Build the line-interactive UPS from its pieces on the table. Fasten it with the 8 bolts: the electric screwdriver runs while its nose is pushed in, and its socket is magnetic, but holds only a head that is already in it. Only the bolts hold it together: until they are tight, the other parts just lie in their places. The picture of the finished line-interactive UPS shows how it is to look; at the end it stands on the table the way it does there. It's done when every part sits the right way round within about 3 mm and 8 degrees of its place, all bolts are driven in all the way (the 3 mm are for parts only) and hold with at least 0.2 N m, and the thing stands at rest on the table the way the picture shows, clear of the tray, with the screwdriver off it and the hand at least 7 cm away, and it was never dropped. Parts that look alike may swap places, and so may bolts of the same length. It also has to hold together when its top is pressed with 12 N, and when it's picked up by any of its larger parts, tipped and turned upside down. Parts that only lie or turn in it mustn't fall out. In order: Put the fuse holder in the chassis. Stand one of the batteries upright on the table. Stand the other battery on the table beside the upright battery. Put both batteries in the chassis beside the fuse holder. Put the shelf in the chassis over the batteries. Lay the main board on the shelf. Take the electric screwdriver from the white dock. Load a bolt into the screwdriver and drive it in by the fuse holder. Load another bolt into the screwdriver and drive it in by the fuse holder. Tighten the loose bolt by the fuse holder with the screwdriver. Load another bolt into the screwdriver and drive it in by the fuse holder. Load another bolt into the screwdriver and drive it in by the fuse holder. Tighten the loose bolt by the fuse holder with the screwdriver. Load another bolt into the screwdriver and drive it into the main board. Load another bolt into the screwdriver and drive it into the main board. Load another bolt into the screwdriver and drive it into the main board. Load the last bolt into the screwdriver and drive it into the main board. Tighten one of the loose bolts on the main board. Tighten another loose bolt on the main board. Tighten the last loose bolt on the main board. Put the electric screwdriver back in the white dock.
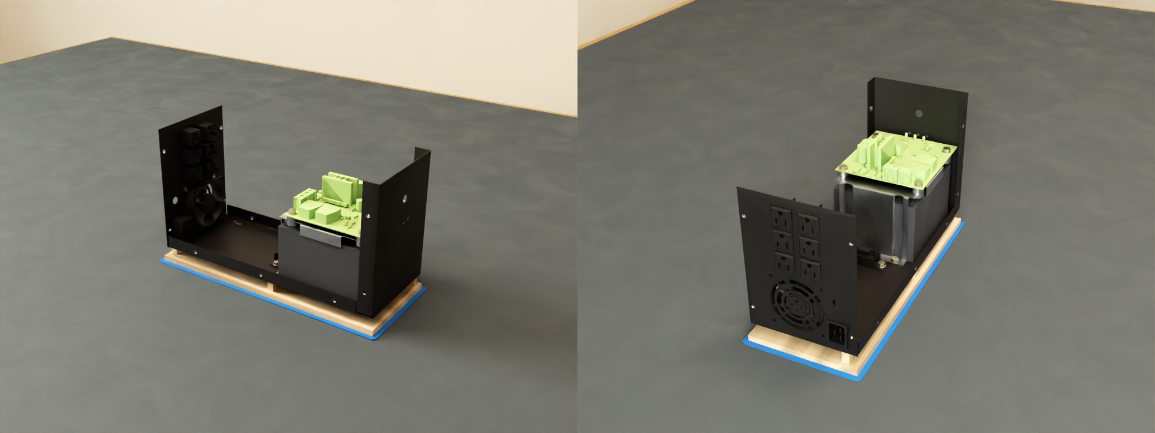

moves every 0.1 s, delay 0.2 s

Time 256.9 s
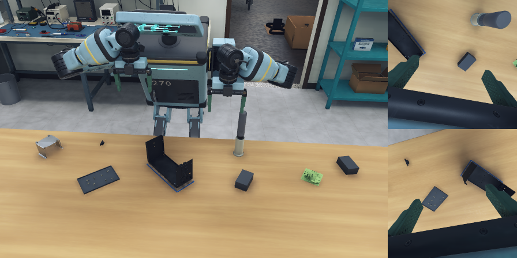C536 R440639505500600500600500493110e373619521 L527650486500600500600500493110e587630522

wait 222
R500499500 L500499500
R500494500 L500494500
R500486501e500486502 L500485500e500486502
R500478501499500500500e500476504 L500478501499500500500e500476504
R500472501e500471505 L500472501e500471505
R500471501e501470505 L500471501e499471504
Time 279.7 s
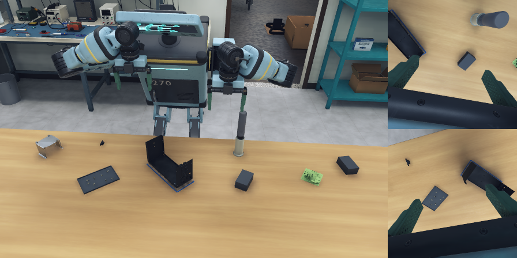C536 R440636505500600500600500493110e373617522 L527647486500600500600500493110e587627522

R500469500e501467506 L500469500e498468505
R500470500e501468507 L500470500499500500500e498469506
R500473501e501472507 L500473500e497473506
R500479500e502479506 L500480500501500500500e496478505
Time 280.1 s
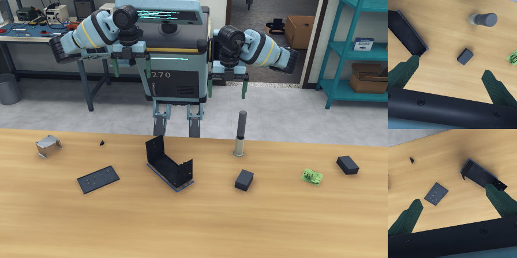C536 R440623505500600499600500493110e374603524 L527633486500600499600500493110e586613524

R500488498 L500488499
R500496498501500500500 L500496499501500500500e496497502
R501496499e500494501 L500496499500500500500
Le499501501
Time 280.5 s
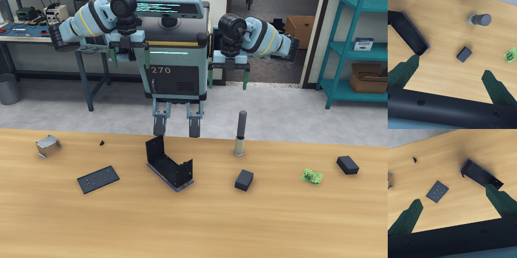C536 R439615505500600500600500492110e374595527 L527626486500600500600500493110e585605525

Re498494502
Le498506499
Re498495501
Le498506499
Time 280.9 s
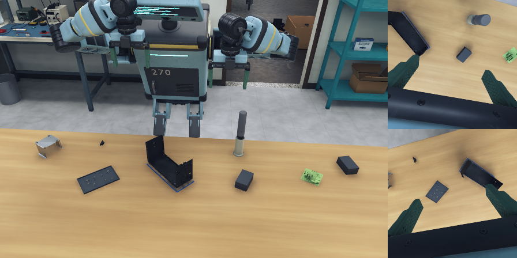C536 R440614505500600500600500493110e375595527 L527625486500600501600500493110e585603526

Re499495501
Le498506499
Re498496501
Le498506499
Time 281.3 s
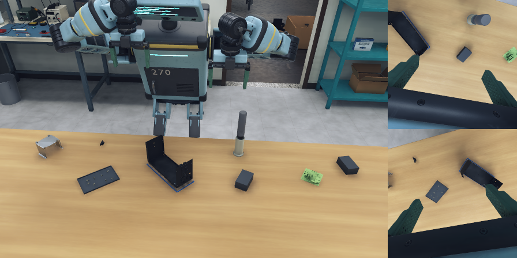C536 R440614505500600500600500493110e375594527 L527625486500600501600500493110e585603526

Re498495501
Le498506499
Re498496501
Le498506499
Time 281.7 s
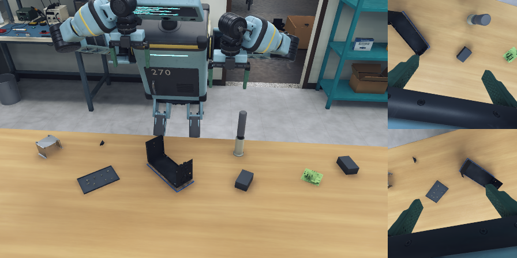C536 R440614505500600500600500493110e375594527 L527625486500600501600500493110e585603526

Re499495501
Le498506499
Re498495501
Le498507499
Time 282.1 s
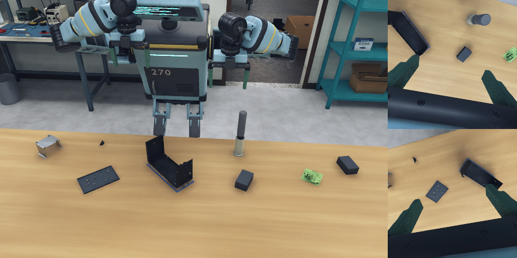C536 R440614505500600500600500493110e375594527 L527625486500600501600500493110e585603526

Re498496501
Le498506499
Re499496501
Le498506499
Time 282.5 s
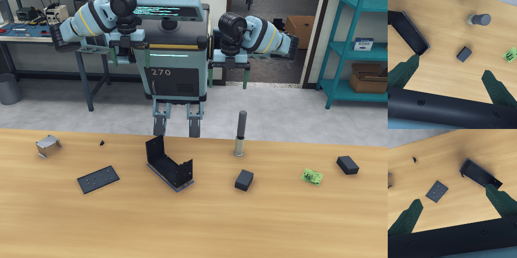C536 R440614505500600500600500493110e375594527 L527625486500600501600500493110e585603526

Re498495501
Le498507499
Re498495501
Le498506499
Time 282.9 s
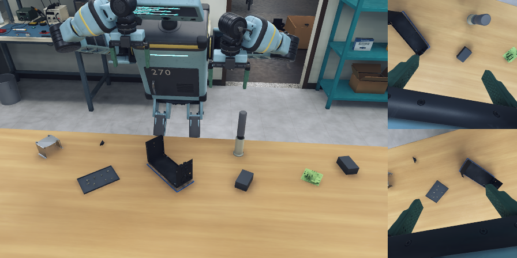C536 R440614505500600500600500493110e375594527 L527625486500600501600500493110e585603526

Re499496501
Le498506499
Re498496501
Le498507499
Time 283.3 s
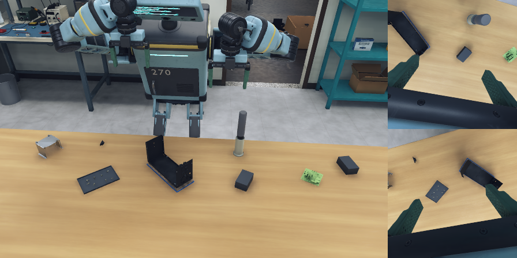C536 R440614505500600500600500493110e375594527 L527625486500600501600500493110e585603526

Re498495501
Le498506499
Re499496501
Le498507499
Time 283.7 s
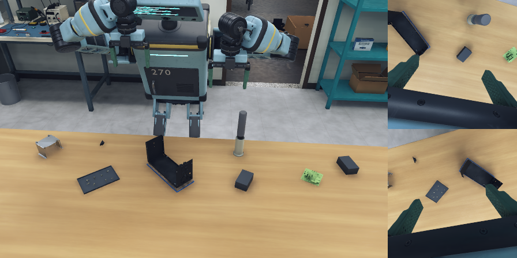C536 R440613505500600499600500493110e375593527 L527623486500600500600500493110e585602526

hold
R498507501501502501500e498504501 L501507500501499500500
R496505502500504500500e492495506 L503501499500496500500e503497504
R491514504500508500500e485497509 L507508500501491500500e507496507
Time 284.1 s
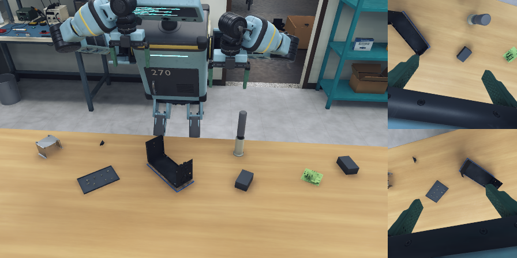C536 R440614505500600500600500493110e375595527 L527625486500600500600500493110e585604526

R487518505500512500500e479493515 L511509499500487500500e510495511
R481524507500516500500e474491521 L516513499500481500476e514494515
R476529508500521500500e470496523 L522516498500475500500e516496517
R473533509500525499460 L524517497500472500500
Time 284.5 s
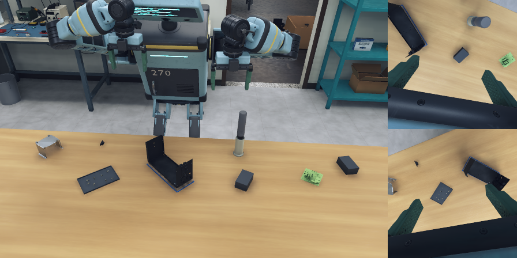C536 R436619506500600499598500481110e369593531 L530627486500600500600500505110e588602529

R472537509500526500460 L523519497500471500500
R472538509500525500460e471517518 L523520497499471500500
R472537509500523500460 L525523498499472499500
R474535509500523500466 L525526499500474500500
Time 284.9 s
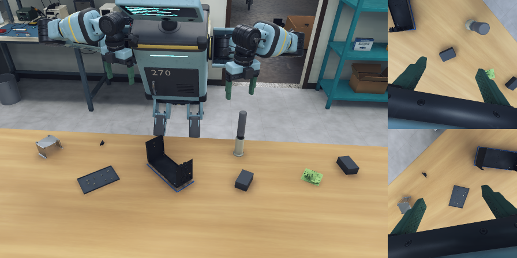C536 R424633510500600499585500447090e355595540 L540634484500600500589500545086e594604535

R474537510501523500500 L523530497500475500500
R475538510500522500500e479518520 L519529497500479500500
R477539510500521500500 L513524497500484500500
R478540510500520500500 L509517499500490500500
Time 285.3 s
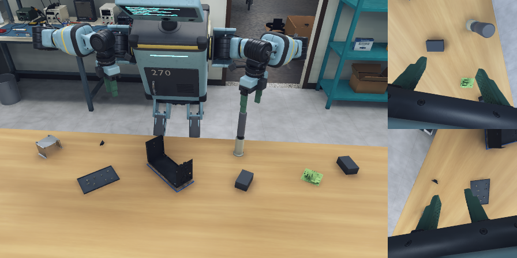C536 R412650514500600500561500421042e344604548 L551646483500600500563500577086e601610541

R480541508500518500500 L505511500500495500500
R481541507500517500500 L501505500500497500500
R481544508500516500500 L500502500
R482544508500515500500e490517516
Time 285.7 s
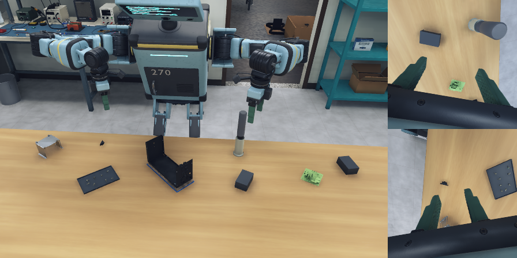C536 R403668518500600500534500406042e336613557 L556654483500600500549500587086e603613543

R485542507500514500500 Le500497501
R487539505500512501500
R488539503499510501500
R489540503500509500500
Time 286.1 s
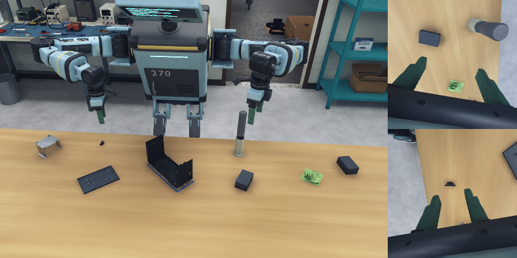C536 R395687522500600500510500401042e332621564 L556655483500600500548500588086e603613543

R491535502500508500500
R492531502499507500500
R494526502499505500500
R496520502500504500500
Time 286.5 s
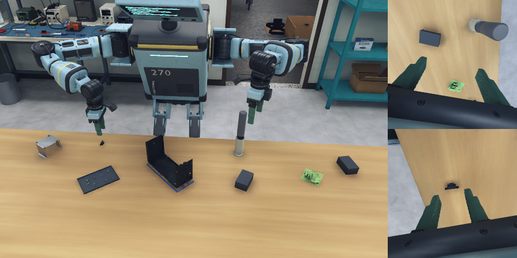C536 R390704523499600500496500400042e331627566 L556655483500600500548500588086e603612543

R498515501
R499509500500501500500
hold
hold
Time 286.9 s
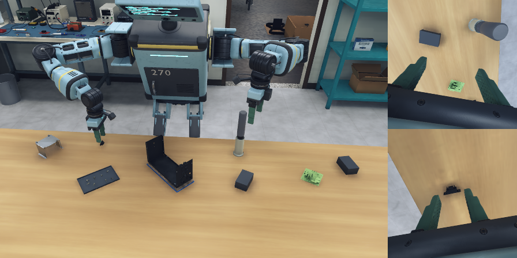C536 R388714524499600500490500401042e331631566 L556655483500600500548500588086e603612543

hold
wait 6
R500501500
R500503501
R500506501
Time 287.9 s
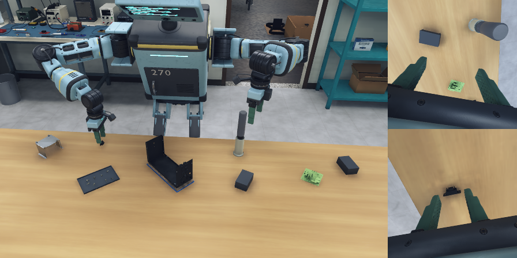C536 R388715524499600500489500401042e331631566 L556655483500600500548500588086e603612543

R499509501
R499510501
R500510501
R500509500
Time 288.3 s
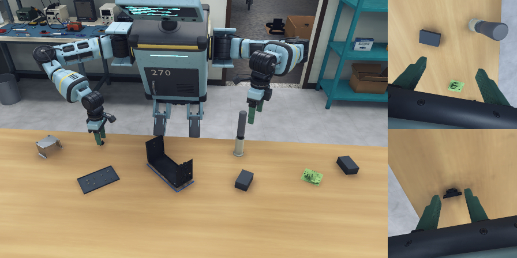C536 R388718524499600500489500401042e331632565 L556655483500600500548500588086e603612543

R500506500
R500503500
hold
hold
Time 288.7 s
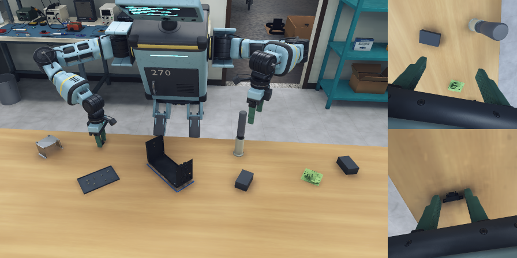C536 R388721524499600500489500401042e331633564 L556655483500600500548500588086e603612543

hold
R500500500500500499489
hold
hold
hold
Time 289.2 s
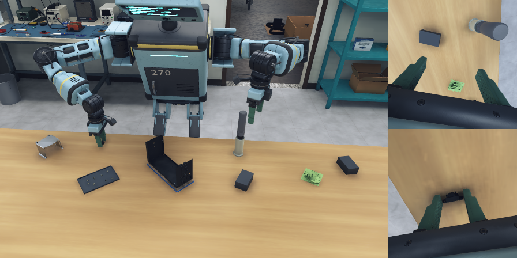C536 R388721524500600500489500401034e331633565 L556655483500600500548500588086e603612543

hold
R500500500500500500496
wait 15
R500498500 L498500500500502500500
R501495500 L493501501500504501500
R502490499499501500500 L485501501501508502500
R504485498499501499500 L477501500502513504500
R509477496499501497500e499490501 L469502500502517505500
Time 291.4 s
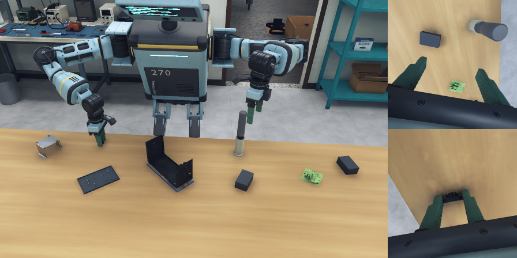C536 R388719524500600500489500401034e331633565 L553655483499600500552500585086e602612542

R515469493498502494500 L463504502502521506500
R520465491497503493500 L458504502502524508460
R523466491496503492500 L454504502501526509460
R528466489496504490500 L452503502501527509460e481500479
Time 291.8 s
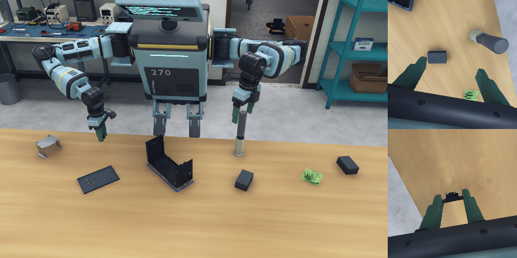C536 R393708522506600497486498401034e330629566 L539656483492600504574503567086e597612535

R533466487495504488500 L453501502500526510460
R537468486495504487500 L455500502499525510466
R537473488496504487500 L459502503499524510500
R538476487495505486500 L460501503498523510500e481504484
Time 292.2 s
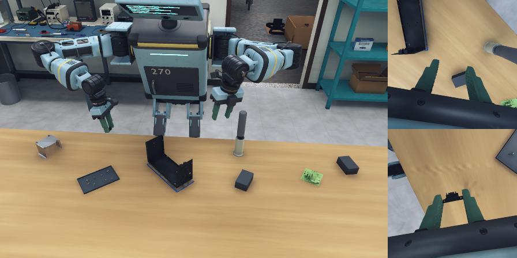C536 R404694517519598490481494402034e331625565 L520657484482598510592513537046e590613528

R541479484495505485500e507497484 L460502504498523510500
R543481481495505484500 L458503503497524511500
R544483480495505484500 L455502501496524512500
R545488481495505483500 L457506501496522511500
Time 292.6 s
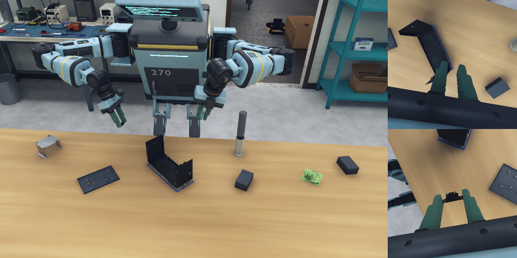C536 R424682510540589481471492405034e335624556 L499657486471594517595530496018e578616518

R547491480495505482500e515509477 L462507502496518510500e478509487
R547494481495505482500 L470511504497513508500
R546496483496505482500 L477515505498509505500
R543498484496504483500 L484518506499505503500
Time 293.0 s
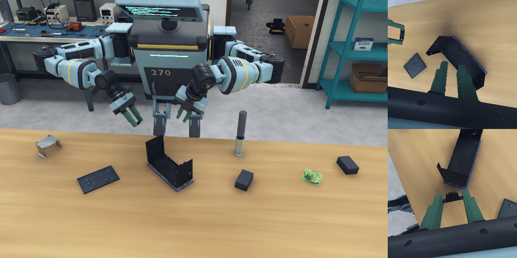C536 R442678503557577472463494407034e340626548 L483660486463590522585542468018e570620513

R541501484496504483500e519529482 L489518505
R536502485497504485500 L493515504
R528502488497503488500 L496511503
R520502492498502491500 L498507502
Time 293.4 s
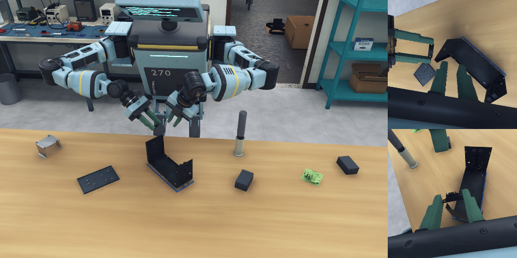C536 R464677495575556464456501410034e351640537 L475668489461589523579546460018e566626510

R513503494499501494500
R506503496499500497500 L500500500
R502501499
hold
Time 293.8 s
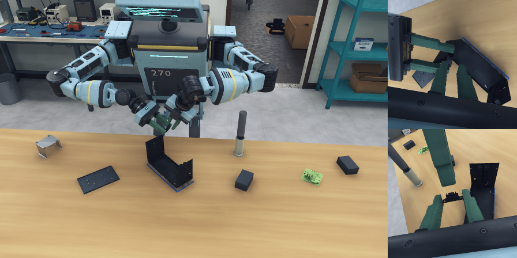C536 R472677492579547461454504411034e354647536 L474670490461589523580546460018e565626510

hold
hold
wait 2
L499503501
L497507502501500499500
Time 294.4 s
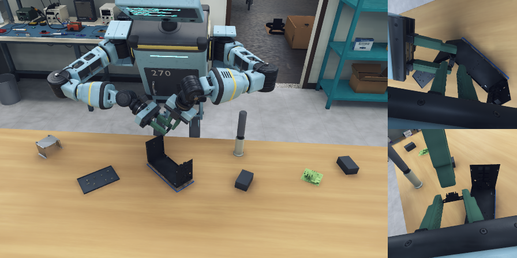C536 R472677491580546461454504411034e355648536 L474670490461589523580546460018e565626510

L495511504
L493514504e494503498
L494512504500501499500
L497508502
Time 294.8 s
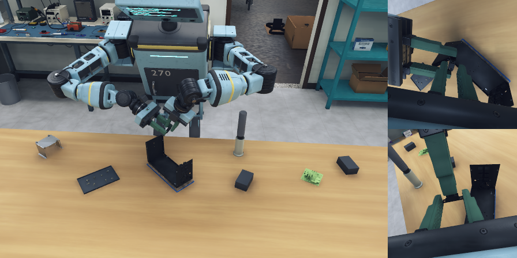C536 R472677491580546461454504411034e355648536 L472674491461589524580545461018e564628510

L498504501500500500500
L499501500
hold
hold
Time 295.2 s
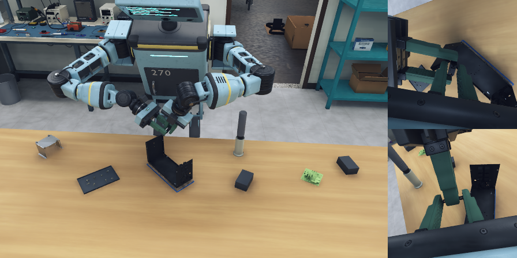C536 R472677491580546461454504411034e355648536 L471677492462589524580545460018e563629509

L500500500500500500490
hold
hold
hold
L500500500500500500497
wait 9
R500500500500500500515
R500500500500500500507
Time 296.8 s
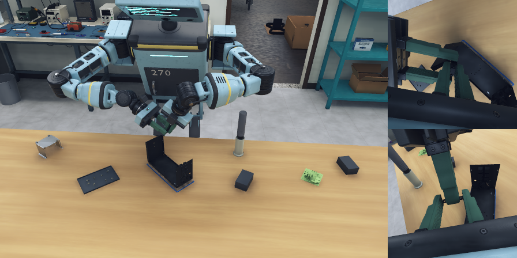C536 R472677491580546461454504411034e355648536 L471677492462589524580545460010e563629509

hold
hold
hold
hold
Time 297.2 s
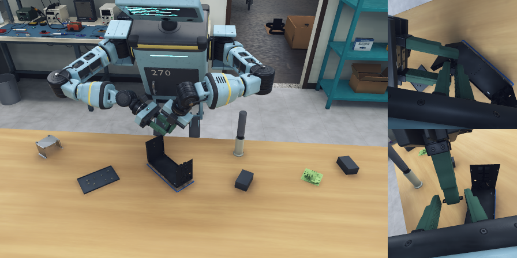C536 R472677491580546461454504411041e355648536 L471677492462589524580545460010e563629509

hold
R499499501
R495497503
R489494505
R481492507499499502500
R472489509497497506500
R467487508496496509537e477461516 L500500499
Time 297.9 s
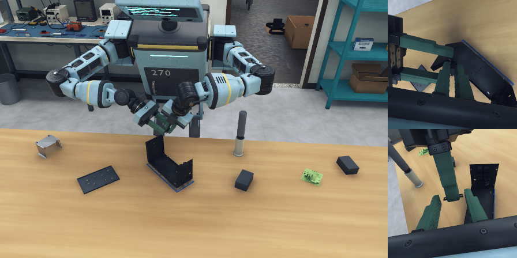C536 R470676493580546461454504411041e352646537 L471677492462589524580545460010e563629509

R465487506496494512500 L501501497498502499500
R461488505495492514500 L501502493496504496500
R456490504494491516500 L501503488493507493500
R454491504494490518500 L502505485490510491500
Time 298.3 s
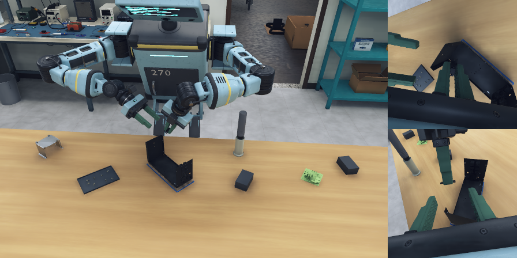C536 R454670496575555463462491408070e341627547 L471677491464590523580543458010e561628509

R453492505494489518500 L503506481488513489500
R452492505495487518500 L503507479487514487500
R450491506496487518500 L502510479488514487500
R449492508496486517500 L501513482490512488500
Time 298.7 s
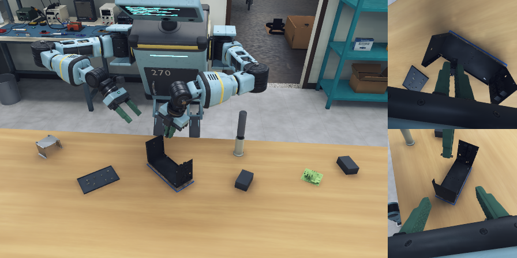C536 R433666498564570468481474405078e333621560 L472680483481597513576523439010e552624506

R448495509497486517500e490496526 L501517487493509491500e481497497
R447496509497485517500 L501520491495506494500
R447496509498484517500 L501525495497503497500
R448495508499484517500 L500529499499501499500
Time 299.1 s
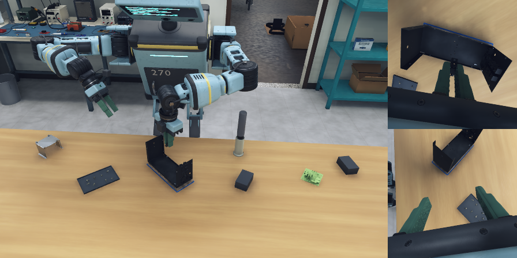C536 R410663502550583475508467406078e329619572 L472686476498600502567503426010e544623505

R448495506499484516500 L499530500
R448495505500484516500 L499529500
R448496505501484516500 L500529501
R450497505501484515500 L501527502e497512500
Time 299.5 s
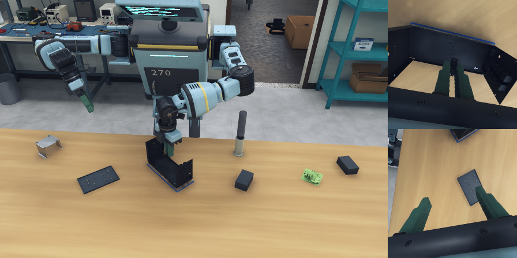C536 R390661504537591482535469412078e327620578 L473697476500600501565500424010e543628505

R453497506502484514500 L501524501
R454496506503484513500e500496504 L500519500
R452495505504484513500 L500513499
R454496504504486512500 L500507499
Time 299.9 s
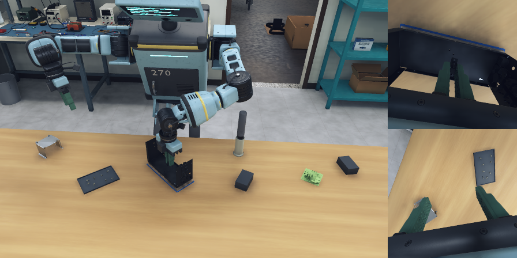C536 R369659507520598490561480423078e326621581 L473709476500600501565500424010e542635505

R462498504504488510500
R472497503503491507500
R482498502502494505500
R490499501501497503500
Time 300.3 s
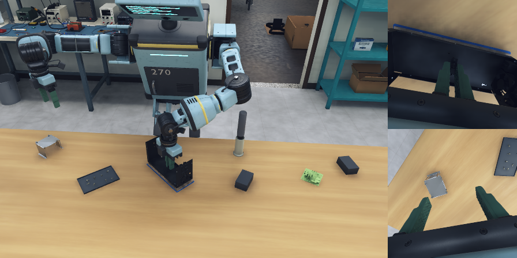C536 R349657509504600498580496440078e326620582 L473713476500600500565500424010e541636505

hold
R499500500
hold
hold
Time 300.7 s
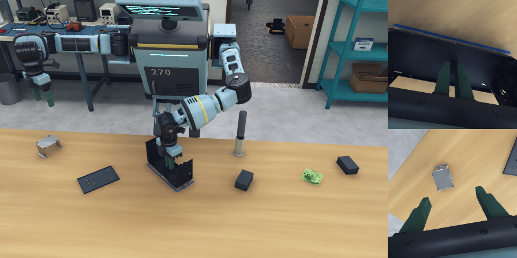C536 R345657510500600500582500443078e326620582 L473713476500600500566500424010e541636505

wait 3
L500501499
L499503499
L498506500500501499500
L498508500
L499508500
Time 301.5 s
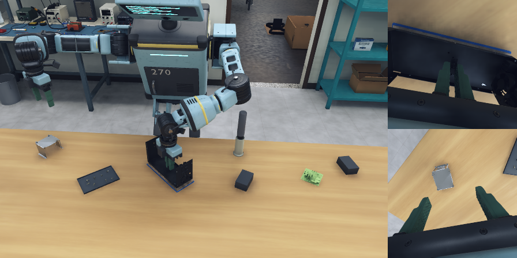C536 R345657510500600500582500443078e326620582 L472714475500600500565500424010e540637505

L499506500
L499504500
L499503500
hold
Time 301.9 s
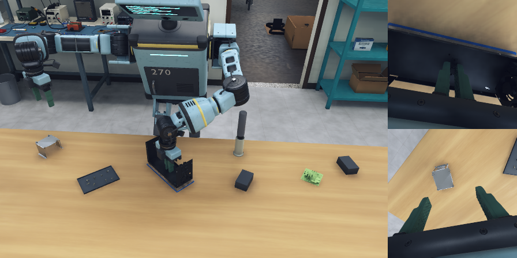C536 R345657510500600500582500443078e326620582 L472717476501600500565500424010e539639505

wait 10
L500501500500500500508
hold
hold
hold
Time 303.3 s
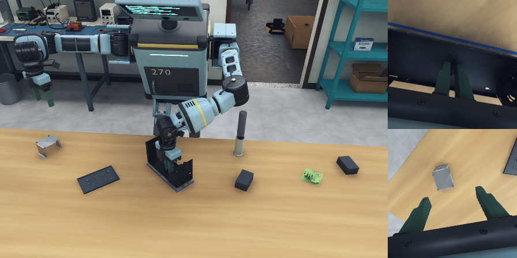C536 R345657510500600500582500443078e326620582 L472717475501600500565500424012e539639506

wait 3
L500498500
L500494500
L500486500
L500481500
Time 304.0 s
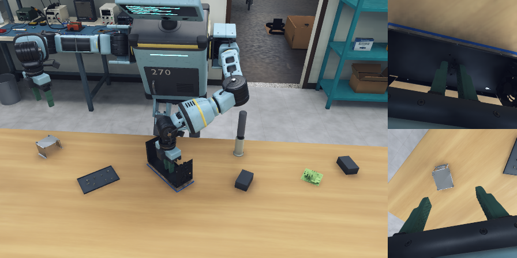C536 R345657510500600500582500443078e326620582 L472717476501600500565500424018e539639506

L500482500
L500487501
hold
hold
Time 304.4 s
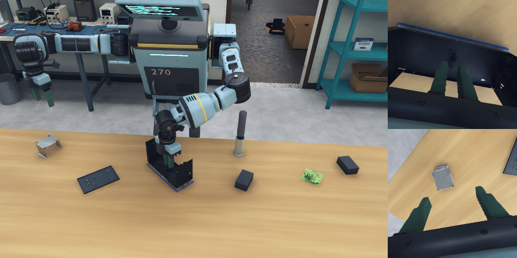C536 R345657510500600500582500443078e326620582 L472710476501600500565500424018e540635505

hold
L500500500
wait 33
L500498499
L500495499
L500488500
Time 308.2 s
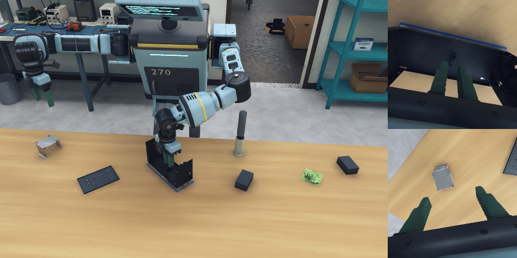C536 R345657510500600500582500443078e326620582 L472709476501600500565500424018e540635505

L500480500
L500470500e504481498
Re500499501 L500463499
L501461500
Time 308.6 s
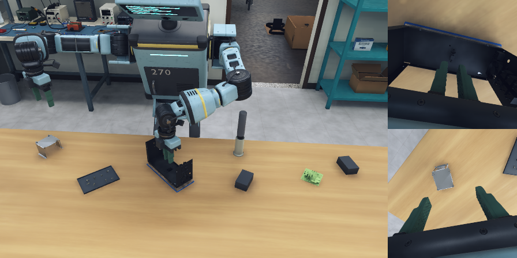C536 R345657510500600500582500443078e326620582 L472702475501600500565500424018e541632505

L500462501
L501476502
L499482500
L499491500
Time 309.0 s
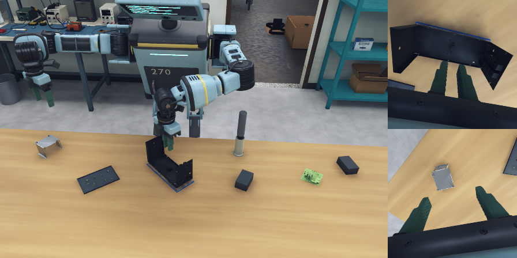C536 R345657510500600500582500443078e326619582 L472685476501600500565500424018e543622505

hold
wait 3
B501502500
B503506500
B505512500
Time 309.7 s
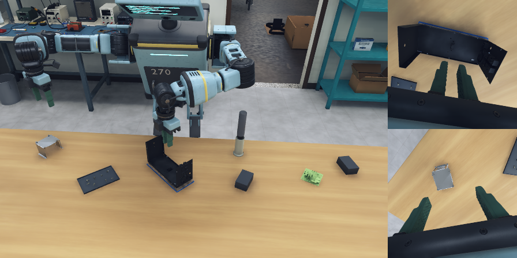C536 R345657510500600500582500443078e326619582 L472682476501600500565500424018e543620505

B507518500
B509522500
B510526499
B511529499
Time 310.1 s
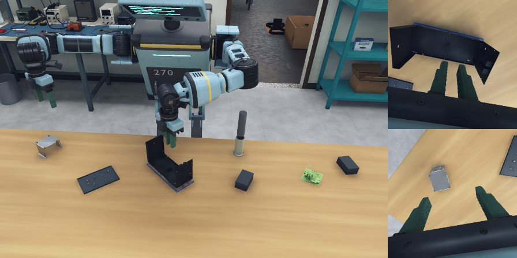C536 R350657507500600500582500443078e333619579 L478682473501600500565500424018e550620502

B513532499
B514534500
B515536500
B515536500
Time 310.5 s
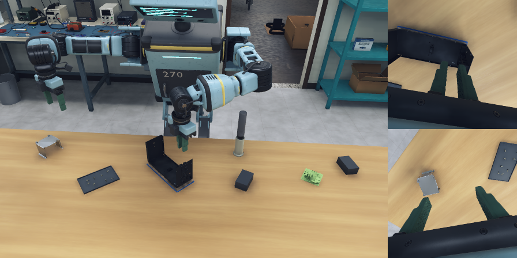C536 R361657502500600500582500443078e343619575 L488682468501600500565500424018e559620497

B514535499
B513534499
B512531500
B511528500
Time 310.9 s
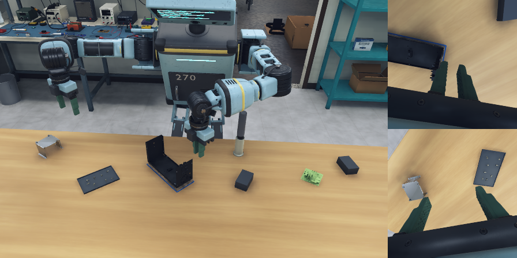C536 R379657493500600500582500442078e362619565 L506682459501600500565500424018e578620487

B510525499
B509520499
B507515500
B504511500
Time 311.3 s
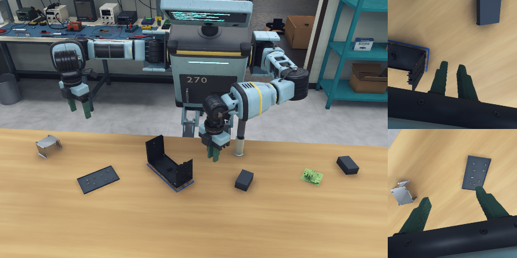C536 R389656488500600500582500442078e371619561 L516682454501600500565500424018e587620483

hold
hold
hold
hold
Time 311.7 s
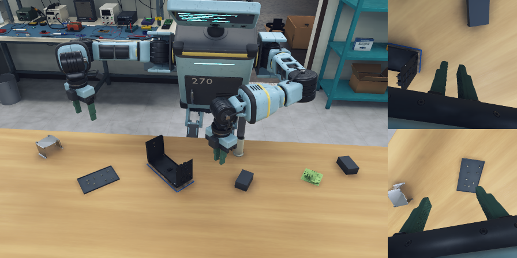C536 R394656486500600500582500442078e375619559 L521682451501600500564500424018e592620481

hold
hold
hold
hold
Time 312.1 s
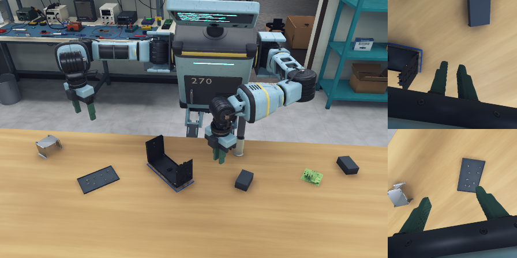C536 R394657486500600500582500442078e375619559 L521682451501600500564500424018e591620481

hold
hold
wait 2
L501501501499502499500
L502503502499504497500
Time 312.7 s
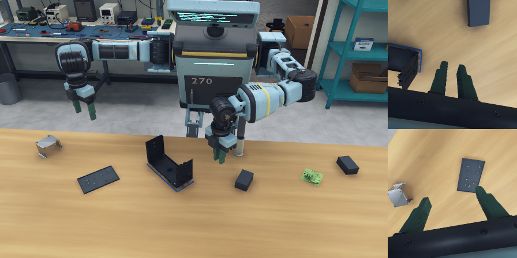C536 R394657486500600500582500442078e375619559 L521682452501600500564500424018e592620481

L505505503498509494500
L507507504496514491540
L510509507496518487540
L512511509496521484540
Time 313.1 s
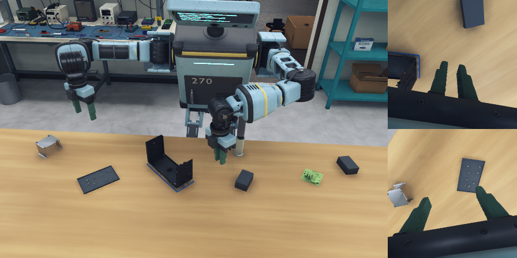C536 R394657486500600500582500442078e375619559 L522684453507600497556494417019e591620480

L512513510496522482540
L512514510498523481531e481495500
L512515511499522480500
L513515512500521480500
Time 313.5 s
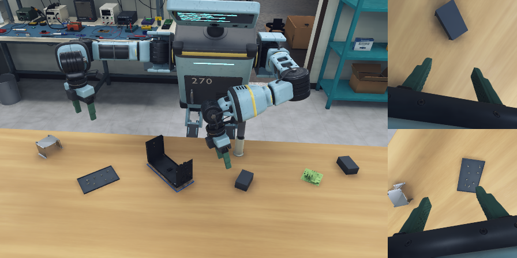C536 R394657486500600500582500442078e375619559 L528690457532594484518478404083e584618480

L513517512502520479500
L514519513503520478500
L513522512504518478500
L513525510505517479500
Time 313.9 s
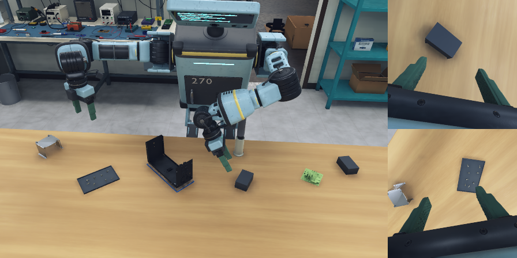C536 R394657486500600500582500442078e375619559 L533697462551582474484479403086e577619480

L511525508504514482500
L508522507504511485500e479515505
L505516504503507489500
L502510502501504494500
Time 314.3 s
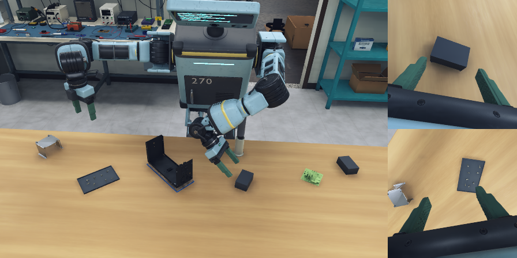C536 R394656486500600500582500442078e375619559 L539709467567565464456497410086e565627482

L501507502501502497500
hold
hold
hold
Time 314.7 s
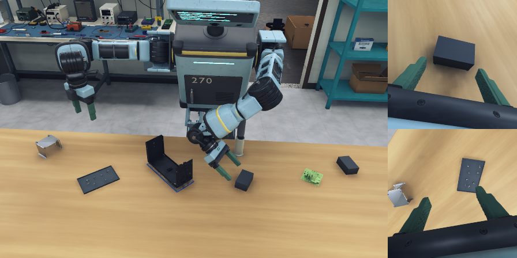C536 R394657486500600500582500442078e375619559 L540711467570561463452501412086e562630483

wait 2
L500500499
L501502497500500501500
L504505495
L508508494
L511510493
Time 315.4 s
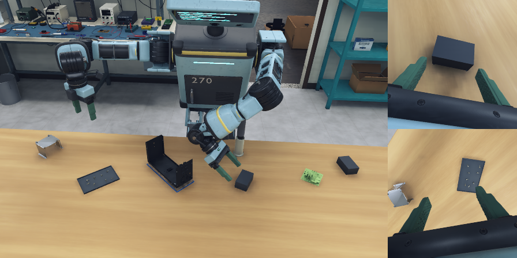C536 R394657486500600500582500442078e375619559 L540712467569562463452500412086e562630483

L512512493500500501500
L511511494
L509508494
L506506496
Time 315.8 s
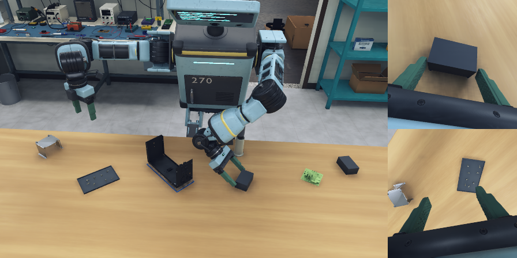C536 R394657486500600500582500442078e375619559 L545717464569563463452500412086e565632482

L503504498
hold
L501500500
hold
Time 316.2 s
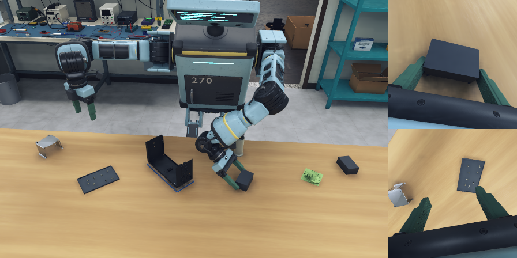C536 R394657486500600500582500442078e375619559 L547719462569563463452500412086e567633482

hold
L500500500500500500460
L500500500500500500460
L500500500500500500460
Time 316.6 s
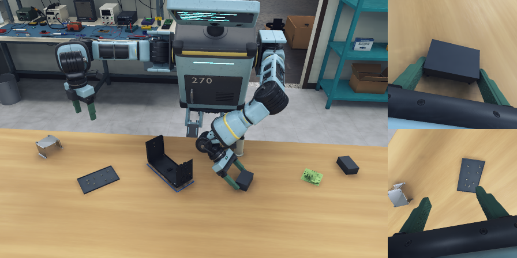C536 R394657486500600500582500442078e375619559 L547719462569563463452500412080e567633482

L500500500500500500490
L500500500500500500490
L500500500500500500490
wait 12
L500498500
L500496500
L499491501502500502500
L497487503505500504500
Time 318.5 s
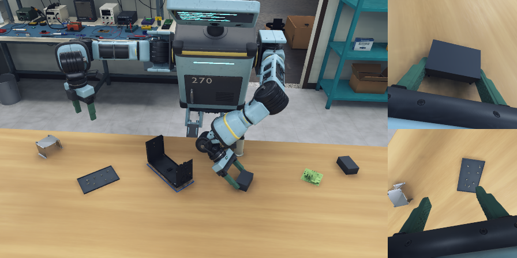C536 R394657486500600500582500442078e375619559 L547718462568563463452500412078e568633482

L494484504509500507500
L493484506512501510500e519481496
L491485508514502513500
L487487509517502516500
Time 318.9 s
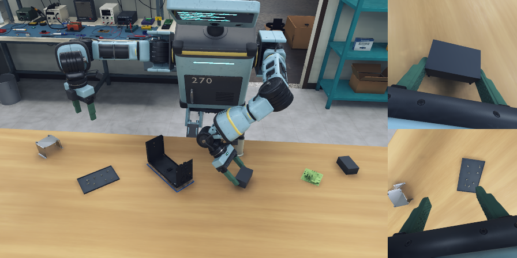C536 R394657486500600500582500442078e375619559 L545713464562572469452505413078e574626480

L485489509518502518500
L486493511518503518500
L485496511518503519500
L484497511518503520500
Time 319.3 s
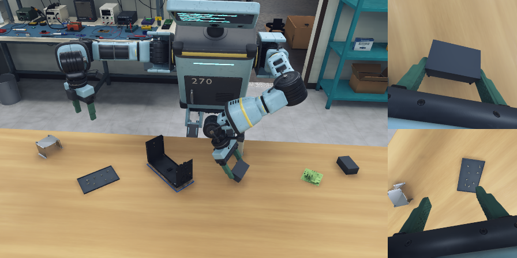C536 R394656486500600500582500442078e375620559 L541708467544589486447513416078e584623480

L484497511517504521500e527510504
L484499511516504521500
L484500510515504522500
L485501510515504522500
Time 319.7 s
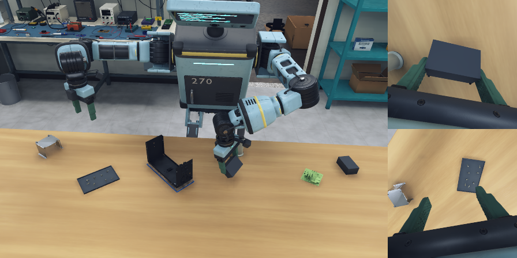C536 R394656486500600500582500442078e375619559 L534706472515598509438517424078e597626481

L485500509514503521500
L486502509512502520500
L488503509510502519500e513521507
L489503507509502517500
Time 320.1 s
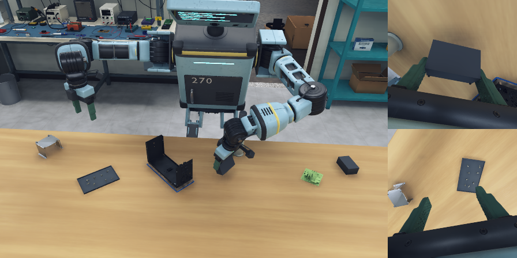C536 R394657486500600500582500442078e375619559 L526706477481592533428510431078e608639485

L491503506507502513500
L494503504505501509500
L497501502503500505500
L499500501
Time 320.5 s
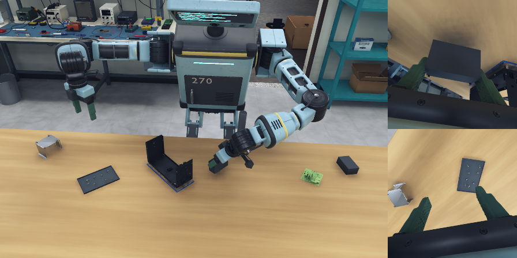C536 R394657486500600500582500442078e375619559 L522707479463582544425501434078e610645487

hold
hold
hold
hold
L500501500
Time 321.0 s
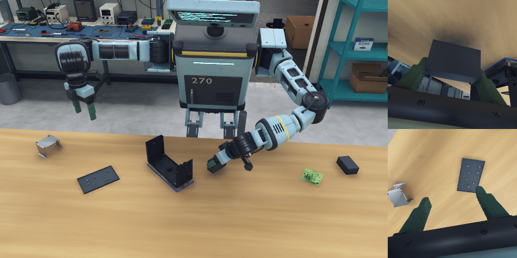C536 R394657486500600500582500442078e375619559 L521708480459579546425500434078e611647488

L500504500
L500508500501500501500
L500510499
L500510499501500501500
L500507499
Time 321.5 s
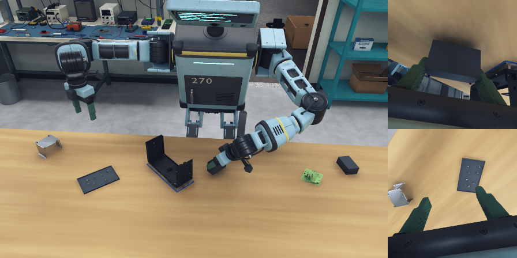C536 R394657486500600500582500442078e375619559 L521711480459578547425500434078e610649488

L501505500
L500503500
hold
L500501499
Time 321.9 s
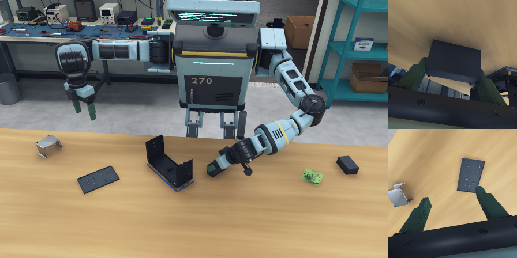C536 R394657486500600500582500442078e375619559 L521713480458578547425500434078e610651488

hold
hold
L500501500500500500500
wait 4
L500502500500500500514
L500502500500500500507
hold
hold
hold
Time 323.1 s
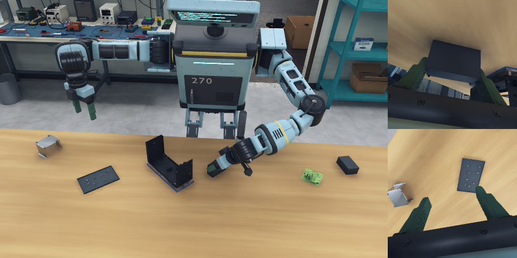C536 R394657486500600500582500442078e375619559 L522713480458578547425499434084e610651488

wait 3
L500499499
L502497498
L504492496
L508485492e505489498
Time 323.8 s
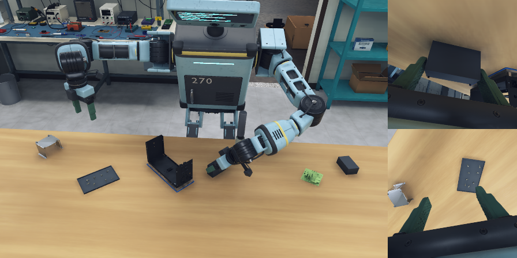C536 R394657486500600500582500442078e375619559 L522714479458578547425499434085e610651489

L510482489
L509484489
L507489492
hold
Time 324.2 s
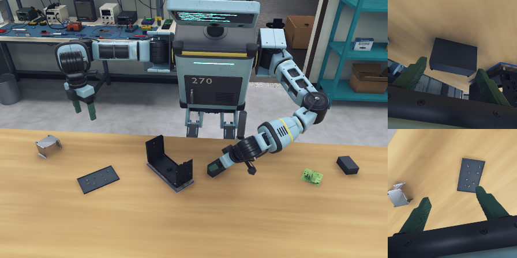C536 R394657486500600500582500442078e375619559 L525707476458578547425499434085e612647488

hold
hold
L500500500
hold
hold
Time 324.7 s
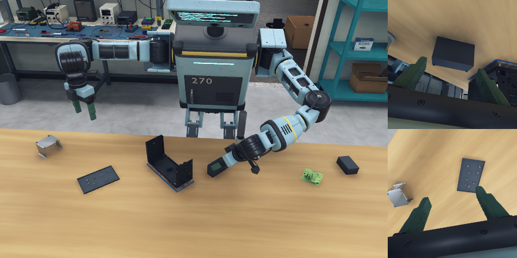C536 R394657486500600500582500442078e375619559 L526705474458578547425499434085e613646488

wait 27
L501499500
L504497501501497498500
L509494501503494497500
L517490502504489495500
L524485502506484492500e526485508
L532481501508478490500
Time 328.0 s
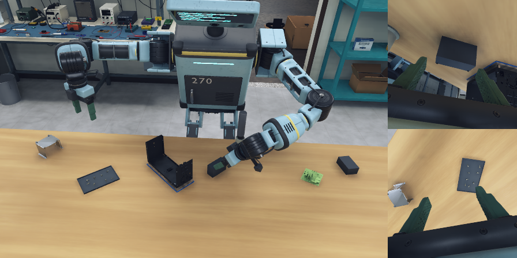C536 R394657486500600500582500442078e375619559 L529703475458578547429504429085e615645489

L539478501510473488500
L543479501511470487500e539478523
L545482502512469487500
L544486503513471489500
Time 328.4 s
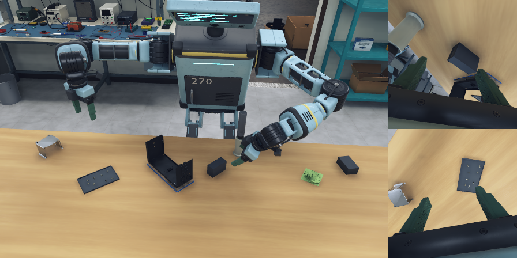C536 R394657486500600500582500442078e375620559 L544694475454579540461523411085e629638495

L544489503513471490500
L545491503513470490500e530488532
L546491504513469489500
L547492504514468490500
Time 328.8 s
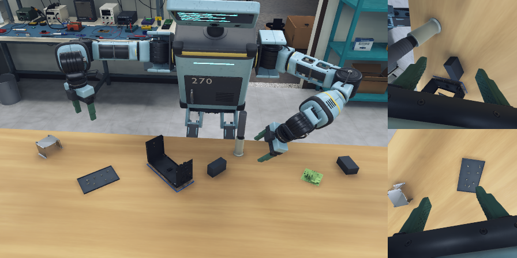C536 R394657486500600500582500442078e375619559 L566688477450580533516545412085e648629511

L546494504514468491500
L544497503514469492500
L541498503514471493500
L541499503514471494500
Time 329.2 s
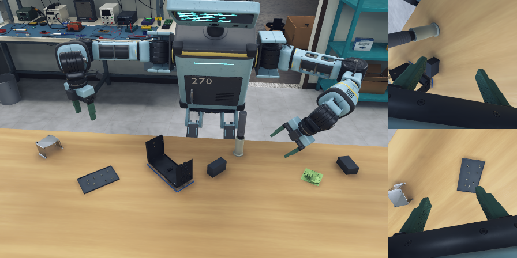C536 R394657486500600500582500442078e375619559 L584685478448581525556555438085e657627524

L542500503514470494500
L544502505515469494500
L544503506515468495500
L544505505515469496500
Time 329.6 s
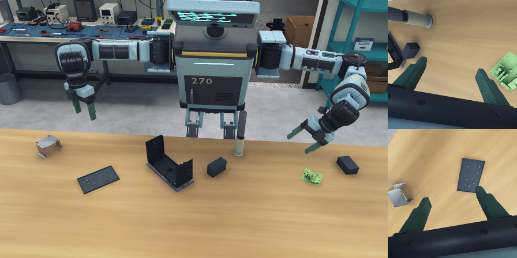C536 R394657486500600500582500442078e375619559 L603685479445582518580558483085e663627538

L544506504515470497500
L544508503515470497500
L546509504516469498500
L547510503517468499500
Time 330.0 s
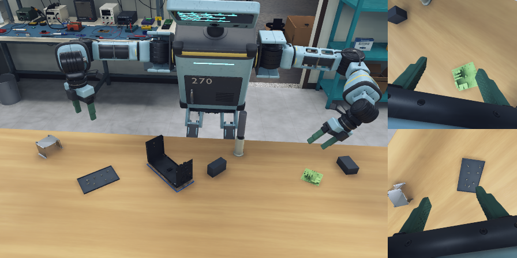C536 R394657486500600500582500442078e375619559 L623687481443581510578551535085e666627550

L546512503517468499500
L543514503516470499500
L541515503515472500500
L539516503514473501500
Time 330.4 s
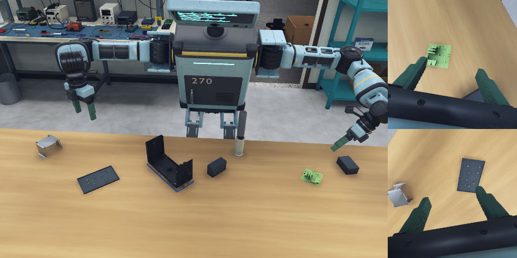C536 R394657486500600500582500442078e375619559 L644692483441580502550535579085e666627556

L536517503514474501500
L533520501513476501500
L531521500511479501500
L525519500509483501500
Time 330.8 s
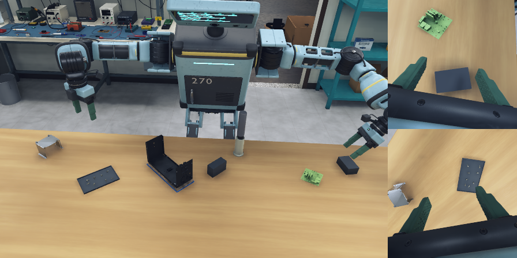C536 R394657486500600500582500442078e375619559 L661700484439579495513515598085e666628554

L520516501507487501500
L513511501504492501500
L508507501503495500500
L504504501
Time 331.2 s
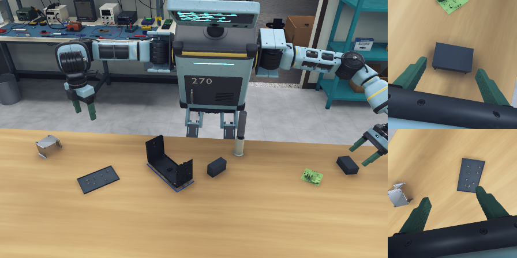C536 R394657486500600500582500442078e375619559 L671708485439579491489503599085e665630548

L501501501500499500500
L500500500
hold
hold
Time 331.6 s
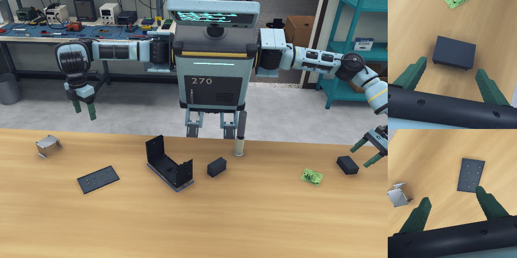C536 R394657486500600500582500442078e375619559 L673709485439579490485501599085e665631547

L500501500
L497504500
L494509500
L490515499501501500500
L487518498
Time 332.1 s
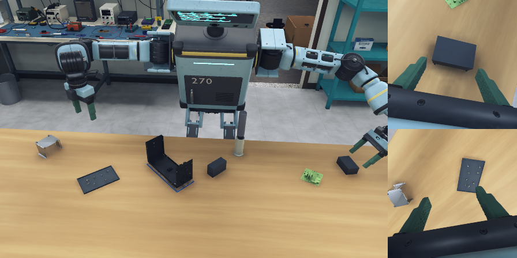C536 R394657486500600500582500442078e375619559 L672710485439579490485501599085e665631547

L487517498500500499500
L490513500
L494508501
L497504500
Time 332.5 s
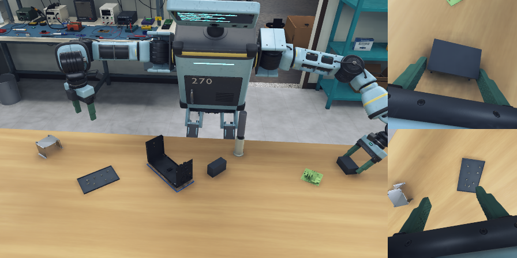C536 R394657486500600500582500442078e375619559 L667718484440579491486500599085e664633545

hold
L499500500
hold
hold
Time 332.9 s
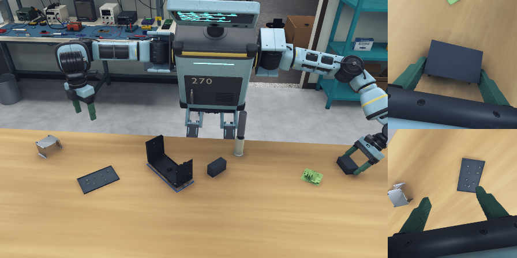C536 R394657486500600500582500442078e375619559 L665719484440580491486500599085e664633545

L500500500500500500460
L500500500500500500460
L500500500500500500460
L500500500500500500490
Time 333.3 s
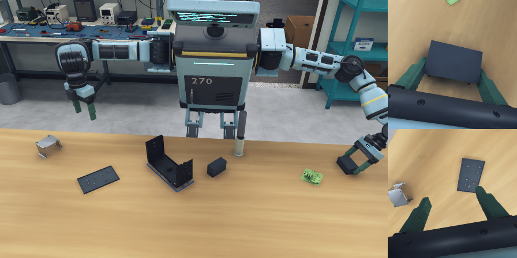C536 R394657486500600500582500442078e375619559 L665719484440580491486500599078e664633545

L500500500500500500490
L500500500500500500490
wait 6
L500499500
L500497500
L500493499
L501486500
L501481501
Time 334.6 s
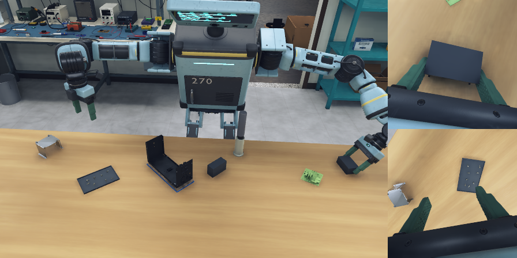C536 R394657486500600500582500442078e375619559 L665718484440580491486500599078e664633545

L501482501
L501487500
hold
hold
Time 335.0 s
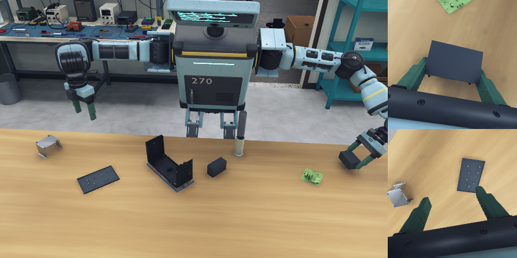C536 R394657486500600500582500442078e375619559 L666711485440580491486501599078e665631549

hold
hold
hold
L500499500 B499496500
B496491500
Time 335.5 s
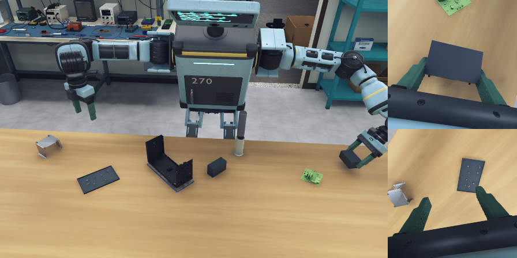C536 R394657486500600500582500442078e375619559 L666711485440580491486500599078e665630549

B494486500
B492481501
B490477501
B489473501
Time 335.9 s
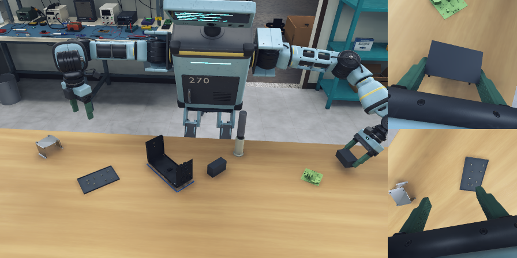C536 R389656488500600500582500442078e372619561 L662711487440579491486500599078e662630551

B488469501
B487467501
B486466500
B485464501
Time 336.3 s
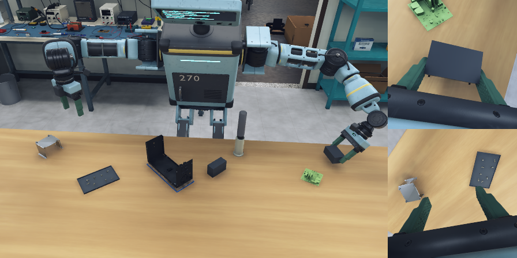C536 R376657495500600500582500443078e357619568 L648710494440580491485500599078e647630559

B485464501
B486466501
B486467501
B487469501
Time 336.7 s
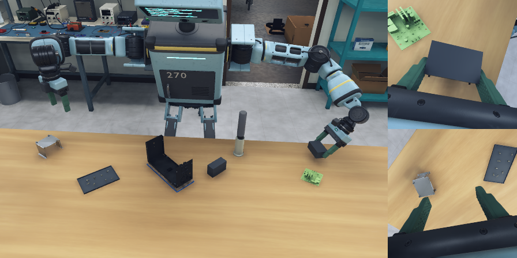C536 R362657501500600500582500443078e346619573 L634710501440580491485501599078e636630565

B489472501
B490476500
B492481500
B494485500
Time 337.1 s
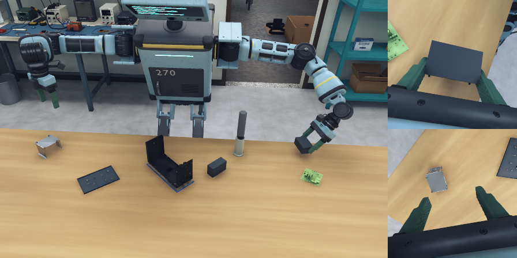C536 R350657507500600500582500443078e332619579 L622710508440580490485501599078e622630572

B496490501
hold
hold
hold
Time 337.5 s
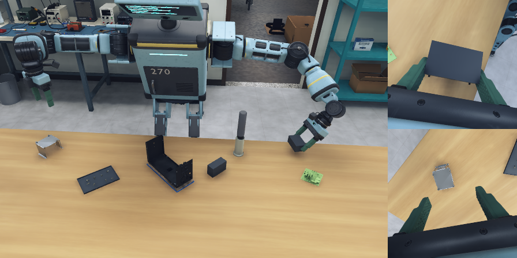C536 R344657510500600500582500443078e325619583 L616710511440580490485501599078e616630576

hold
hold
hold
hold
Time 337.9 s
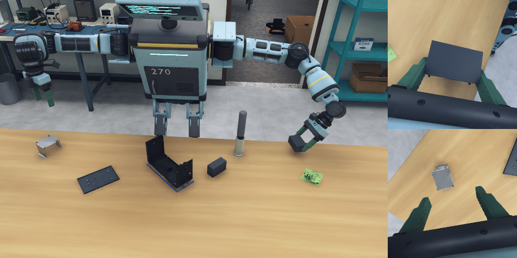C536 R345656510500600500582500443078e326619582 L617710511440580490485500599078e616630576

L500500500
hold
hold
hold
hold
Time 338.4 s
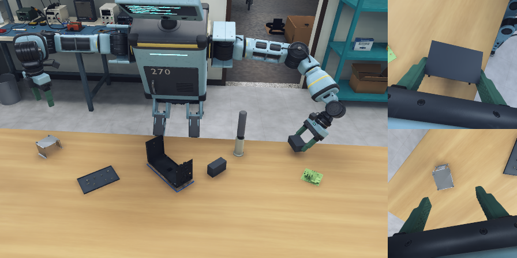C536 R344657510500600500582500443078e325619583 L616710511440580490485500599078e616630576

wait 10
L497497499500501498500
L494494497501502495500
L487489493502504491500
L479485490502506487500
L471482485503508482500
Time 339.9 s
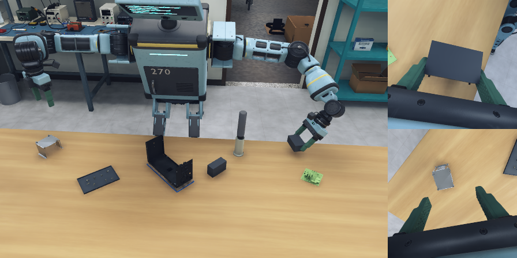C536 R345657510500600500582500443078e325619583 L615709510445583493487500599078e616629578

L466479480503509479500
L464477478504510478500
L466476479505510477500
L466475481506509477500
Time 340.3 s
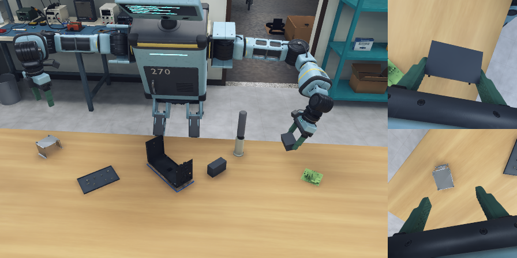C536 R344656510500600500582500443078e325619583 L603702504466594501497498600078e616628577

L465474483506509477500
L464474483507510478500e481498450
L463474482508510478500
L464475481508510478500
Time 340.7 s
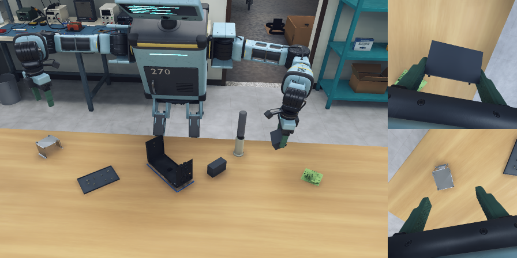C536 R345657510500600500582500443078e325619583 L588691495501599512510488599078e612629562

L466477481508510479500e464487446
L464480480506511481500e459476450
Re500501500 L463486480503512482500e456472456
L465498480499514485500e460477465
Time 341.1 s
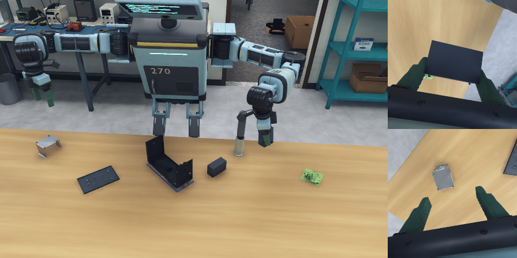C536 R345657510500600500582500443078e325619583 L572680487536591521518471594078e599626537

Re500503500 L469511482495516488500
L470519485490518493500e478504484
L469529486486519497500
L471541489485520497500
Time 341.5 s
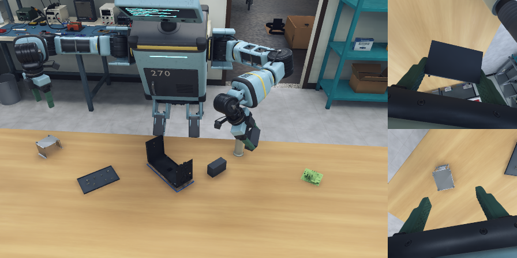C536 R344657510500600500582500443078e325621582 L556679478560579510530466589078e581617521

L470536487483520498500
L471537488484519499500e484517491
L473537489485518499500
L476531492487516498500
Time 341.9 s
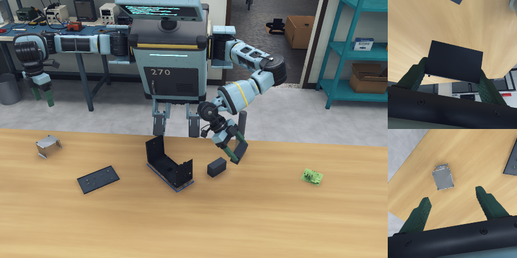C536 R344656510500600500582500443078e325620582 L543693472562574473554484582078e574623516

L480525495490513498500
L486516496493509499500
L492510498496505500500
L496505499498502500500
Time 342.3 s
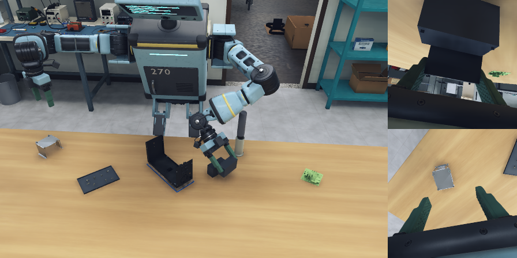C536 R344657510500600500582500443078e325620582 L531707468554563444573498568078e566633513

hold
hold
hold
hold
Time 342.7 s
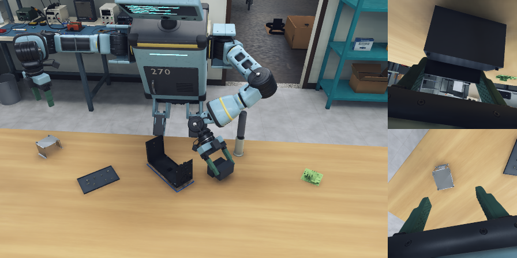C536 R344657510500600500582500443078e325620582 L530709467552561441575500566078e565634512

hold
L501500500
L501502501499500499500
L501505501e496501499
L501507501498500499500
L501507501
L501507501
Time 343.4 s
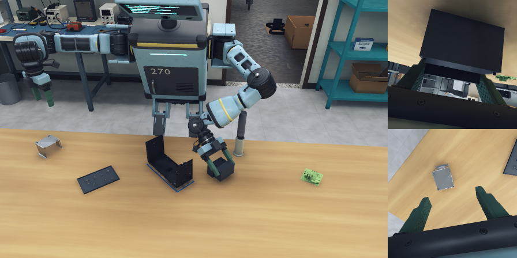C536 R344656510500600500582500443078e325619583 L530711468553560439575500566078e564635512

L500504500
L500502500
L500502501
hold
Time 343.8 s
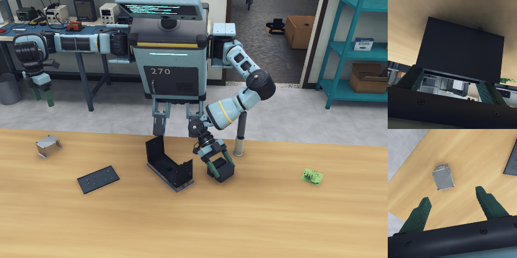C536 R344657510500600500582500443078e325619583 L531713468553559439575501566078e564636512

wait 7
L500502501501501499514
L500502501501501499507
hold
L500502501
hold
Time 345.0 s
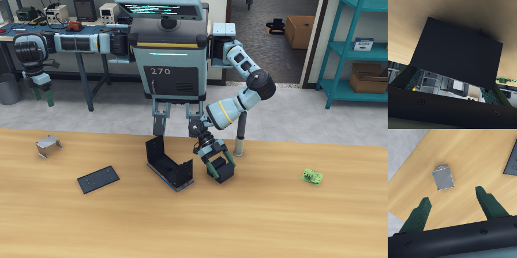C536 R344657510500600500582500443078e325619583 L531713468552559439576501565085e564636512

hold
L499501501
L498499503
L494494507
L489487514
L487484516
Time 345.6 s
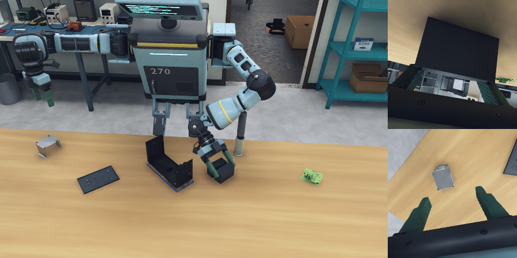C536 R345657510500600500582500443078e325619583 L530712469553559439576500565085e564636512

L489487513e493494496
L493492508
L497496504
hold
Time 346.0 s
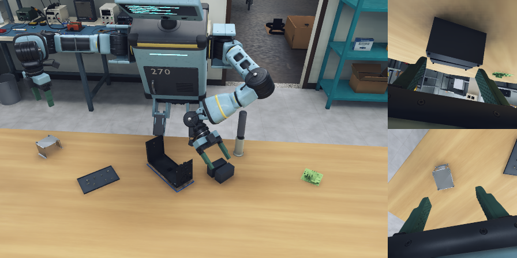C536 R344657510500600500582500443078e325620583 L525706475552559439576500565085e563634511

hold
hold
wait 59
L499498500
L499496501502501499500
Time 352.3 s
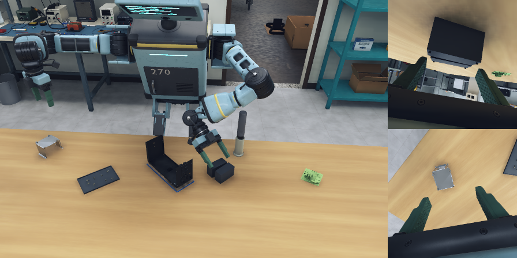C536 R344657510500600500582500443078e325620582 L525706475553559439576500565085e562633511

L499493501506504498500
L500490500510507498503
L501490499514510498500
L501491499518513497500e512478505
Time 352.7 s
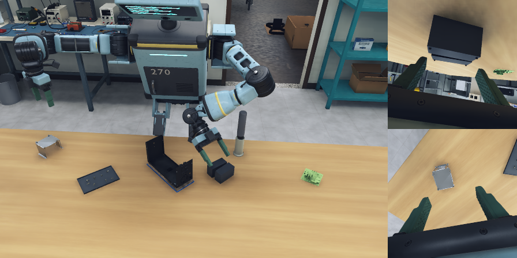C536 R344657510500600500582500443078e325620582 L524703475551562441578494562085e563632511

L500492499520516497500
L500494498521518497500
L501497499521519497500
L502498499520519498500
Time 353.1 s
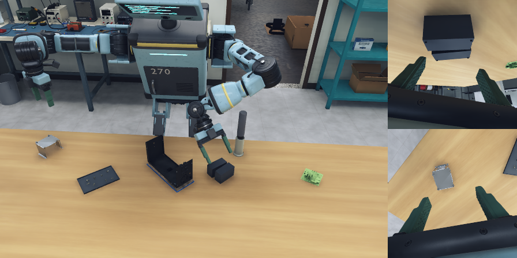C536 R344657510500600500582500443078e325619583 L524700475542576450589476539088e568623513

L501499499520521500500
L500500498520523501500e511490507
Re500500500 L500500498519523501500
L500500499517522502500
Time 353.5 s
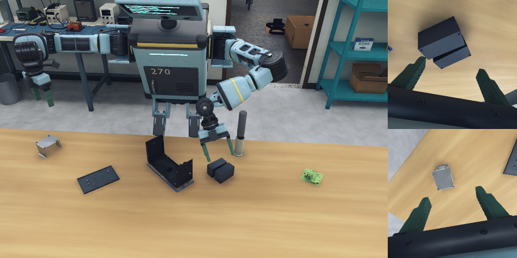C536 R345657510500600500582500443078e325620582 L525699474528590466595469495088e575617517

L500501499515523504500
L501507500515523504500
L501506499514523505500
L500506500513523506500
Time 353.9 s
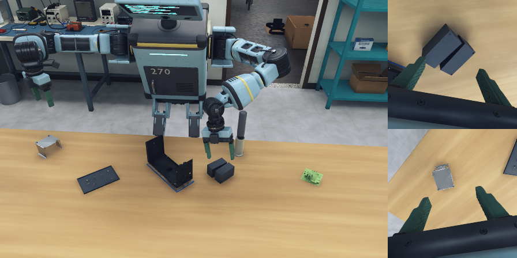C536 R344657510500600500582500443078e325619583 L525700474514597482588479457088e579616520

L500507500511521505500
L501507500509518505500
L501505499506513504500
L501504500503507502500
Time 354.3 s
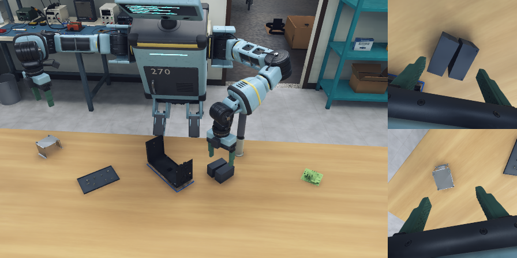C536 R344657510500600500582500443078e325619583 L525703474503600495572494431088e580619520

L500502500501503501500
hold
hold
hold
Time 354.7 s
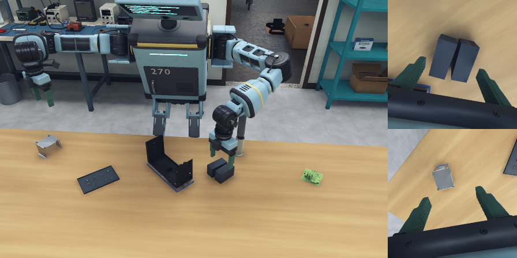C536 R344657510500600500582500443078e325619583 L525704474500600499565500424088e581621521

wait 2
L500501500
L500503500501501500500
L500507500
L500513499
L500518499500501500500
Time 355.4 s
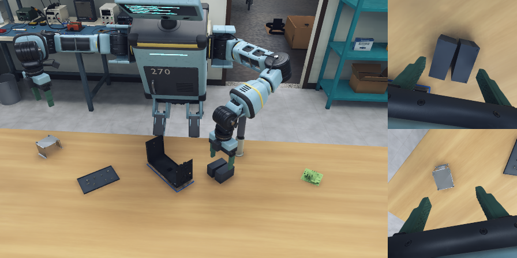C536 R344657510500600500582500443078e325619583 L525705474500600500565500424088e581621520

L500521500e494507496
L500521500
L500516500
L501512501
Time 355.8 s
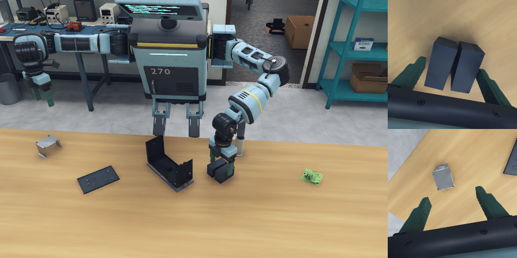C536 R344656510500600500582500443078e325619583 L525714474500600500564500423088e578625519

L500506500
L499503501
hold
hold
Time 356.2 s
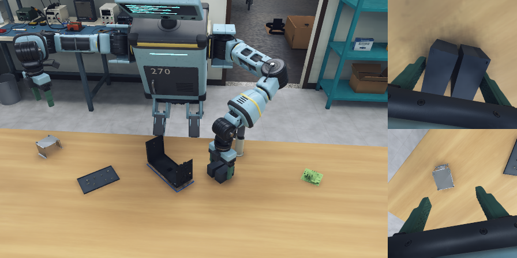C536 R344657510500600500582500443078e325619583 L525717474500600500564500423088e578627519

hold
L501500500500500500492
hold
hold
hold
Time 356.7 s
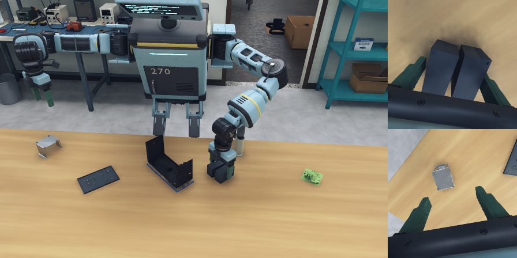C536 R344657510500600500582500443078e325619583 L525717474500600500564500423080e578627519

L500500500500500500496
hold
L499500500500500500496
hold
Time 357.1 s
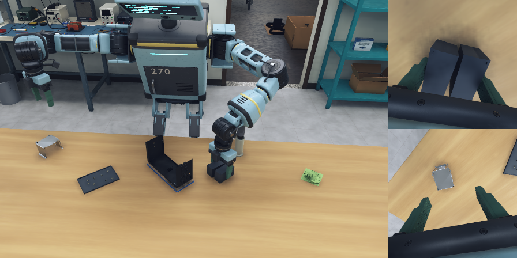C536 R344657510500600500582500443078e325619583 L526717474500600500564500423076e578627519

L500501500500500500460
L500501500501500500460
L500501500501500500460
L500501500500500500460
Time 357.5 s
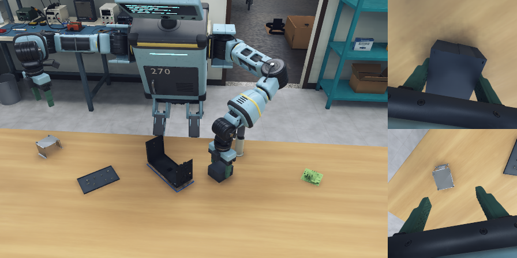C536 R344657510500600500582500443078e325619583 L525717474500600500564500423067e578627519

L500501501500500500460
hold
hold
hold
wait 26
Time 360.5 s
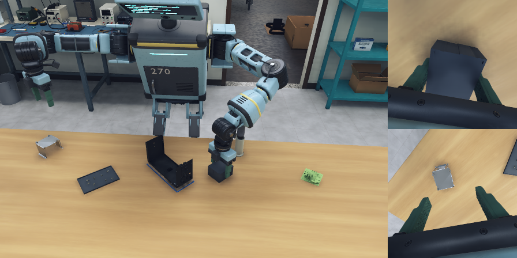C536 R344657510500600500582500443078e325619583 L525717474500600500564500423067e578627519

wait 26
L500499500
L500496500
L499488500500502500500
L496478499500503500500
L492470500500505500500
L489464501500508500500e499481500
L485461503500511500500
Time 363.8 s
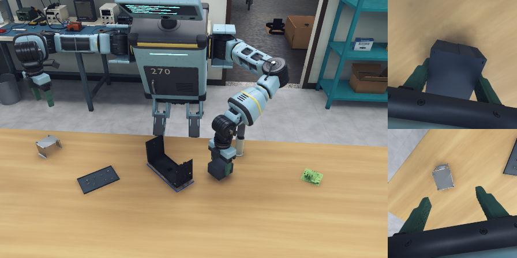C536 R345656510500600500582500443078e325619583 L524711474500600501562501421067e579624519

L480458506500514500500
L476458506500517500500
L473458505500519500500e487478495
Re500501500 L471463505501521500500
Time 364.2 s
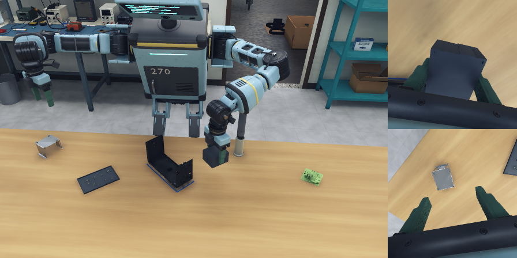C536 R344657510500600500582500443078e325619583 L518696476500600500549500413067e578617519

L469468504500523500500
L465472503500526501500
L463480505501529501500
L460482505500530501500
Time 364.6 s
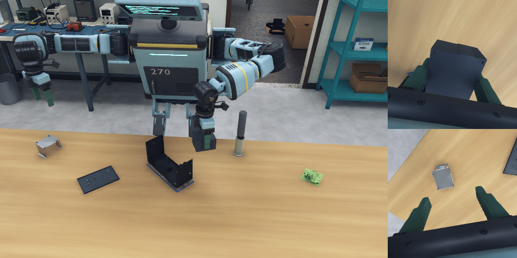C536 R344656510500600500582500443078e325619583 L506679478500600500518500402067e570608516

L457488507499532500500
L457496507499532500500e466500490
Re500500500 L458502505500531501500
L462509504500528501500
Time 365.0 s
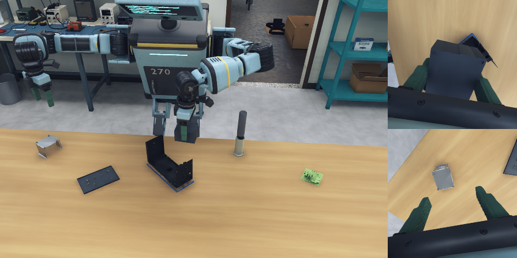C536 R344657510500600500582500443078e325619582 L488672480500600501472501404067e558607511

L465514504499524501500
L474521505500519501500
L482520504500514501500
L491524502500508500500
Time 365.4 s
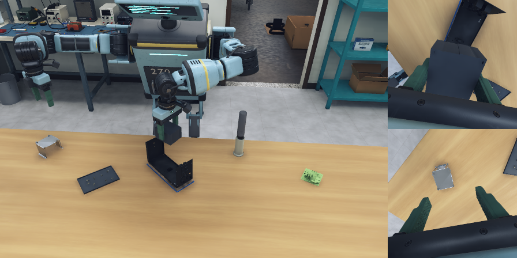C536 R344657510500600500582500443078e325619583 L471676482499600501434500425067e543610508

L496528502500503500500
L499529501e497513498
L500527501
L500526501
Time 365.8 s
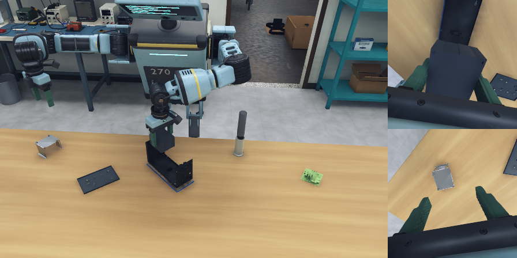C536 R344657510500600500582500443078e325619583 L466687484499600501424500435067e538617506

L500525500
L500524500
L500520501
L499515501e497506501
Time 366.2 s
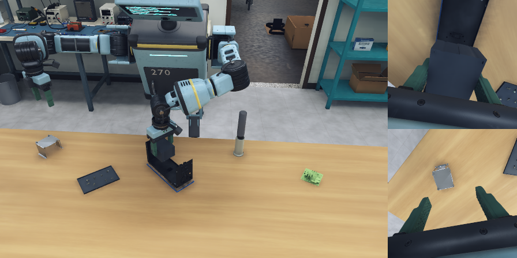C536 R344656510500600500582500443078e325620582 L466699484499600501424500435067e537624505

L499510500
L500506500500501500500
hold
hold
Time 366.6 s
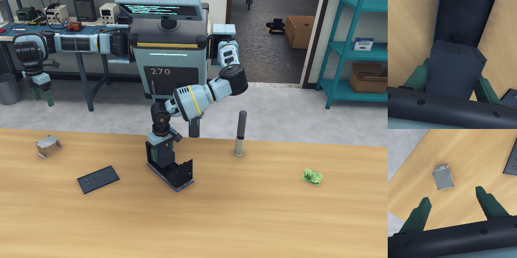C536 R344656510500600500582500443078e325619583 L466706484499600501424500435067e535627506

hold
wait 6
L499500501
L498501502
L497504503
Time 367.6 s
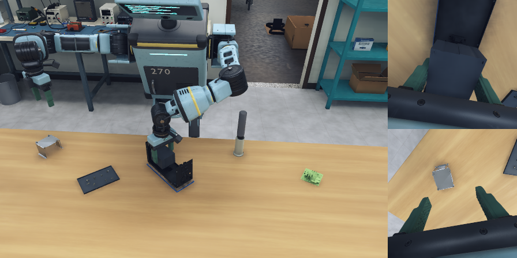C536 R344657510500600500582500443078e325619583 L466708484499600501424500435067e536628506

L496506505
L496507505
L497507503499500500500
L498506502
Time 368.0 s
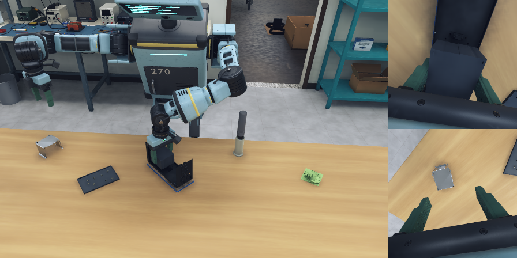C536 R344657510500600500582500443078e325619583 L465709485499600501424500435067e534629506

L499505502
L500504501
hold
L500501500
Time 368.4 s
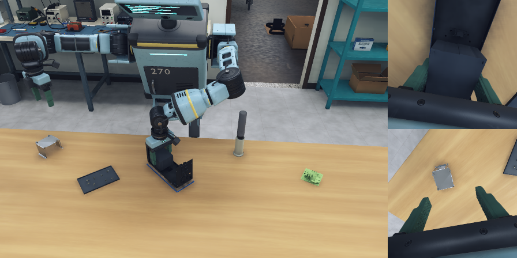C536 R344657510500600500582500443078e325619583 L464713486499600500424499435067e533631506

hold
hold
hold
hold
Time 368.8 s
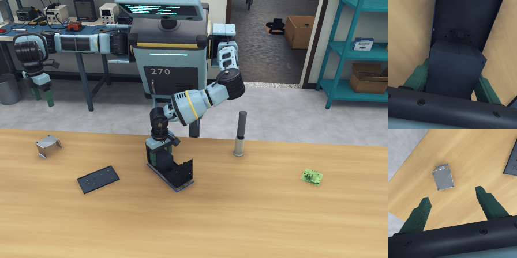C536 R344657510500600500582500443078e325619583 L464714486499600500424499435067e533632506

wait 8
L501499499
hold
L501499499
L501499499
hold
hold
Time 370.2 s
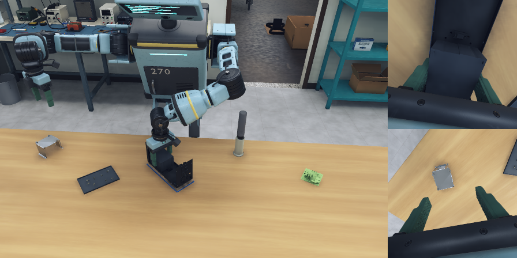C536 R344657510500600500582500443078e325619583 L464713486499600500424499435067e534632506

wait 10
L500499500500500500514
L500499500500500500508
hold
hold
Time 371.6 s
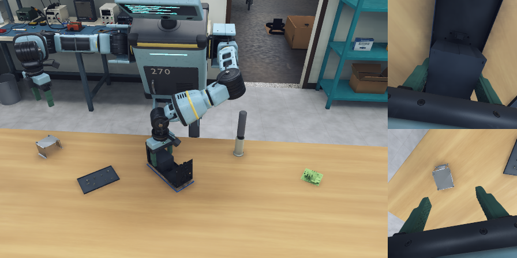C536 R344657510500600500582500443078e325619583 L464713486499600500424499435075e534631506

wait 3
L500497500
L501490500
L502479500e504485499
L501473499
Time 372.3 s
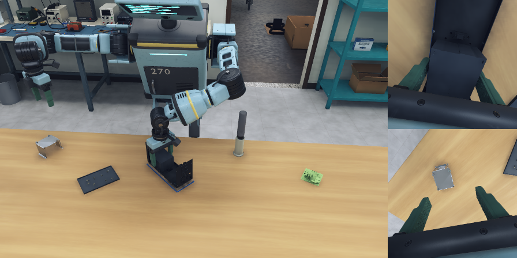C536 R344657510500600500582500443078e325619583 L464712486499600500424499435075e534630506

L500477499
L499485500
L500493500
L500498500
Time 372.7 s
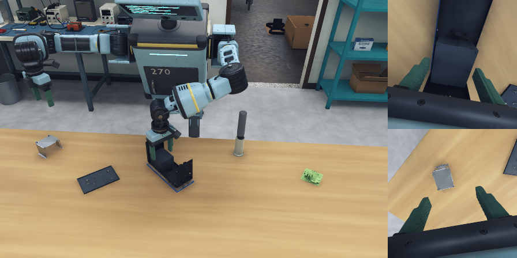C536 R344657510500600500582500443078e325619583 L464702486499600500424499435075e536625506

hold
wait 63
R499502500 L500497499
R498505500 L499493499
R496510501 L499485499
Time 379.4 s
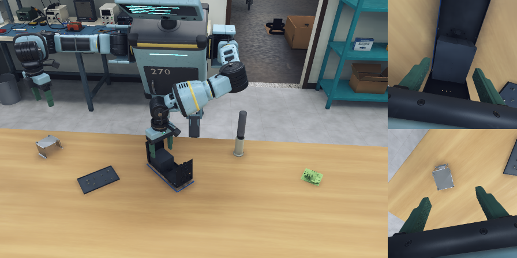C536 R344657510500600500582500443078e325620583 L464701486499600500424499435075e536624506

R493515501 L500476500
R491522501 L503470500e505482501
R489530500 L506469500
R488536500 L514470500500499500500
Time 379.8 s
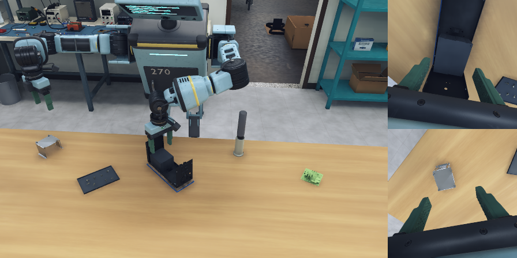C536 R342662510500600500582500443078e325621584 L464693485499600500424499435075e536621506

R489538500 L525471500500498500460
R490539500 L536475500501497500460e535483508
R491538499 L544479499501497500462
R492538499 L546483498500497500500
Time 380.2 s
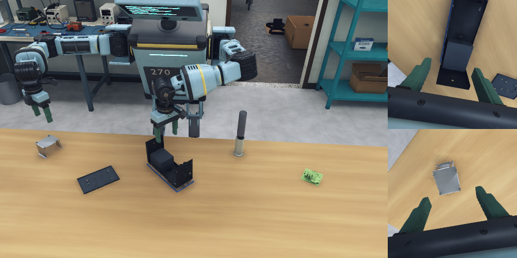C536 R337678510500600500582500443078e325624586 L473680485499600500425499434064e544613507

R493540500 L544488499500497499500
R494533500 L544487499500497499500e537492515
R496525500 L546487500501497500500
R498517501 L548488500501497500500
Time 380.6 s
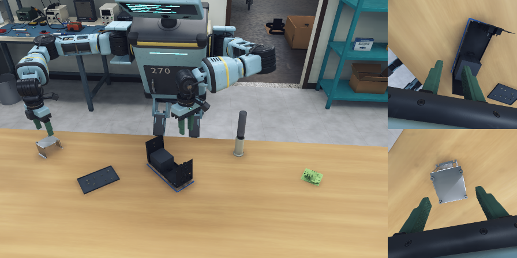C536 R334695510500600500582500443078e325625585 L493673485499600500428499430033e562609512

R499510500 L549490500500497499500
R499505500 L550492499500497499500e535499524
L550492498500497500500
R500501500 L550492498500496500500
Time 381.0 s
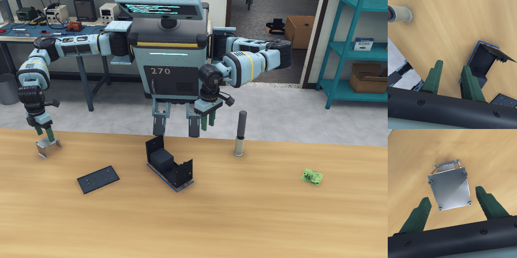C536 R333702510500600500582500443078e325627584 L517667485499600500432499427033e583608524

L550493500500496499500
L548492500500497499500e524502526
Re500501501 L545493499500497499500
L544492498500496499500e518504522
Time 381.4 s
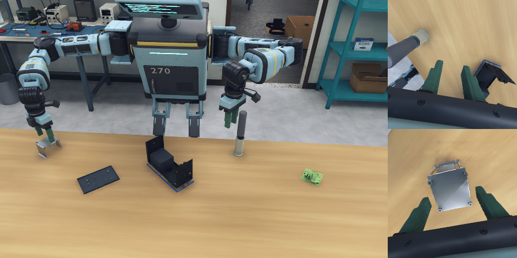C536 R333702510500600500582500443078e325627584 L536664485499600500436499423033e593609533

Re500496500 L547491495500497500500
L549498497501497500500
L548494498500496499500
L545496500500497499500
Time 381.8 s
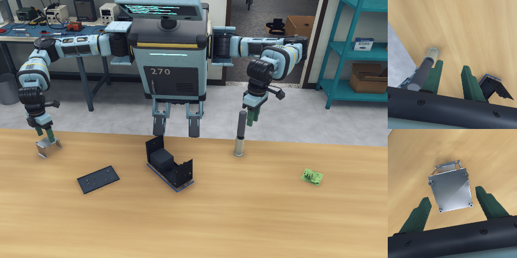C536 R333702510500600500582500443078e325628584 L557661484499600500439499420033e602611544

L539494499500498499500
L533494499500498499500
L527495498500498500500
L520496499500498500500
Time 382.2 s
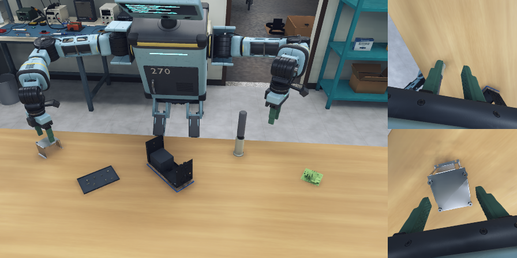C536 R333702510500600500582500443078e325627584 L577658483500600500443500418033e608614553

L512497500
L506498500
L502499500
hold
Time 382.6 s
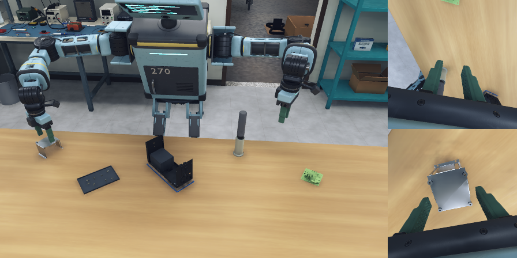C536 R333702510500600500582500443078e325627584 L583657483500600500445500417033e608614555

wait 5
R499502501
R499505502
R498510502500500501500
R498513501
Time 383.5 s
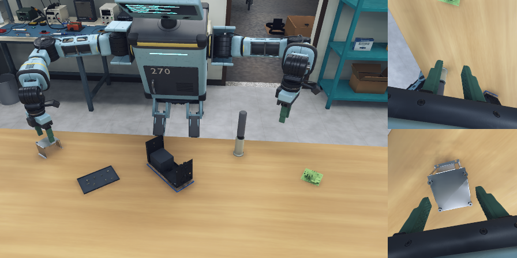C536 R332703510500600500582500443078e325627584 L583657483500600500445500417033e608614555

R499512500
R500510500499499500500
R500506501
R500503501500500500500
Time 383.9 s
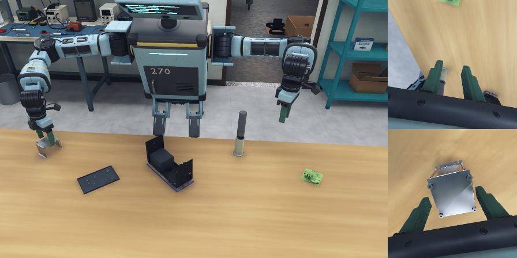C536 R332708510499600500582500443078e325628583 L583657483500600500445500417033e608614555

hold
hold
hold
R500500500500500500486
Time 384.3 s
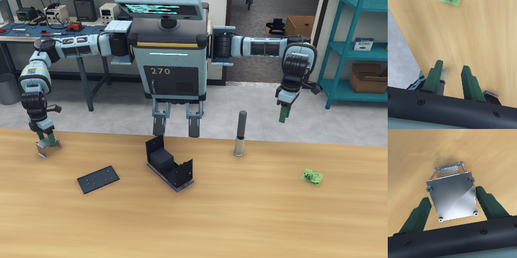C536 R332709511499600500583500444078e325628583 L583657483500600500445500417033e608614555

hold
hold
hold
hold
R500500500500500500492
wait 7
R500499500
R500497499
R502491498500501500500
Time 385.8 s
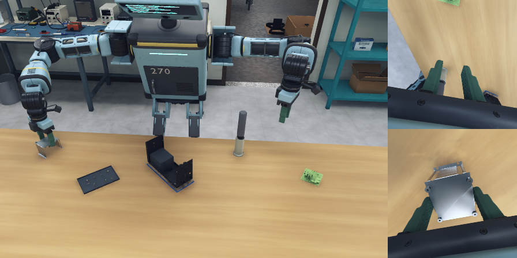C536 R332709511499600499583500444069e325628583 L583657483500600500445500417033e608614555

R507484498500503500500
R514476497500506500500
R524469497500509500500
R531466495500511500500
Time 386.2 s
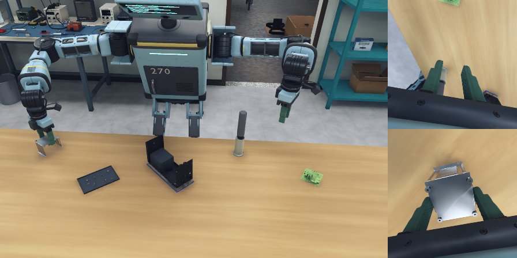C536 R333706510499600499581500442069e325628584 L583657483500600500445500417033e608614555

R536469493500513500500
R539471491500515499500
R540474492500515499500e504491481
R541475493500516500500
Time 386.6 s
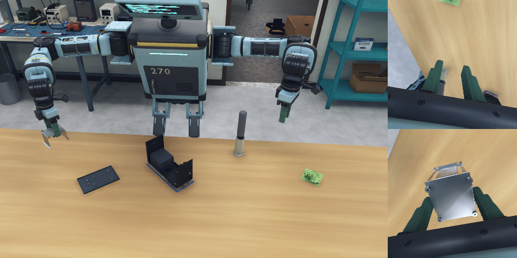C536 R346692508499600499570500429069e325626582 L583657483500600500445500417033e608614555

R542478493500517500500
R543482492501518499500
R545485491501518499500e511489470
R546487490500519500500
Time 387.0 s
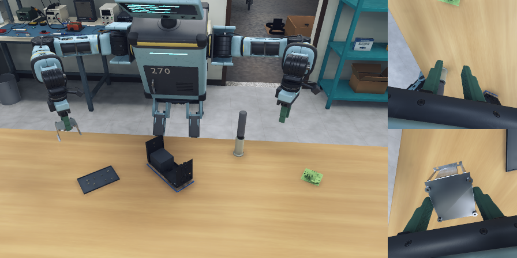C536 R364681505499600499551500414069e328622573 L583657483500600500445500417033e608614555

R546486490499519500500
R547487491500519499500
R548489490500519499500e522488466
R548492489500520500500
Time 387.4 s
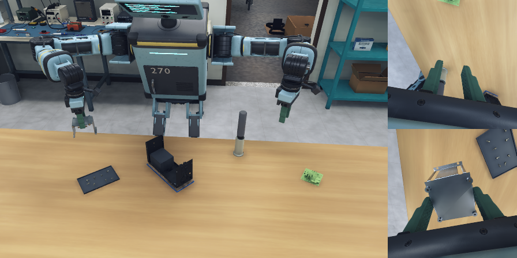C536 R385674501499600500524500403069e334618559 L583657483500600500445500417033e608614555

R548493489500520500500
R548495490500520500500e529492467
R547494490500519499500 Le500504500
R547496491500519500500
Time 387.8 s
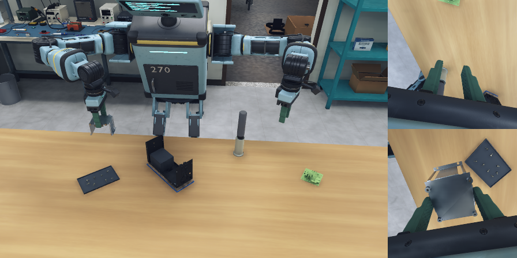C536 R406671497499600501494501400069e345614543 L583657483500600500445500417033e608613555

R549495490499519500500
R549501490500519500500
R548500488500519499500
R547502489500518499500e540496480
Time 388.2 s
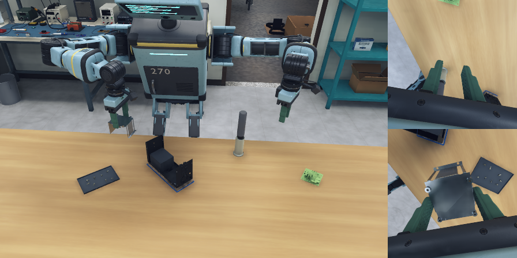C536 R427669493499600501465501406069e361610530 L583657483500600500445500417033e608614555

R545505491500518500500
R541507492499517500500
R538508493499515500500
R532510494500512500500
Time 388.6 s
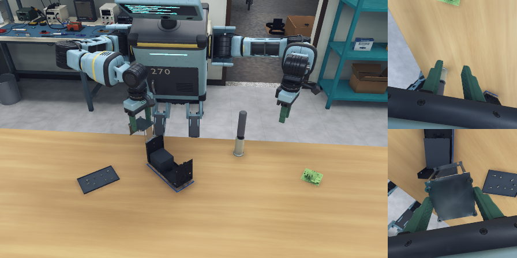C536 R448670488500600502440501420069e379609521 L583657483500600500445500417033e608614555

R523515495500509500500
R514519497500506499500
R507524500
R502526500
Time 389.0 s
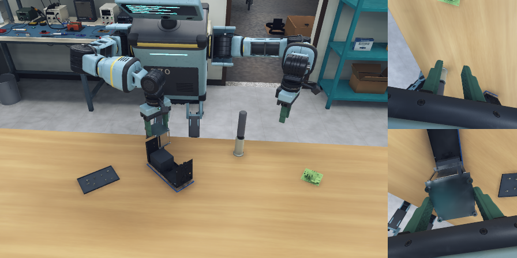C536 R462675485500600501426501433069e392612516 L584657483500600500445500417033e608614555

R500523500
R499518499
R499512500
R500506500
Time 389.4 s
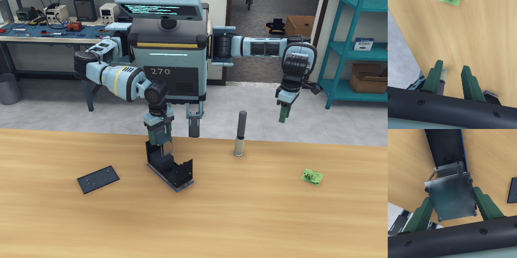C536 R464685485501600501425502434069e394618515 L583657483500600500445500417033e608614555

R500502500
hold
hold
hold
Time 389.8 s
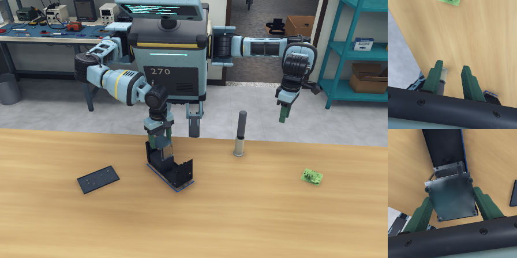C536 R464689485501600501425502434069e394620515 L583657483500600500445500417033e608614555

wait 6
R500501500501500501500
R501504499502501503500
R501507499503501503500
R502508498503500503500
R501507499502500502500
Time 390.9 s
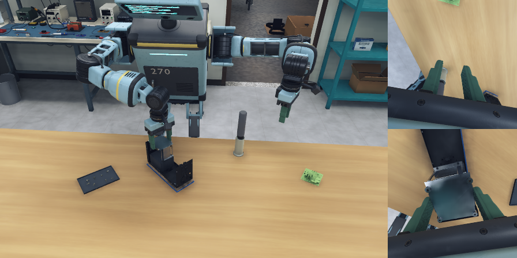C536 R464690485498600503424501435069e396620515 L583657483500600500445500417033e608614555

R500506500
R499505501
R498503502
R498501502
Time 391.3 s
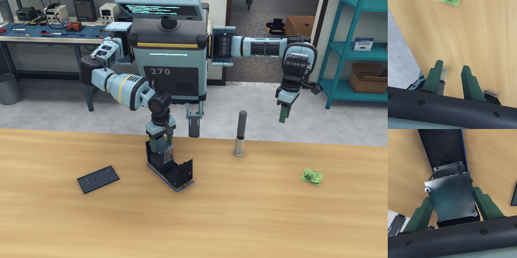C536 R465694485496600506424501435069e399623514 L583657483500600500445500417033e608614555

R499500502
R499500502500500499500
R498500502499500498500
R499501502498500498500
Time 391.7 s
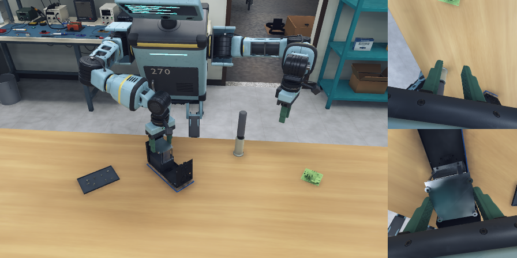C536 R464694485496600506424501435069e398623514 L583657483500600500445500417033e608614555

R500502501497500498500
R500502501
R499502501498500499500
hold
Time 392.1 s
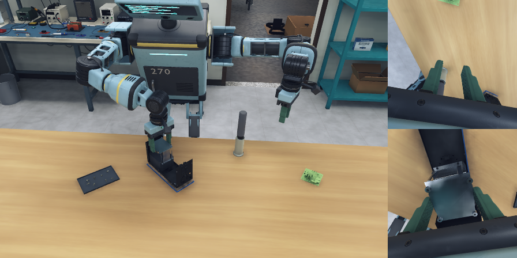C536 R464695486499600502424501435069e395623515 L583657483500600500445500417033e608614555

hold
hold
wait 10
R500500500500500499500
R500501500
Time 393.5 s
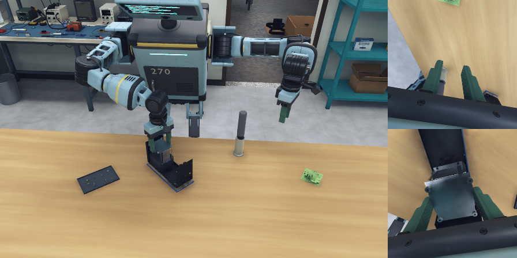C536 R463695486500600501424501435069e394623515 L583657483500600500445500417033e608614555

R500504500e502499500
R500509500
R500515499
R499518499
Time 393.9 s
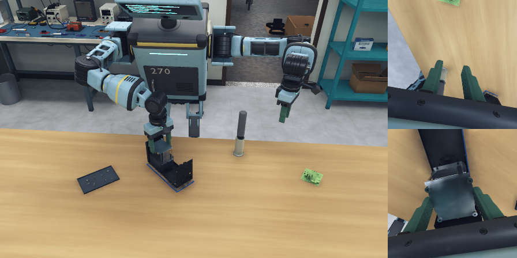C536 R463696486501600501424501435069e394623515 L583657483500600500445500417033e608614555

R500513499
R500509499
R500506499502500498500
R500505499503500496500
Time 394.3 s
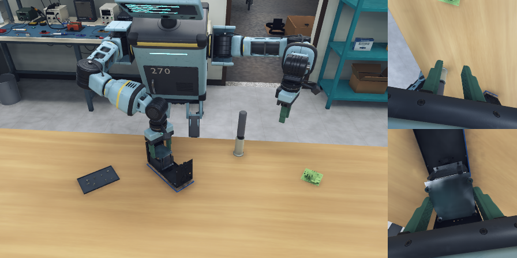C536 R463703486501600501424501435069e395627515 L583657483500600500445500417033e608613555

R499504499502500497500
R500503500
hold
R501501501
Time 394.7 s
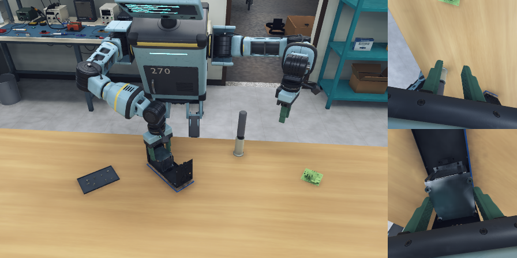C536 R463705485505600504424506435069e394629515 L583657483500600500445500417033e608613555

R501500501501500499500
R502500502500500499500
R502501501498500501500
R502501500498500503500
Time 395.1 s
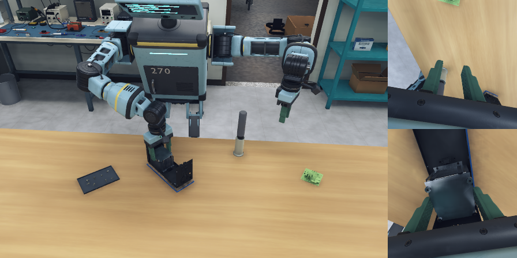C536 R463705486505600505424507435069e394629515 L583657483500600500445500417033e608613555

R501501500498500502500
R500501500498500501500
R499501501499500501500
hold
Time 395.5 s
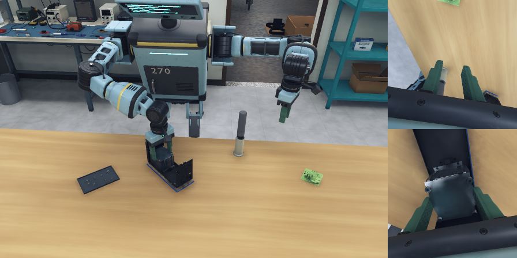C536 R464706486501600502424502435069e396629515 L584657483500600500445500417033e608613555

R499500500
hold
R498500499
hold
hold
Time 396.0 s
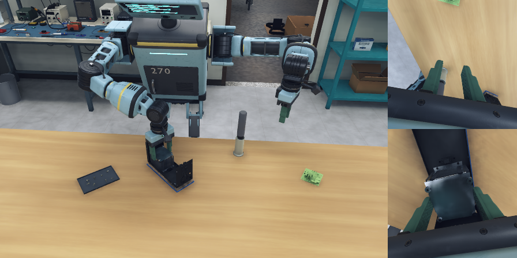C536 R464706486501600501424501435069e396628515 L583657483500600500445500417033e608613555

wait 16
R500500499
R501500499
hold
hold
hold
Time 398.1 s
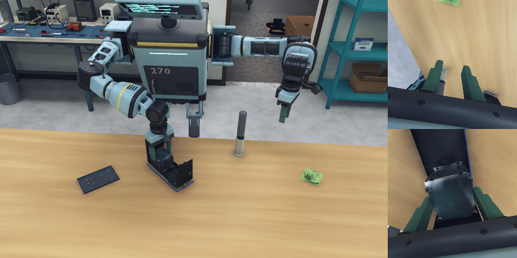C536 R463706486500600501424501435069e396628515 L583657483500600500445500417033e608613555

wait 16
R500501500
hold
hold
hold
hold
hold
hold
hold
hold
hold
hold
hold
hold
hold
hold
hold
R500501500500500500514
R500501500500500500508
hold
hold
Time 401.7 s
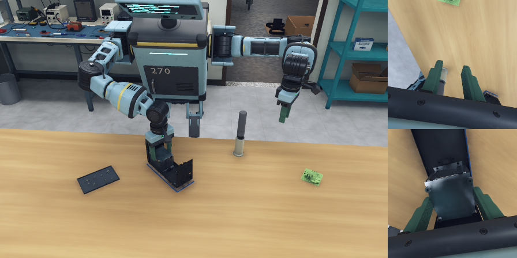C536 R464706486500600501424501435070e396628515 L583657483500600500445500417033e608613555

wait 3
R500498500
R500494500
R500487500
R500480499
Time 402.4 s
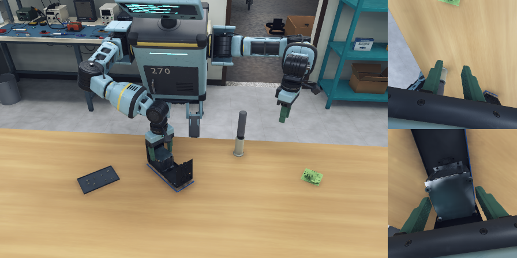C536 R464705486500600501424501435077e396628515 L583657483500600500445500417033e608613555

R500479499
R499482499
R499490500
R500496500
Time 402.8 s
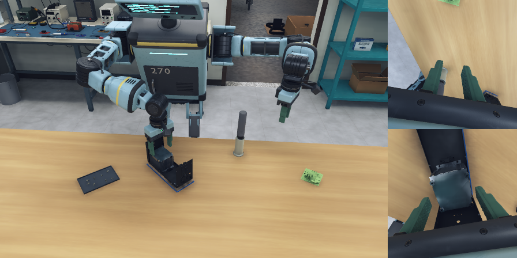C536 R463696485500600501424501435077e394623515 L583657483500600500445500417033e608613555

hold
hold
hold
hold
hold
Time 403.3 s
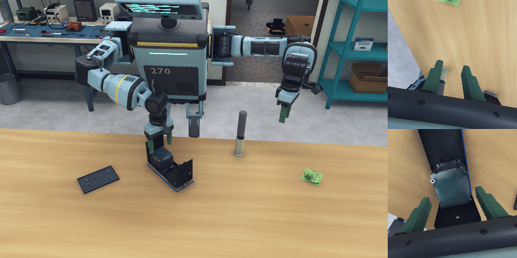C536 R463695485500600501424501435077e394623515 L583657483500600500445500417033e608613555

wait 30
R500499500
R500495500 L503503499
R500489501 L506507498
R498482501 L511512495
R494476502 L516517493
R486472504 L521523490
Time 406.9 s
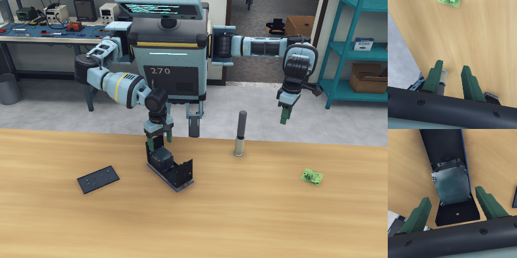C536 R463691486500600501424501435077e393620515 L586660482500600500445500417033e609614555

R477471507e476480507 L525528489
R469475509 L525529489e499508496
R463479511 L524529491
R460480511 L522528490
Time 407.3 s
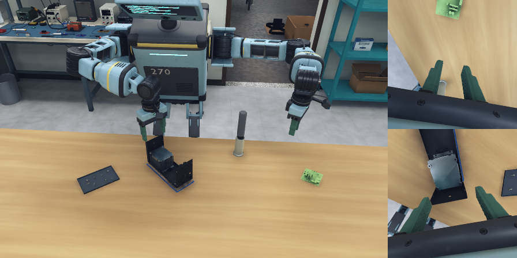C536 R456680488501600501424501435077e387614517 L595670478500600501445500417033e608617554

R458486512 L521533491
R457485511500500500500 L521533490
R454485513 L522535490
R452486515 L520536491
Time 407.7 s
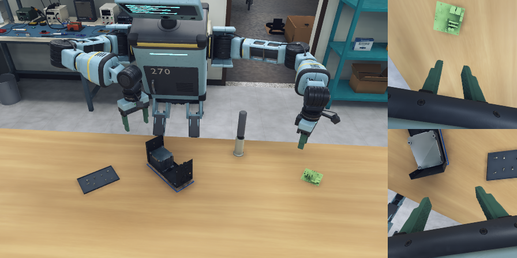C536 R438672493501600501424501435077e370609524 L605683474499600500445500417033e607620551

R451486515 L518537493e492510487
R452486513 L514537494
R455488511500500501500 L511534494
R456490512e473500533 L508528496
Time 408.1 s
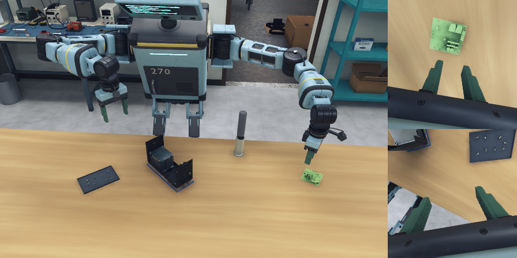C536 R416666499501600501424501435077e352608537 L614700471500600500445500417033e604625544

R457492513 L506520498
R457492514 L503513499
R457492513 L502507499
R458493513 L501504500
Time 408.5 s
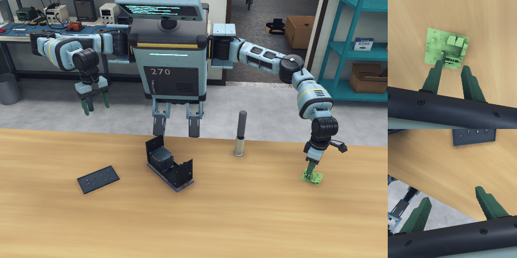C536 R397661504500600500424500435077e339609552 L617711469500600500445500417033e600631540

R461494513
R467495511 L500500500
R474496508
R483497504
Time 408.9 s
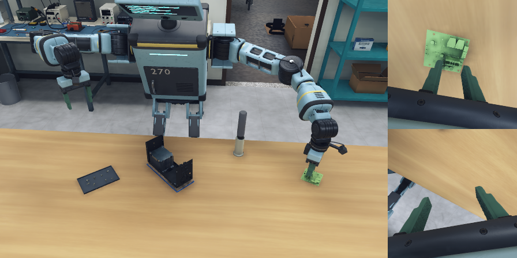C536 R379658510501600500424501435077e330613567 L617712469500600500445500417033e600632539

R490498501
R495499500
hold
hold
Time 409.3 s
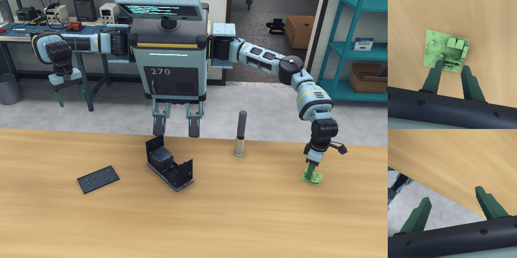C536 R372657512500600500424501435077e328615573 L617712469500600500445500417033e600632539

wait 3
L500502500
L501506500
L501511500
L501514501
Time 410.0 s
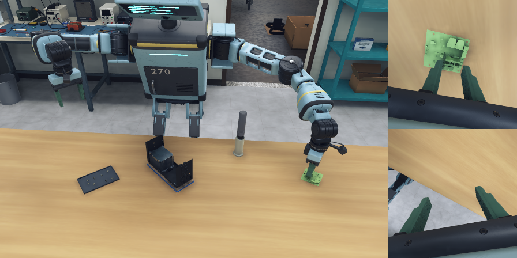C536 R372657512500600500424500435077e328615574 L617713469500600500445500417033e600632539

L501511501
L501506501
L501503500
hold
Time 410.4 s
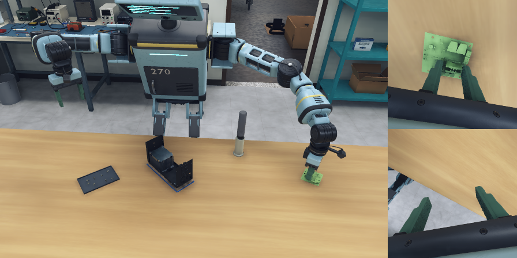C536 R372657512500600500424500435077e328615574 L618718469500600500445500417033e599635538

hold
L500500500500500500487
hold
hold
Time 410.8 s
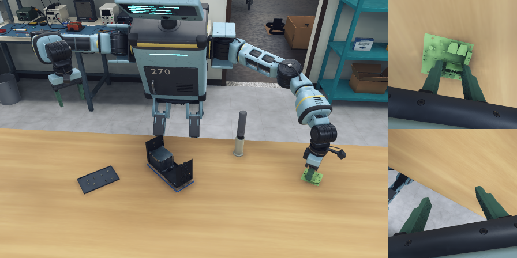C536 R372657512500600500424500435077e328615574 L618718469500600500445500417033e598636538

hold
hold
L500500500500500500492
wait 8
L500498500
L499494500
L495487501500498500500e505489504
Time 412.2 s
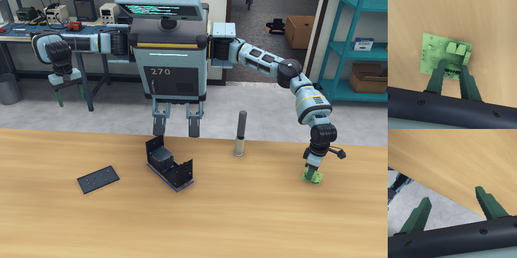C536 R372657512500600500424500435077e328615574 L618718469500600500445500417025e598636538

Re500497501 L489481501500497500500
L481475501500495500500
L474471501500494500500
L467472503501492500500
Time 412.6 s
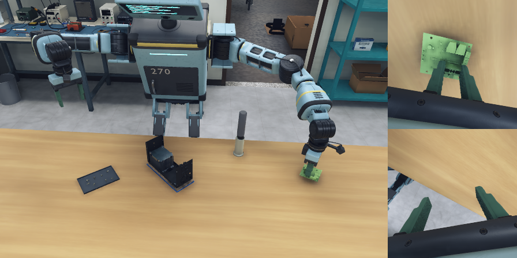C536 R372657512500600500424500435077e328615574 L615711469500600499448500415025e600631540

L461472503500490501500
L458475503500490500500
L457476504501490500500
R500500500 L456479504501490501500
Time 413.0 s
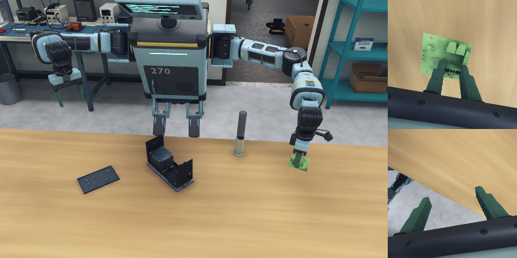C536 R372657512500600501424500435077e328615574 L597698471500600499461499408025e604624545

L456481504500489501500e497490496
L455482503500489500500
L454482502500489500500
L453485503500489500500
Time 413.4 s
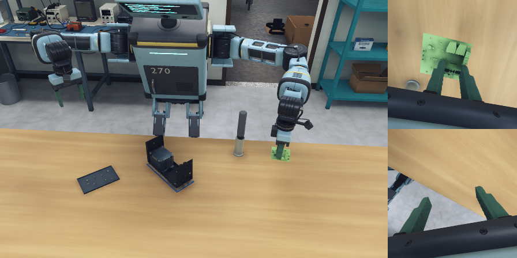C536 R372657512500600500424500435077e328614574 L577689472500600499477499403025e603620543

L453487504500488501500e489490486
L451489504501488501500
L448489503501488500500
L447490504500488500500
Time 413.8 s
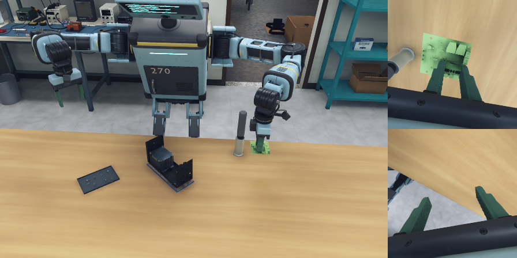C536 R372657512500600501424500435077e328614574 L558683473500600499492499400025e599617539

L448493505500487500500e478490480
Re500499501 L449495504500487501500
L450496502500488501500e473492478
L452499503501488500500
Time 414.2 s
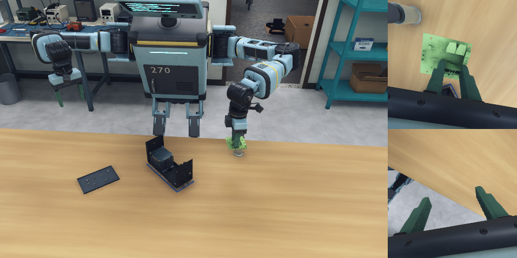C536 R372656512500600500424500435077e328614574 L535679475500600499511499401025e590613530

L450493500499488500500
L450500504500488500500e466495480
L450501505500488500500
L452502505500488501500
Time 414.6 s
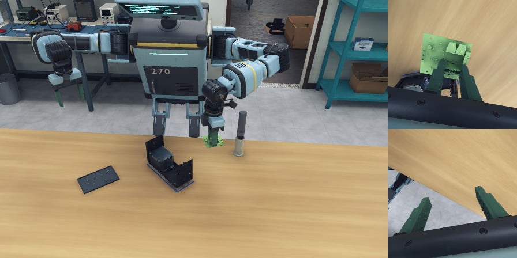C536 R372657512500600500424500435077e328614574 L513678476501600500530500404025e577611520

L455503505500489501500e466499486
L456502505500489500500
L457501505500490500500
L457502504499490500500e464499492
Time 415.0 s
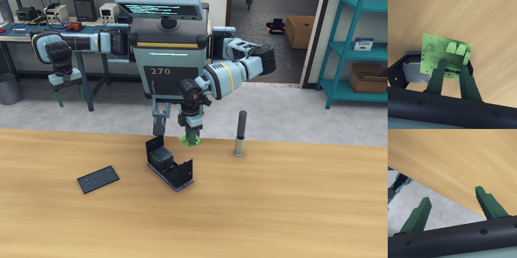C536 R372657512500600501424500435077e328614574 L492679478500600500546500411025e562610512

L457504503499490500500
L462507502500491501500
L469513502500492501500
L478514501499495500500e479506497
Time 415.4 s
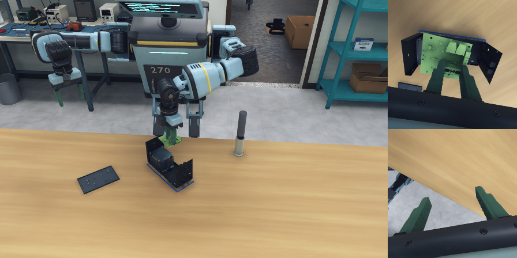C536 R372657512500600500424500435077e328613574 L473680479501600500559499420025e545609508

Re500504500 L487518501500497500500
L495519500
L499517498
L501518499
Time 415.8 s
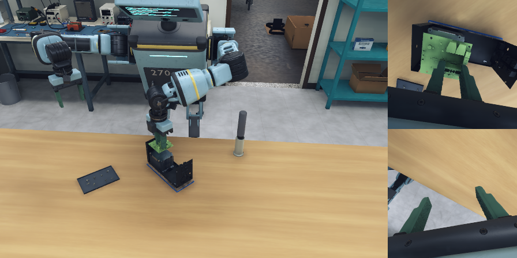C536 R372657512500600500424500435077e328615574 L464687480500600500565500424025e535614506

L499510499
L499505500
hold
hold
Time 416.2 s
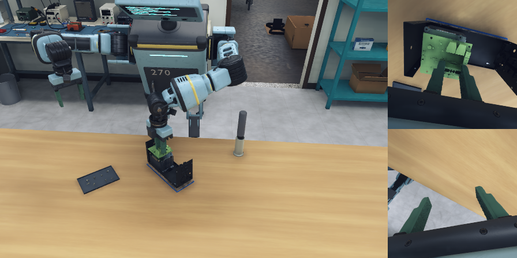C536 R372657512500600500424500435077e328614574 L464694479500600500565500424025e534618506

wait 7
L500501502
L501503504
L500507507
L498509509
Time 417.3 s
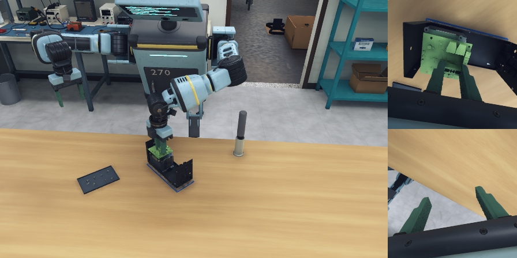C536 R372657512500600500424500435077e328614574 L464694479500600500565500424025e534618506

L497509507
L498508504
L499506502
L499504501
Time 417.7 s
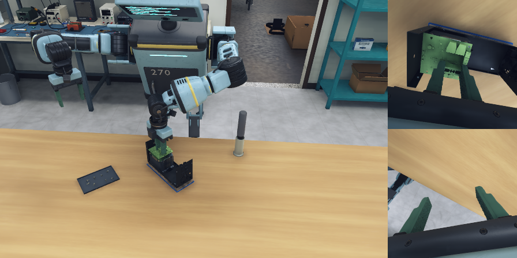C536 R372657512500600500424500435077e328614574 L463697483500600500565500424025e534619506

L500503501
L500502500
L500501500
hold
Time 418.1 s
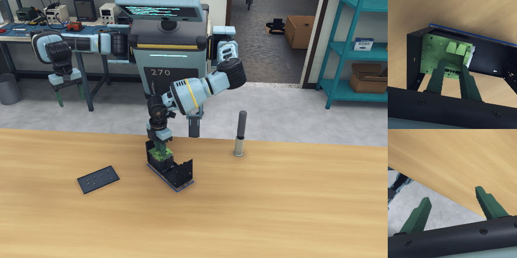C536 R372657512500600500424500435077e328614574 L463699483500600500565500424025e533621506

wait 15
L500500500
L500499500
L500498500e498496501
Re500500500
hold
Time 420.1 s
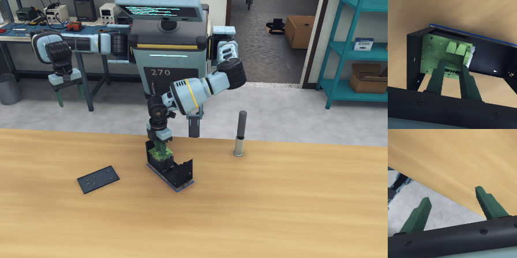C536 R372657512500600500424500435077e328614574 L463699483500600500565500424025e533620506

L500503500
L500501499
hold
hold
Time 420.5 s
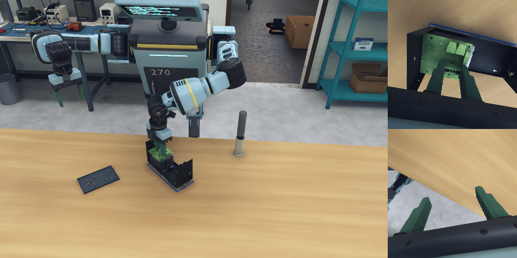C536 R372657512500600500424500435077e328614574 L463699483500600500565500424025e533620506

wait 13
L500500500
L499499500
L499498499
hold
L499500499
hold
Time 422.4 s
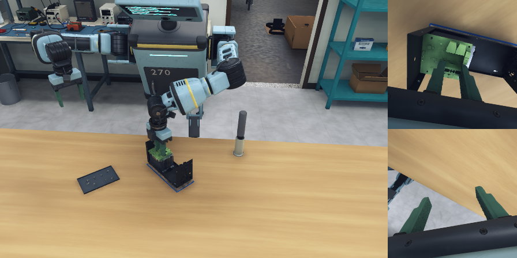C536 R372657512500600500424500435077e328614574 L463699483500600500565500424025e533620506

L500502500
hold
hold
hold
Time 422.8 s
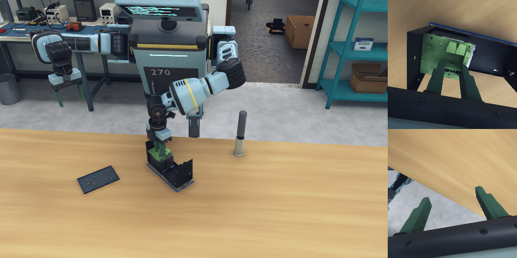C536 R372657512500600500424500435077e328614574 L463699483500600500565500424025e533621506

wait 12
L500499500
hold
L500498500
hold
L501500501
L501502501
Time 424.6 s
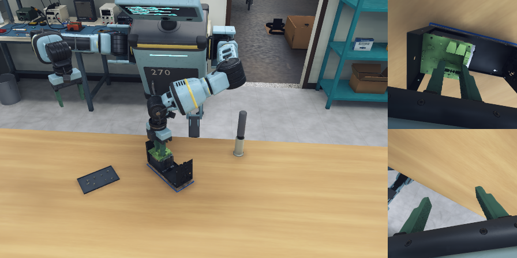C536 R372657512500600500424500435077e328614574 L463699483500600500565500424025e533620506

L500503501
hold
hold
hold
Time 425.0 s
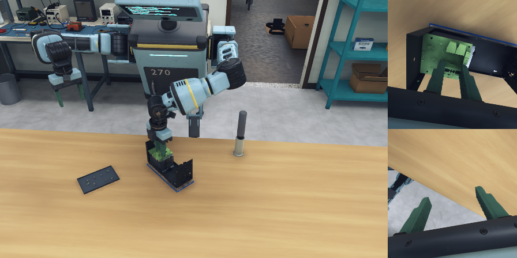C536 R372657512500600500424500435077e328614574 L463699483500600500565500424025e533621506

L500501500
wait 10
L500501500500499500514
L500501500500499500508
hold
hold
L500500500
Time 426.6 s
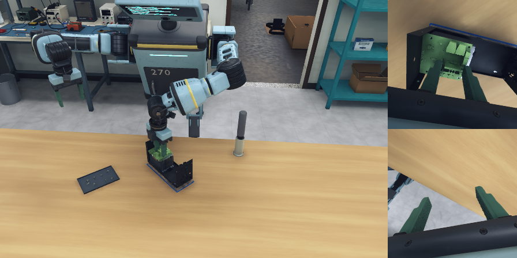C536 R372657512500600500424500435077e328614574 L463700483500600500566500425033e533621506

L500499500
L500496500
L500490500e499491501
L500483500
L499481500
L500485500
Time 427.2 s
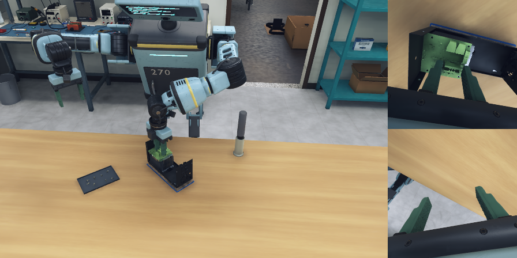C536 R372657512500600500424500435077e328614574 L463697483500600500566500425033e533619506

L500490499
hold
L499499500
hold
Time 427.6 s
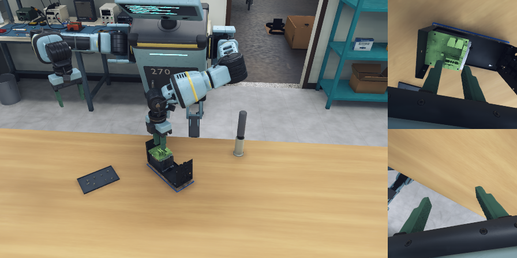C536 R372657512500600501424500435077e328614574 L463691483500600500566500425033e534615506

hold
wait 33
L501498500
L501494500
L504487501500501500500
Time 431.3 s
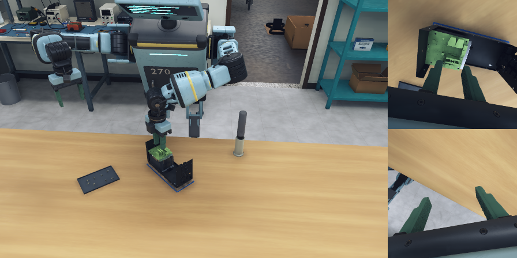C536 R372657512500600500424500435077e328614574 L463691483500600500566500425033e534615506

L509481502
L515474504500501500500e516482504
Re500502500 L520469505500502500510
L526469506500503500500e527480507
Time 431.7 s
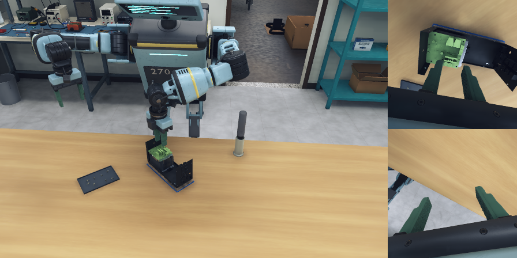C536 R372657512500600500424500435077e328614574 L465685483500600500565500424033e537613507

Re500505499 L532474509
L532469509500503500500e534480512
L536479513501503499500
L538475511500503500500
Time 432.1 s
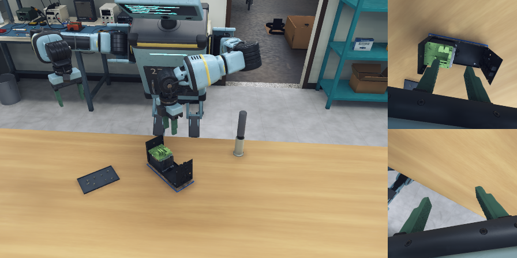C536 R372656511500600500424500435077e328614574 L475671486500600499563499422043e549604510

L541482512501504500500
L541483513501504500500e539493520
L541486515501504499500
L541488513500504499500
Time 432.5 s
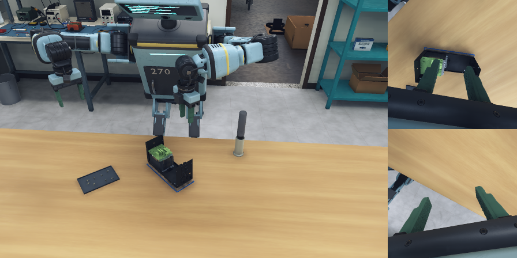C536 R372657512500600500424500435077e328614574 L492662492500600499558500419043e566600517

L542491512500503500500
L544494512500503500500
L544497513501504500500e535507530
L543500512501504499500
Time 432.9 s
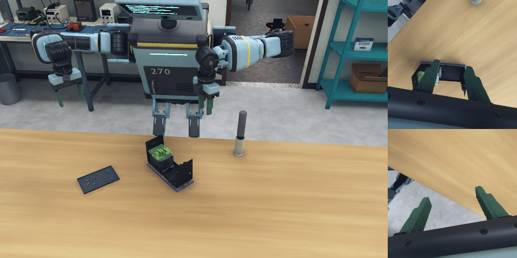C536 R372657512500600500424500435077e328613574 L511656498500600500554500416043e583600527

L541501512500504499500
L541503511500504500500
L541505510500503500500
L536506509500503499500e520513528
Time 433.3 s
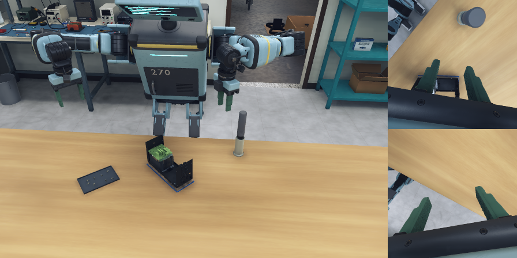C536 R372657512500600500424500435077e328614574 L530656504500600500548500412043e598605541

Re500501500 L527505508
L518504505501501500500e509507515
Re500503499 L511502503501501500500
Le502498504
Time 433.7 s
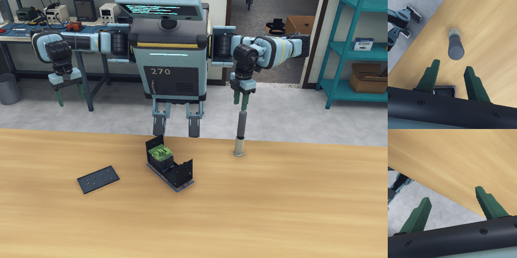C536 R372657512500600500424500435077e328614574 L545658508500600499544499410043e607612554

Re500504499 L501502501
Le500496500
Re500503500
Le500497501
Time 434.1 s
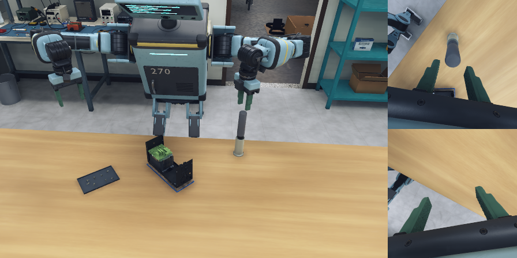C536 R372657512500600500424500435077e328614574 L548658508500600500543500410043e609613556

Re500505499
Le500495501
Re500503500
Le500497500
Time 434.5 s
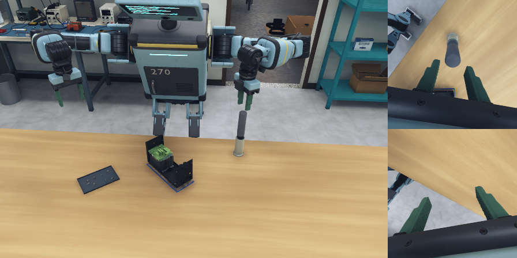C536 R372656512500600500424500435077e328614574 L548658508500600500543500410043e609613556

Re499503499
hold
hold
hold
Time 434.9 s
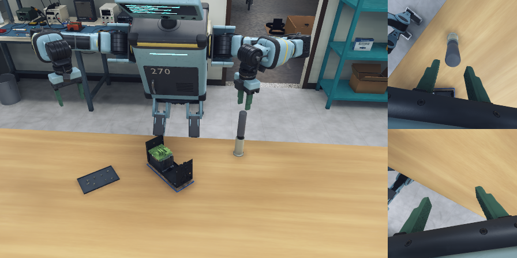C536 R372656512500600500424500434077e328613574 L548658508500600499544500410043e609612556

hold
hold
hold
L500503500
L501507500
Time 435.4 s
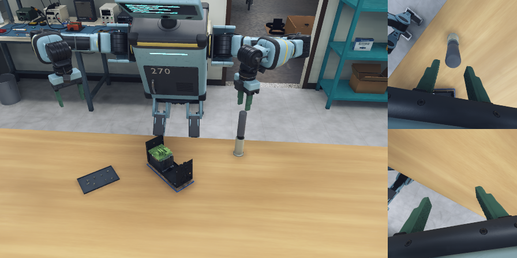C536 R372657512500600500424500435077e328614574 L548659509500600500544500410043e609612556

L501513499
L500519499
L501522499
L501523499
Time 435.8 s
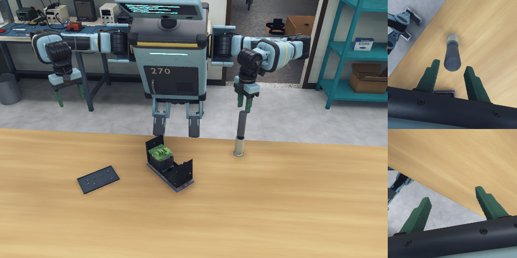C536 R372657512500600500424500435077e328614574 L548663508500600500544500410043e609613556

L500524499
L500524499
L500524500
L499523500
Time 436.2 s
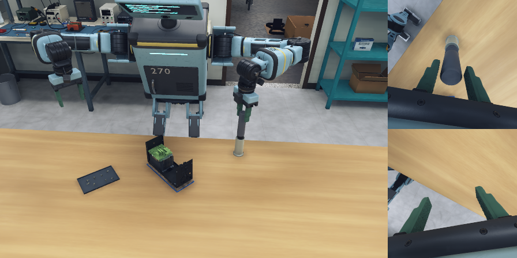C536 R372657512500600500424500435077e328614574 L549675508500600500544500410043e609617556

L499520500
L500516501
L500511501
L500506501
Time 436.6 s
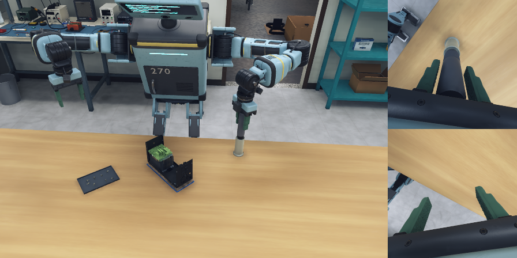C536 R372657512500600500424500435077e328615574 L549683508500600500544500410043e609619555

hold
hold
hold
L500500500500500500460
L500500500500500500460
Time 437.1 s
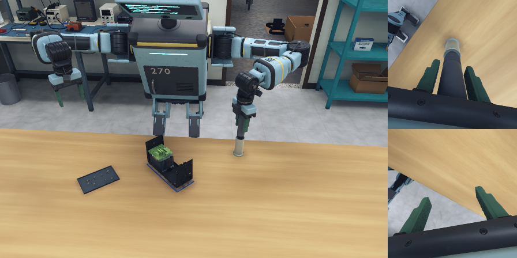C536 R372657512500600500424500435077e328614574 L549685508500600500544500410043e609620555

L500500500500500500460
hold
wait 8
L501497500
L501493500
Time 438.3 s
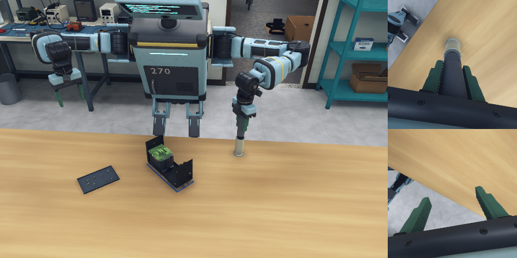C536 R372657512500600500424500435077e328614574 L549685508500600500544500410032e609620555

L501483500e500492502
Re500500500 L499472500
L499461500
L500456500e499488501
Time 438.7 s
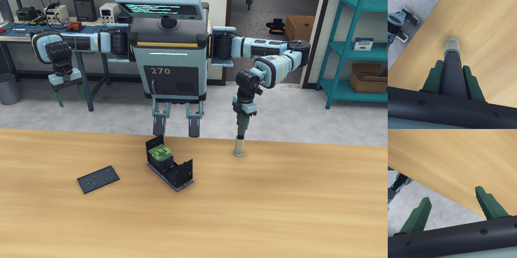C536 R372657512500600501424500435077e328614574 L549682508500600500544500410032e609619556

L500453499
L499458499
L499468499
L499478499
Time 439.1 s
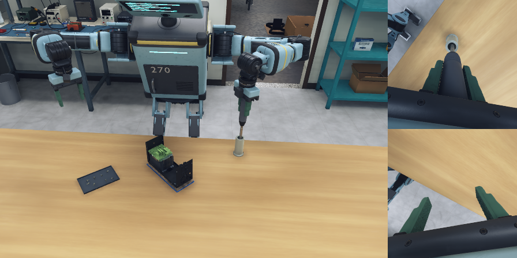C536 R372657512500600500424500435077e328614574 L549664508500600500543500410032e609614556

L500489499
hold
hold
hold
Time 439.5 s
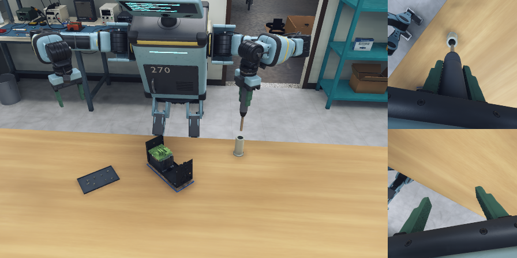C536 R372657512500600501424500435077e328614574 L549654508500600500544500410032e608611555

hold
B501498500
B503493500
B506487500
B508481499
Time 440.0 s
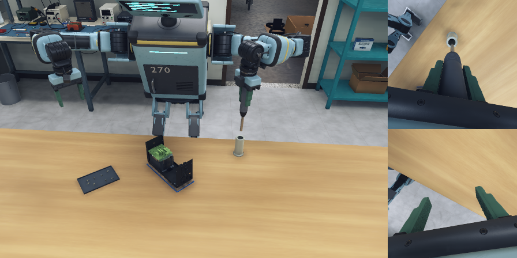C536 R372657512500600500424500435077e328614574 L548654507500600500544500410032e608611555

B510477499
B511473499
B512470500
B514467500
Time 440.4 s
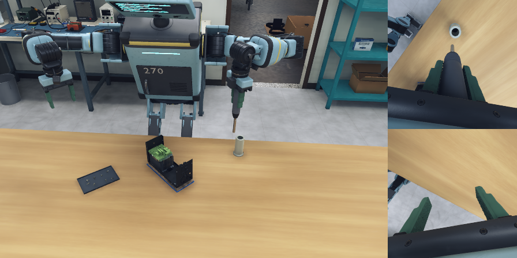C536 R362657508500600500424500435077e320614571 L539654504500600500543500410032e600611552

B515465499
B515465499
B515465499
B515466499
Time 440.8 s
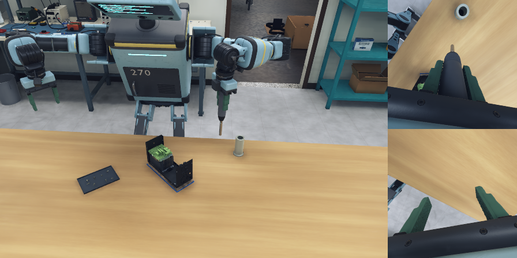C536 R344657503500600500424500435077e301614565 L521654498500600500543500410032e581611545

B514468499
B512470499
B511473499
B509478500
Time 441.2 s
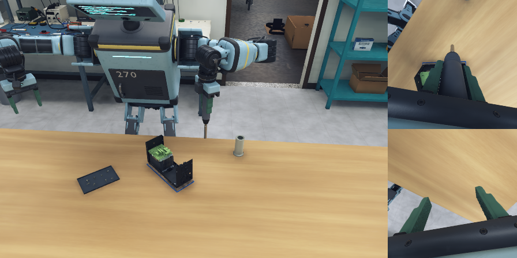C536 R329657498500600501424501435077e286614560 L506654492500600500543500410032e566611540

B507483500
B505488500
B504493500
hold
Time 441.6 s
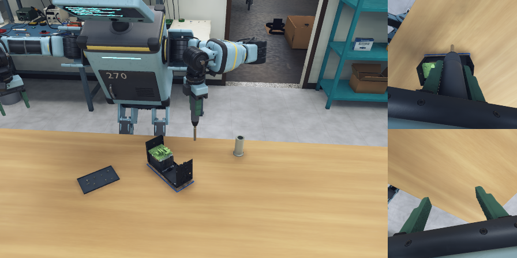C536 R321657495500600501424501435077e279614558 L498654490500600500543500410032e559611537

hold
hold
hold
hold
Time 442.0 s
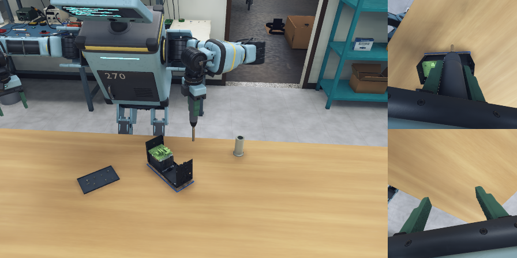C536 R321657495500600501424500435077e277614557 L497654489500600500543500410032e557611536

hold
hold
hold
hold
hold
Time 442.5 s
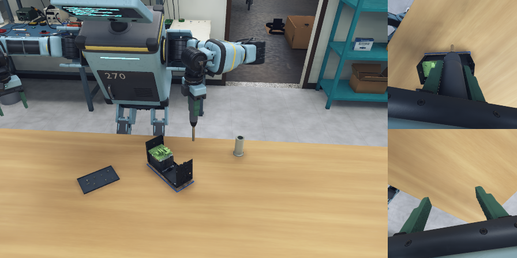C536 R320657495500600500424500435077e277614557 L497654489500600500543500410032e557611536

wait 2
R501500500 L499498500
R505502498 L496497499500498501500
R511504495 L491494497501495503500
R518506492500501500500 L482489496502490505500
R526507490 L474486494503485506500
R533509489500501500500 L468486491504481508500
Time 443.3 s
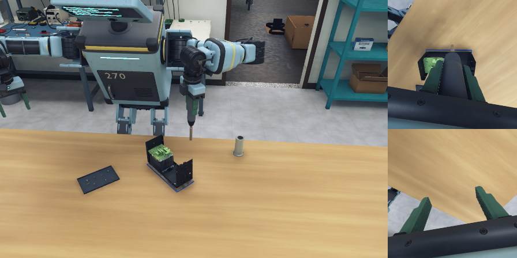C536 R324658493500600500424500435077e278613555 L494652489497600501548503412032e556611535

R537510487500502500460 L463487489505478510500
R540511484500502500460e519493465 L457490489507475511500e484490480
R541512483500502500460 L453493489509473512500
R539512485500501500460 L455496489510474512500
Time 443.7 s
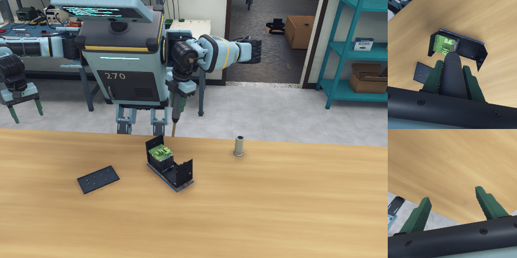C536 R339662488500600501422500437071e283612543 L479646484483598505571516432032e551607527

R538513486499501499460 L457499489511476511500
R537513487499502499500 L460502489511478510500e484498483
R538513487e527500471 L463504490510479509500
R540515487500501500500 L470505492509483507500
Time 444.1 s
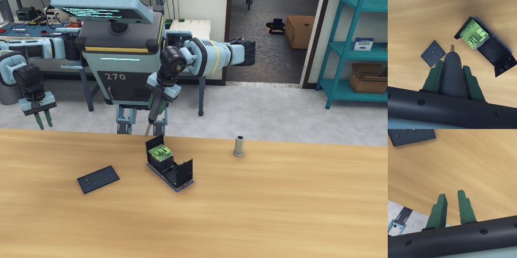C536 R357668481500600501421500439013e293611528 L459646479464593511587538467032e543605518

R540517486500502500500 L479505494507488505500
R539518485 L488504496505492503500
R537517485499501500500 L495501498502496502500
R537521485499501500500
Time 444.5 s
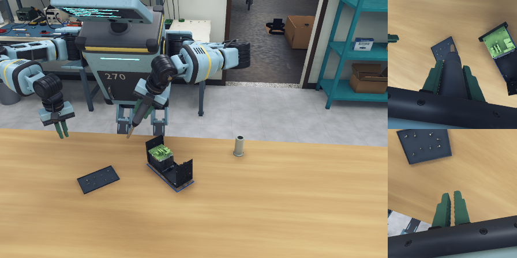C536 R374675475500600501419501441008e306612515 L447648475453587512587548493032e538605512

R536525486499502500500 L500500500500500501500
R532525488e531511485
R527523490500501499500
R520519492
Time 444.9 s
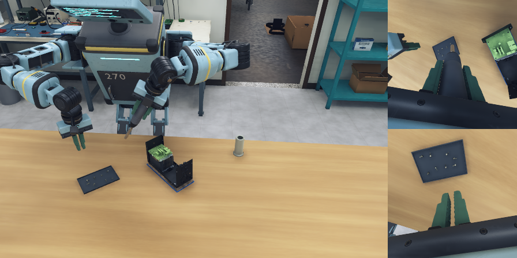C536 R392686468499600501418500443008e325618503 L446648475451586512587550496032e537605512

R514517494
R509510495499500500500
R504505497
R501502499
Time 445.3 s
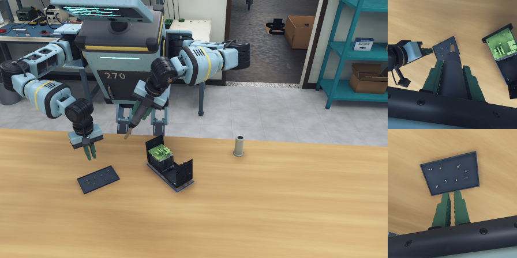C536 R399693465500600501417501444008e332622501 L446648475451586512587550496032e537605512

hold
R500500500
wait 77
R500501501
R500503502
R500507505500498500500
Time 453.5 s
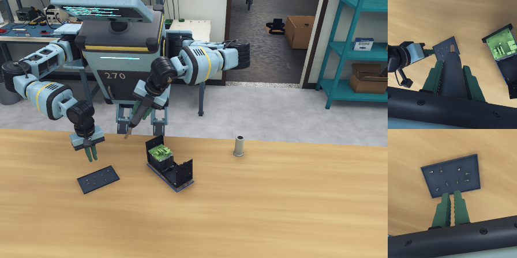C536 R399694465500600500417500444008e333623501 L446648475451586512587550495032e538605512

R501513508500496500500
R501520510500495500500
R500525511500493500500
R500528510500492500500
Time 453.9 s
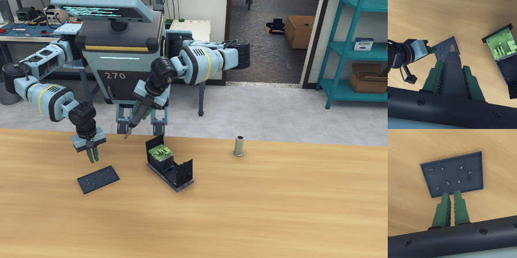C536 R400700468500600500420500440008e332626501 L446648475451586512587550495032e538605512

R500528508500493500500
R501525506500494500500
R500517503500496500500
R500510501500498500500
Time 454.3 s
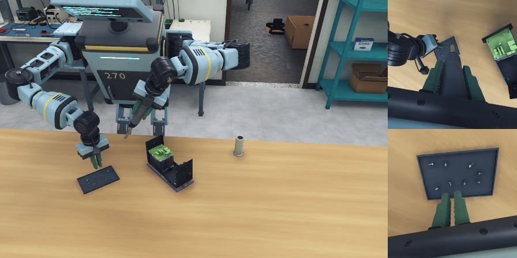C536 R400711471500600501427500432008e333631501 L446648475451586512587550495032e538605512

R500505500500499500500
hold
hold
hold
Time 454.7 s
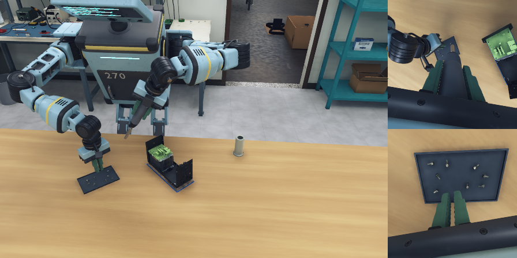C536 R400715472500600501429500430008e333634501 L446648475451586512587550495032e538605512

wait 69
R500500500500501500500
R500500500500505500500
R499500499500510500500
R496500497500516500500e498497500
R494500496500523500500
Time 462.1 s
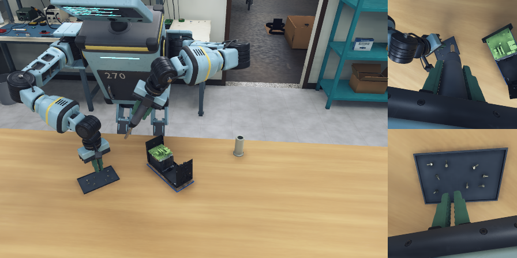C536 R400715472500600501427500432008e333634501 L446648475451586512587550495032e538605512

R494500495500530500500
R494501495500533500500
R493500495500533500500
R493499494500533500500
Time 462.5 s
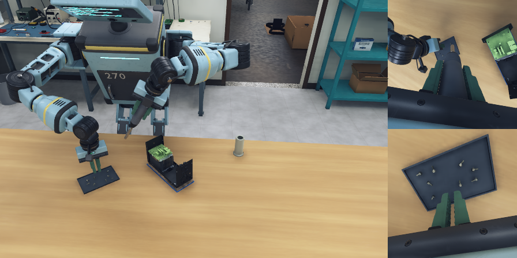C536 R398715470500600501408500461008e332634501 L446648475451586512587550495032e538605512

R493499494499534500500
R493500494499535500500
R493500494500535500500e498499500
R494500495500533500500
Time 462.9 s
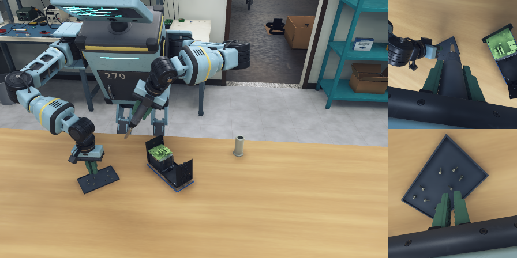C536 R395715468500600500401500512008e330635502 L446648475451586512587550495032e538605512

R496499496500528500500
R497499497500522500500
R498500497500515500500
R498500497500509500500
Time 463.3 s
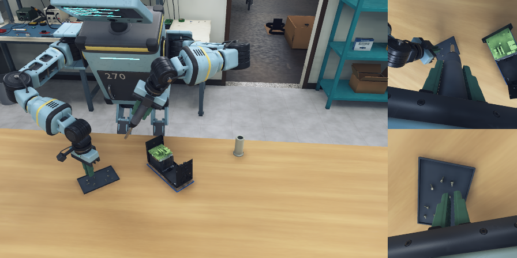C536 R392715465501600500418500557008e329635502 L446648475451586512587550495032e538605512

R499500499
hold
hold
hold
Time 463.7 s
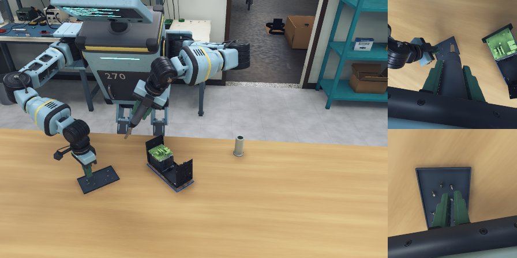C536 R392714464501600500428500569008e329635503 L446648475451586512587550495032e538605512

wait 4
R500502500
R500504501
R500506501
R500509500
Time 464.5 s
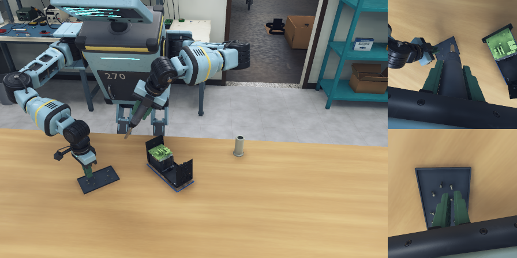C536 R392715464501600500428500569008e329636503 L446648475451586512587550495032e538605512

R500510500
R499508500
R499506499500501500500
R500505500
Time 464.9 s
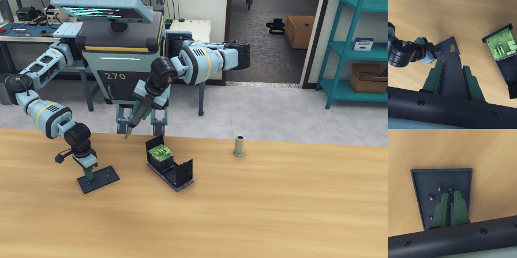C536 R392719464500600500428500569008e329638503 L446648475451586512587550495032e538605512

R501503500
R501502500
R500501500
hold
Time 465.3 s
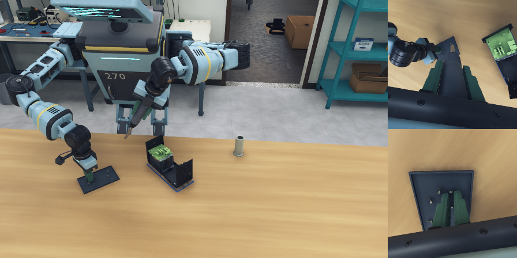C536 R392721464500600500428500570008e330639503 L446648475451586512587550495032e538605512

hold
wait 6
R500500500500500500497
hold
R500500500500500500497
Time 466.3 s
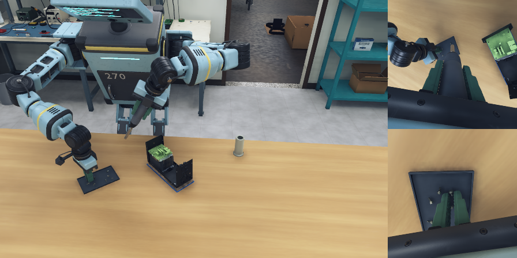C536 R391721464500600500428500570008e330639503 L446648475451586512587550495032e538605512

hold
hold
R500500500500500500504
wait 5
R500499500
R500497500
R501493501
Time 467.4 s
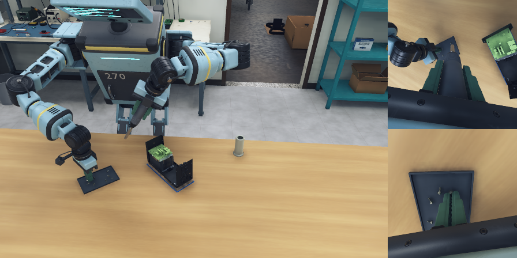C536 R391721464500600500428500570002e330639503 L446648475451586512587550495032e538605512

R501489501
R500484501
R499480500
R500483500
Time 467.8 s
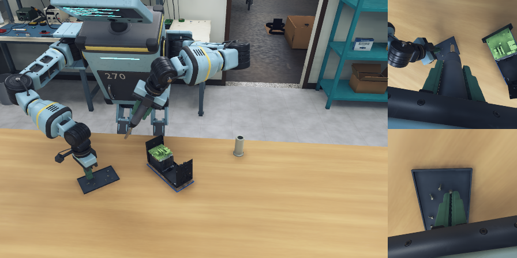C536 R392717464500600500428500570002e329637503 L446648475451586512587550495032e538605512

R500490500
R500495500
hold
hold
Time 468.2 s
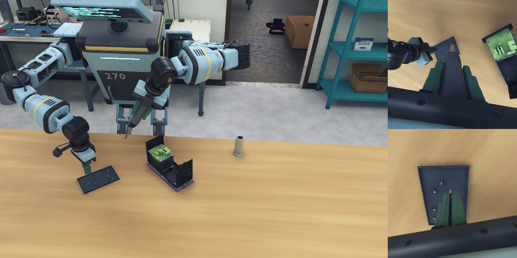C536 R392711464500600500428500570002e328634503 L446648475451586512587550495032e538605512

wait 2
R500500500500499500500
R501498501500496499500 L500500500
R502496501499492497500 L499501499
R504493501497486495500 L499503499
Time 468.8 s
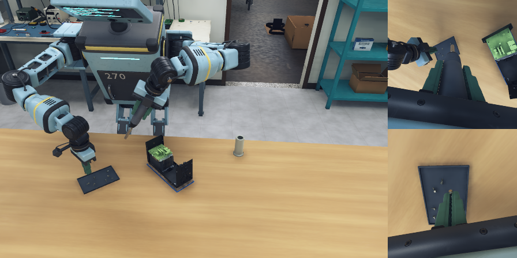C536 R392711464501600500427500569002e328634503 L446648475451586512587550495032e538605512

R506491502496481493500e490494504 L498505500
R509488504495475491500 L497506500
R511487505494471490500 L496506499
R513490506493471490500 L496508499
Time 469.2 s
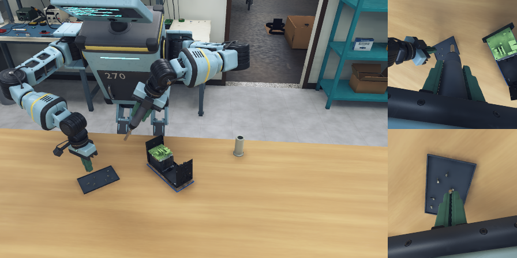C536 R394707465510599497413510549002e325632504 L446650475451586512587550495032e537606511

R515490507491471490500 L496508499
R516492510489470490500 L495509499
R518494512488470490500 L494508500
R518495511487471491500 L495508500
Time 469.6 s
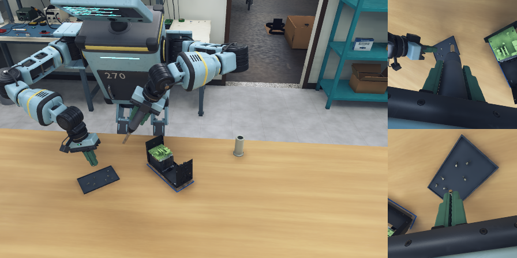C536 R400702468527596493404527504002e319632507 L444654474451586512587550495032e536607510

R517496510486473492500e493503504 L497507501
R517496510484473492500 L497507501
R517495510482473492500 L497506501
R516495510482474492500 L497505500
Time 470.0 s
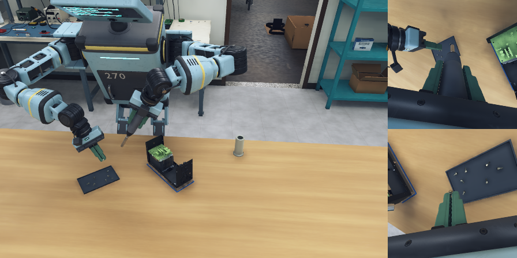C536 R408700473543589489417535457002e315635509 L442658474451586512587549495032e535609508

R516496510482475493500 L497504500
R516497510480476493500 L497503500
R516498510479477493500e496505504 L498501500
R514499509481480494500 L499501501
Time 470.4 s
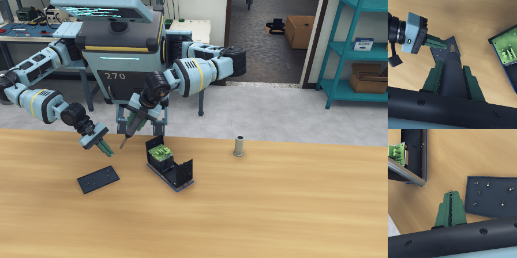C536 R415698477559580485446525420002e312638511 L440661474451586512587550495032e534610507

R511498507484485495500 L499501501
R507499505489490497500
R504499504493493498500
R502500502
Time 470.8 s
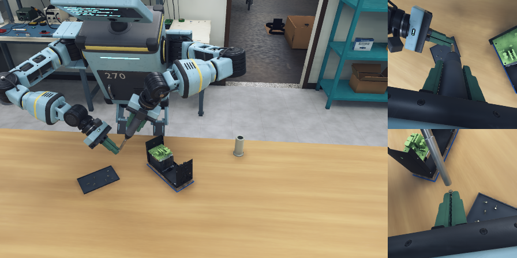C536 R421698481570569482473503404002e311641513 L440662475451586512587550495032e533610507

hold
hold
hold
hold
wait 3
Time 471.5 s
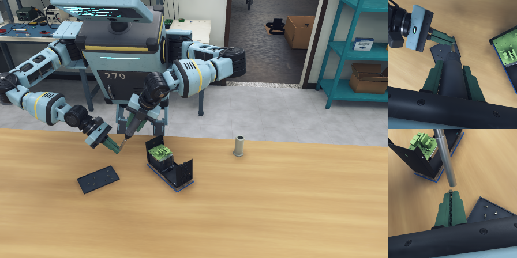C536 R421698481571568482475500403002e310641513 L440662475451586512587550495032e533610507

hold
L500500502
L500503505
L500505506
R500499500 L499504504
L498502501
L498502500
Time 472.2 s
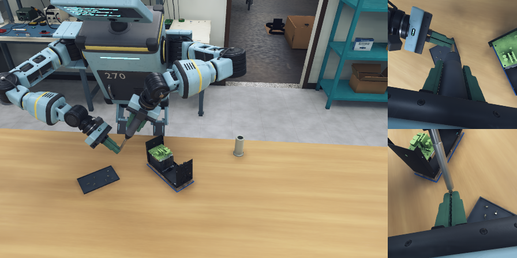C536 R421698481571568482475501403002e311641513 L439663476451586512587550496032e534611507

L498503500
L498503500
L497503500
L496504501
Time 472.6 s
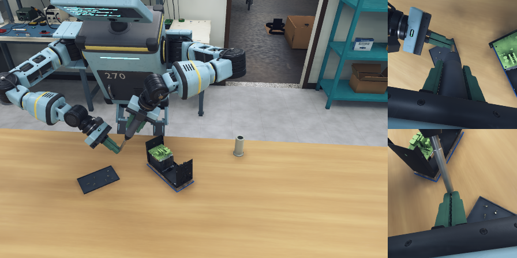C536 R421698481571569482475501403002e310641513 L439664476451586512587550495032e534611507

L496505502
L496506502
L497505502
hold
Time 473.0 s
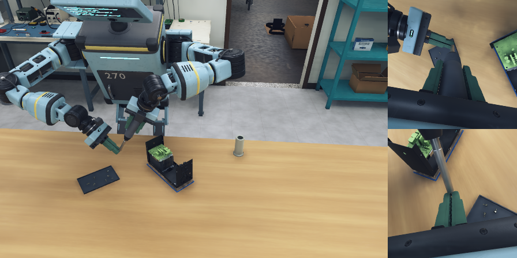C536 R420698481570569483475501403002e310641513 L438665477452587512587549495032e533611506

L499502501
L501500501
L501498501
L500499501
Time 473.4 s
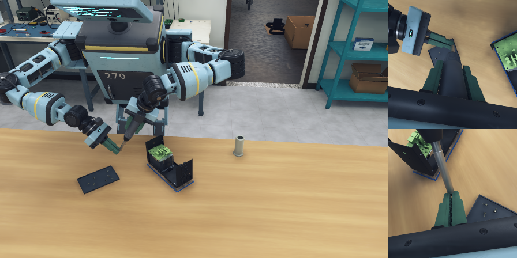C536 R420698482570569482475501403002e310641513 L438666477452587512587549496032e533611506

hold
R502497500
hold
hold
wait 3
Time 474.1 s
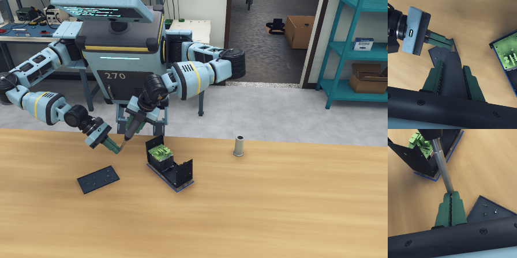C536 R421698482570569482475501403002e310641513 L438665477452587512587549495032e533611506

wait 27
R502498500499500499514
R502498500499500499507
hold
hold
hold
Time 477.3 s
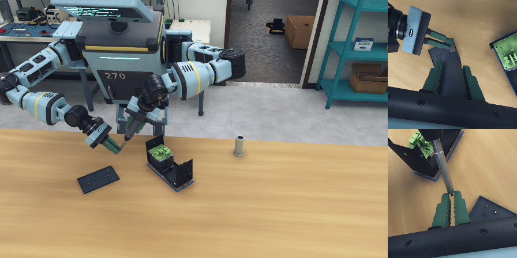C536 R421698482570569482475500403008e310641513 L438665477452587512587549495032e533611506

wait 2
L500500500
L501498500
L502495500
L504491500500500500500
R498498501 L507485499500500497500
R495497501 L510480499499500494500e499483503
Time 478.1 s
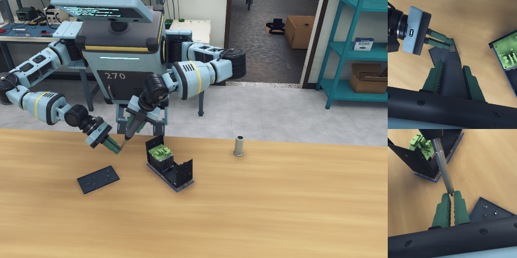C536 R421697482571568482475500403008e311641513 L439663477451587512587549495032e534611507

R490495498500498503500 L517476497497500490500
R485496495499497506500 L527474495495500485500
R480500491499495510500 L537477495495499481500
R476503485498493514500 L543479495495499480500
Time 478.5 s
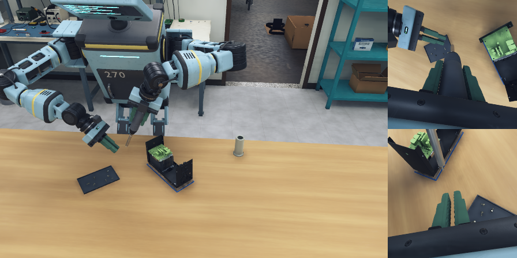C536 R418696481569570483477499403008e309638514 L445655476462592509592538494032e534605508

R473507479497491518500 L544489494495500481500e504484510
R471511476497488522500 L540502494496500484500
R470513474499487523500 L529515495498500489500
R471514473500487523500 L518524497499500493500
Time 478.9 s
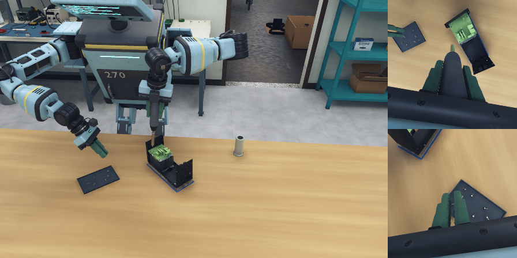C536 R407698473553584487490491401008e310630512 L463649473490599502599510493032e535597512

R473519476500485523500 L508529500499500496500
R476523479501485523500 L502530501e501509498
R481525483502487520500 L500531502
R487523488502489516500 L499527501
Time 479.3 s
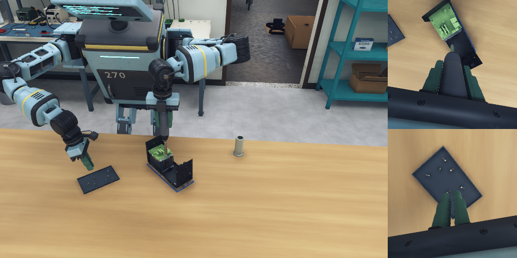C536 R395706462523597495515492402008e320626506 L470660472500600500600500493032e537600513

R492516492501493511500e523501492 L499518500
R495511497501496507500 L500511501
R498505499500498504500 L500504501
R499502500 L500501501
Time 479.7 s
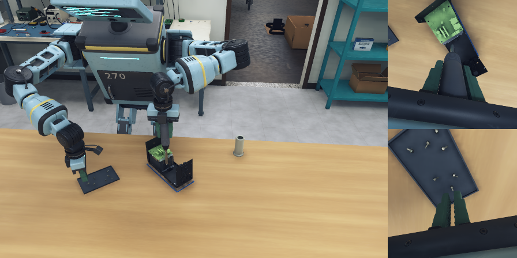C536 R389714457502600500530500405008e332628501 L470671473500600500600500493032e537604511

hold
hold
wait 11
R500501500 L499501499
R500503499 L499505498
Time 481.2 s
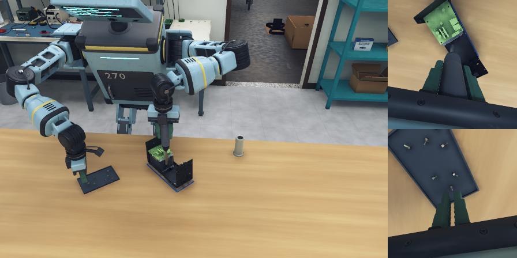C536 R389715457499600500531500405008e334628500 L470672473500600500600500493032e537605511

R500506499500502500500 L499508498
R500508500500503500500 L498509499
R500509501500502500500 L499509500
R500508500500502500500 L500509500e498501498
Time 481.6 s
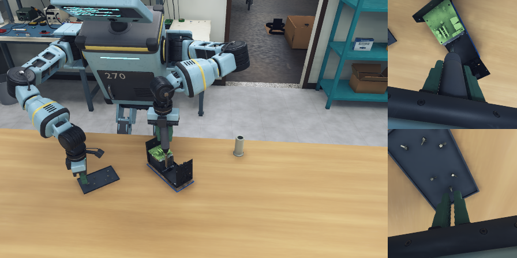C536 R389717457499600500529500404008e334629500 L469675472500600500600500493032e536606510

R500506500 L500508500
R500505500 L499507501
R499505501 L500506502
R499502500
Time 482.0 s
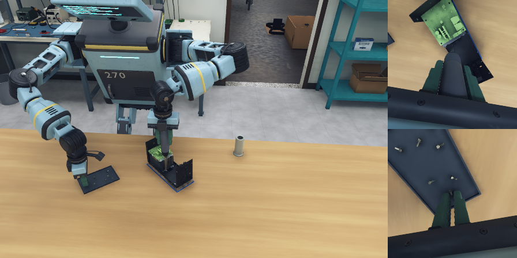C536 R389721457499600500527500404008e335632501 L469680472500600500600500493032e535607509

L500499501
hold
hold
L501499500
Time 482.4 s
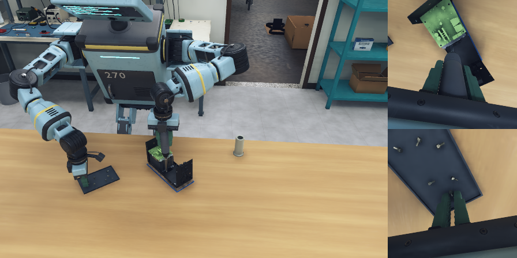C536 R389721457500600500527500404008e335632501 L469680473500600500600500493032e536607509

L501501501
L501503501
hold
hold
L499498500
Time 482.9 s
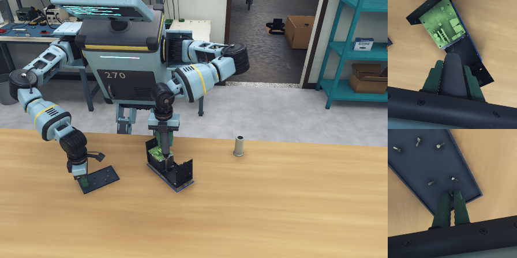C536 R389721457500600500527500404008e335632501 L470681473500600500600500493032e536608509

hold
hold
hold
hold
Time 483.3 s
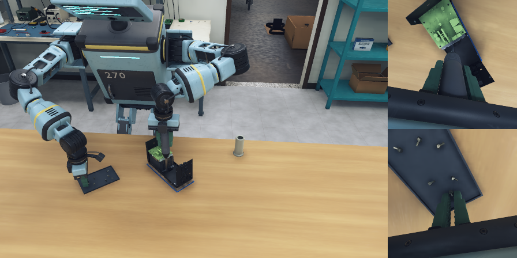C536 R389721457500600500527500404008e335632501 L469681473500600500600500493032e536608509

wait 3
L500500500
R499500500
L501501500
L500501500
hold
R500501500
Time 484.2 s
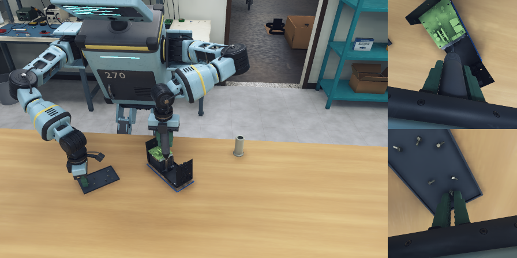C536 R389721457500600500527500404008e335632501 L470682473500600500600500493032e536608509

L500500500
L500501500
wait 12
R500501500500500500497
L500502499
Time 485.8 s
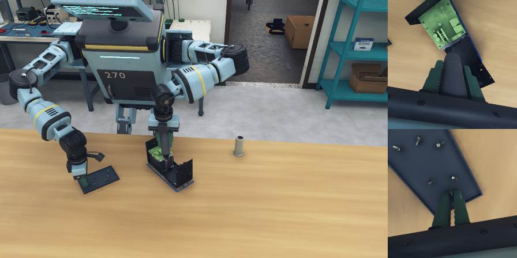C536 R389721457499600500527500404008e335632501 L470682473500600500600500493032e536608509

R500501500500500500497
L499503499
L499504499
R500501500500500500504
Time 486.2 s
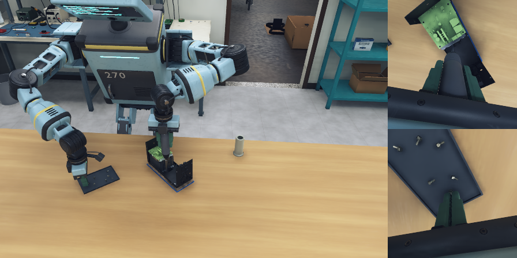C536 R389721457500600500527500404002e335632501 L469682473500600500600500493032e536609509

hold
L500503499
L501503499
R500499500
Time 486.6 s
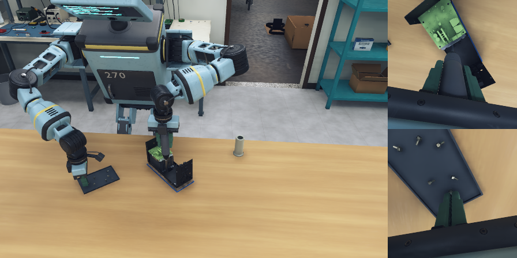C536 R389721457500600500527500404002e335632501 L469683473500600500600500493032e535609509

R500497501
R501492500 L500502500
R501487500
R500482500
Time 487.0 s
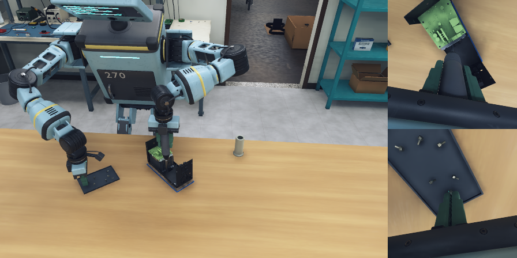C536 R389720458499600500527500404002e335631501 L470683473500600501600500493032e536609509

R500481500 L500503500
R500485499
R500492499 L500502500
R500496500 L500501499
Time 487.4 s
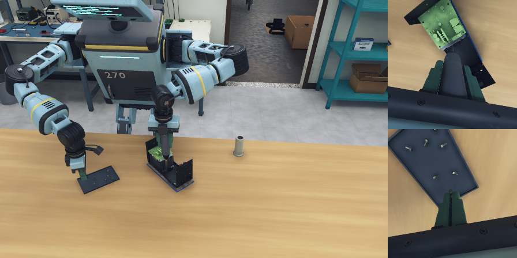C536 R389712458500600500527500404002e333627501 L469683473500600500600500493032e536609509

R500499500 L500499499
L500499500
L500499500
hold
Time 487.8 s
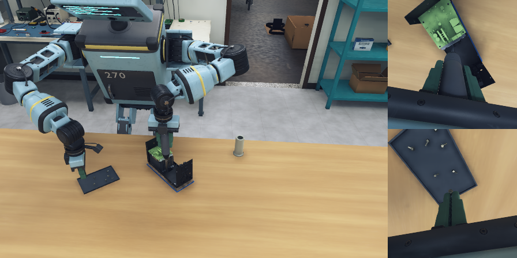C536 R389711457500600500527500404002e332626501 L469682473500600500600500493032e536609509

hold
hold
hold
hold
hold
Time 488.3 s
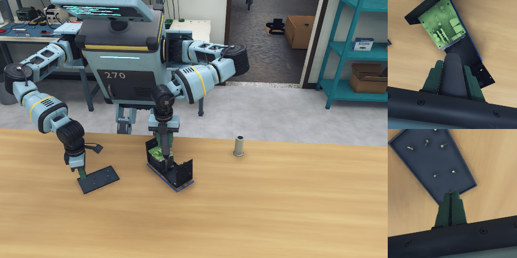C536 R389711457500600500527500404002e333626501 L470682473500600500600500493032e536609509

hold
hold
hold
hold
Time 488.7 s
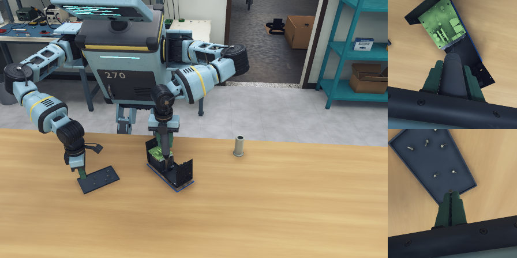C536 R389711457500600500527500404002e333626501 L470682473500600500600500493032e536609509

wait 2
R500500500500500499500 L500498500
R501498500500501498500 L500497500
R502496502499502497500 L499494500
R505493503499503496500 L499487500
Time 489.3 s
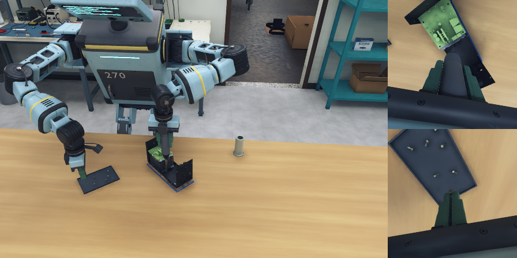C536 R389711457500600500527500404002e332626501 L470682473500600500600500493032e536609509

R507492505499504494500 L499481501
R508491507499505492500 L500476501e500487504
R510490509498506490500 L500470501
R514489511498508487500 L500465501
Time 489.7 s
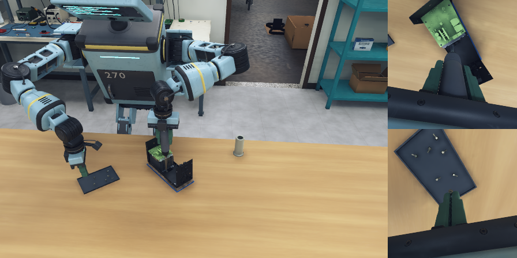C536 R391708459507600498523497403002e329625502 L469677473500600500600500493032e536607510

R518488513499508486500 L499462500
R520490514499508486500 L497462499500500501500
R520491513499509486500 L491466499501500503500e496486503
R519493514500508486500e487505506 L481474500502500507500
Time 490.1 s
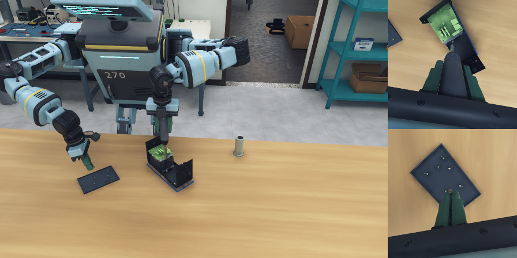C536 R397703463524597494511492401002e322625505 L469663473499600500600501493032e536601512

R519494514500507486500 L471483501503500511500
R520494514500507486500 L463491501503500516500
R520499516501508485500 L462503503505501518500
R521497515501508485500 L465509502505500519500
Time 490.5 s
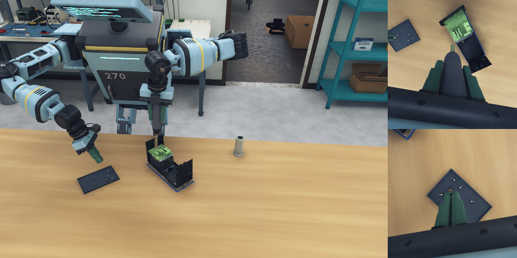C536 R406699469543590489496490401002e316627508 L461651473489599502599511493032e534596512

R520497515502507486500 L471513502504500518500
R518497514502505487500 L480516502503500516500
R515498513501504489500 L487516502503500512500
R512499510501504491500 L490514502502500507500e501510498
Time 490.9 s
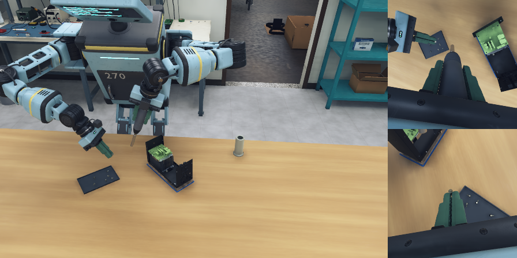C536 R415699476560579485483495402002e312633510 L446654474463592509592538494032e533604508

R509499507501503493500e498508503 L492510501
R506499505501502496500 L496506501500500501500
R504499503500501498500 L499503500
R502500502 L500502500
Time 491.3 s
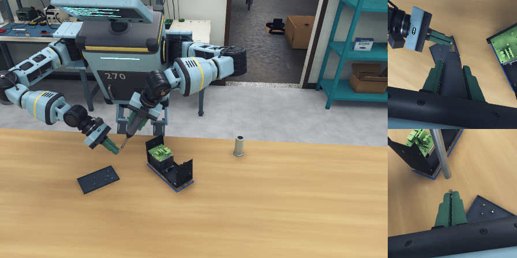C536 R421698481570569483476500403002e311639512 L441661475452587512587549495032e534609507

hold
hold
hold
hold
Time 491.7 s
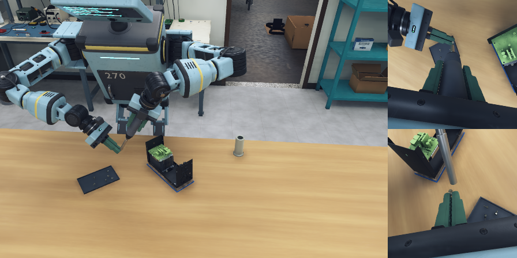C536 R421698482571568482476500403002e311639513 L441662474452587512587549495032e534610507

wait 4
L500500502
L499501506
L498503508
L497504506
R500499500 L497504502
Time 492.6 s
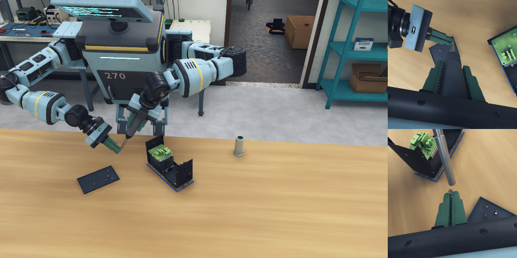C536 R421698482571569482476500403002e311639513 L440662476452587512587549495032e534610508

L498503501
L499502501
R500499500500500499500 L498503501
L497505501
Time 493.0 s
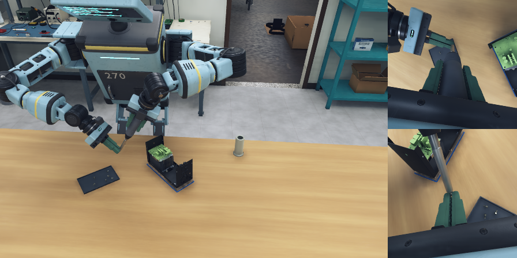C536 R421698482570569482476500403002e311639512 L439664477452587512587549495032e534611507

L497506501
L496507501
L496507502
R503496500 L496506502
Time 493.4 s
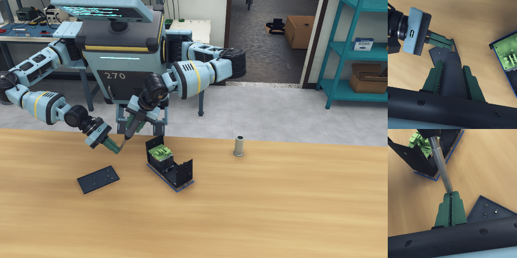C536 R421698482570569483475501403002e311639513 L438665477451587512587549496032e534611507

L497505502
L499503502
L501499501
L502497501
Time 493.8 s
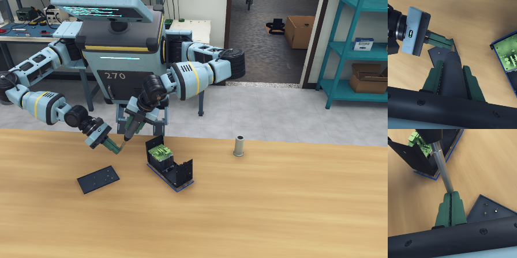C536 R420699482570570483475501403001e311639513 L438666477452587511587549495032e533611506

L501499501
L500501501
hold
hold
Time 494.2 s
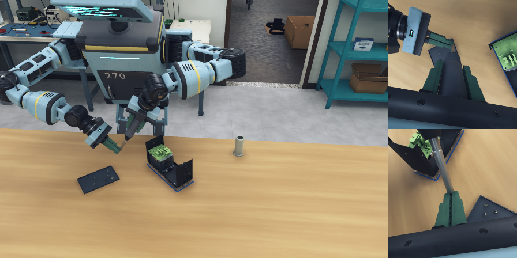C536 R421698482570569483476501403001e311639513 L439665477452587511587549496032e534611507

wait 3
L500500501
L501498500
L502496500
L504493499
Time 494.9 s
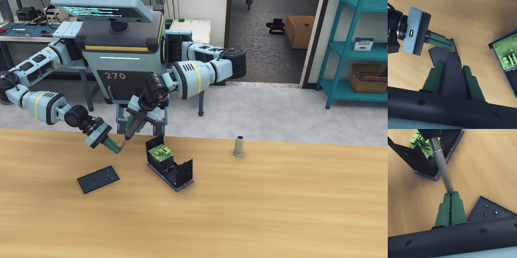C536 R421698482571569483476501403001e311639513 L439665477452587511587549496032e534611507

L504492498
L503493496
L502496495
L500498494
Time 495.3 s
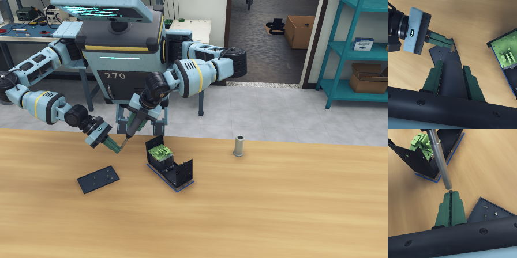C536 R421697482571568482476500403001e311639513 L440662477452587512587549495032e535611508

R500501500 L499499496
hold
hold
hold
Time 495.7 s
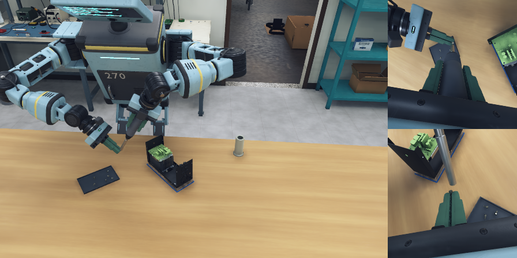C536 R421698482571568482476500403001e311640513 L440662475452587512587549495032e534611507

hold
hold
hold
hold
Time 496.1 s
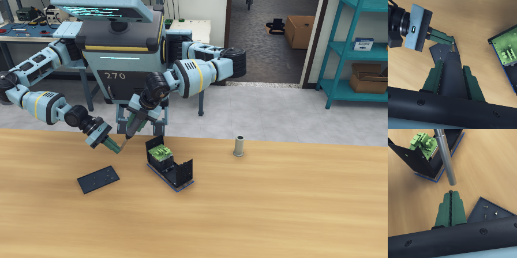C536 R421698482571568482476500403002e311640513 L440662475452587512587549495032e534611507

hold
R500500500499500498500 L500500499
R500499500499500496500
R499500500499500494500 L500499500501500501500
R500500500498500492500
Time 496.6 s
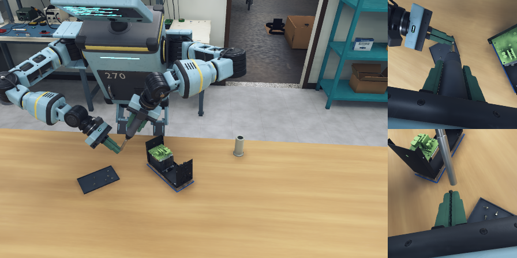C536 R421698482572567482476500403002e310640513 L440662474452587512587549495032e534611507

R500500500498500491500
R501500500498500492500
R501501500498500492500
R501500500498500491500
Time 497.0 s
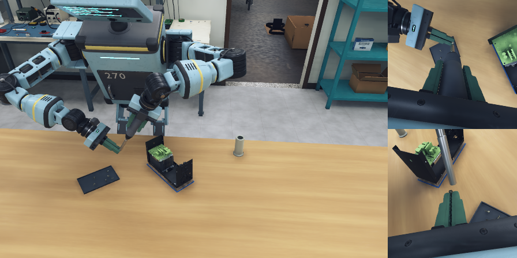C536 R422698482580556480476501403002e307644517 L440662474451586512587550496032e534611507

R501500500498500493500
R501500500498500495500
hold
hold
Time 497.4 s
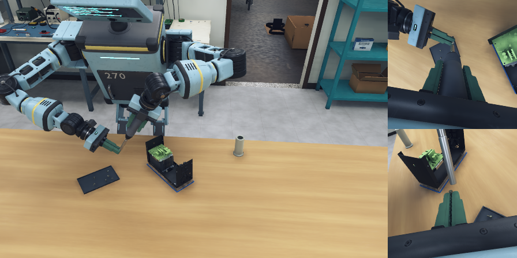C536 R422698482586546479476500403002e306647518 L440662474451586512587550496032e534611507

hold
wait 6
L500500502
L499502505
L499503507
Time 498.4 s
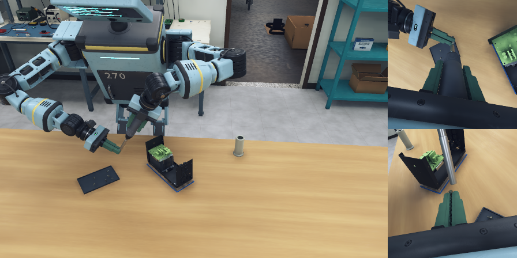C536 R422698482586546479476500403002e306647518 L440662475451586512587550496032e534611507

L499503505e500497501
R500499500 L499503501
L498502499
L498503500
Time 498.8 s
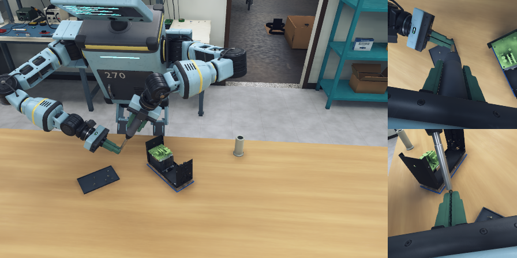C536 R422697481586546479476500403002e306646518 L440663477451586512587550496032e534611507

L497501501
L497502501
L497504502
L496506502
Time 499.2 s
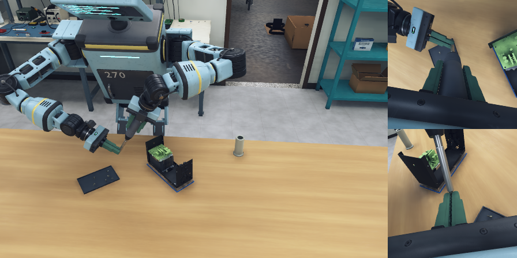C536 R422698482586547479476500403002e306646518 L439665477451586512587550496032e534611507

L496506502
L497506501
hold
L499502501
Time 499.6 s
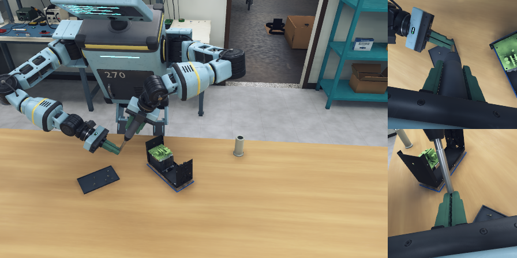C536 R421699482585547479476500403002e306646518 L438666477451586512587550496032e533612506

L500499501
L501497501
hold
hold
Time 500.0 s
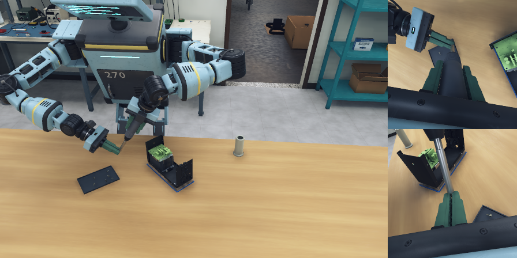C536 R421698481586547479476500403002e306646518 L438665477451586512587550496032e533611506

hold
hold
hold
hold
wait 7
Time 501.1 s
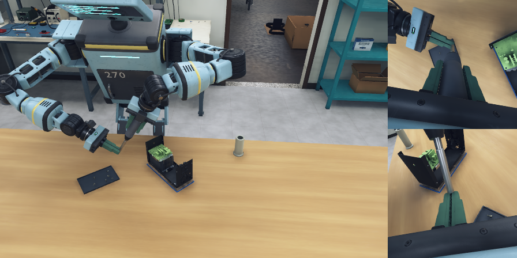C536 R422698482586547479476500403001e306646518 L439665477451586512587550496032e534611507

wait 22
R502498500500500499514
R502498500500500499508
hold
hold
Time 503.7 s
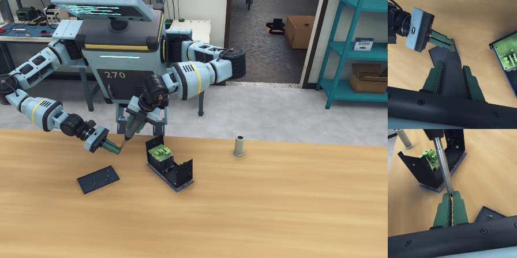C536 R422698482586546479476501403011e306646518 L439665477451586513587550496032e533611507

R500499500499500500497
hold
hold
hold
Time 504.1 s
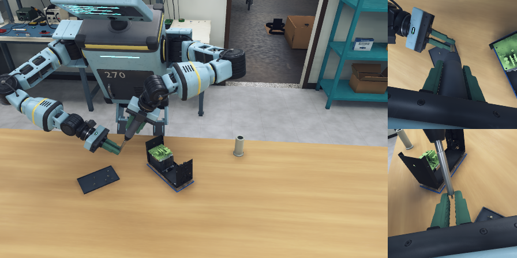C536 R422698482586546479476500403010e306646518 L438665477451586512587550496032e533611507

hold
R500499500500500499500 L501499500
L502498500
R500499500 L503495499
R500499500 L504491498
R496499501 L507485498500500497500
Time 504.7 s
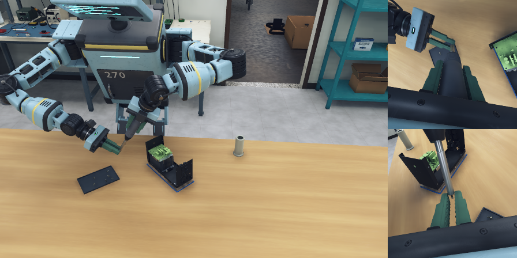C536 R422697482586546479476500403010e306646518 L439665477451586512586550496032e534612507

R491499502500500501500 L510479499499500495500
R489497501497498503504 L514476501498500492500
R488498500495496505500 L519476501496500489500
R488499497490493509500 L527477501496500485500
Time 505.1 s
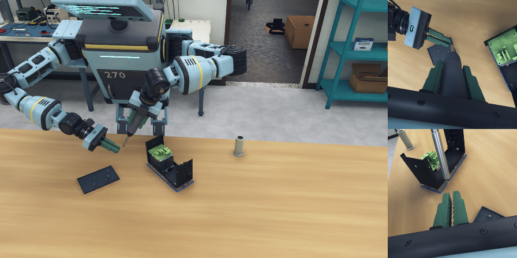C536 R420696482586546479476499403007e305644519 L442658476456589512589545495032e534609508

R487500494486489514500 L533479501496500483500e502477509
R488502491483485518500e507470489 L541485501495500483500
R489504488481483519500 L547492500495500483500e511488515
R490507489482481519500 L543502500497500485500
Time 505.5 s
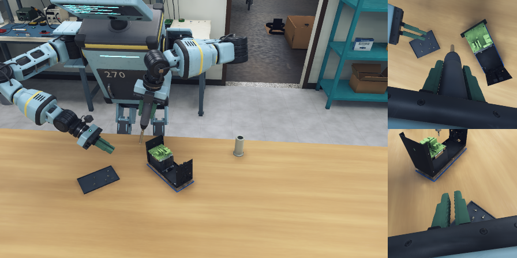C536 R414695480580556481491479403009e305632516 L455649477477597505597523493032e535600511

R490503487482481519500 L534507500497500489500
R489507489484479519500 L523518500498500492500
R488506489485477519500 L513523499499500495500
R488505490486477518500 L506527500e502508499
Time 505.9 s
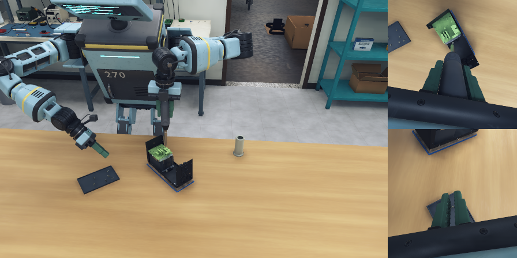C536 R410698475566573484528456415009e310624512 L472651477497600500600503493032e540597517

R489504490487477517500 L502529501
R491506491489475517500 L501528501
R492508490490474517500 L500525501
R492511491490472517500 L499518501
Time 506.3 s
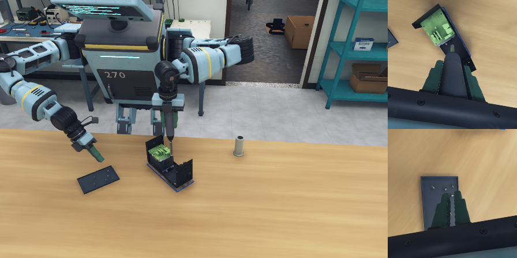C536 R405701470550586488567453442009e315620509 L474664477500600500600500493032e541602516

R493513494492472517500 L499509500
R492513496494473516500e523497490 L499503500
R492512496496473515500
R492512495497472515500
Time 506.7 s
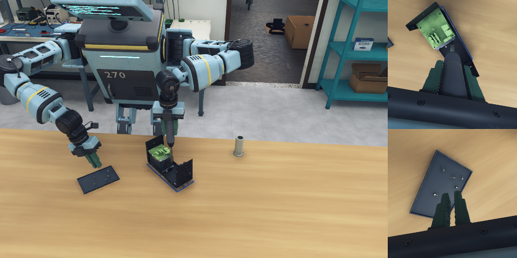C536 R401706466530595493593469482009e323619504 L474671477500600500600500493032e541605515

R492514496498471515500
R493512496499475513500
R494509496500480510500
R496507497501485507500
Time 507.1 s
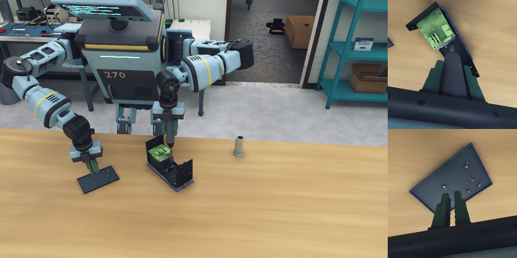C536 R398711464510599498596491525009e333620501 L474671477500600500600500493032e541606515

R498505499501490505500
R499503500
hold
R500500500500500500500
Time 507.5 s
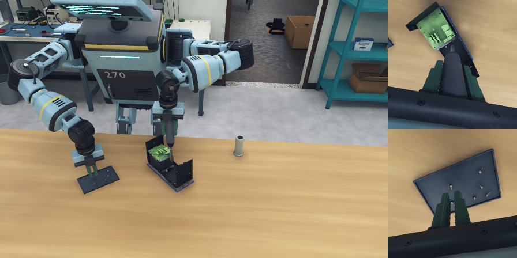C536 R396714463500600500590500544009e339622499 L474671477500600500600500493032e541606515

hold
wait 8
R500501500 L500500501
R500503500 L501503501
R500506500 L502507501
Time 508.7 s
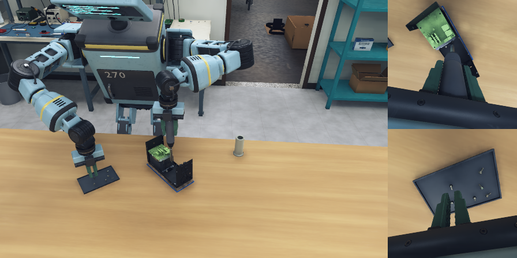C536 R396714463500600500590500544009e339622499 L474671477500600500600500493032e541606515

R500508500 L502511502e500502500
R501509500e504503499 L501512502
R500509500 L500511501
R500507499 L500510500
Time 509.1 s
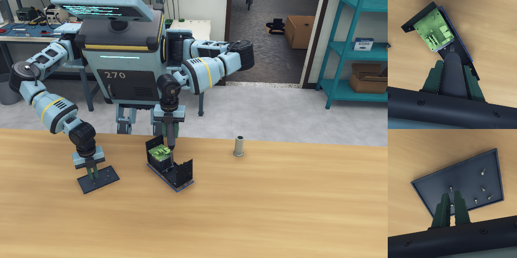C536 R396717463500600500590500544009e340623499 L475675478500600500600500493032e542607515

R500507500 L499508500
R500504501 L499505499
R500502501
L500500499
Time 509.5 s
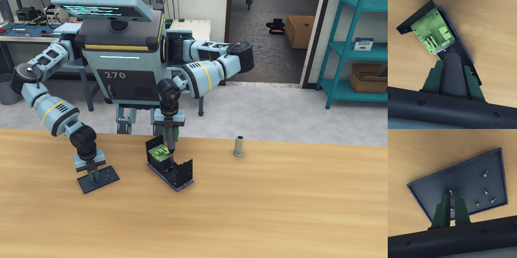C536 R397720463500600500590500544009e341625499 L475680478500600500600500493032e541608514

hold
hold
hold
L499500500
L499502500
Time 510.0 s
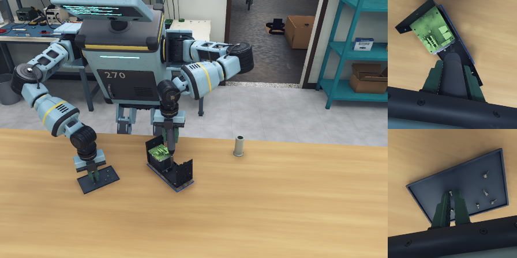C536 R397721463500600500590500544009e341625499 L475680478500600500600500493032e541609514

L500503500
L500501500
hold
hold
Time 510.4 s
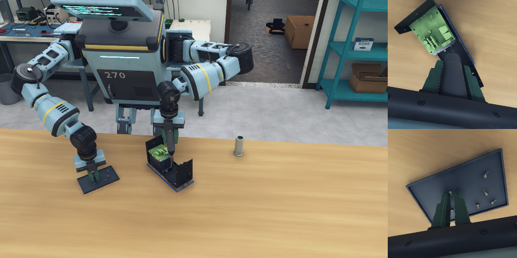C536 R397721463500600500590500544009e341625499 L475682477500600500600500493032e541609514

hold
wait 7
L500500500
hold
L500500500
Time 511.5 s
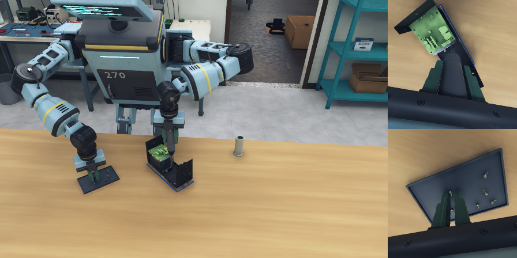C536 R397721463500600500590500544009e341625499 L474681478500600500600500493032e541609514

L499500501
hold
L499500500
hold
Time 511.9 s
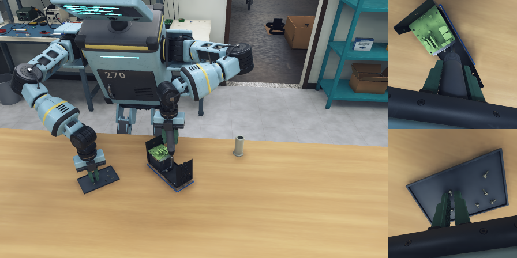C536 R397721463500600500590500544009e341625499 L474682478501600500600499493032e541609514

hold
hold
hold
hold
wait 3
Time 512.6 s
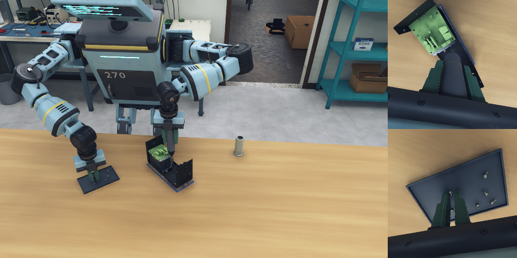C536 R397721463500600500590500544009e341625499 L474682478501600500600499493032e541609513

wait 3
R500500500500500500497 L500501500
L500502500
R500500500500500500497 L500503500
L500504500
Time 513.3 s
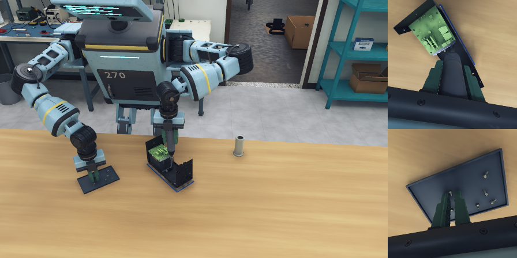C536 R397721463500600500590500544003e341625499 L474682478501600500600499493032e541609513

L500505500
R500500500500500500504
hold
hold
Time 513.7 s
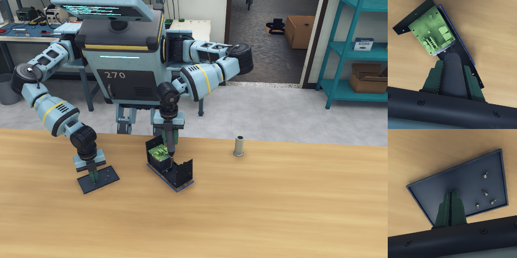C536 R397721463500600500590500544002e341625499 L474683478501600500600499493032e541610513

hold
hold
R500497500 L500504499
R500493500
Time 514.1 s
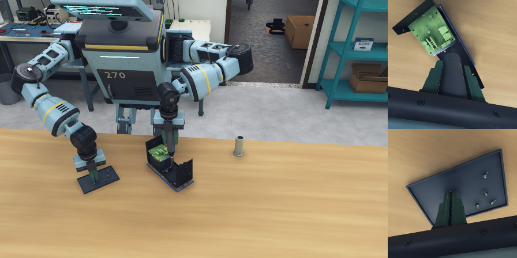C536 R397721463500600500590500544002e341625499 L474683478501600500600499493032e541610513

R500488499
R500485499 L500503500
R500484499
R500487499
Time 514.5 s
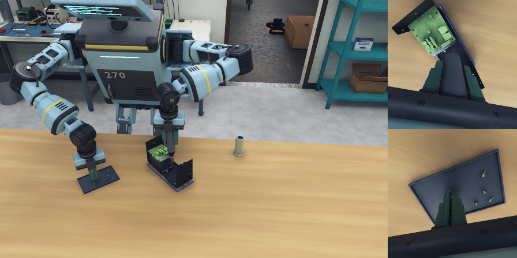C536 R397718463500600500590500544002e340623499 L474683477501600500600499493032e540610513

R501491499
R501496500 L500502500
L500500500
L501499500
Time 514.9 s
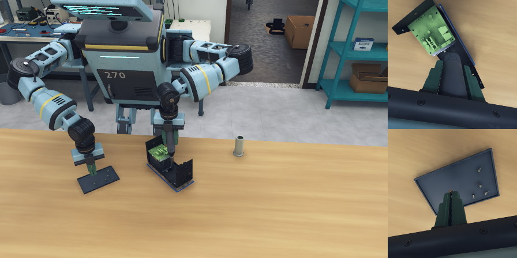C536 R397712463500600500590500544002e339620499 L474683478501600500600499493032e541610513

L501500499
hold
L500500500
hold
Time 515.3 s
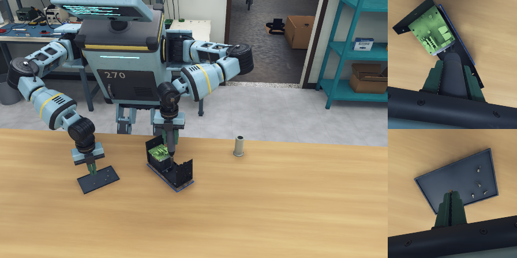C536 R397712463500600500590500544002e339620499 L475682477500600500600500493032e541610514

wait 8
L500501500
L500502500
L500504500
L500505500
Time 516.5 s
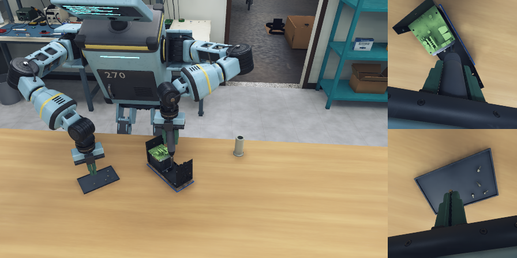C536 R397712463500600500590500544002e339620499 L475682478500600500600500493032e541610514

hold
L500504500
hold
hold
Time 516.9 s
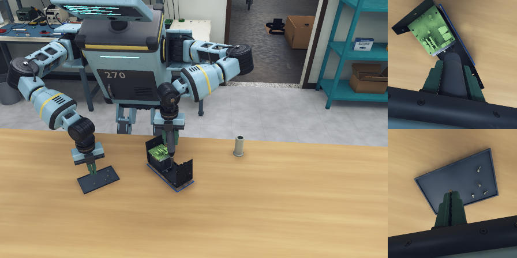C536 R397712463500600500590500544002e339620499 L475683478500600500600500493032e541610514

hold
L500504500
L500504501
hold
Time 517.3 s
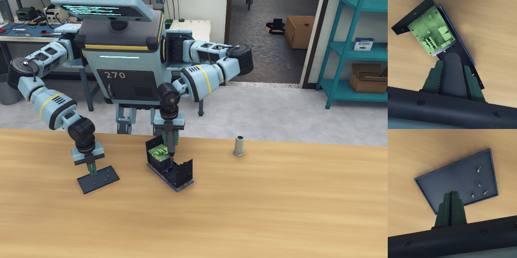C536 R397712463500600500590500544002e339620499 L475683478500600500600500493032e541610513

hold
L500504501
hold
hold
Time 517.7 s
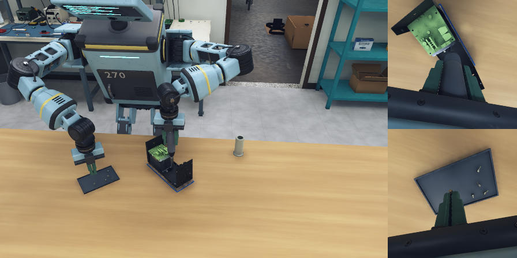C536 R397712463500600500590500544002e339620499 L475683478500600499600499493032e541610514

hold
hold
hold
hold
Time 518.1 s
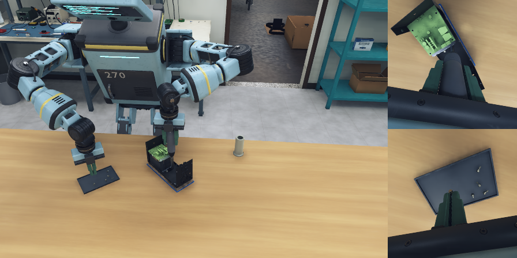C536 R397712463500600500590500544002e339620499 L475684478501600499600499493032e541610514

hold
hold
hold
hold
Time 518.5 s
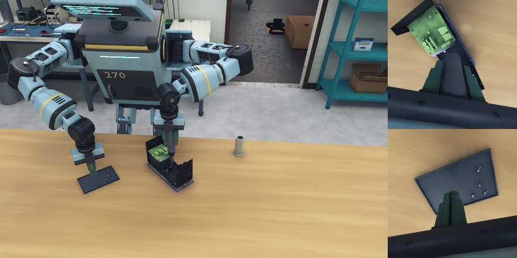C536 R397712463500600500590500544002e339620499 L475684478501600499600499493032e541610514

hold
L500500500
L500495500
L500491500
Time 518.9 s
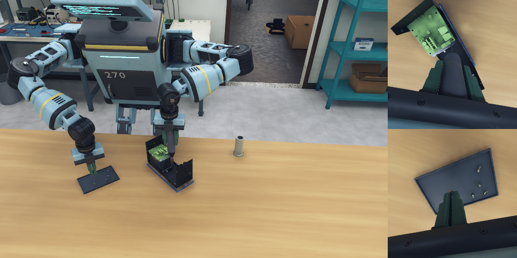C536 R397712463500600500590500544002e339620499 L475684478500600499600500493032e541610514

L500487500
L498487499e498491500
L495490496
L492493492
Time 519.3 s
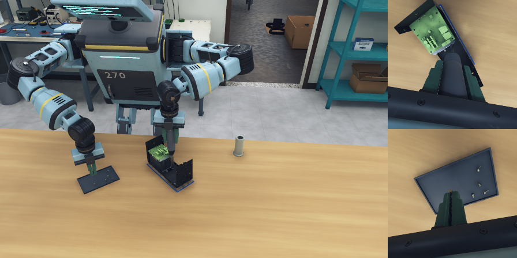C536 R397712463500600500590500544002e339620499 L475680478500600500600500493032e541609514

L488497490
L487500490
L492502493
L497504497
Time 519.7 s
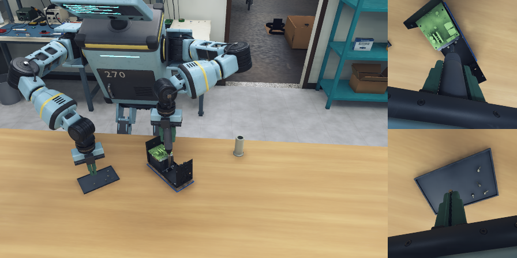C536 R397712463500600500590500544002e339620499 L471678475500600500600500493032e538607511

L499505499
L500505500
L500504500
L500503500
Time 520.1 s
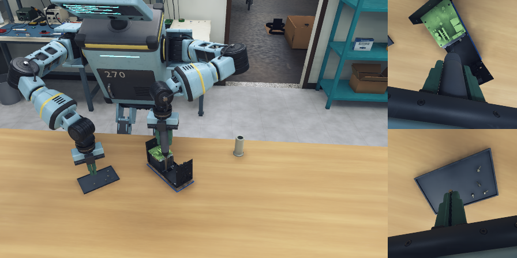C536 R397712463500600500590500544002e339620499 L469680473500600500600500493032e536608509

L500502500
L500502501
L500503501
L500503501
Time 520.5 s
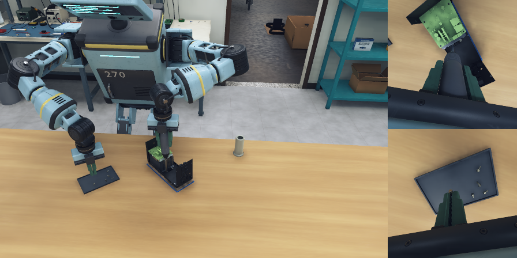C536 R397712463500600500590500544002e339620499 L469681473500600500600500493032e535609509

L500505500
L500506500
L500506500
hold
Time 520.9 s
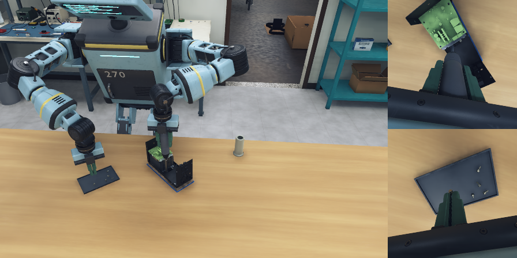C536 R397712463500600500590500544002e339620499 L469682473500600499600500493032e535609509

L501505500
R500500499
L503506498
hold
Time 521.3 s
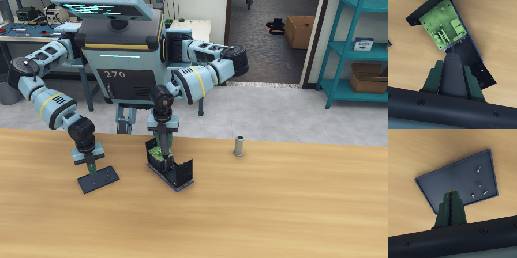C536 R397712463500600500590500544002e339620499 L468683473499600501600501492032e535610509

hold
hold
hold
hold
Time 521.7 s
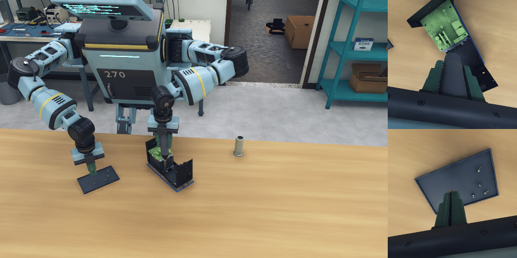C536 R397712463500600500590500544002e339620499 L468683473498600502600502492032e536610509

L502503498
L502504498
hold
L503503497
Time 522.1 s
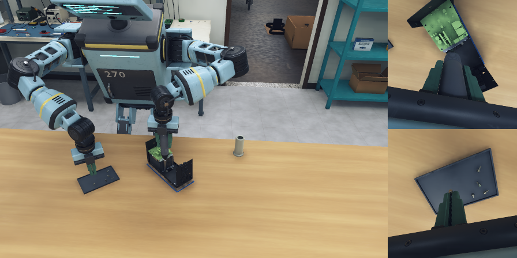C536 R397712463500600500590500544002e339620499 L468683474498600502600502493032e536610509

hold
hold
hold
hold
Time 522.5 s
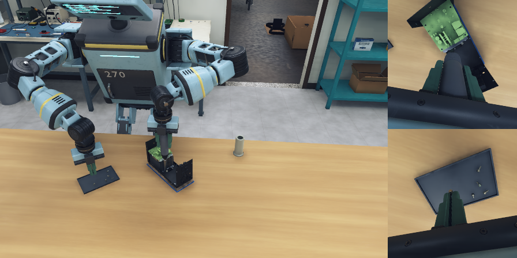C536 R397712463500600500590500544002e339620499 L468684474498600502600502493032e536610509

hold
hold
hold
hold
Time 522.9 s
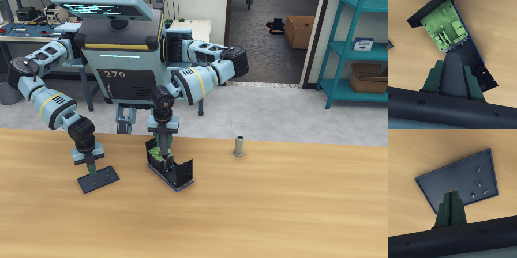C536 R397712463500600500590500544002e339620499 L468684473498600502600502493032e536610509

hold
hold
hold
hold
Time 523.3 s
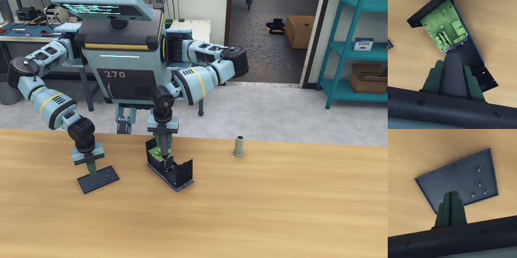C536 R397712463500600500590500544002e339620499 L468684473498600502600502493032e536610509

hold
hold
hold
L503504498
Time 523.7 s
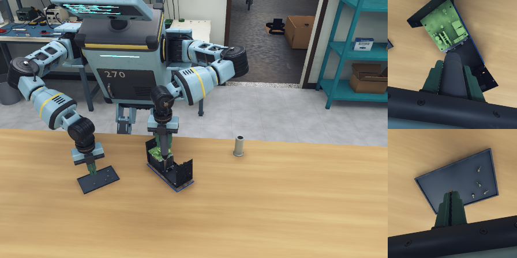C536 R397712463500600500590500544002e339620499 L468684473498600502600502493032e536610509

hold
hold
hold
hold
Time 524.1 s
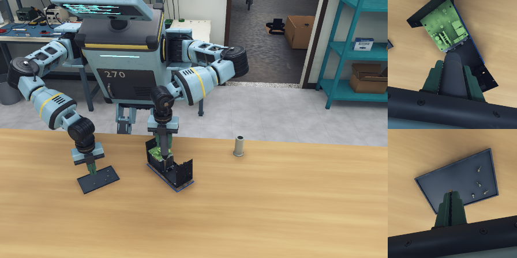C536 R397712463500600500590500544002e339620499 L468684474498600501600502493032e536610509

hold
hold
hold
L503504497
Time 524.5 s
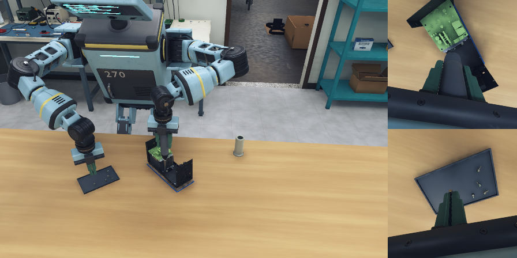C536 R397712463500600500590500544002e339620499 L468684473498600501600502493032e536610509

hold
hold
L503504498
hold
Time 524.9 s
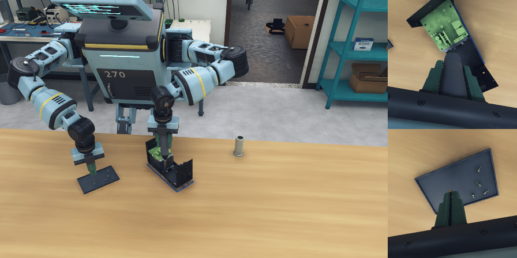C536 R397712463500600500590500544002e339620499 L468684473498600502600502493032e536610509

hold
hold
L503502498
L503497497
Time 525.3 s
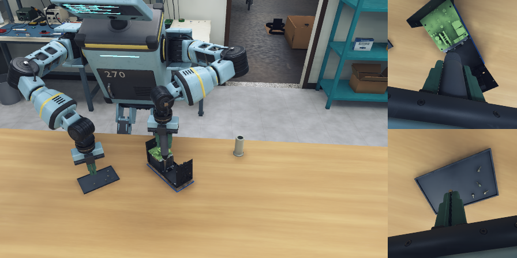C536 R397712463500600500590500544002e339620499 L468684473498600501600502493032e536610509

L503492497
L503489497e499491501
L503483498
L502479501
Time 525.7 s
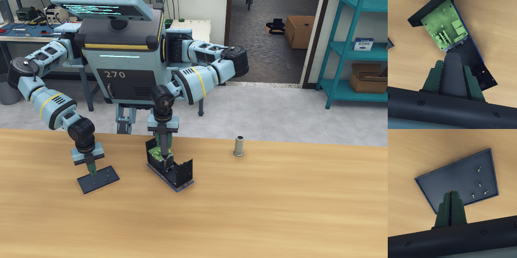C536 R397712463500600500590500544002e339620499 L468682473498600501600502492032e536610509

L500481502
L500490501
hold
hold
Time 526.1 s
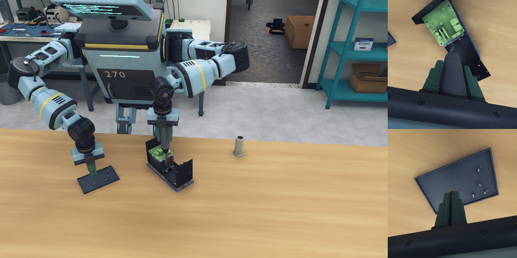C536 R397712463500600500590500544002e339620499 L469675473500600499600500493032e536606510

hold
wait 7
L499502499
L499509497
L500513497
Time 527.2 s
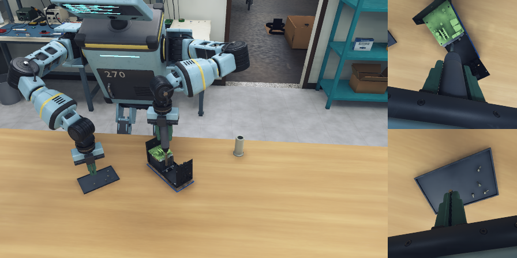C536 R397712463500600500590500544002e339620499 L469674473500600500600500493032e536606510

L500511498
L500507500
L500504501
L500503501
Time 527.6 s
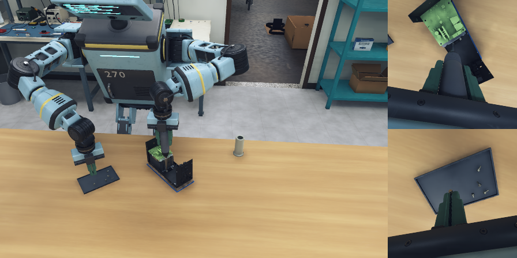C536 R397712463500600500590500544002e339620499 L469679472500600500600500493032e535608509

L500503500
L500504500e499498499
L500503500
L500502501
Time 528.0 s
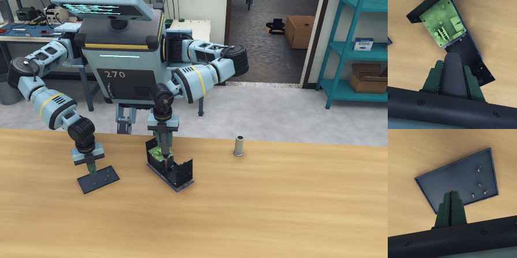C536 R397712463500600500590500544002e339620499 L469682472500600500600500493032e535609509

L500504501
L500505501
L500505501
L500505501
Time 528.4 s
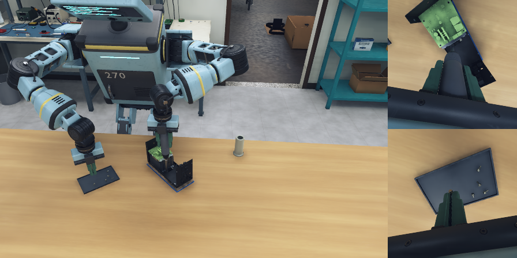C536 R397712463500600500590500544002e339620499 L469682472500600499600500493032e535609508

R500500500
L501505500
hold
L501505500
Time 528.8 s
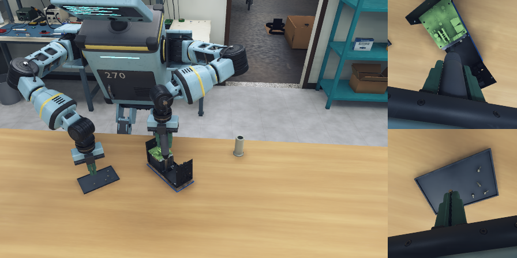C536 R397712463500600500590500544002e339620499 L469683473500600500600500493032e535609508

hold
L500505501
hold
L500504500
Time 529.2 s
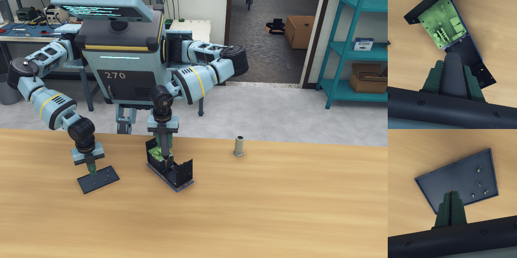C536 R397712463500600500590500544002e339620499 L469683472501600499600499493032e535609508

L500504500
hold
hold
hold
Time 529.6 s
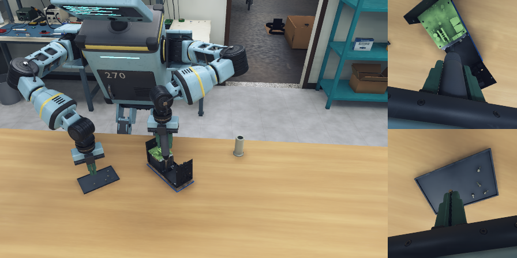C536 R397712463500600500590500544002e339620499 L469683472501600499600499493032e535609508

L500504500
hold
hold
hold
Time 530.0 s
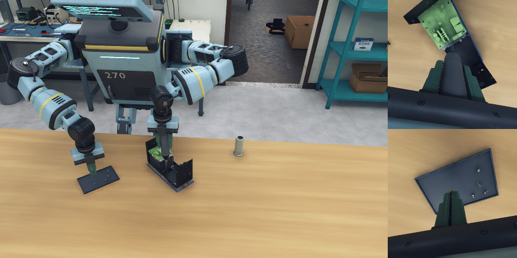C536 R397712463500600500590500544002e339620499 L469683472501600500600499493032e535609508

hold
hold
hold
hold
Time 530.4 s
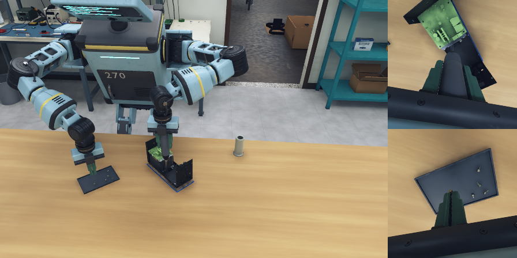C536 R397712463500600500590500544002e339620499 L469683472501600500600499493032e535609508

hold
hold
hold
hold
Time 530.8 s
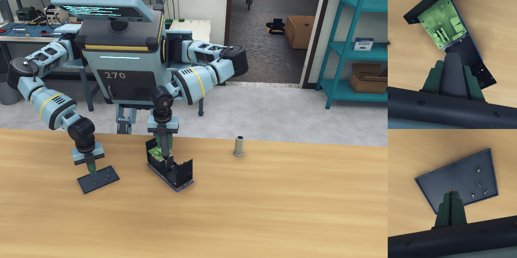C536 R397712463500600500590500544002e339620499 L469683472501600500600499493032e535609508

hold
hold
hold
hold
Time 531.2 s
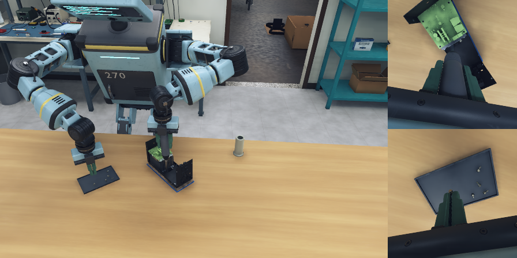C536 R397712463500600500590500544002e339620499 L469684472501600500600499493032e535609508

hold
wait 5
R500499500500502499500 L500502500
R501497500499505498500 L500501501
R503495501499511496500 L500497500
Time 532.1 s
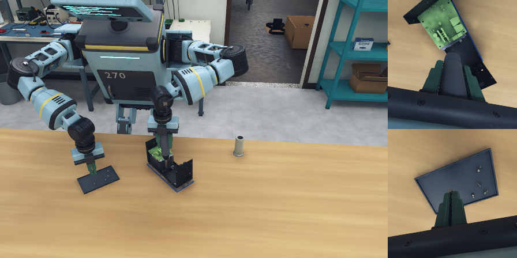C536 R397712463500600500590500544002e339620499 L469684472501600500600499493032e535609508

R505492502500518494500e492493503 L500490499
R506489503500524491500 L500482499
R508487504501529489500 L499473500
R509488506502532488500 L499469501
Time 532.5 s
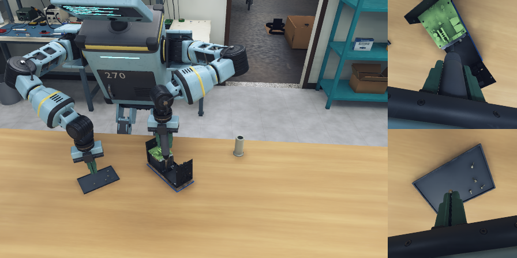C536 R398709464506600499596495528002e336618500 L469682472500600500600500493032e535608509

R510488506503532487500 L498461500
R511491508505531486500e485496506 L499459500
R512494509506531486500 L499461500500500501500
R514494510508532486500 L493466501501500504500
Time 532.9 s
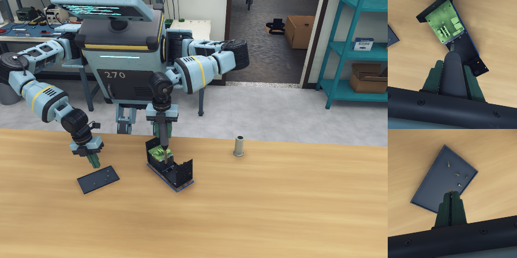C536 R402704466522597495596477482002e329616502 L469668472500600500600500493032e536603511

R515495512510532485500 L483474502502500507500
R515494512511532485500 L472483503502500511500e494496497
R514494512512530485500e491500504 L463494503503500515500
R514494511513529484500 L460503503504500519500
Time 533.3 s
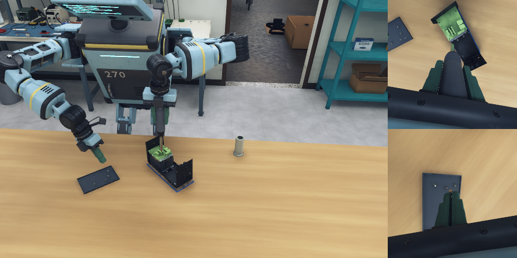C536 R408701470540591491569464437002e324616505 L465653473494600501600506493032e535598512

R514494510514528484500 L461508502505500521500
R514498512516527484500 L469514502505500520500
R514497510516526484500 L477515502504499516500
R513499511516523485500 L485516502503499511500
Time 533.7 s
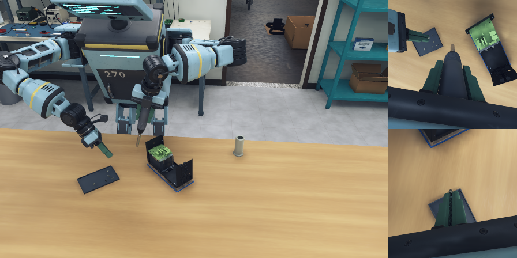C536 R414699476555582487525469408002e320617506 L448654474468594507594532494032e533602509

R511499509515520487500 L491513501501500506500
R508499507512515489500 L495509501
R505499505508510493500 L497505500500500501500
R503499502504506496500
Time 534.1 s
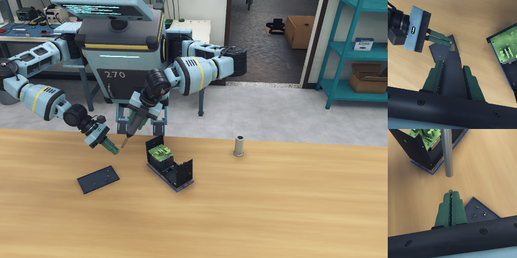C536 R420698480567572484486491401002e315626509 L441660474452587510587549496032e534610508

hold
hold
L500500500
hold
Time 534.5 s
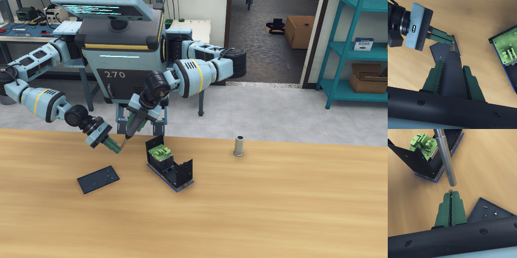C536 R421697481571568482475500403002e313631510 L440661474451587510587549496032e534611507

hold
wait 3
L500499501
L499500504
L499502507
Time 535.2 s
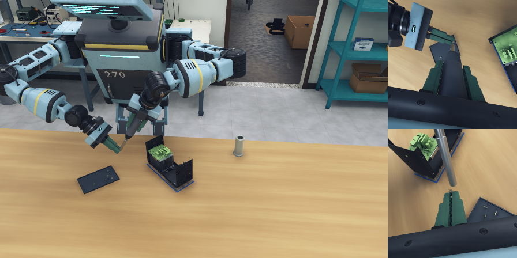C536 R421697481571568482476500403002e313631510 L440662474451587510587549496032e534611507

L499503505
R500499501 L499503501
L498502500
L498502501e498497499
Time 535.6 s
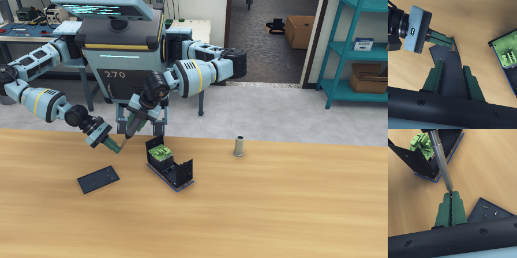C536 R421697482571568482476500403002e313631510 L440663476451587510587549496032e534612507

Re501496498 L498502501
R500499500 L498503501
L497505501
L496507501
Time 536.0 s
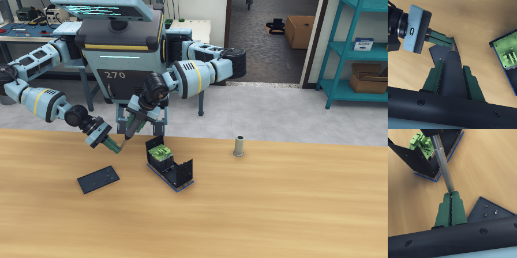C536 R421698482570569482476500403002e313631510 L439664476451587510587549496032e534611507

L496507501
L496507501
hold
L499504501
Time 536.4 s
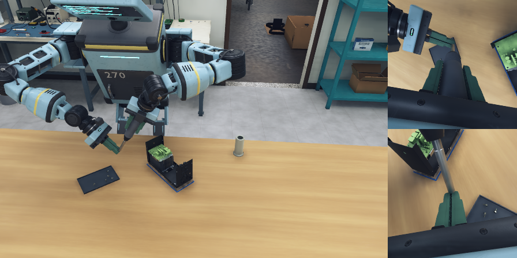C536 R421698482570570482475500403001e313630510 L438666476451587511587550496032e533612506

L501500501
L502498500
L500499500
hold
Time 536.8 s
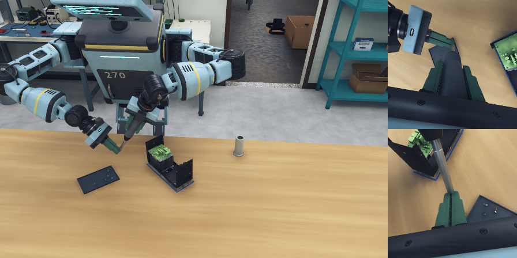C536 R421698482570570482475500403001e313630510 L438665476451587511587549496032e533612506

hold
hold
hold
hold
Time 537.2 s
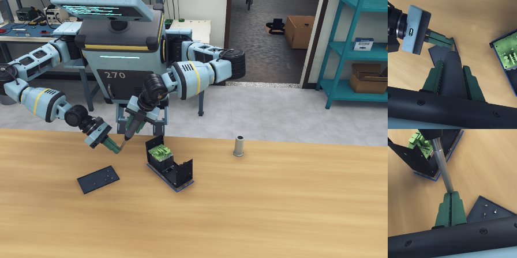C536 R421698482570569482475500403001e313630510 L438665476452587511587549496032e533612506

hold
L499500500
L501498500
L502495500
L504492499
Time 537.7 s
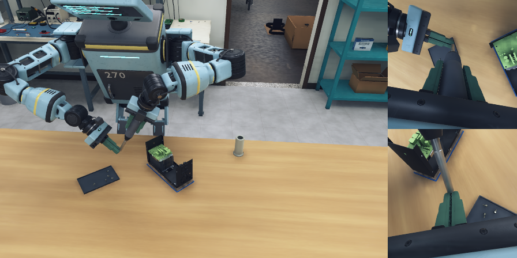C536 R421698482570569482475500403001e313630510 L438665476452587511587549496032e533611506

L504491498
L502493497
L500496496
R500501500 L500498496
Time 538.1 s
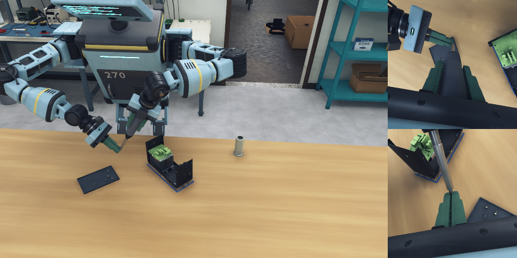C536 R421697482571569482476500403001e313630510 L440662476451587510587549496032e535611508

L500499497
hold
hold
hold
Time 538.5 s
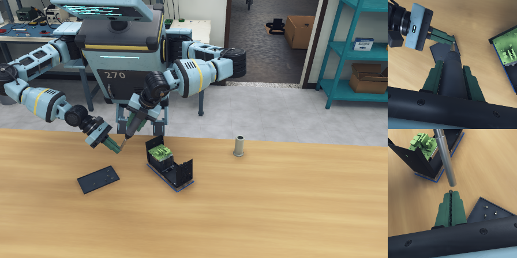C536 R421697482571568482476500403002e313630510 L440661475451587510587549496032e534611507

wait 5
R500500500500500498500 L500500501
R500500500499500496500
R500500500498500494500
R501500500498500493500
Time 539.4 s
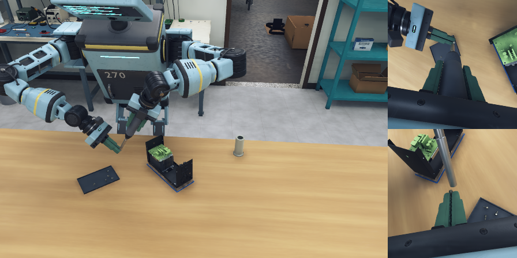C536 R421697482572567482476501403002e313631510 L440662475451587510587549496032e534611507

R501500500498500492500
R500500500498500492500
R500500500498500494500
R500500500499500496500
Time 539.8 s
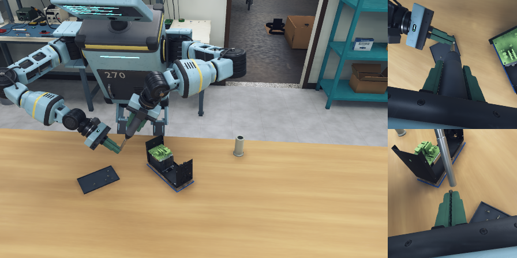C536 R422697481579558480476500403002e310636513 L440662475451587510587549496032e534611507

hold
R500500500500500499500
hold
hold
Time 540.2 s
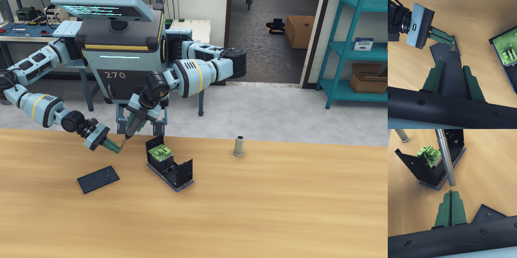C536 R422697481582554480476500403002e309638514 L440662475451587510587549496032e534611507

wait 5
L500500501
L500502504
L500503506
L499503504
L499503501
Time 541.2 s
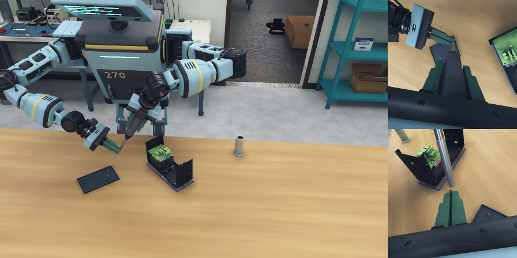C536 R422697481582554480476500403002e309638514 L440662475451587510587549496032e534611507

L499502500e498498499
L499502499
L498502500
L498504500
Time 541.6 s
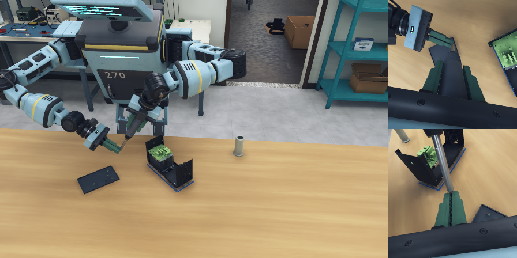C536 R422697481582554480476500403002e309638514 L439664476451587511587549496032e534611507

L497504500
R501497500 L497505501
L496506501
L497506501
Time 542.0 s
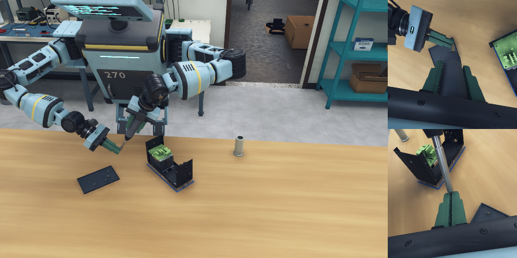C536 R421698481581554480475500403002e309638514 L439665476451587511587549496032e534612507

hold
L499502500
L501499500
L502498500
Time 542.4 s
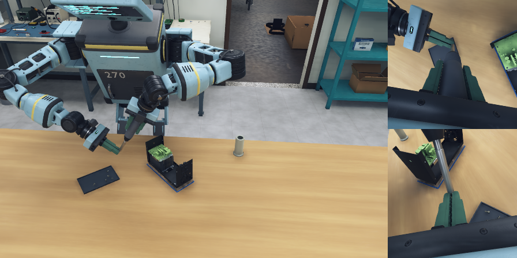C536 R421698481581555480475500403002e308638514 L438666476451587511587549496032e533612506

hold
hold
hold
hold
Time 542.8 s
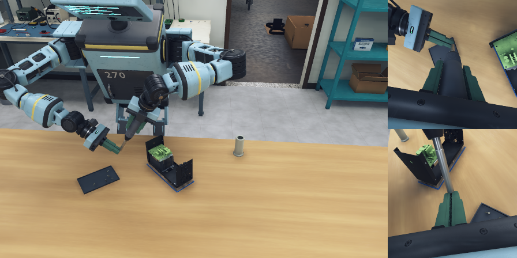C536 R421698481581554480475500403001e309638514 L439665476451587511587550496032e534612507

hold
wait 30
R502498500500500499514
R502498500500500499508
hold
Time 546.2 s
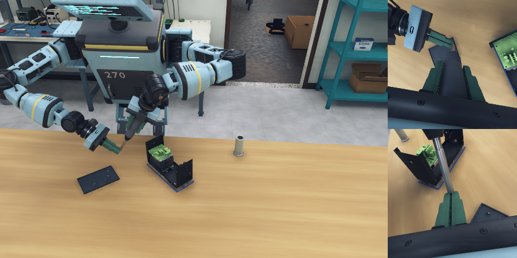C536 R422698481582554480475501403010e309638514 L439665476451587511587549496032e534612507

hold
R499501501500500500497
L500497500
L502495499
R499500500 L504492499
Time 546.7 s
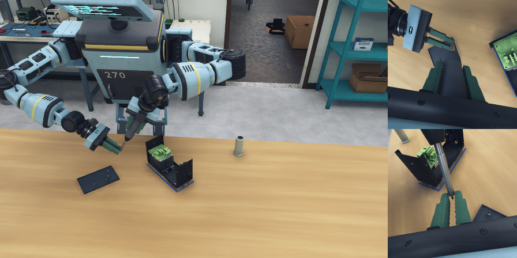C536 R422697481582553480475501403010e309638514 L439666477451587511587549496032e534612507

L506490499
R496501501 L509484499499500497500
R494499502500500501500 L511477499498500494500
R493496500498498503503 L515474498497500490500e498478504
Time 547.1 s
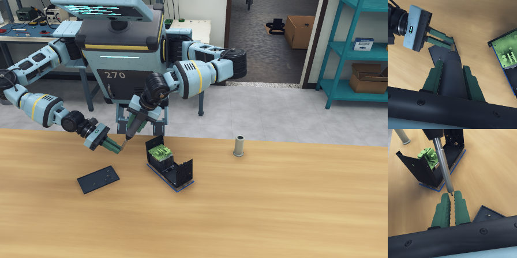C536 R421697481582553480475501403006e308638515 L441662476453588510588548496032e535610508

R489497498497496506500 L520474498497500486500
R486497492494493510500e509457488 L528476496496500483500
R483502487491490515500e514455487 L534483495496500480500e496478505
R483502482489487518500e514468491 L535490495496500481500
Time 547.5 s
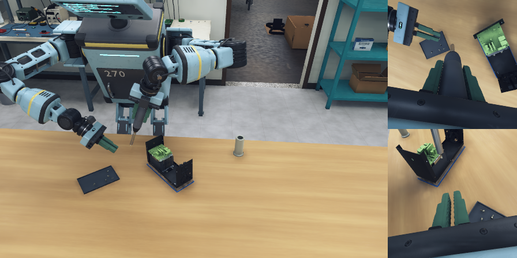C536 R417696480578559481482493402007e310626512 L450651475472596506596529494032e534601509

R487504481489485519500 L533499495496500485500
R488509482490484519500 L528512496497500488500
R486508479490482520500 L520520497498500492500
R484508477490479522500 L511527499499500496500
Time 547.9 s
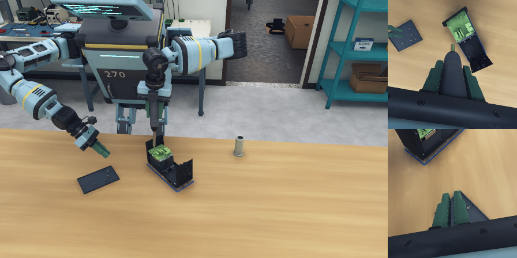C536 R410698472563576485508475403007e315617509 L464651473495600500600504493032e534596512

R484509476491477523500 L504532500
R485512478493476522500 L502531500
R486514481494476521500 L501526500e499508497
R486517485496476520500 L500520501
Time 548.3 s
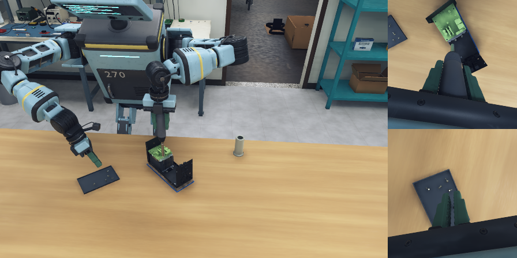C536 R404701463542590491543471414007e321617505 L467663473499600499600501493032e535600511

R488520489498476519500e532504490 L499513501
R490520491499478517500 L500507500
R493519493500480515500
R494515496501484512500 L500501500
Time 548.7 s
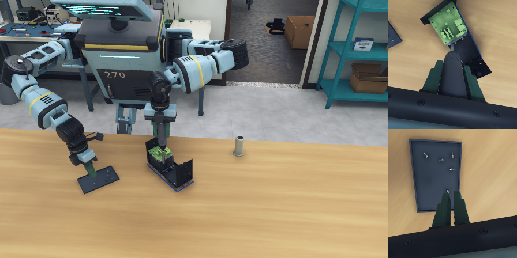C536 R399709456516599497577486438007e334618501 L467671473499600499600501493032e535603510

R496508498501490508500
R497505499500495505500
hold
R500500500500500500500
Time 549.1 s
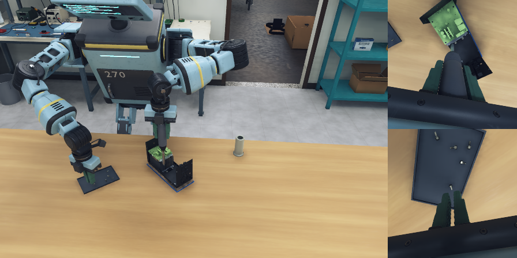C536 R396715455501600500590499456007e344622498 L467672473499600499600501493032e535604510

hold
hold
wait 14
R500502500 L500502501
R500505500500499500500 L500505501
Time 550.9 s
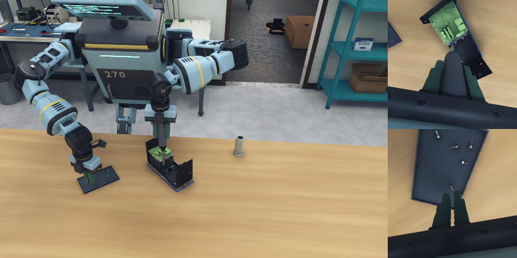C536 R396715455500600500590500456007e345622498 L467672473499600499600501493032e535604510

R499508499 L501508500
R499510499500499500500 L501510500
R500509499 L500511501
R501506500 L499510501
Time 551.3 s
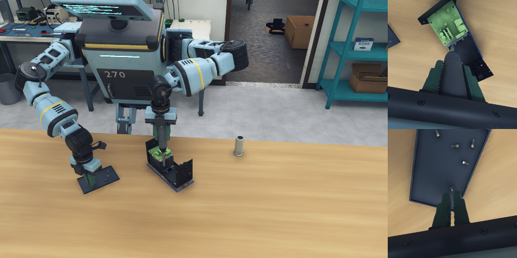C536 R396718454500600500590500457007e345625498 L467675473499600499600501493032e535605509

R500505501 L499508500
R500504501 L499507500
R500503500 L499506500
R500502500 L500504500
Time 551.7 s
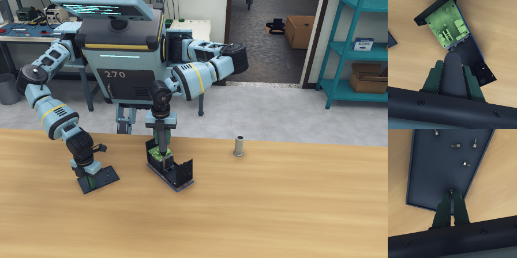C536 R396720454500600500590500457007e346626498 L467679473499600499600501493032e535607509

L500502500
R500501500500499500500 L500500500
hold
R500501500500500500500
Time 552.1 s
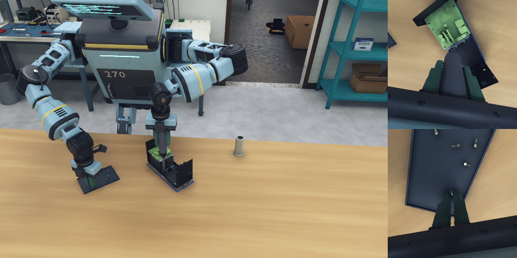C536 R396721454500600500591500458007e346627498 L467681473499600499600501493032e535608508

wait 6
L500498500
L500496501
hold
L499497500
L500500500
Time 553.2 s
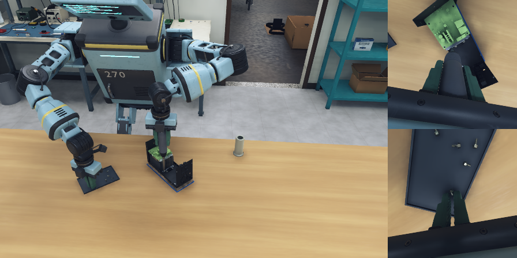C536 R396721454500600500591500458007e346627498 L467680473499600499600501493032e535608508

L500504500
L500504500
hold
hold
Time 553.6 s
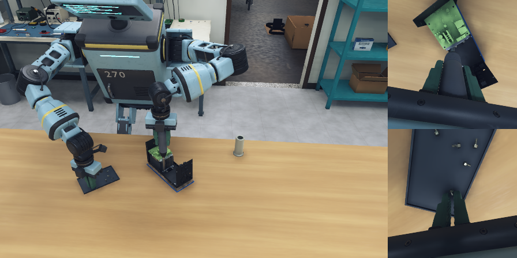C536 R396721454500600500591500458007e346627498 L467681474499600499600501493032e535608508

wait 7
R500500500
R500499501
hold
L500500500
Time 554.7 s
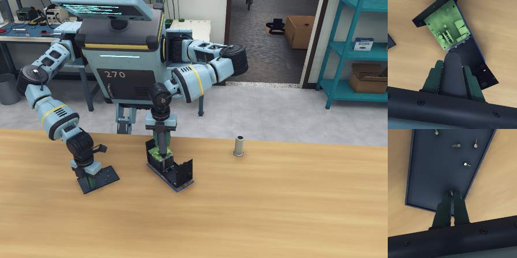C536 R396721454500600500591500458007e346627498 L467681473499600499600501493032e535608508

hold
R500501500 L500500500
L499501500
hold
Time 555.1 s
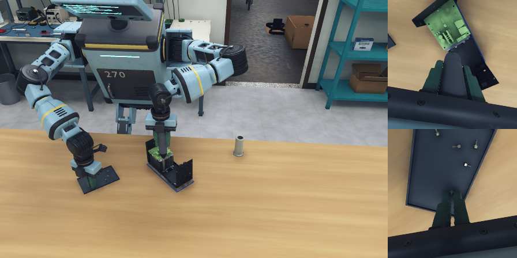C536 R396721455500600500591500458007e346626498 L467682473499600499600501493032e535608508

hold
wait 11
R500500500500500500497 L500501500
L500502500
L501503499
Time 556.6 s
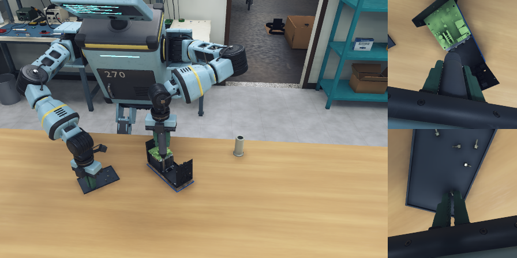C536 R396721455500600500591500458007e346626498 L467682473499600499600501493032e534609508

R500500500500500500497 L501505499
L500505500
L500504500
R500500499500500500504
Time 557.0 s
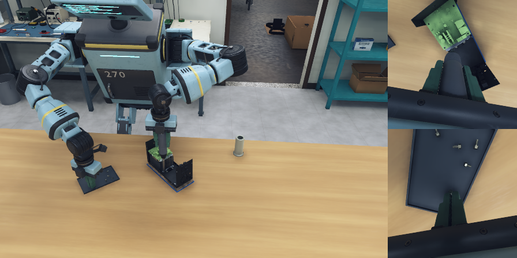C536 R396721455500600500591500458002e346626498 L467683473499600499600501493032e534609508

hold
R500500500
R500499500 L500504500
R500496500
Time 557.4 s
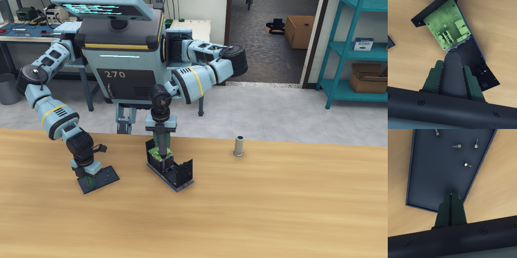C536 R396721455500600500591500458002e346627498 L467683473499600499600501493032e534609508

R500492500 L499503500
R500487500
R500482500
R501482500
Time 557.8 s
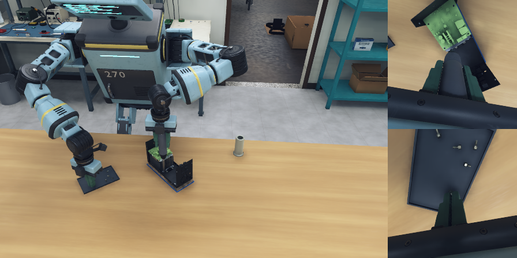C536 R396719455500600500591500458002e345625498 L467683473499600499600500493032e534609508

R500486500
R500493500 L500503499
R500497499 L500501499
L500500499
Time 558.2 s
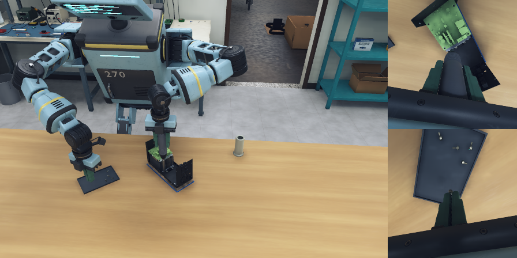C536 R396712455500600500591500458002e344621499 L467683473500600499600500493032e534609508

R500500500 L500499500
hold
hold
hold
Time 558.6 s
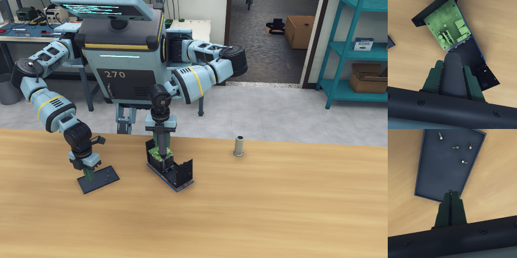C536 R396711455500600500591500458002e343620499 L467682473499600499600501493032e534609508

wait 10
R501499500500501499500 L499500500
R501497501500503498500 L499498500
R502495502499506497500 L500495500
R503493504499509495500 L500490500
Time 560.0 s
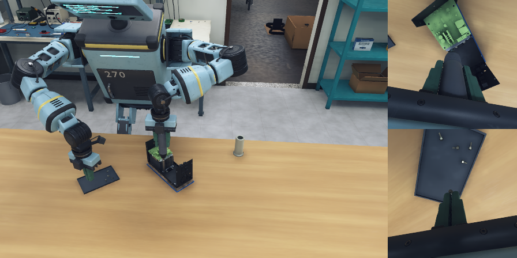C536 R396711455500600500590500457002e343620499 L467682473499600499600501493032e534609508

R506490506499512492500e488490503 L500483499
R509488507500516490500 L499478499
R510488509501519488500 L500472499
R511489511501520487500 L501466499e501484505
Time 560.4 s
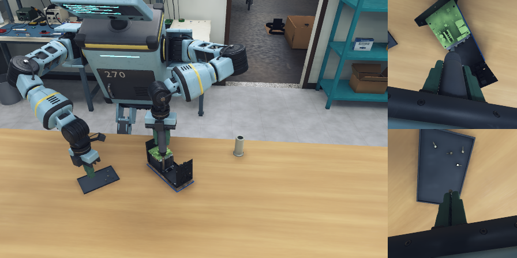C536 R398708457508600498584492446002e339617500 L467679473499600499600501493032e535607508

R513489513501520487500 L501462499
R514491515503521486500 L499461500
R514496517505521485500 L494468502501500502500
R514493514504520485500 L484469500501500506500e496489502
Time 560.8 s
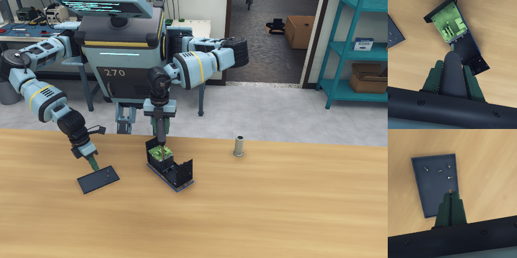C536 R403702461525596494561479423002e332613502 L467664472499600498600501493032e535601511

R515494515505520486500e487499503 L475479501503500511500
R515495518507520485500 L469489503504500515500
R516492515507519485500 L465497502504500519500e499508496
R515499516509517485500 L464511502505500521500
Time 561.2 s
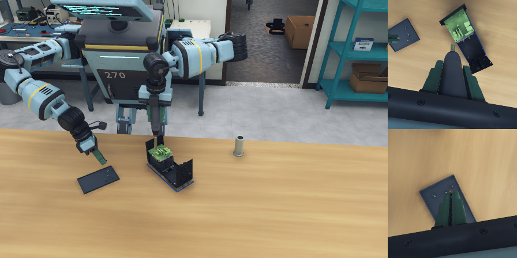C536 R410700469546588489524476406002e324613505 L458651473487599502599514493032e533599510

R516499515509516485500 L470516500505500520500
R515498514509516486500e489518504 L479519500504500516500
R513497513509514487500 L487518501503500511500
R510498511507511489500 L491514501501500506500
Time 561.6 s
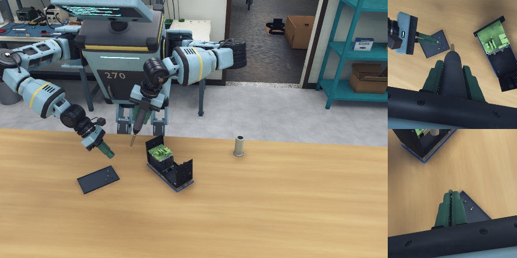C536 R416698475560579486497485401002e322614505 L446654474461592508592539494032e534605509

R507499509505508492500 L494510501501500503500
R504499506504506494500 L496505501
R502500504 L498502501
R500500501501501499500
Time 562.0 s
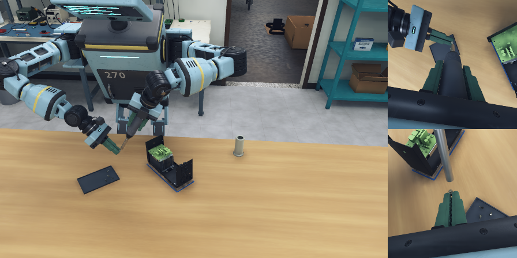C536 R421697480569570483479498402002e316624508 L441661474451587511587549496032e534610508

hold
hold
hold
hold
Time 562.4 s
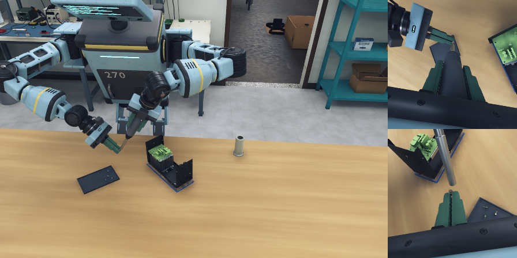C536 R421697481571568483476501403002e315627509 L441661474451587511587549496032e534610507

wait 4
L500500501
L500501504
L499503506
L498503505
L498503502
L498503501
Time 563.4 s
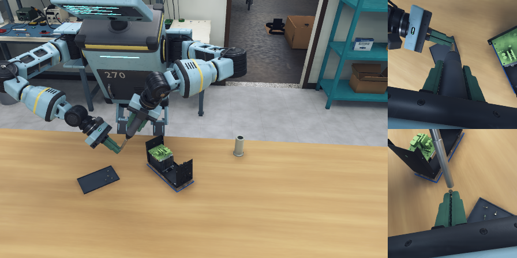C536 R421697481571568483476501403002e315627509 L440662476451587511587549496032e535611508

L498503500
L498503500
L498504501
L497505501
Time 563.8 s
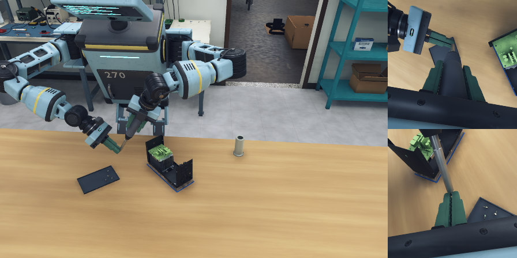C536 R421698481570569483476501403002e315627509 L439664476451587511587549496032e534611507

L496506501
L496507501
L497507502
hold
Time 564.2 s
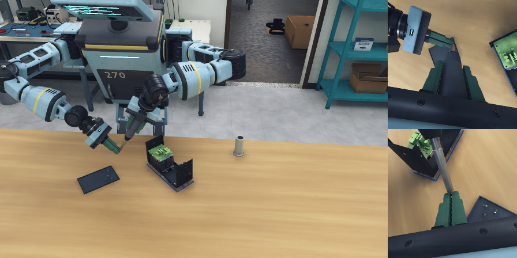C536 R421698481570570483475501403002e315627509 L438665476451587511587549496032e533612506

R503495500 L499502501
L500499500
L500497500
hold
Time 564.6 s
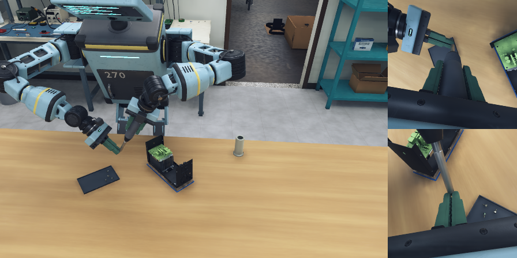C536 R421698481570570483475501403002e315627509 L438666476451587511587549496032e533612506

L499500501
hold
hold
hold
hold
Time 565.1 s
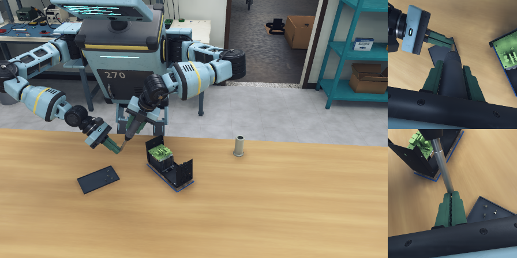C536 R421698481570569483476501403002e315627509 L439665476452587511587549496032e534612507

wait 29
R502497500499500499515
R502498500499500499507
hold
hold
hold
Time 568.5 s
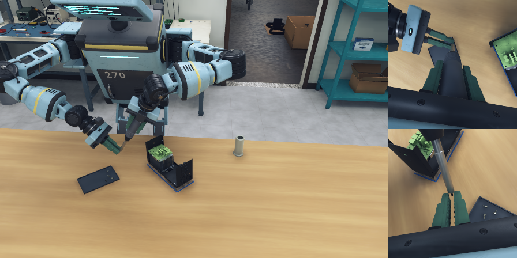C536 R421698481570569482475500403008e315627509 L439665476452587511587549496032e534612507

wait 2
L499500501
L500499500
L501496500
L503494501
R499499501 L505489501500500499500
R496497502 L509483501499500496500
R493495501502501501500 L513477501498500493500e501481505
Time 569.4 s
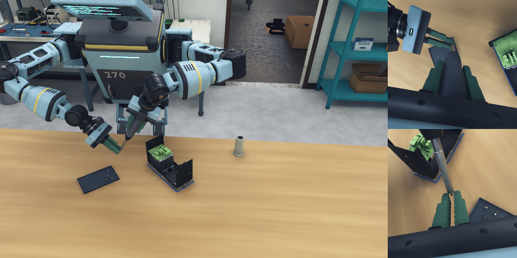C536 R422697481571568482476500403008e314627509 L440664476452587511587549496032e534611507

R490496499503502503500 L517474502497500490500
R489499495505504507500 L524475503496500487500
R488506493509507511500 L533480506496500484500
R489507488511509514500e518481489 L542482505496500483500
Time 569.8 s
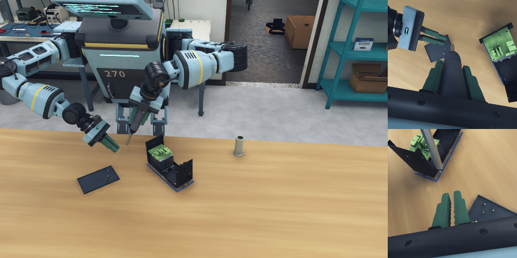C536 R418696481568571483473502404008e314622509 L446654477463593508593537494032e535603510

R490513487512511517500 L550489504496500483500e513488518
R490516487512513519500 L548498503497500485500
R491516488511513520500 L537503502497500488500
R491523492511514521500 L525515501499500492500
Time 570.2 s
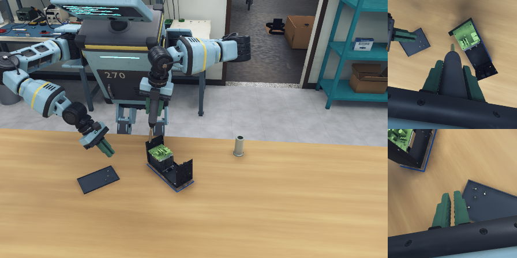C536 R414700477551585487460510409008e321617505 L463649479485599503599515493032e539599515

R491524493510515521500 L515522499499500495500
R493521495508514519500 L508528500e503508500
R495517497506512516500 L503530501500500499500
R496511498504508512500 L500528501
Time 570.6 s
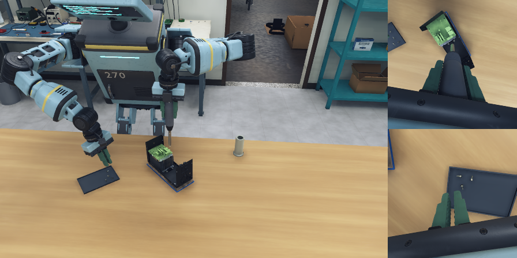C536 R409710472516599496436507423008e341616499 L475656479499600500600501493032e543601519

R497507499502505508500 L499526500
R499503499 L499519499
R499502500500501501500 L499513500
L499506500
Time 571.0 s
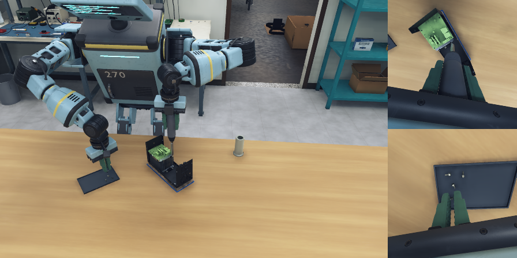C536 R408714472501600500428501431008e348617498 L475667480499600500600501493032e543605517

hold
hold
hold
hold
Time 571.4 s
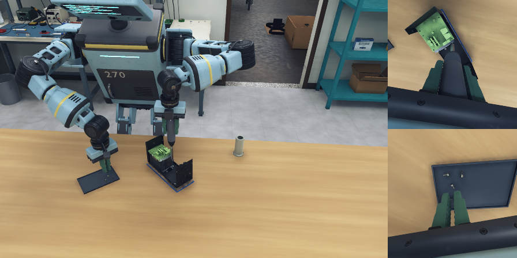C536 R408714471500600500427500432008e348618498 L475671479499600500600501493032e543607517

hold
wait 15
L500500501
R500503500500499500500 L500503500
R500506499500498500500 L499507500
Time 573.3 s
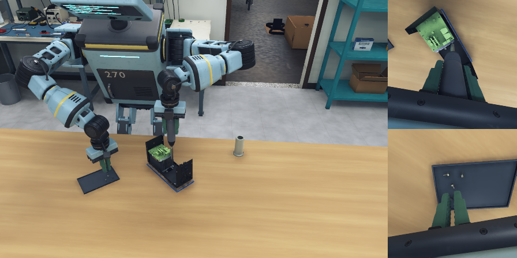C536 R408714471500600500427500432008e348618498 L475671479499600500600501493032e543607517

R499509500500496500500 L499510501
R498510500500495500500 L499511501e499501498
R498509500500496500500 L500510501
R499508499500497500500 L499509500
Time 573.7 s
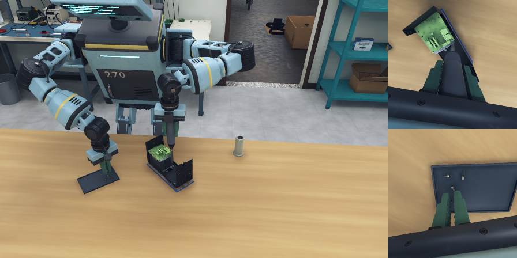C536 R407717471500600500430500428008e349619498 L475675480499600500600501493032e543608516

R500507500 L500509501
R500504499 L500507500
R500503499 L500506500
L499504500
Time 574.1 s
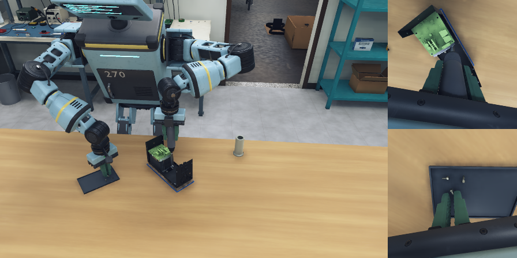C536 R407721471500600501433500426008e349622498 L475680480499600500600501493032e542609515

hold
L500499500
hold
hold
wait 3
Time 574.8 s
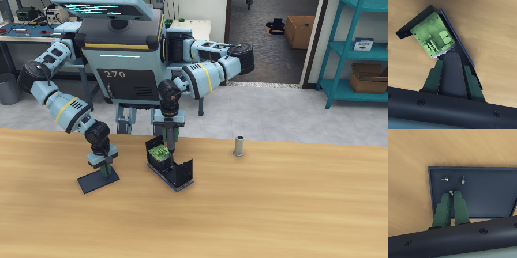C536 R407721471500600500433500426008e349622498 L475681480499600500600501493032e542610515

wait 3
L501500500
hold
L500500500
L500500500
L500500500
L500500500
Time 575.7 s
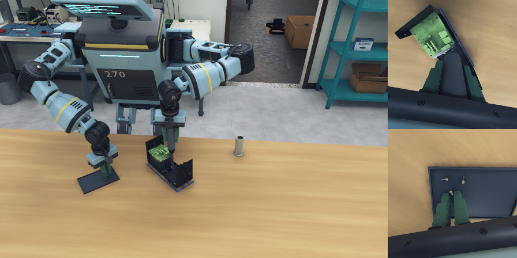C536 R407721471500600500433500426008e349622498 L475682480499600500600501493032e542610515

L499501500
hold
hold
hold
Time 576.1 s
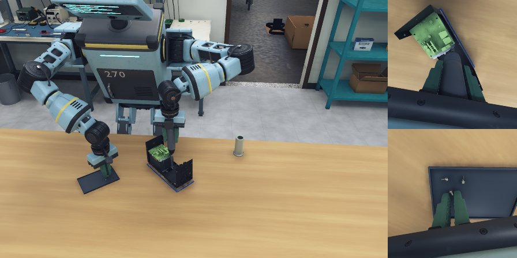C536 R407721471500600500433500426008e349622498 L475682480499600500600501493032e542610515

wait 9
R500502500500500500497 L500501500
L500502500
R500502500500500500497 L500504500
L500505501
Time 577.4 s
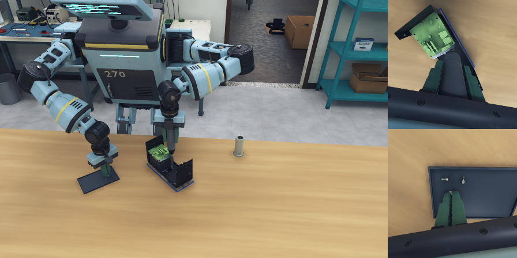C536 R407721471500600500433500426002e350622498 L475682480499600500600501493032e542610515

hold
R500502500500500500504 L500503500
hold
L501503500
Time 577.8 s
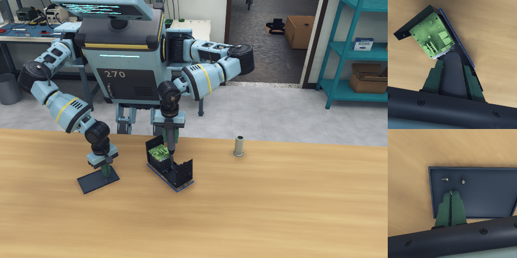C536 R407721471500600500433500426002e350622498 L475683480499600499600501493032e542611515

R500501500
R500500500 L501504501
R499496500 L500504501
R499491500
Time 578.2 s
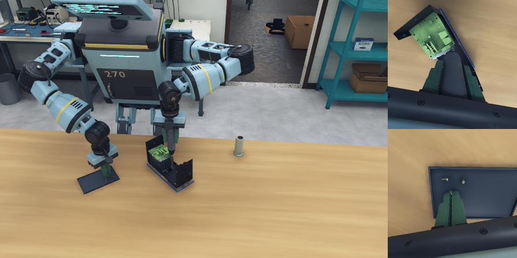C536 R407721471500600500433500426002e350622498 L475683480499600500600501493032e542611515

R500485500 L500503500
R500481499
R500482499 L500503500
R500488499
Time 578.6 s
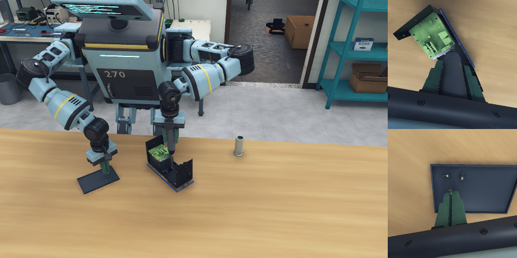C536 R407716471500600500433500426002e348620498 L475683480499600500600501493032e542611515

R500493499 L500502500
L500501500
L500500500
L500500500
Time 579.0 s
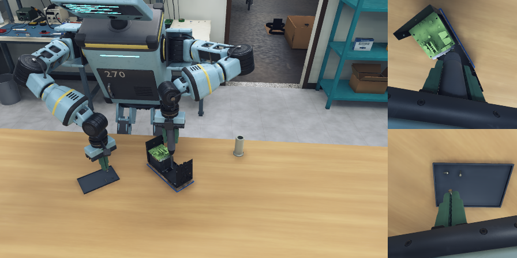C536 R407711471500600500433500426002e347616498 L475683480499600500600501493032e542611515

L500500500
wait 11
L500501500
L500503500
L500505500
L500505500
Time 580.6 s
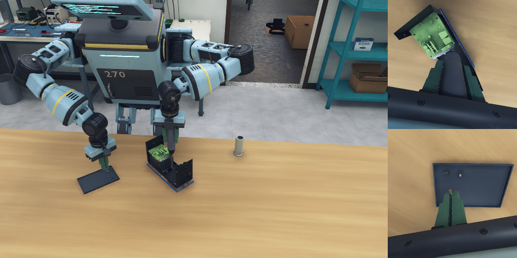C536 R407711471500600500433500426002e347616498 L475682480499600500600501493032e542611515

hold
L500504500
hold
hold
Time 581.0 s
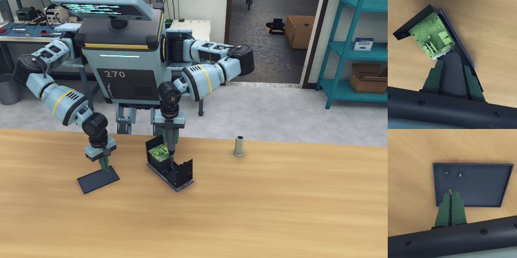C536 R407711471500600500433500426002e347616498 L475683480499600500600501493032e542611515

R500500500
hold
L500504500
hold
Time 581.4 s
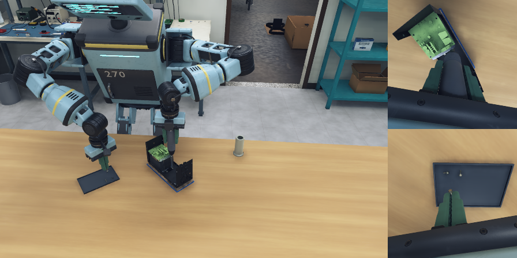C536 R407711471500600500433500426002e347616498 L475683480499600500600501493032e542611515

hold
hold
hold
L500504499
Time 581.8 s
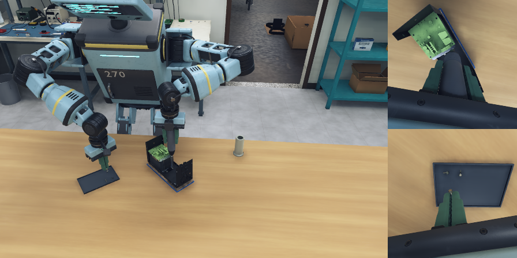C536 R407711471500600500433500426002e347616498 L475684480499600500600501493032e542611515

hold
hold
L500503500
hold
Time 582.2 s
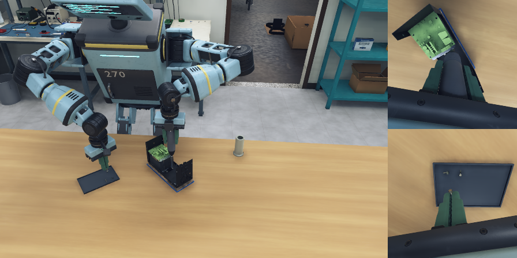C536 R407711471500600500433500426002e347616498 L475684480499600500600501493032e542611515

hold
hold
hold
hold
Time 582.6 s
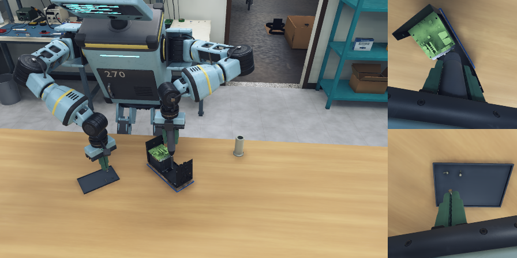C536 R407711471500600500433500426002e347616498 L475684480499600500600501493032e542611515

hold
L500501500
L500496500
L500492500
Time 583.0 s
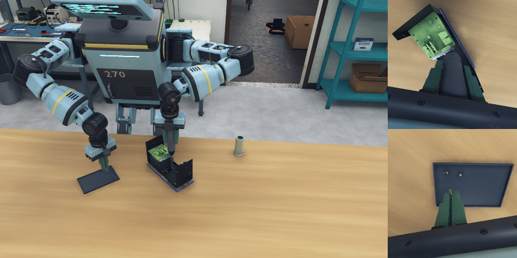C536 R407711471500600500433500426002e347616498 L475683480499600500600501493032e542611515

L501490500e501493502
Re501497500 L500486498
L498488495
L494490491
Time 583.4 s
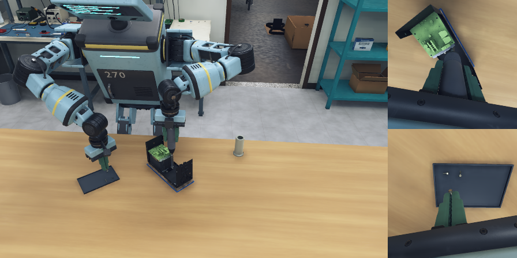C536 R407711471500600500433500426002e347616498 L475680480499600500600501493032e543610515

L489494488
L486497487
L486501488
L488504491
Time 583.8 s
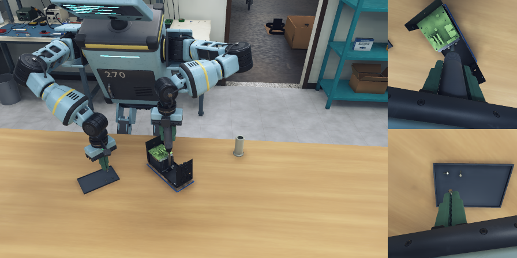C536 R407711471500600500433500426002e347616498 L471677475499600500600501493032e540607513

L492508496
L496509499
L499506501
L500504501
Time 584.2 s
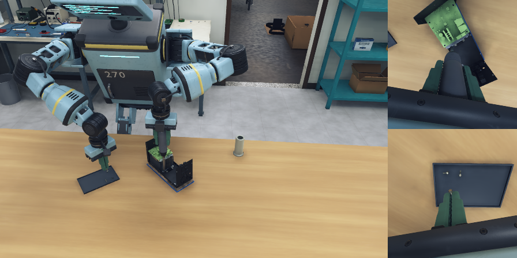C536 R407711471500600500433500426002e347616498 L467680472499600500600501493032e535608508

L500502501
L500502501
L499502501
L499504501
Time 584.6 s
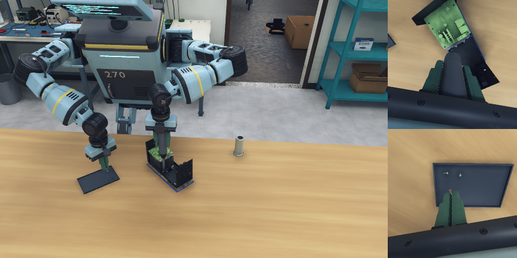C536 R407711471500600500433500426002e347616498 L467682473499600500600501493032e534609508

L500505500
L500506500
L500506500
L501506500
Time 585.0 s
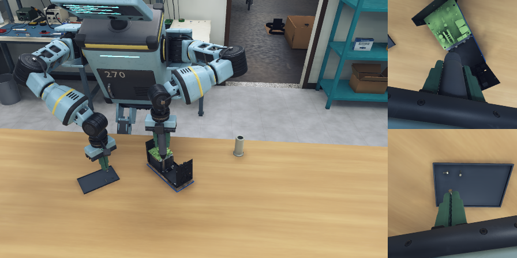C536 R407711471500600500433500426002e347616498 L467682473499600500600501493032e534610508

hold
hold
L501506501
hold
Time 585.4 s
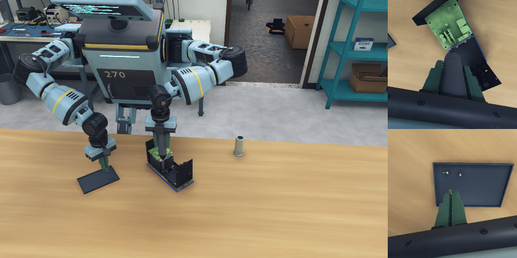C536 R407711471500600500433500426002e347616498 L466683473498600499600502493032e534610508

L502507502
hold
hold
hold
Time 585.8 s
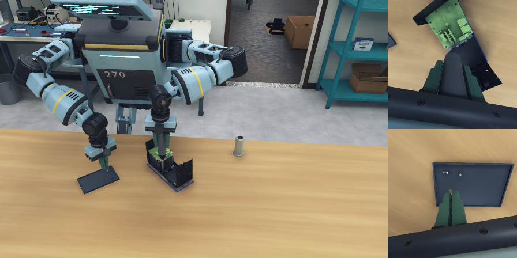C536 R407711471500600500433500426002e347616498 L466683473498600499600502493032e534610508

hold
L502508502
hold
hold
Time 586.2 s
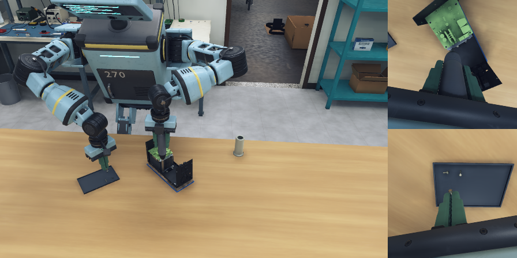C536 R407711471500600500433500426002e347616498 L466683473498600499600502493032e534610508

hold
hold
hold
hold
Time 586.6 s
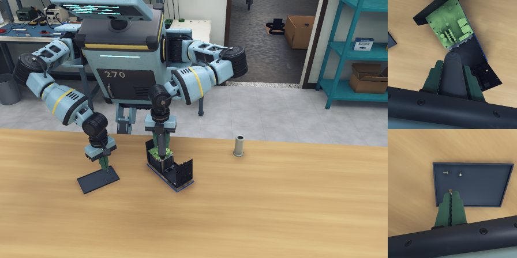C536 R407711471500600500433500426002e347616498 L466683473498600498600502493032e534610508

hold
hold
hold
hold
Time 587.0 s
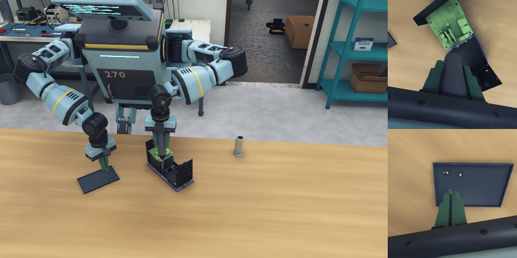C536 R407711471500600500433500426002e347616498 L466683473498600498600502493032e534610508

hold
hold
hold
hold
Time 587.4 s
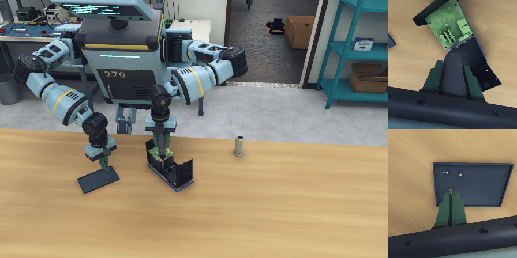C536 R407711471500600500433500426002e347616498 L466683473499600499600501493032e534610508

L502505501
L503501501
L502495501
L502491500
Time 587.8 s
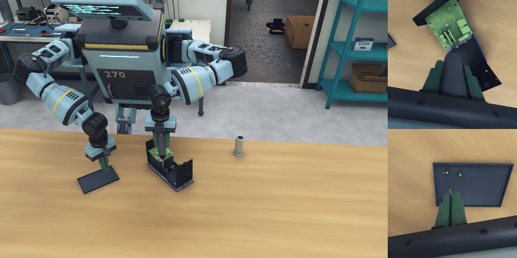C536 R407711471500600500433500426002e347616498 L466683473499600499600501493032e534610508

L502487499e501491503
L502481499
L502482499
L501492500
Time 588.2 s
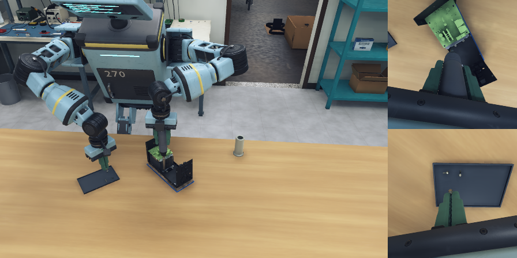C536 R407711470500600500433500426002e348615498 L467678473499600500600501493032e535608508

hold
hold
hold
hold
hold
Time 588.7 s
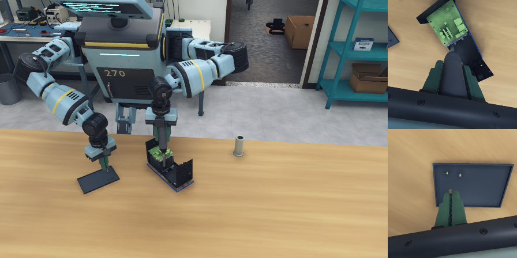C536 R407711471500600500433500426002e348615499 L467675473499600500600501493032e535606509

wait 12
L500504500
L500509501
L500512502
L499511502
L498508501
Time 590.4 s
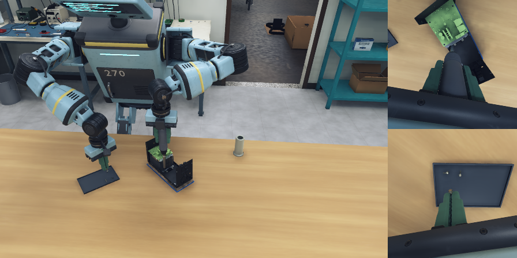C536 R407711471500600500433500426002e348615499 L468678473499600500600501493032e535607509

L499505500
L500503500
L500502501
L499502501
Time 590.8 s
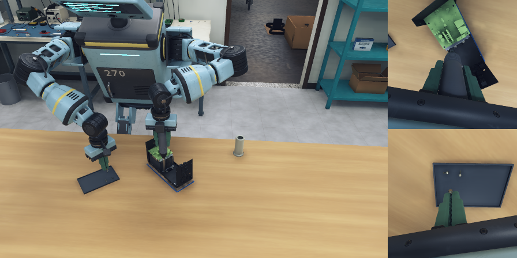C536 R407711471500600500433500426002e348615499 L467681473499600500600501493032e535609508

L498503501
L499505501
L500506501
L500506500
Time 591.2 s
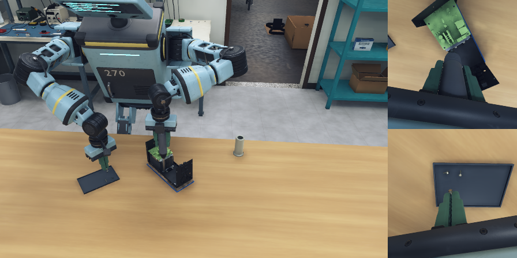C536 R407711471500600500433500426002e348615499 L467682473499600499600500493032e534610508

L501506500
hold
hold
hold
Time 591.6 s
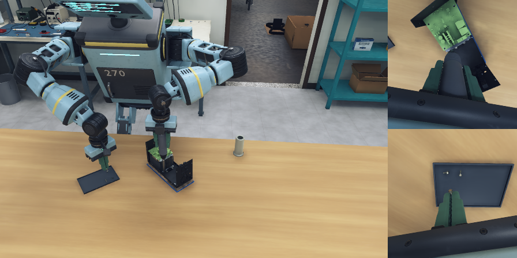C536 R407711471500600500433500426002e348615499 L467683473499600500600501493032e534610508

hold
hold
L500504500
L500505500
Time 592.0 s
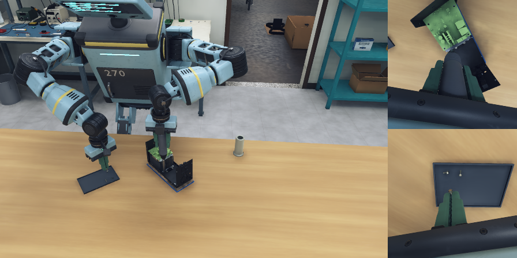C536 R407711471500600500433500426002e348615499 L467683473499600500600501493032e535610508

L500505499
hold
L501505500
hold
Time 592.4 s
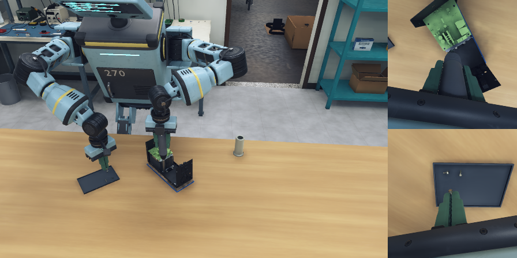C536 R407711471500600500433500426002e348615499 L467684473499600500600501493032e534611508

hold
hold
hold
hold
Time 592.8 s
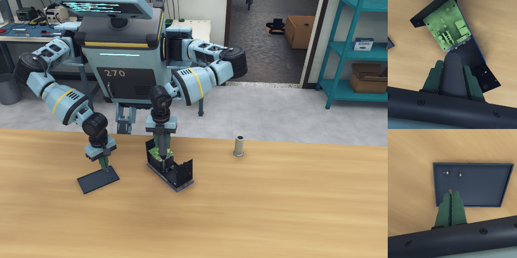C536 R407711471500600500433500426002e348615499 L467684473499600500600501493032e534611508

hold
hold
hold
hold
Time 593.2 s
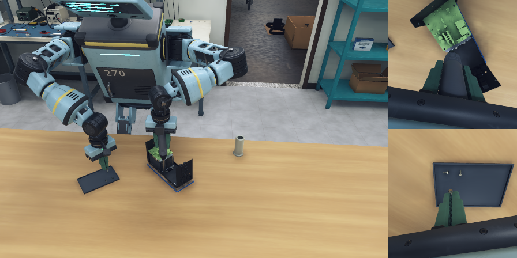C536 R407711471500600500433500426002e348615499 L467684473499600500600501493032e534611508

hold
hold
hold
hold
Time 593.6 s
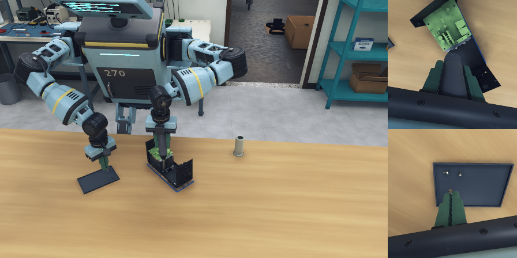C536 R407711471500600500433500426002e348615499 L467684473499600500600501493032e534611508

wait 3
R501500500500500499500 L501502500
R501499500500499498500 L500500500
R501497500499498496500 L500497500
R502495501498497495500 L501492500
R503493501498496493500 L501483499
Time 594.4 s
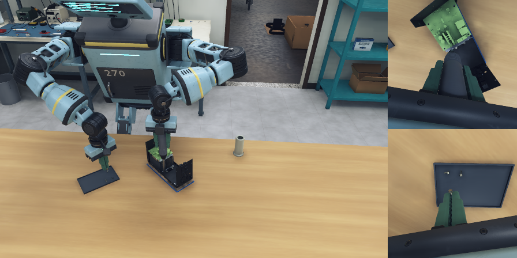C536 R407711471501600500433501425002e347615499 L467683473499600500600501493032e535610508

R504491502497494491500 L501473499e500486503
R505490503496493489500 L501466500
R507489503495492487500 L501461500
R508490505495492486500 L500458500
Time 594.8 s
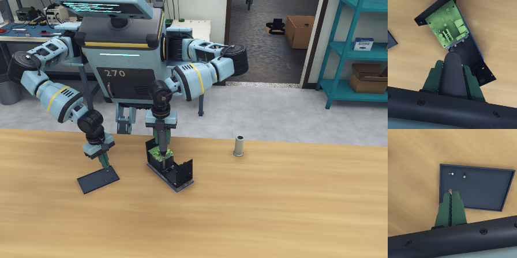C536 R408708471512599497439505421002e341614500 L467677473499600500600501493032e535607509

R509490506494492486500 L498457499500500501500e499481505
R508491507494492487500 L492463500501500503500
R507492507494493488500 L485473502502500506500
R509492507493493488500 L474484502503500511500
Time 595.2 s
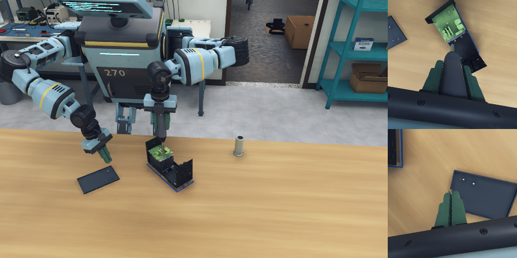C536 R412703473532594492450509414002e331614502 L467659473498600500600502493032e536600511

R511493509492492487500 L464493502504500516500
R511494510492492487500 L460504501504500520500e497513494
R510495509492493487500e487509506 L462512499505500522500
R508496508493494489500 L471516500505500519500e503523496
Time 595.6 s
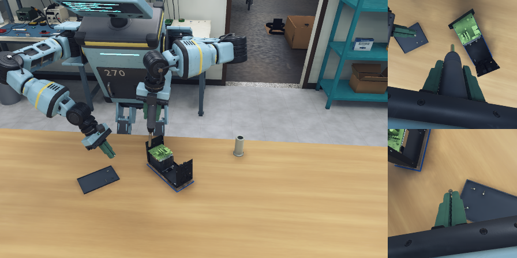C536 R416700477551585487463508408002e323617505 L456651474482598504598518493032e533600510

R508493505494495491500 L479514500503500516500
R505503508497496493500 L487520502503500510500
R504495503496498494500 L491509501
R502500503497498497500 L495508502500500502500
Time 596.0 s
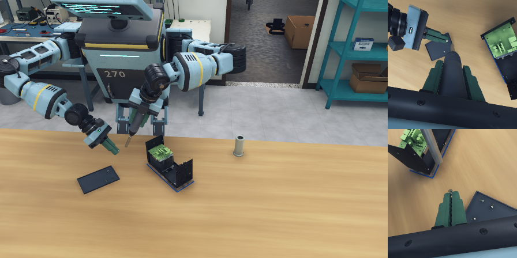C536 R420698481565574484473504404002e318622507 L443658474456589511589545495032e534609508

R501501501498499498500e499502502 L497505502
L500502501
hold
R500501501500500500500
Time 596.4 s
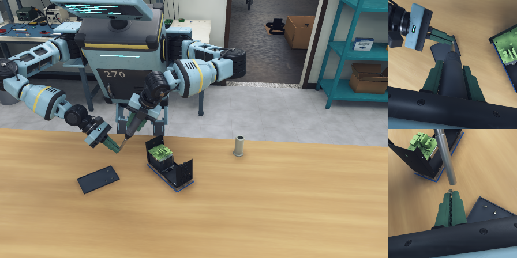C536 R421697481570569483476501403002e315625509 L440661474451587511587550495032e534611507

R500499500 L500499500
hold
hold
hold
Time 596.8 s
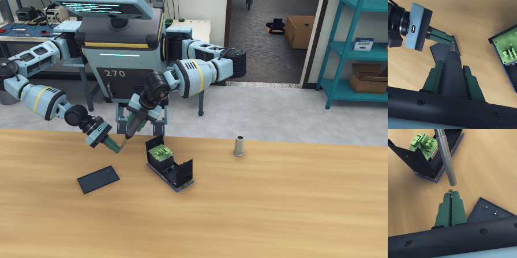C536 R421697481571568482475500403002e315625509 L440662474451587511587549495032e534611507

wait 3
L499500502
L498502506
L498503507
L499503504
L499502501
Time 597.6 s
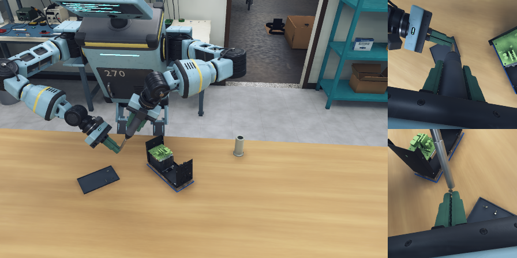C536 R421697481571569482476500403002e315625509 L440662476451587511587549495032e534611507

L499502500
L498503500
L497504501
L497505502
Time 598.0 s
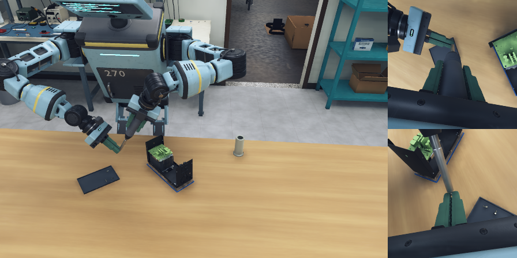C536 R421697481570569482475500403002e315625509 L439664476451587511587550495032e534612507

L497506502
R502496500 L496507502
L496507502
L497506502
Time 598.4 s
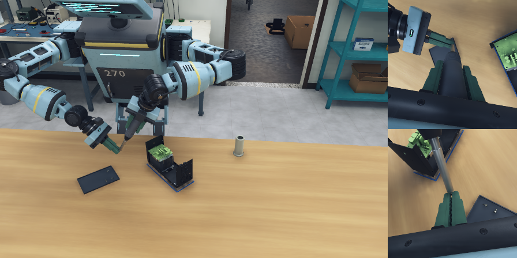C536 R420698482570570483475501403002e316625509 L438666477451587511587550495032e533612507

hold
L499501501
L501498501
L501498501
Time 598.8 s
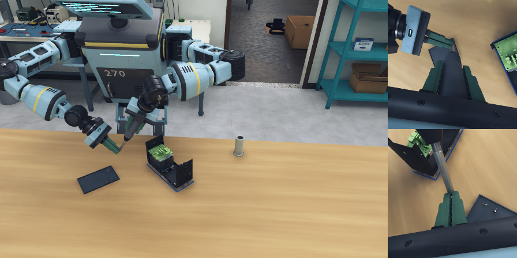C536 R420698482569570483475501403002e315625509 L438666477451587511587549496032e533613506

L500500501
hold
L499501501
hold
hold
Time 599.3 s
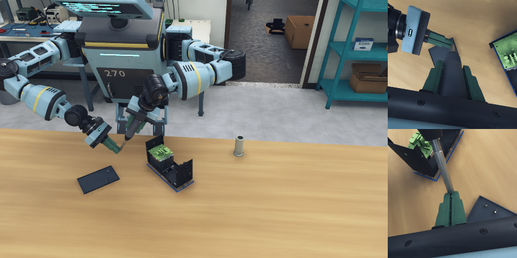C536 R421698482570569483475501403001e315625509 L439665477451587511587549495032e534612507

hold
hold
hold
hold
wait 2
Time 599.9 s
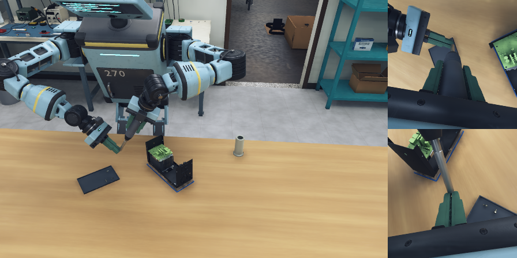C536 R421698482570569483475501403001e315625509 L439665477451587511587549495032e534612507

hold
hold
hold
hold
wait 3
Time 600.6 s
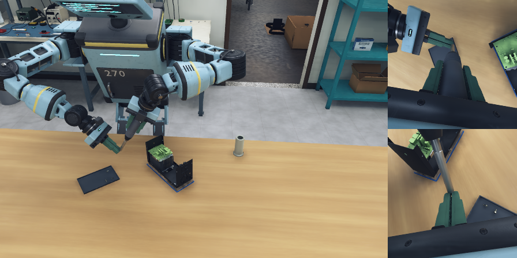C536 R421698482570569483475501403001e315625509 L439665477451587511587549495032e534612507

hold
hold
hold
hold
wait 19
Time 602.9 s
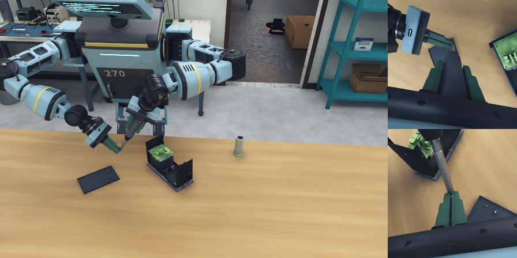C536 R421698482570569483475501403001e315625509 L439665477452587511587549495032e534612507

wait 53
R502498499500500499514
R502498499500500499508
hold
hold
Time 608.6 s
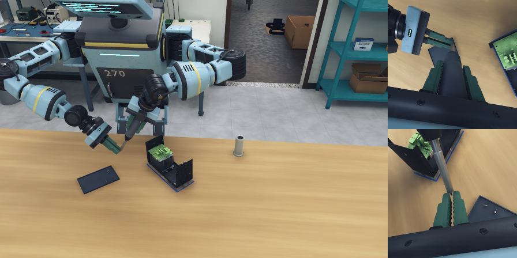C536 R421698481570569483475501403010e316625509 L439665477452587511587549495032e534612507

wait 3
L500499500
L501496500
L502493499
R499499501 L504489499500500500500
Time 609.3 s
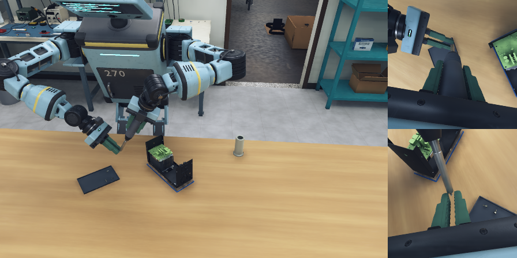C536 R421697481570569483475501403009e316625509 L439665477452587511587549495032e534612507

R497498501 L508483499499500496500
R493494501 L512477499498500492500
R487488503500500501500 L516474499496500486500
R482483504500500503500 L521473498495500481500e491468501
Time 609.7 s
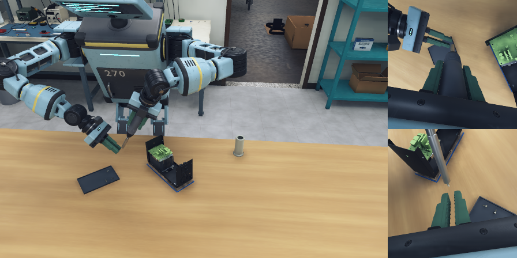C536 R420696482571569483475501403009e315624509 L442659476455589510589546495032e534610508

R475479504501500504500e488465510 L528478498495500479500
R469475503502499506500 L534485497494499478500e494475504
R463479505503500509500e480471519 L533500499496500481500
R462471502502500509500 L524500497496500487500
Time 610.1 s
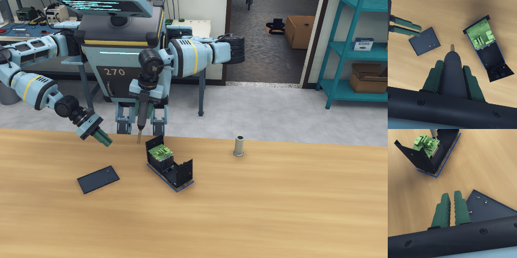C536 R409688483566573484475501403009e309610514 L454650476487599503599513493032e531597509

R459479506503500510500 L514512499499500492500
R458479506503499511500 L506513500
R458481505503499511500 L502510500
R458484505503500510500e483489525 L501507500
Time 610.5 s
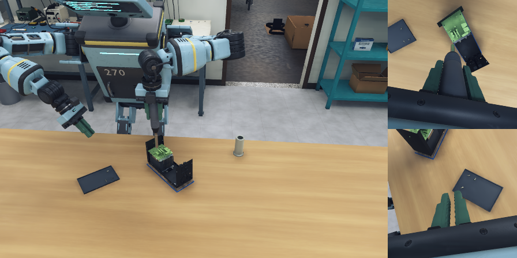C536 R393678485556581485475500403009e300602523 L461653475500600499600500492032e531595509

R454486505503500511500 Le500500500
R451487505503500512500e481500527
R450485504503500512500
R450488507504500512500
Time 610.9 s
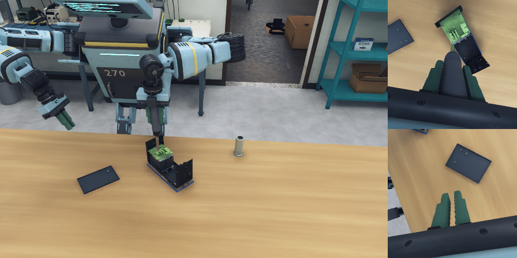C536 R374670487543590489476500403009e292598534 L462655475499600499600501492032e532597509

R454483505503500512500e486506522
R457488507503500512500
R455490505503500512500 L500500500500500499500
R453489504503500512500
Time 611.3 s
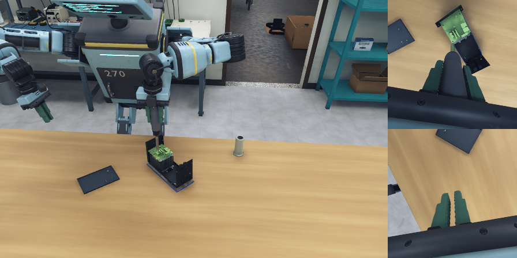C536 R353664490527596494475500403009e284600546 L462655475499600499600501492032e532597509

R454489505503500512500e493507514
R456490505503500512500 Le500497501
R462491503503501510500
R470492502502501507500
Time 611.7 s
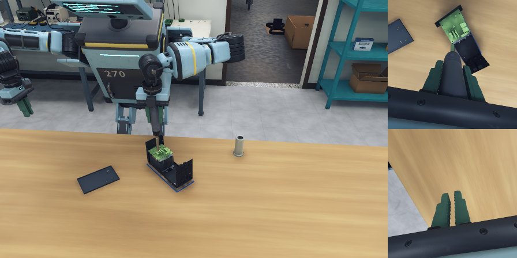C536 R333659492510599498476500403009e280603553 L462656475500600499600500492032e531597509

R479495501501500505500
R487497501501500504500
R493499501
R498500500
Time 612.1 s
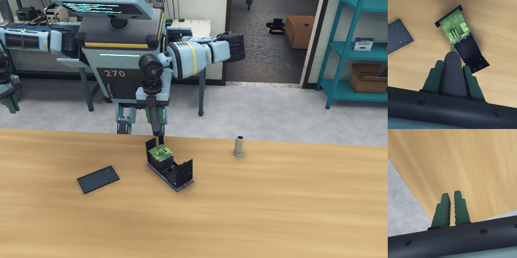C536 R322656493501600500475500403009e279604557 L461655475500600499600500492032e531597509

hold
hold
hold
hold
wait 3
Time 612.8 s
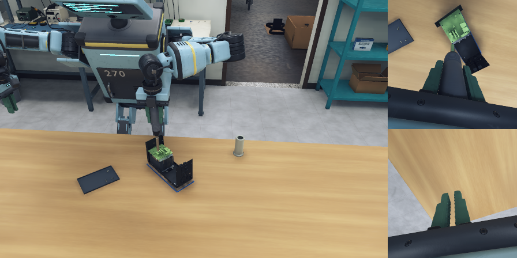C536 R321656493500600501475501403009e279604557 L462655475500600499600500492032e531597509

hold
hold
hold
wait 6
L500501501
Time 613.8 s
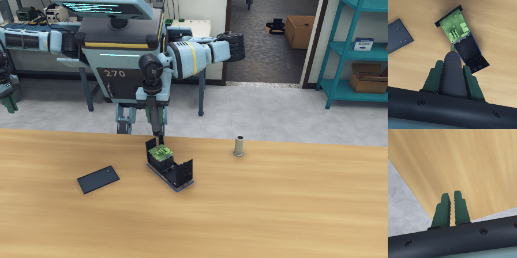C536 R321656493500600501475501403009e279604557 L462655475500600499600500492032e531597509

L500503501
L500508500
L500514500
L500515500
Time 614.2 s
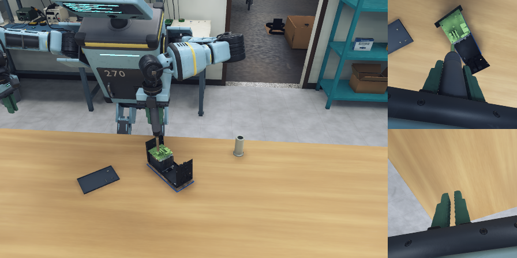C536 R321656493500600501475501403009e279604557 L462657475500600499600500492032e531597509

L500512500
L500509501
L499508501
L499507500
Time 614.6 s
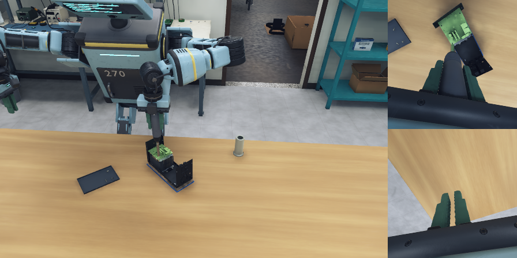C536 R321656493500600501475501403009e279604557 L462663475500600499600500492032e532600508

L500505500
L500503501
L500501501
hold
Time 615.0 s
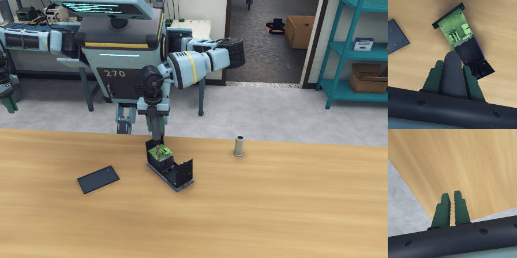C536 R321656493500600501475501403009e279604557 L461666475500600499600500492032e531602507

hold
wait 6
L500500500
hold
L500500500
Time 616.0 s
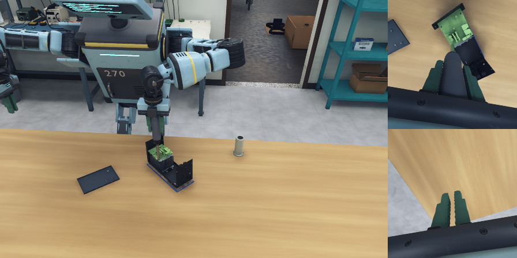C536 R321656493500600501475501403009e279604557 L461666475500600499600500492032e531602507

hold
L500500500
hold
L500500500
hold
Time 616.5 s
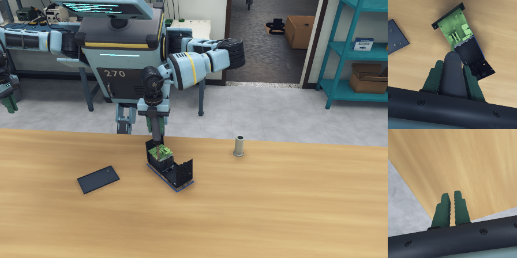C536 R321656493500600501475501403009e279604557 L461667475500600499600500492032e531602507

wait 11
L500501500
L500502500e499498500
L501504500
L501505500
hold
hold
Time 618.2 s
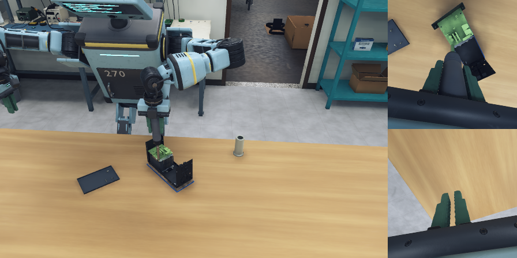C536 R321656493500600501475501403009e279604557 L461667475500600499600500492032e531602507

hold
L500504500
hold
L500503501
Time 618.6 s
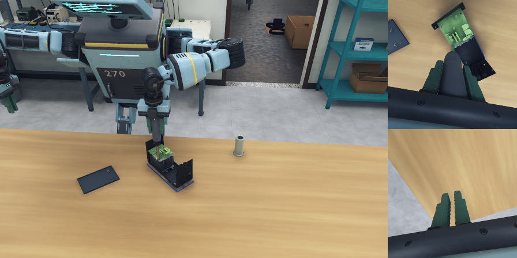C536 R321656493500600501475500403009e279604557 L461667475500600499600500492032e531602507

hold
hold
L500504500
hold
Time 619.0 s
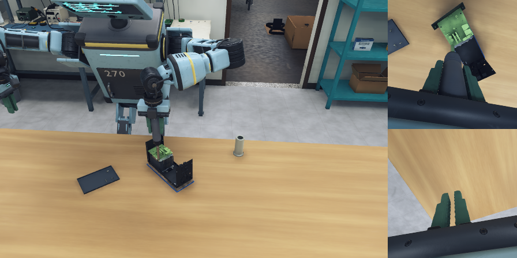C536 R321656493500600501475501403009e279604557 L461668475500600499600500492032e531602507

hold
hold
L501502500
L501501499
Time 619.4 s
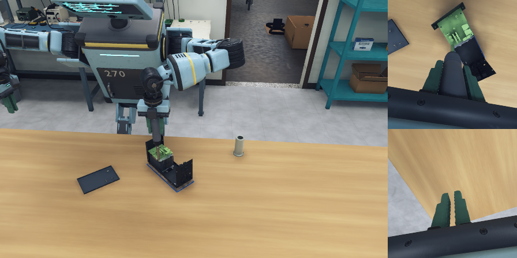C536 R321656493500600501475500403009e279604557 L461668475501600499600499492032e531602507

L500500499
L500500500
hold
hold
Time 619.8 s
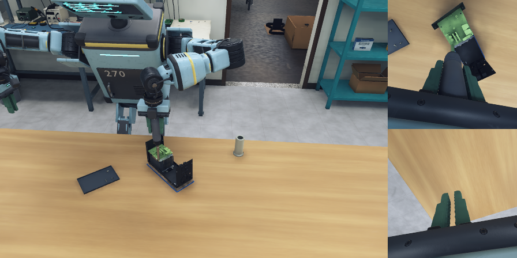C536 R321656493500600501475501403009e279604557 L461667475500600500600500492032e531602507

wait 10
L500500500
L500498500
L500493500
L501487501
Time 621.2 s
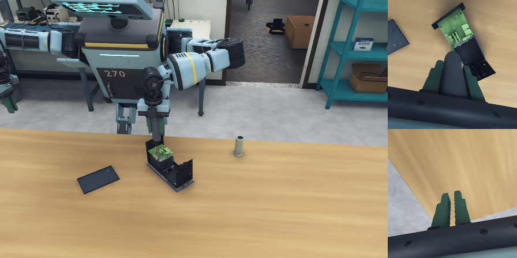C536 R321656493500600501475501403009e279604557 L461667475500600499600500492032e531602507

L501478501
L502471501
L507470500e505486508
Re500499501 L514473500
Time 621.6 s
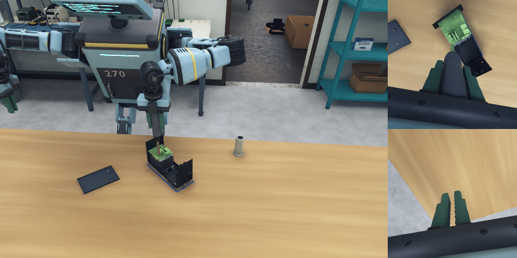C536 R321656493500600501475500403009e279604557 L462659476500600499600500492032e532599509

L524479500e516495516
L534488502
L539486501
L544498503
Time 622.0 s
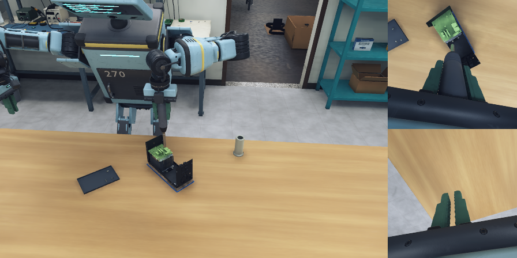C536 R321656493500600501475501403009e279604557 L470650475500600499600500492032e536597513

L545497502e525509527
L545497502
L548496502
L549495502
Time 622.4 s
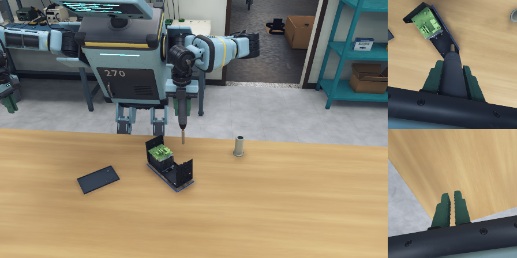C536 R321656493500600501475500403009e279603557 L489648477500600499600500492032e548600525

L543495501
L533497500
L522498500
L513499501
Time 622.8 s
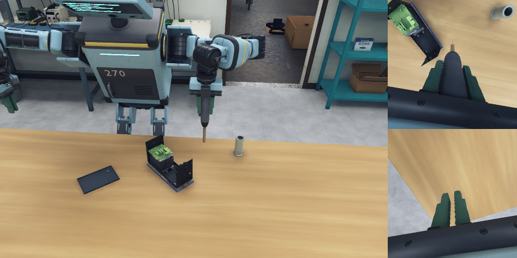C536 R321656493500600501475500403009e279603557 L509647477500600499600500492032e556606536

L507499501
hold
hold
hold
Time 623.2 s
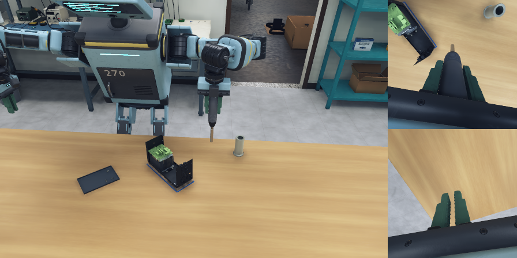C536 R321656493500600501475501403009e279603557 L515647478500600499600500492032e558608540

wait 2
R504502499500502500500
R509505498500506500500
R518509495500512500500
R525513492499517500500
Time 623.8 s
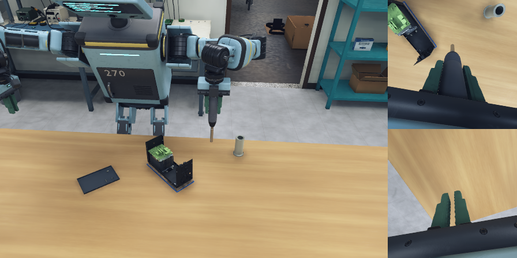C536 R322657493500600501473501404009e279602557 L515646478500600499600500492032e558608540

R532516491499522500500
R537519491500525500500
R541522490500527500500
R543524488500529499500
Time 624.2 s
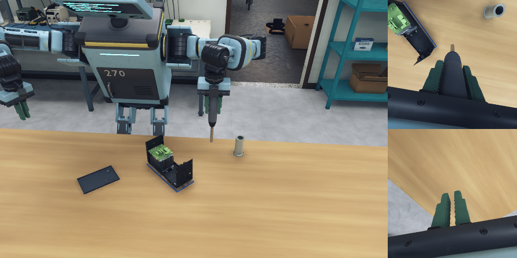C536 R334663489499600500446500416009e283600548 L515647478500600499600500492032e558608540

R543525488500528499500
R541524488499527500500
R542522488499529500500e532498465 L500499500
R544520488500530499500 Le500496501
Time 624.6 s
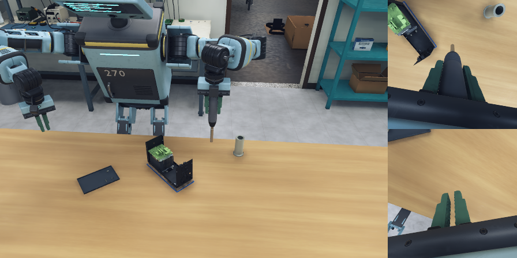C536 R353674484500600501416500445009e293599532 L515647478500600499600500492032e558608540

R543519489500528500500
R542519489499527500500
R542521489499528500500
R544520487499529499500
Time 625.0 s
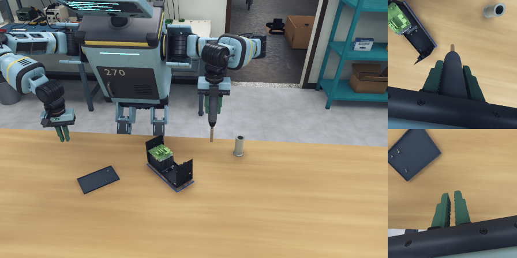C536 R373683479499600501401500486009e309598517 L515646478500600499600500492032e558607540

R543521489500528499500
R541521490500527500500 L500499500
R540522489499528500500
R541524489499529500500e543515486
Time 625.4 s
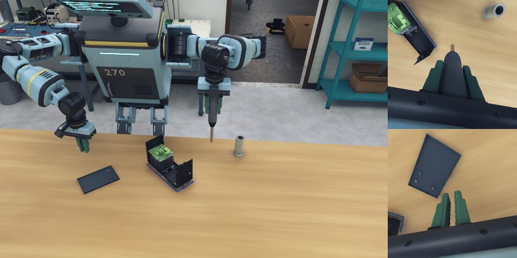C536 R394694474500600501406500533009e331606503 L515647478500600499600500492032e558607540

R537526491500528500500
R531527493500526500500
R524527494499524499500
R517528496499520500500
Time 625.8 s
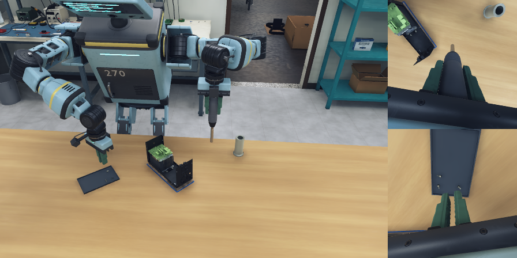C536 R409704470500600501425499566009e345612499 L515647478500600499600500492032e558608540

R511521496499514500500
R507512497500508499500
R502505498
hold
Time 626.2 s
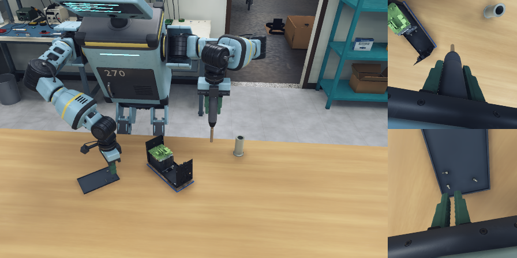C536 R416714468500600500445500583009e355620498 L515647477500600499600500492032e558608540

R500500500499500500500
hold
hold
hold
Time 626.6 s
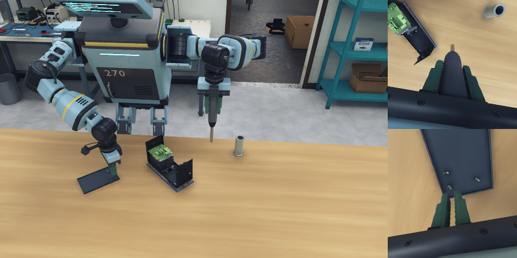C536 R416715468501600500446501584009e356621498 L515647478500600499600500492032e558608540

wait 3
R499501500
R499503500
R499507500
R500509499
R500509500
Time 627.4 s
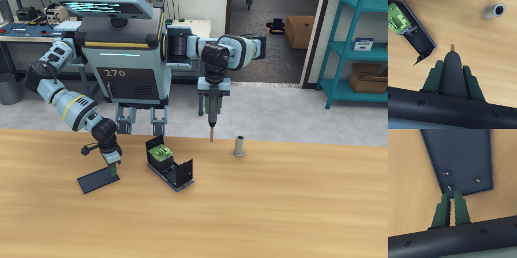C536 R416716467501600500446501584009e356622498 L515647478500600499600500492032e558608540

R500507500
R500506500
R500505500
R500504500
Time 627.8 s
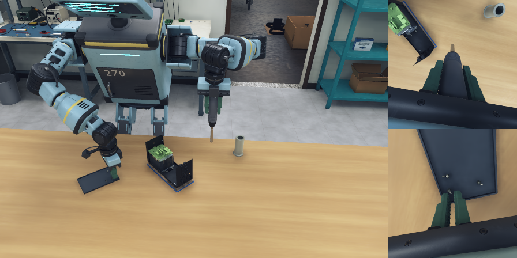C536 R416719467501600500446501584009e357624498 L515647478500600499600500492032e558608540

R501502499
hold
R500500500
hold
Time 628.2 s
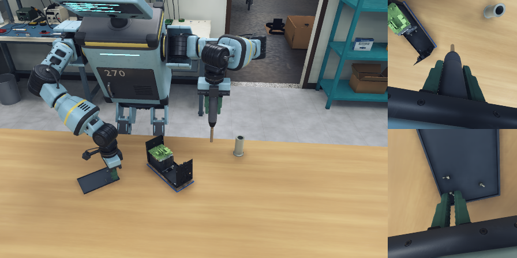C536 R416721467501600500446501584009e357626498 L515647478500600499600500492032e558608540

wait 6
R500500500500500500497
hold
hold
R500500501500500500497
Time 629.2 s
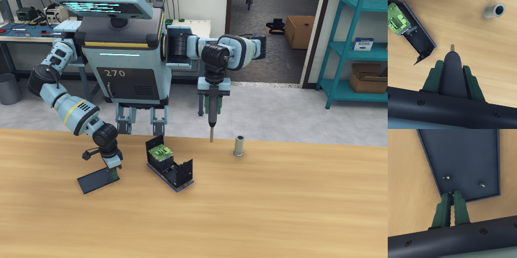C536 R416721467501600500446501584003e357626498 L515647478500600499600500492032e558608540

hold
hold
R500500499500500500504
hold
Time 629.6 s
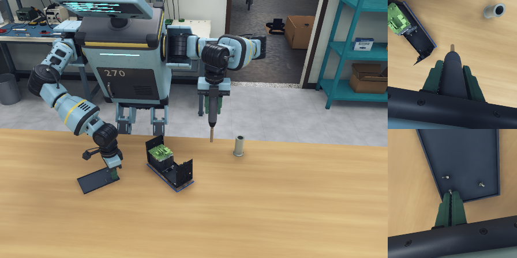C536 R416721467501600500446501584002e357626498 L515647478500600499600500492032e558608540

hold
R500500501
hold
hold
hold
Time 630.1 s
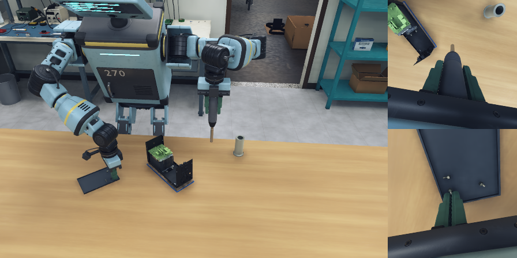C536 R416721467501600500446501584002e357626498 L515647478500600499600500492032e558608540

R499499500
R499497500
R500493499
R500490499
R499486499
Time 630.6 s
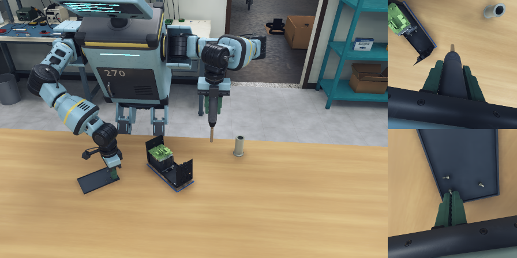C536 R416720467501600500446501584002e357625498 L515647478500600499600500492032e558608540

R499482499
R499483500
R500488500
R501494500
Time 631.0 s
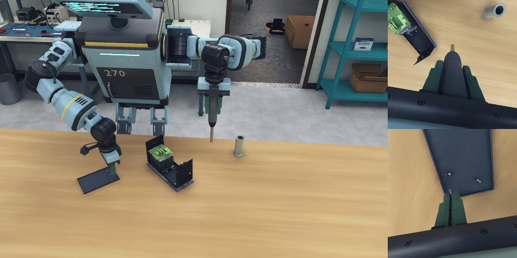C536 R416713467501600500446501584002e355621498 L515647478500600499600500492032e558608540

hold
hold
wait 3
R500499501500497499500 L500498500
R501498501500494498500 L499497500
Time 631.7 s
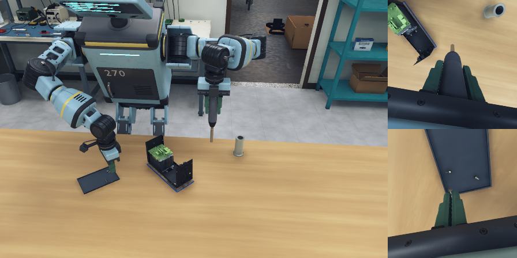C536 R416711467501600500446501584002e355619498 L515647478500600499600500492032e558608540

R502496501498489497500
R502495501497483495500 L498499500
R502492501496476492500e484495501 L493502500500500501500
R503490502495471490500 L485504501501500502500
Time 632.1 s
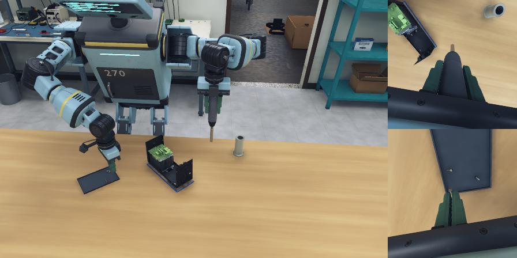C536 R416710467503600499438503579002e353619498 L514646477500600499600500492032e558607540

R503490503493470491500 L475506500501500504500
R502491504492470491500 L465508499501500506500e493494487
R502492504491471491500 L457507498502500507500
R503492505490471491500 L451504498502500508500
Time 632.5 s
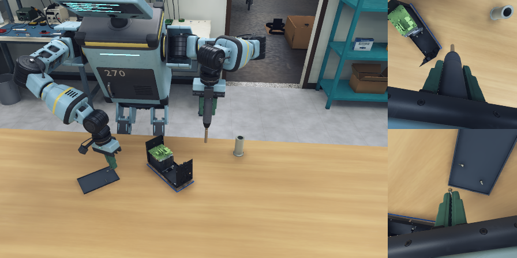C536 R418706468517598495413518546002e345617499 L508648477497600500600503492032e557607537

R503495508488470492500 L450503498502500508500e485493478
R503493508486469492500 L451501497502500508500
R502494510485470493500 L450501498502500509500
R502493509485472493500 L448501499502500509500e481495478
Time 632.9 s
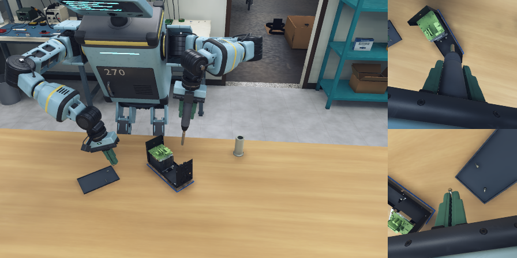C536 R419703470533594491406533500002e335618501 L487651476486599503599514493032e551604528

R503494509484474493500e483502505 L448501500502500509500
R502495508483474493500 L450500499502500509500
R503492507481474493500 L452502497502499511500
R502498510481475494500 L456511496503499512500
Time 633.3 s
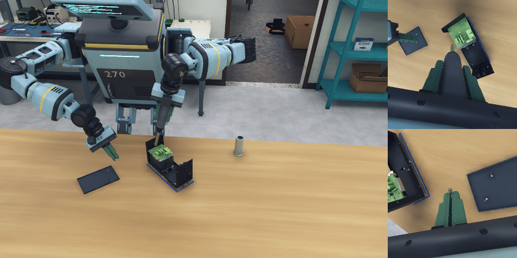C536 R420701475548587488420537453002e327620503 L465653476473596507596527493032e543602518

R503496508480476495500e489501506 L465513495502500512500
R503497509480478495500 L475515497502500510500
R502498509481480495500 L485513499501500507500
R501500508484483496500 L491511501501500504500
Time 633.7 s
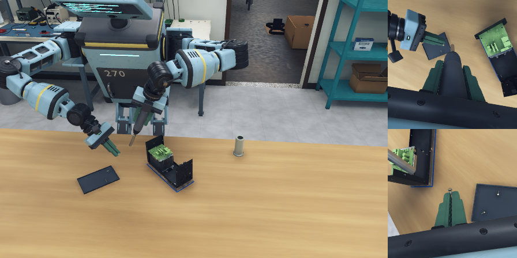C536 R421698478561578484449523417002e321621506 L446656474458590510590543495032e535605510

R501498506488488497500 L495505501
R500499504493493498500 L498502501500500501500
R500499502497497499500
Re501499499 L500500500
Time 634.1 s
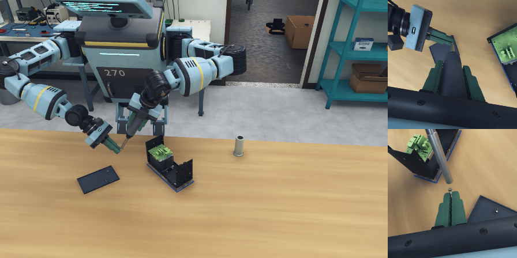C536 R421697481570569483473503404002e317623508 L441661474452587511587549496032e534608508

hold
hold
hold
hold
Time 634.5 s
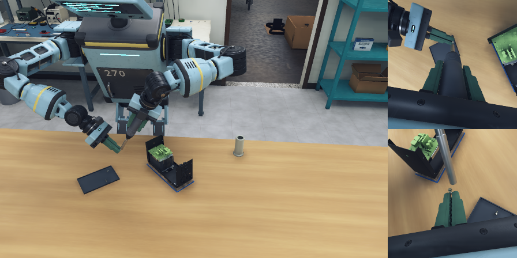C536 R421697482571568483476501403002e316623508 L441661474451587511587549496032e534609508

R500501500499500500500
hold
R500500500
L500499501
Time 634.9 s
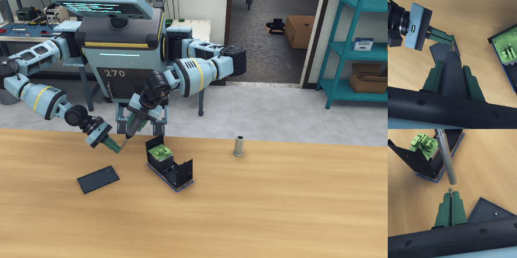C536 R421697482571568482476500403002e316623508 L441661474451587511587549496032e534609508

L500500505
L499502508
L499503506
R500499500 L499503502
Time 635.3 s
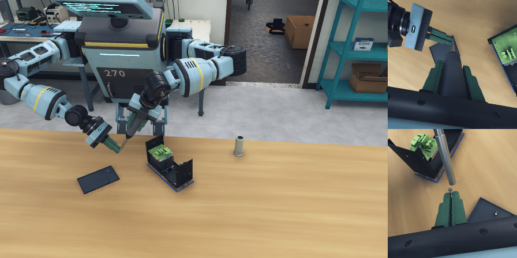C536 R421697482571568482476500403002e316624508 L441662475451587511587549496032e534609508

L498503500
L497503500
R500499500500500500500 L497503500
L497504501
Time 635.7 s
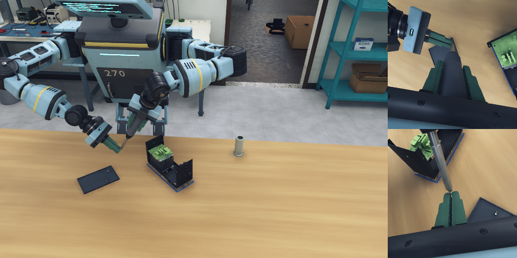C536 R421697482571568482476500403002e316624508 L440663477452587511587549496032e534609508

L496505502
L495506502
L496506502
L497506502
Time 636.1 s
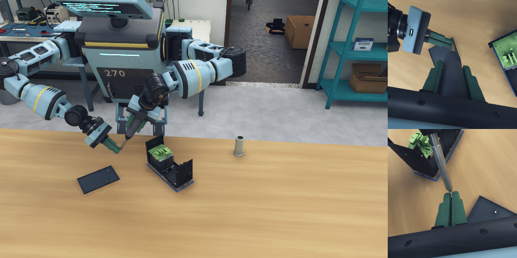C536 R421698482570569482475500403002e316623508 L439664477452587511587549496032e534610507

L498505502
hold
L500500501
L502497501
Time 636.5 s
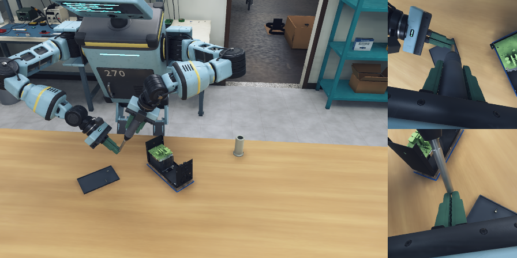C536 R421698482570570483475501403002e316623508 L438665477451586511587550496032e533611507

hold
hold
hold
hold
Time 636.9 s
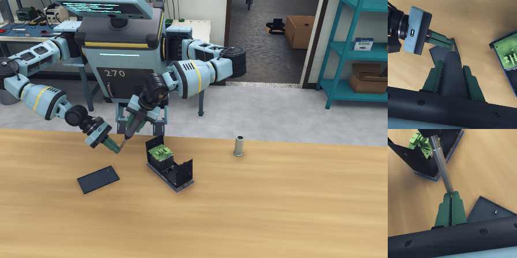C536 R421698482570569482475500403002e316623508 L439664477451586511587550496032e534610507

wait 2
L500501501
L501500501
L502498500
L504496500
L505493499e501494502
L503493498
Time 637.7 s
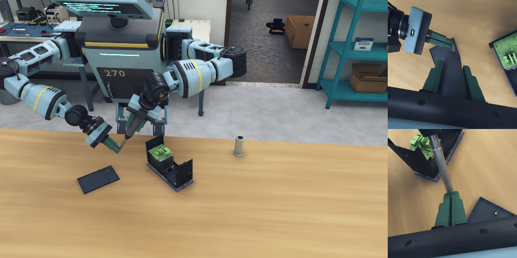C536 R421697482571569482476500403002e316623508 L439663477451586511587550496032e534610508

R500502501 L501495496
L500498495
L499500495
hold
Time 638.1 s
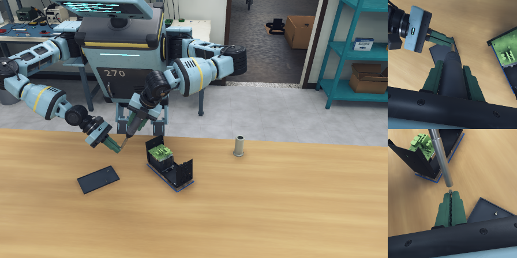C536 R421697482571568482476500403002e316624508 L441662476452587511587549496032e534609508

hold
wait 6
R500500500500500501500
R499500500501500503500
R499500500502500505500e510484494 L500499499
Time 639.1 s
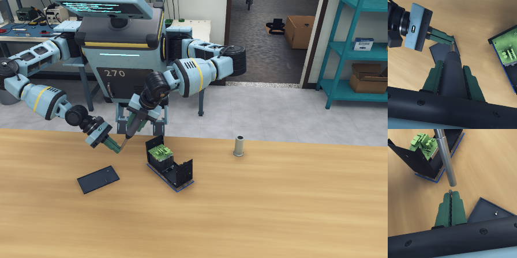C536 R421697482571569482476500403002e316623508 L440662475451587511587549496032e534609508

R499499500502500508500
R499499500502500509500
R499499500502500509500
R499500500502500508500
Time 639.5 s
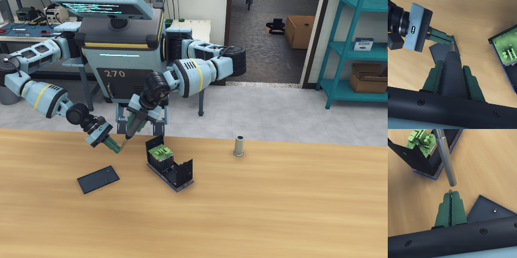C536 R421697482565574484475500403002e320618506 L440662474452587511587549496032e534609507

R499499500502500506500
R500500501501500504500
R500500500500500502500
hold
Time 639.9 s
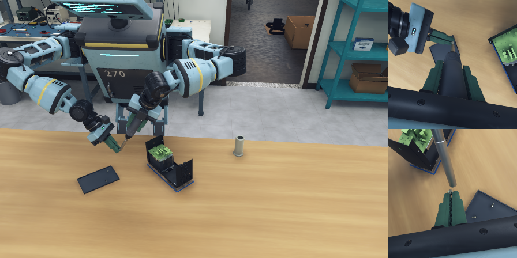C536 R421697482556581486475500403002e325612504 L440662474451587511587549496032e534609507

hold
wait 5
L500499501
L499500504
L498501506
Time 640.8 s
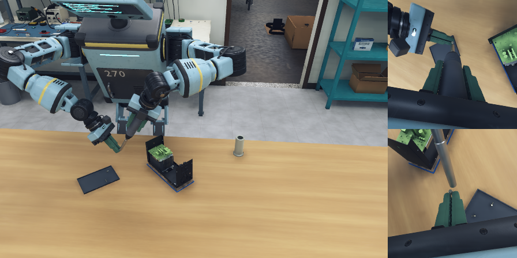C536 R421697481555582486476500403002e326611504 L440662474451587511587549496032e534609507

L497502505
R500499501 L498502503
L498502501
L498502500
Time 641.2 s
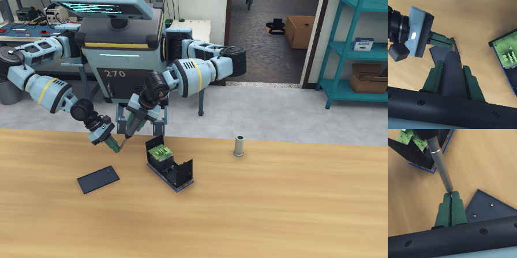C536 R421697482555582486475500403002e326611504 L439663476451587511587549496032e534609507

L498503500
L498504500
L497505501
L496506502
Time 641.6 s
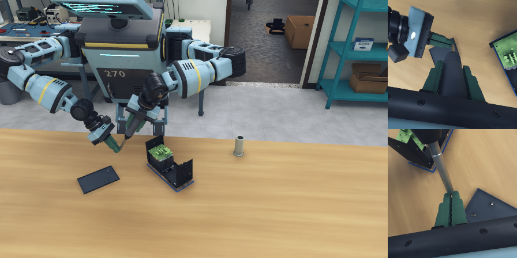C536 R420697482554583486475500403002e326611504 L439664477451587511587549496032e533610507

L496506502
L497506502
hold
L498503501
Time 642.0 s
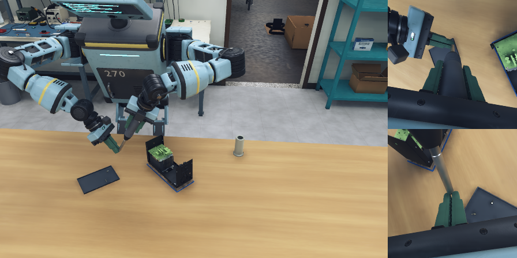C536 R420698482553583486475500403002e326611504 L438665477452587511587549496032e533610506

L500500500
L500498500e500496501
R503495499 L500499500
hold
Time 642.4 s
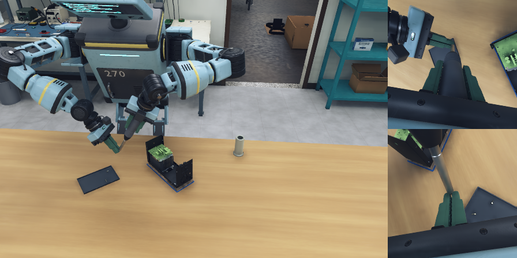C536 R420698482554583486475500403002e326611504 L438665477452587511587549496032e533610506

hold
hold
hold
hold
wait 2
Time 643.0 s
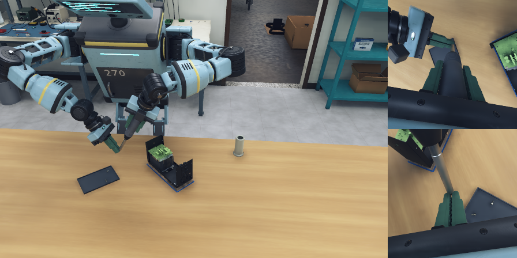C536 R420698482554583486475500403002e327611504 L438664477452587511587549496032e533609507

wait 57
L500499500
L501497500
L502494499
L504492499
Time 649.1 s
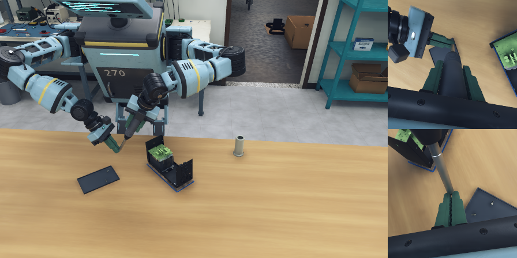C536 R420697482554583486475500403002e326611504 L439664477452587511587549496032e533609507

L504492497
L503495496
L501498495
R500501500 L500500496
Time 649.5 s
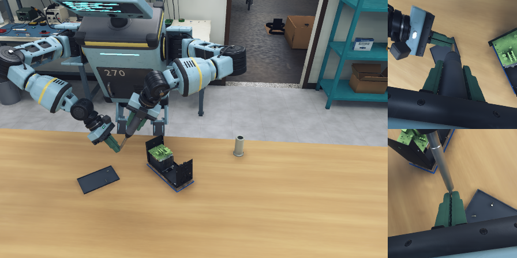C536 R421697482555582486476500403002e326611504 L440661476451587511587549496032e534609508

hold
hold
L500499500
hold
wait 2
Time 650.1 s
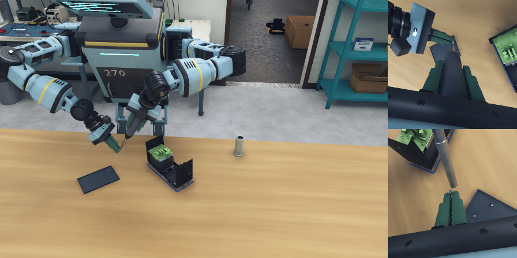C536 R421697482555582486475500403002e326611504 L440661474451587511587549496032e533609507

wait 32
R499499500
R498497501
R495495500500500501500
R491495497501500503500
R484500493502500508500
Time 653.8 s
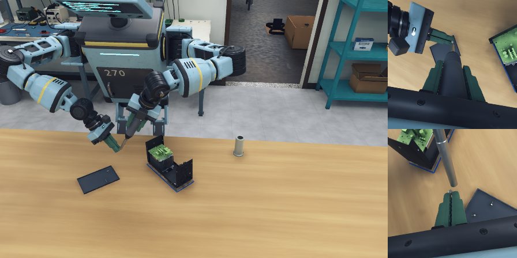C536 R420696482555583486475500403002e326611504 L440661474451587511587549496032e533609507

R476506487503500513500
R471516481505500519500
R468529475507500524500
R471535476507500525500
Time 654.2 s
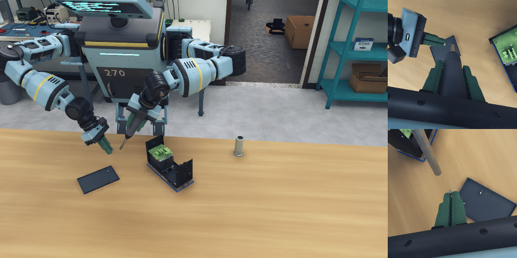C536 R412697477542590489475500403002e326607505 L440661474451587511587549496032e533609507

R477532483505500522500
R484524490503500518500 L500499500500500501500
R490517494502500512500e517515495
R494511497501500507500
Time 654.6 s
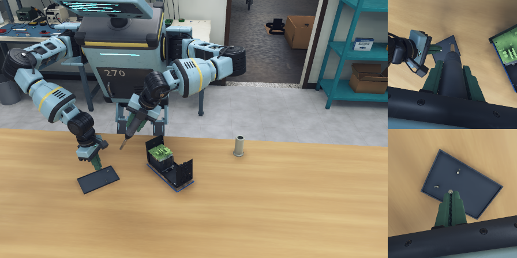C536 R399712468506600499475500403002e341613500 L440661474451587511587550496032e534609507

hold
hold
hold
hold
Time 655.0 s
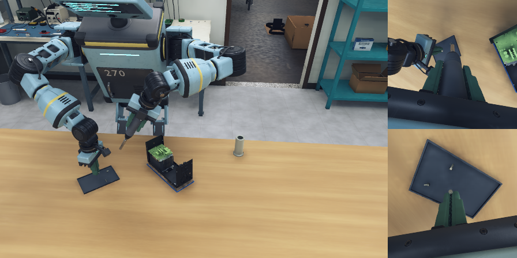C536 R398715467500600500476500403002e343616499 L440661474451586511587550496032e534609507

hold
R500501500
R500503500
R500506500
R500509501
R500511501
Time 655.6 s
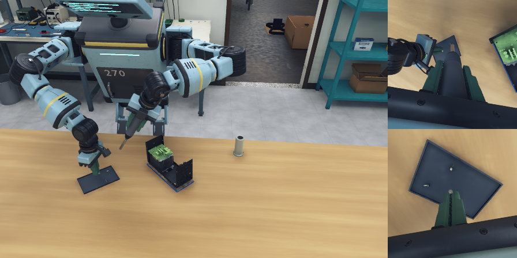C536 R398716467500600500475500403002e343616499 L440661474451586511587550496032e534609507

R500509500
R500506500
R501504499
hold
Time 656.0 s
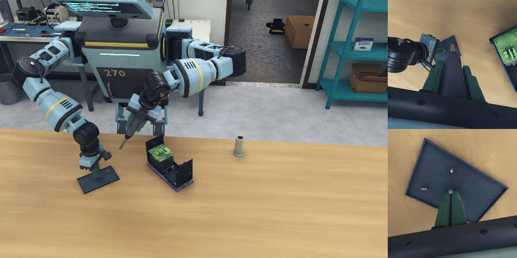C536 R398720467500600500476500403002e344619499 L440661474451586511587550496032e534609507

hold
R500500501500500500515
R500500501500500500509
R500500500
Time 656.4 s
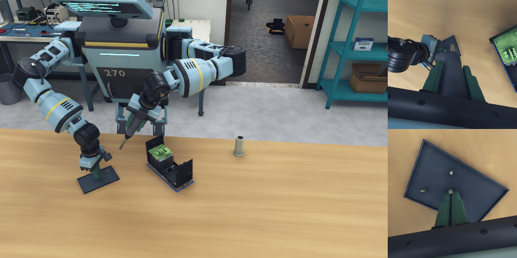C536 R398720467500600500476500403002e345620499 L440661474451586511587550496032e534609507

hold
hold
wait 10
R500501500501499500500
R500501500501498500500
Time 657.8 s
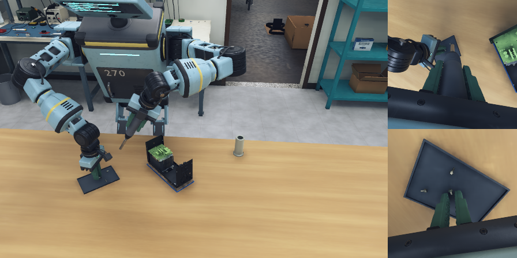C536 R398720467500600500476500403011e345620499 L440661474451586511587550496032e534609507

R500501500500498500500
R500501500
hold
hold
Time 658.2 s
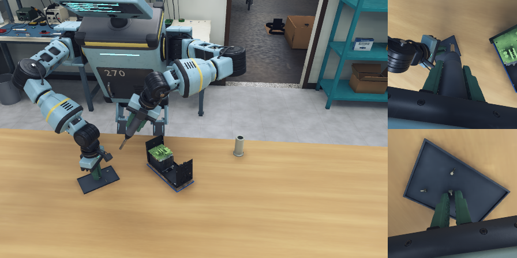C536 R398721467500600500478500402011e345620499 L440661474451586511587550496032e534609507

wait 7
R500500500
hold
R501500500
hold
hold
R500502500
hold
hold
hold
hold
hold
hold
L500499500
hold
hold
R500502500500500500497
hold
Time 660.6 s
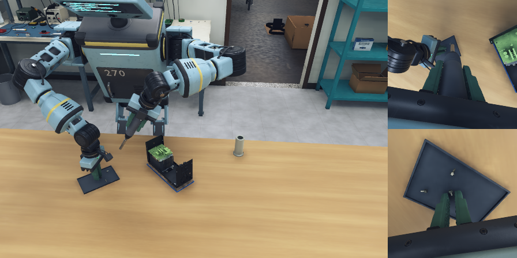C536 R399721467500600500478500403011e345621499 L440661474451586511587550496032e534609507

R500502500500500500497
hold
R499502500500500500497
hold
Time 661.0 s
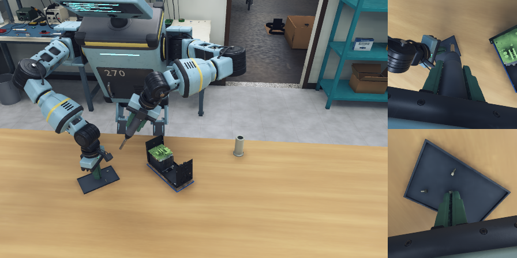C536 R399721467500600500478500403003e345621499 L440661474451586511587550496032e534609507

hold
R500502500500500500504
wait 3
R500500501
R500497501
R500492500
R500487500
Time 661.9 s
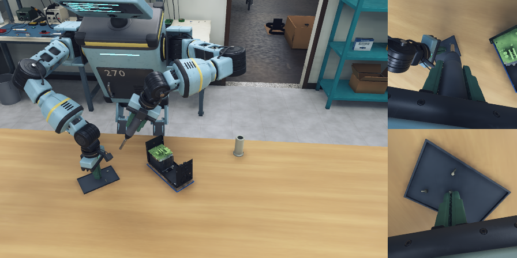C536 R399720467500600500478500402002e345620499 L440662474451586511587550496032e534609507

R500482501
R500481501
R501485501
R501491500
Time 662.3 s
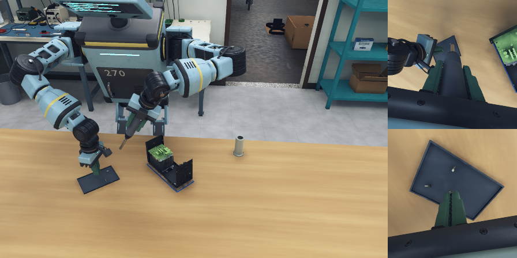C536 R399713468500600500478500402002e343615499 L440661474451586511587550496032e534609507

hold
hold
hold
hold
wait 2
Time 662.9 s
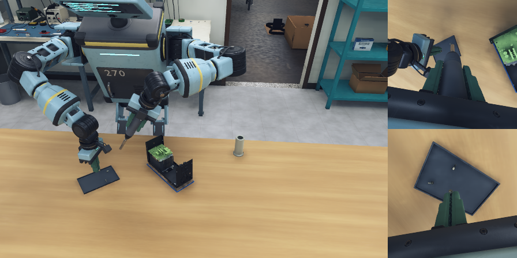C536 R399711468500600500478500402002e343614499 L440661474451586511587550496032e534609507

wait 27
R500499501
R502496501499500497500 L501497500
R505492502498500493500 L502496500
R509486505497501487500 L502495500
R514482508496501481500 L502496500
R520481511494500477500 L502496500
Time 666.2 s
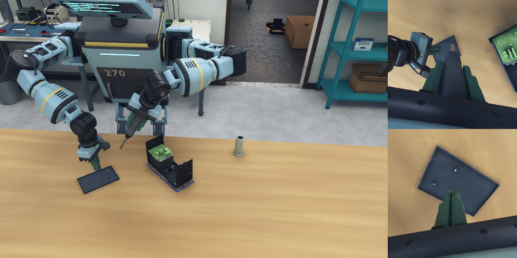C536 R401709468507600498478500403002e340613500 L440661474451586511587550496032e534609508

R525482514494500474500
R526486517494501474500e473507510
R526489518494501475500 L499501501
R525492517495500478500 L499502501
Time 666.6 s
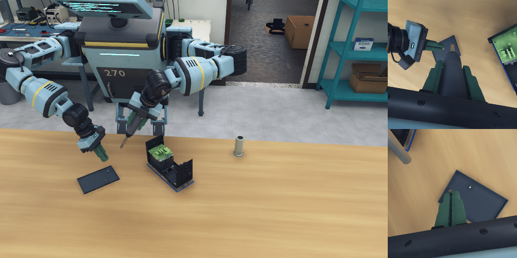C536 R410701474542590490477500403002e326613504 L441660474451586511587550496032e534609508

R521495515496500481500 L498503501
R515497511497500486500 L498503501
R509499507498501491500 L498502501
R504500503
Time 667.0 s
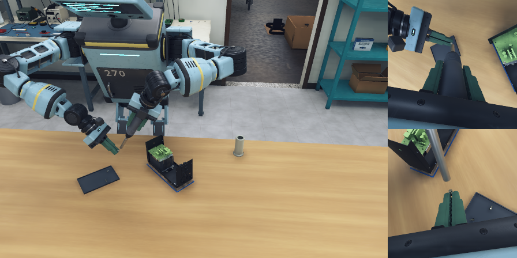C536 R420697481569571483476500403002e316623508 L440661475451586511587550496032e534609508

hold
hold
hold
hold
hold
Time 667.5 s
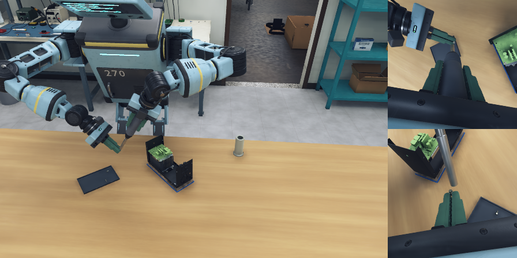C536 R421697482571569482475500403002e315626509 L440661475451586511587550496032e534609508

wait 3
L501501503
L501503507e503498503
L500504507
R500499500 L499504503
L499505501
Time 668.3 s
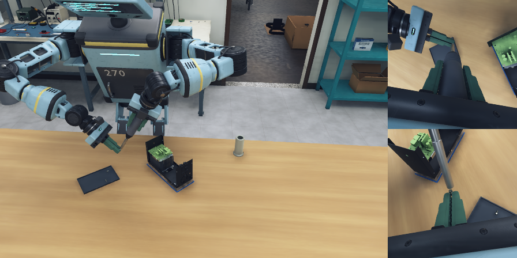C536 R422697482571569482475500403002e315626509 L440662477451586511587550496032e535609508

L499503499
L498502500
L497503501
L497504501
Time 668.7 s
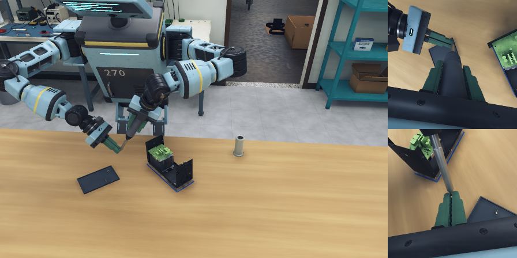C536 R421698482570569482475500403002e315626509 L440664477451586511587550496032e534610508

L496506501
R502497500 L496507501
L496507502
L497506502
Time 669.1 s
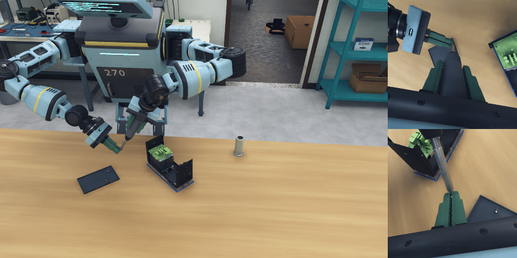C536 R421698482570570482475501403002e315626509 L439666477451586511587550496032e534610507

hold
L500502501
L501497501
L501497501
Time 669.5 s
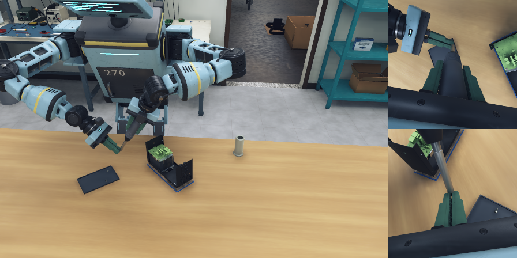C536 R421698482570570482475500403002e315626509 L439666477451586511587550496032e534611507

hold
hold
hold
hold
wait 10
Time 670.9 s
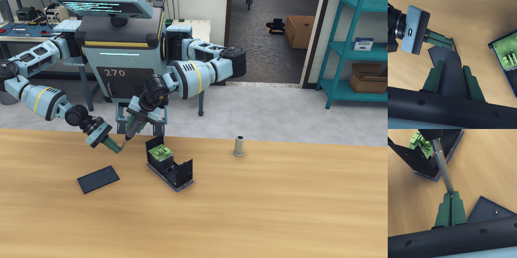C536 R421698482570569482475500403002e315626509 L439665477451587511587549496032e534610507

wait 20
R501498500500499499514
R502499500500499499509
hold
hold
L500499500
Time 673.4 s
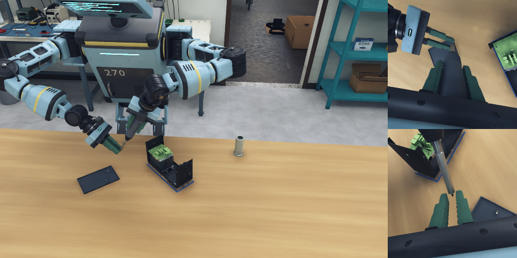C536 R422697482571569483476501403015e316625509 L439666477451587511587550496032e534610507

L500498500
L501497499
L503495499
R499500500 L504492499
R498499501 L507488501500500498500
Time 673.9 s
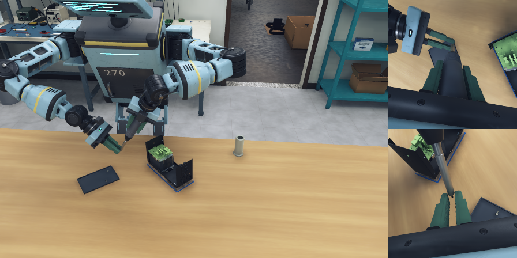C536 R422697482571568483476501403011e316625509 L439665477451586511587550496032e534611507

R496496501 L509484505499500495500
R493494501502502501500 L511479510498500492500e502479506
R491494501505505502500 L514475515497500488500
R489497500509509504500 L519474520496500484500
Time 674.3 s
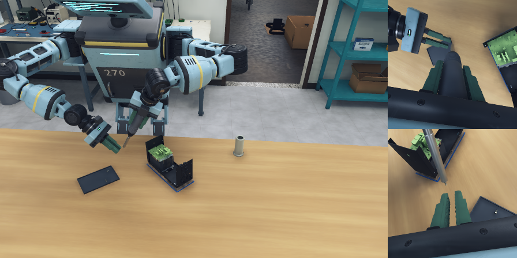C536 R420696482571569483476501403011e315625509 L442660478455589510589545495032e535608509

R487503498513513506500 L526478526495500481500
R489505495516516508500e506491495 L530484527495500481500
R491509493518519509500 L532492526496500483500e506483514
R492512493519522510500 L529500521497500486500
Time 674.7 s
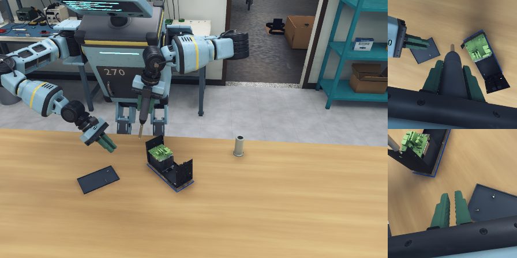C536 R415696481563576484460514409011e313621510 L452650488479598503598521493032e536596513

R492512493518524511500 L521505516498500490500
R492514495517525512500e521494490 L513510510499500494500
R493515497515525512500 L507511504500500497500
R494515498513526512500 L503510501
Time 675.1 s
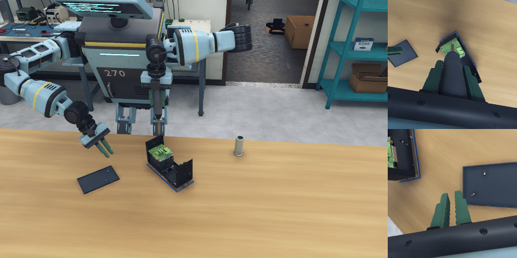C536 R412701479545589489429527435011e319619507 L462651497498600499600502493032e538592517

R495516498513528513500 L500507500
R495515498511528513500 L499503500
R495514499509527513500e528499492
R495512499507525512500
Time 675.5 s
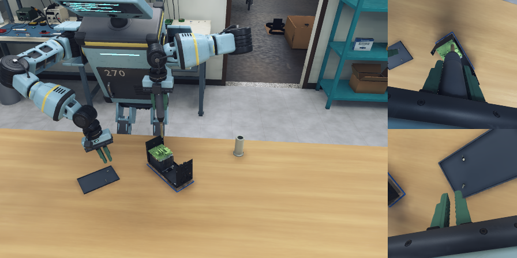C536 R409708477523597494405521476011e330619502 L464655497500600499600500493032e539593517

R496511499505522511500
R497509500504517509500
R499505500502511506500
R499502500501505503500
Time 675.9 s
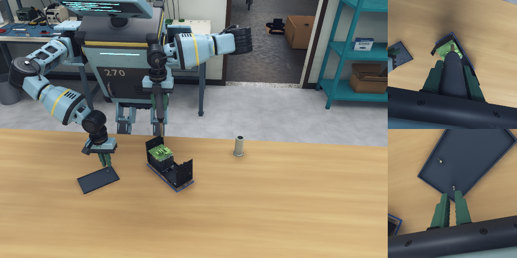C536 R407713477504600499401505512011e340619500 L464655497500600500600500493032e539593517

hold
R500500500
R500500500500500500500
hold
hold
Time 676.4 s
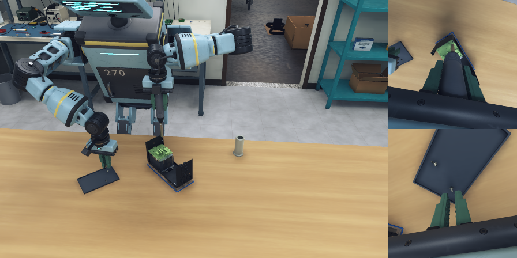C536 R407714477500600501402500520011e344620499 L463655497500600499600500493032e539593517

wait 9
R500501500500501500500 L500501500
R500504500500502500500 L501504500
R500507500500503500500 L501509499
R500509500500504500500 L500514499
R500510500500505500500 L500515500
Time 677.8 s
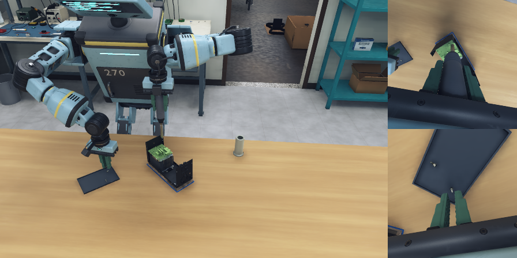C536 R407715477500600501402500522011e344621499 L464657497500600499600500493032e539594517

R500509500500504500500 L500512501
R500507500 L500509501
R500505500 L500508501
R500504500 L499507501
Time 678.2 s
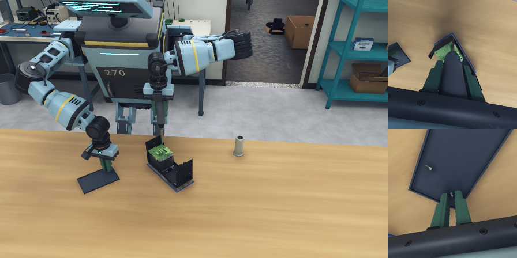C536 R407719477500600501404500527011e345623499 L464663497500600499600500493032e539597515

R500503500 L499506500
L500503500
hold
hold
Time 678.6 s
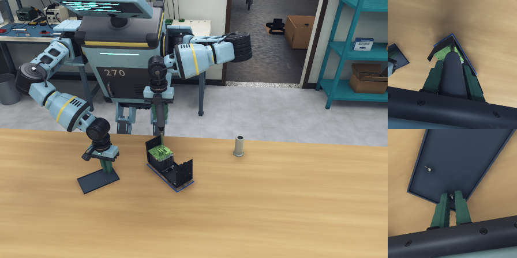C536 R407721477500600501404500527011e345625499 L464666497500600500600500493032e538599514

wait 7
L500499499
L500500499
hold
hold
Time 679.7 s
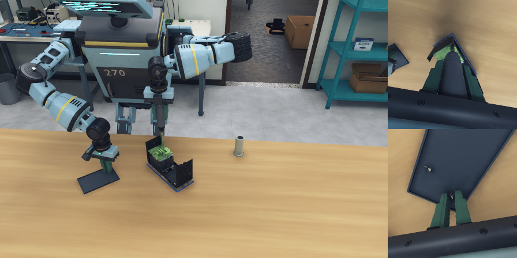C536 R407721477500600500404500527011e345625499 L464666497500600499600500493032e539599514

L500500500
hold
L500501500
hold
hold
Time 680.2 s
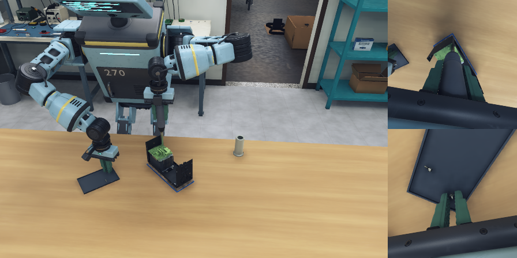C536 R407721477500600500404500527011e345625499 L464667497499600500600500493032e539599514

hold
hold
hold
hold
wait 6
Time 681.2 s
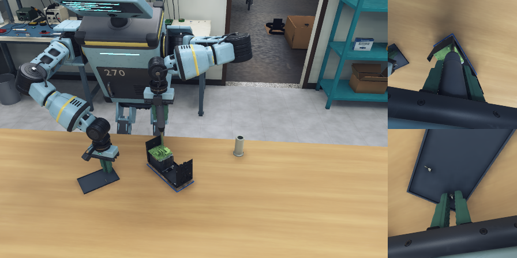C536 R407721477500600500404500527011e345625499 L464667497499600500600501493032e539599514

R500501500500500500497 L500501500
L500502500
R500501500500500500497 L500503500
L500504500
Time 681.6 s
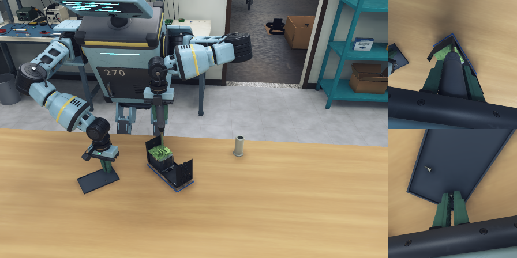C536 R407721477500600500404500527007e345625499 L464667497499600499600501493032e539599514

L500504500
L500503501
Le499498500
hold
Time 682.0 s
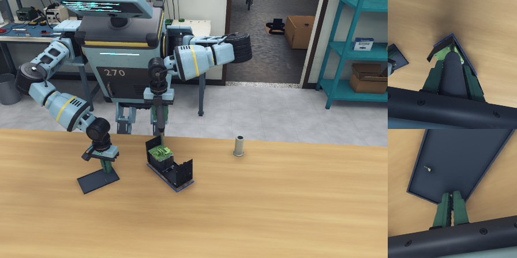C536 R407721477500600500404500527006e345625499 L464668497500600499600500493032e538599514

L500503500
hold
R500500499
R500500497
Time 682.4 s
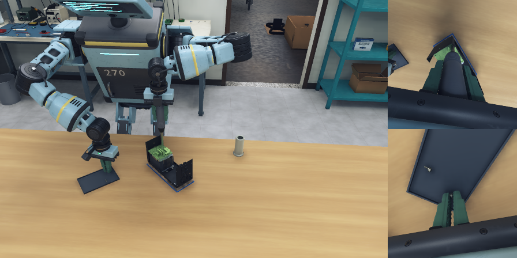C536 R407721477500600500404500527006e345625499 L464668497500600499600500493032e538599514

R500500496 L501503500
R500500496
R500499497 L500504500
hold
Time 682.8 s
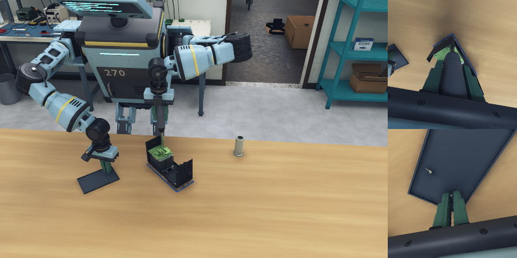C536 R407721476500600500404500527006e345625499 L464668497499600499600501493032e539599514

R500500499500500500505
L500501500
L500500500
L500500500
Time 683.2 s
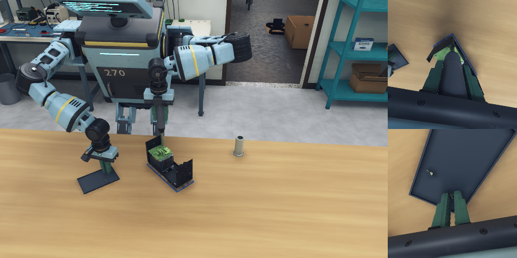C536 R407721475500600500404500527011e345625499 L464668497500600499600500493032e538599514

L500500500
hold
hold
R501500502
R502500503
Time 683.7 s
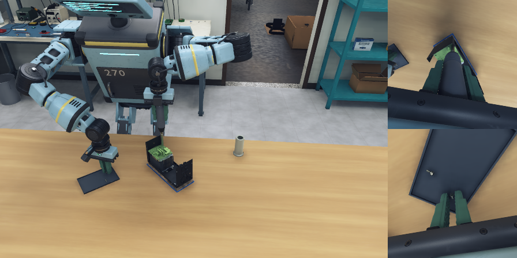C536 R407721475500600500404500527011e345625499 L464667497500600499600500493032e538598514

R502500503
R501500503
hold
hold
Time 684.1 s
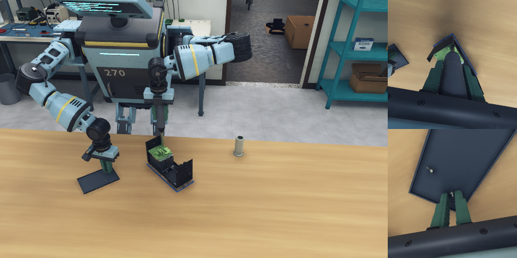C536 R407721476500600500404500527011e346625499 L464667497500600499600500493032e538598514

hold
hold
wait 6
R500500500500501500500
R499501500
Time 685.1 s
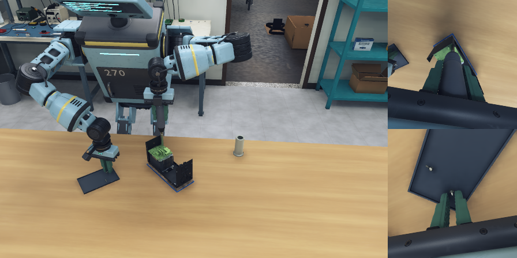C536 R407721477500600500404500527011e345625499 L464667497500600499600500493032e538598514

hold
R500501500500501500500
hold
hold
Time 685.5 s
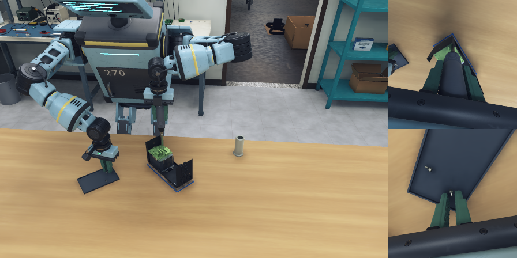C536 R407721477500600500404500528011e345625499 L464667497500600499600500493032e538598514

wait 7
R500500500500500500497
hold
R500500500500500500497
hold
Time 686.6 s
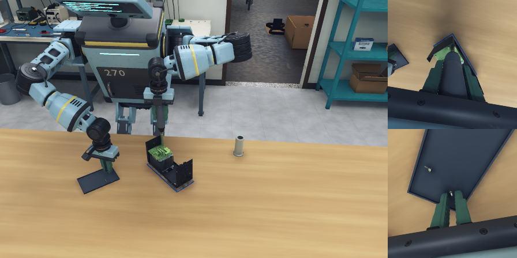C536 R407721477500600500404500529007e345625499 L464667497500600499600500493032e538598514

R500500500500500500497
hold
hold
R500501500500500500504
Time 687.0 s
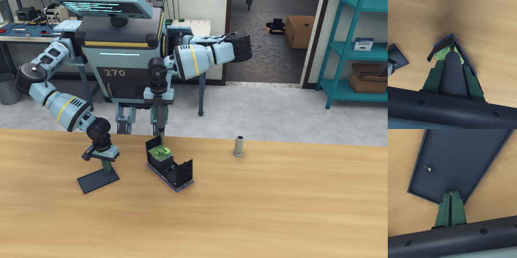C536 R407721477500600500404500529002e345625499 L464667497500600499600500493032e538598514

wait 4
R500500499
R500498499
R500495499
R500491501
R500486501e498488499
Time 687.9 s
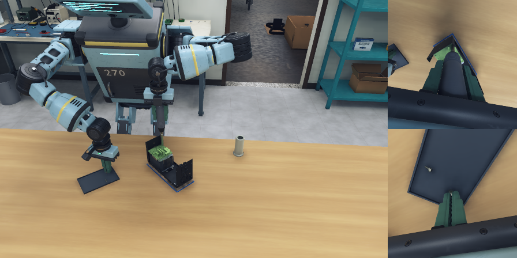C536 R407720477500600500404500529002e345624499 L464667497500600499600500493032e538598514

R499482500
R499484501
R499487500
R500494499
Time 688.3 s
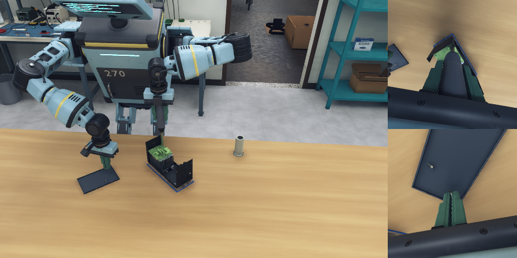C536 R407715477500600500404500529002e344620499 L464667497500600499600500493032e538599514

R500498499
hold
hold
hold
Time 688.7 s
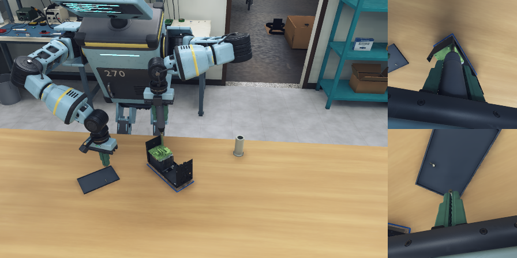C536 R407711477500600500404500529002e343618499 L464667497500600499600500493032e538599514

hold
R501499500500498499500 L499499500
R502498500499494497500 L499497500
R502495500498488494500 L499492500
R502492500496483492500 L500484500e500490504
R504490500494478489500 L499476499
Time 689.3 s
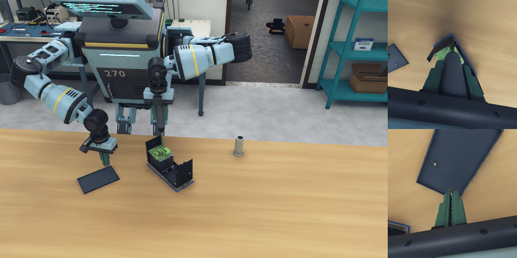C536 R407711477502600500403502525002e342618499 L463667497500600500600500493032e538599514

R507490501493473487500 L498471497500500501500
R507491502491471488500 L493473492501500504500
R508488500489472488500 L485476486502500507500
R509488502487471487500 L479485480503500510500
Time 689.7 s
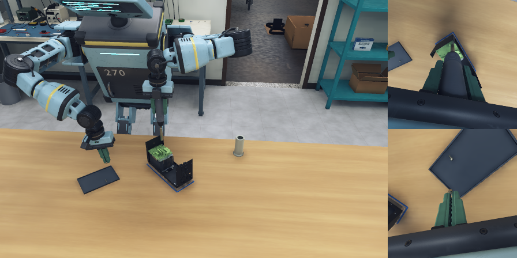C536 R409706477521598495403520485002e331618502 L463656496498600500600502493032e538594516

R510490503485470487500e480503507 L474493474503500514500
R511491504483471488500 L471502469504500518500e494513490
R512491504482473489500 L470510467504500520500
R512490504480475489500 L474514471504500519500
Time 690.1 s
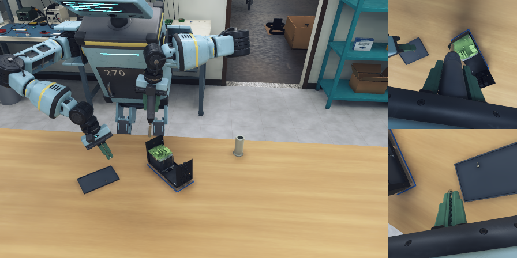C536 R413702478543590489425529440002e322619505 L453651486480598505598520493032e535597512

R512493505480476489500 L481517479504500517500
R511496506481478491500e492506505 L486517488502499512500
R509497505483482492500 L490513495501499507500
R507498504486487494500 L494509499
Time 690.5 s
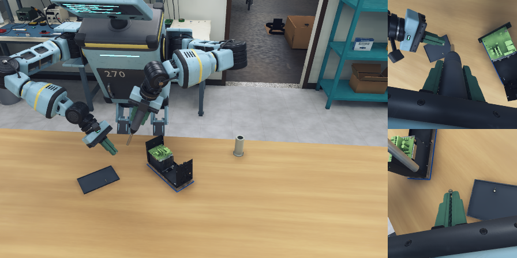C536 R418698480560578484454518413002e318622507 L443657475457590510590544495032e534605509

R504501503491492496500 L497506500
R502499501496496498500 L499501501
L500500501
L500500500500500501500
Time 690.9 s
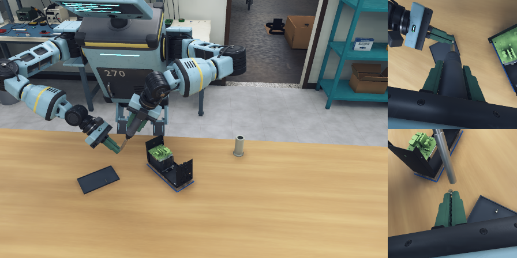C536 R421697482570569482475501403002e316625509 L440662474452587511587549496032e534608507

L500499500
hold
hold
hold
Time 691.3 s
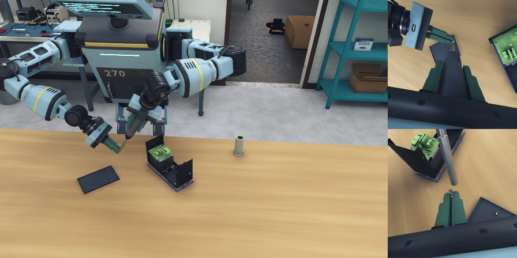C536 R421697482571568483476501403002e316625509 L440662474451587511587550496032e534609508

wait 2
L500500501
L500501505
L499503509
R500500500 L498503506
R500499500 L498503502
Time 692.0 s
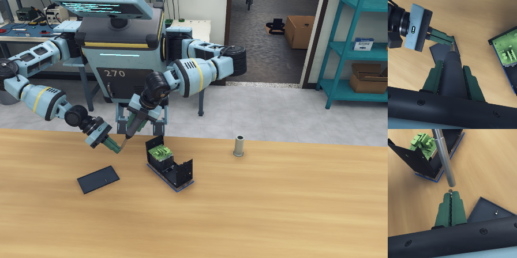C536 R421697482571568483476501403002e316625509 L440663476451587511587550496032e534609508

L498503500
L499503500
L499503501
L498504501
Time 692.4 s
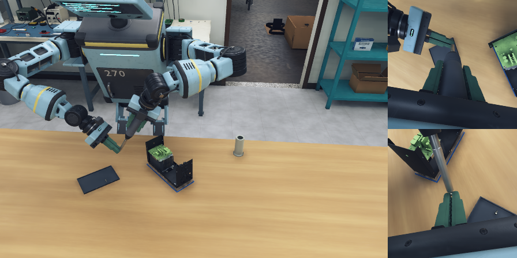C536 R421697482571569483476501403002e316625509 L439664477451586511587550496032e534610508

R501498500 L497505501
R501498500499500499500 L497507501
L496507501
L496507501
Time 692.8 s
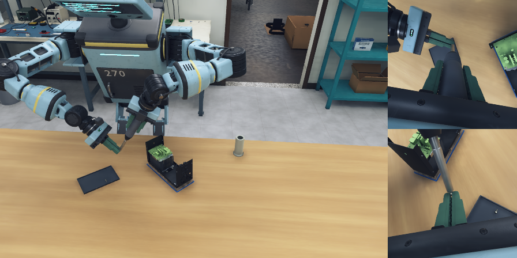C536 R421698482570569483475501403002e316625509 L439665477451586511587550496032e534610507

hold
R503495500 L498503501
L500499501
L501497501
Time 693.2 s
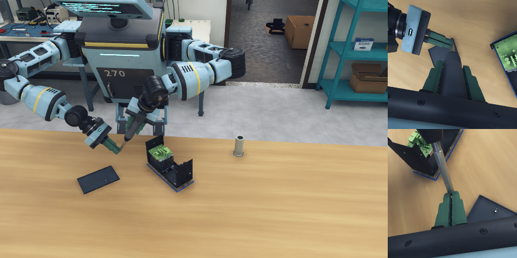C536 R420698482570570482475500403002e315625509 L438666477451587511587549496032e533611507

L500498501
R503498500500500499490
hold
R500500500500500500500 L500499500500500500500
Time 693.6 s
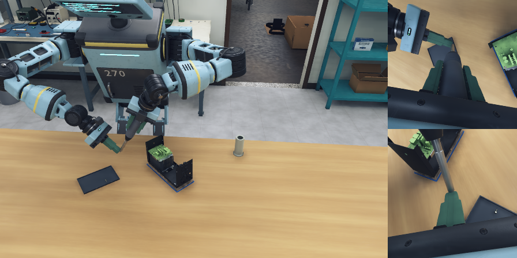C536 R421698482570569482475500403000e315625509 L439665477452587510587549496032e534610507

hold
hold
hold
hold
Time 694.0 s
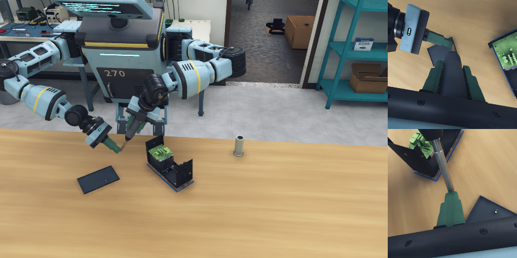C536 R421698482570569482475501403000e315625509 L439666477452587510587548496032e533610507

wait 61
R500500500500500500514
R500500500500500500511
hold
hold
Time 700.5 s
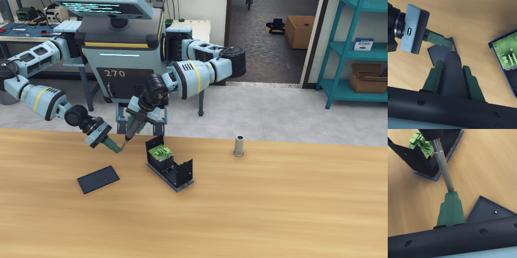C536 R421698482570569482475501403002e315625509 L439665477452587510587548496032e533610507

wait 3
L501497500
L502495500
L503492499
R499499501 L506489500500500499500
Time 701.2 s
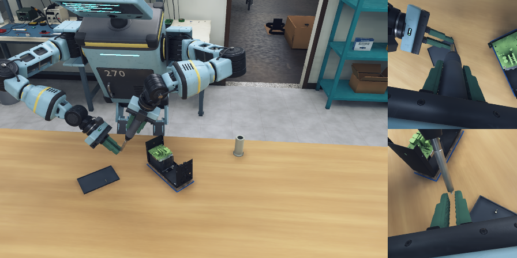C536 R421698482570569482475501403011e315625509 L439665477452587510587548496032e534610507

R496497501 L510483501499500497500
R493494501498498501500 L515478503498500493500
R491493500495494504500 L520474506497500489500
R491495498492490507500 L526474508497501486500
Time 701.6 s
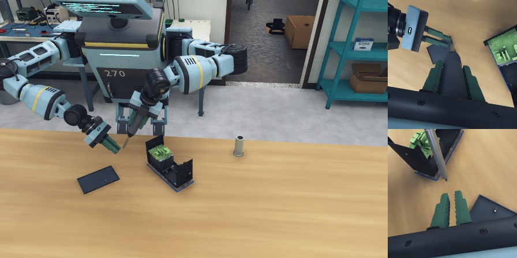C536 R419697482570569482476499403011e314623509 L444658477457590509590543495032e535606509

R491499494489485510500e512473495 L534478509496501484500e506477512
R493502489485480513500e511485495 L540485510496500483500
R495505487483476515500e513493493 L544492511496500484500
R496509488484473516500 L543499512497500485500e514496517
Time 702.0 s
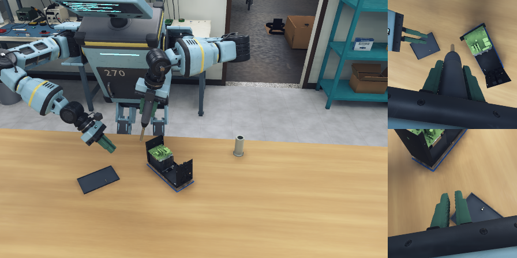C536 R416695480564575484495484401011e317615508 L455649481477597504597524493032e537599513

R496507487484472516500 L535503509497500488500
R496506487485472516500 L523508506498500492500
R495508487487470515500 L513514503
R496507486488470514500 L505513501500500498500
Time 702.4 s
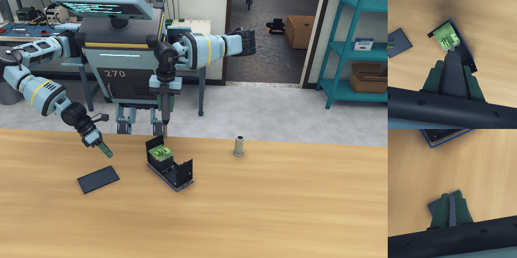C536 R414699474551585488539465415011e323612505 L472650485496600499600504492032e543596520

R496508488489470514500 L501509500
R496508489490470514500 L500505500
R496511491491469513500
R497514493493468513500 L500500500
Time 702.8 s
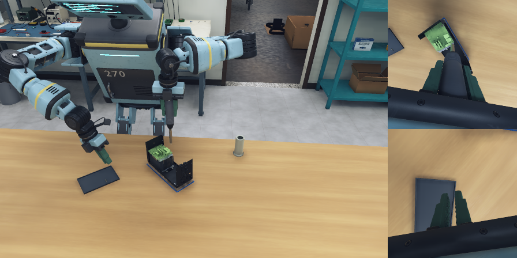C536 R412702468534594492583467455011e332614502 L474655486499600499600501492032e544599520

R496515493494468513500e523506494 L499499500
R496515493495468513500
R496514493497467512500
R496514494499468512500
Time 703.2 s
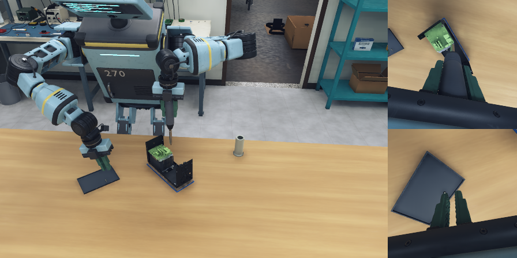C536 R410709464517598496598483504011e341617499 L474655486499600499600501492032e544599520

R496511494499471510500
R497509496500476508500
R497506497500484506500
R498503498500491503500 L500499500
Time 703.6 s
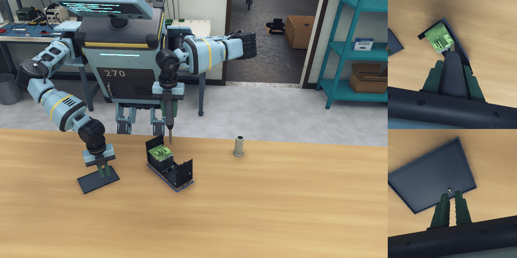C536 R409714462505600500591496542011e348621498 L474655486499600499600501492032e544599520

R499501499500496501500
hold
hold
hold
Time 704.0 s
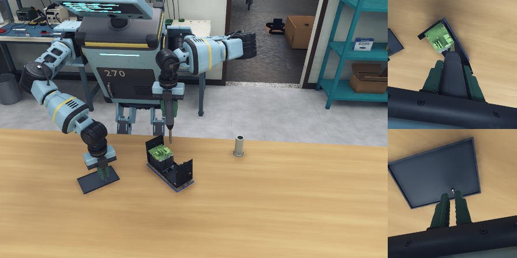C536 R408715461500600500585500553011e351623498 L474655486499600499600501492032e544599520

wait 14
R500502500 L500501500
R500504500 L500504500
R500507500 L500509500
R501509500 L499513500
R501509500 L499514500
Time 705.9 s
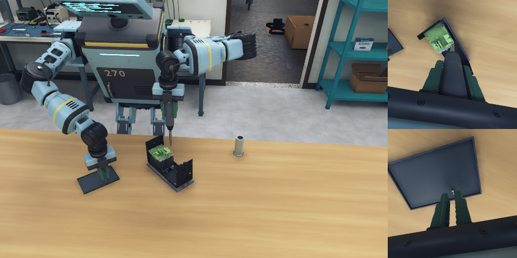C536 R408716461500600500585500553011e351624498 L474657485499600499600501492032e544599520

R501508500 L500512500
R500506500 L500510501
R500505501 L500508500
L500506500e500499500
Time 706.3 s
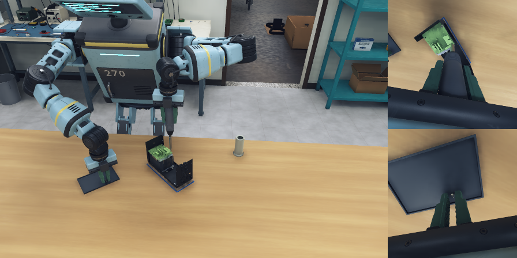C536 R408720461500600500585500553011e352626498 L474663485499600499600501492032e544602519

R501502500 L501505500
L501502499
hold
hold
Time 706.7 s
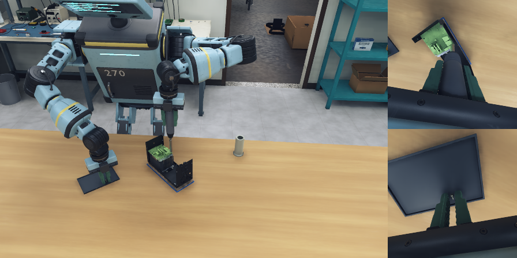C536 R409721461500600500585500553011e353627498 L474666485499600499600501492032e544602519

hold
hold
hold
hold
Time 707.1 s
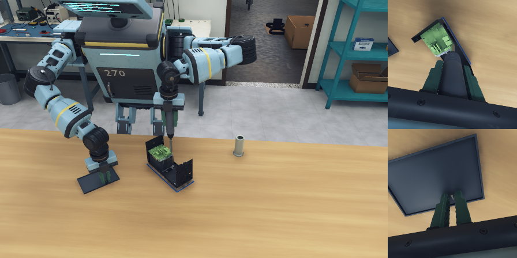C536 R409721461500600500585500553011e353627498 L474666485499600499600501492032e544603519

hold
hold
hold
hold
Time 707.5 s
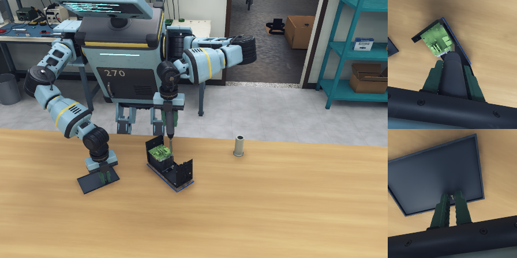C536 R409721461500600500585500553011e353627498 L474666485499600499600501492032e544603519

L500500500
hold
L500500500
L500500499
L500501499
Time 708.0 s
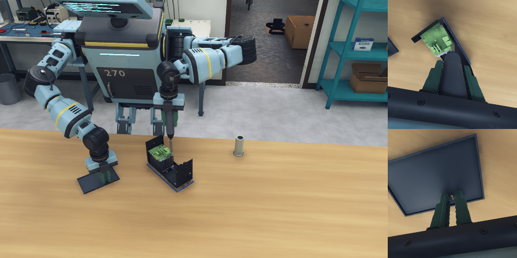C536 R409721461500600500585500553011e353627498 L474666485499600499600501492032e544603519

R500501500500501500500
L500500500
R500501501500500500500
hold
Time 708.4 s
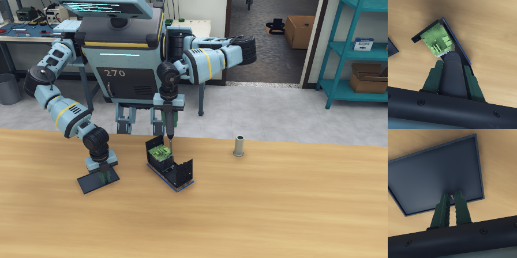C536 R409721461500600500585500552011e353627498 L474667485499600500600501492032e544603519

hold
hold
hold
hold
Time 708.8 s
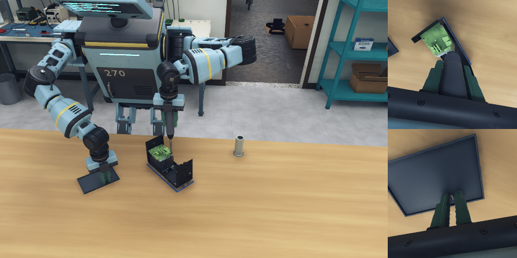C536 R409721461500600500585500552011e353627498 L474667485499600500600501492032e544603519

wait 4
R500501500500500500497
L500501500
R500501500500500500497 L500503500
L500504500
L500505499
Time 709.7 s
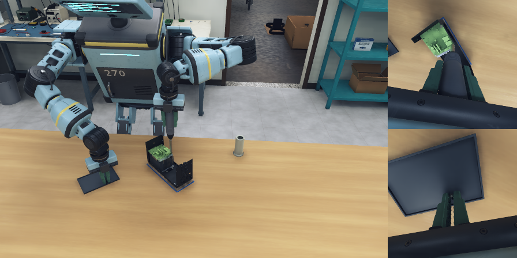C536 R409721461500600499585500552007e353627498 L474667485499600499600501492032e544603519

hold
L500504500
hold
L500503500
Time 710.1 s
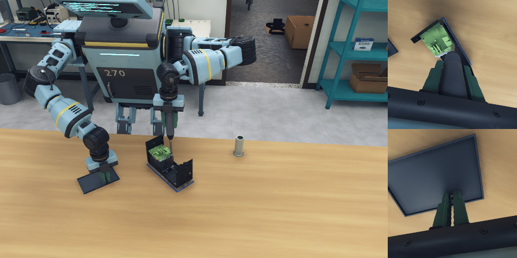C536 R409721461500600499585500552006e353627498 L474668485499600500600501492032e544603518

hold
R499500500
R498500501
R497500503
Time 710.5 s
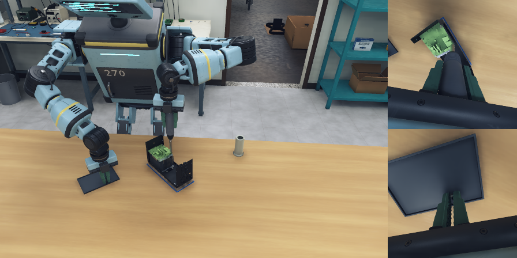C536 R409721461500600499585500552006e353627498 L474668485499600499600501492032e544603518

R497500503
R497500501
hold
R500500500500500500505
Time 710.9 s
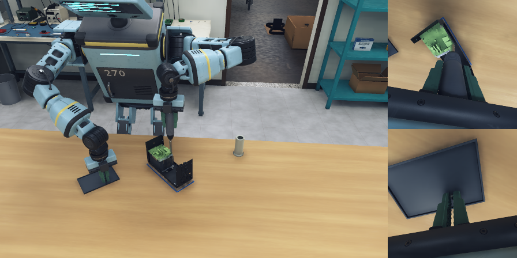C536 R408721462500600500585500552006e351627498 L474668485499600499600501492032e544603518

R500500500 L500502500
L500500500
L500499500
L501500500
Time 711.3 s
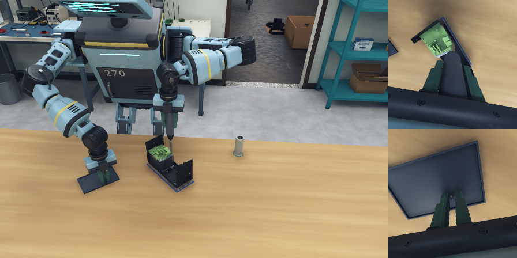C536 R407721463500600500585500552011e351626498 L474668485499600499600501492032e544603518

L501500500
hold
R501500498
R502500497
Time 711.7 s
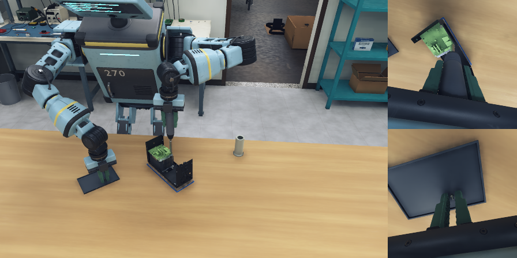C536 R407721463500600500585500552011e351626498 L474667485499600499600501492032e544603519

R503500497
R502500497
R501500498
hold
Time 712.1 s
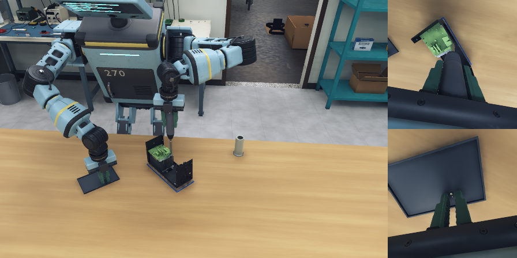C536 R408721461500600499585500552011e352627498 L474667485499600499600501492032e544603519

hold
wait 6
R500501500500499500500
hold
R500501500500499500500
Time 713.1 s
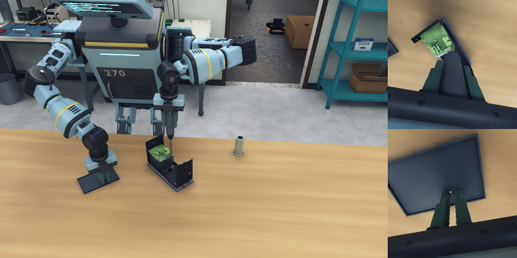C536 R408721461500600499585500552011e352627498 L474667485499600499600501492032e544603519

hold
hold
hold
hold
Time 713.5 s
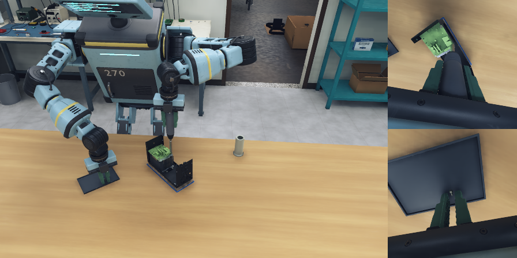C536 R408721461500600500584500554011e352627498 L474667485499600499600501492032e544603519

hold
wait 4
R500501501500500500497
R500501501500500500504
R500501500500500500504
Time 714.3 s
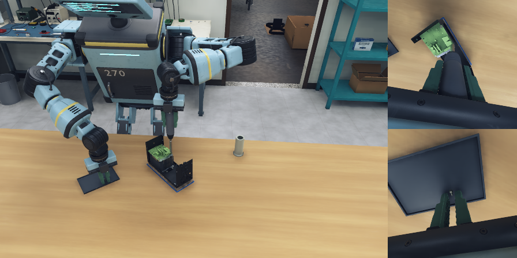C536 R408721461500600500584500554011e352627498 L474667485499600499600501492032e544603519

R500501500500500500504
R500501500500500500504
hold
hold
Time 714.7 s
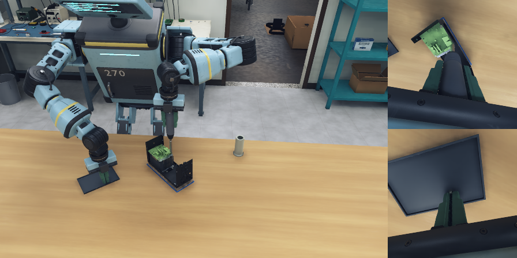C536 R408721461500600499584500554002e352627498 L474667485499600499600501492032e544603519

R500501500500500500504
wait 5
R500500500e502496499
R500497500
R500493499
R499488498
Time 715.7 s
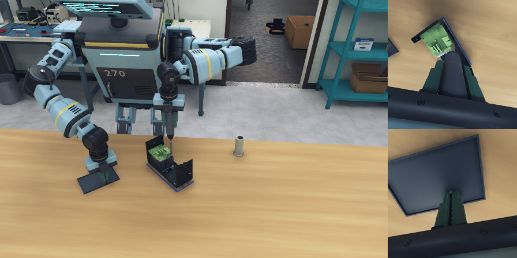C536 R408721461500600500584500554002e353627498 L474667485499600499600501492032e544603519

R500484499
R501481500
R501484501
R501489500
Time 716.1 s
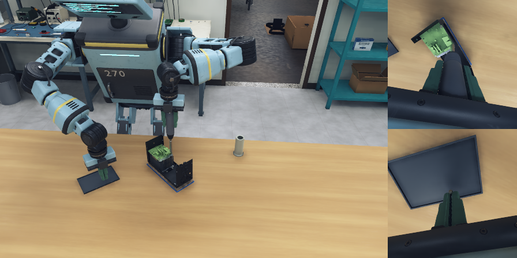C536 R408714461500600499584500554002e351622498 L474667485499600499600501492032e544603519

R500495500
R500498500
hold
R500500500
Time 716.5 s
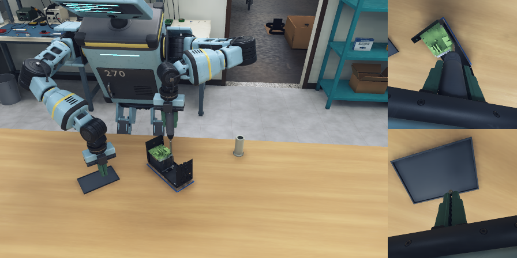C536 R408711461500600500584500554002e350620498 L474667485499600499600501492032e544603519

hold
L500500500
R500500501500503499500 L500499500
R501498501500507498500 L500497501
R502494502500513496500 L499494501
R503492503499520493500 L499490500
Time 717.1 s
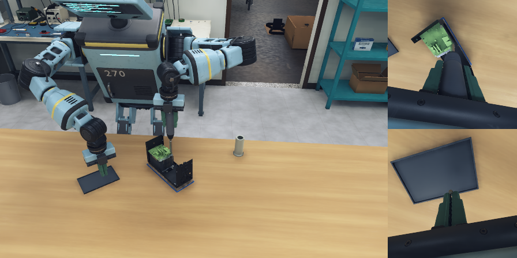C536 R408711461501600500585499552002e350620498 L474667485499600499600501492032e544603519

R503491504500525491500 L500485500
R504490504501528489500 L500481500e500490503
R505490505502529489500 L498478499500500501500
R505491506503530488500 L496477498
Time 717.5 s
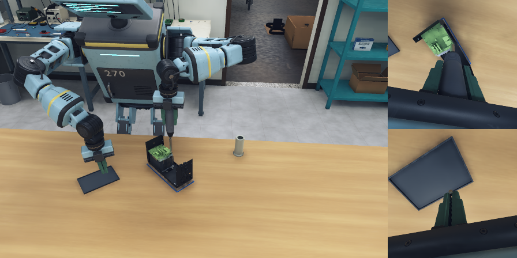C536 R410707463512599497597489520002e343617499 L474662485499600499600501492032e544601520

R505493509505531487500e481494503 L490480497501500503500
R506490509506532487500 L481481494501500506500e492493495
R506493511508531487500 L475487492502500508500
R507492510508529487500 L470491490502500510500
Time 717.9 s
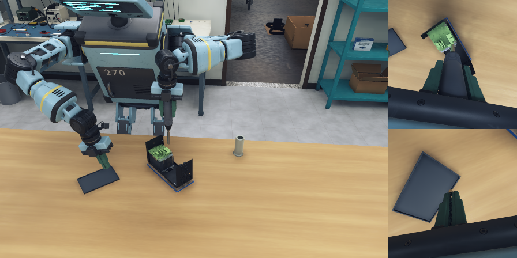C536 R412703465526596494594473480002e337614500 L471654484496600500600504492032e543599519

R507497511510528487500 L467500490503500512500
R507496510510528487500 L466503489503500513500
R507496512512528486500 L468506488504500515500e491509488
R507495512513529485500 L470509488504500516500
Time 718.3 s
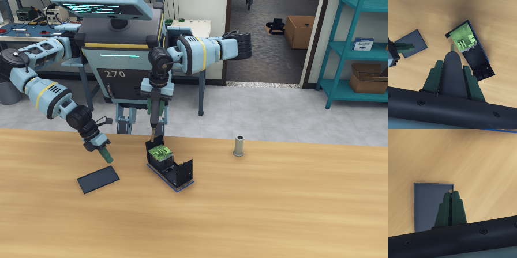C536 R414701470541591491568463437002e331613502 L459651480482598503598519493032e538598514

R507496512514528485500 L476512490503499514500
R507500513516525485500 L482517494503499511500
R507497511516524485500 L486514496502500510500
R505498511516523486500 L489513498501500507500
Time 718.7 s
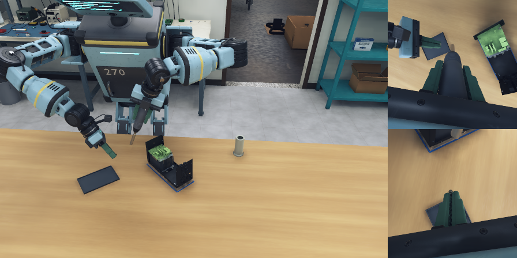C536 R418699476557581487521470407002e324613505 L445656475459591509591541495032e534606509

R505499510515521487500 L493510499501500504500
R504498507513517488500 L496506500
R502498505509512492500 L498503501
R502499503505507495500 L499502501
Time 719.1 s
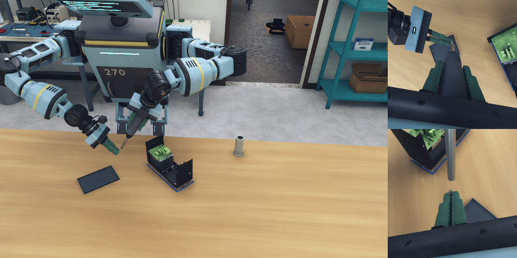C536 R420698480567573484488489401002e319621507 L441661474451587511587549496032e534609508

hold
hold
R500500501501500500500
hold
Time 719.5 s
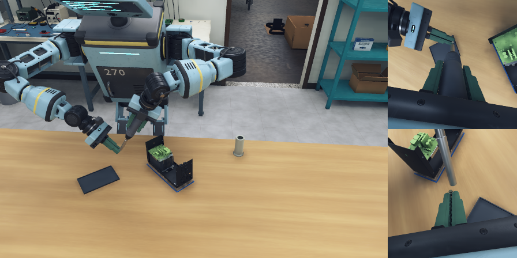C536 R421697481571568482476500403002e315628510 L440662474451587511587549496032e534610507

R500500500
hold
hold
hold
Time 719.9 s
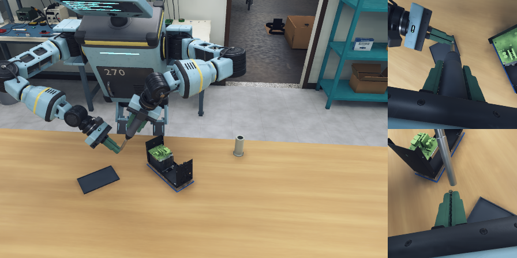C536 R421697481571568483476501403002e315627510 L440662474451587511587549496032e534610507

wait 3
L499500503
L497501506
L497503506
R500499500 L498503503
L499502501
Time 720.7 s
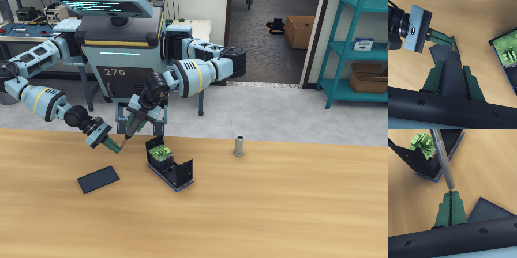C536 R421697481571568483476501403002e315627510 L439663476451587511587549496032e534610507

L499502500
L499503501
L498503501
L497504501
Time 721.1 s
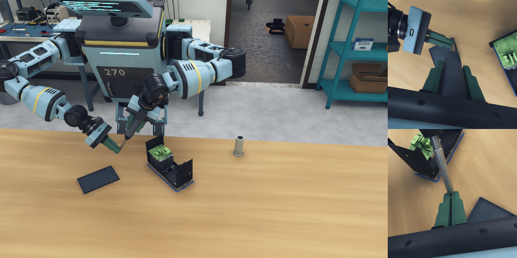C536 R421698481571569483476501403002e315627510 L439664476451587511587550496032e534611507

L496505501
L496506501
R502496500499500499500 L496506501
L497505501
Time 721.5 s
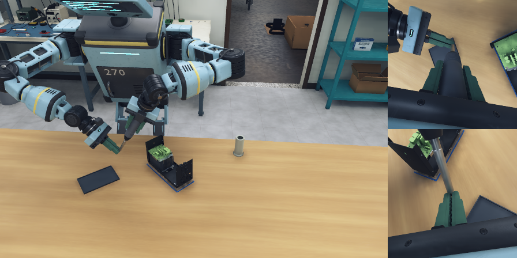C536 R421698481570569483476501403002e315627510 L438665477452587511587549496032e533611507

hold
L499500501
L501497500
L500497500
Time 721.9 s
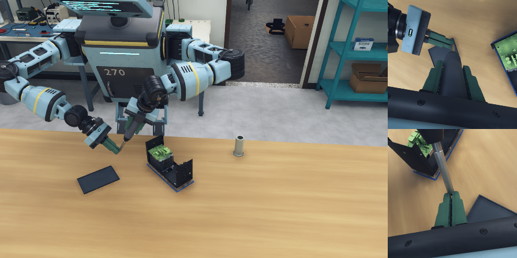C536 R420698482570570483475500403002e315627510 L438666477452587511587549496032e533612506

L499499501
hold
hold
L499500500
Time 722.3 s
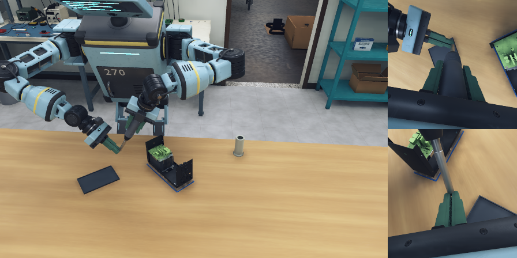C536 R421698481570569483476500403001e315627510 L438665476452587511587549496032e533611507

hold
hold
hold
hold
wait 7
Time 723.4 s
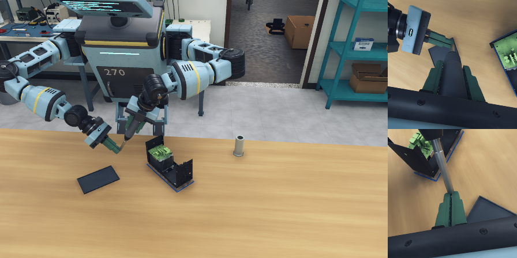C536 R421698481570569483476500403001e315627510 L438665476452587511587549496032e533611507

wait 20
R502499500500500499515
R502499500500500499509
hold
hold
R500499501500500499497
hold
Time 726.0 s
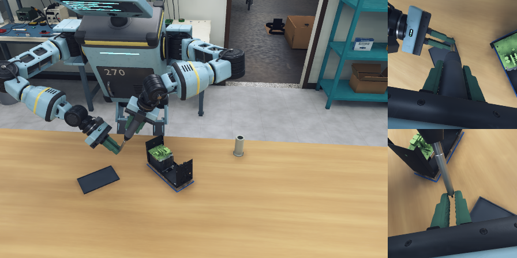C536 R421698481571569483476500403011e315627510 L438665476452587511587549496032e533611506

hold
R501500500 L500500500
R501500500500500500495 L500499500
L500498499
L502495499
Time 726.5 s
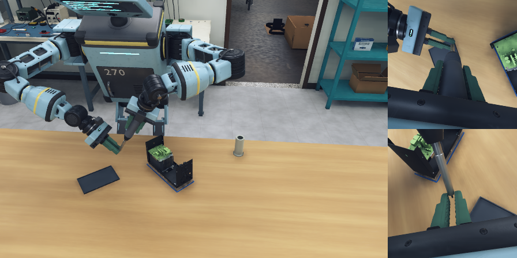C536 R421698482571568483476501403010e314628510 L438665477452587511587549496032e533611507

L504491499
R497500501 L507485500499500498500
R493499502500500501500 L510479503498500494500
R489493503500500501508 L512475507497499488500e498474503
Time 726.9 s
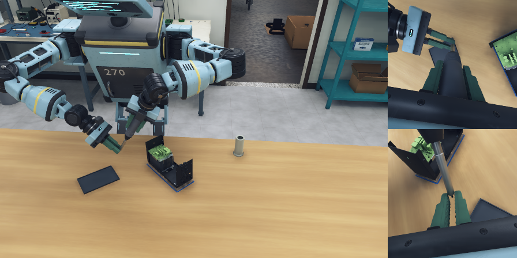C536 R421697482571568483476501403002e314627510 L439662476453587511588548495032e534610507

R483487504500500502500 L512473512495500483500
R476481505501500504500e485471509 L514475514495500479500
R470476504501500505500 L516481514495500479500
R466475503502500507500 L516491514495500481500
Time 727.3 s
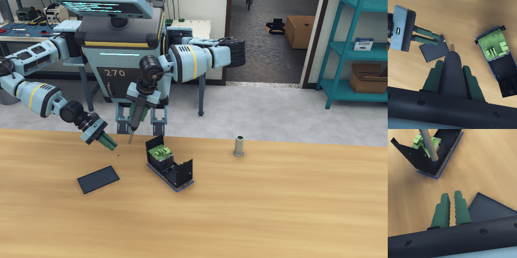C536 R415693483570570483475500403010e311624512 L444653480471595506595530493032e532601508

R463475503503499509500 L514501512496500485500
R459475503503499510500 L510507509498500490500
R457477504503500511500e479480525 L505511505500500495500
R456480504503500511500 L502511503500500498500
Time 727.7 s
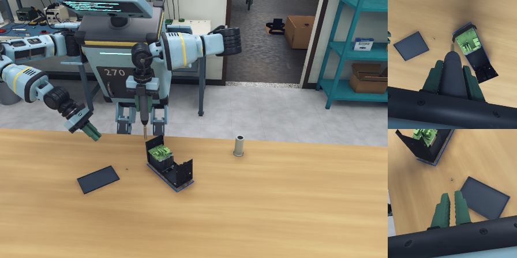C536 R397680484560579485476500403010e299608522 L451651486498600499600502493032e527591508

R459483505503500511500 L501508501
R459485505503500511500e485488523 L501504501
R455485504503500511500
R452486505503500512500
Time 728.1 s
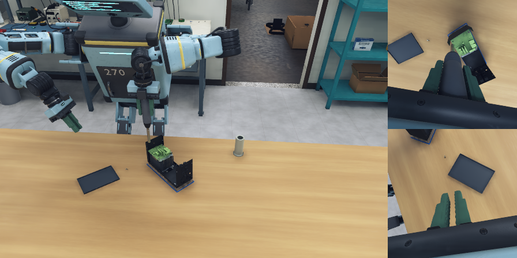C536 R381673486548587488475500403010e293603531 L452655487499600499600501493032e527592507

R450489507504500512500
R451488506503500512500e489495523
R454488505503500512500
R454487505503500512500 L500499500
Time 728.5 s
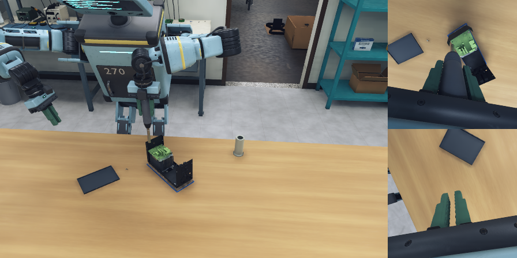C536 R360667489533594492475500403010e286600542 L452655487499600499600501493032e527592507

R453487506503500512500e491506518
R453488507503500512500
R454489507503500512500
R460490504503500511500
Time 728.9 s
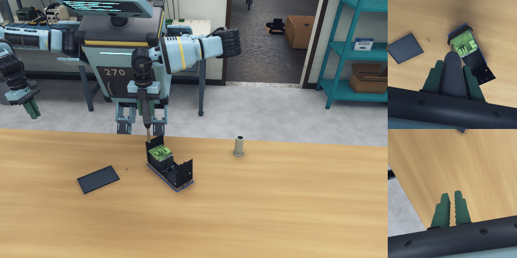C536 R340661491516599496476500403010e281601551 L452655487499600499600501493032e527592507

R468493502503500509500e497506506
R477494501502500506500 Le499497500
R485496501501500504500e498502503
R492497500500500503500
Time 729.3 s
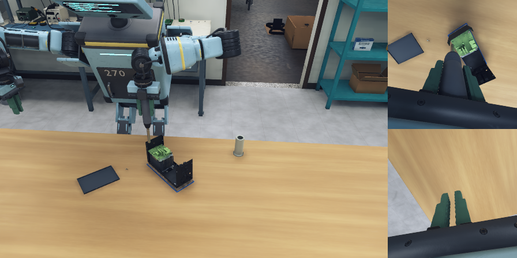C536 R324658493503600500476501403010e279603556 L452656487499600499600501493032e527593507

R496504501
hold
hold
hold
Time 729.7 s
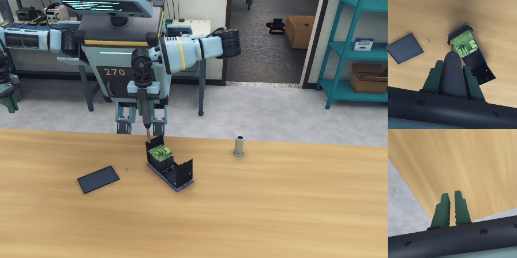C536 R321656493500600500476500403010e278604557 L452655487499600499600501493032e527592507

hold
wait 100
R502501500500502500500 L500498500500500500504
R506504500500505500500 L500495500
R512507499500510500500 L502492500
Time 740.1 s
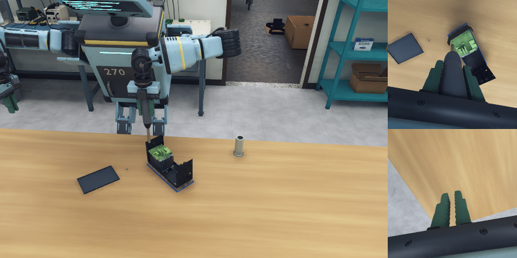C536 R321657493500600500475500403010e278603557 L452655487499600499600501493032e527592507

R520510497500516500500 L505489500
R529513496500522500500 L510487500
R535515495500526500500e513491475 L515486501500501500500e513495512
R540517493500530500500 L519488501
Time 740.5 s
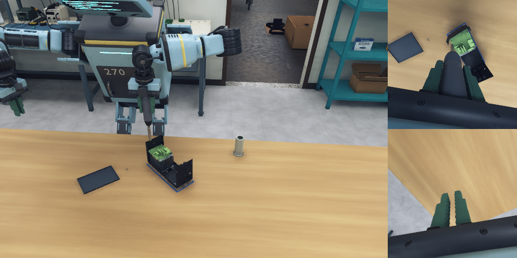C536 R328660492500600500457500410010e280603554 L453652487499600499600501493032e528592508

R544517492500533500500 L520493502
R547519492499534500500 L518496501
R546522494499534500500e527494463 L514498499
R544522496500534499500 L508498499
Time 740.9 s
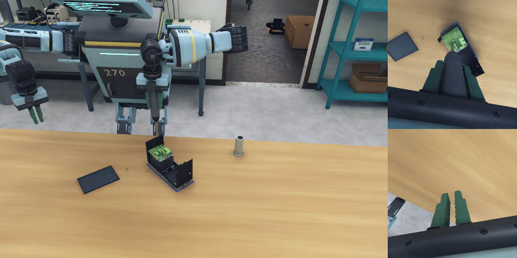C536 R349669489499600501417500444010e290599536 L462648488499600499600501492032e536592515

R542520495500533499500
R541521496500532500500e532501469
R541518494499531500500
R543519495499532500500
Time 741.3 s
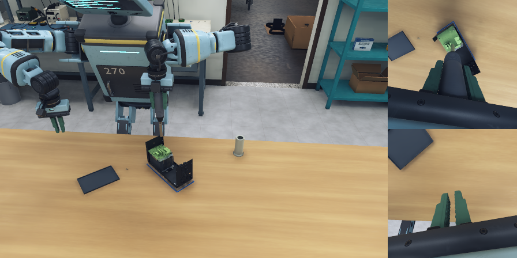C536 R366677487500600501401500485010e300598524 L464648487499600499600501492032e537591516

R546519495499533499500
R546521496500534499500e543507474
R546521495500535500500 Le501501501
R545519494500534500500
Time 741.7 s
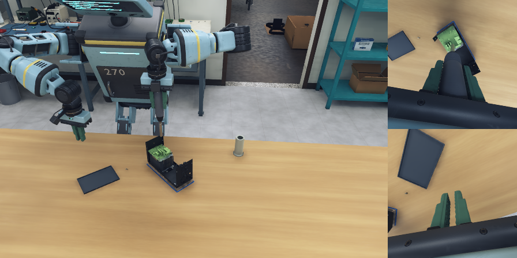C536 R386686485500600500406500534010e317600511 L464647487499600499600501492032e537592516

R544517494499532499500
R541520497500531500500
R539518497500531500500
R537521497499531500500
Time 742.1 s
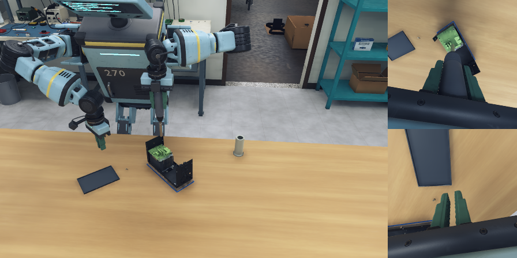C536 R406695483500600500435500576010e337604502 L464647487499600499600501492032e537592516

R534527497499533500500
R529529496500532499500
R524528496500527499500
R518523498500520500500e526511502
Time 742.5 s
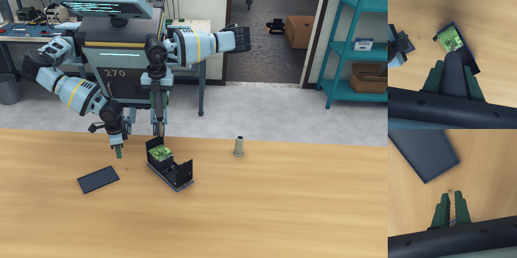C536 R422705481500600500478500598010e355612498 L464647487499600499600501492032e537592516

R511516500500513500500e529491504
R505509498499507500500e525482504
R501504498499503500500
hold
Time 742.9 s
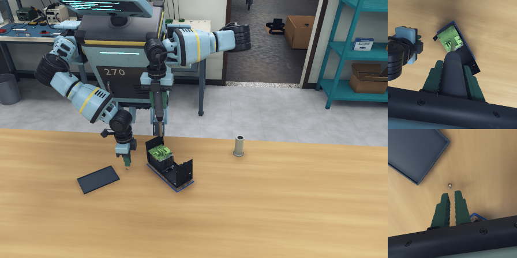C536 R429714480500600500505500600010e367615499 L464647487499600499600501492032e537591516

hold
L500499500
hold
hold
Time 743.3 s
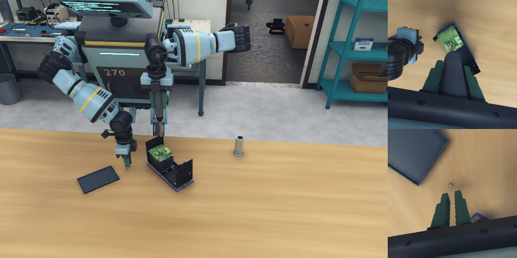C536 R429715480500600500507500600010e370613500 L464647487499600499600501492032e537591516

R500501500
R500502500
R500504499
R500508499
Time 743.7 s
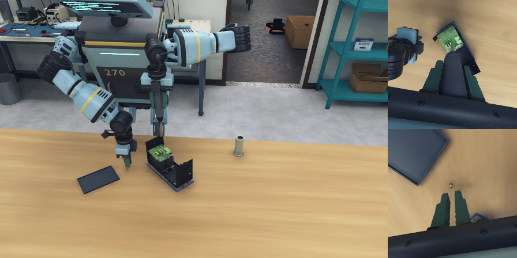C536 R429715480500600500507500600010e370613499 L464647487499600499600501492032e537592516

R500510500
R500510501
R500509500
R500507500e497510500
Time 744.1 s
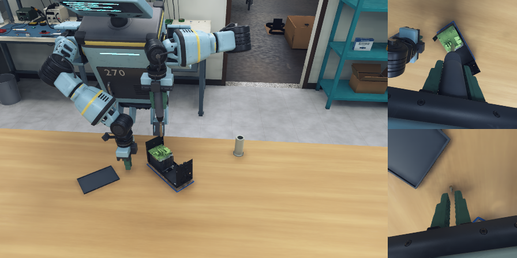C536 R429719480500600500507500600010e371617499 L464647487499600499600501492032e537592516

R500505501
R500503501
R500503501
hold
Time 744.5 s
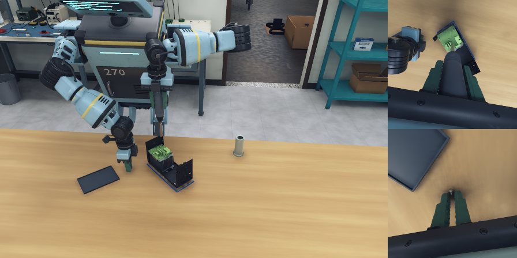C536 R429721480500600500507500600010e371619499 L464647487499600499600501492032e537591516

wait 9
R500500500
hold
R500499500
hold
R499501499
R499502499
hold
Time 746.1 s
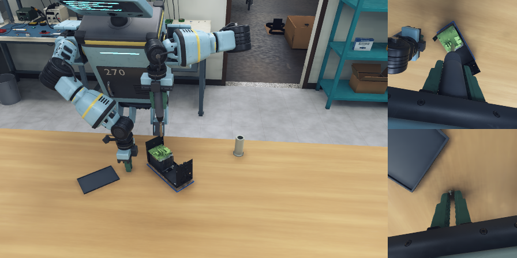C536 R429721480500600500506500600010e371619499 L464647487499600499600501492032e537591516

hold
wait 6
R500502500500500500497
hold
R500502500500500500497
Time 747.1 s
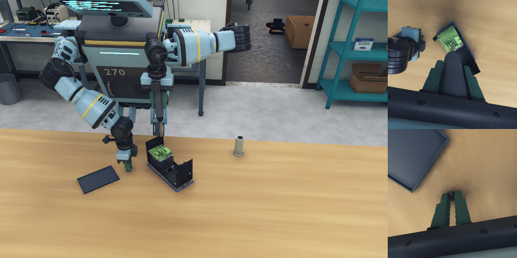C536 R429722480500600500506500600010e370620499 L464647487499600499600501492032e537591516

hold
R500502500500500500497
hold
hold
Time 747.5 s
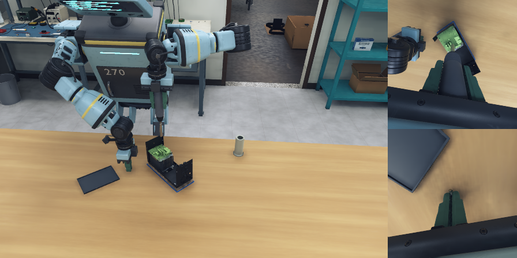C536 R429722480500600500507500600002e371620499 L464647487499600499600501492032e537591516

R500502500500500500504
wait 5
R500501500
R499499500
R500495500
R500490499
R500485500
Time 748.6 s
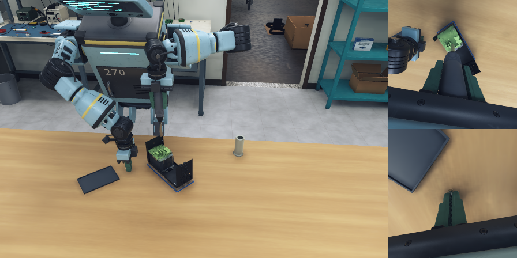C536 R429721480500600500507500600002e370619499 L464647487499600499600501492032e537591516

R500482500
R500483501
R500488501
R500493501
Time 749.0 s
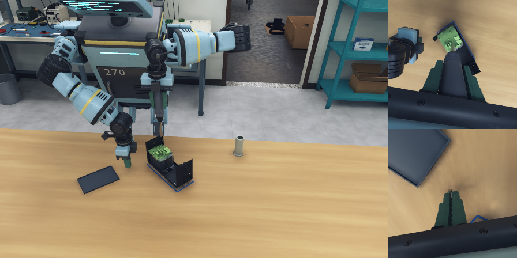C536 R429715479500600500507500600002e369615499 L464647487499600499600501492032e537591516

hold
hold
hold
hold
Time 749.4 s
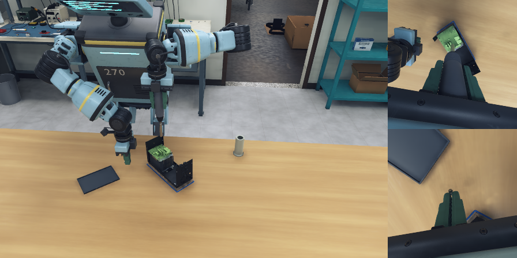C536 R429712480500600500507500600002e368613499 L464647487499600499600501492032e537591516

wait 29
R500500500500499500500
R499498500500496499500
R498497499499491497500
R496496499498484496500
R496495499497478494500
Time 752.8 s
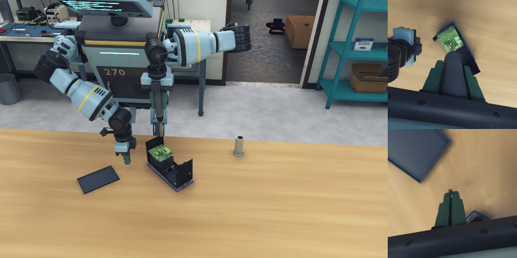C536 R428711480501600500502500600002e368613499 L464647487499600499600501492032e537591516

R495493499496472493500
R494492500495469493500
R494491500494469493500
R495491500493469493500
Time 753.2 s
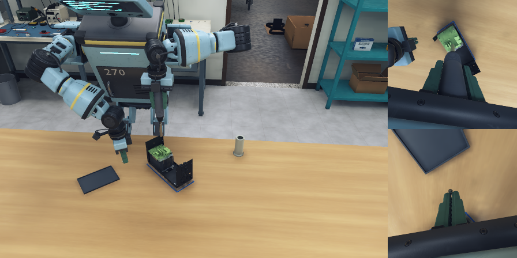C536 R426708479513599496460508591002e357611499 L464647487499600499600501492032e537591516

R495491500491468493500
R494491499490468493500
R494492499490469493500e477497503
R494493500489469494500
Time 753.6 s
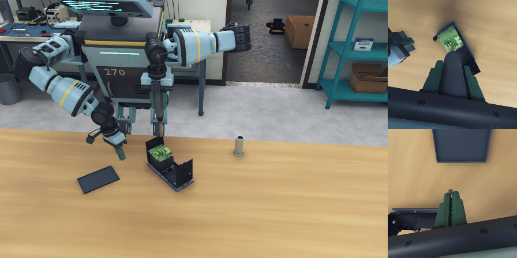C536 R424705479524597493428523565002e349610499 L464647487499600499600501492032e537591516

R493493500487469494500
R491492499485469494500
R490494501484469494500
R491494502484469495500e478499507
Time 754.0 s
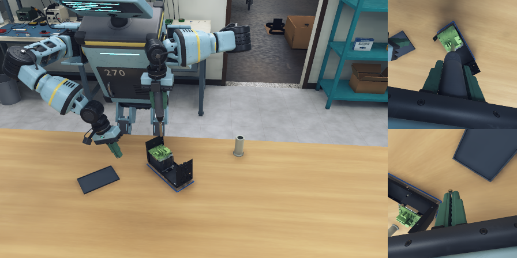C536 R421701479537592491410539520002e339609501 L464647487499600499600501492032e537592516

R491495502483471496500
R492495501482473496500 L498499499500500501500
R493496502482473495500 L493500497501500503500
R496496502481473496500e480511508 L486501493502500507500
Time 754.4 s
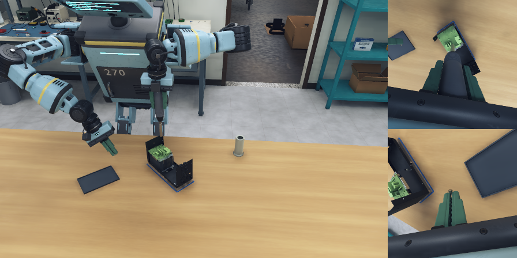C536 R417699480549586487416543468002e328609504 L464647487499600499600501492032e537591516

R500498502481475497500 L477503488503500512500
R504498501480476496500 L471506484504500516500
R509499502478476496500 L468513481505500520500
R511499502478477497500 L468518480505499522500
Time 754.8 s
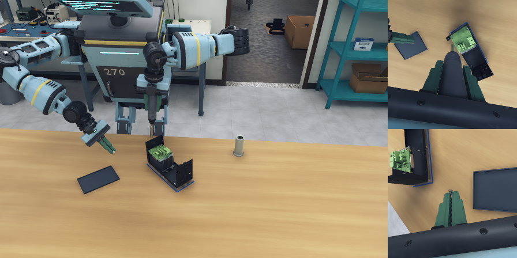C536 R416697480560579485440532427002e321613507 L456649483485599503599515492032e536593514

R510500502481481498500 L473522484504499520500
R507499502485486498500 L481522489503500515500
R505500502490490498500 L487517495502500510500
R503500501494494499500 L491510498501500505500
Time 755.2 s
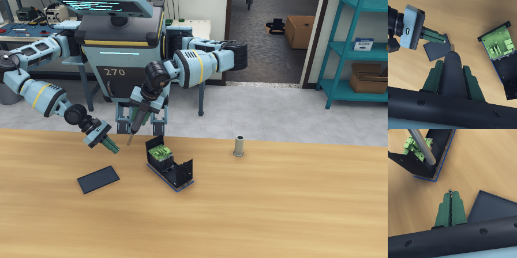C536 R420697481569570482470506405002e319617507 L443659475455589510589545495032e535607509

R502500501497497500500 L496505500
L498502501
hold
hold
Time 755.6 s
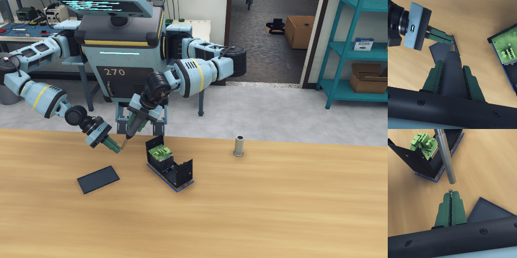C536 R421697482571568482476500403002e319618507 L441662474451587511587549496032e534610508

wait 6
L500499502
L498500506
R500500500 L497501507
R500499500 L498502504
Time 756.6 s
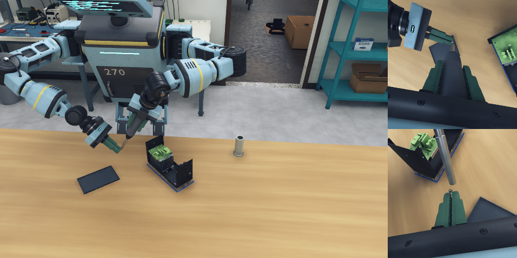C536 R421697482571568482476500403002e319618507 L441662475452587511587549496032e534610508

L498502501
L498502500
L498502500
L499503501
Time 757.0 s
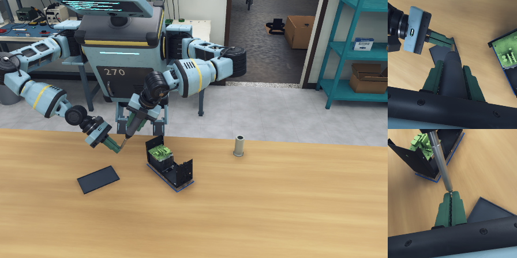C536 R421697482571568482476500403002e319618507 L439663477452587511587549496032e534610508

L498504501e499498499
Re501498499 L497506502
R501497500 L496506502
L496506501
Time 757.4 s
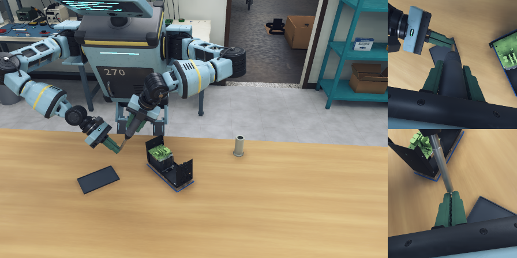C536 R421698482570569483475501403002e319618507 L439665477451587511587549496032e534610507

L497507501
hold
L499502501
L500498501
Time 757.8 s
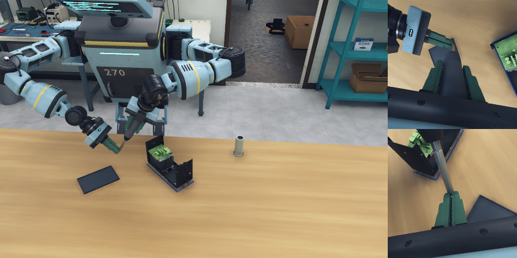C536 R420698482570570483475500403002e320617507 L438666477451587511587549496032e533610507

L501497501
hold
R502498500500500499490
hold
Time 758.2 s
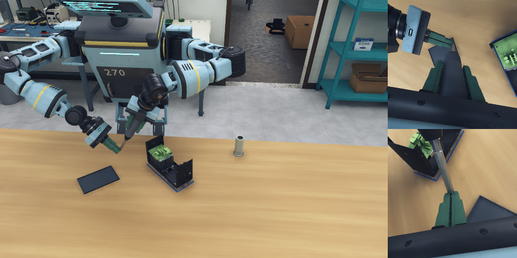C536 R421698482570569483476500403001e319617507 L438665477452587510587549496032e533610507

hold
R501498499 L498500501
hold
R500500500500500500500 L500499500500500500500
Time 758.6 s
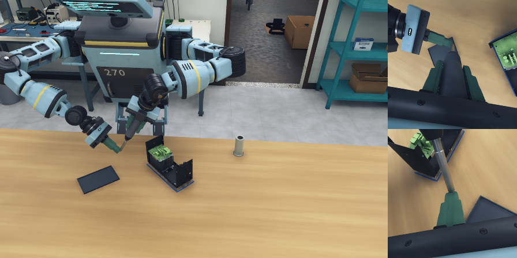C536 R421698482570569483476501403000e320617507 L439665477452587510587548496032e533610507

hold
hold
hold
hold
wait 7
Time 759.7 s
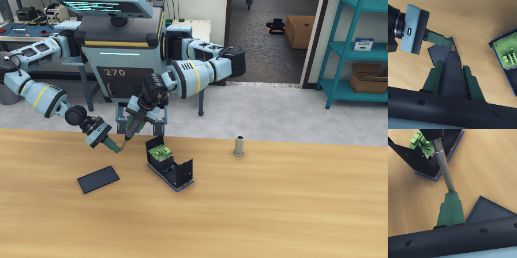C536 R421698482570569483476501403000e320617507 L439665477453588510588548496032e533609507

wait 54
R500500500500500500514
R500500500500500500510
hold
hold
hold
hold
L501498500
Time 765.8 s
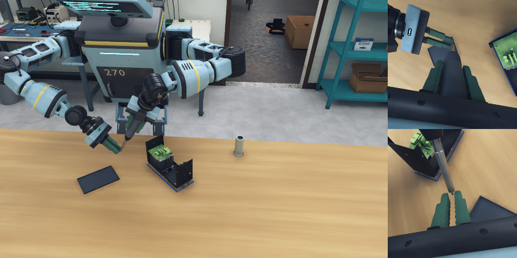C536 R421698482570569483476501403010e320617507 L439665477452587510588548496032e533610507

L502497500
L502496500
Re494511503
Re490519505
Re489521506
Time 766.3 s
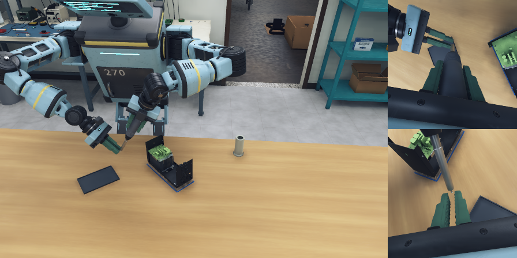C536 R421697482570569483476500403010e320617507 L439664477452587510588548496032e534609507

Re490523507
Re490524508
Re491525509
Re493527510
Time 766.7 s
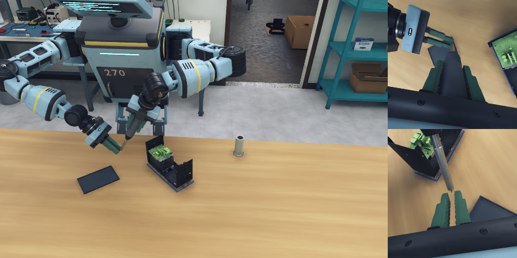C536 R421697482570569483476501403010e315626509 L439664477452587510588548496032e534609507

R500500500e494527510
Re495526510
L502496500
R500499500 L504490500
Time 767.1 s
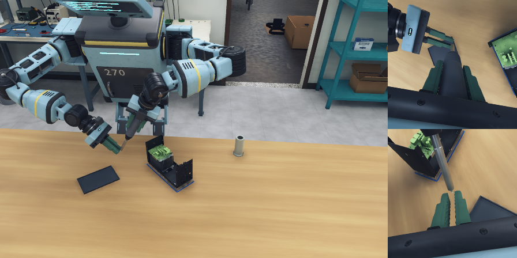C536 R421698482570569483476501403010e312637514 L439664477453587510588548496032e534609507

R498497501 L506486502499500497500
R494494501 L508481504498500493500
R490486501 L510475508497500487500
R487478502500500501500 L513472512496500482500
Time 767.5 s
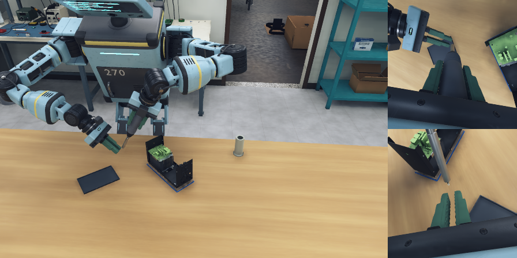C536 R420697482570569483476501403010e311641515 L441660477456589509589545495032e534608508

R485470503501500503500 L516476516495500478500e486465501
R482463503501500503500 L517483518495500478500
R480458503501500504500 L515494515496500482500
R478458504502500505500 L512505510497500487500
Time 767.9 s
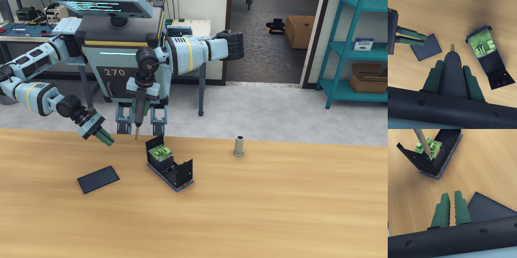C536 R413683483568571483475500403010e304631518 L448649484486599502599514493032e529592509

R477457502502500506500 L508511506498500493500
R476459502502499506500 L504513503500500497500
R472461502502499507500 L502511501
R469464501502500507500 L500507501
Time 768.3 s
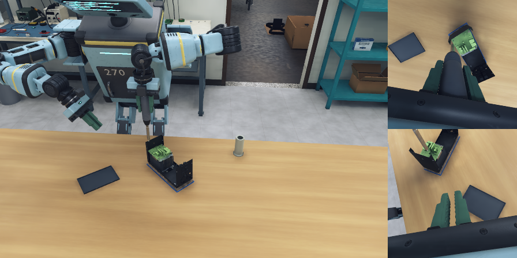C536 R404667484563576484475500403010e299622522 L452652487499600499600501493032e527590508

R466466502502500508500 L499503501
R462467504502500509500e489477517
R458471505503500510500 L500499500e499496501
R455476506503500511500
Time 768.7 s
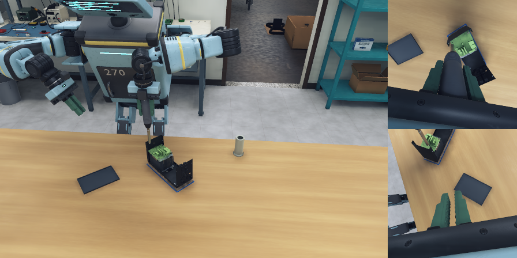C536 R390651485554583487476500403010e293613528 L452655487499600499600501493032e527592507

R455481506503500511500
R457490506503500511500
R456493505503500511500
R453497505503500512500
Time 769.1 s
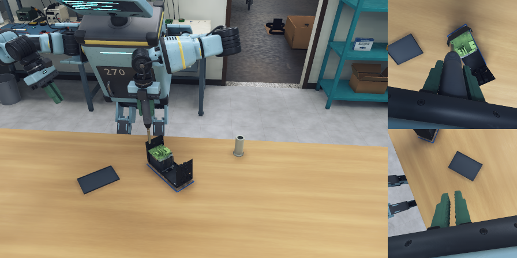C536 R370641488540591490475500403010e287606537 L452656487499600500600501493032e527591508

R451503505504500513500
R451509504504500513500
R452515504503500512500
R454520505503500512500
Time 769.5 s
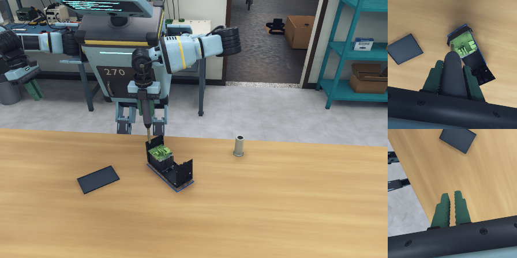C536 R350641490523597495476500403010e283606544 L452655487499600499600501493032e527591508

R459522505503500511500
R465522503502500509500e494505514
R472520502501500507500
R478518502501500505500
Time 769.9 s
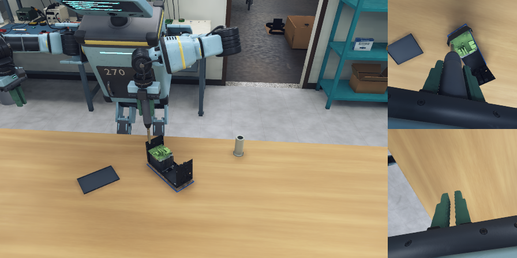C536 R331650492507600499476501403010e280609551 L452655487499600500600501493032e527591508

R485515502501500504500
R491508501
R496504500
hold
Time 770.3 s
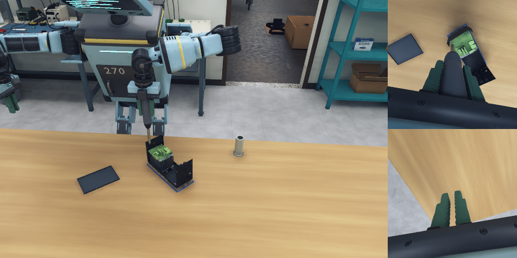C536 R322656493500600500476500403010e278611555 L452655487499600499600501493032e526590508

hold
hold
hold
hold
hold
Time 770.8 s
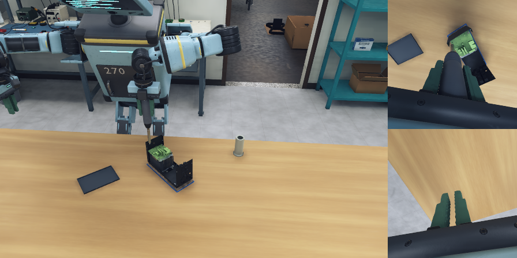C536 R321657493500600500476500403010e278612556 L452655487499600499600501493032e526590508

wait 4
L500501500
L499504499
L499508499
L500512499
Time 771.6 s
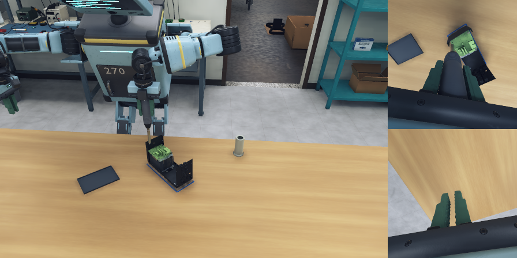C536 R321657493500600500476500403010e278612556 L452656487499600499600501493032e526590508

L500513500
L501512500
L500509500
L500507500
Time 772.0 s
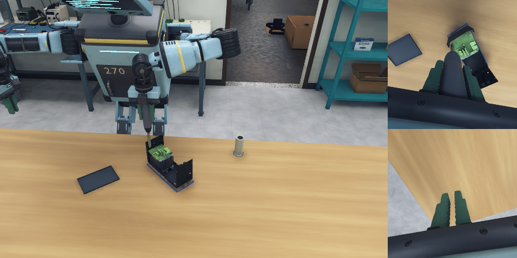C536 R321657493500600500476500403010e278612556 L452661487499600500600501493032e526593506

L500507500
L500506500
L499503500
hold
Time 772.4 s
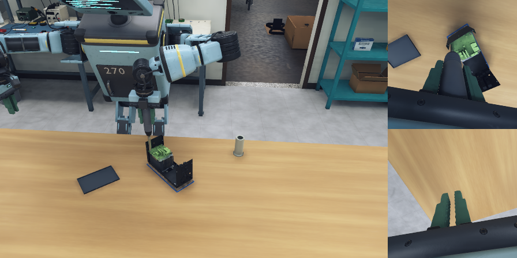C536 R321657493500600500476500403010e278612556 L452665487499600499600501493032e526595506

hold
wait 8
L501500499
hold
L500500500
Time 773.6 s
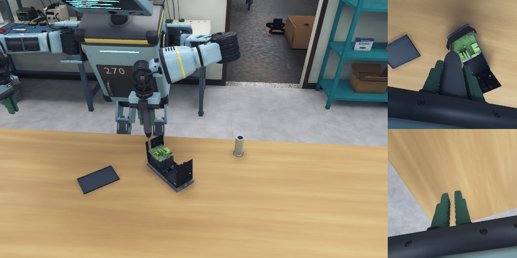C536 R321657493500600500476500403010e278612556 L452666487499600499600501493032e526595505

hold
L500500501
L500501501
hold
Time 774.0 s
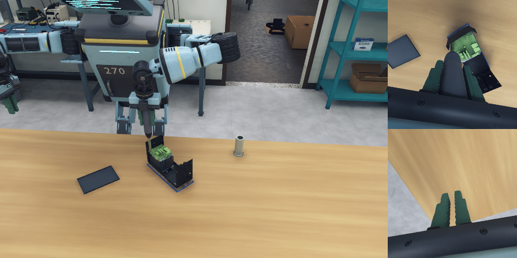C536 R321657493500600500476500403010e278612556 L452666486499600499600501493032e526596505

hold
hold
hold
hold
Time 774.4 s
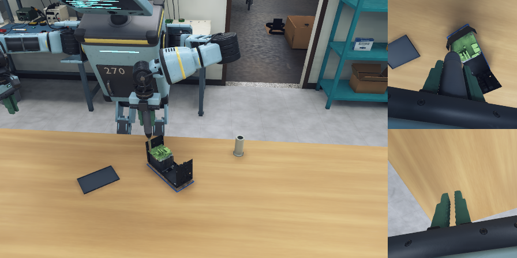C536 R321657493500600500476500403010e278612556 L452667487499600499600501493032e526596505

hold
hold
hold
hold
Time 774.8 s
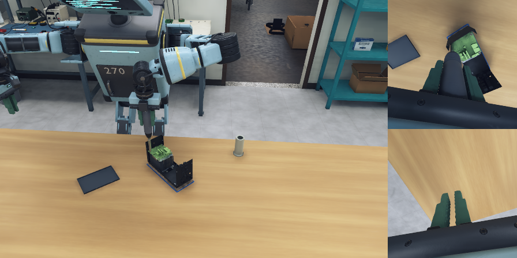C536 R321657493500600500476500403010e278612556 L452667487499600499600501493032e526596505

hold
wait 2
L500500500
L500501500
L500503500
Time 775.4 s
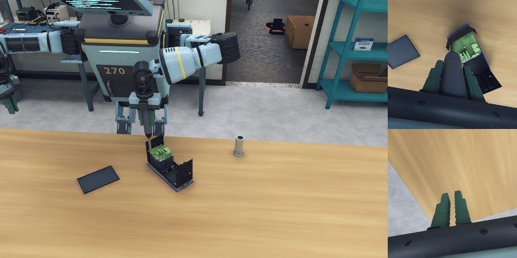C536 R321657493500600500476500403010e278612556 L452667487499600499600501493032e526596505

L500504500
L500504500
hold
hold
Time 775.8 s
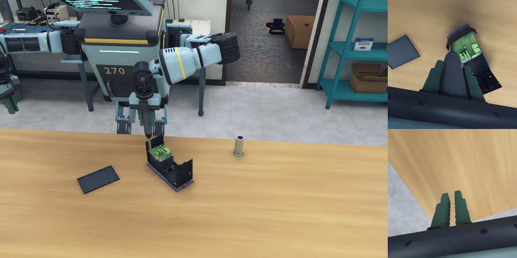C536 R321657493500600500476500403010e278612556 L452667487499600499600501493032e526596505

hold
hold
hold
hold
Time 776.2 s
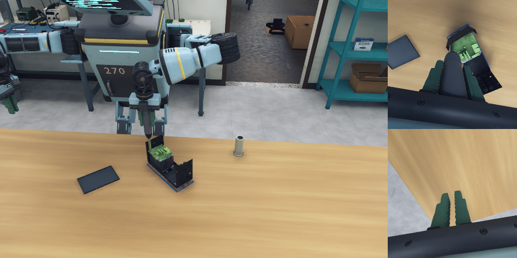C536 R321657493500600500476500403010e278612556 L452667487499600500600500493032e526596505

hold
hold
hold
L500503500
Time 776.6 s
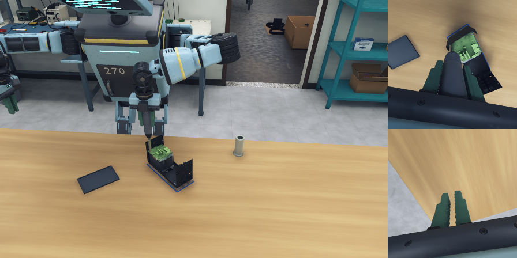C536 R321657493500600500476500403010e278612556 L452667487499600500600500493032e526596505

hold
hold
L500501500
L500500500
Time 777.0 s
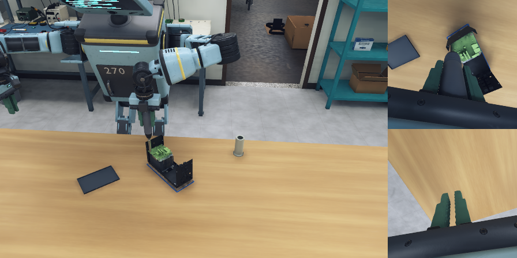C536 R321657493500600500476500403010e278612556 L452668487500600500600500493032e526596505

L500499500
L500499500
hold
hold
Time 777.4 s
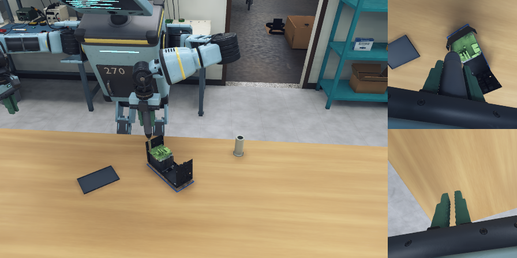C536 R321657493500600500476500403010e278612556 L452667487500600500600500493032e526596505

hold
hold
hold
hold
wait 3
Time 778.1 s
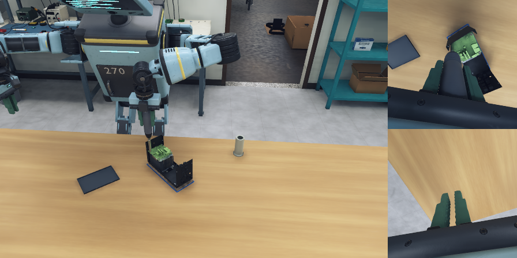C536 R321657493500600500476500403010e278612556 L452667487499600500600500493032e526596505

hold
L500500500
L500502500
L500503500
L500505500
hold
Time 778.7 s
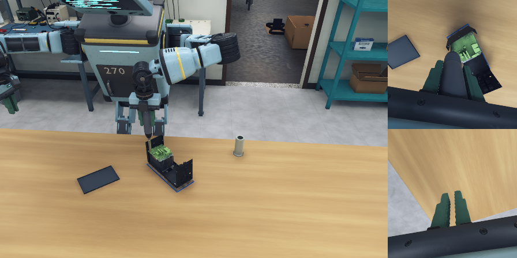C536 R321657493500600500476500403010e278612556 L452667487500600499600500493032e526596505

hold
L500503500
Le499498500
L500504500
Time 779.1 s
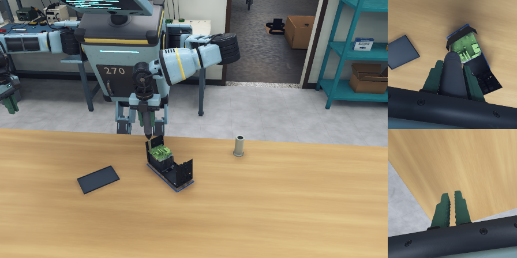C536 R321657493500600500476500403010e278612556 L452668487500600499600500493032e526596505

hold
hold
L501503500
hold
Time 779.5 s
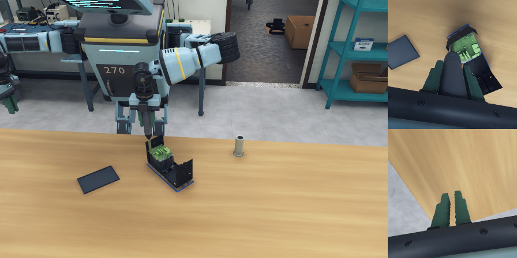C536 R321657493500600500476500403010e278611556 L452668487500600500600500493032e525596505

L501504500
hold
hold
hold
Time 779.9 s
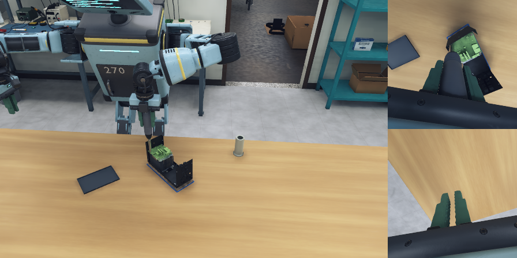C536 R321657493500600500476500403010e278611556 L452668487499600499600501493032e526596505

hold
hold
hold
hold
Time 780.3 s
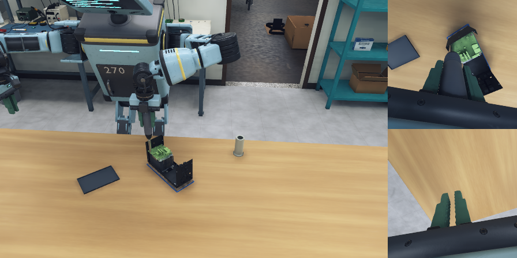C536 R321657493500600500476500403010e278611556 L452668487499600500600501493032e526596505

hold
hold
hold
hold
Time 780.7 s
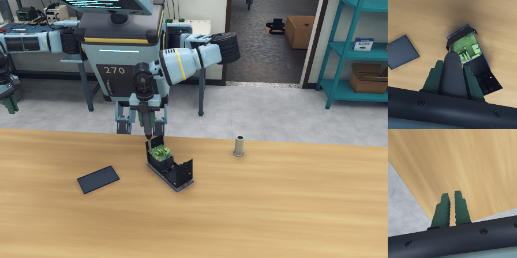C536 R321657493500600500476500403010e278611556 L452668487499600499600501494032e526596505

L501501500
L500496499
L500491499
L500486499
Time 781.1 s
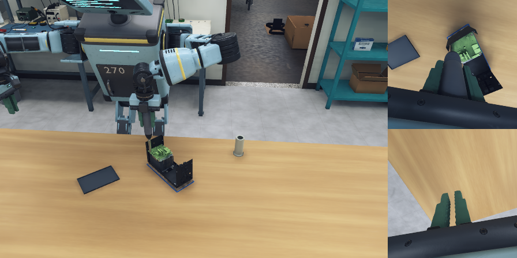C536 R321657493500600500476500403010e278611556 L452668487499600499600501493032e526596505

L502482499
R500500501 L509484500
L518487500
L527492500
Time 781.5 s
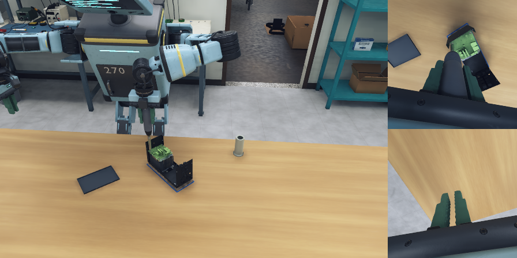C536 R321657493500600500476500403010e278611556 L452663486500600499600500493032e526594506

L532497499e526503520
L534501499
L531503499
L523506498
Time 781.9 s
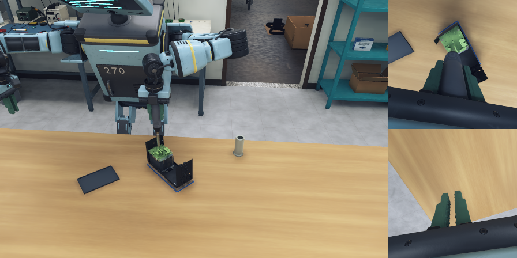C536 R321657493500600500476500403010e278612556 L465660486499600499600501493032e539596515

R500501500 L514510499
L506510500
L502508500
L500506500
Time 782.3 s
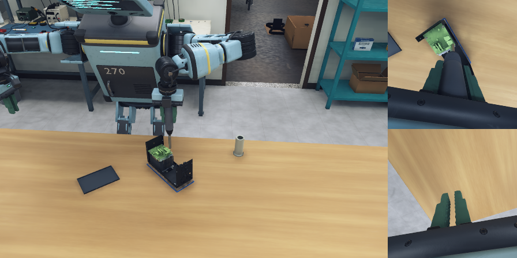C536 R321657493500600500476500403010e278612556 L473663485499600499600501493032e543599519

L499505500
L499504500
L499503500
L499502500
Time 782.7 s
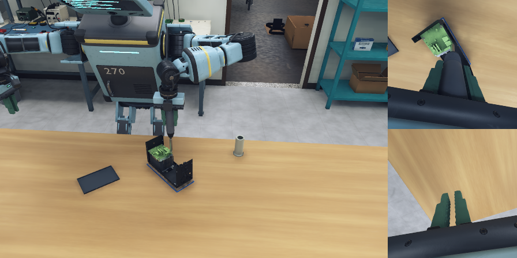C536 R321657493500600500476500403010e278612556 L474666485499600499600501493032e543600519

L499503500
L500505499e499499500
Re500498499 L500505499
L500505500
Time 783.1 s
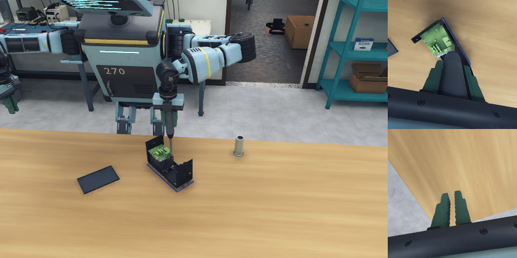C536 R321657493500600500476500403010e278613555 L474667485500600499600500493032e543600518

L500505500
hold
hold
hold
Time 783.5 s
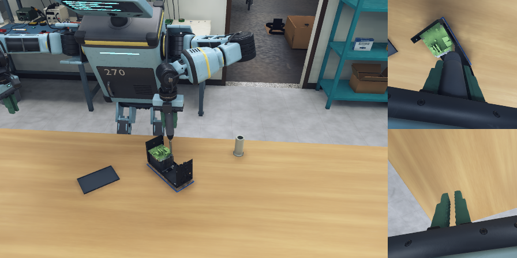C536 R321657493500600500476500403010e278612556 L473668485500600499600500493032e543600518

hold
hold
hold
hold
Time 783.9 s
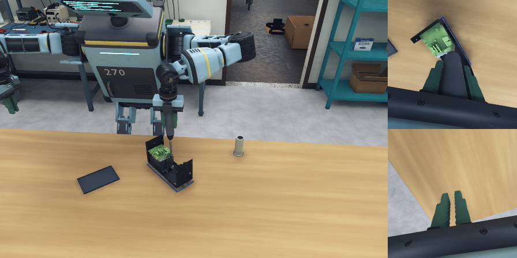C536 R321657493500600500476500403010e278612556 L473668485500600499600500493032e543600518

L500504500
hold
hold
hold
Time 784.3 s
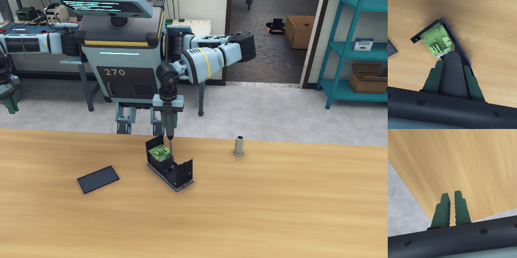C536 R321657493500600500476500403010e278612556 L473668485500600499600500493032e543600518

hold
hold
hold
hold
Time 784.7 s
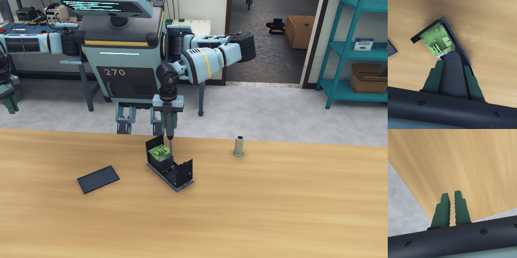C536 R321657493500600500476500403010e278612556 L473668485500600499600500493032e543600518

hold
hold
L500503501
hold
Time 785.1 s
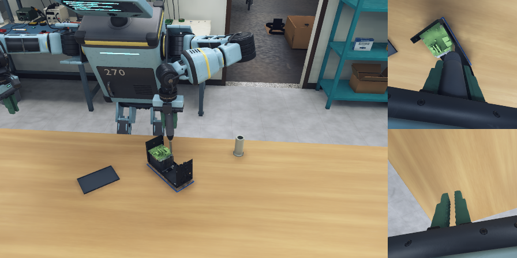C536 R321657493500600500476500403010e278612556 L473668485500600499600500493032e543600518

hold
hold
hold
hold
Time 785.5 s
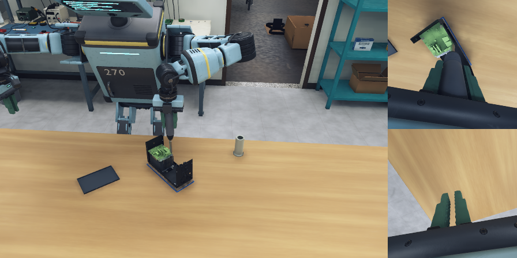C536 R321657493500600500476500403010e278612556 L473668485500600499600500493032e543600518

hold
L500501500
L499496500
L499491500
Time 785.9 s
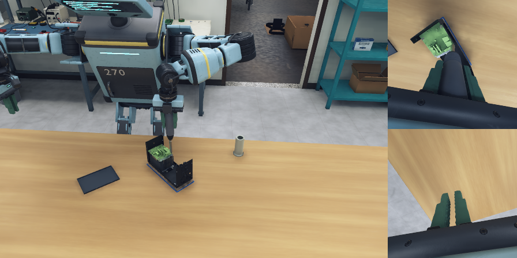C536 R321657493500600500476500403010e278612556 L473668485500600499600500493032e543600518

L500486500
L499483499
L496484496
L491486492
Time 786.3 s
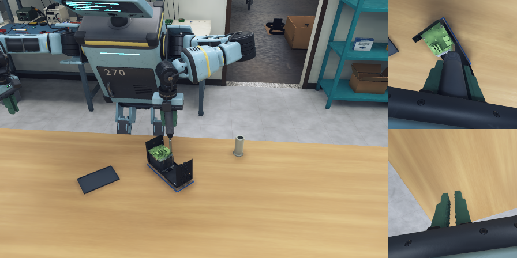C536 R321657493500600500476500403010e278612556 L473665485500600499600500493032e543599519

L485491488
L482496486
L481500486
L482503487e482496486
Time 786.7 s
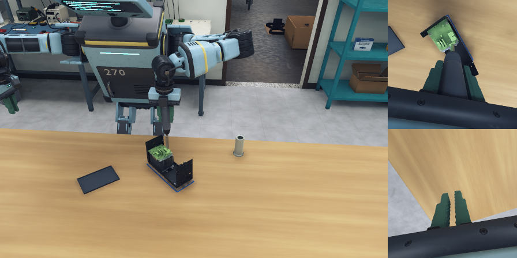C536 R321657493500600500476500403010e278612556 L468659481499600500600500493032e537596514

L486507490
L492510493
L497511497
L500509499
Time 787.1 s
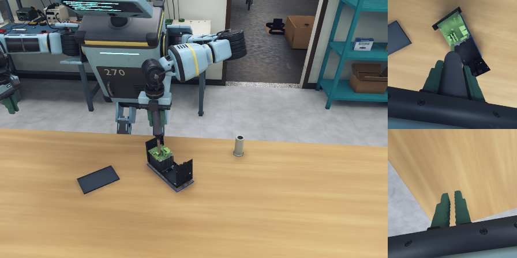C536 R321657493500600500476500403010e278612556 L462661476500600500600500493032e532595510

L501506500
L501503500
L500502500
L500503499
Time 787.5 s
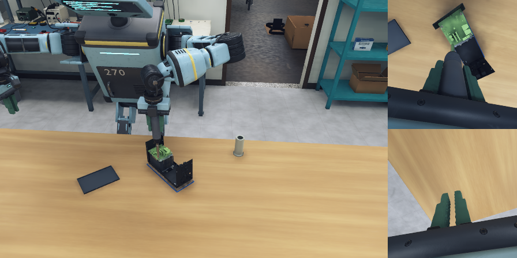C536 R321657493500600500476500403010e278612556 L461665475499600499600501493032e531597508

L500503499
L499502500
L499503501
L500504500
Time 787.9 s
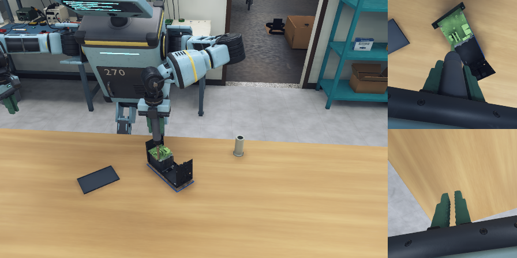C536 R321657493500600500476500403010e278612556 L462667475500600500600500493032e530598508

L500504500
hold
L499504500
hold
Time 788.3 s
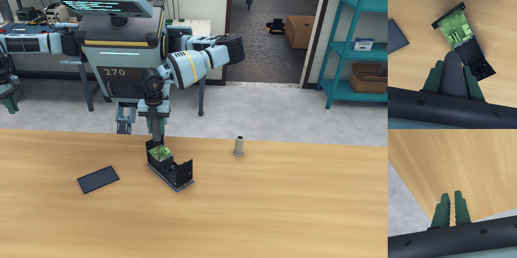C536 R321657493500600500476500403010e278612556 L461668475500600499600500493032e530598508

hold
L500504501
hold
hold
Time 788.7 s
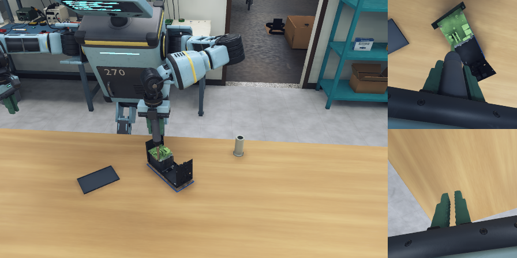C536 R321657493500600500476500403010e278612556 L461668475500600499600500493032e530598508

L500503500
hold
L501504500
hold
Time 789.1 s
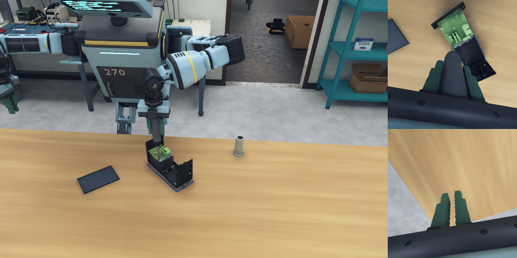C536 R321657493500600500476500403010e278612556 L461668475500600499600500493032e530598508

hold
hold
hold
hold
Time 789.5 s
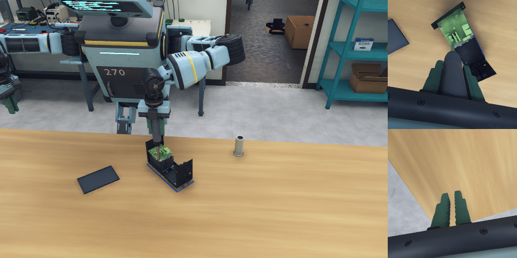C536 R321657493500600500476500403010e278612556 L462668475500600499600500493032e531598508

hold
hold
hold
hold
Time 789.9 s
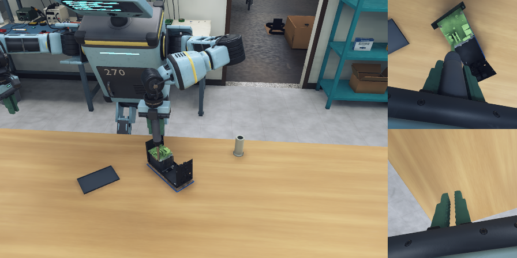C536 R321657493500600500476500403010e278612556 L462668475500600499600500493032e531598508

hold
hold
hold
hold
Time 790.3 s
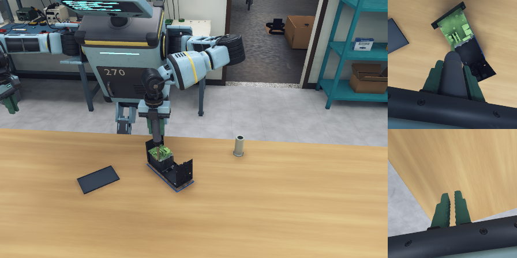C536 R321657493500600500476500403010e278612556 L462668475499600499600501494032e531598508

hold
hold
L500501500
L500496501
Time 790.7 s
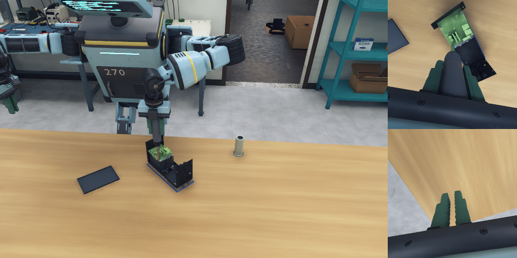C536 R321657493500600500476500403010e278612556 L462668475500600499600500493032e531598508

L500491501
L500485501e501491504
L501482503
L501485510
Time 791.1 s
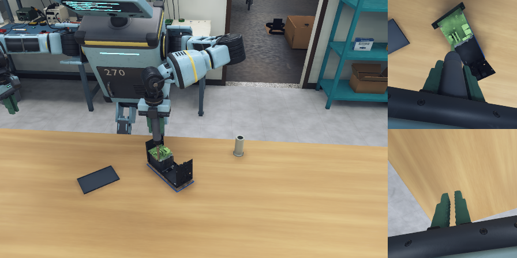C536 R321657493500600500476500403010e278612556 L462666475499600499600501493032e531598508

L500488517
L502492526
L504495532
L504499534e512497511
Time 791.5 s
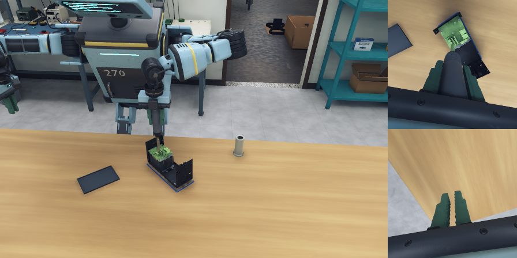C536 R321657493500600500476500403010e278612556 L462660482499600499600501493032e534594512

L504503532
L502506524
L501509515
L500509506
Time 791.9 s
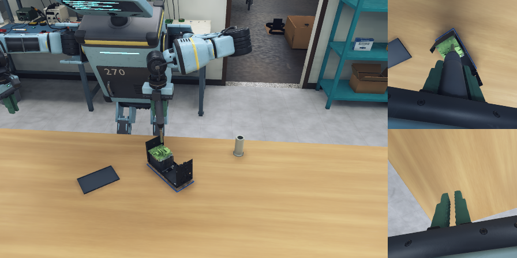C536 R321657493500600500476500403010e278611556 L464661495499600499600500493032e538594515

L500510501
L500508500
L500505499
L500503499
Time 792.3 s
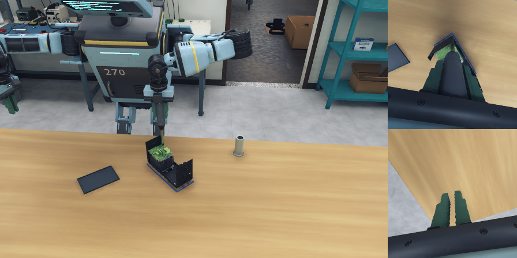C536 R321657493500600500476500403010e278611556 L464665497499600499600501493032e538596515

L500502499
L500502500
L500503500e499498500
L500504500
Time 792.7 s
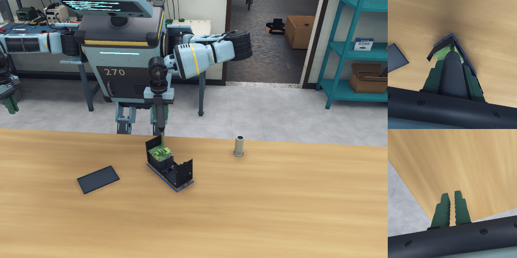C536 R321657493500600500476500403010e278611556 L464667497499600499600501493032e538597515

L500505501
L500505501
L500505501
hold
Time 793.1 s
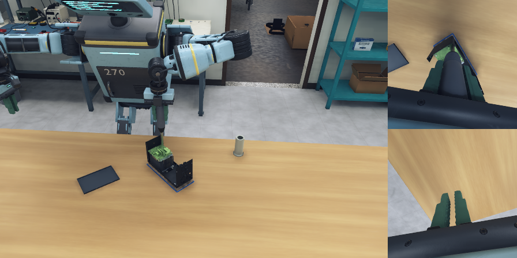C536 R321657493500600500476500403010e278611556 L464668497499600499600501493032e538597515

L500503500
hold
hold
hold
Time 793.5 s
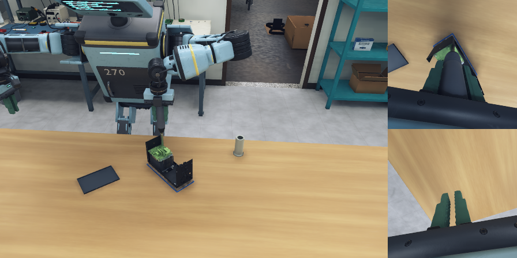C536 R321657493500600500476500403010e278611556 L463668497500600499600500493032e538597514

L500503500
hold
hold
hold
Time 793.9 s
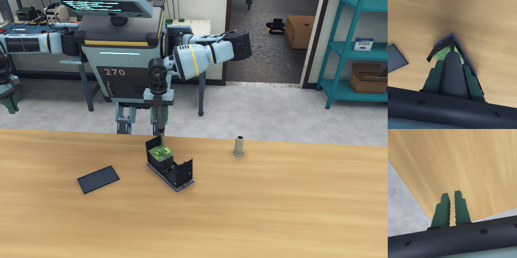C536 R321657493500600500476500403010e278611556 L463668497500600499600500493032e538597514

L501503501
hold
hold
L500503500
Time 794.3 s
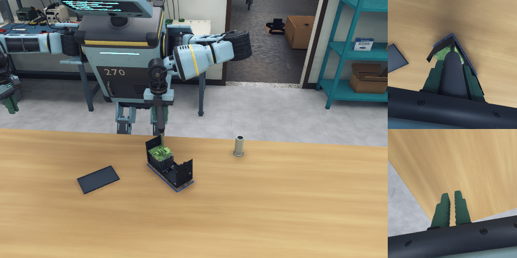C536 R321657493500600500476500403010e278611556 L464668497499600499600500493032e538597514

hold
hold
hold
hold
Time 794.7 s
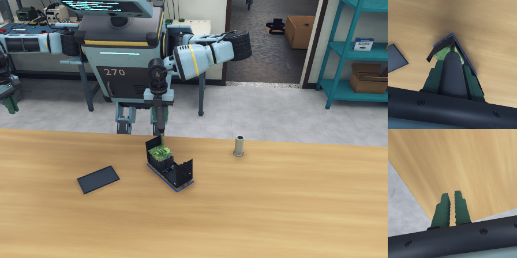C536 R321657493500600500476500403010e278611556 L464668497500600499600500493032e538597514

hold
hold
hold
hold
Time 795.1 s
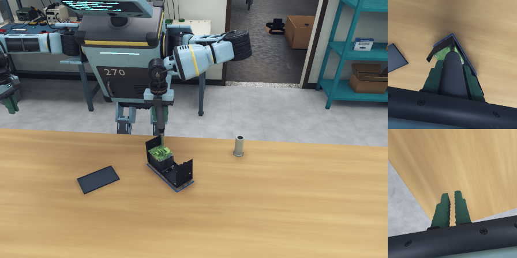C536 R321657493500600500476500403010e278611556 L464668497500600499600500493032e538597514

hold
hold
hold
L500502500
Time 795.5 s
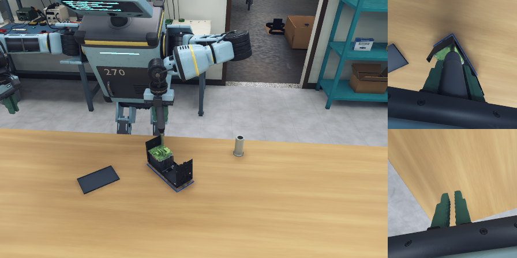C536 R321657493500600500476500403010e278611556 L464668497500600499600500493032e538597514

L500497501
L500492501
L499489500
L497487498
L492490494
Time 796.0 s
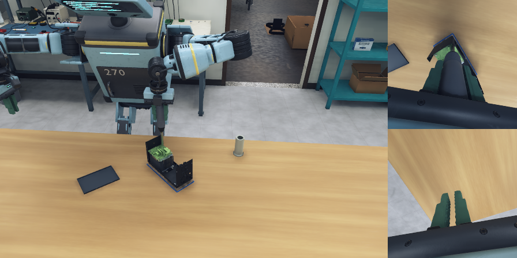C536 R321657493500600500476500403010e278612556 L463666497499600499600501493032e538596515

L488494490
L484497488
L481499486
L481500485e480495487
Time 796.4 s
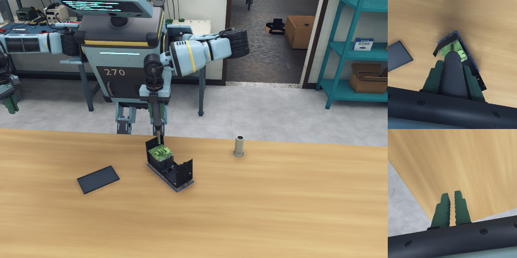C536 R321657493500600500476500403010e278611556 L459663493500600500600500493032e533594511

L484501486
L490502490
L495503495
L498503498
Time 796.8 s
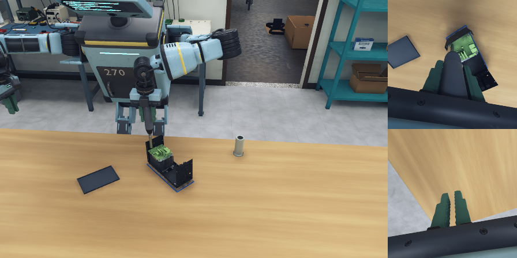C536 R321657493500600500476500403010e278612556 L452664488500600500600500493032e527593507

L500502500
L500502500
L500503500
L500503500
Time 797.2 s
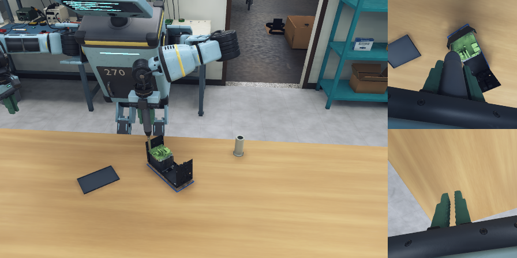C536 R321657493500600500476500403010e278612556 L451665487499600499600501493032e525594506

L500503500
L500503500
L500502500
L500502501
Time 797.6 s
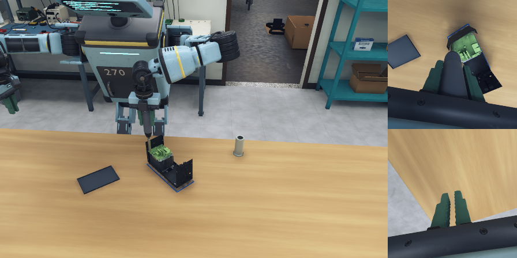C536 R321657493500600500476500403010e278612556 L451667487499600499600501493032e525595505

L501503501
L501504501
L501505500
L501505501
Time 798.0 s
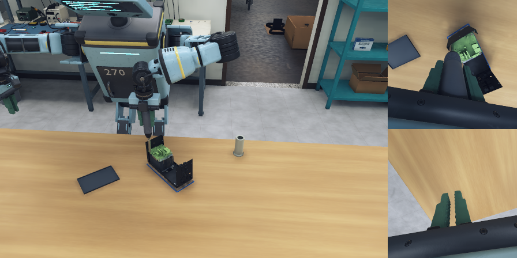C536 R321657493500600500476500403010e278612556 L451667487499600499600501493032e525595505

hold
hold
hold
hold
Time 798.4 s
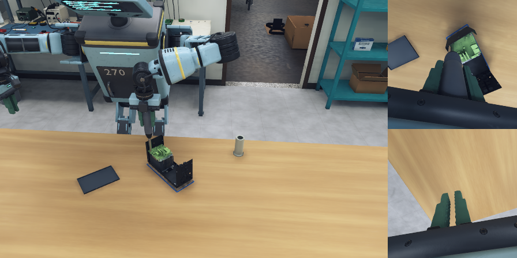C536 R321657493500600500476500403010e278612556 L452668487501600499600499493032e525595505

hold
hold
hold
hold
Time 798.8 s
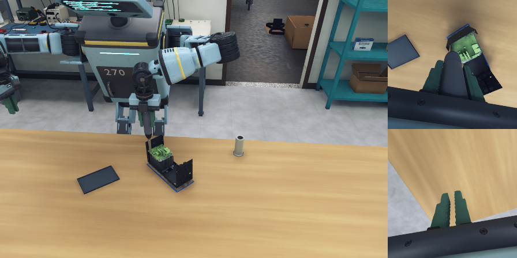C536 R321657493500600500476500403010e278612556 L451668487500600499600500493032e525595505

hold
hold
hold
hold
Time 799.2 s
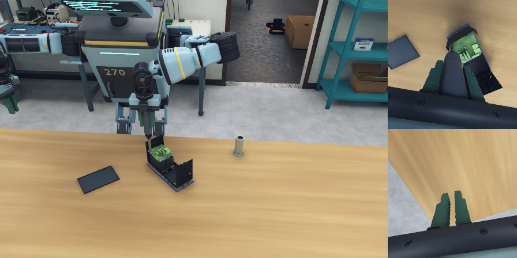C536 R321657493500600500476500403010e278612556 L452668487500600499600500493032e525595505

hold
hold
hold
hold
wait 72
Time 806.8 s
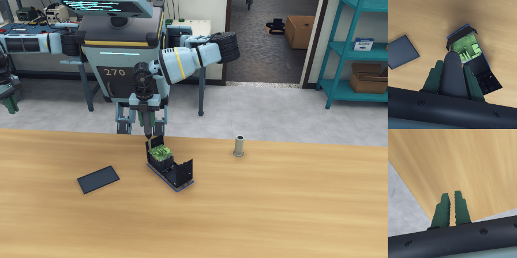C536 R321657493500600500476500403010e278612556 L452668487500600499600500493032e525595505

hold
hold
hold
hold
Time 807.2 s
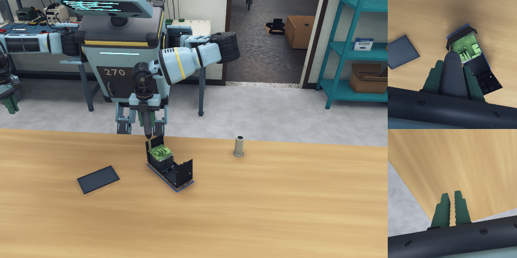C536 R321657493500600500476500403010e278612556 L452668487500600499600500493032e525595505

hold
hold
hold
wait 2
L500501500
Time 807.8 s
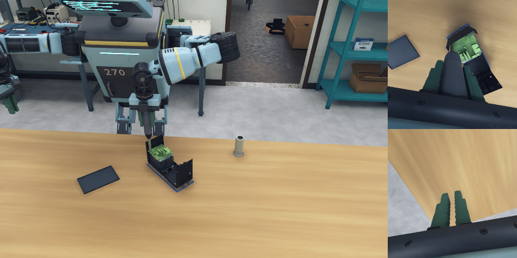C536 R321657493500600500476500403010e278612556 L452668487500600499600500493032e525595505

L501499500
L501495501
L500489501
L500477501
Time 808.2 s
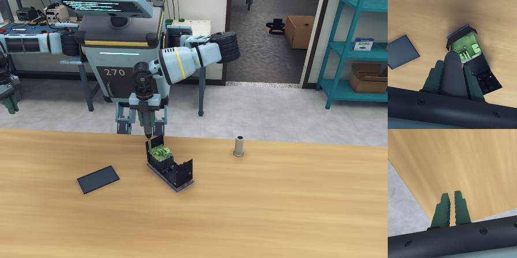C536 R321657493500600500476500403010e278612556 L452668487499600499600501493032e525595505

L501470501e502485507
L500469501
L498472500
L498479499
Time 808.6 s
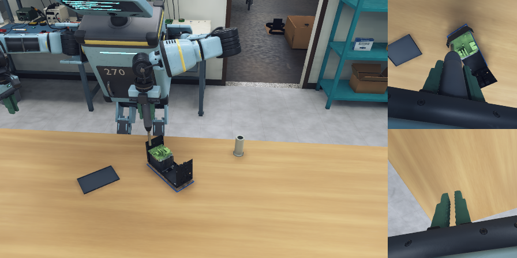C536 R321657493500600499476500403010e278611556 L452656487499600499600501493032e526590508

L499484499
L499492500
L500497500
hold
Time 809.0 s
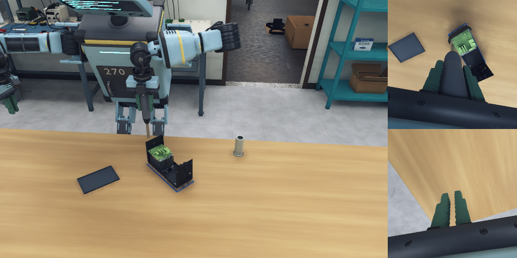C536 R321657493500600500476500403010e278611556 L451649487499600499600501493032e526588509

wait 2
B495502500
B483507501
B469513501
B460516501
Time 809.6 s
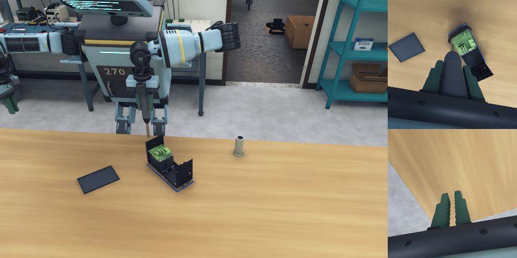C536 R321657493500600500476500403010e278611557 L451649487499600500600500493032e526587509

B459516501
B468513501
B484507501
hold
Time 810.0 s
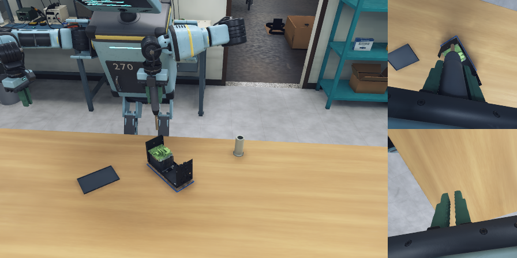C536 R331656511500600499476499403010e287611574 L461649506499600499600501493032e536587528

hold
hold
hold
hold
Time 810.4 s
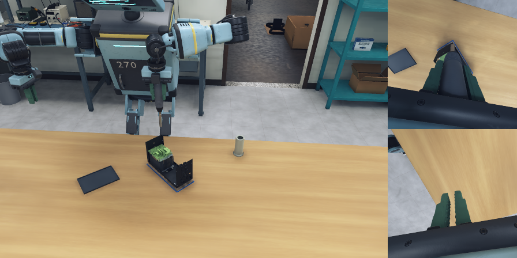C536 R332657512500600500476500403010e288611575 L462649506499600500600501493032e536587529

hold
hold
hold
hold
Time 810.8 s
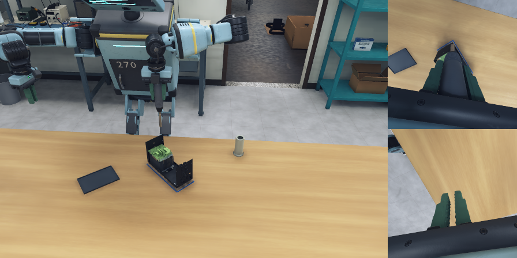C536 R332657512500600500476500403010e288611575 L462649507499600499600501493032e536587529

hold
L501499500
L505499500500499500500
L511500501500498500500
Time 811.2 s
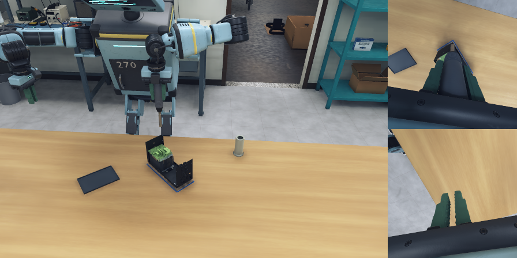C536 R332657512500600500476500403010e288611575 L462649507499600499600501493032e536587529

L519500501500497500500
L526501501500496500500
L534501501500494500500
L541500500500493500500e531509525
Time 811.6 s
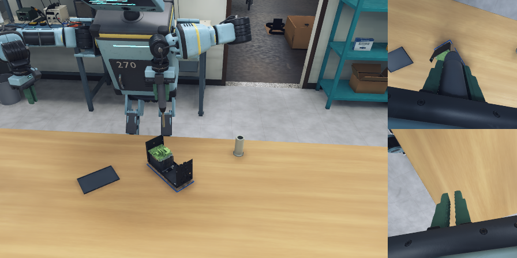C536 R332657512500600500476500403010e288611575 L468650507499600499600501497032e543590533

L543500500500493500500
L542501499500492499500
L545502500500492499500
L549501501500492500500
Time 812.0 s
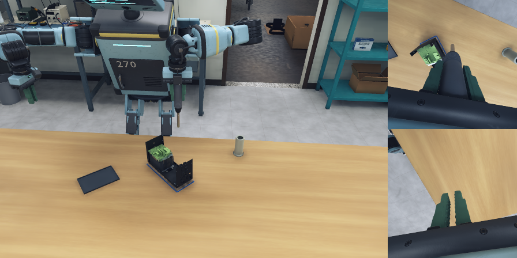C536 R332657512500600499476500403010e288610575 L483650507499600499600501506032e554593542

L550502502500492500500
L548502501500492499500
L548502500500491499500
L547502500500491500500
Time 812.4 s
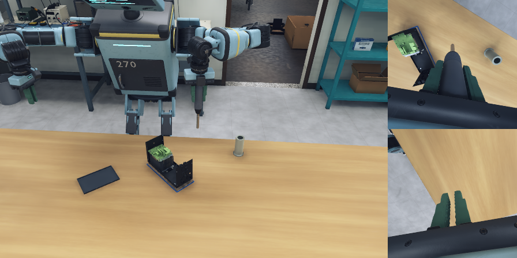C536 R332657512500600500476500403010e288610575 L507652508499600499598501520032e568604560

L546502500500492500500
L544503500500493499500
L542504500500493499500
L539504500500493500500
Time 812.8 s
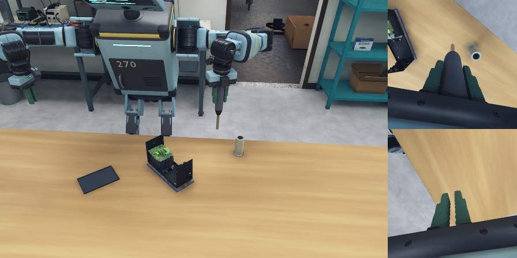C536 R332657512500600500476500403010e288610575 L526653508499600499595501531032e572610569

L533503500500494500500
L526502500500495499500
L517501500
L510500500500498500500
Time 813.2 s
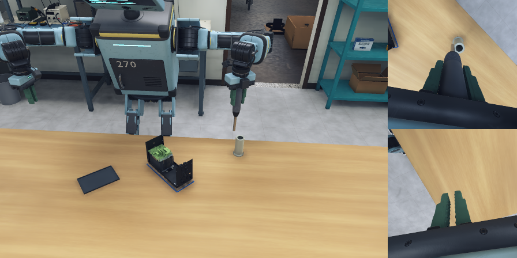C536 R332657512500600500476500403010e288610575 L544655508500600499591500541032e574616579

hold
L501499499
hold
hold
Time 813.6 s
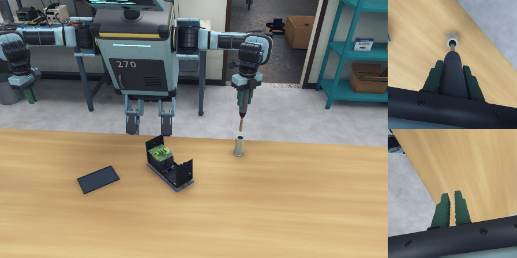C536 R332657512500600500476500403010e288610575 L548656508500600499590500544032e575617580

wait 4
L500500500
L500503500
L500509500499501500500
L499516501
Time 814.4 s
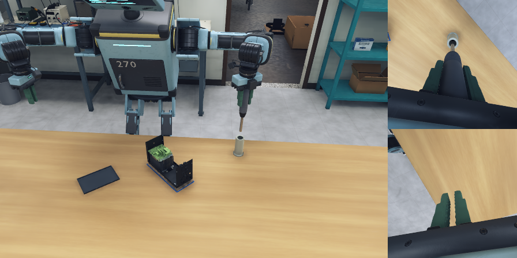C536 R332657512500600500476500403010e288610575 L548656508500600499590500544032e575616579

L500523501
L501527501500500499500
L501530501
L500531501
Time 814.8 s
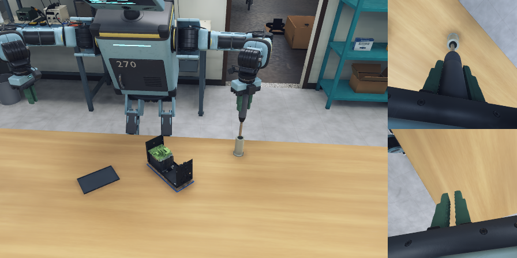C536 R332657512500600500476500403010e288610575 L548663508500600498590501543032e575618581

L500529500
L500525500
L500519500
L499512500
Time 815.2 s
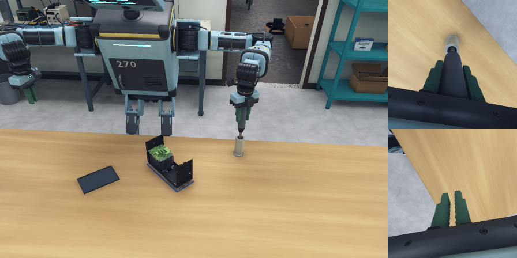C536 R332657512500600500476500403010e288610575 L549679508501600499590500543032e575619581

L499508500
L500506500
L501504500
L500502500
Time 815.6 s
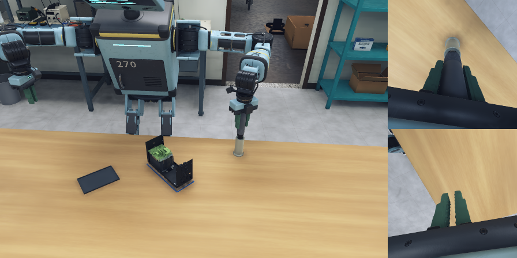C536 R332657512500600500476500403010e288610575 L548684508501600498590500543032e575619581

hold
hold
hold
hold
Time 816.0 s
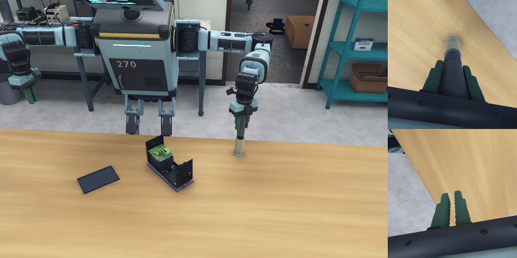C536 R332657512500600500476500403010e288610575 L549685507501600498590500543032e575620581

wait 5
L500501501501500500518
hold
L500500501
hold
hold
hold
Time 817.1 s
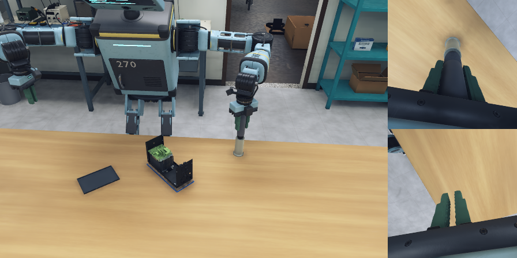C536 R332657512500600500476500403010e288610575 L549686507501600498590500543036e575620581

hold
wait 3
L500499500
L500497500
L500490500
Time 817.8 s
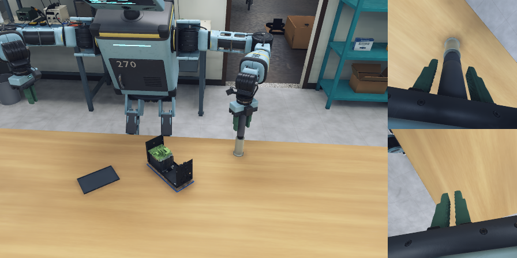C536 R332657512500600500476500403010e288610575 L549686508501600499590500543050e575619580

L500480500
L499470500
L499461500
L500455500
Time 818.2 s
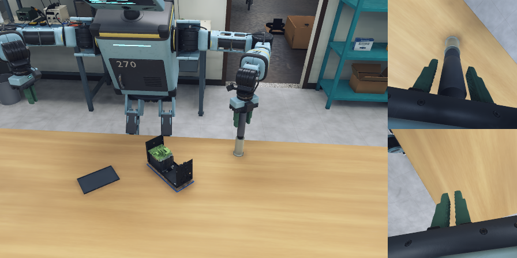C536 R332657512500600500476500403010e288610575 L549679508501600499590500543050e575619581

L500453501
L501462501
L501475500
L500486500500500500500
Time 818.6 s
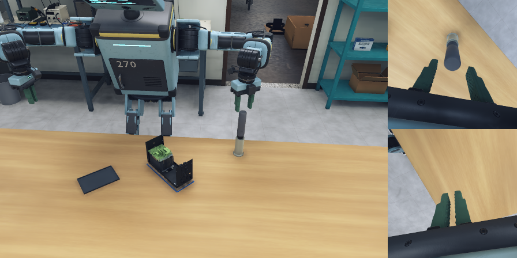C536 R332657512500600500476500403010e288610575 L548660508501600498590500543050e575618581

hold
hold
hold
hold
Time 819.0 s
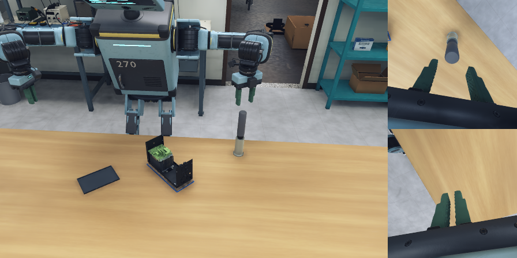C536 R332657512500600500476500403010e288610575 L549654508501600498590500543050e575616580

hold
hold
hold
hold
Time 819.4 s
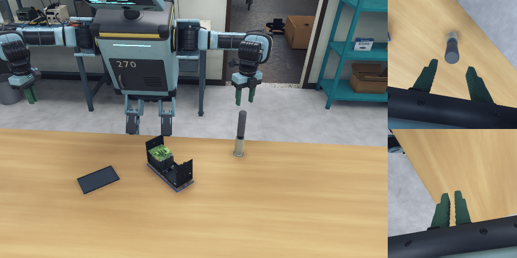C536 R332657512500600500476500403010e288610575 L549654508501600499590500543050e575617580

hold
hold
hold
hold
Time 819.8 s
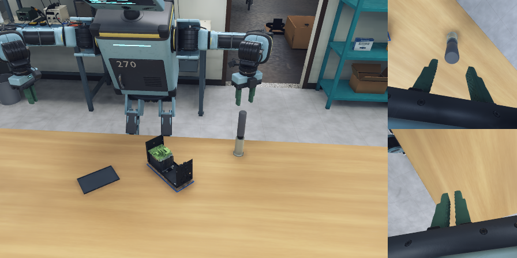C536 R332657512500600500476500403010e288610575 L549654508501600499590500543050e575617580

done
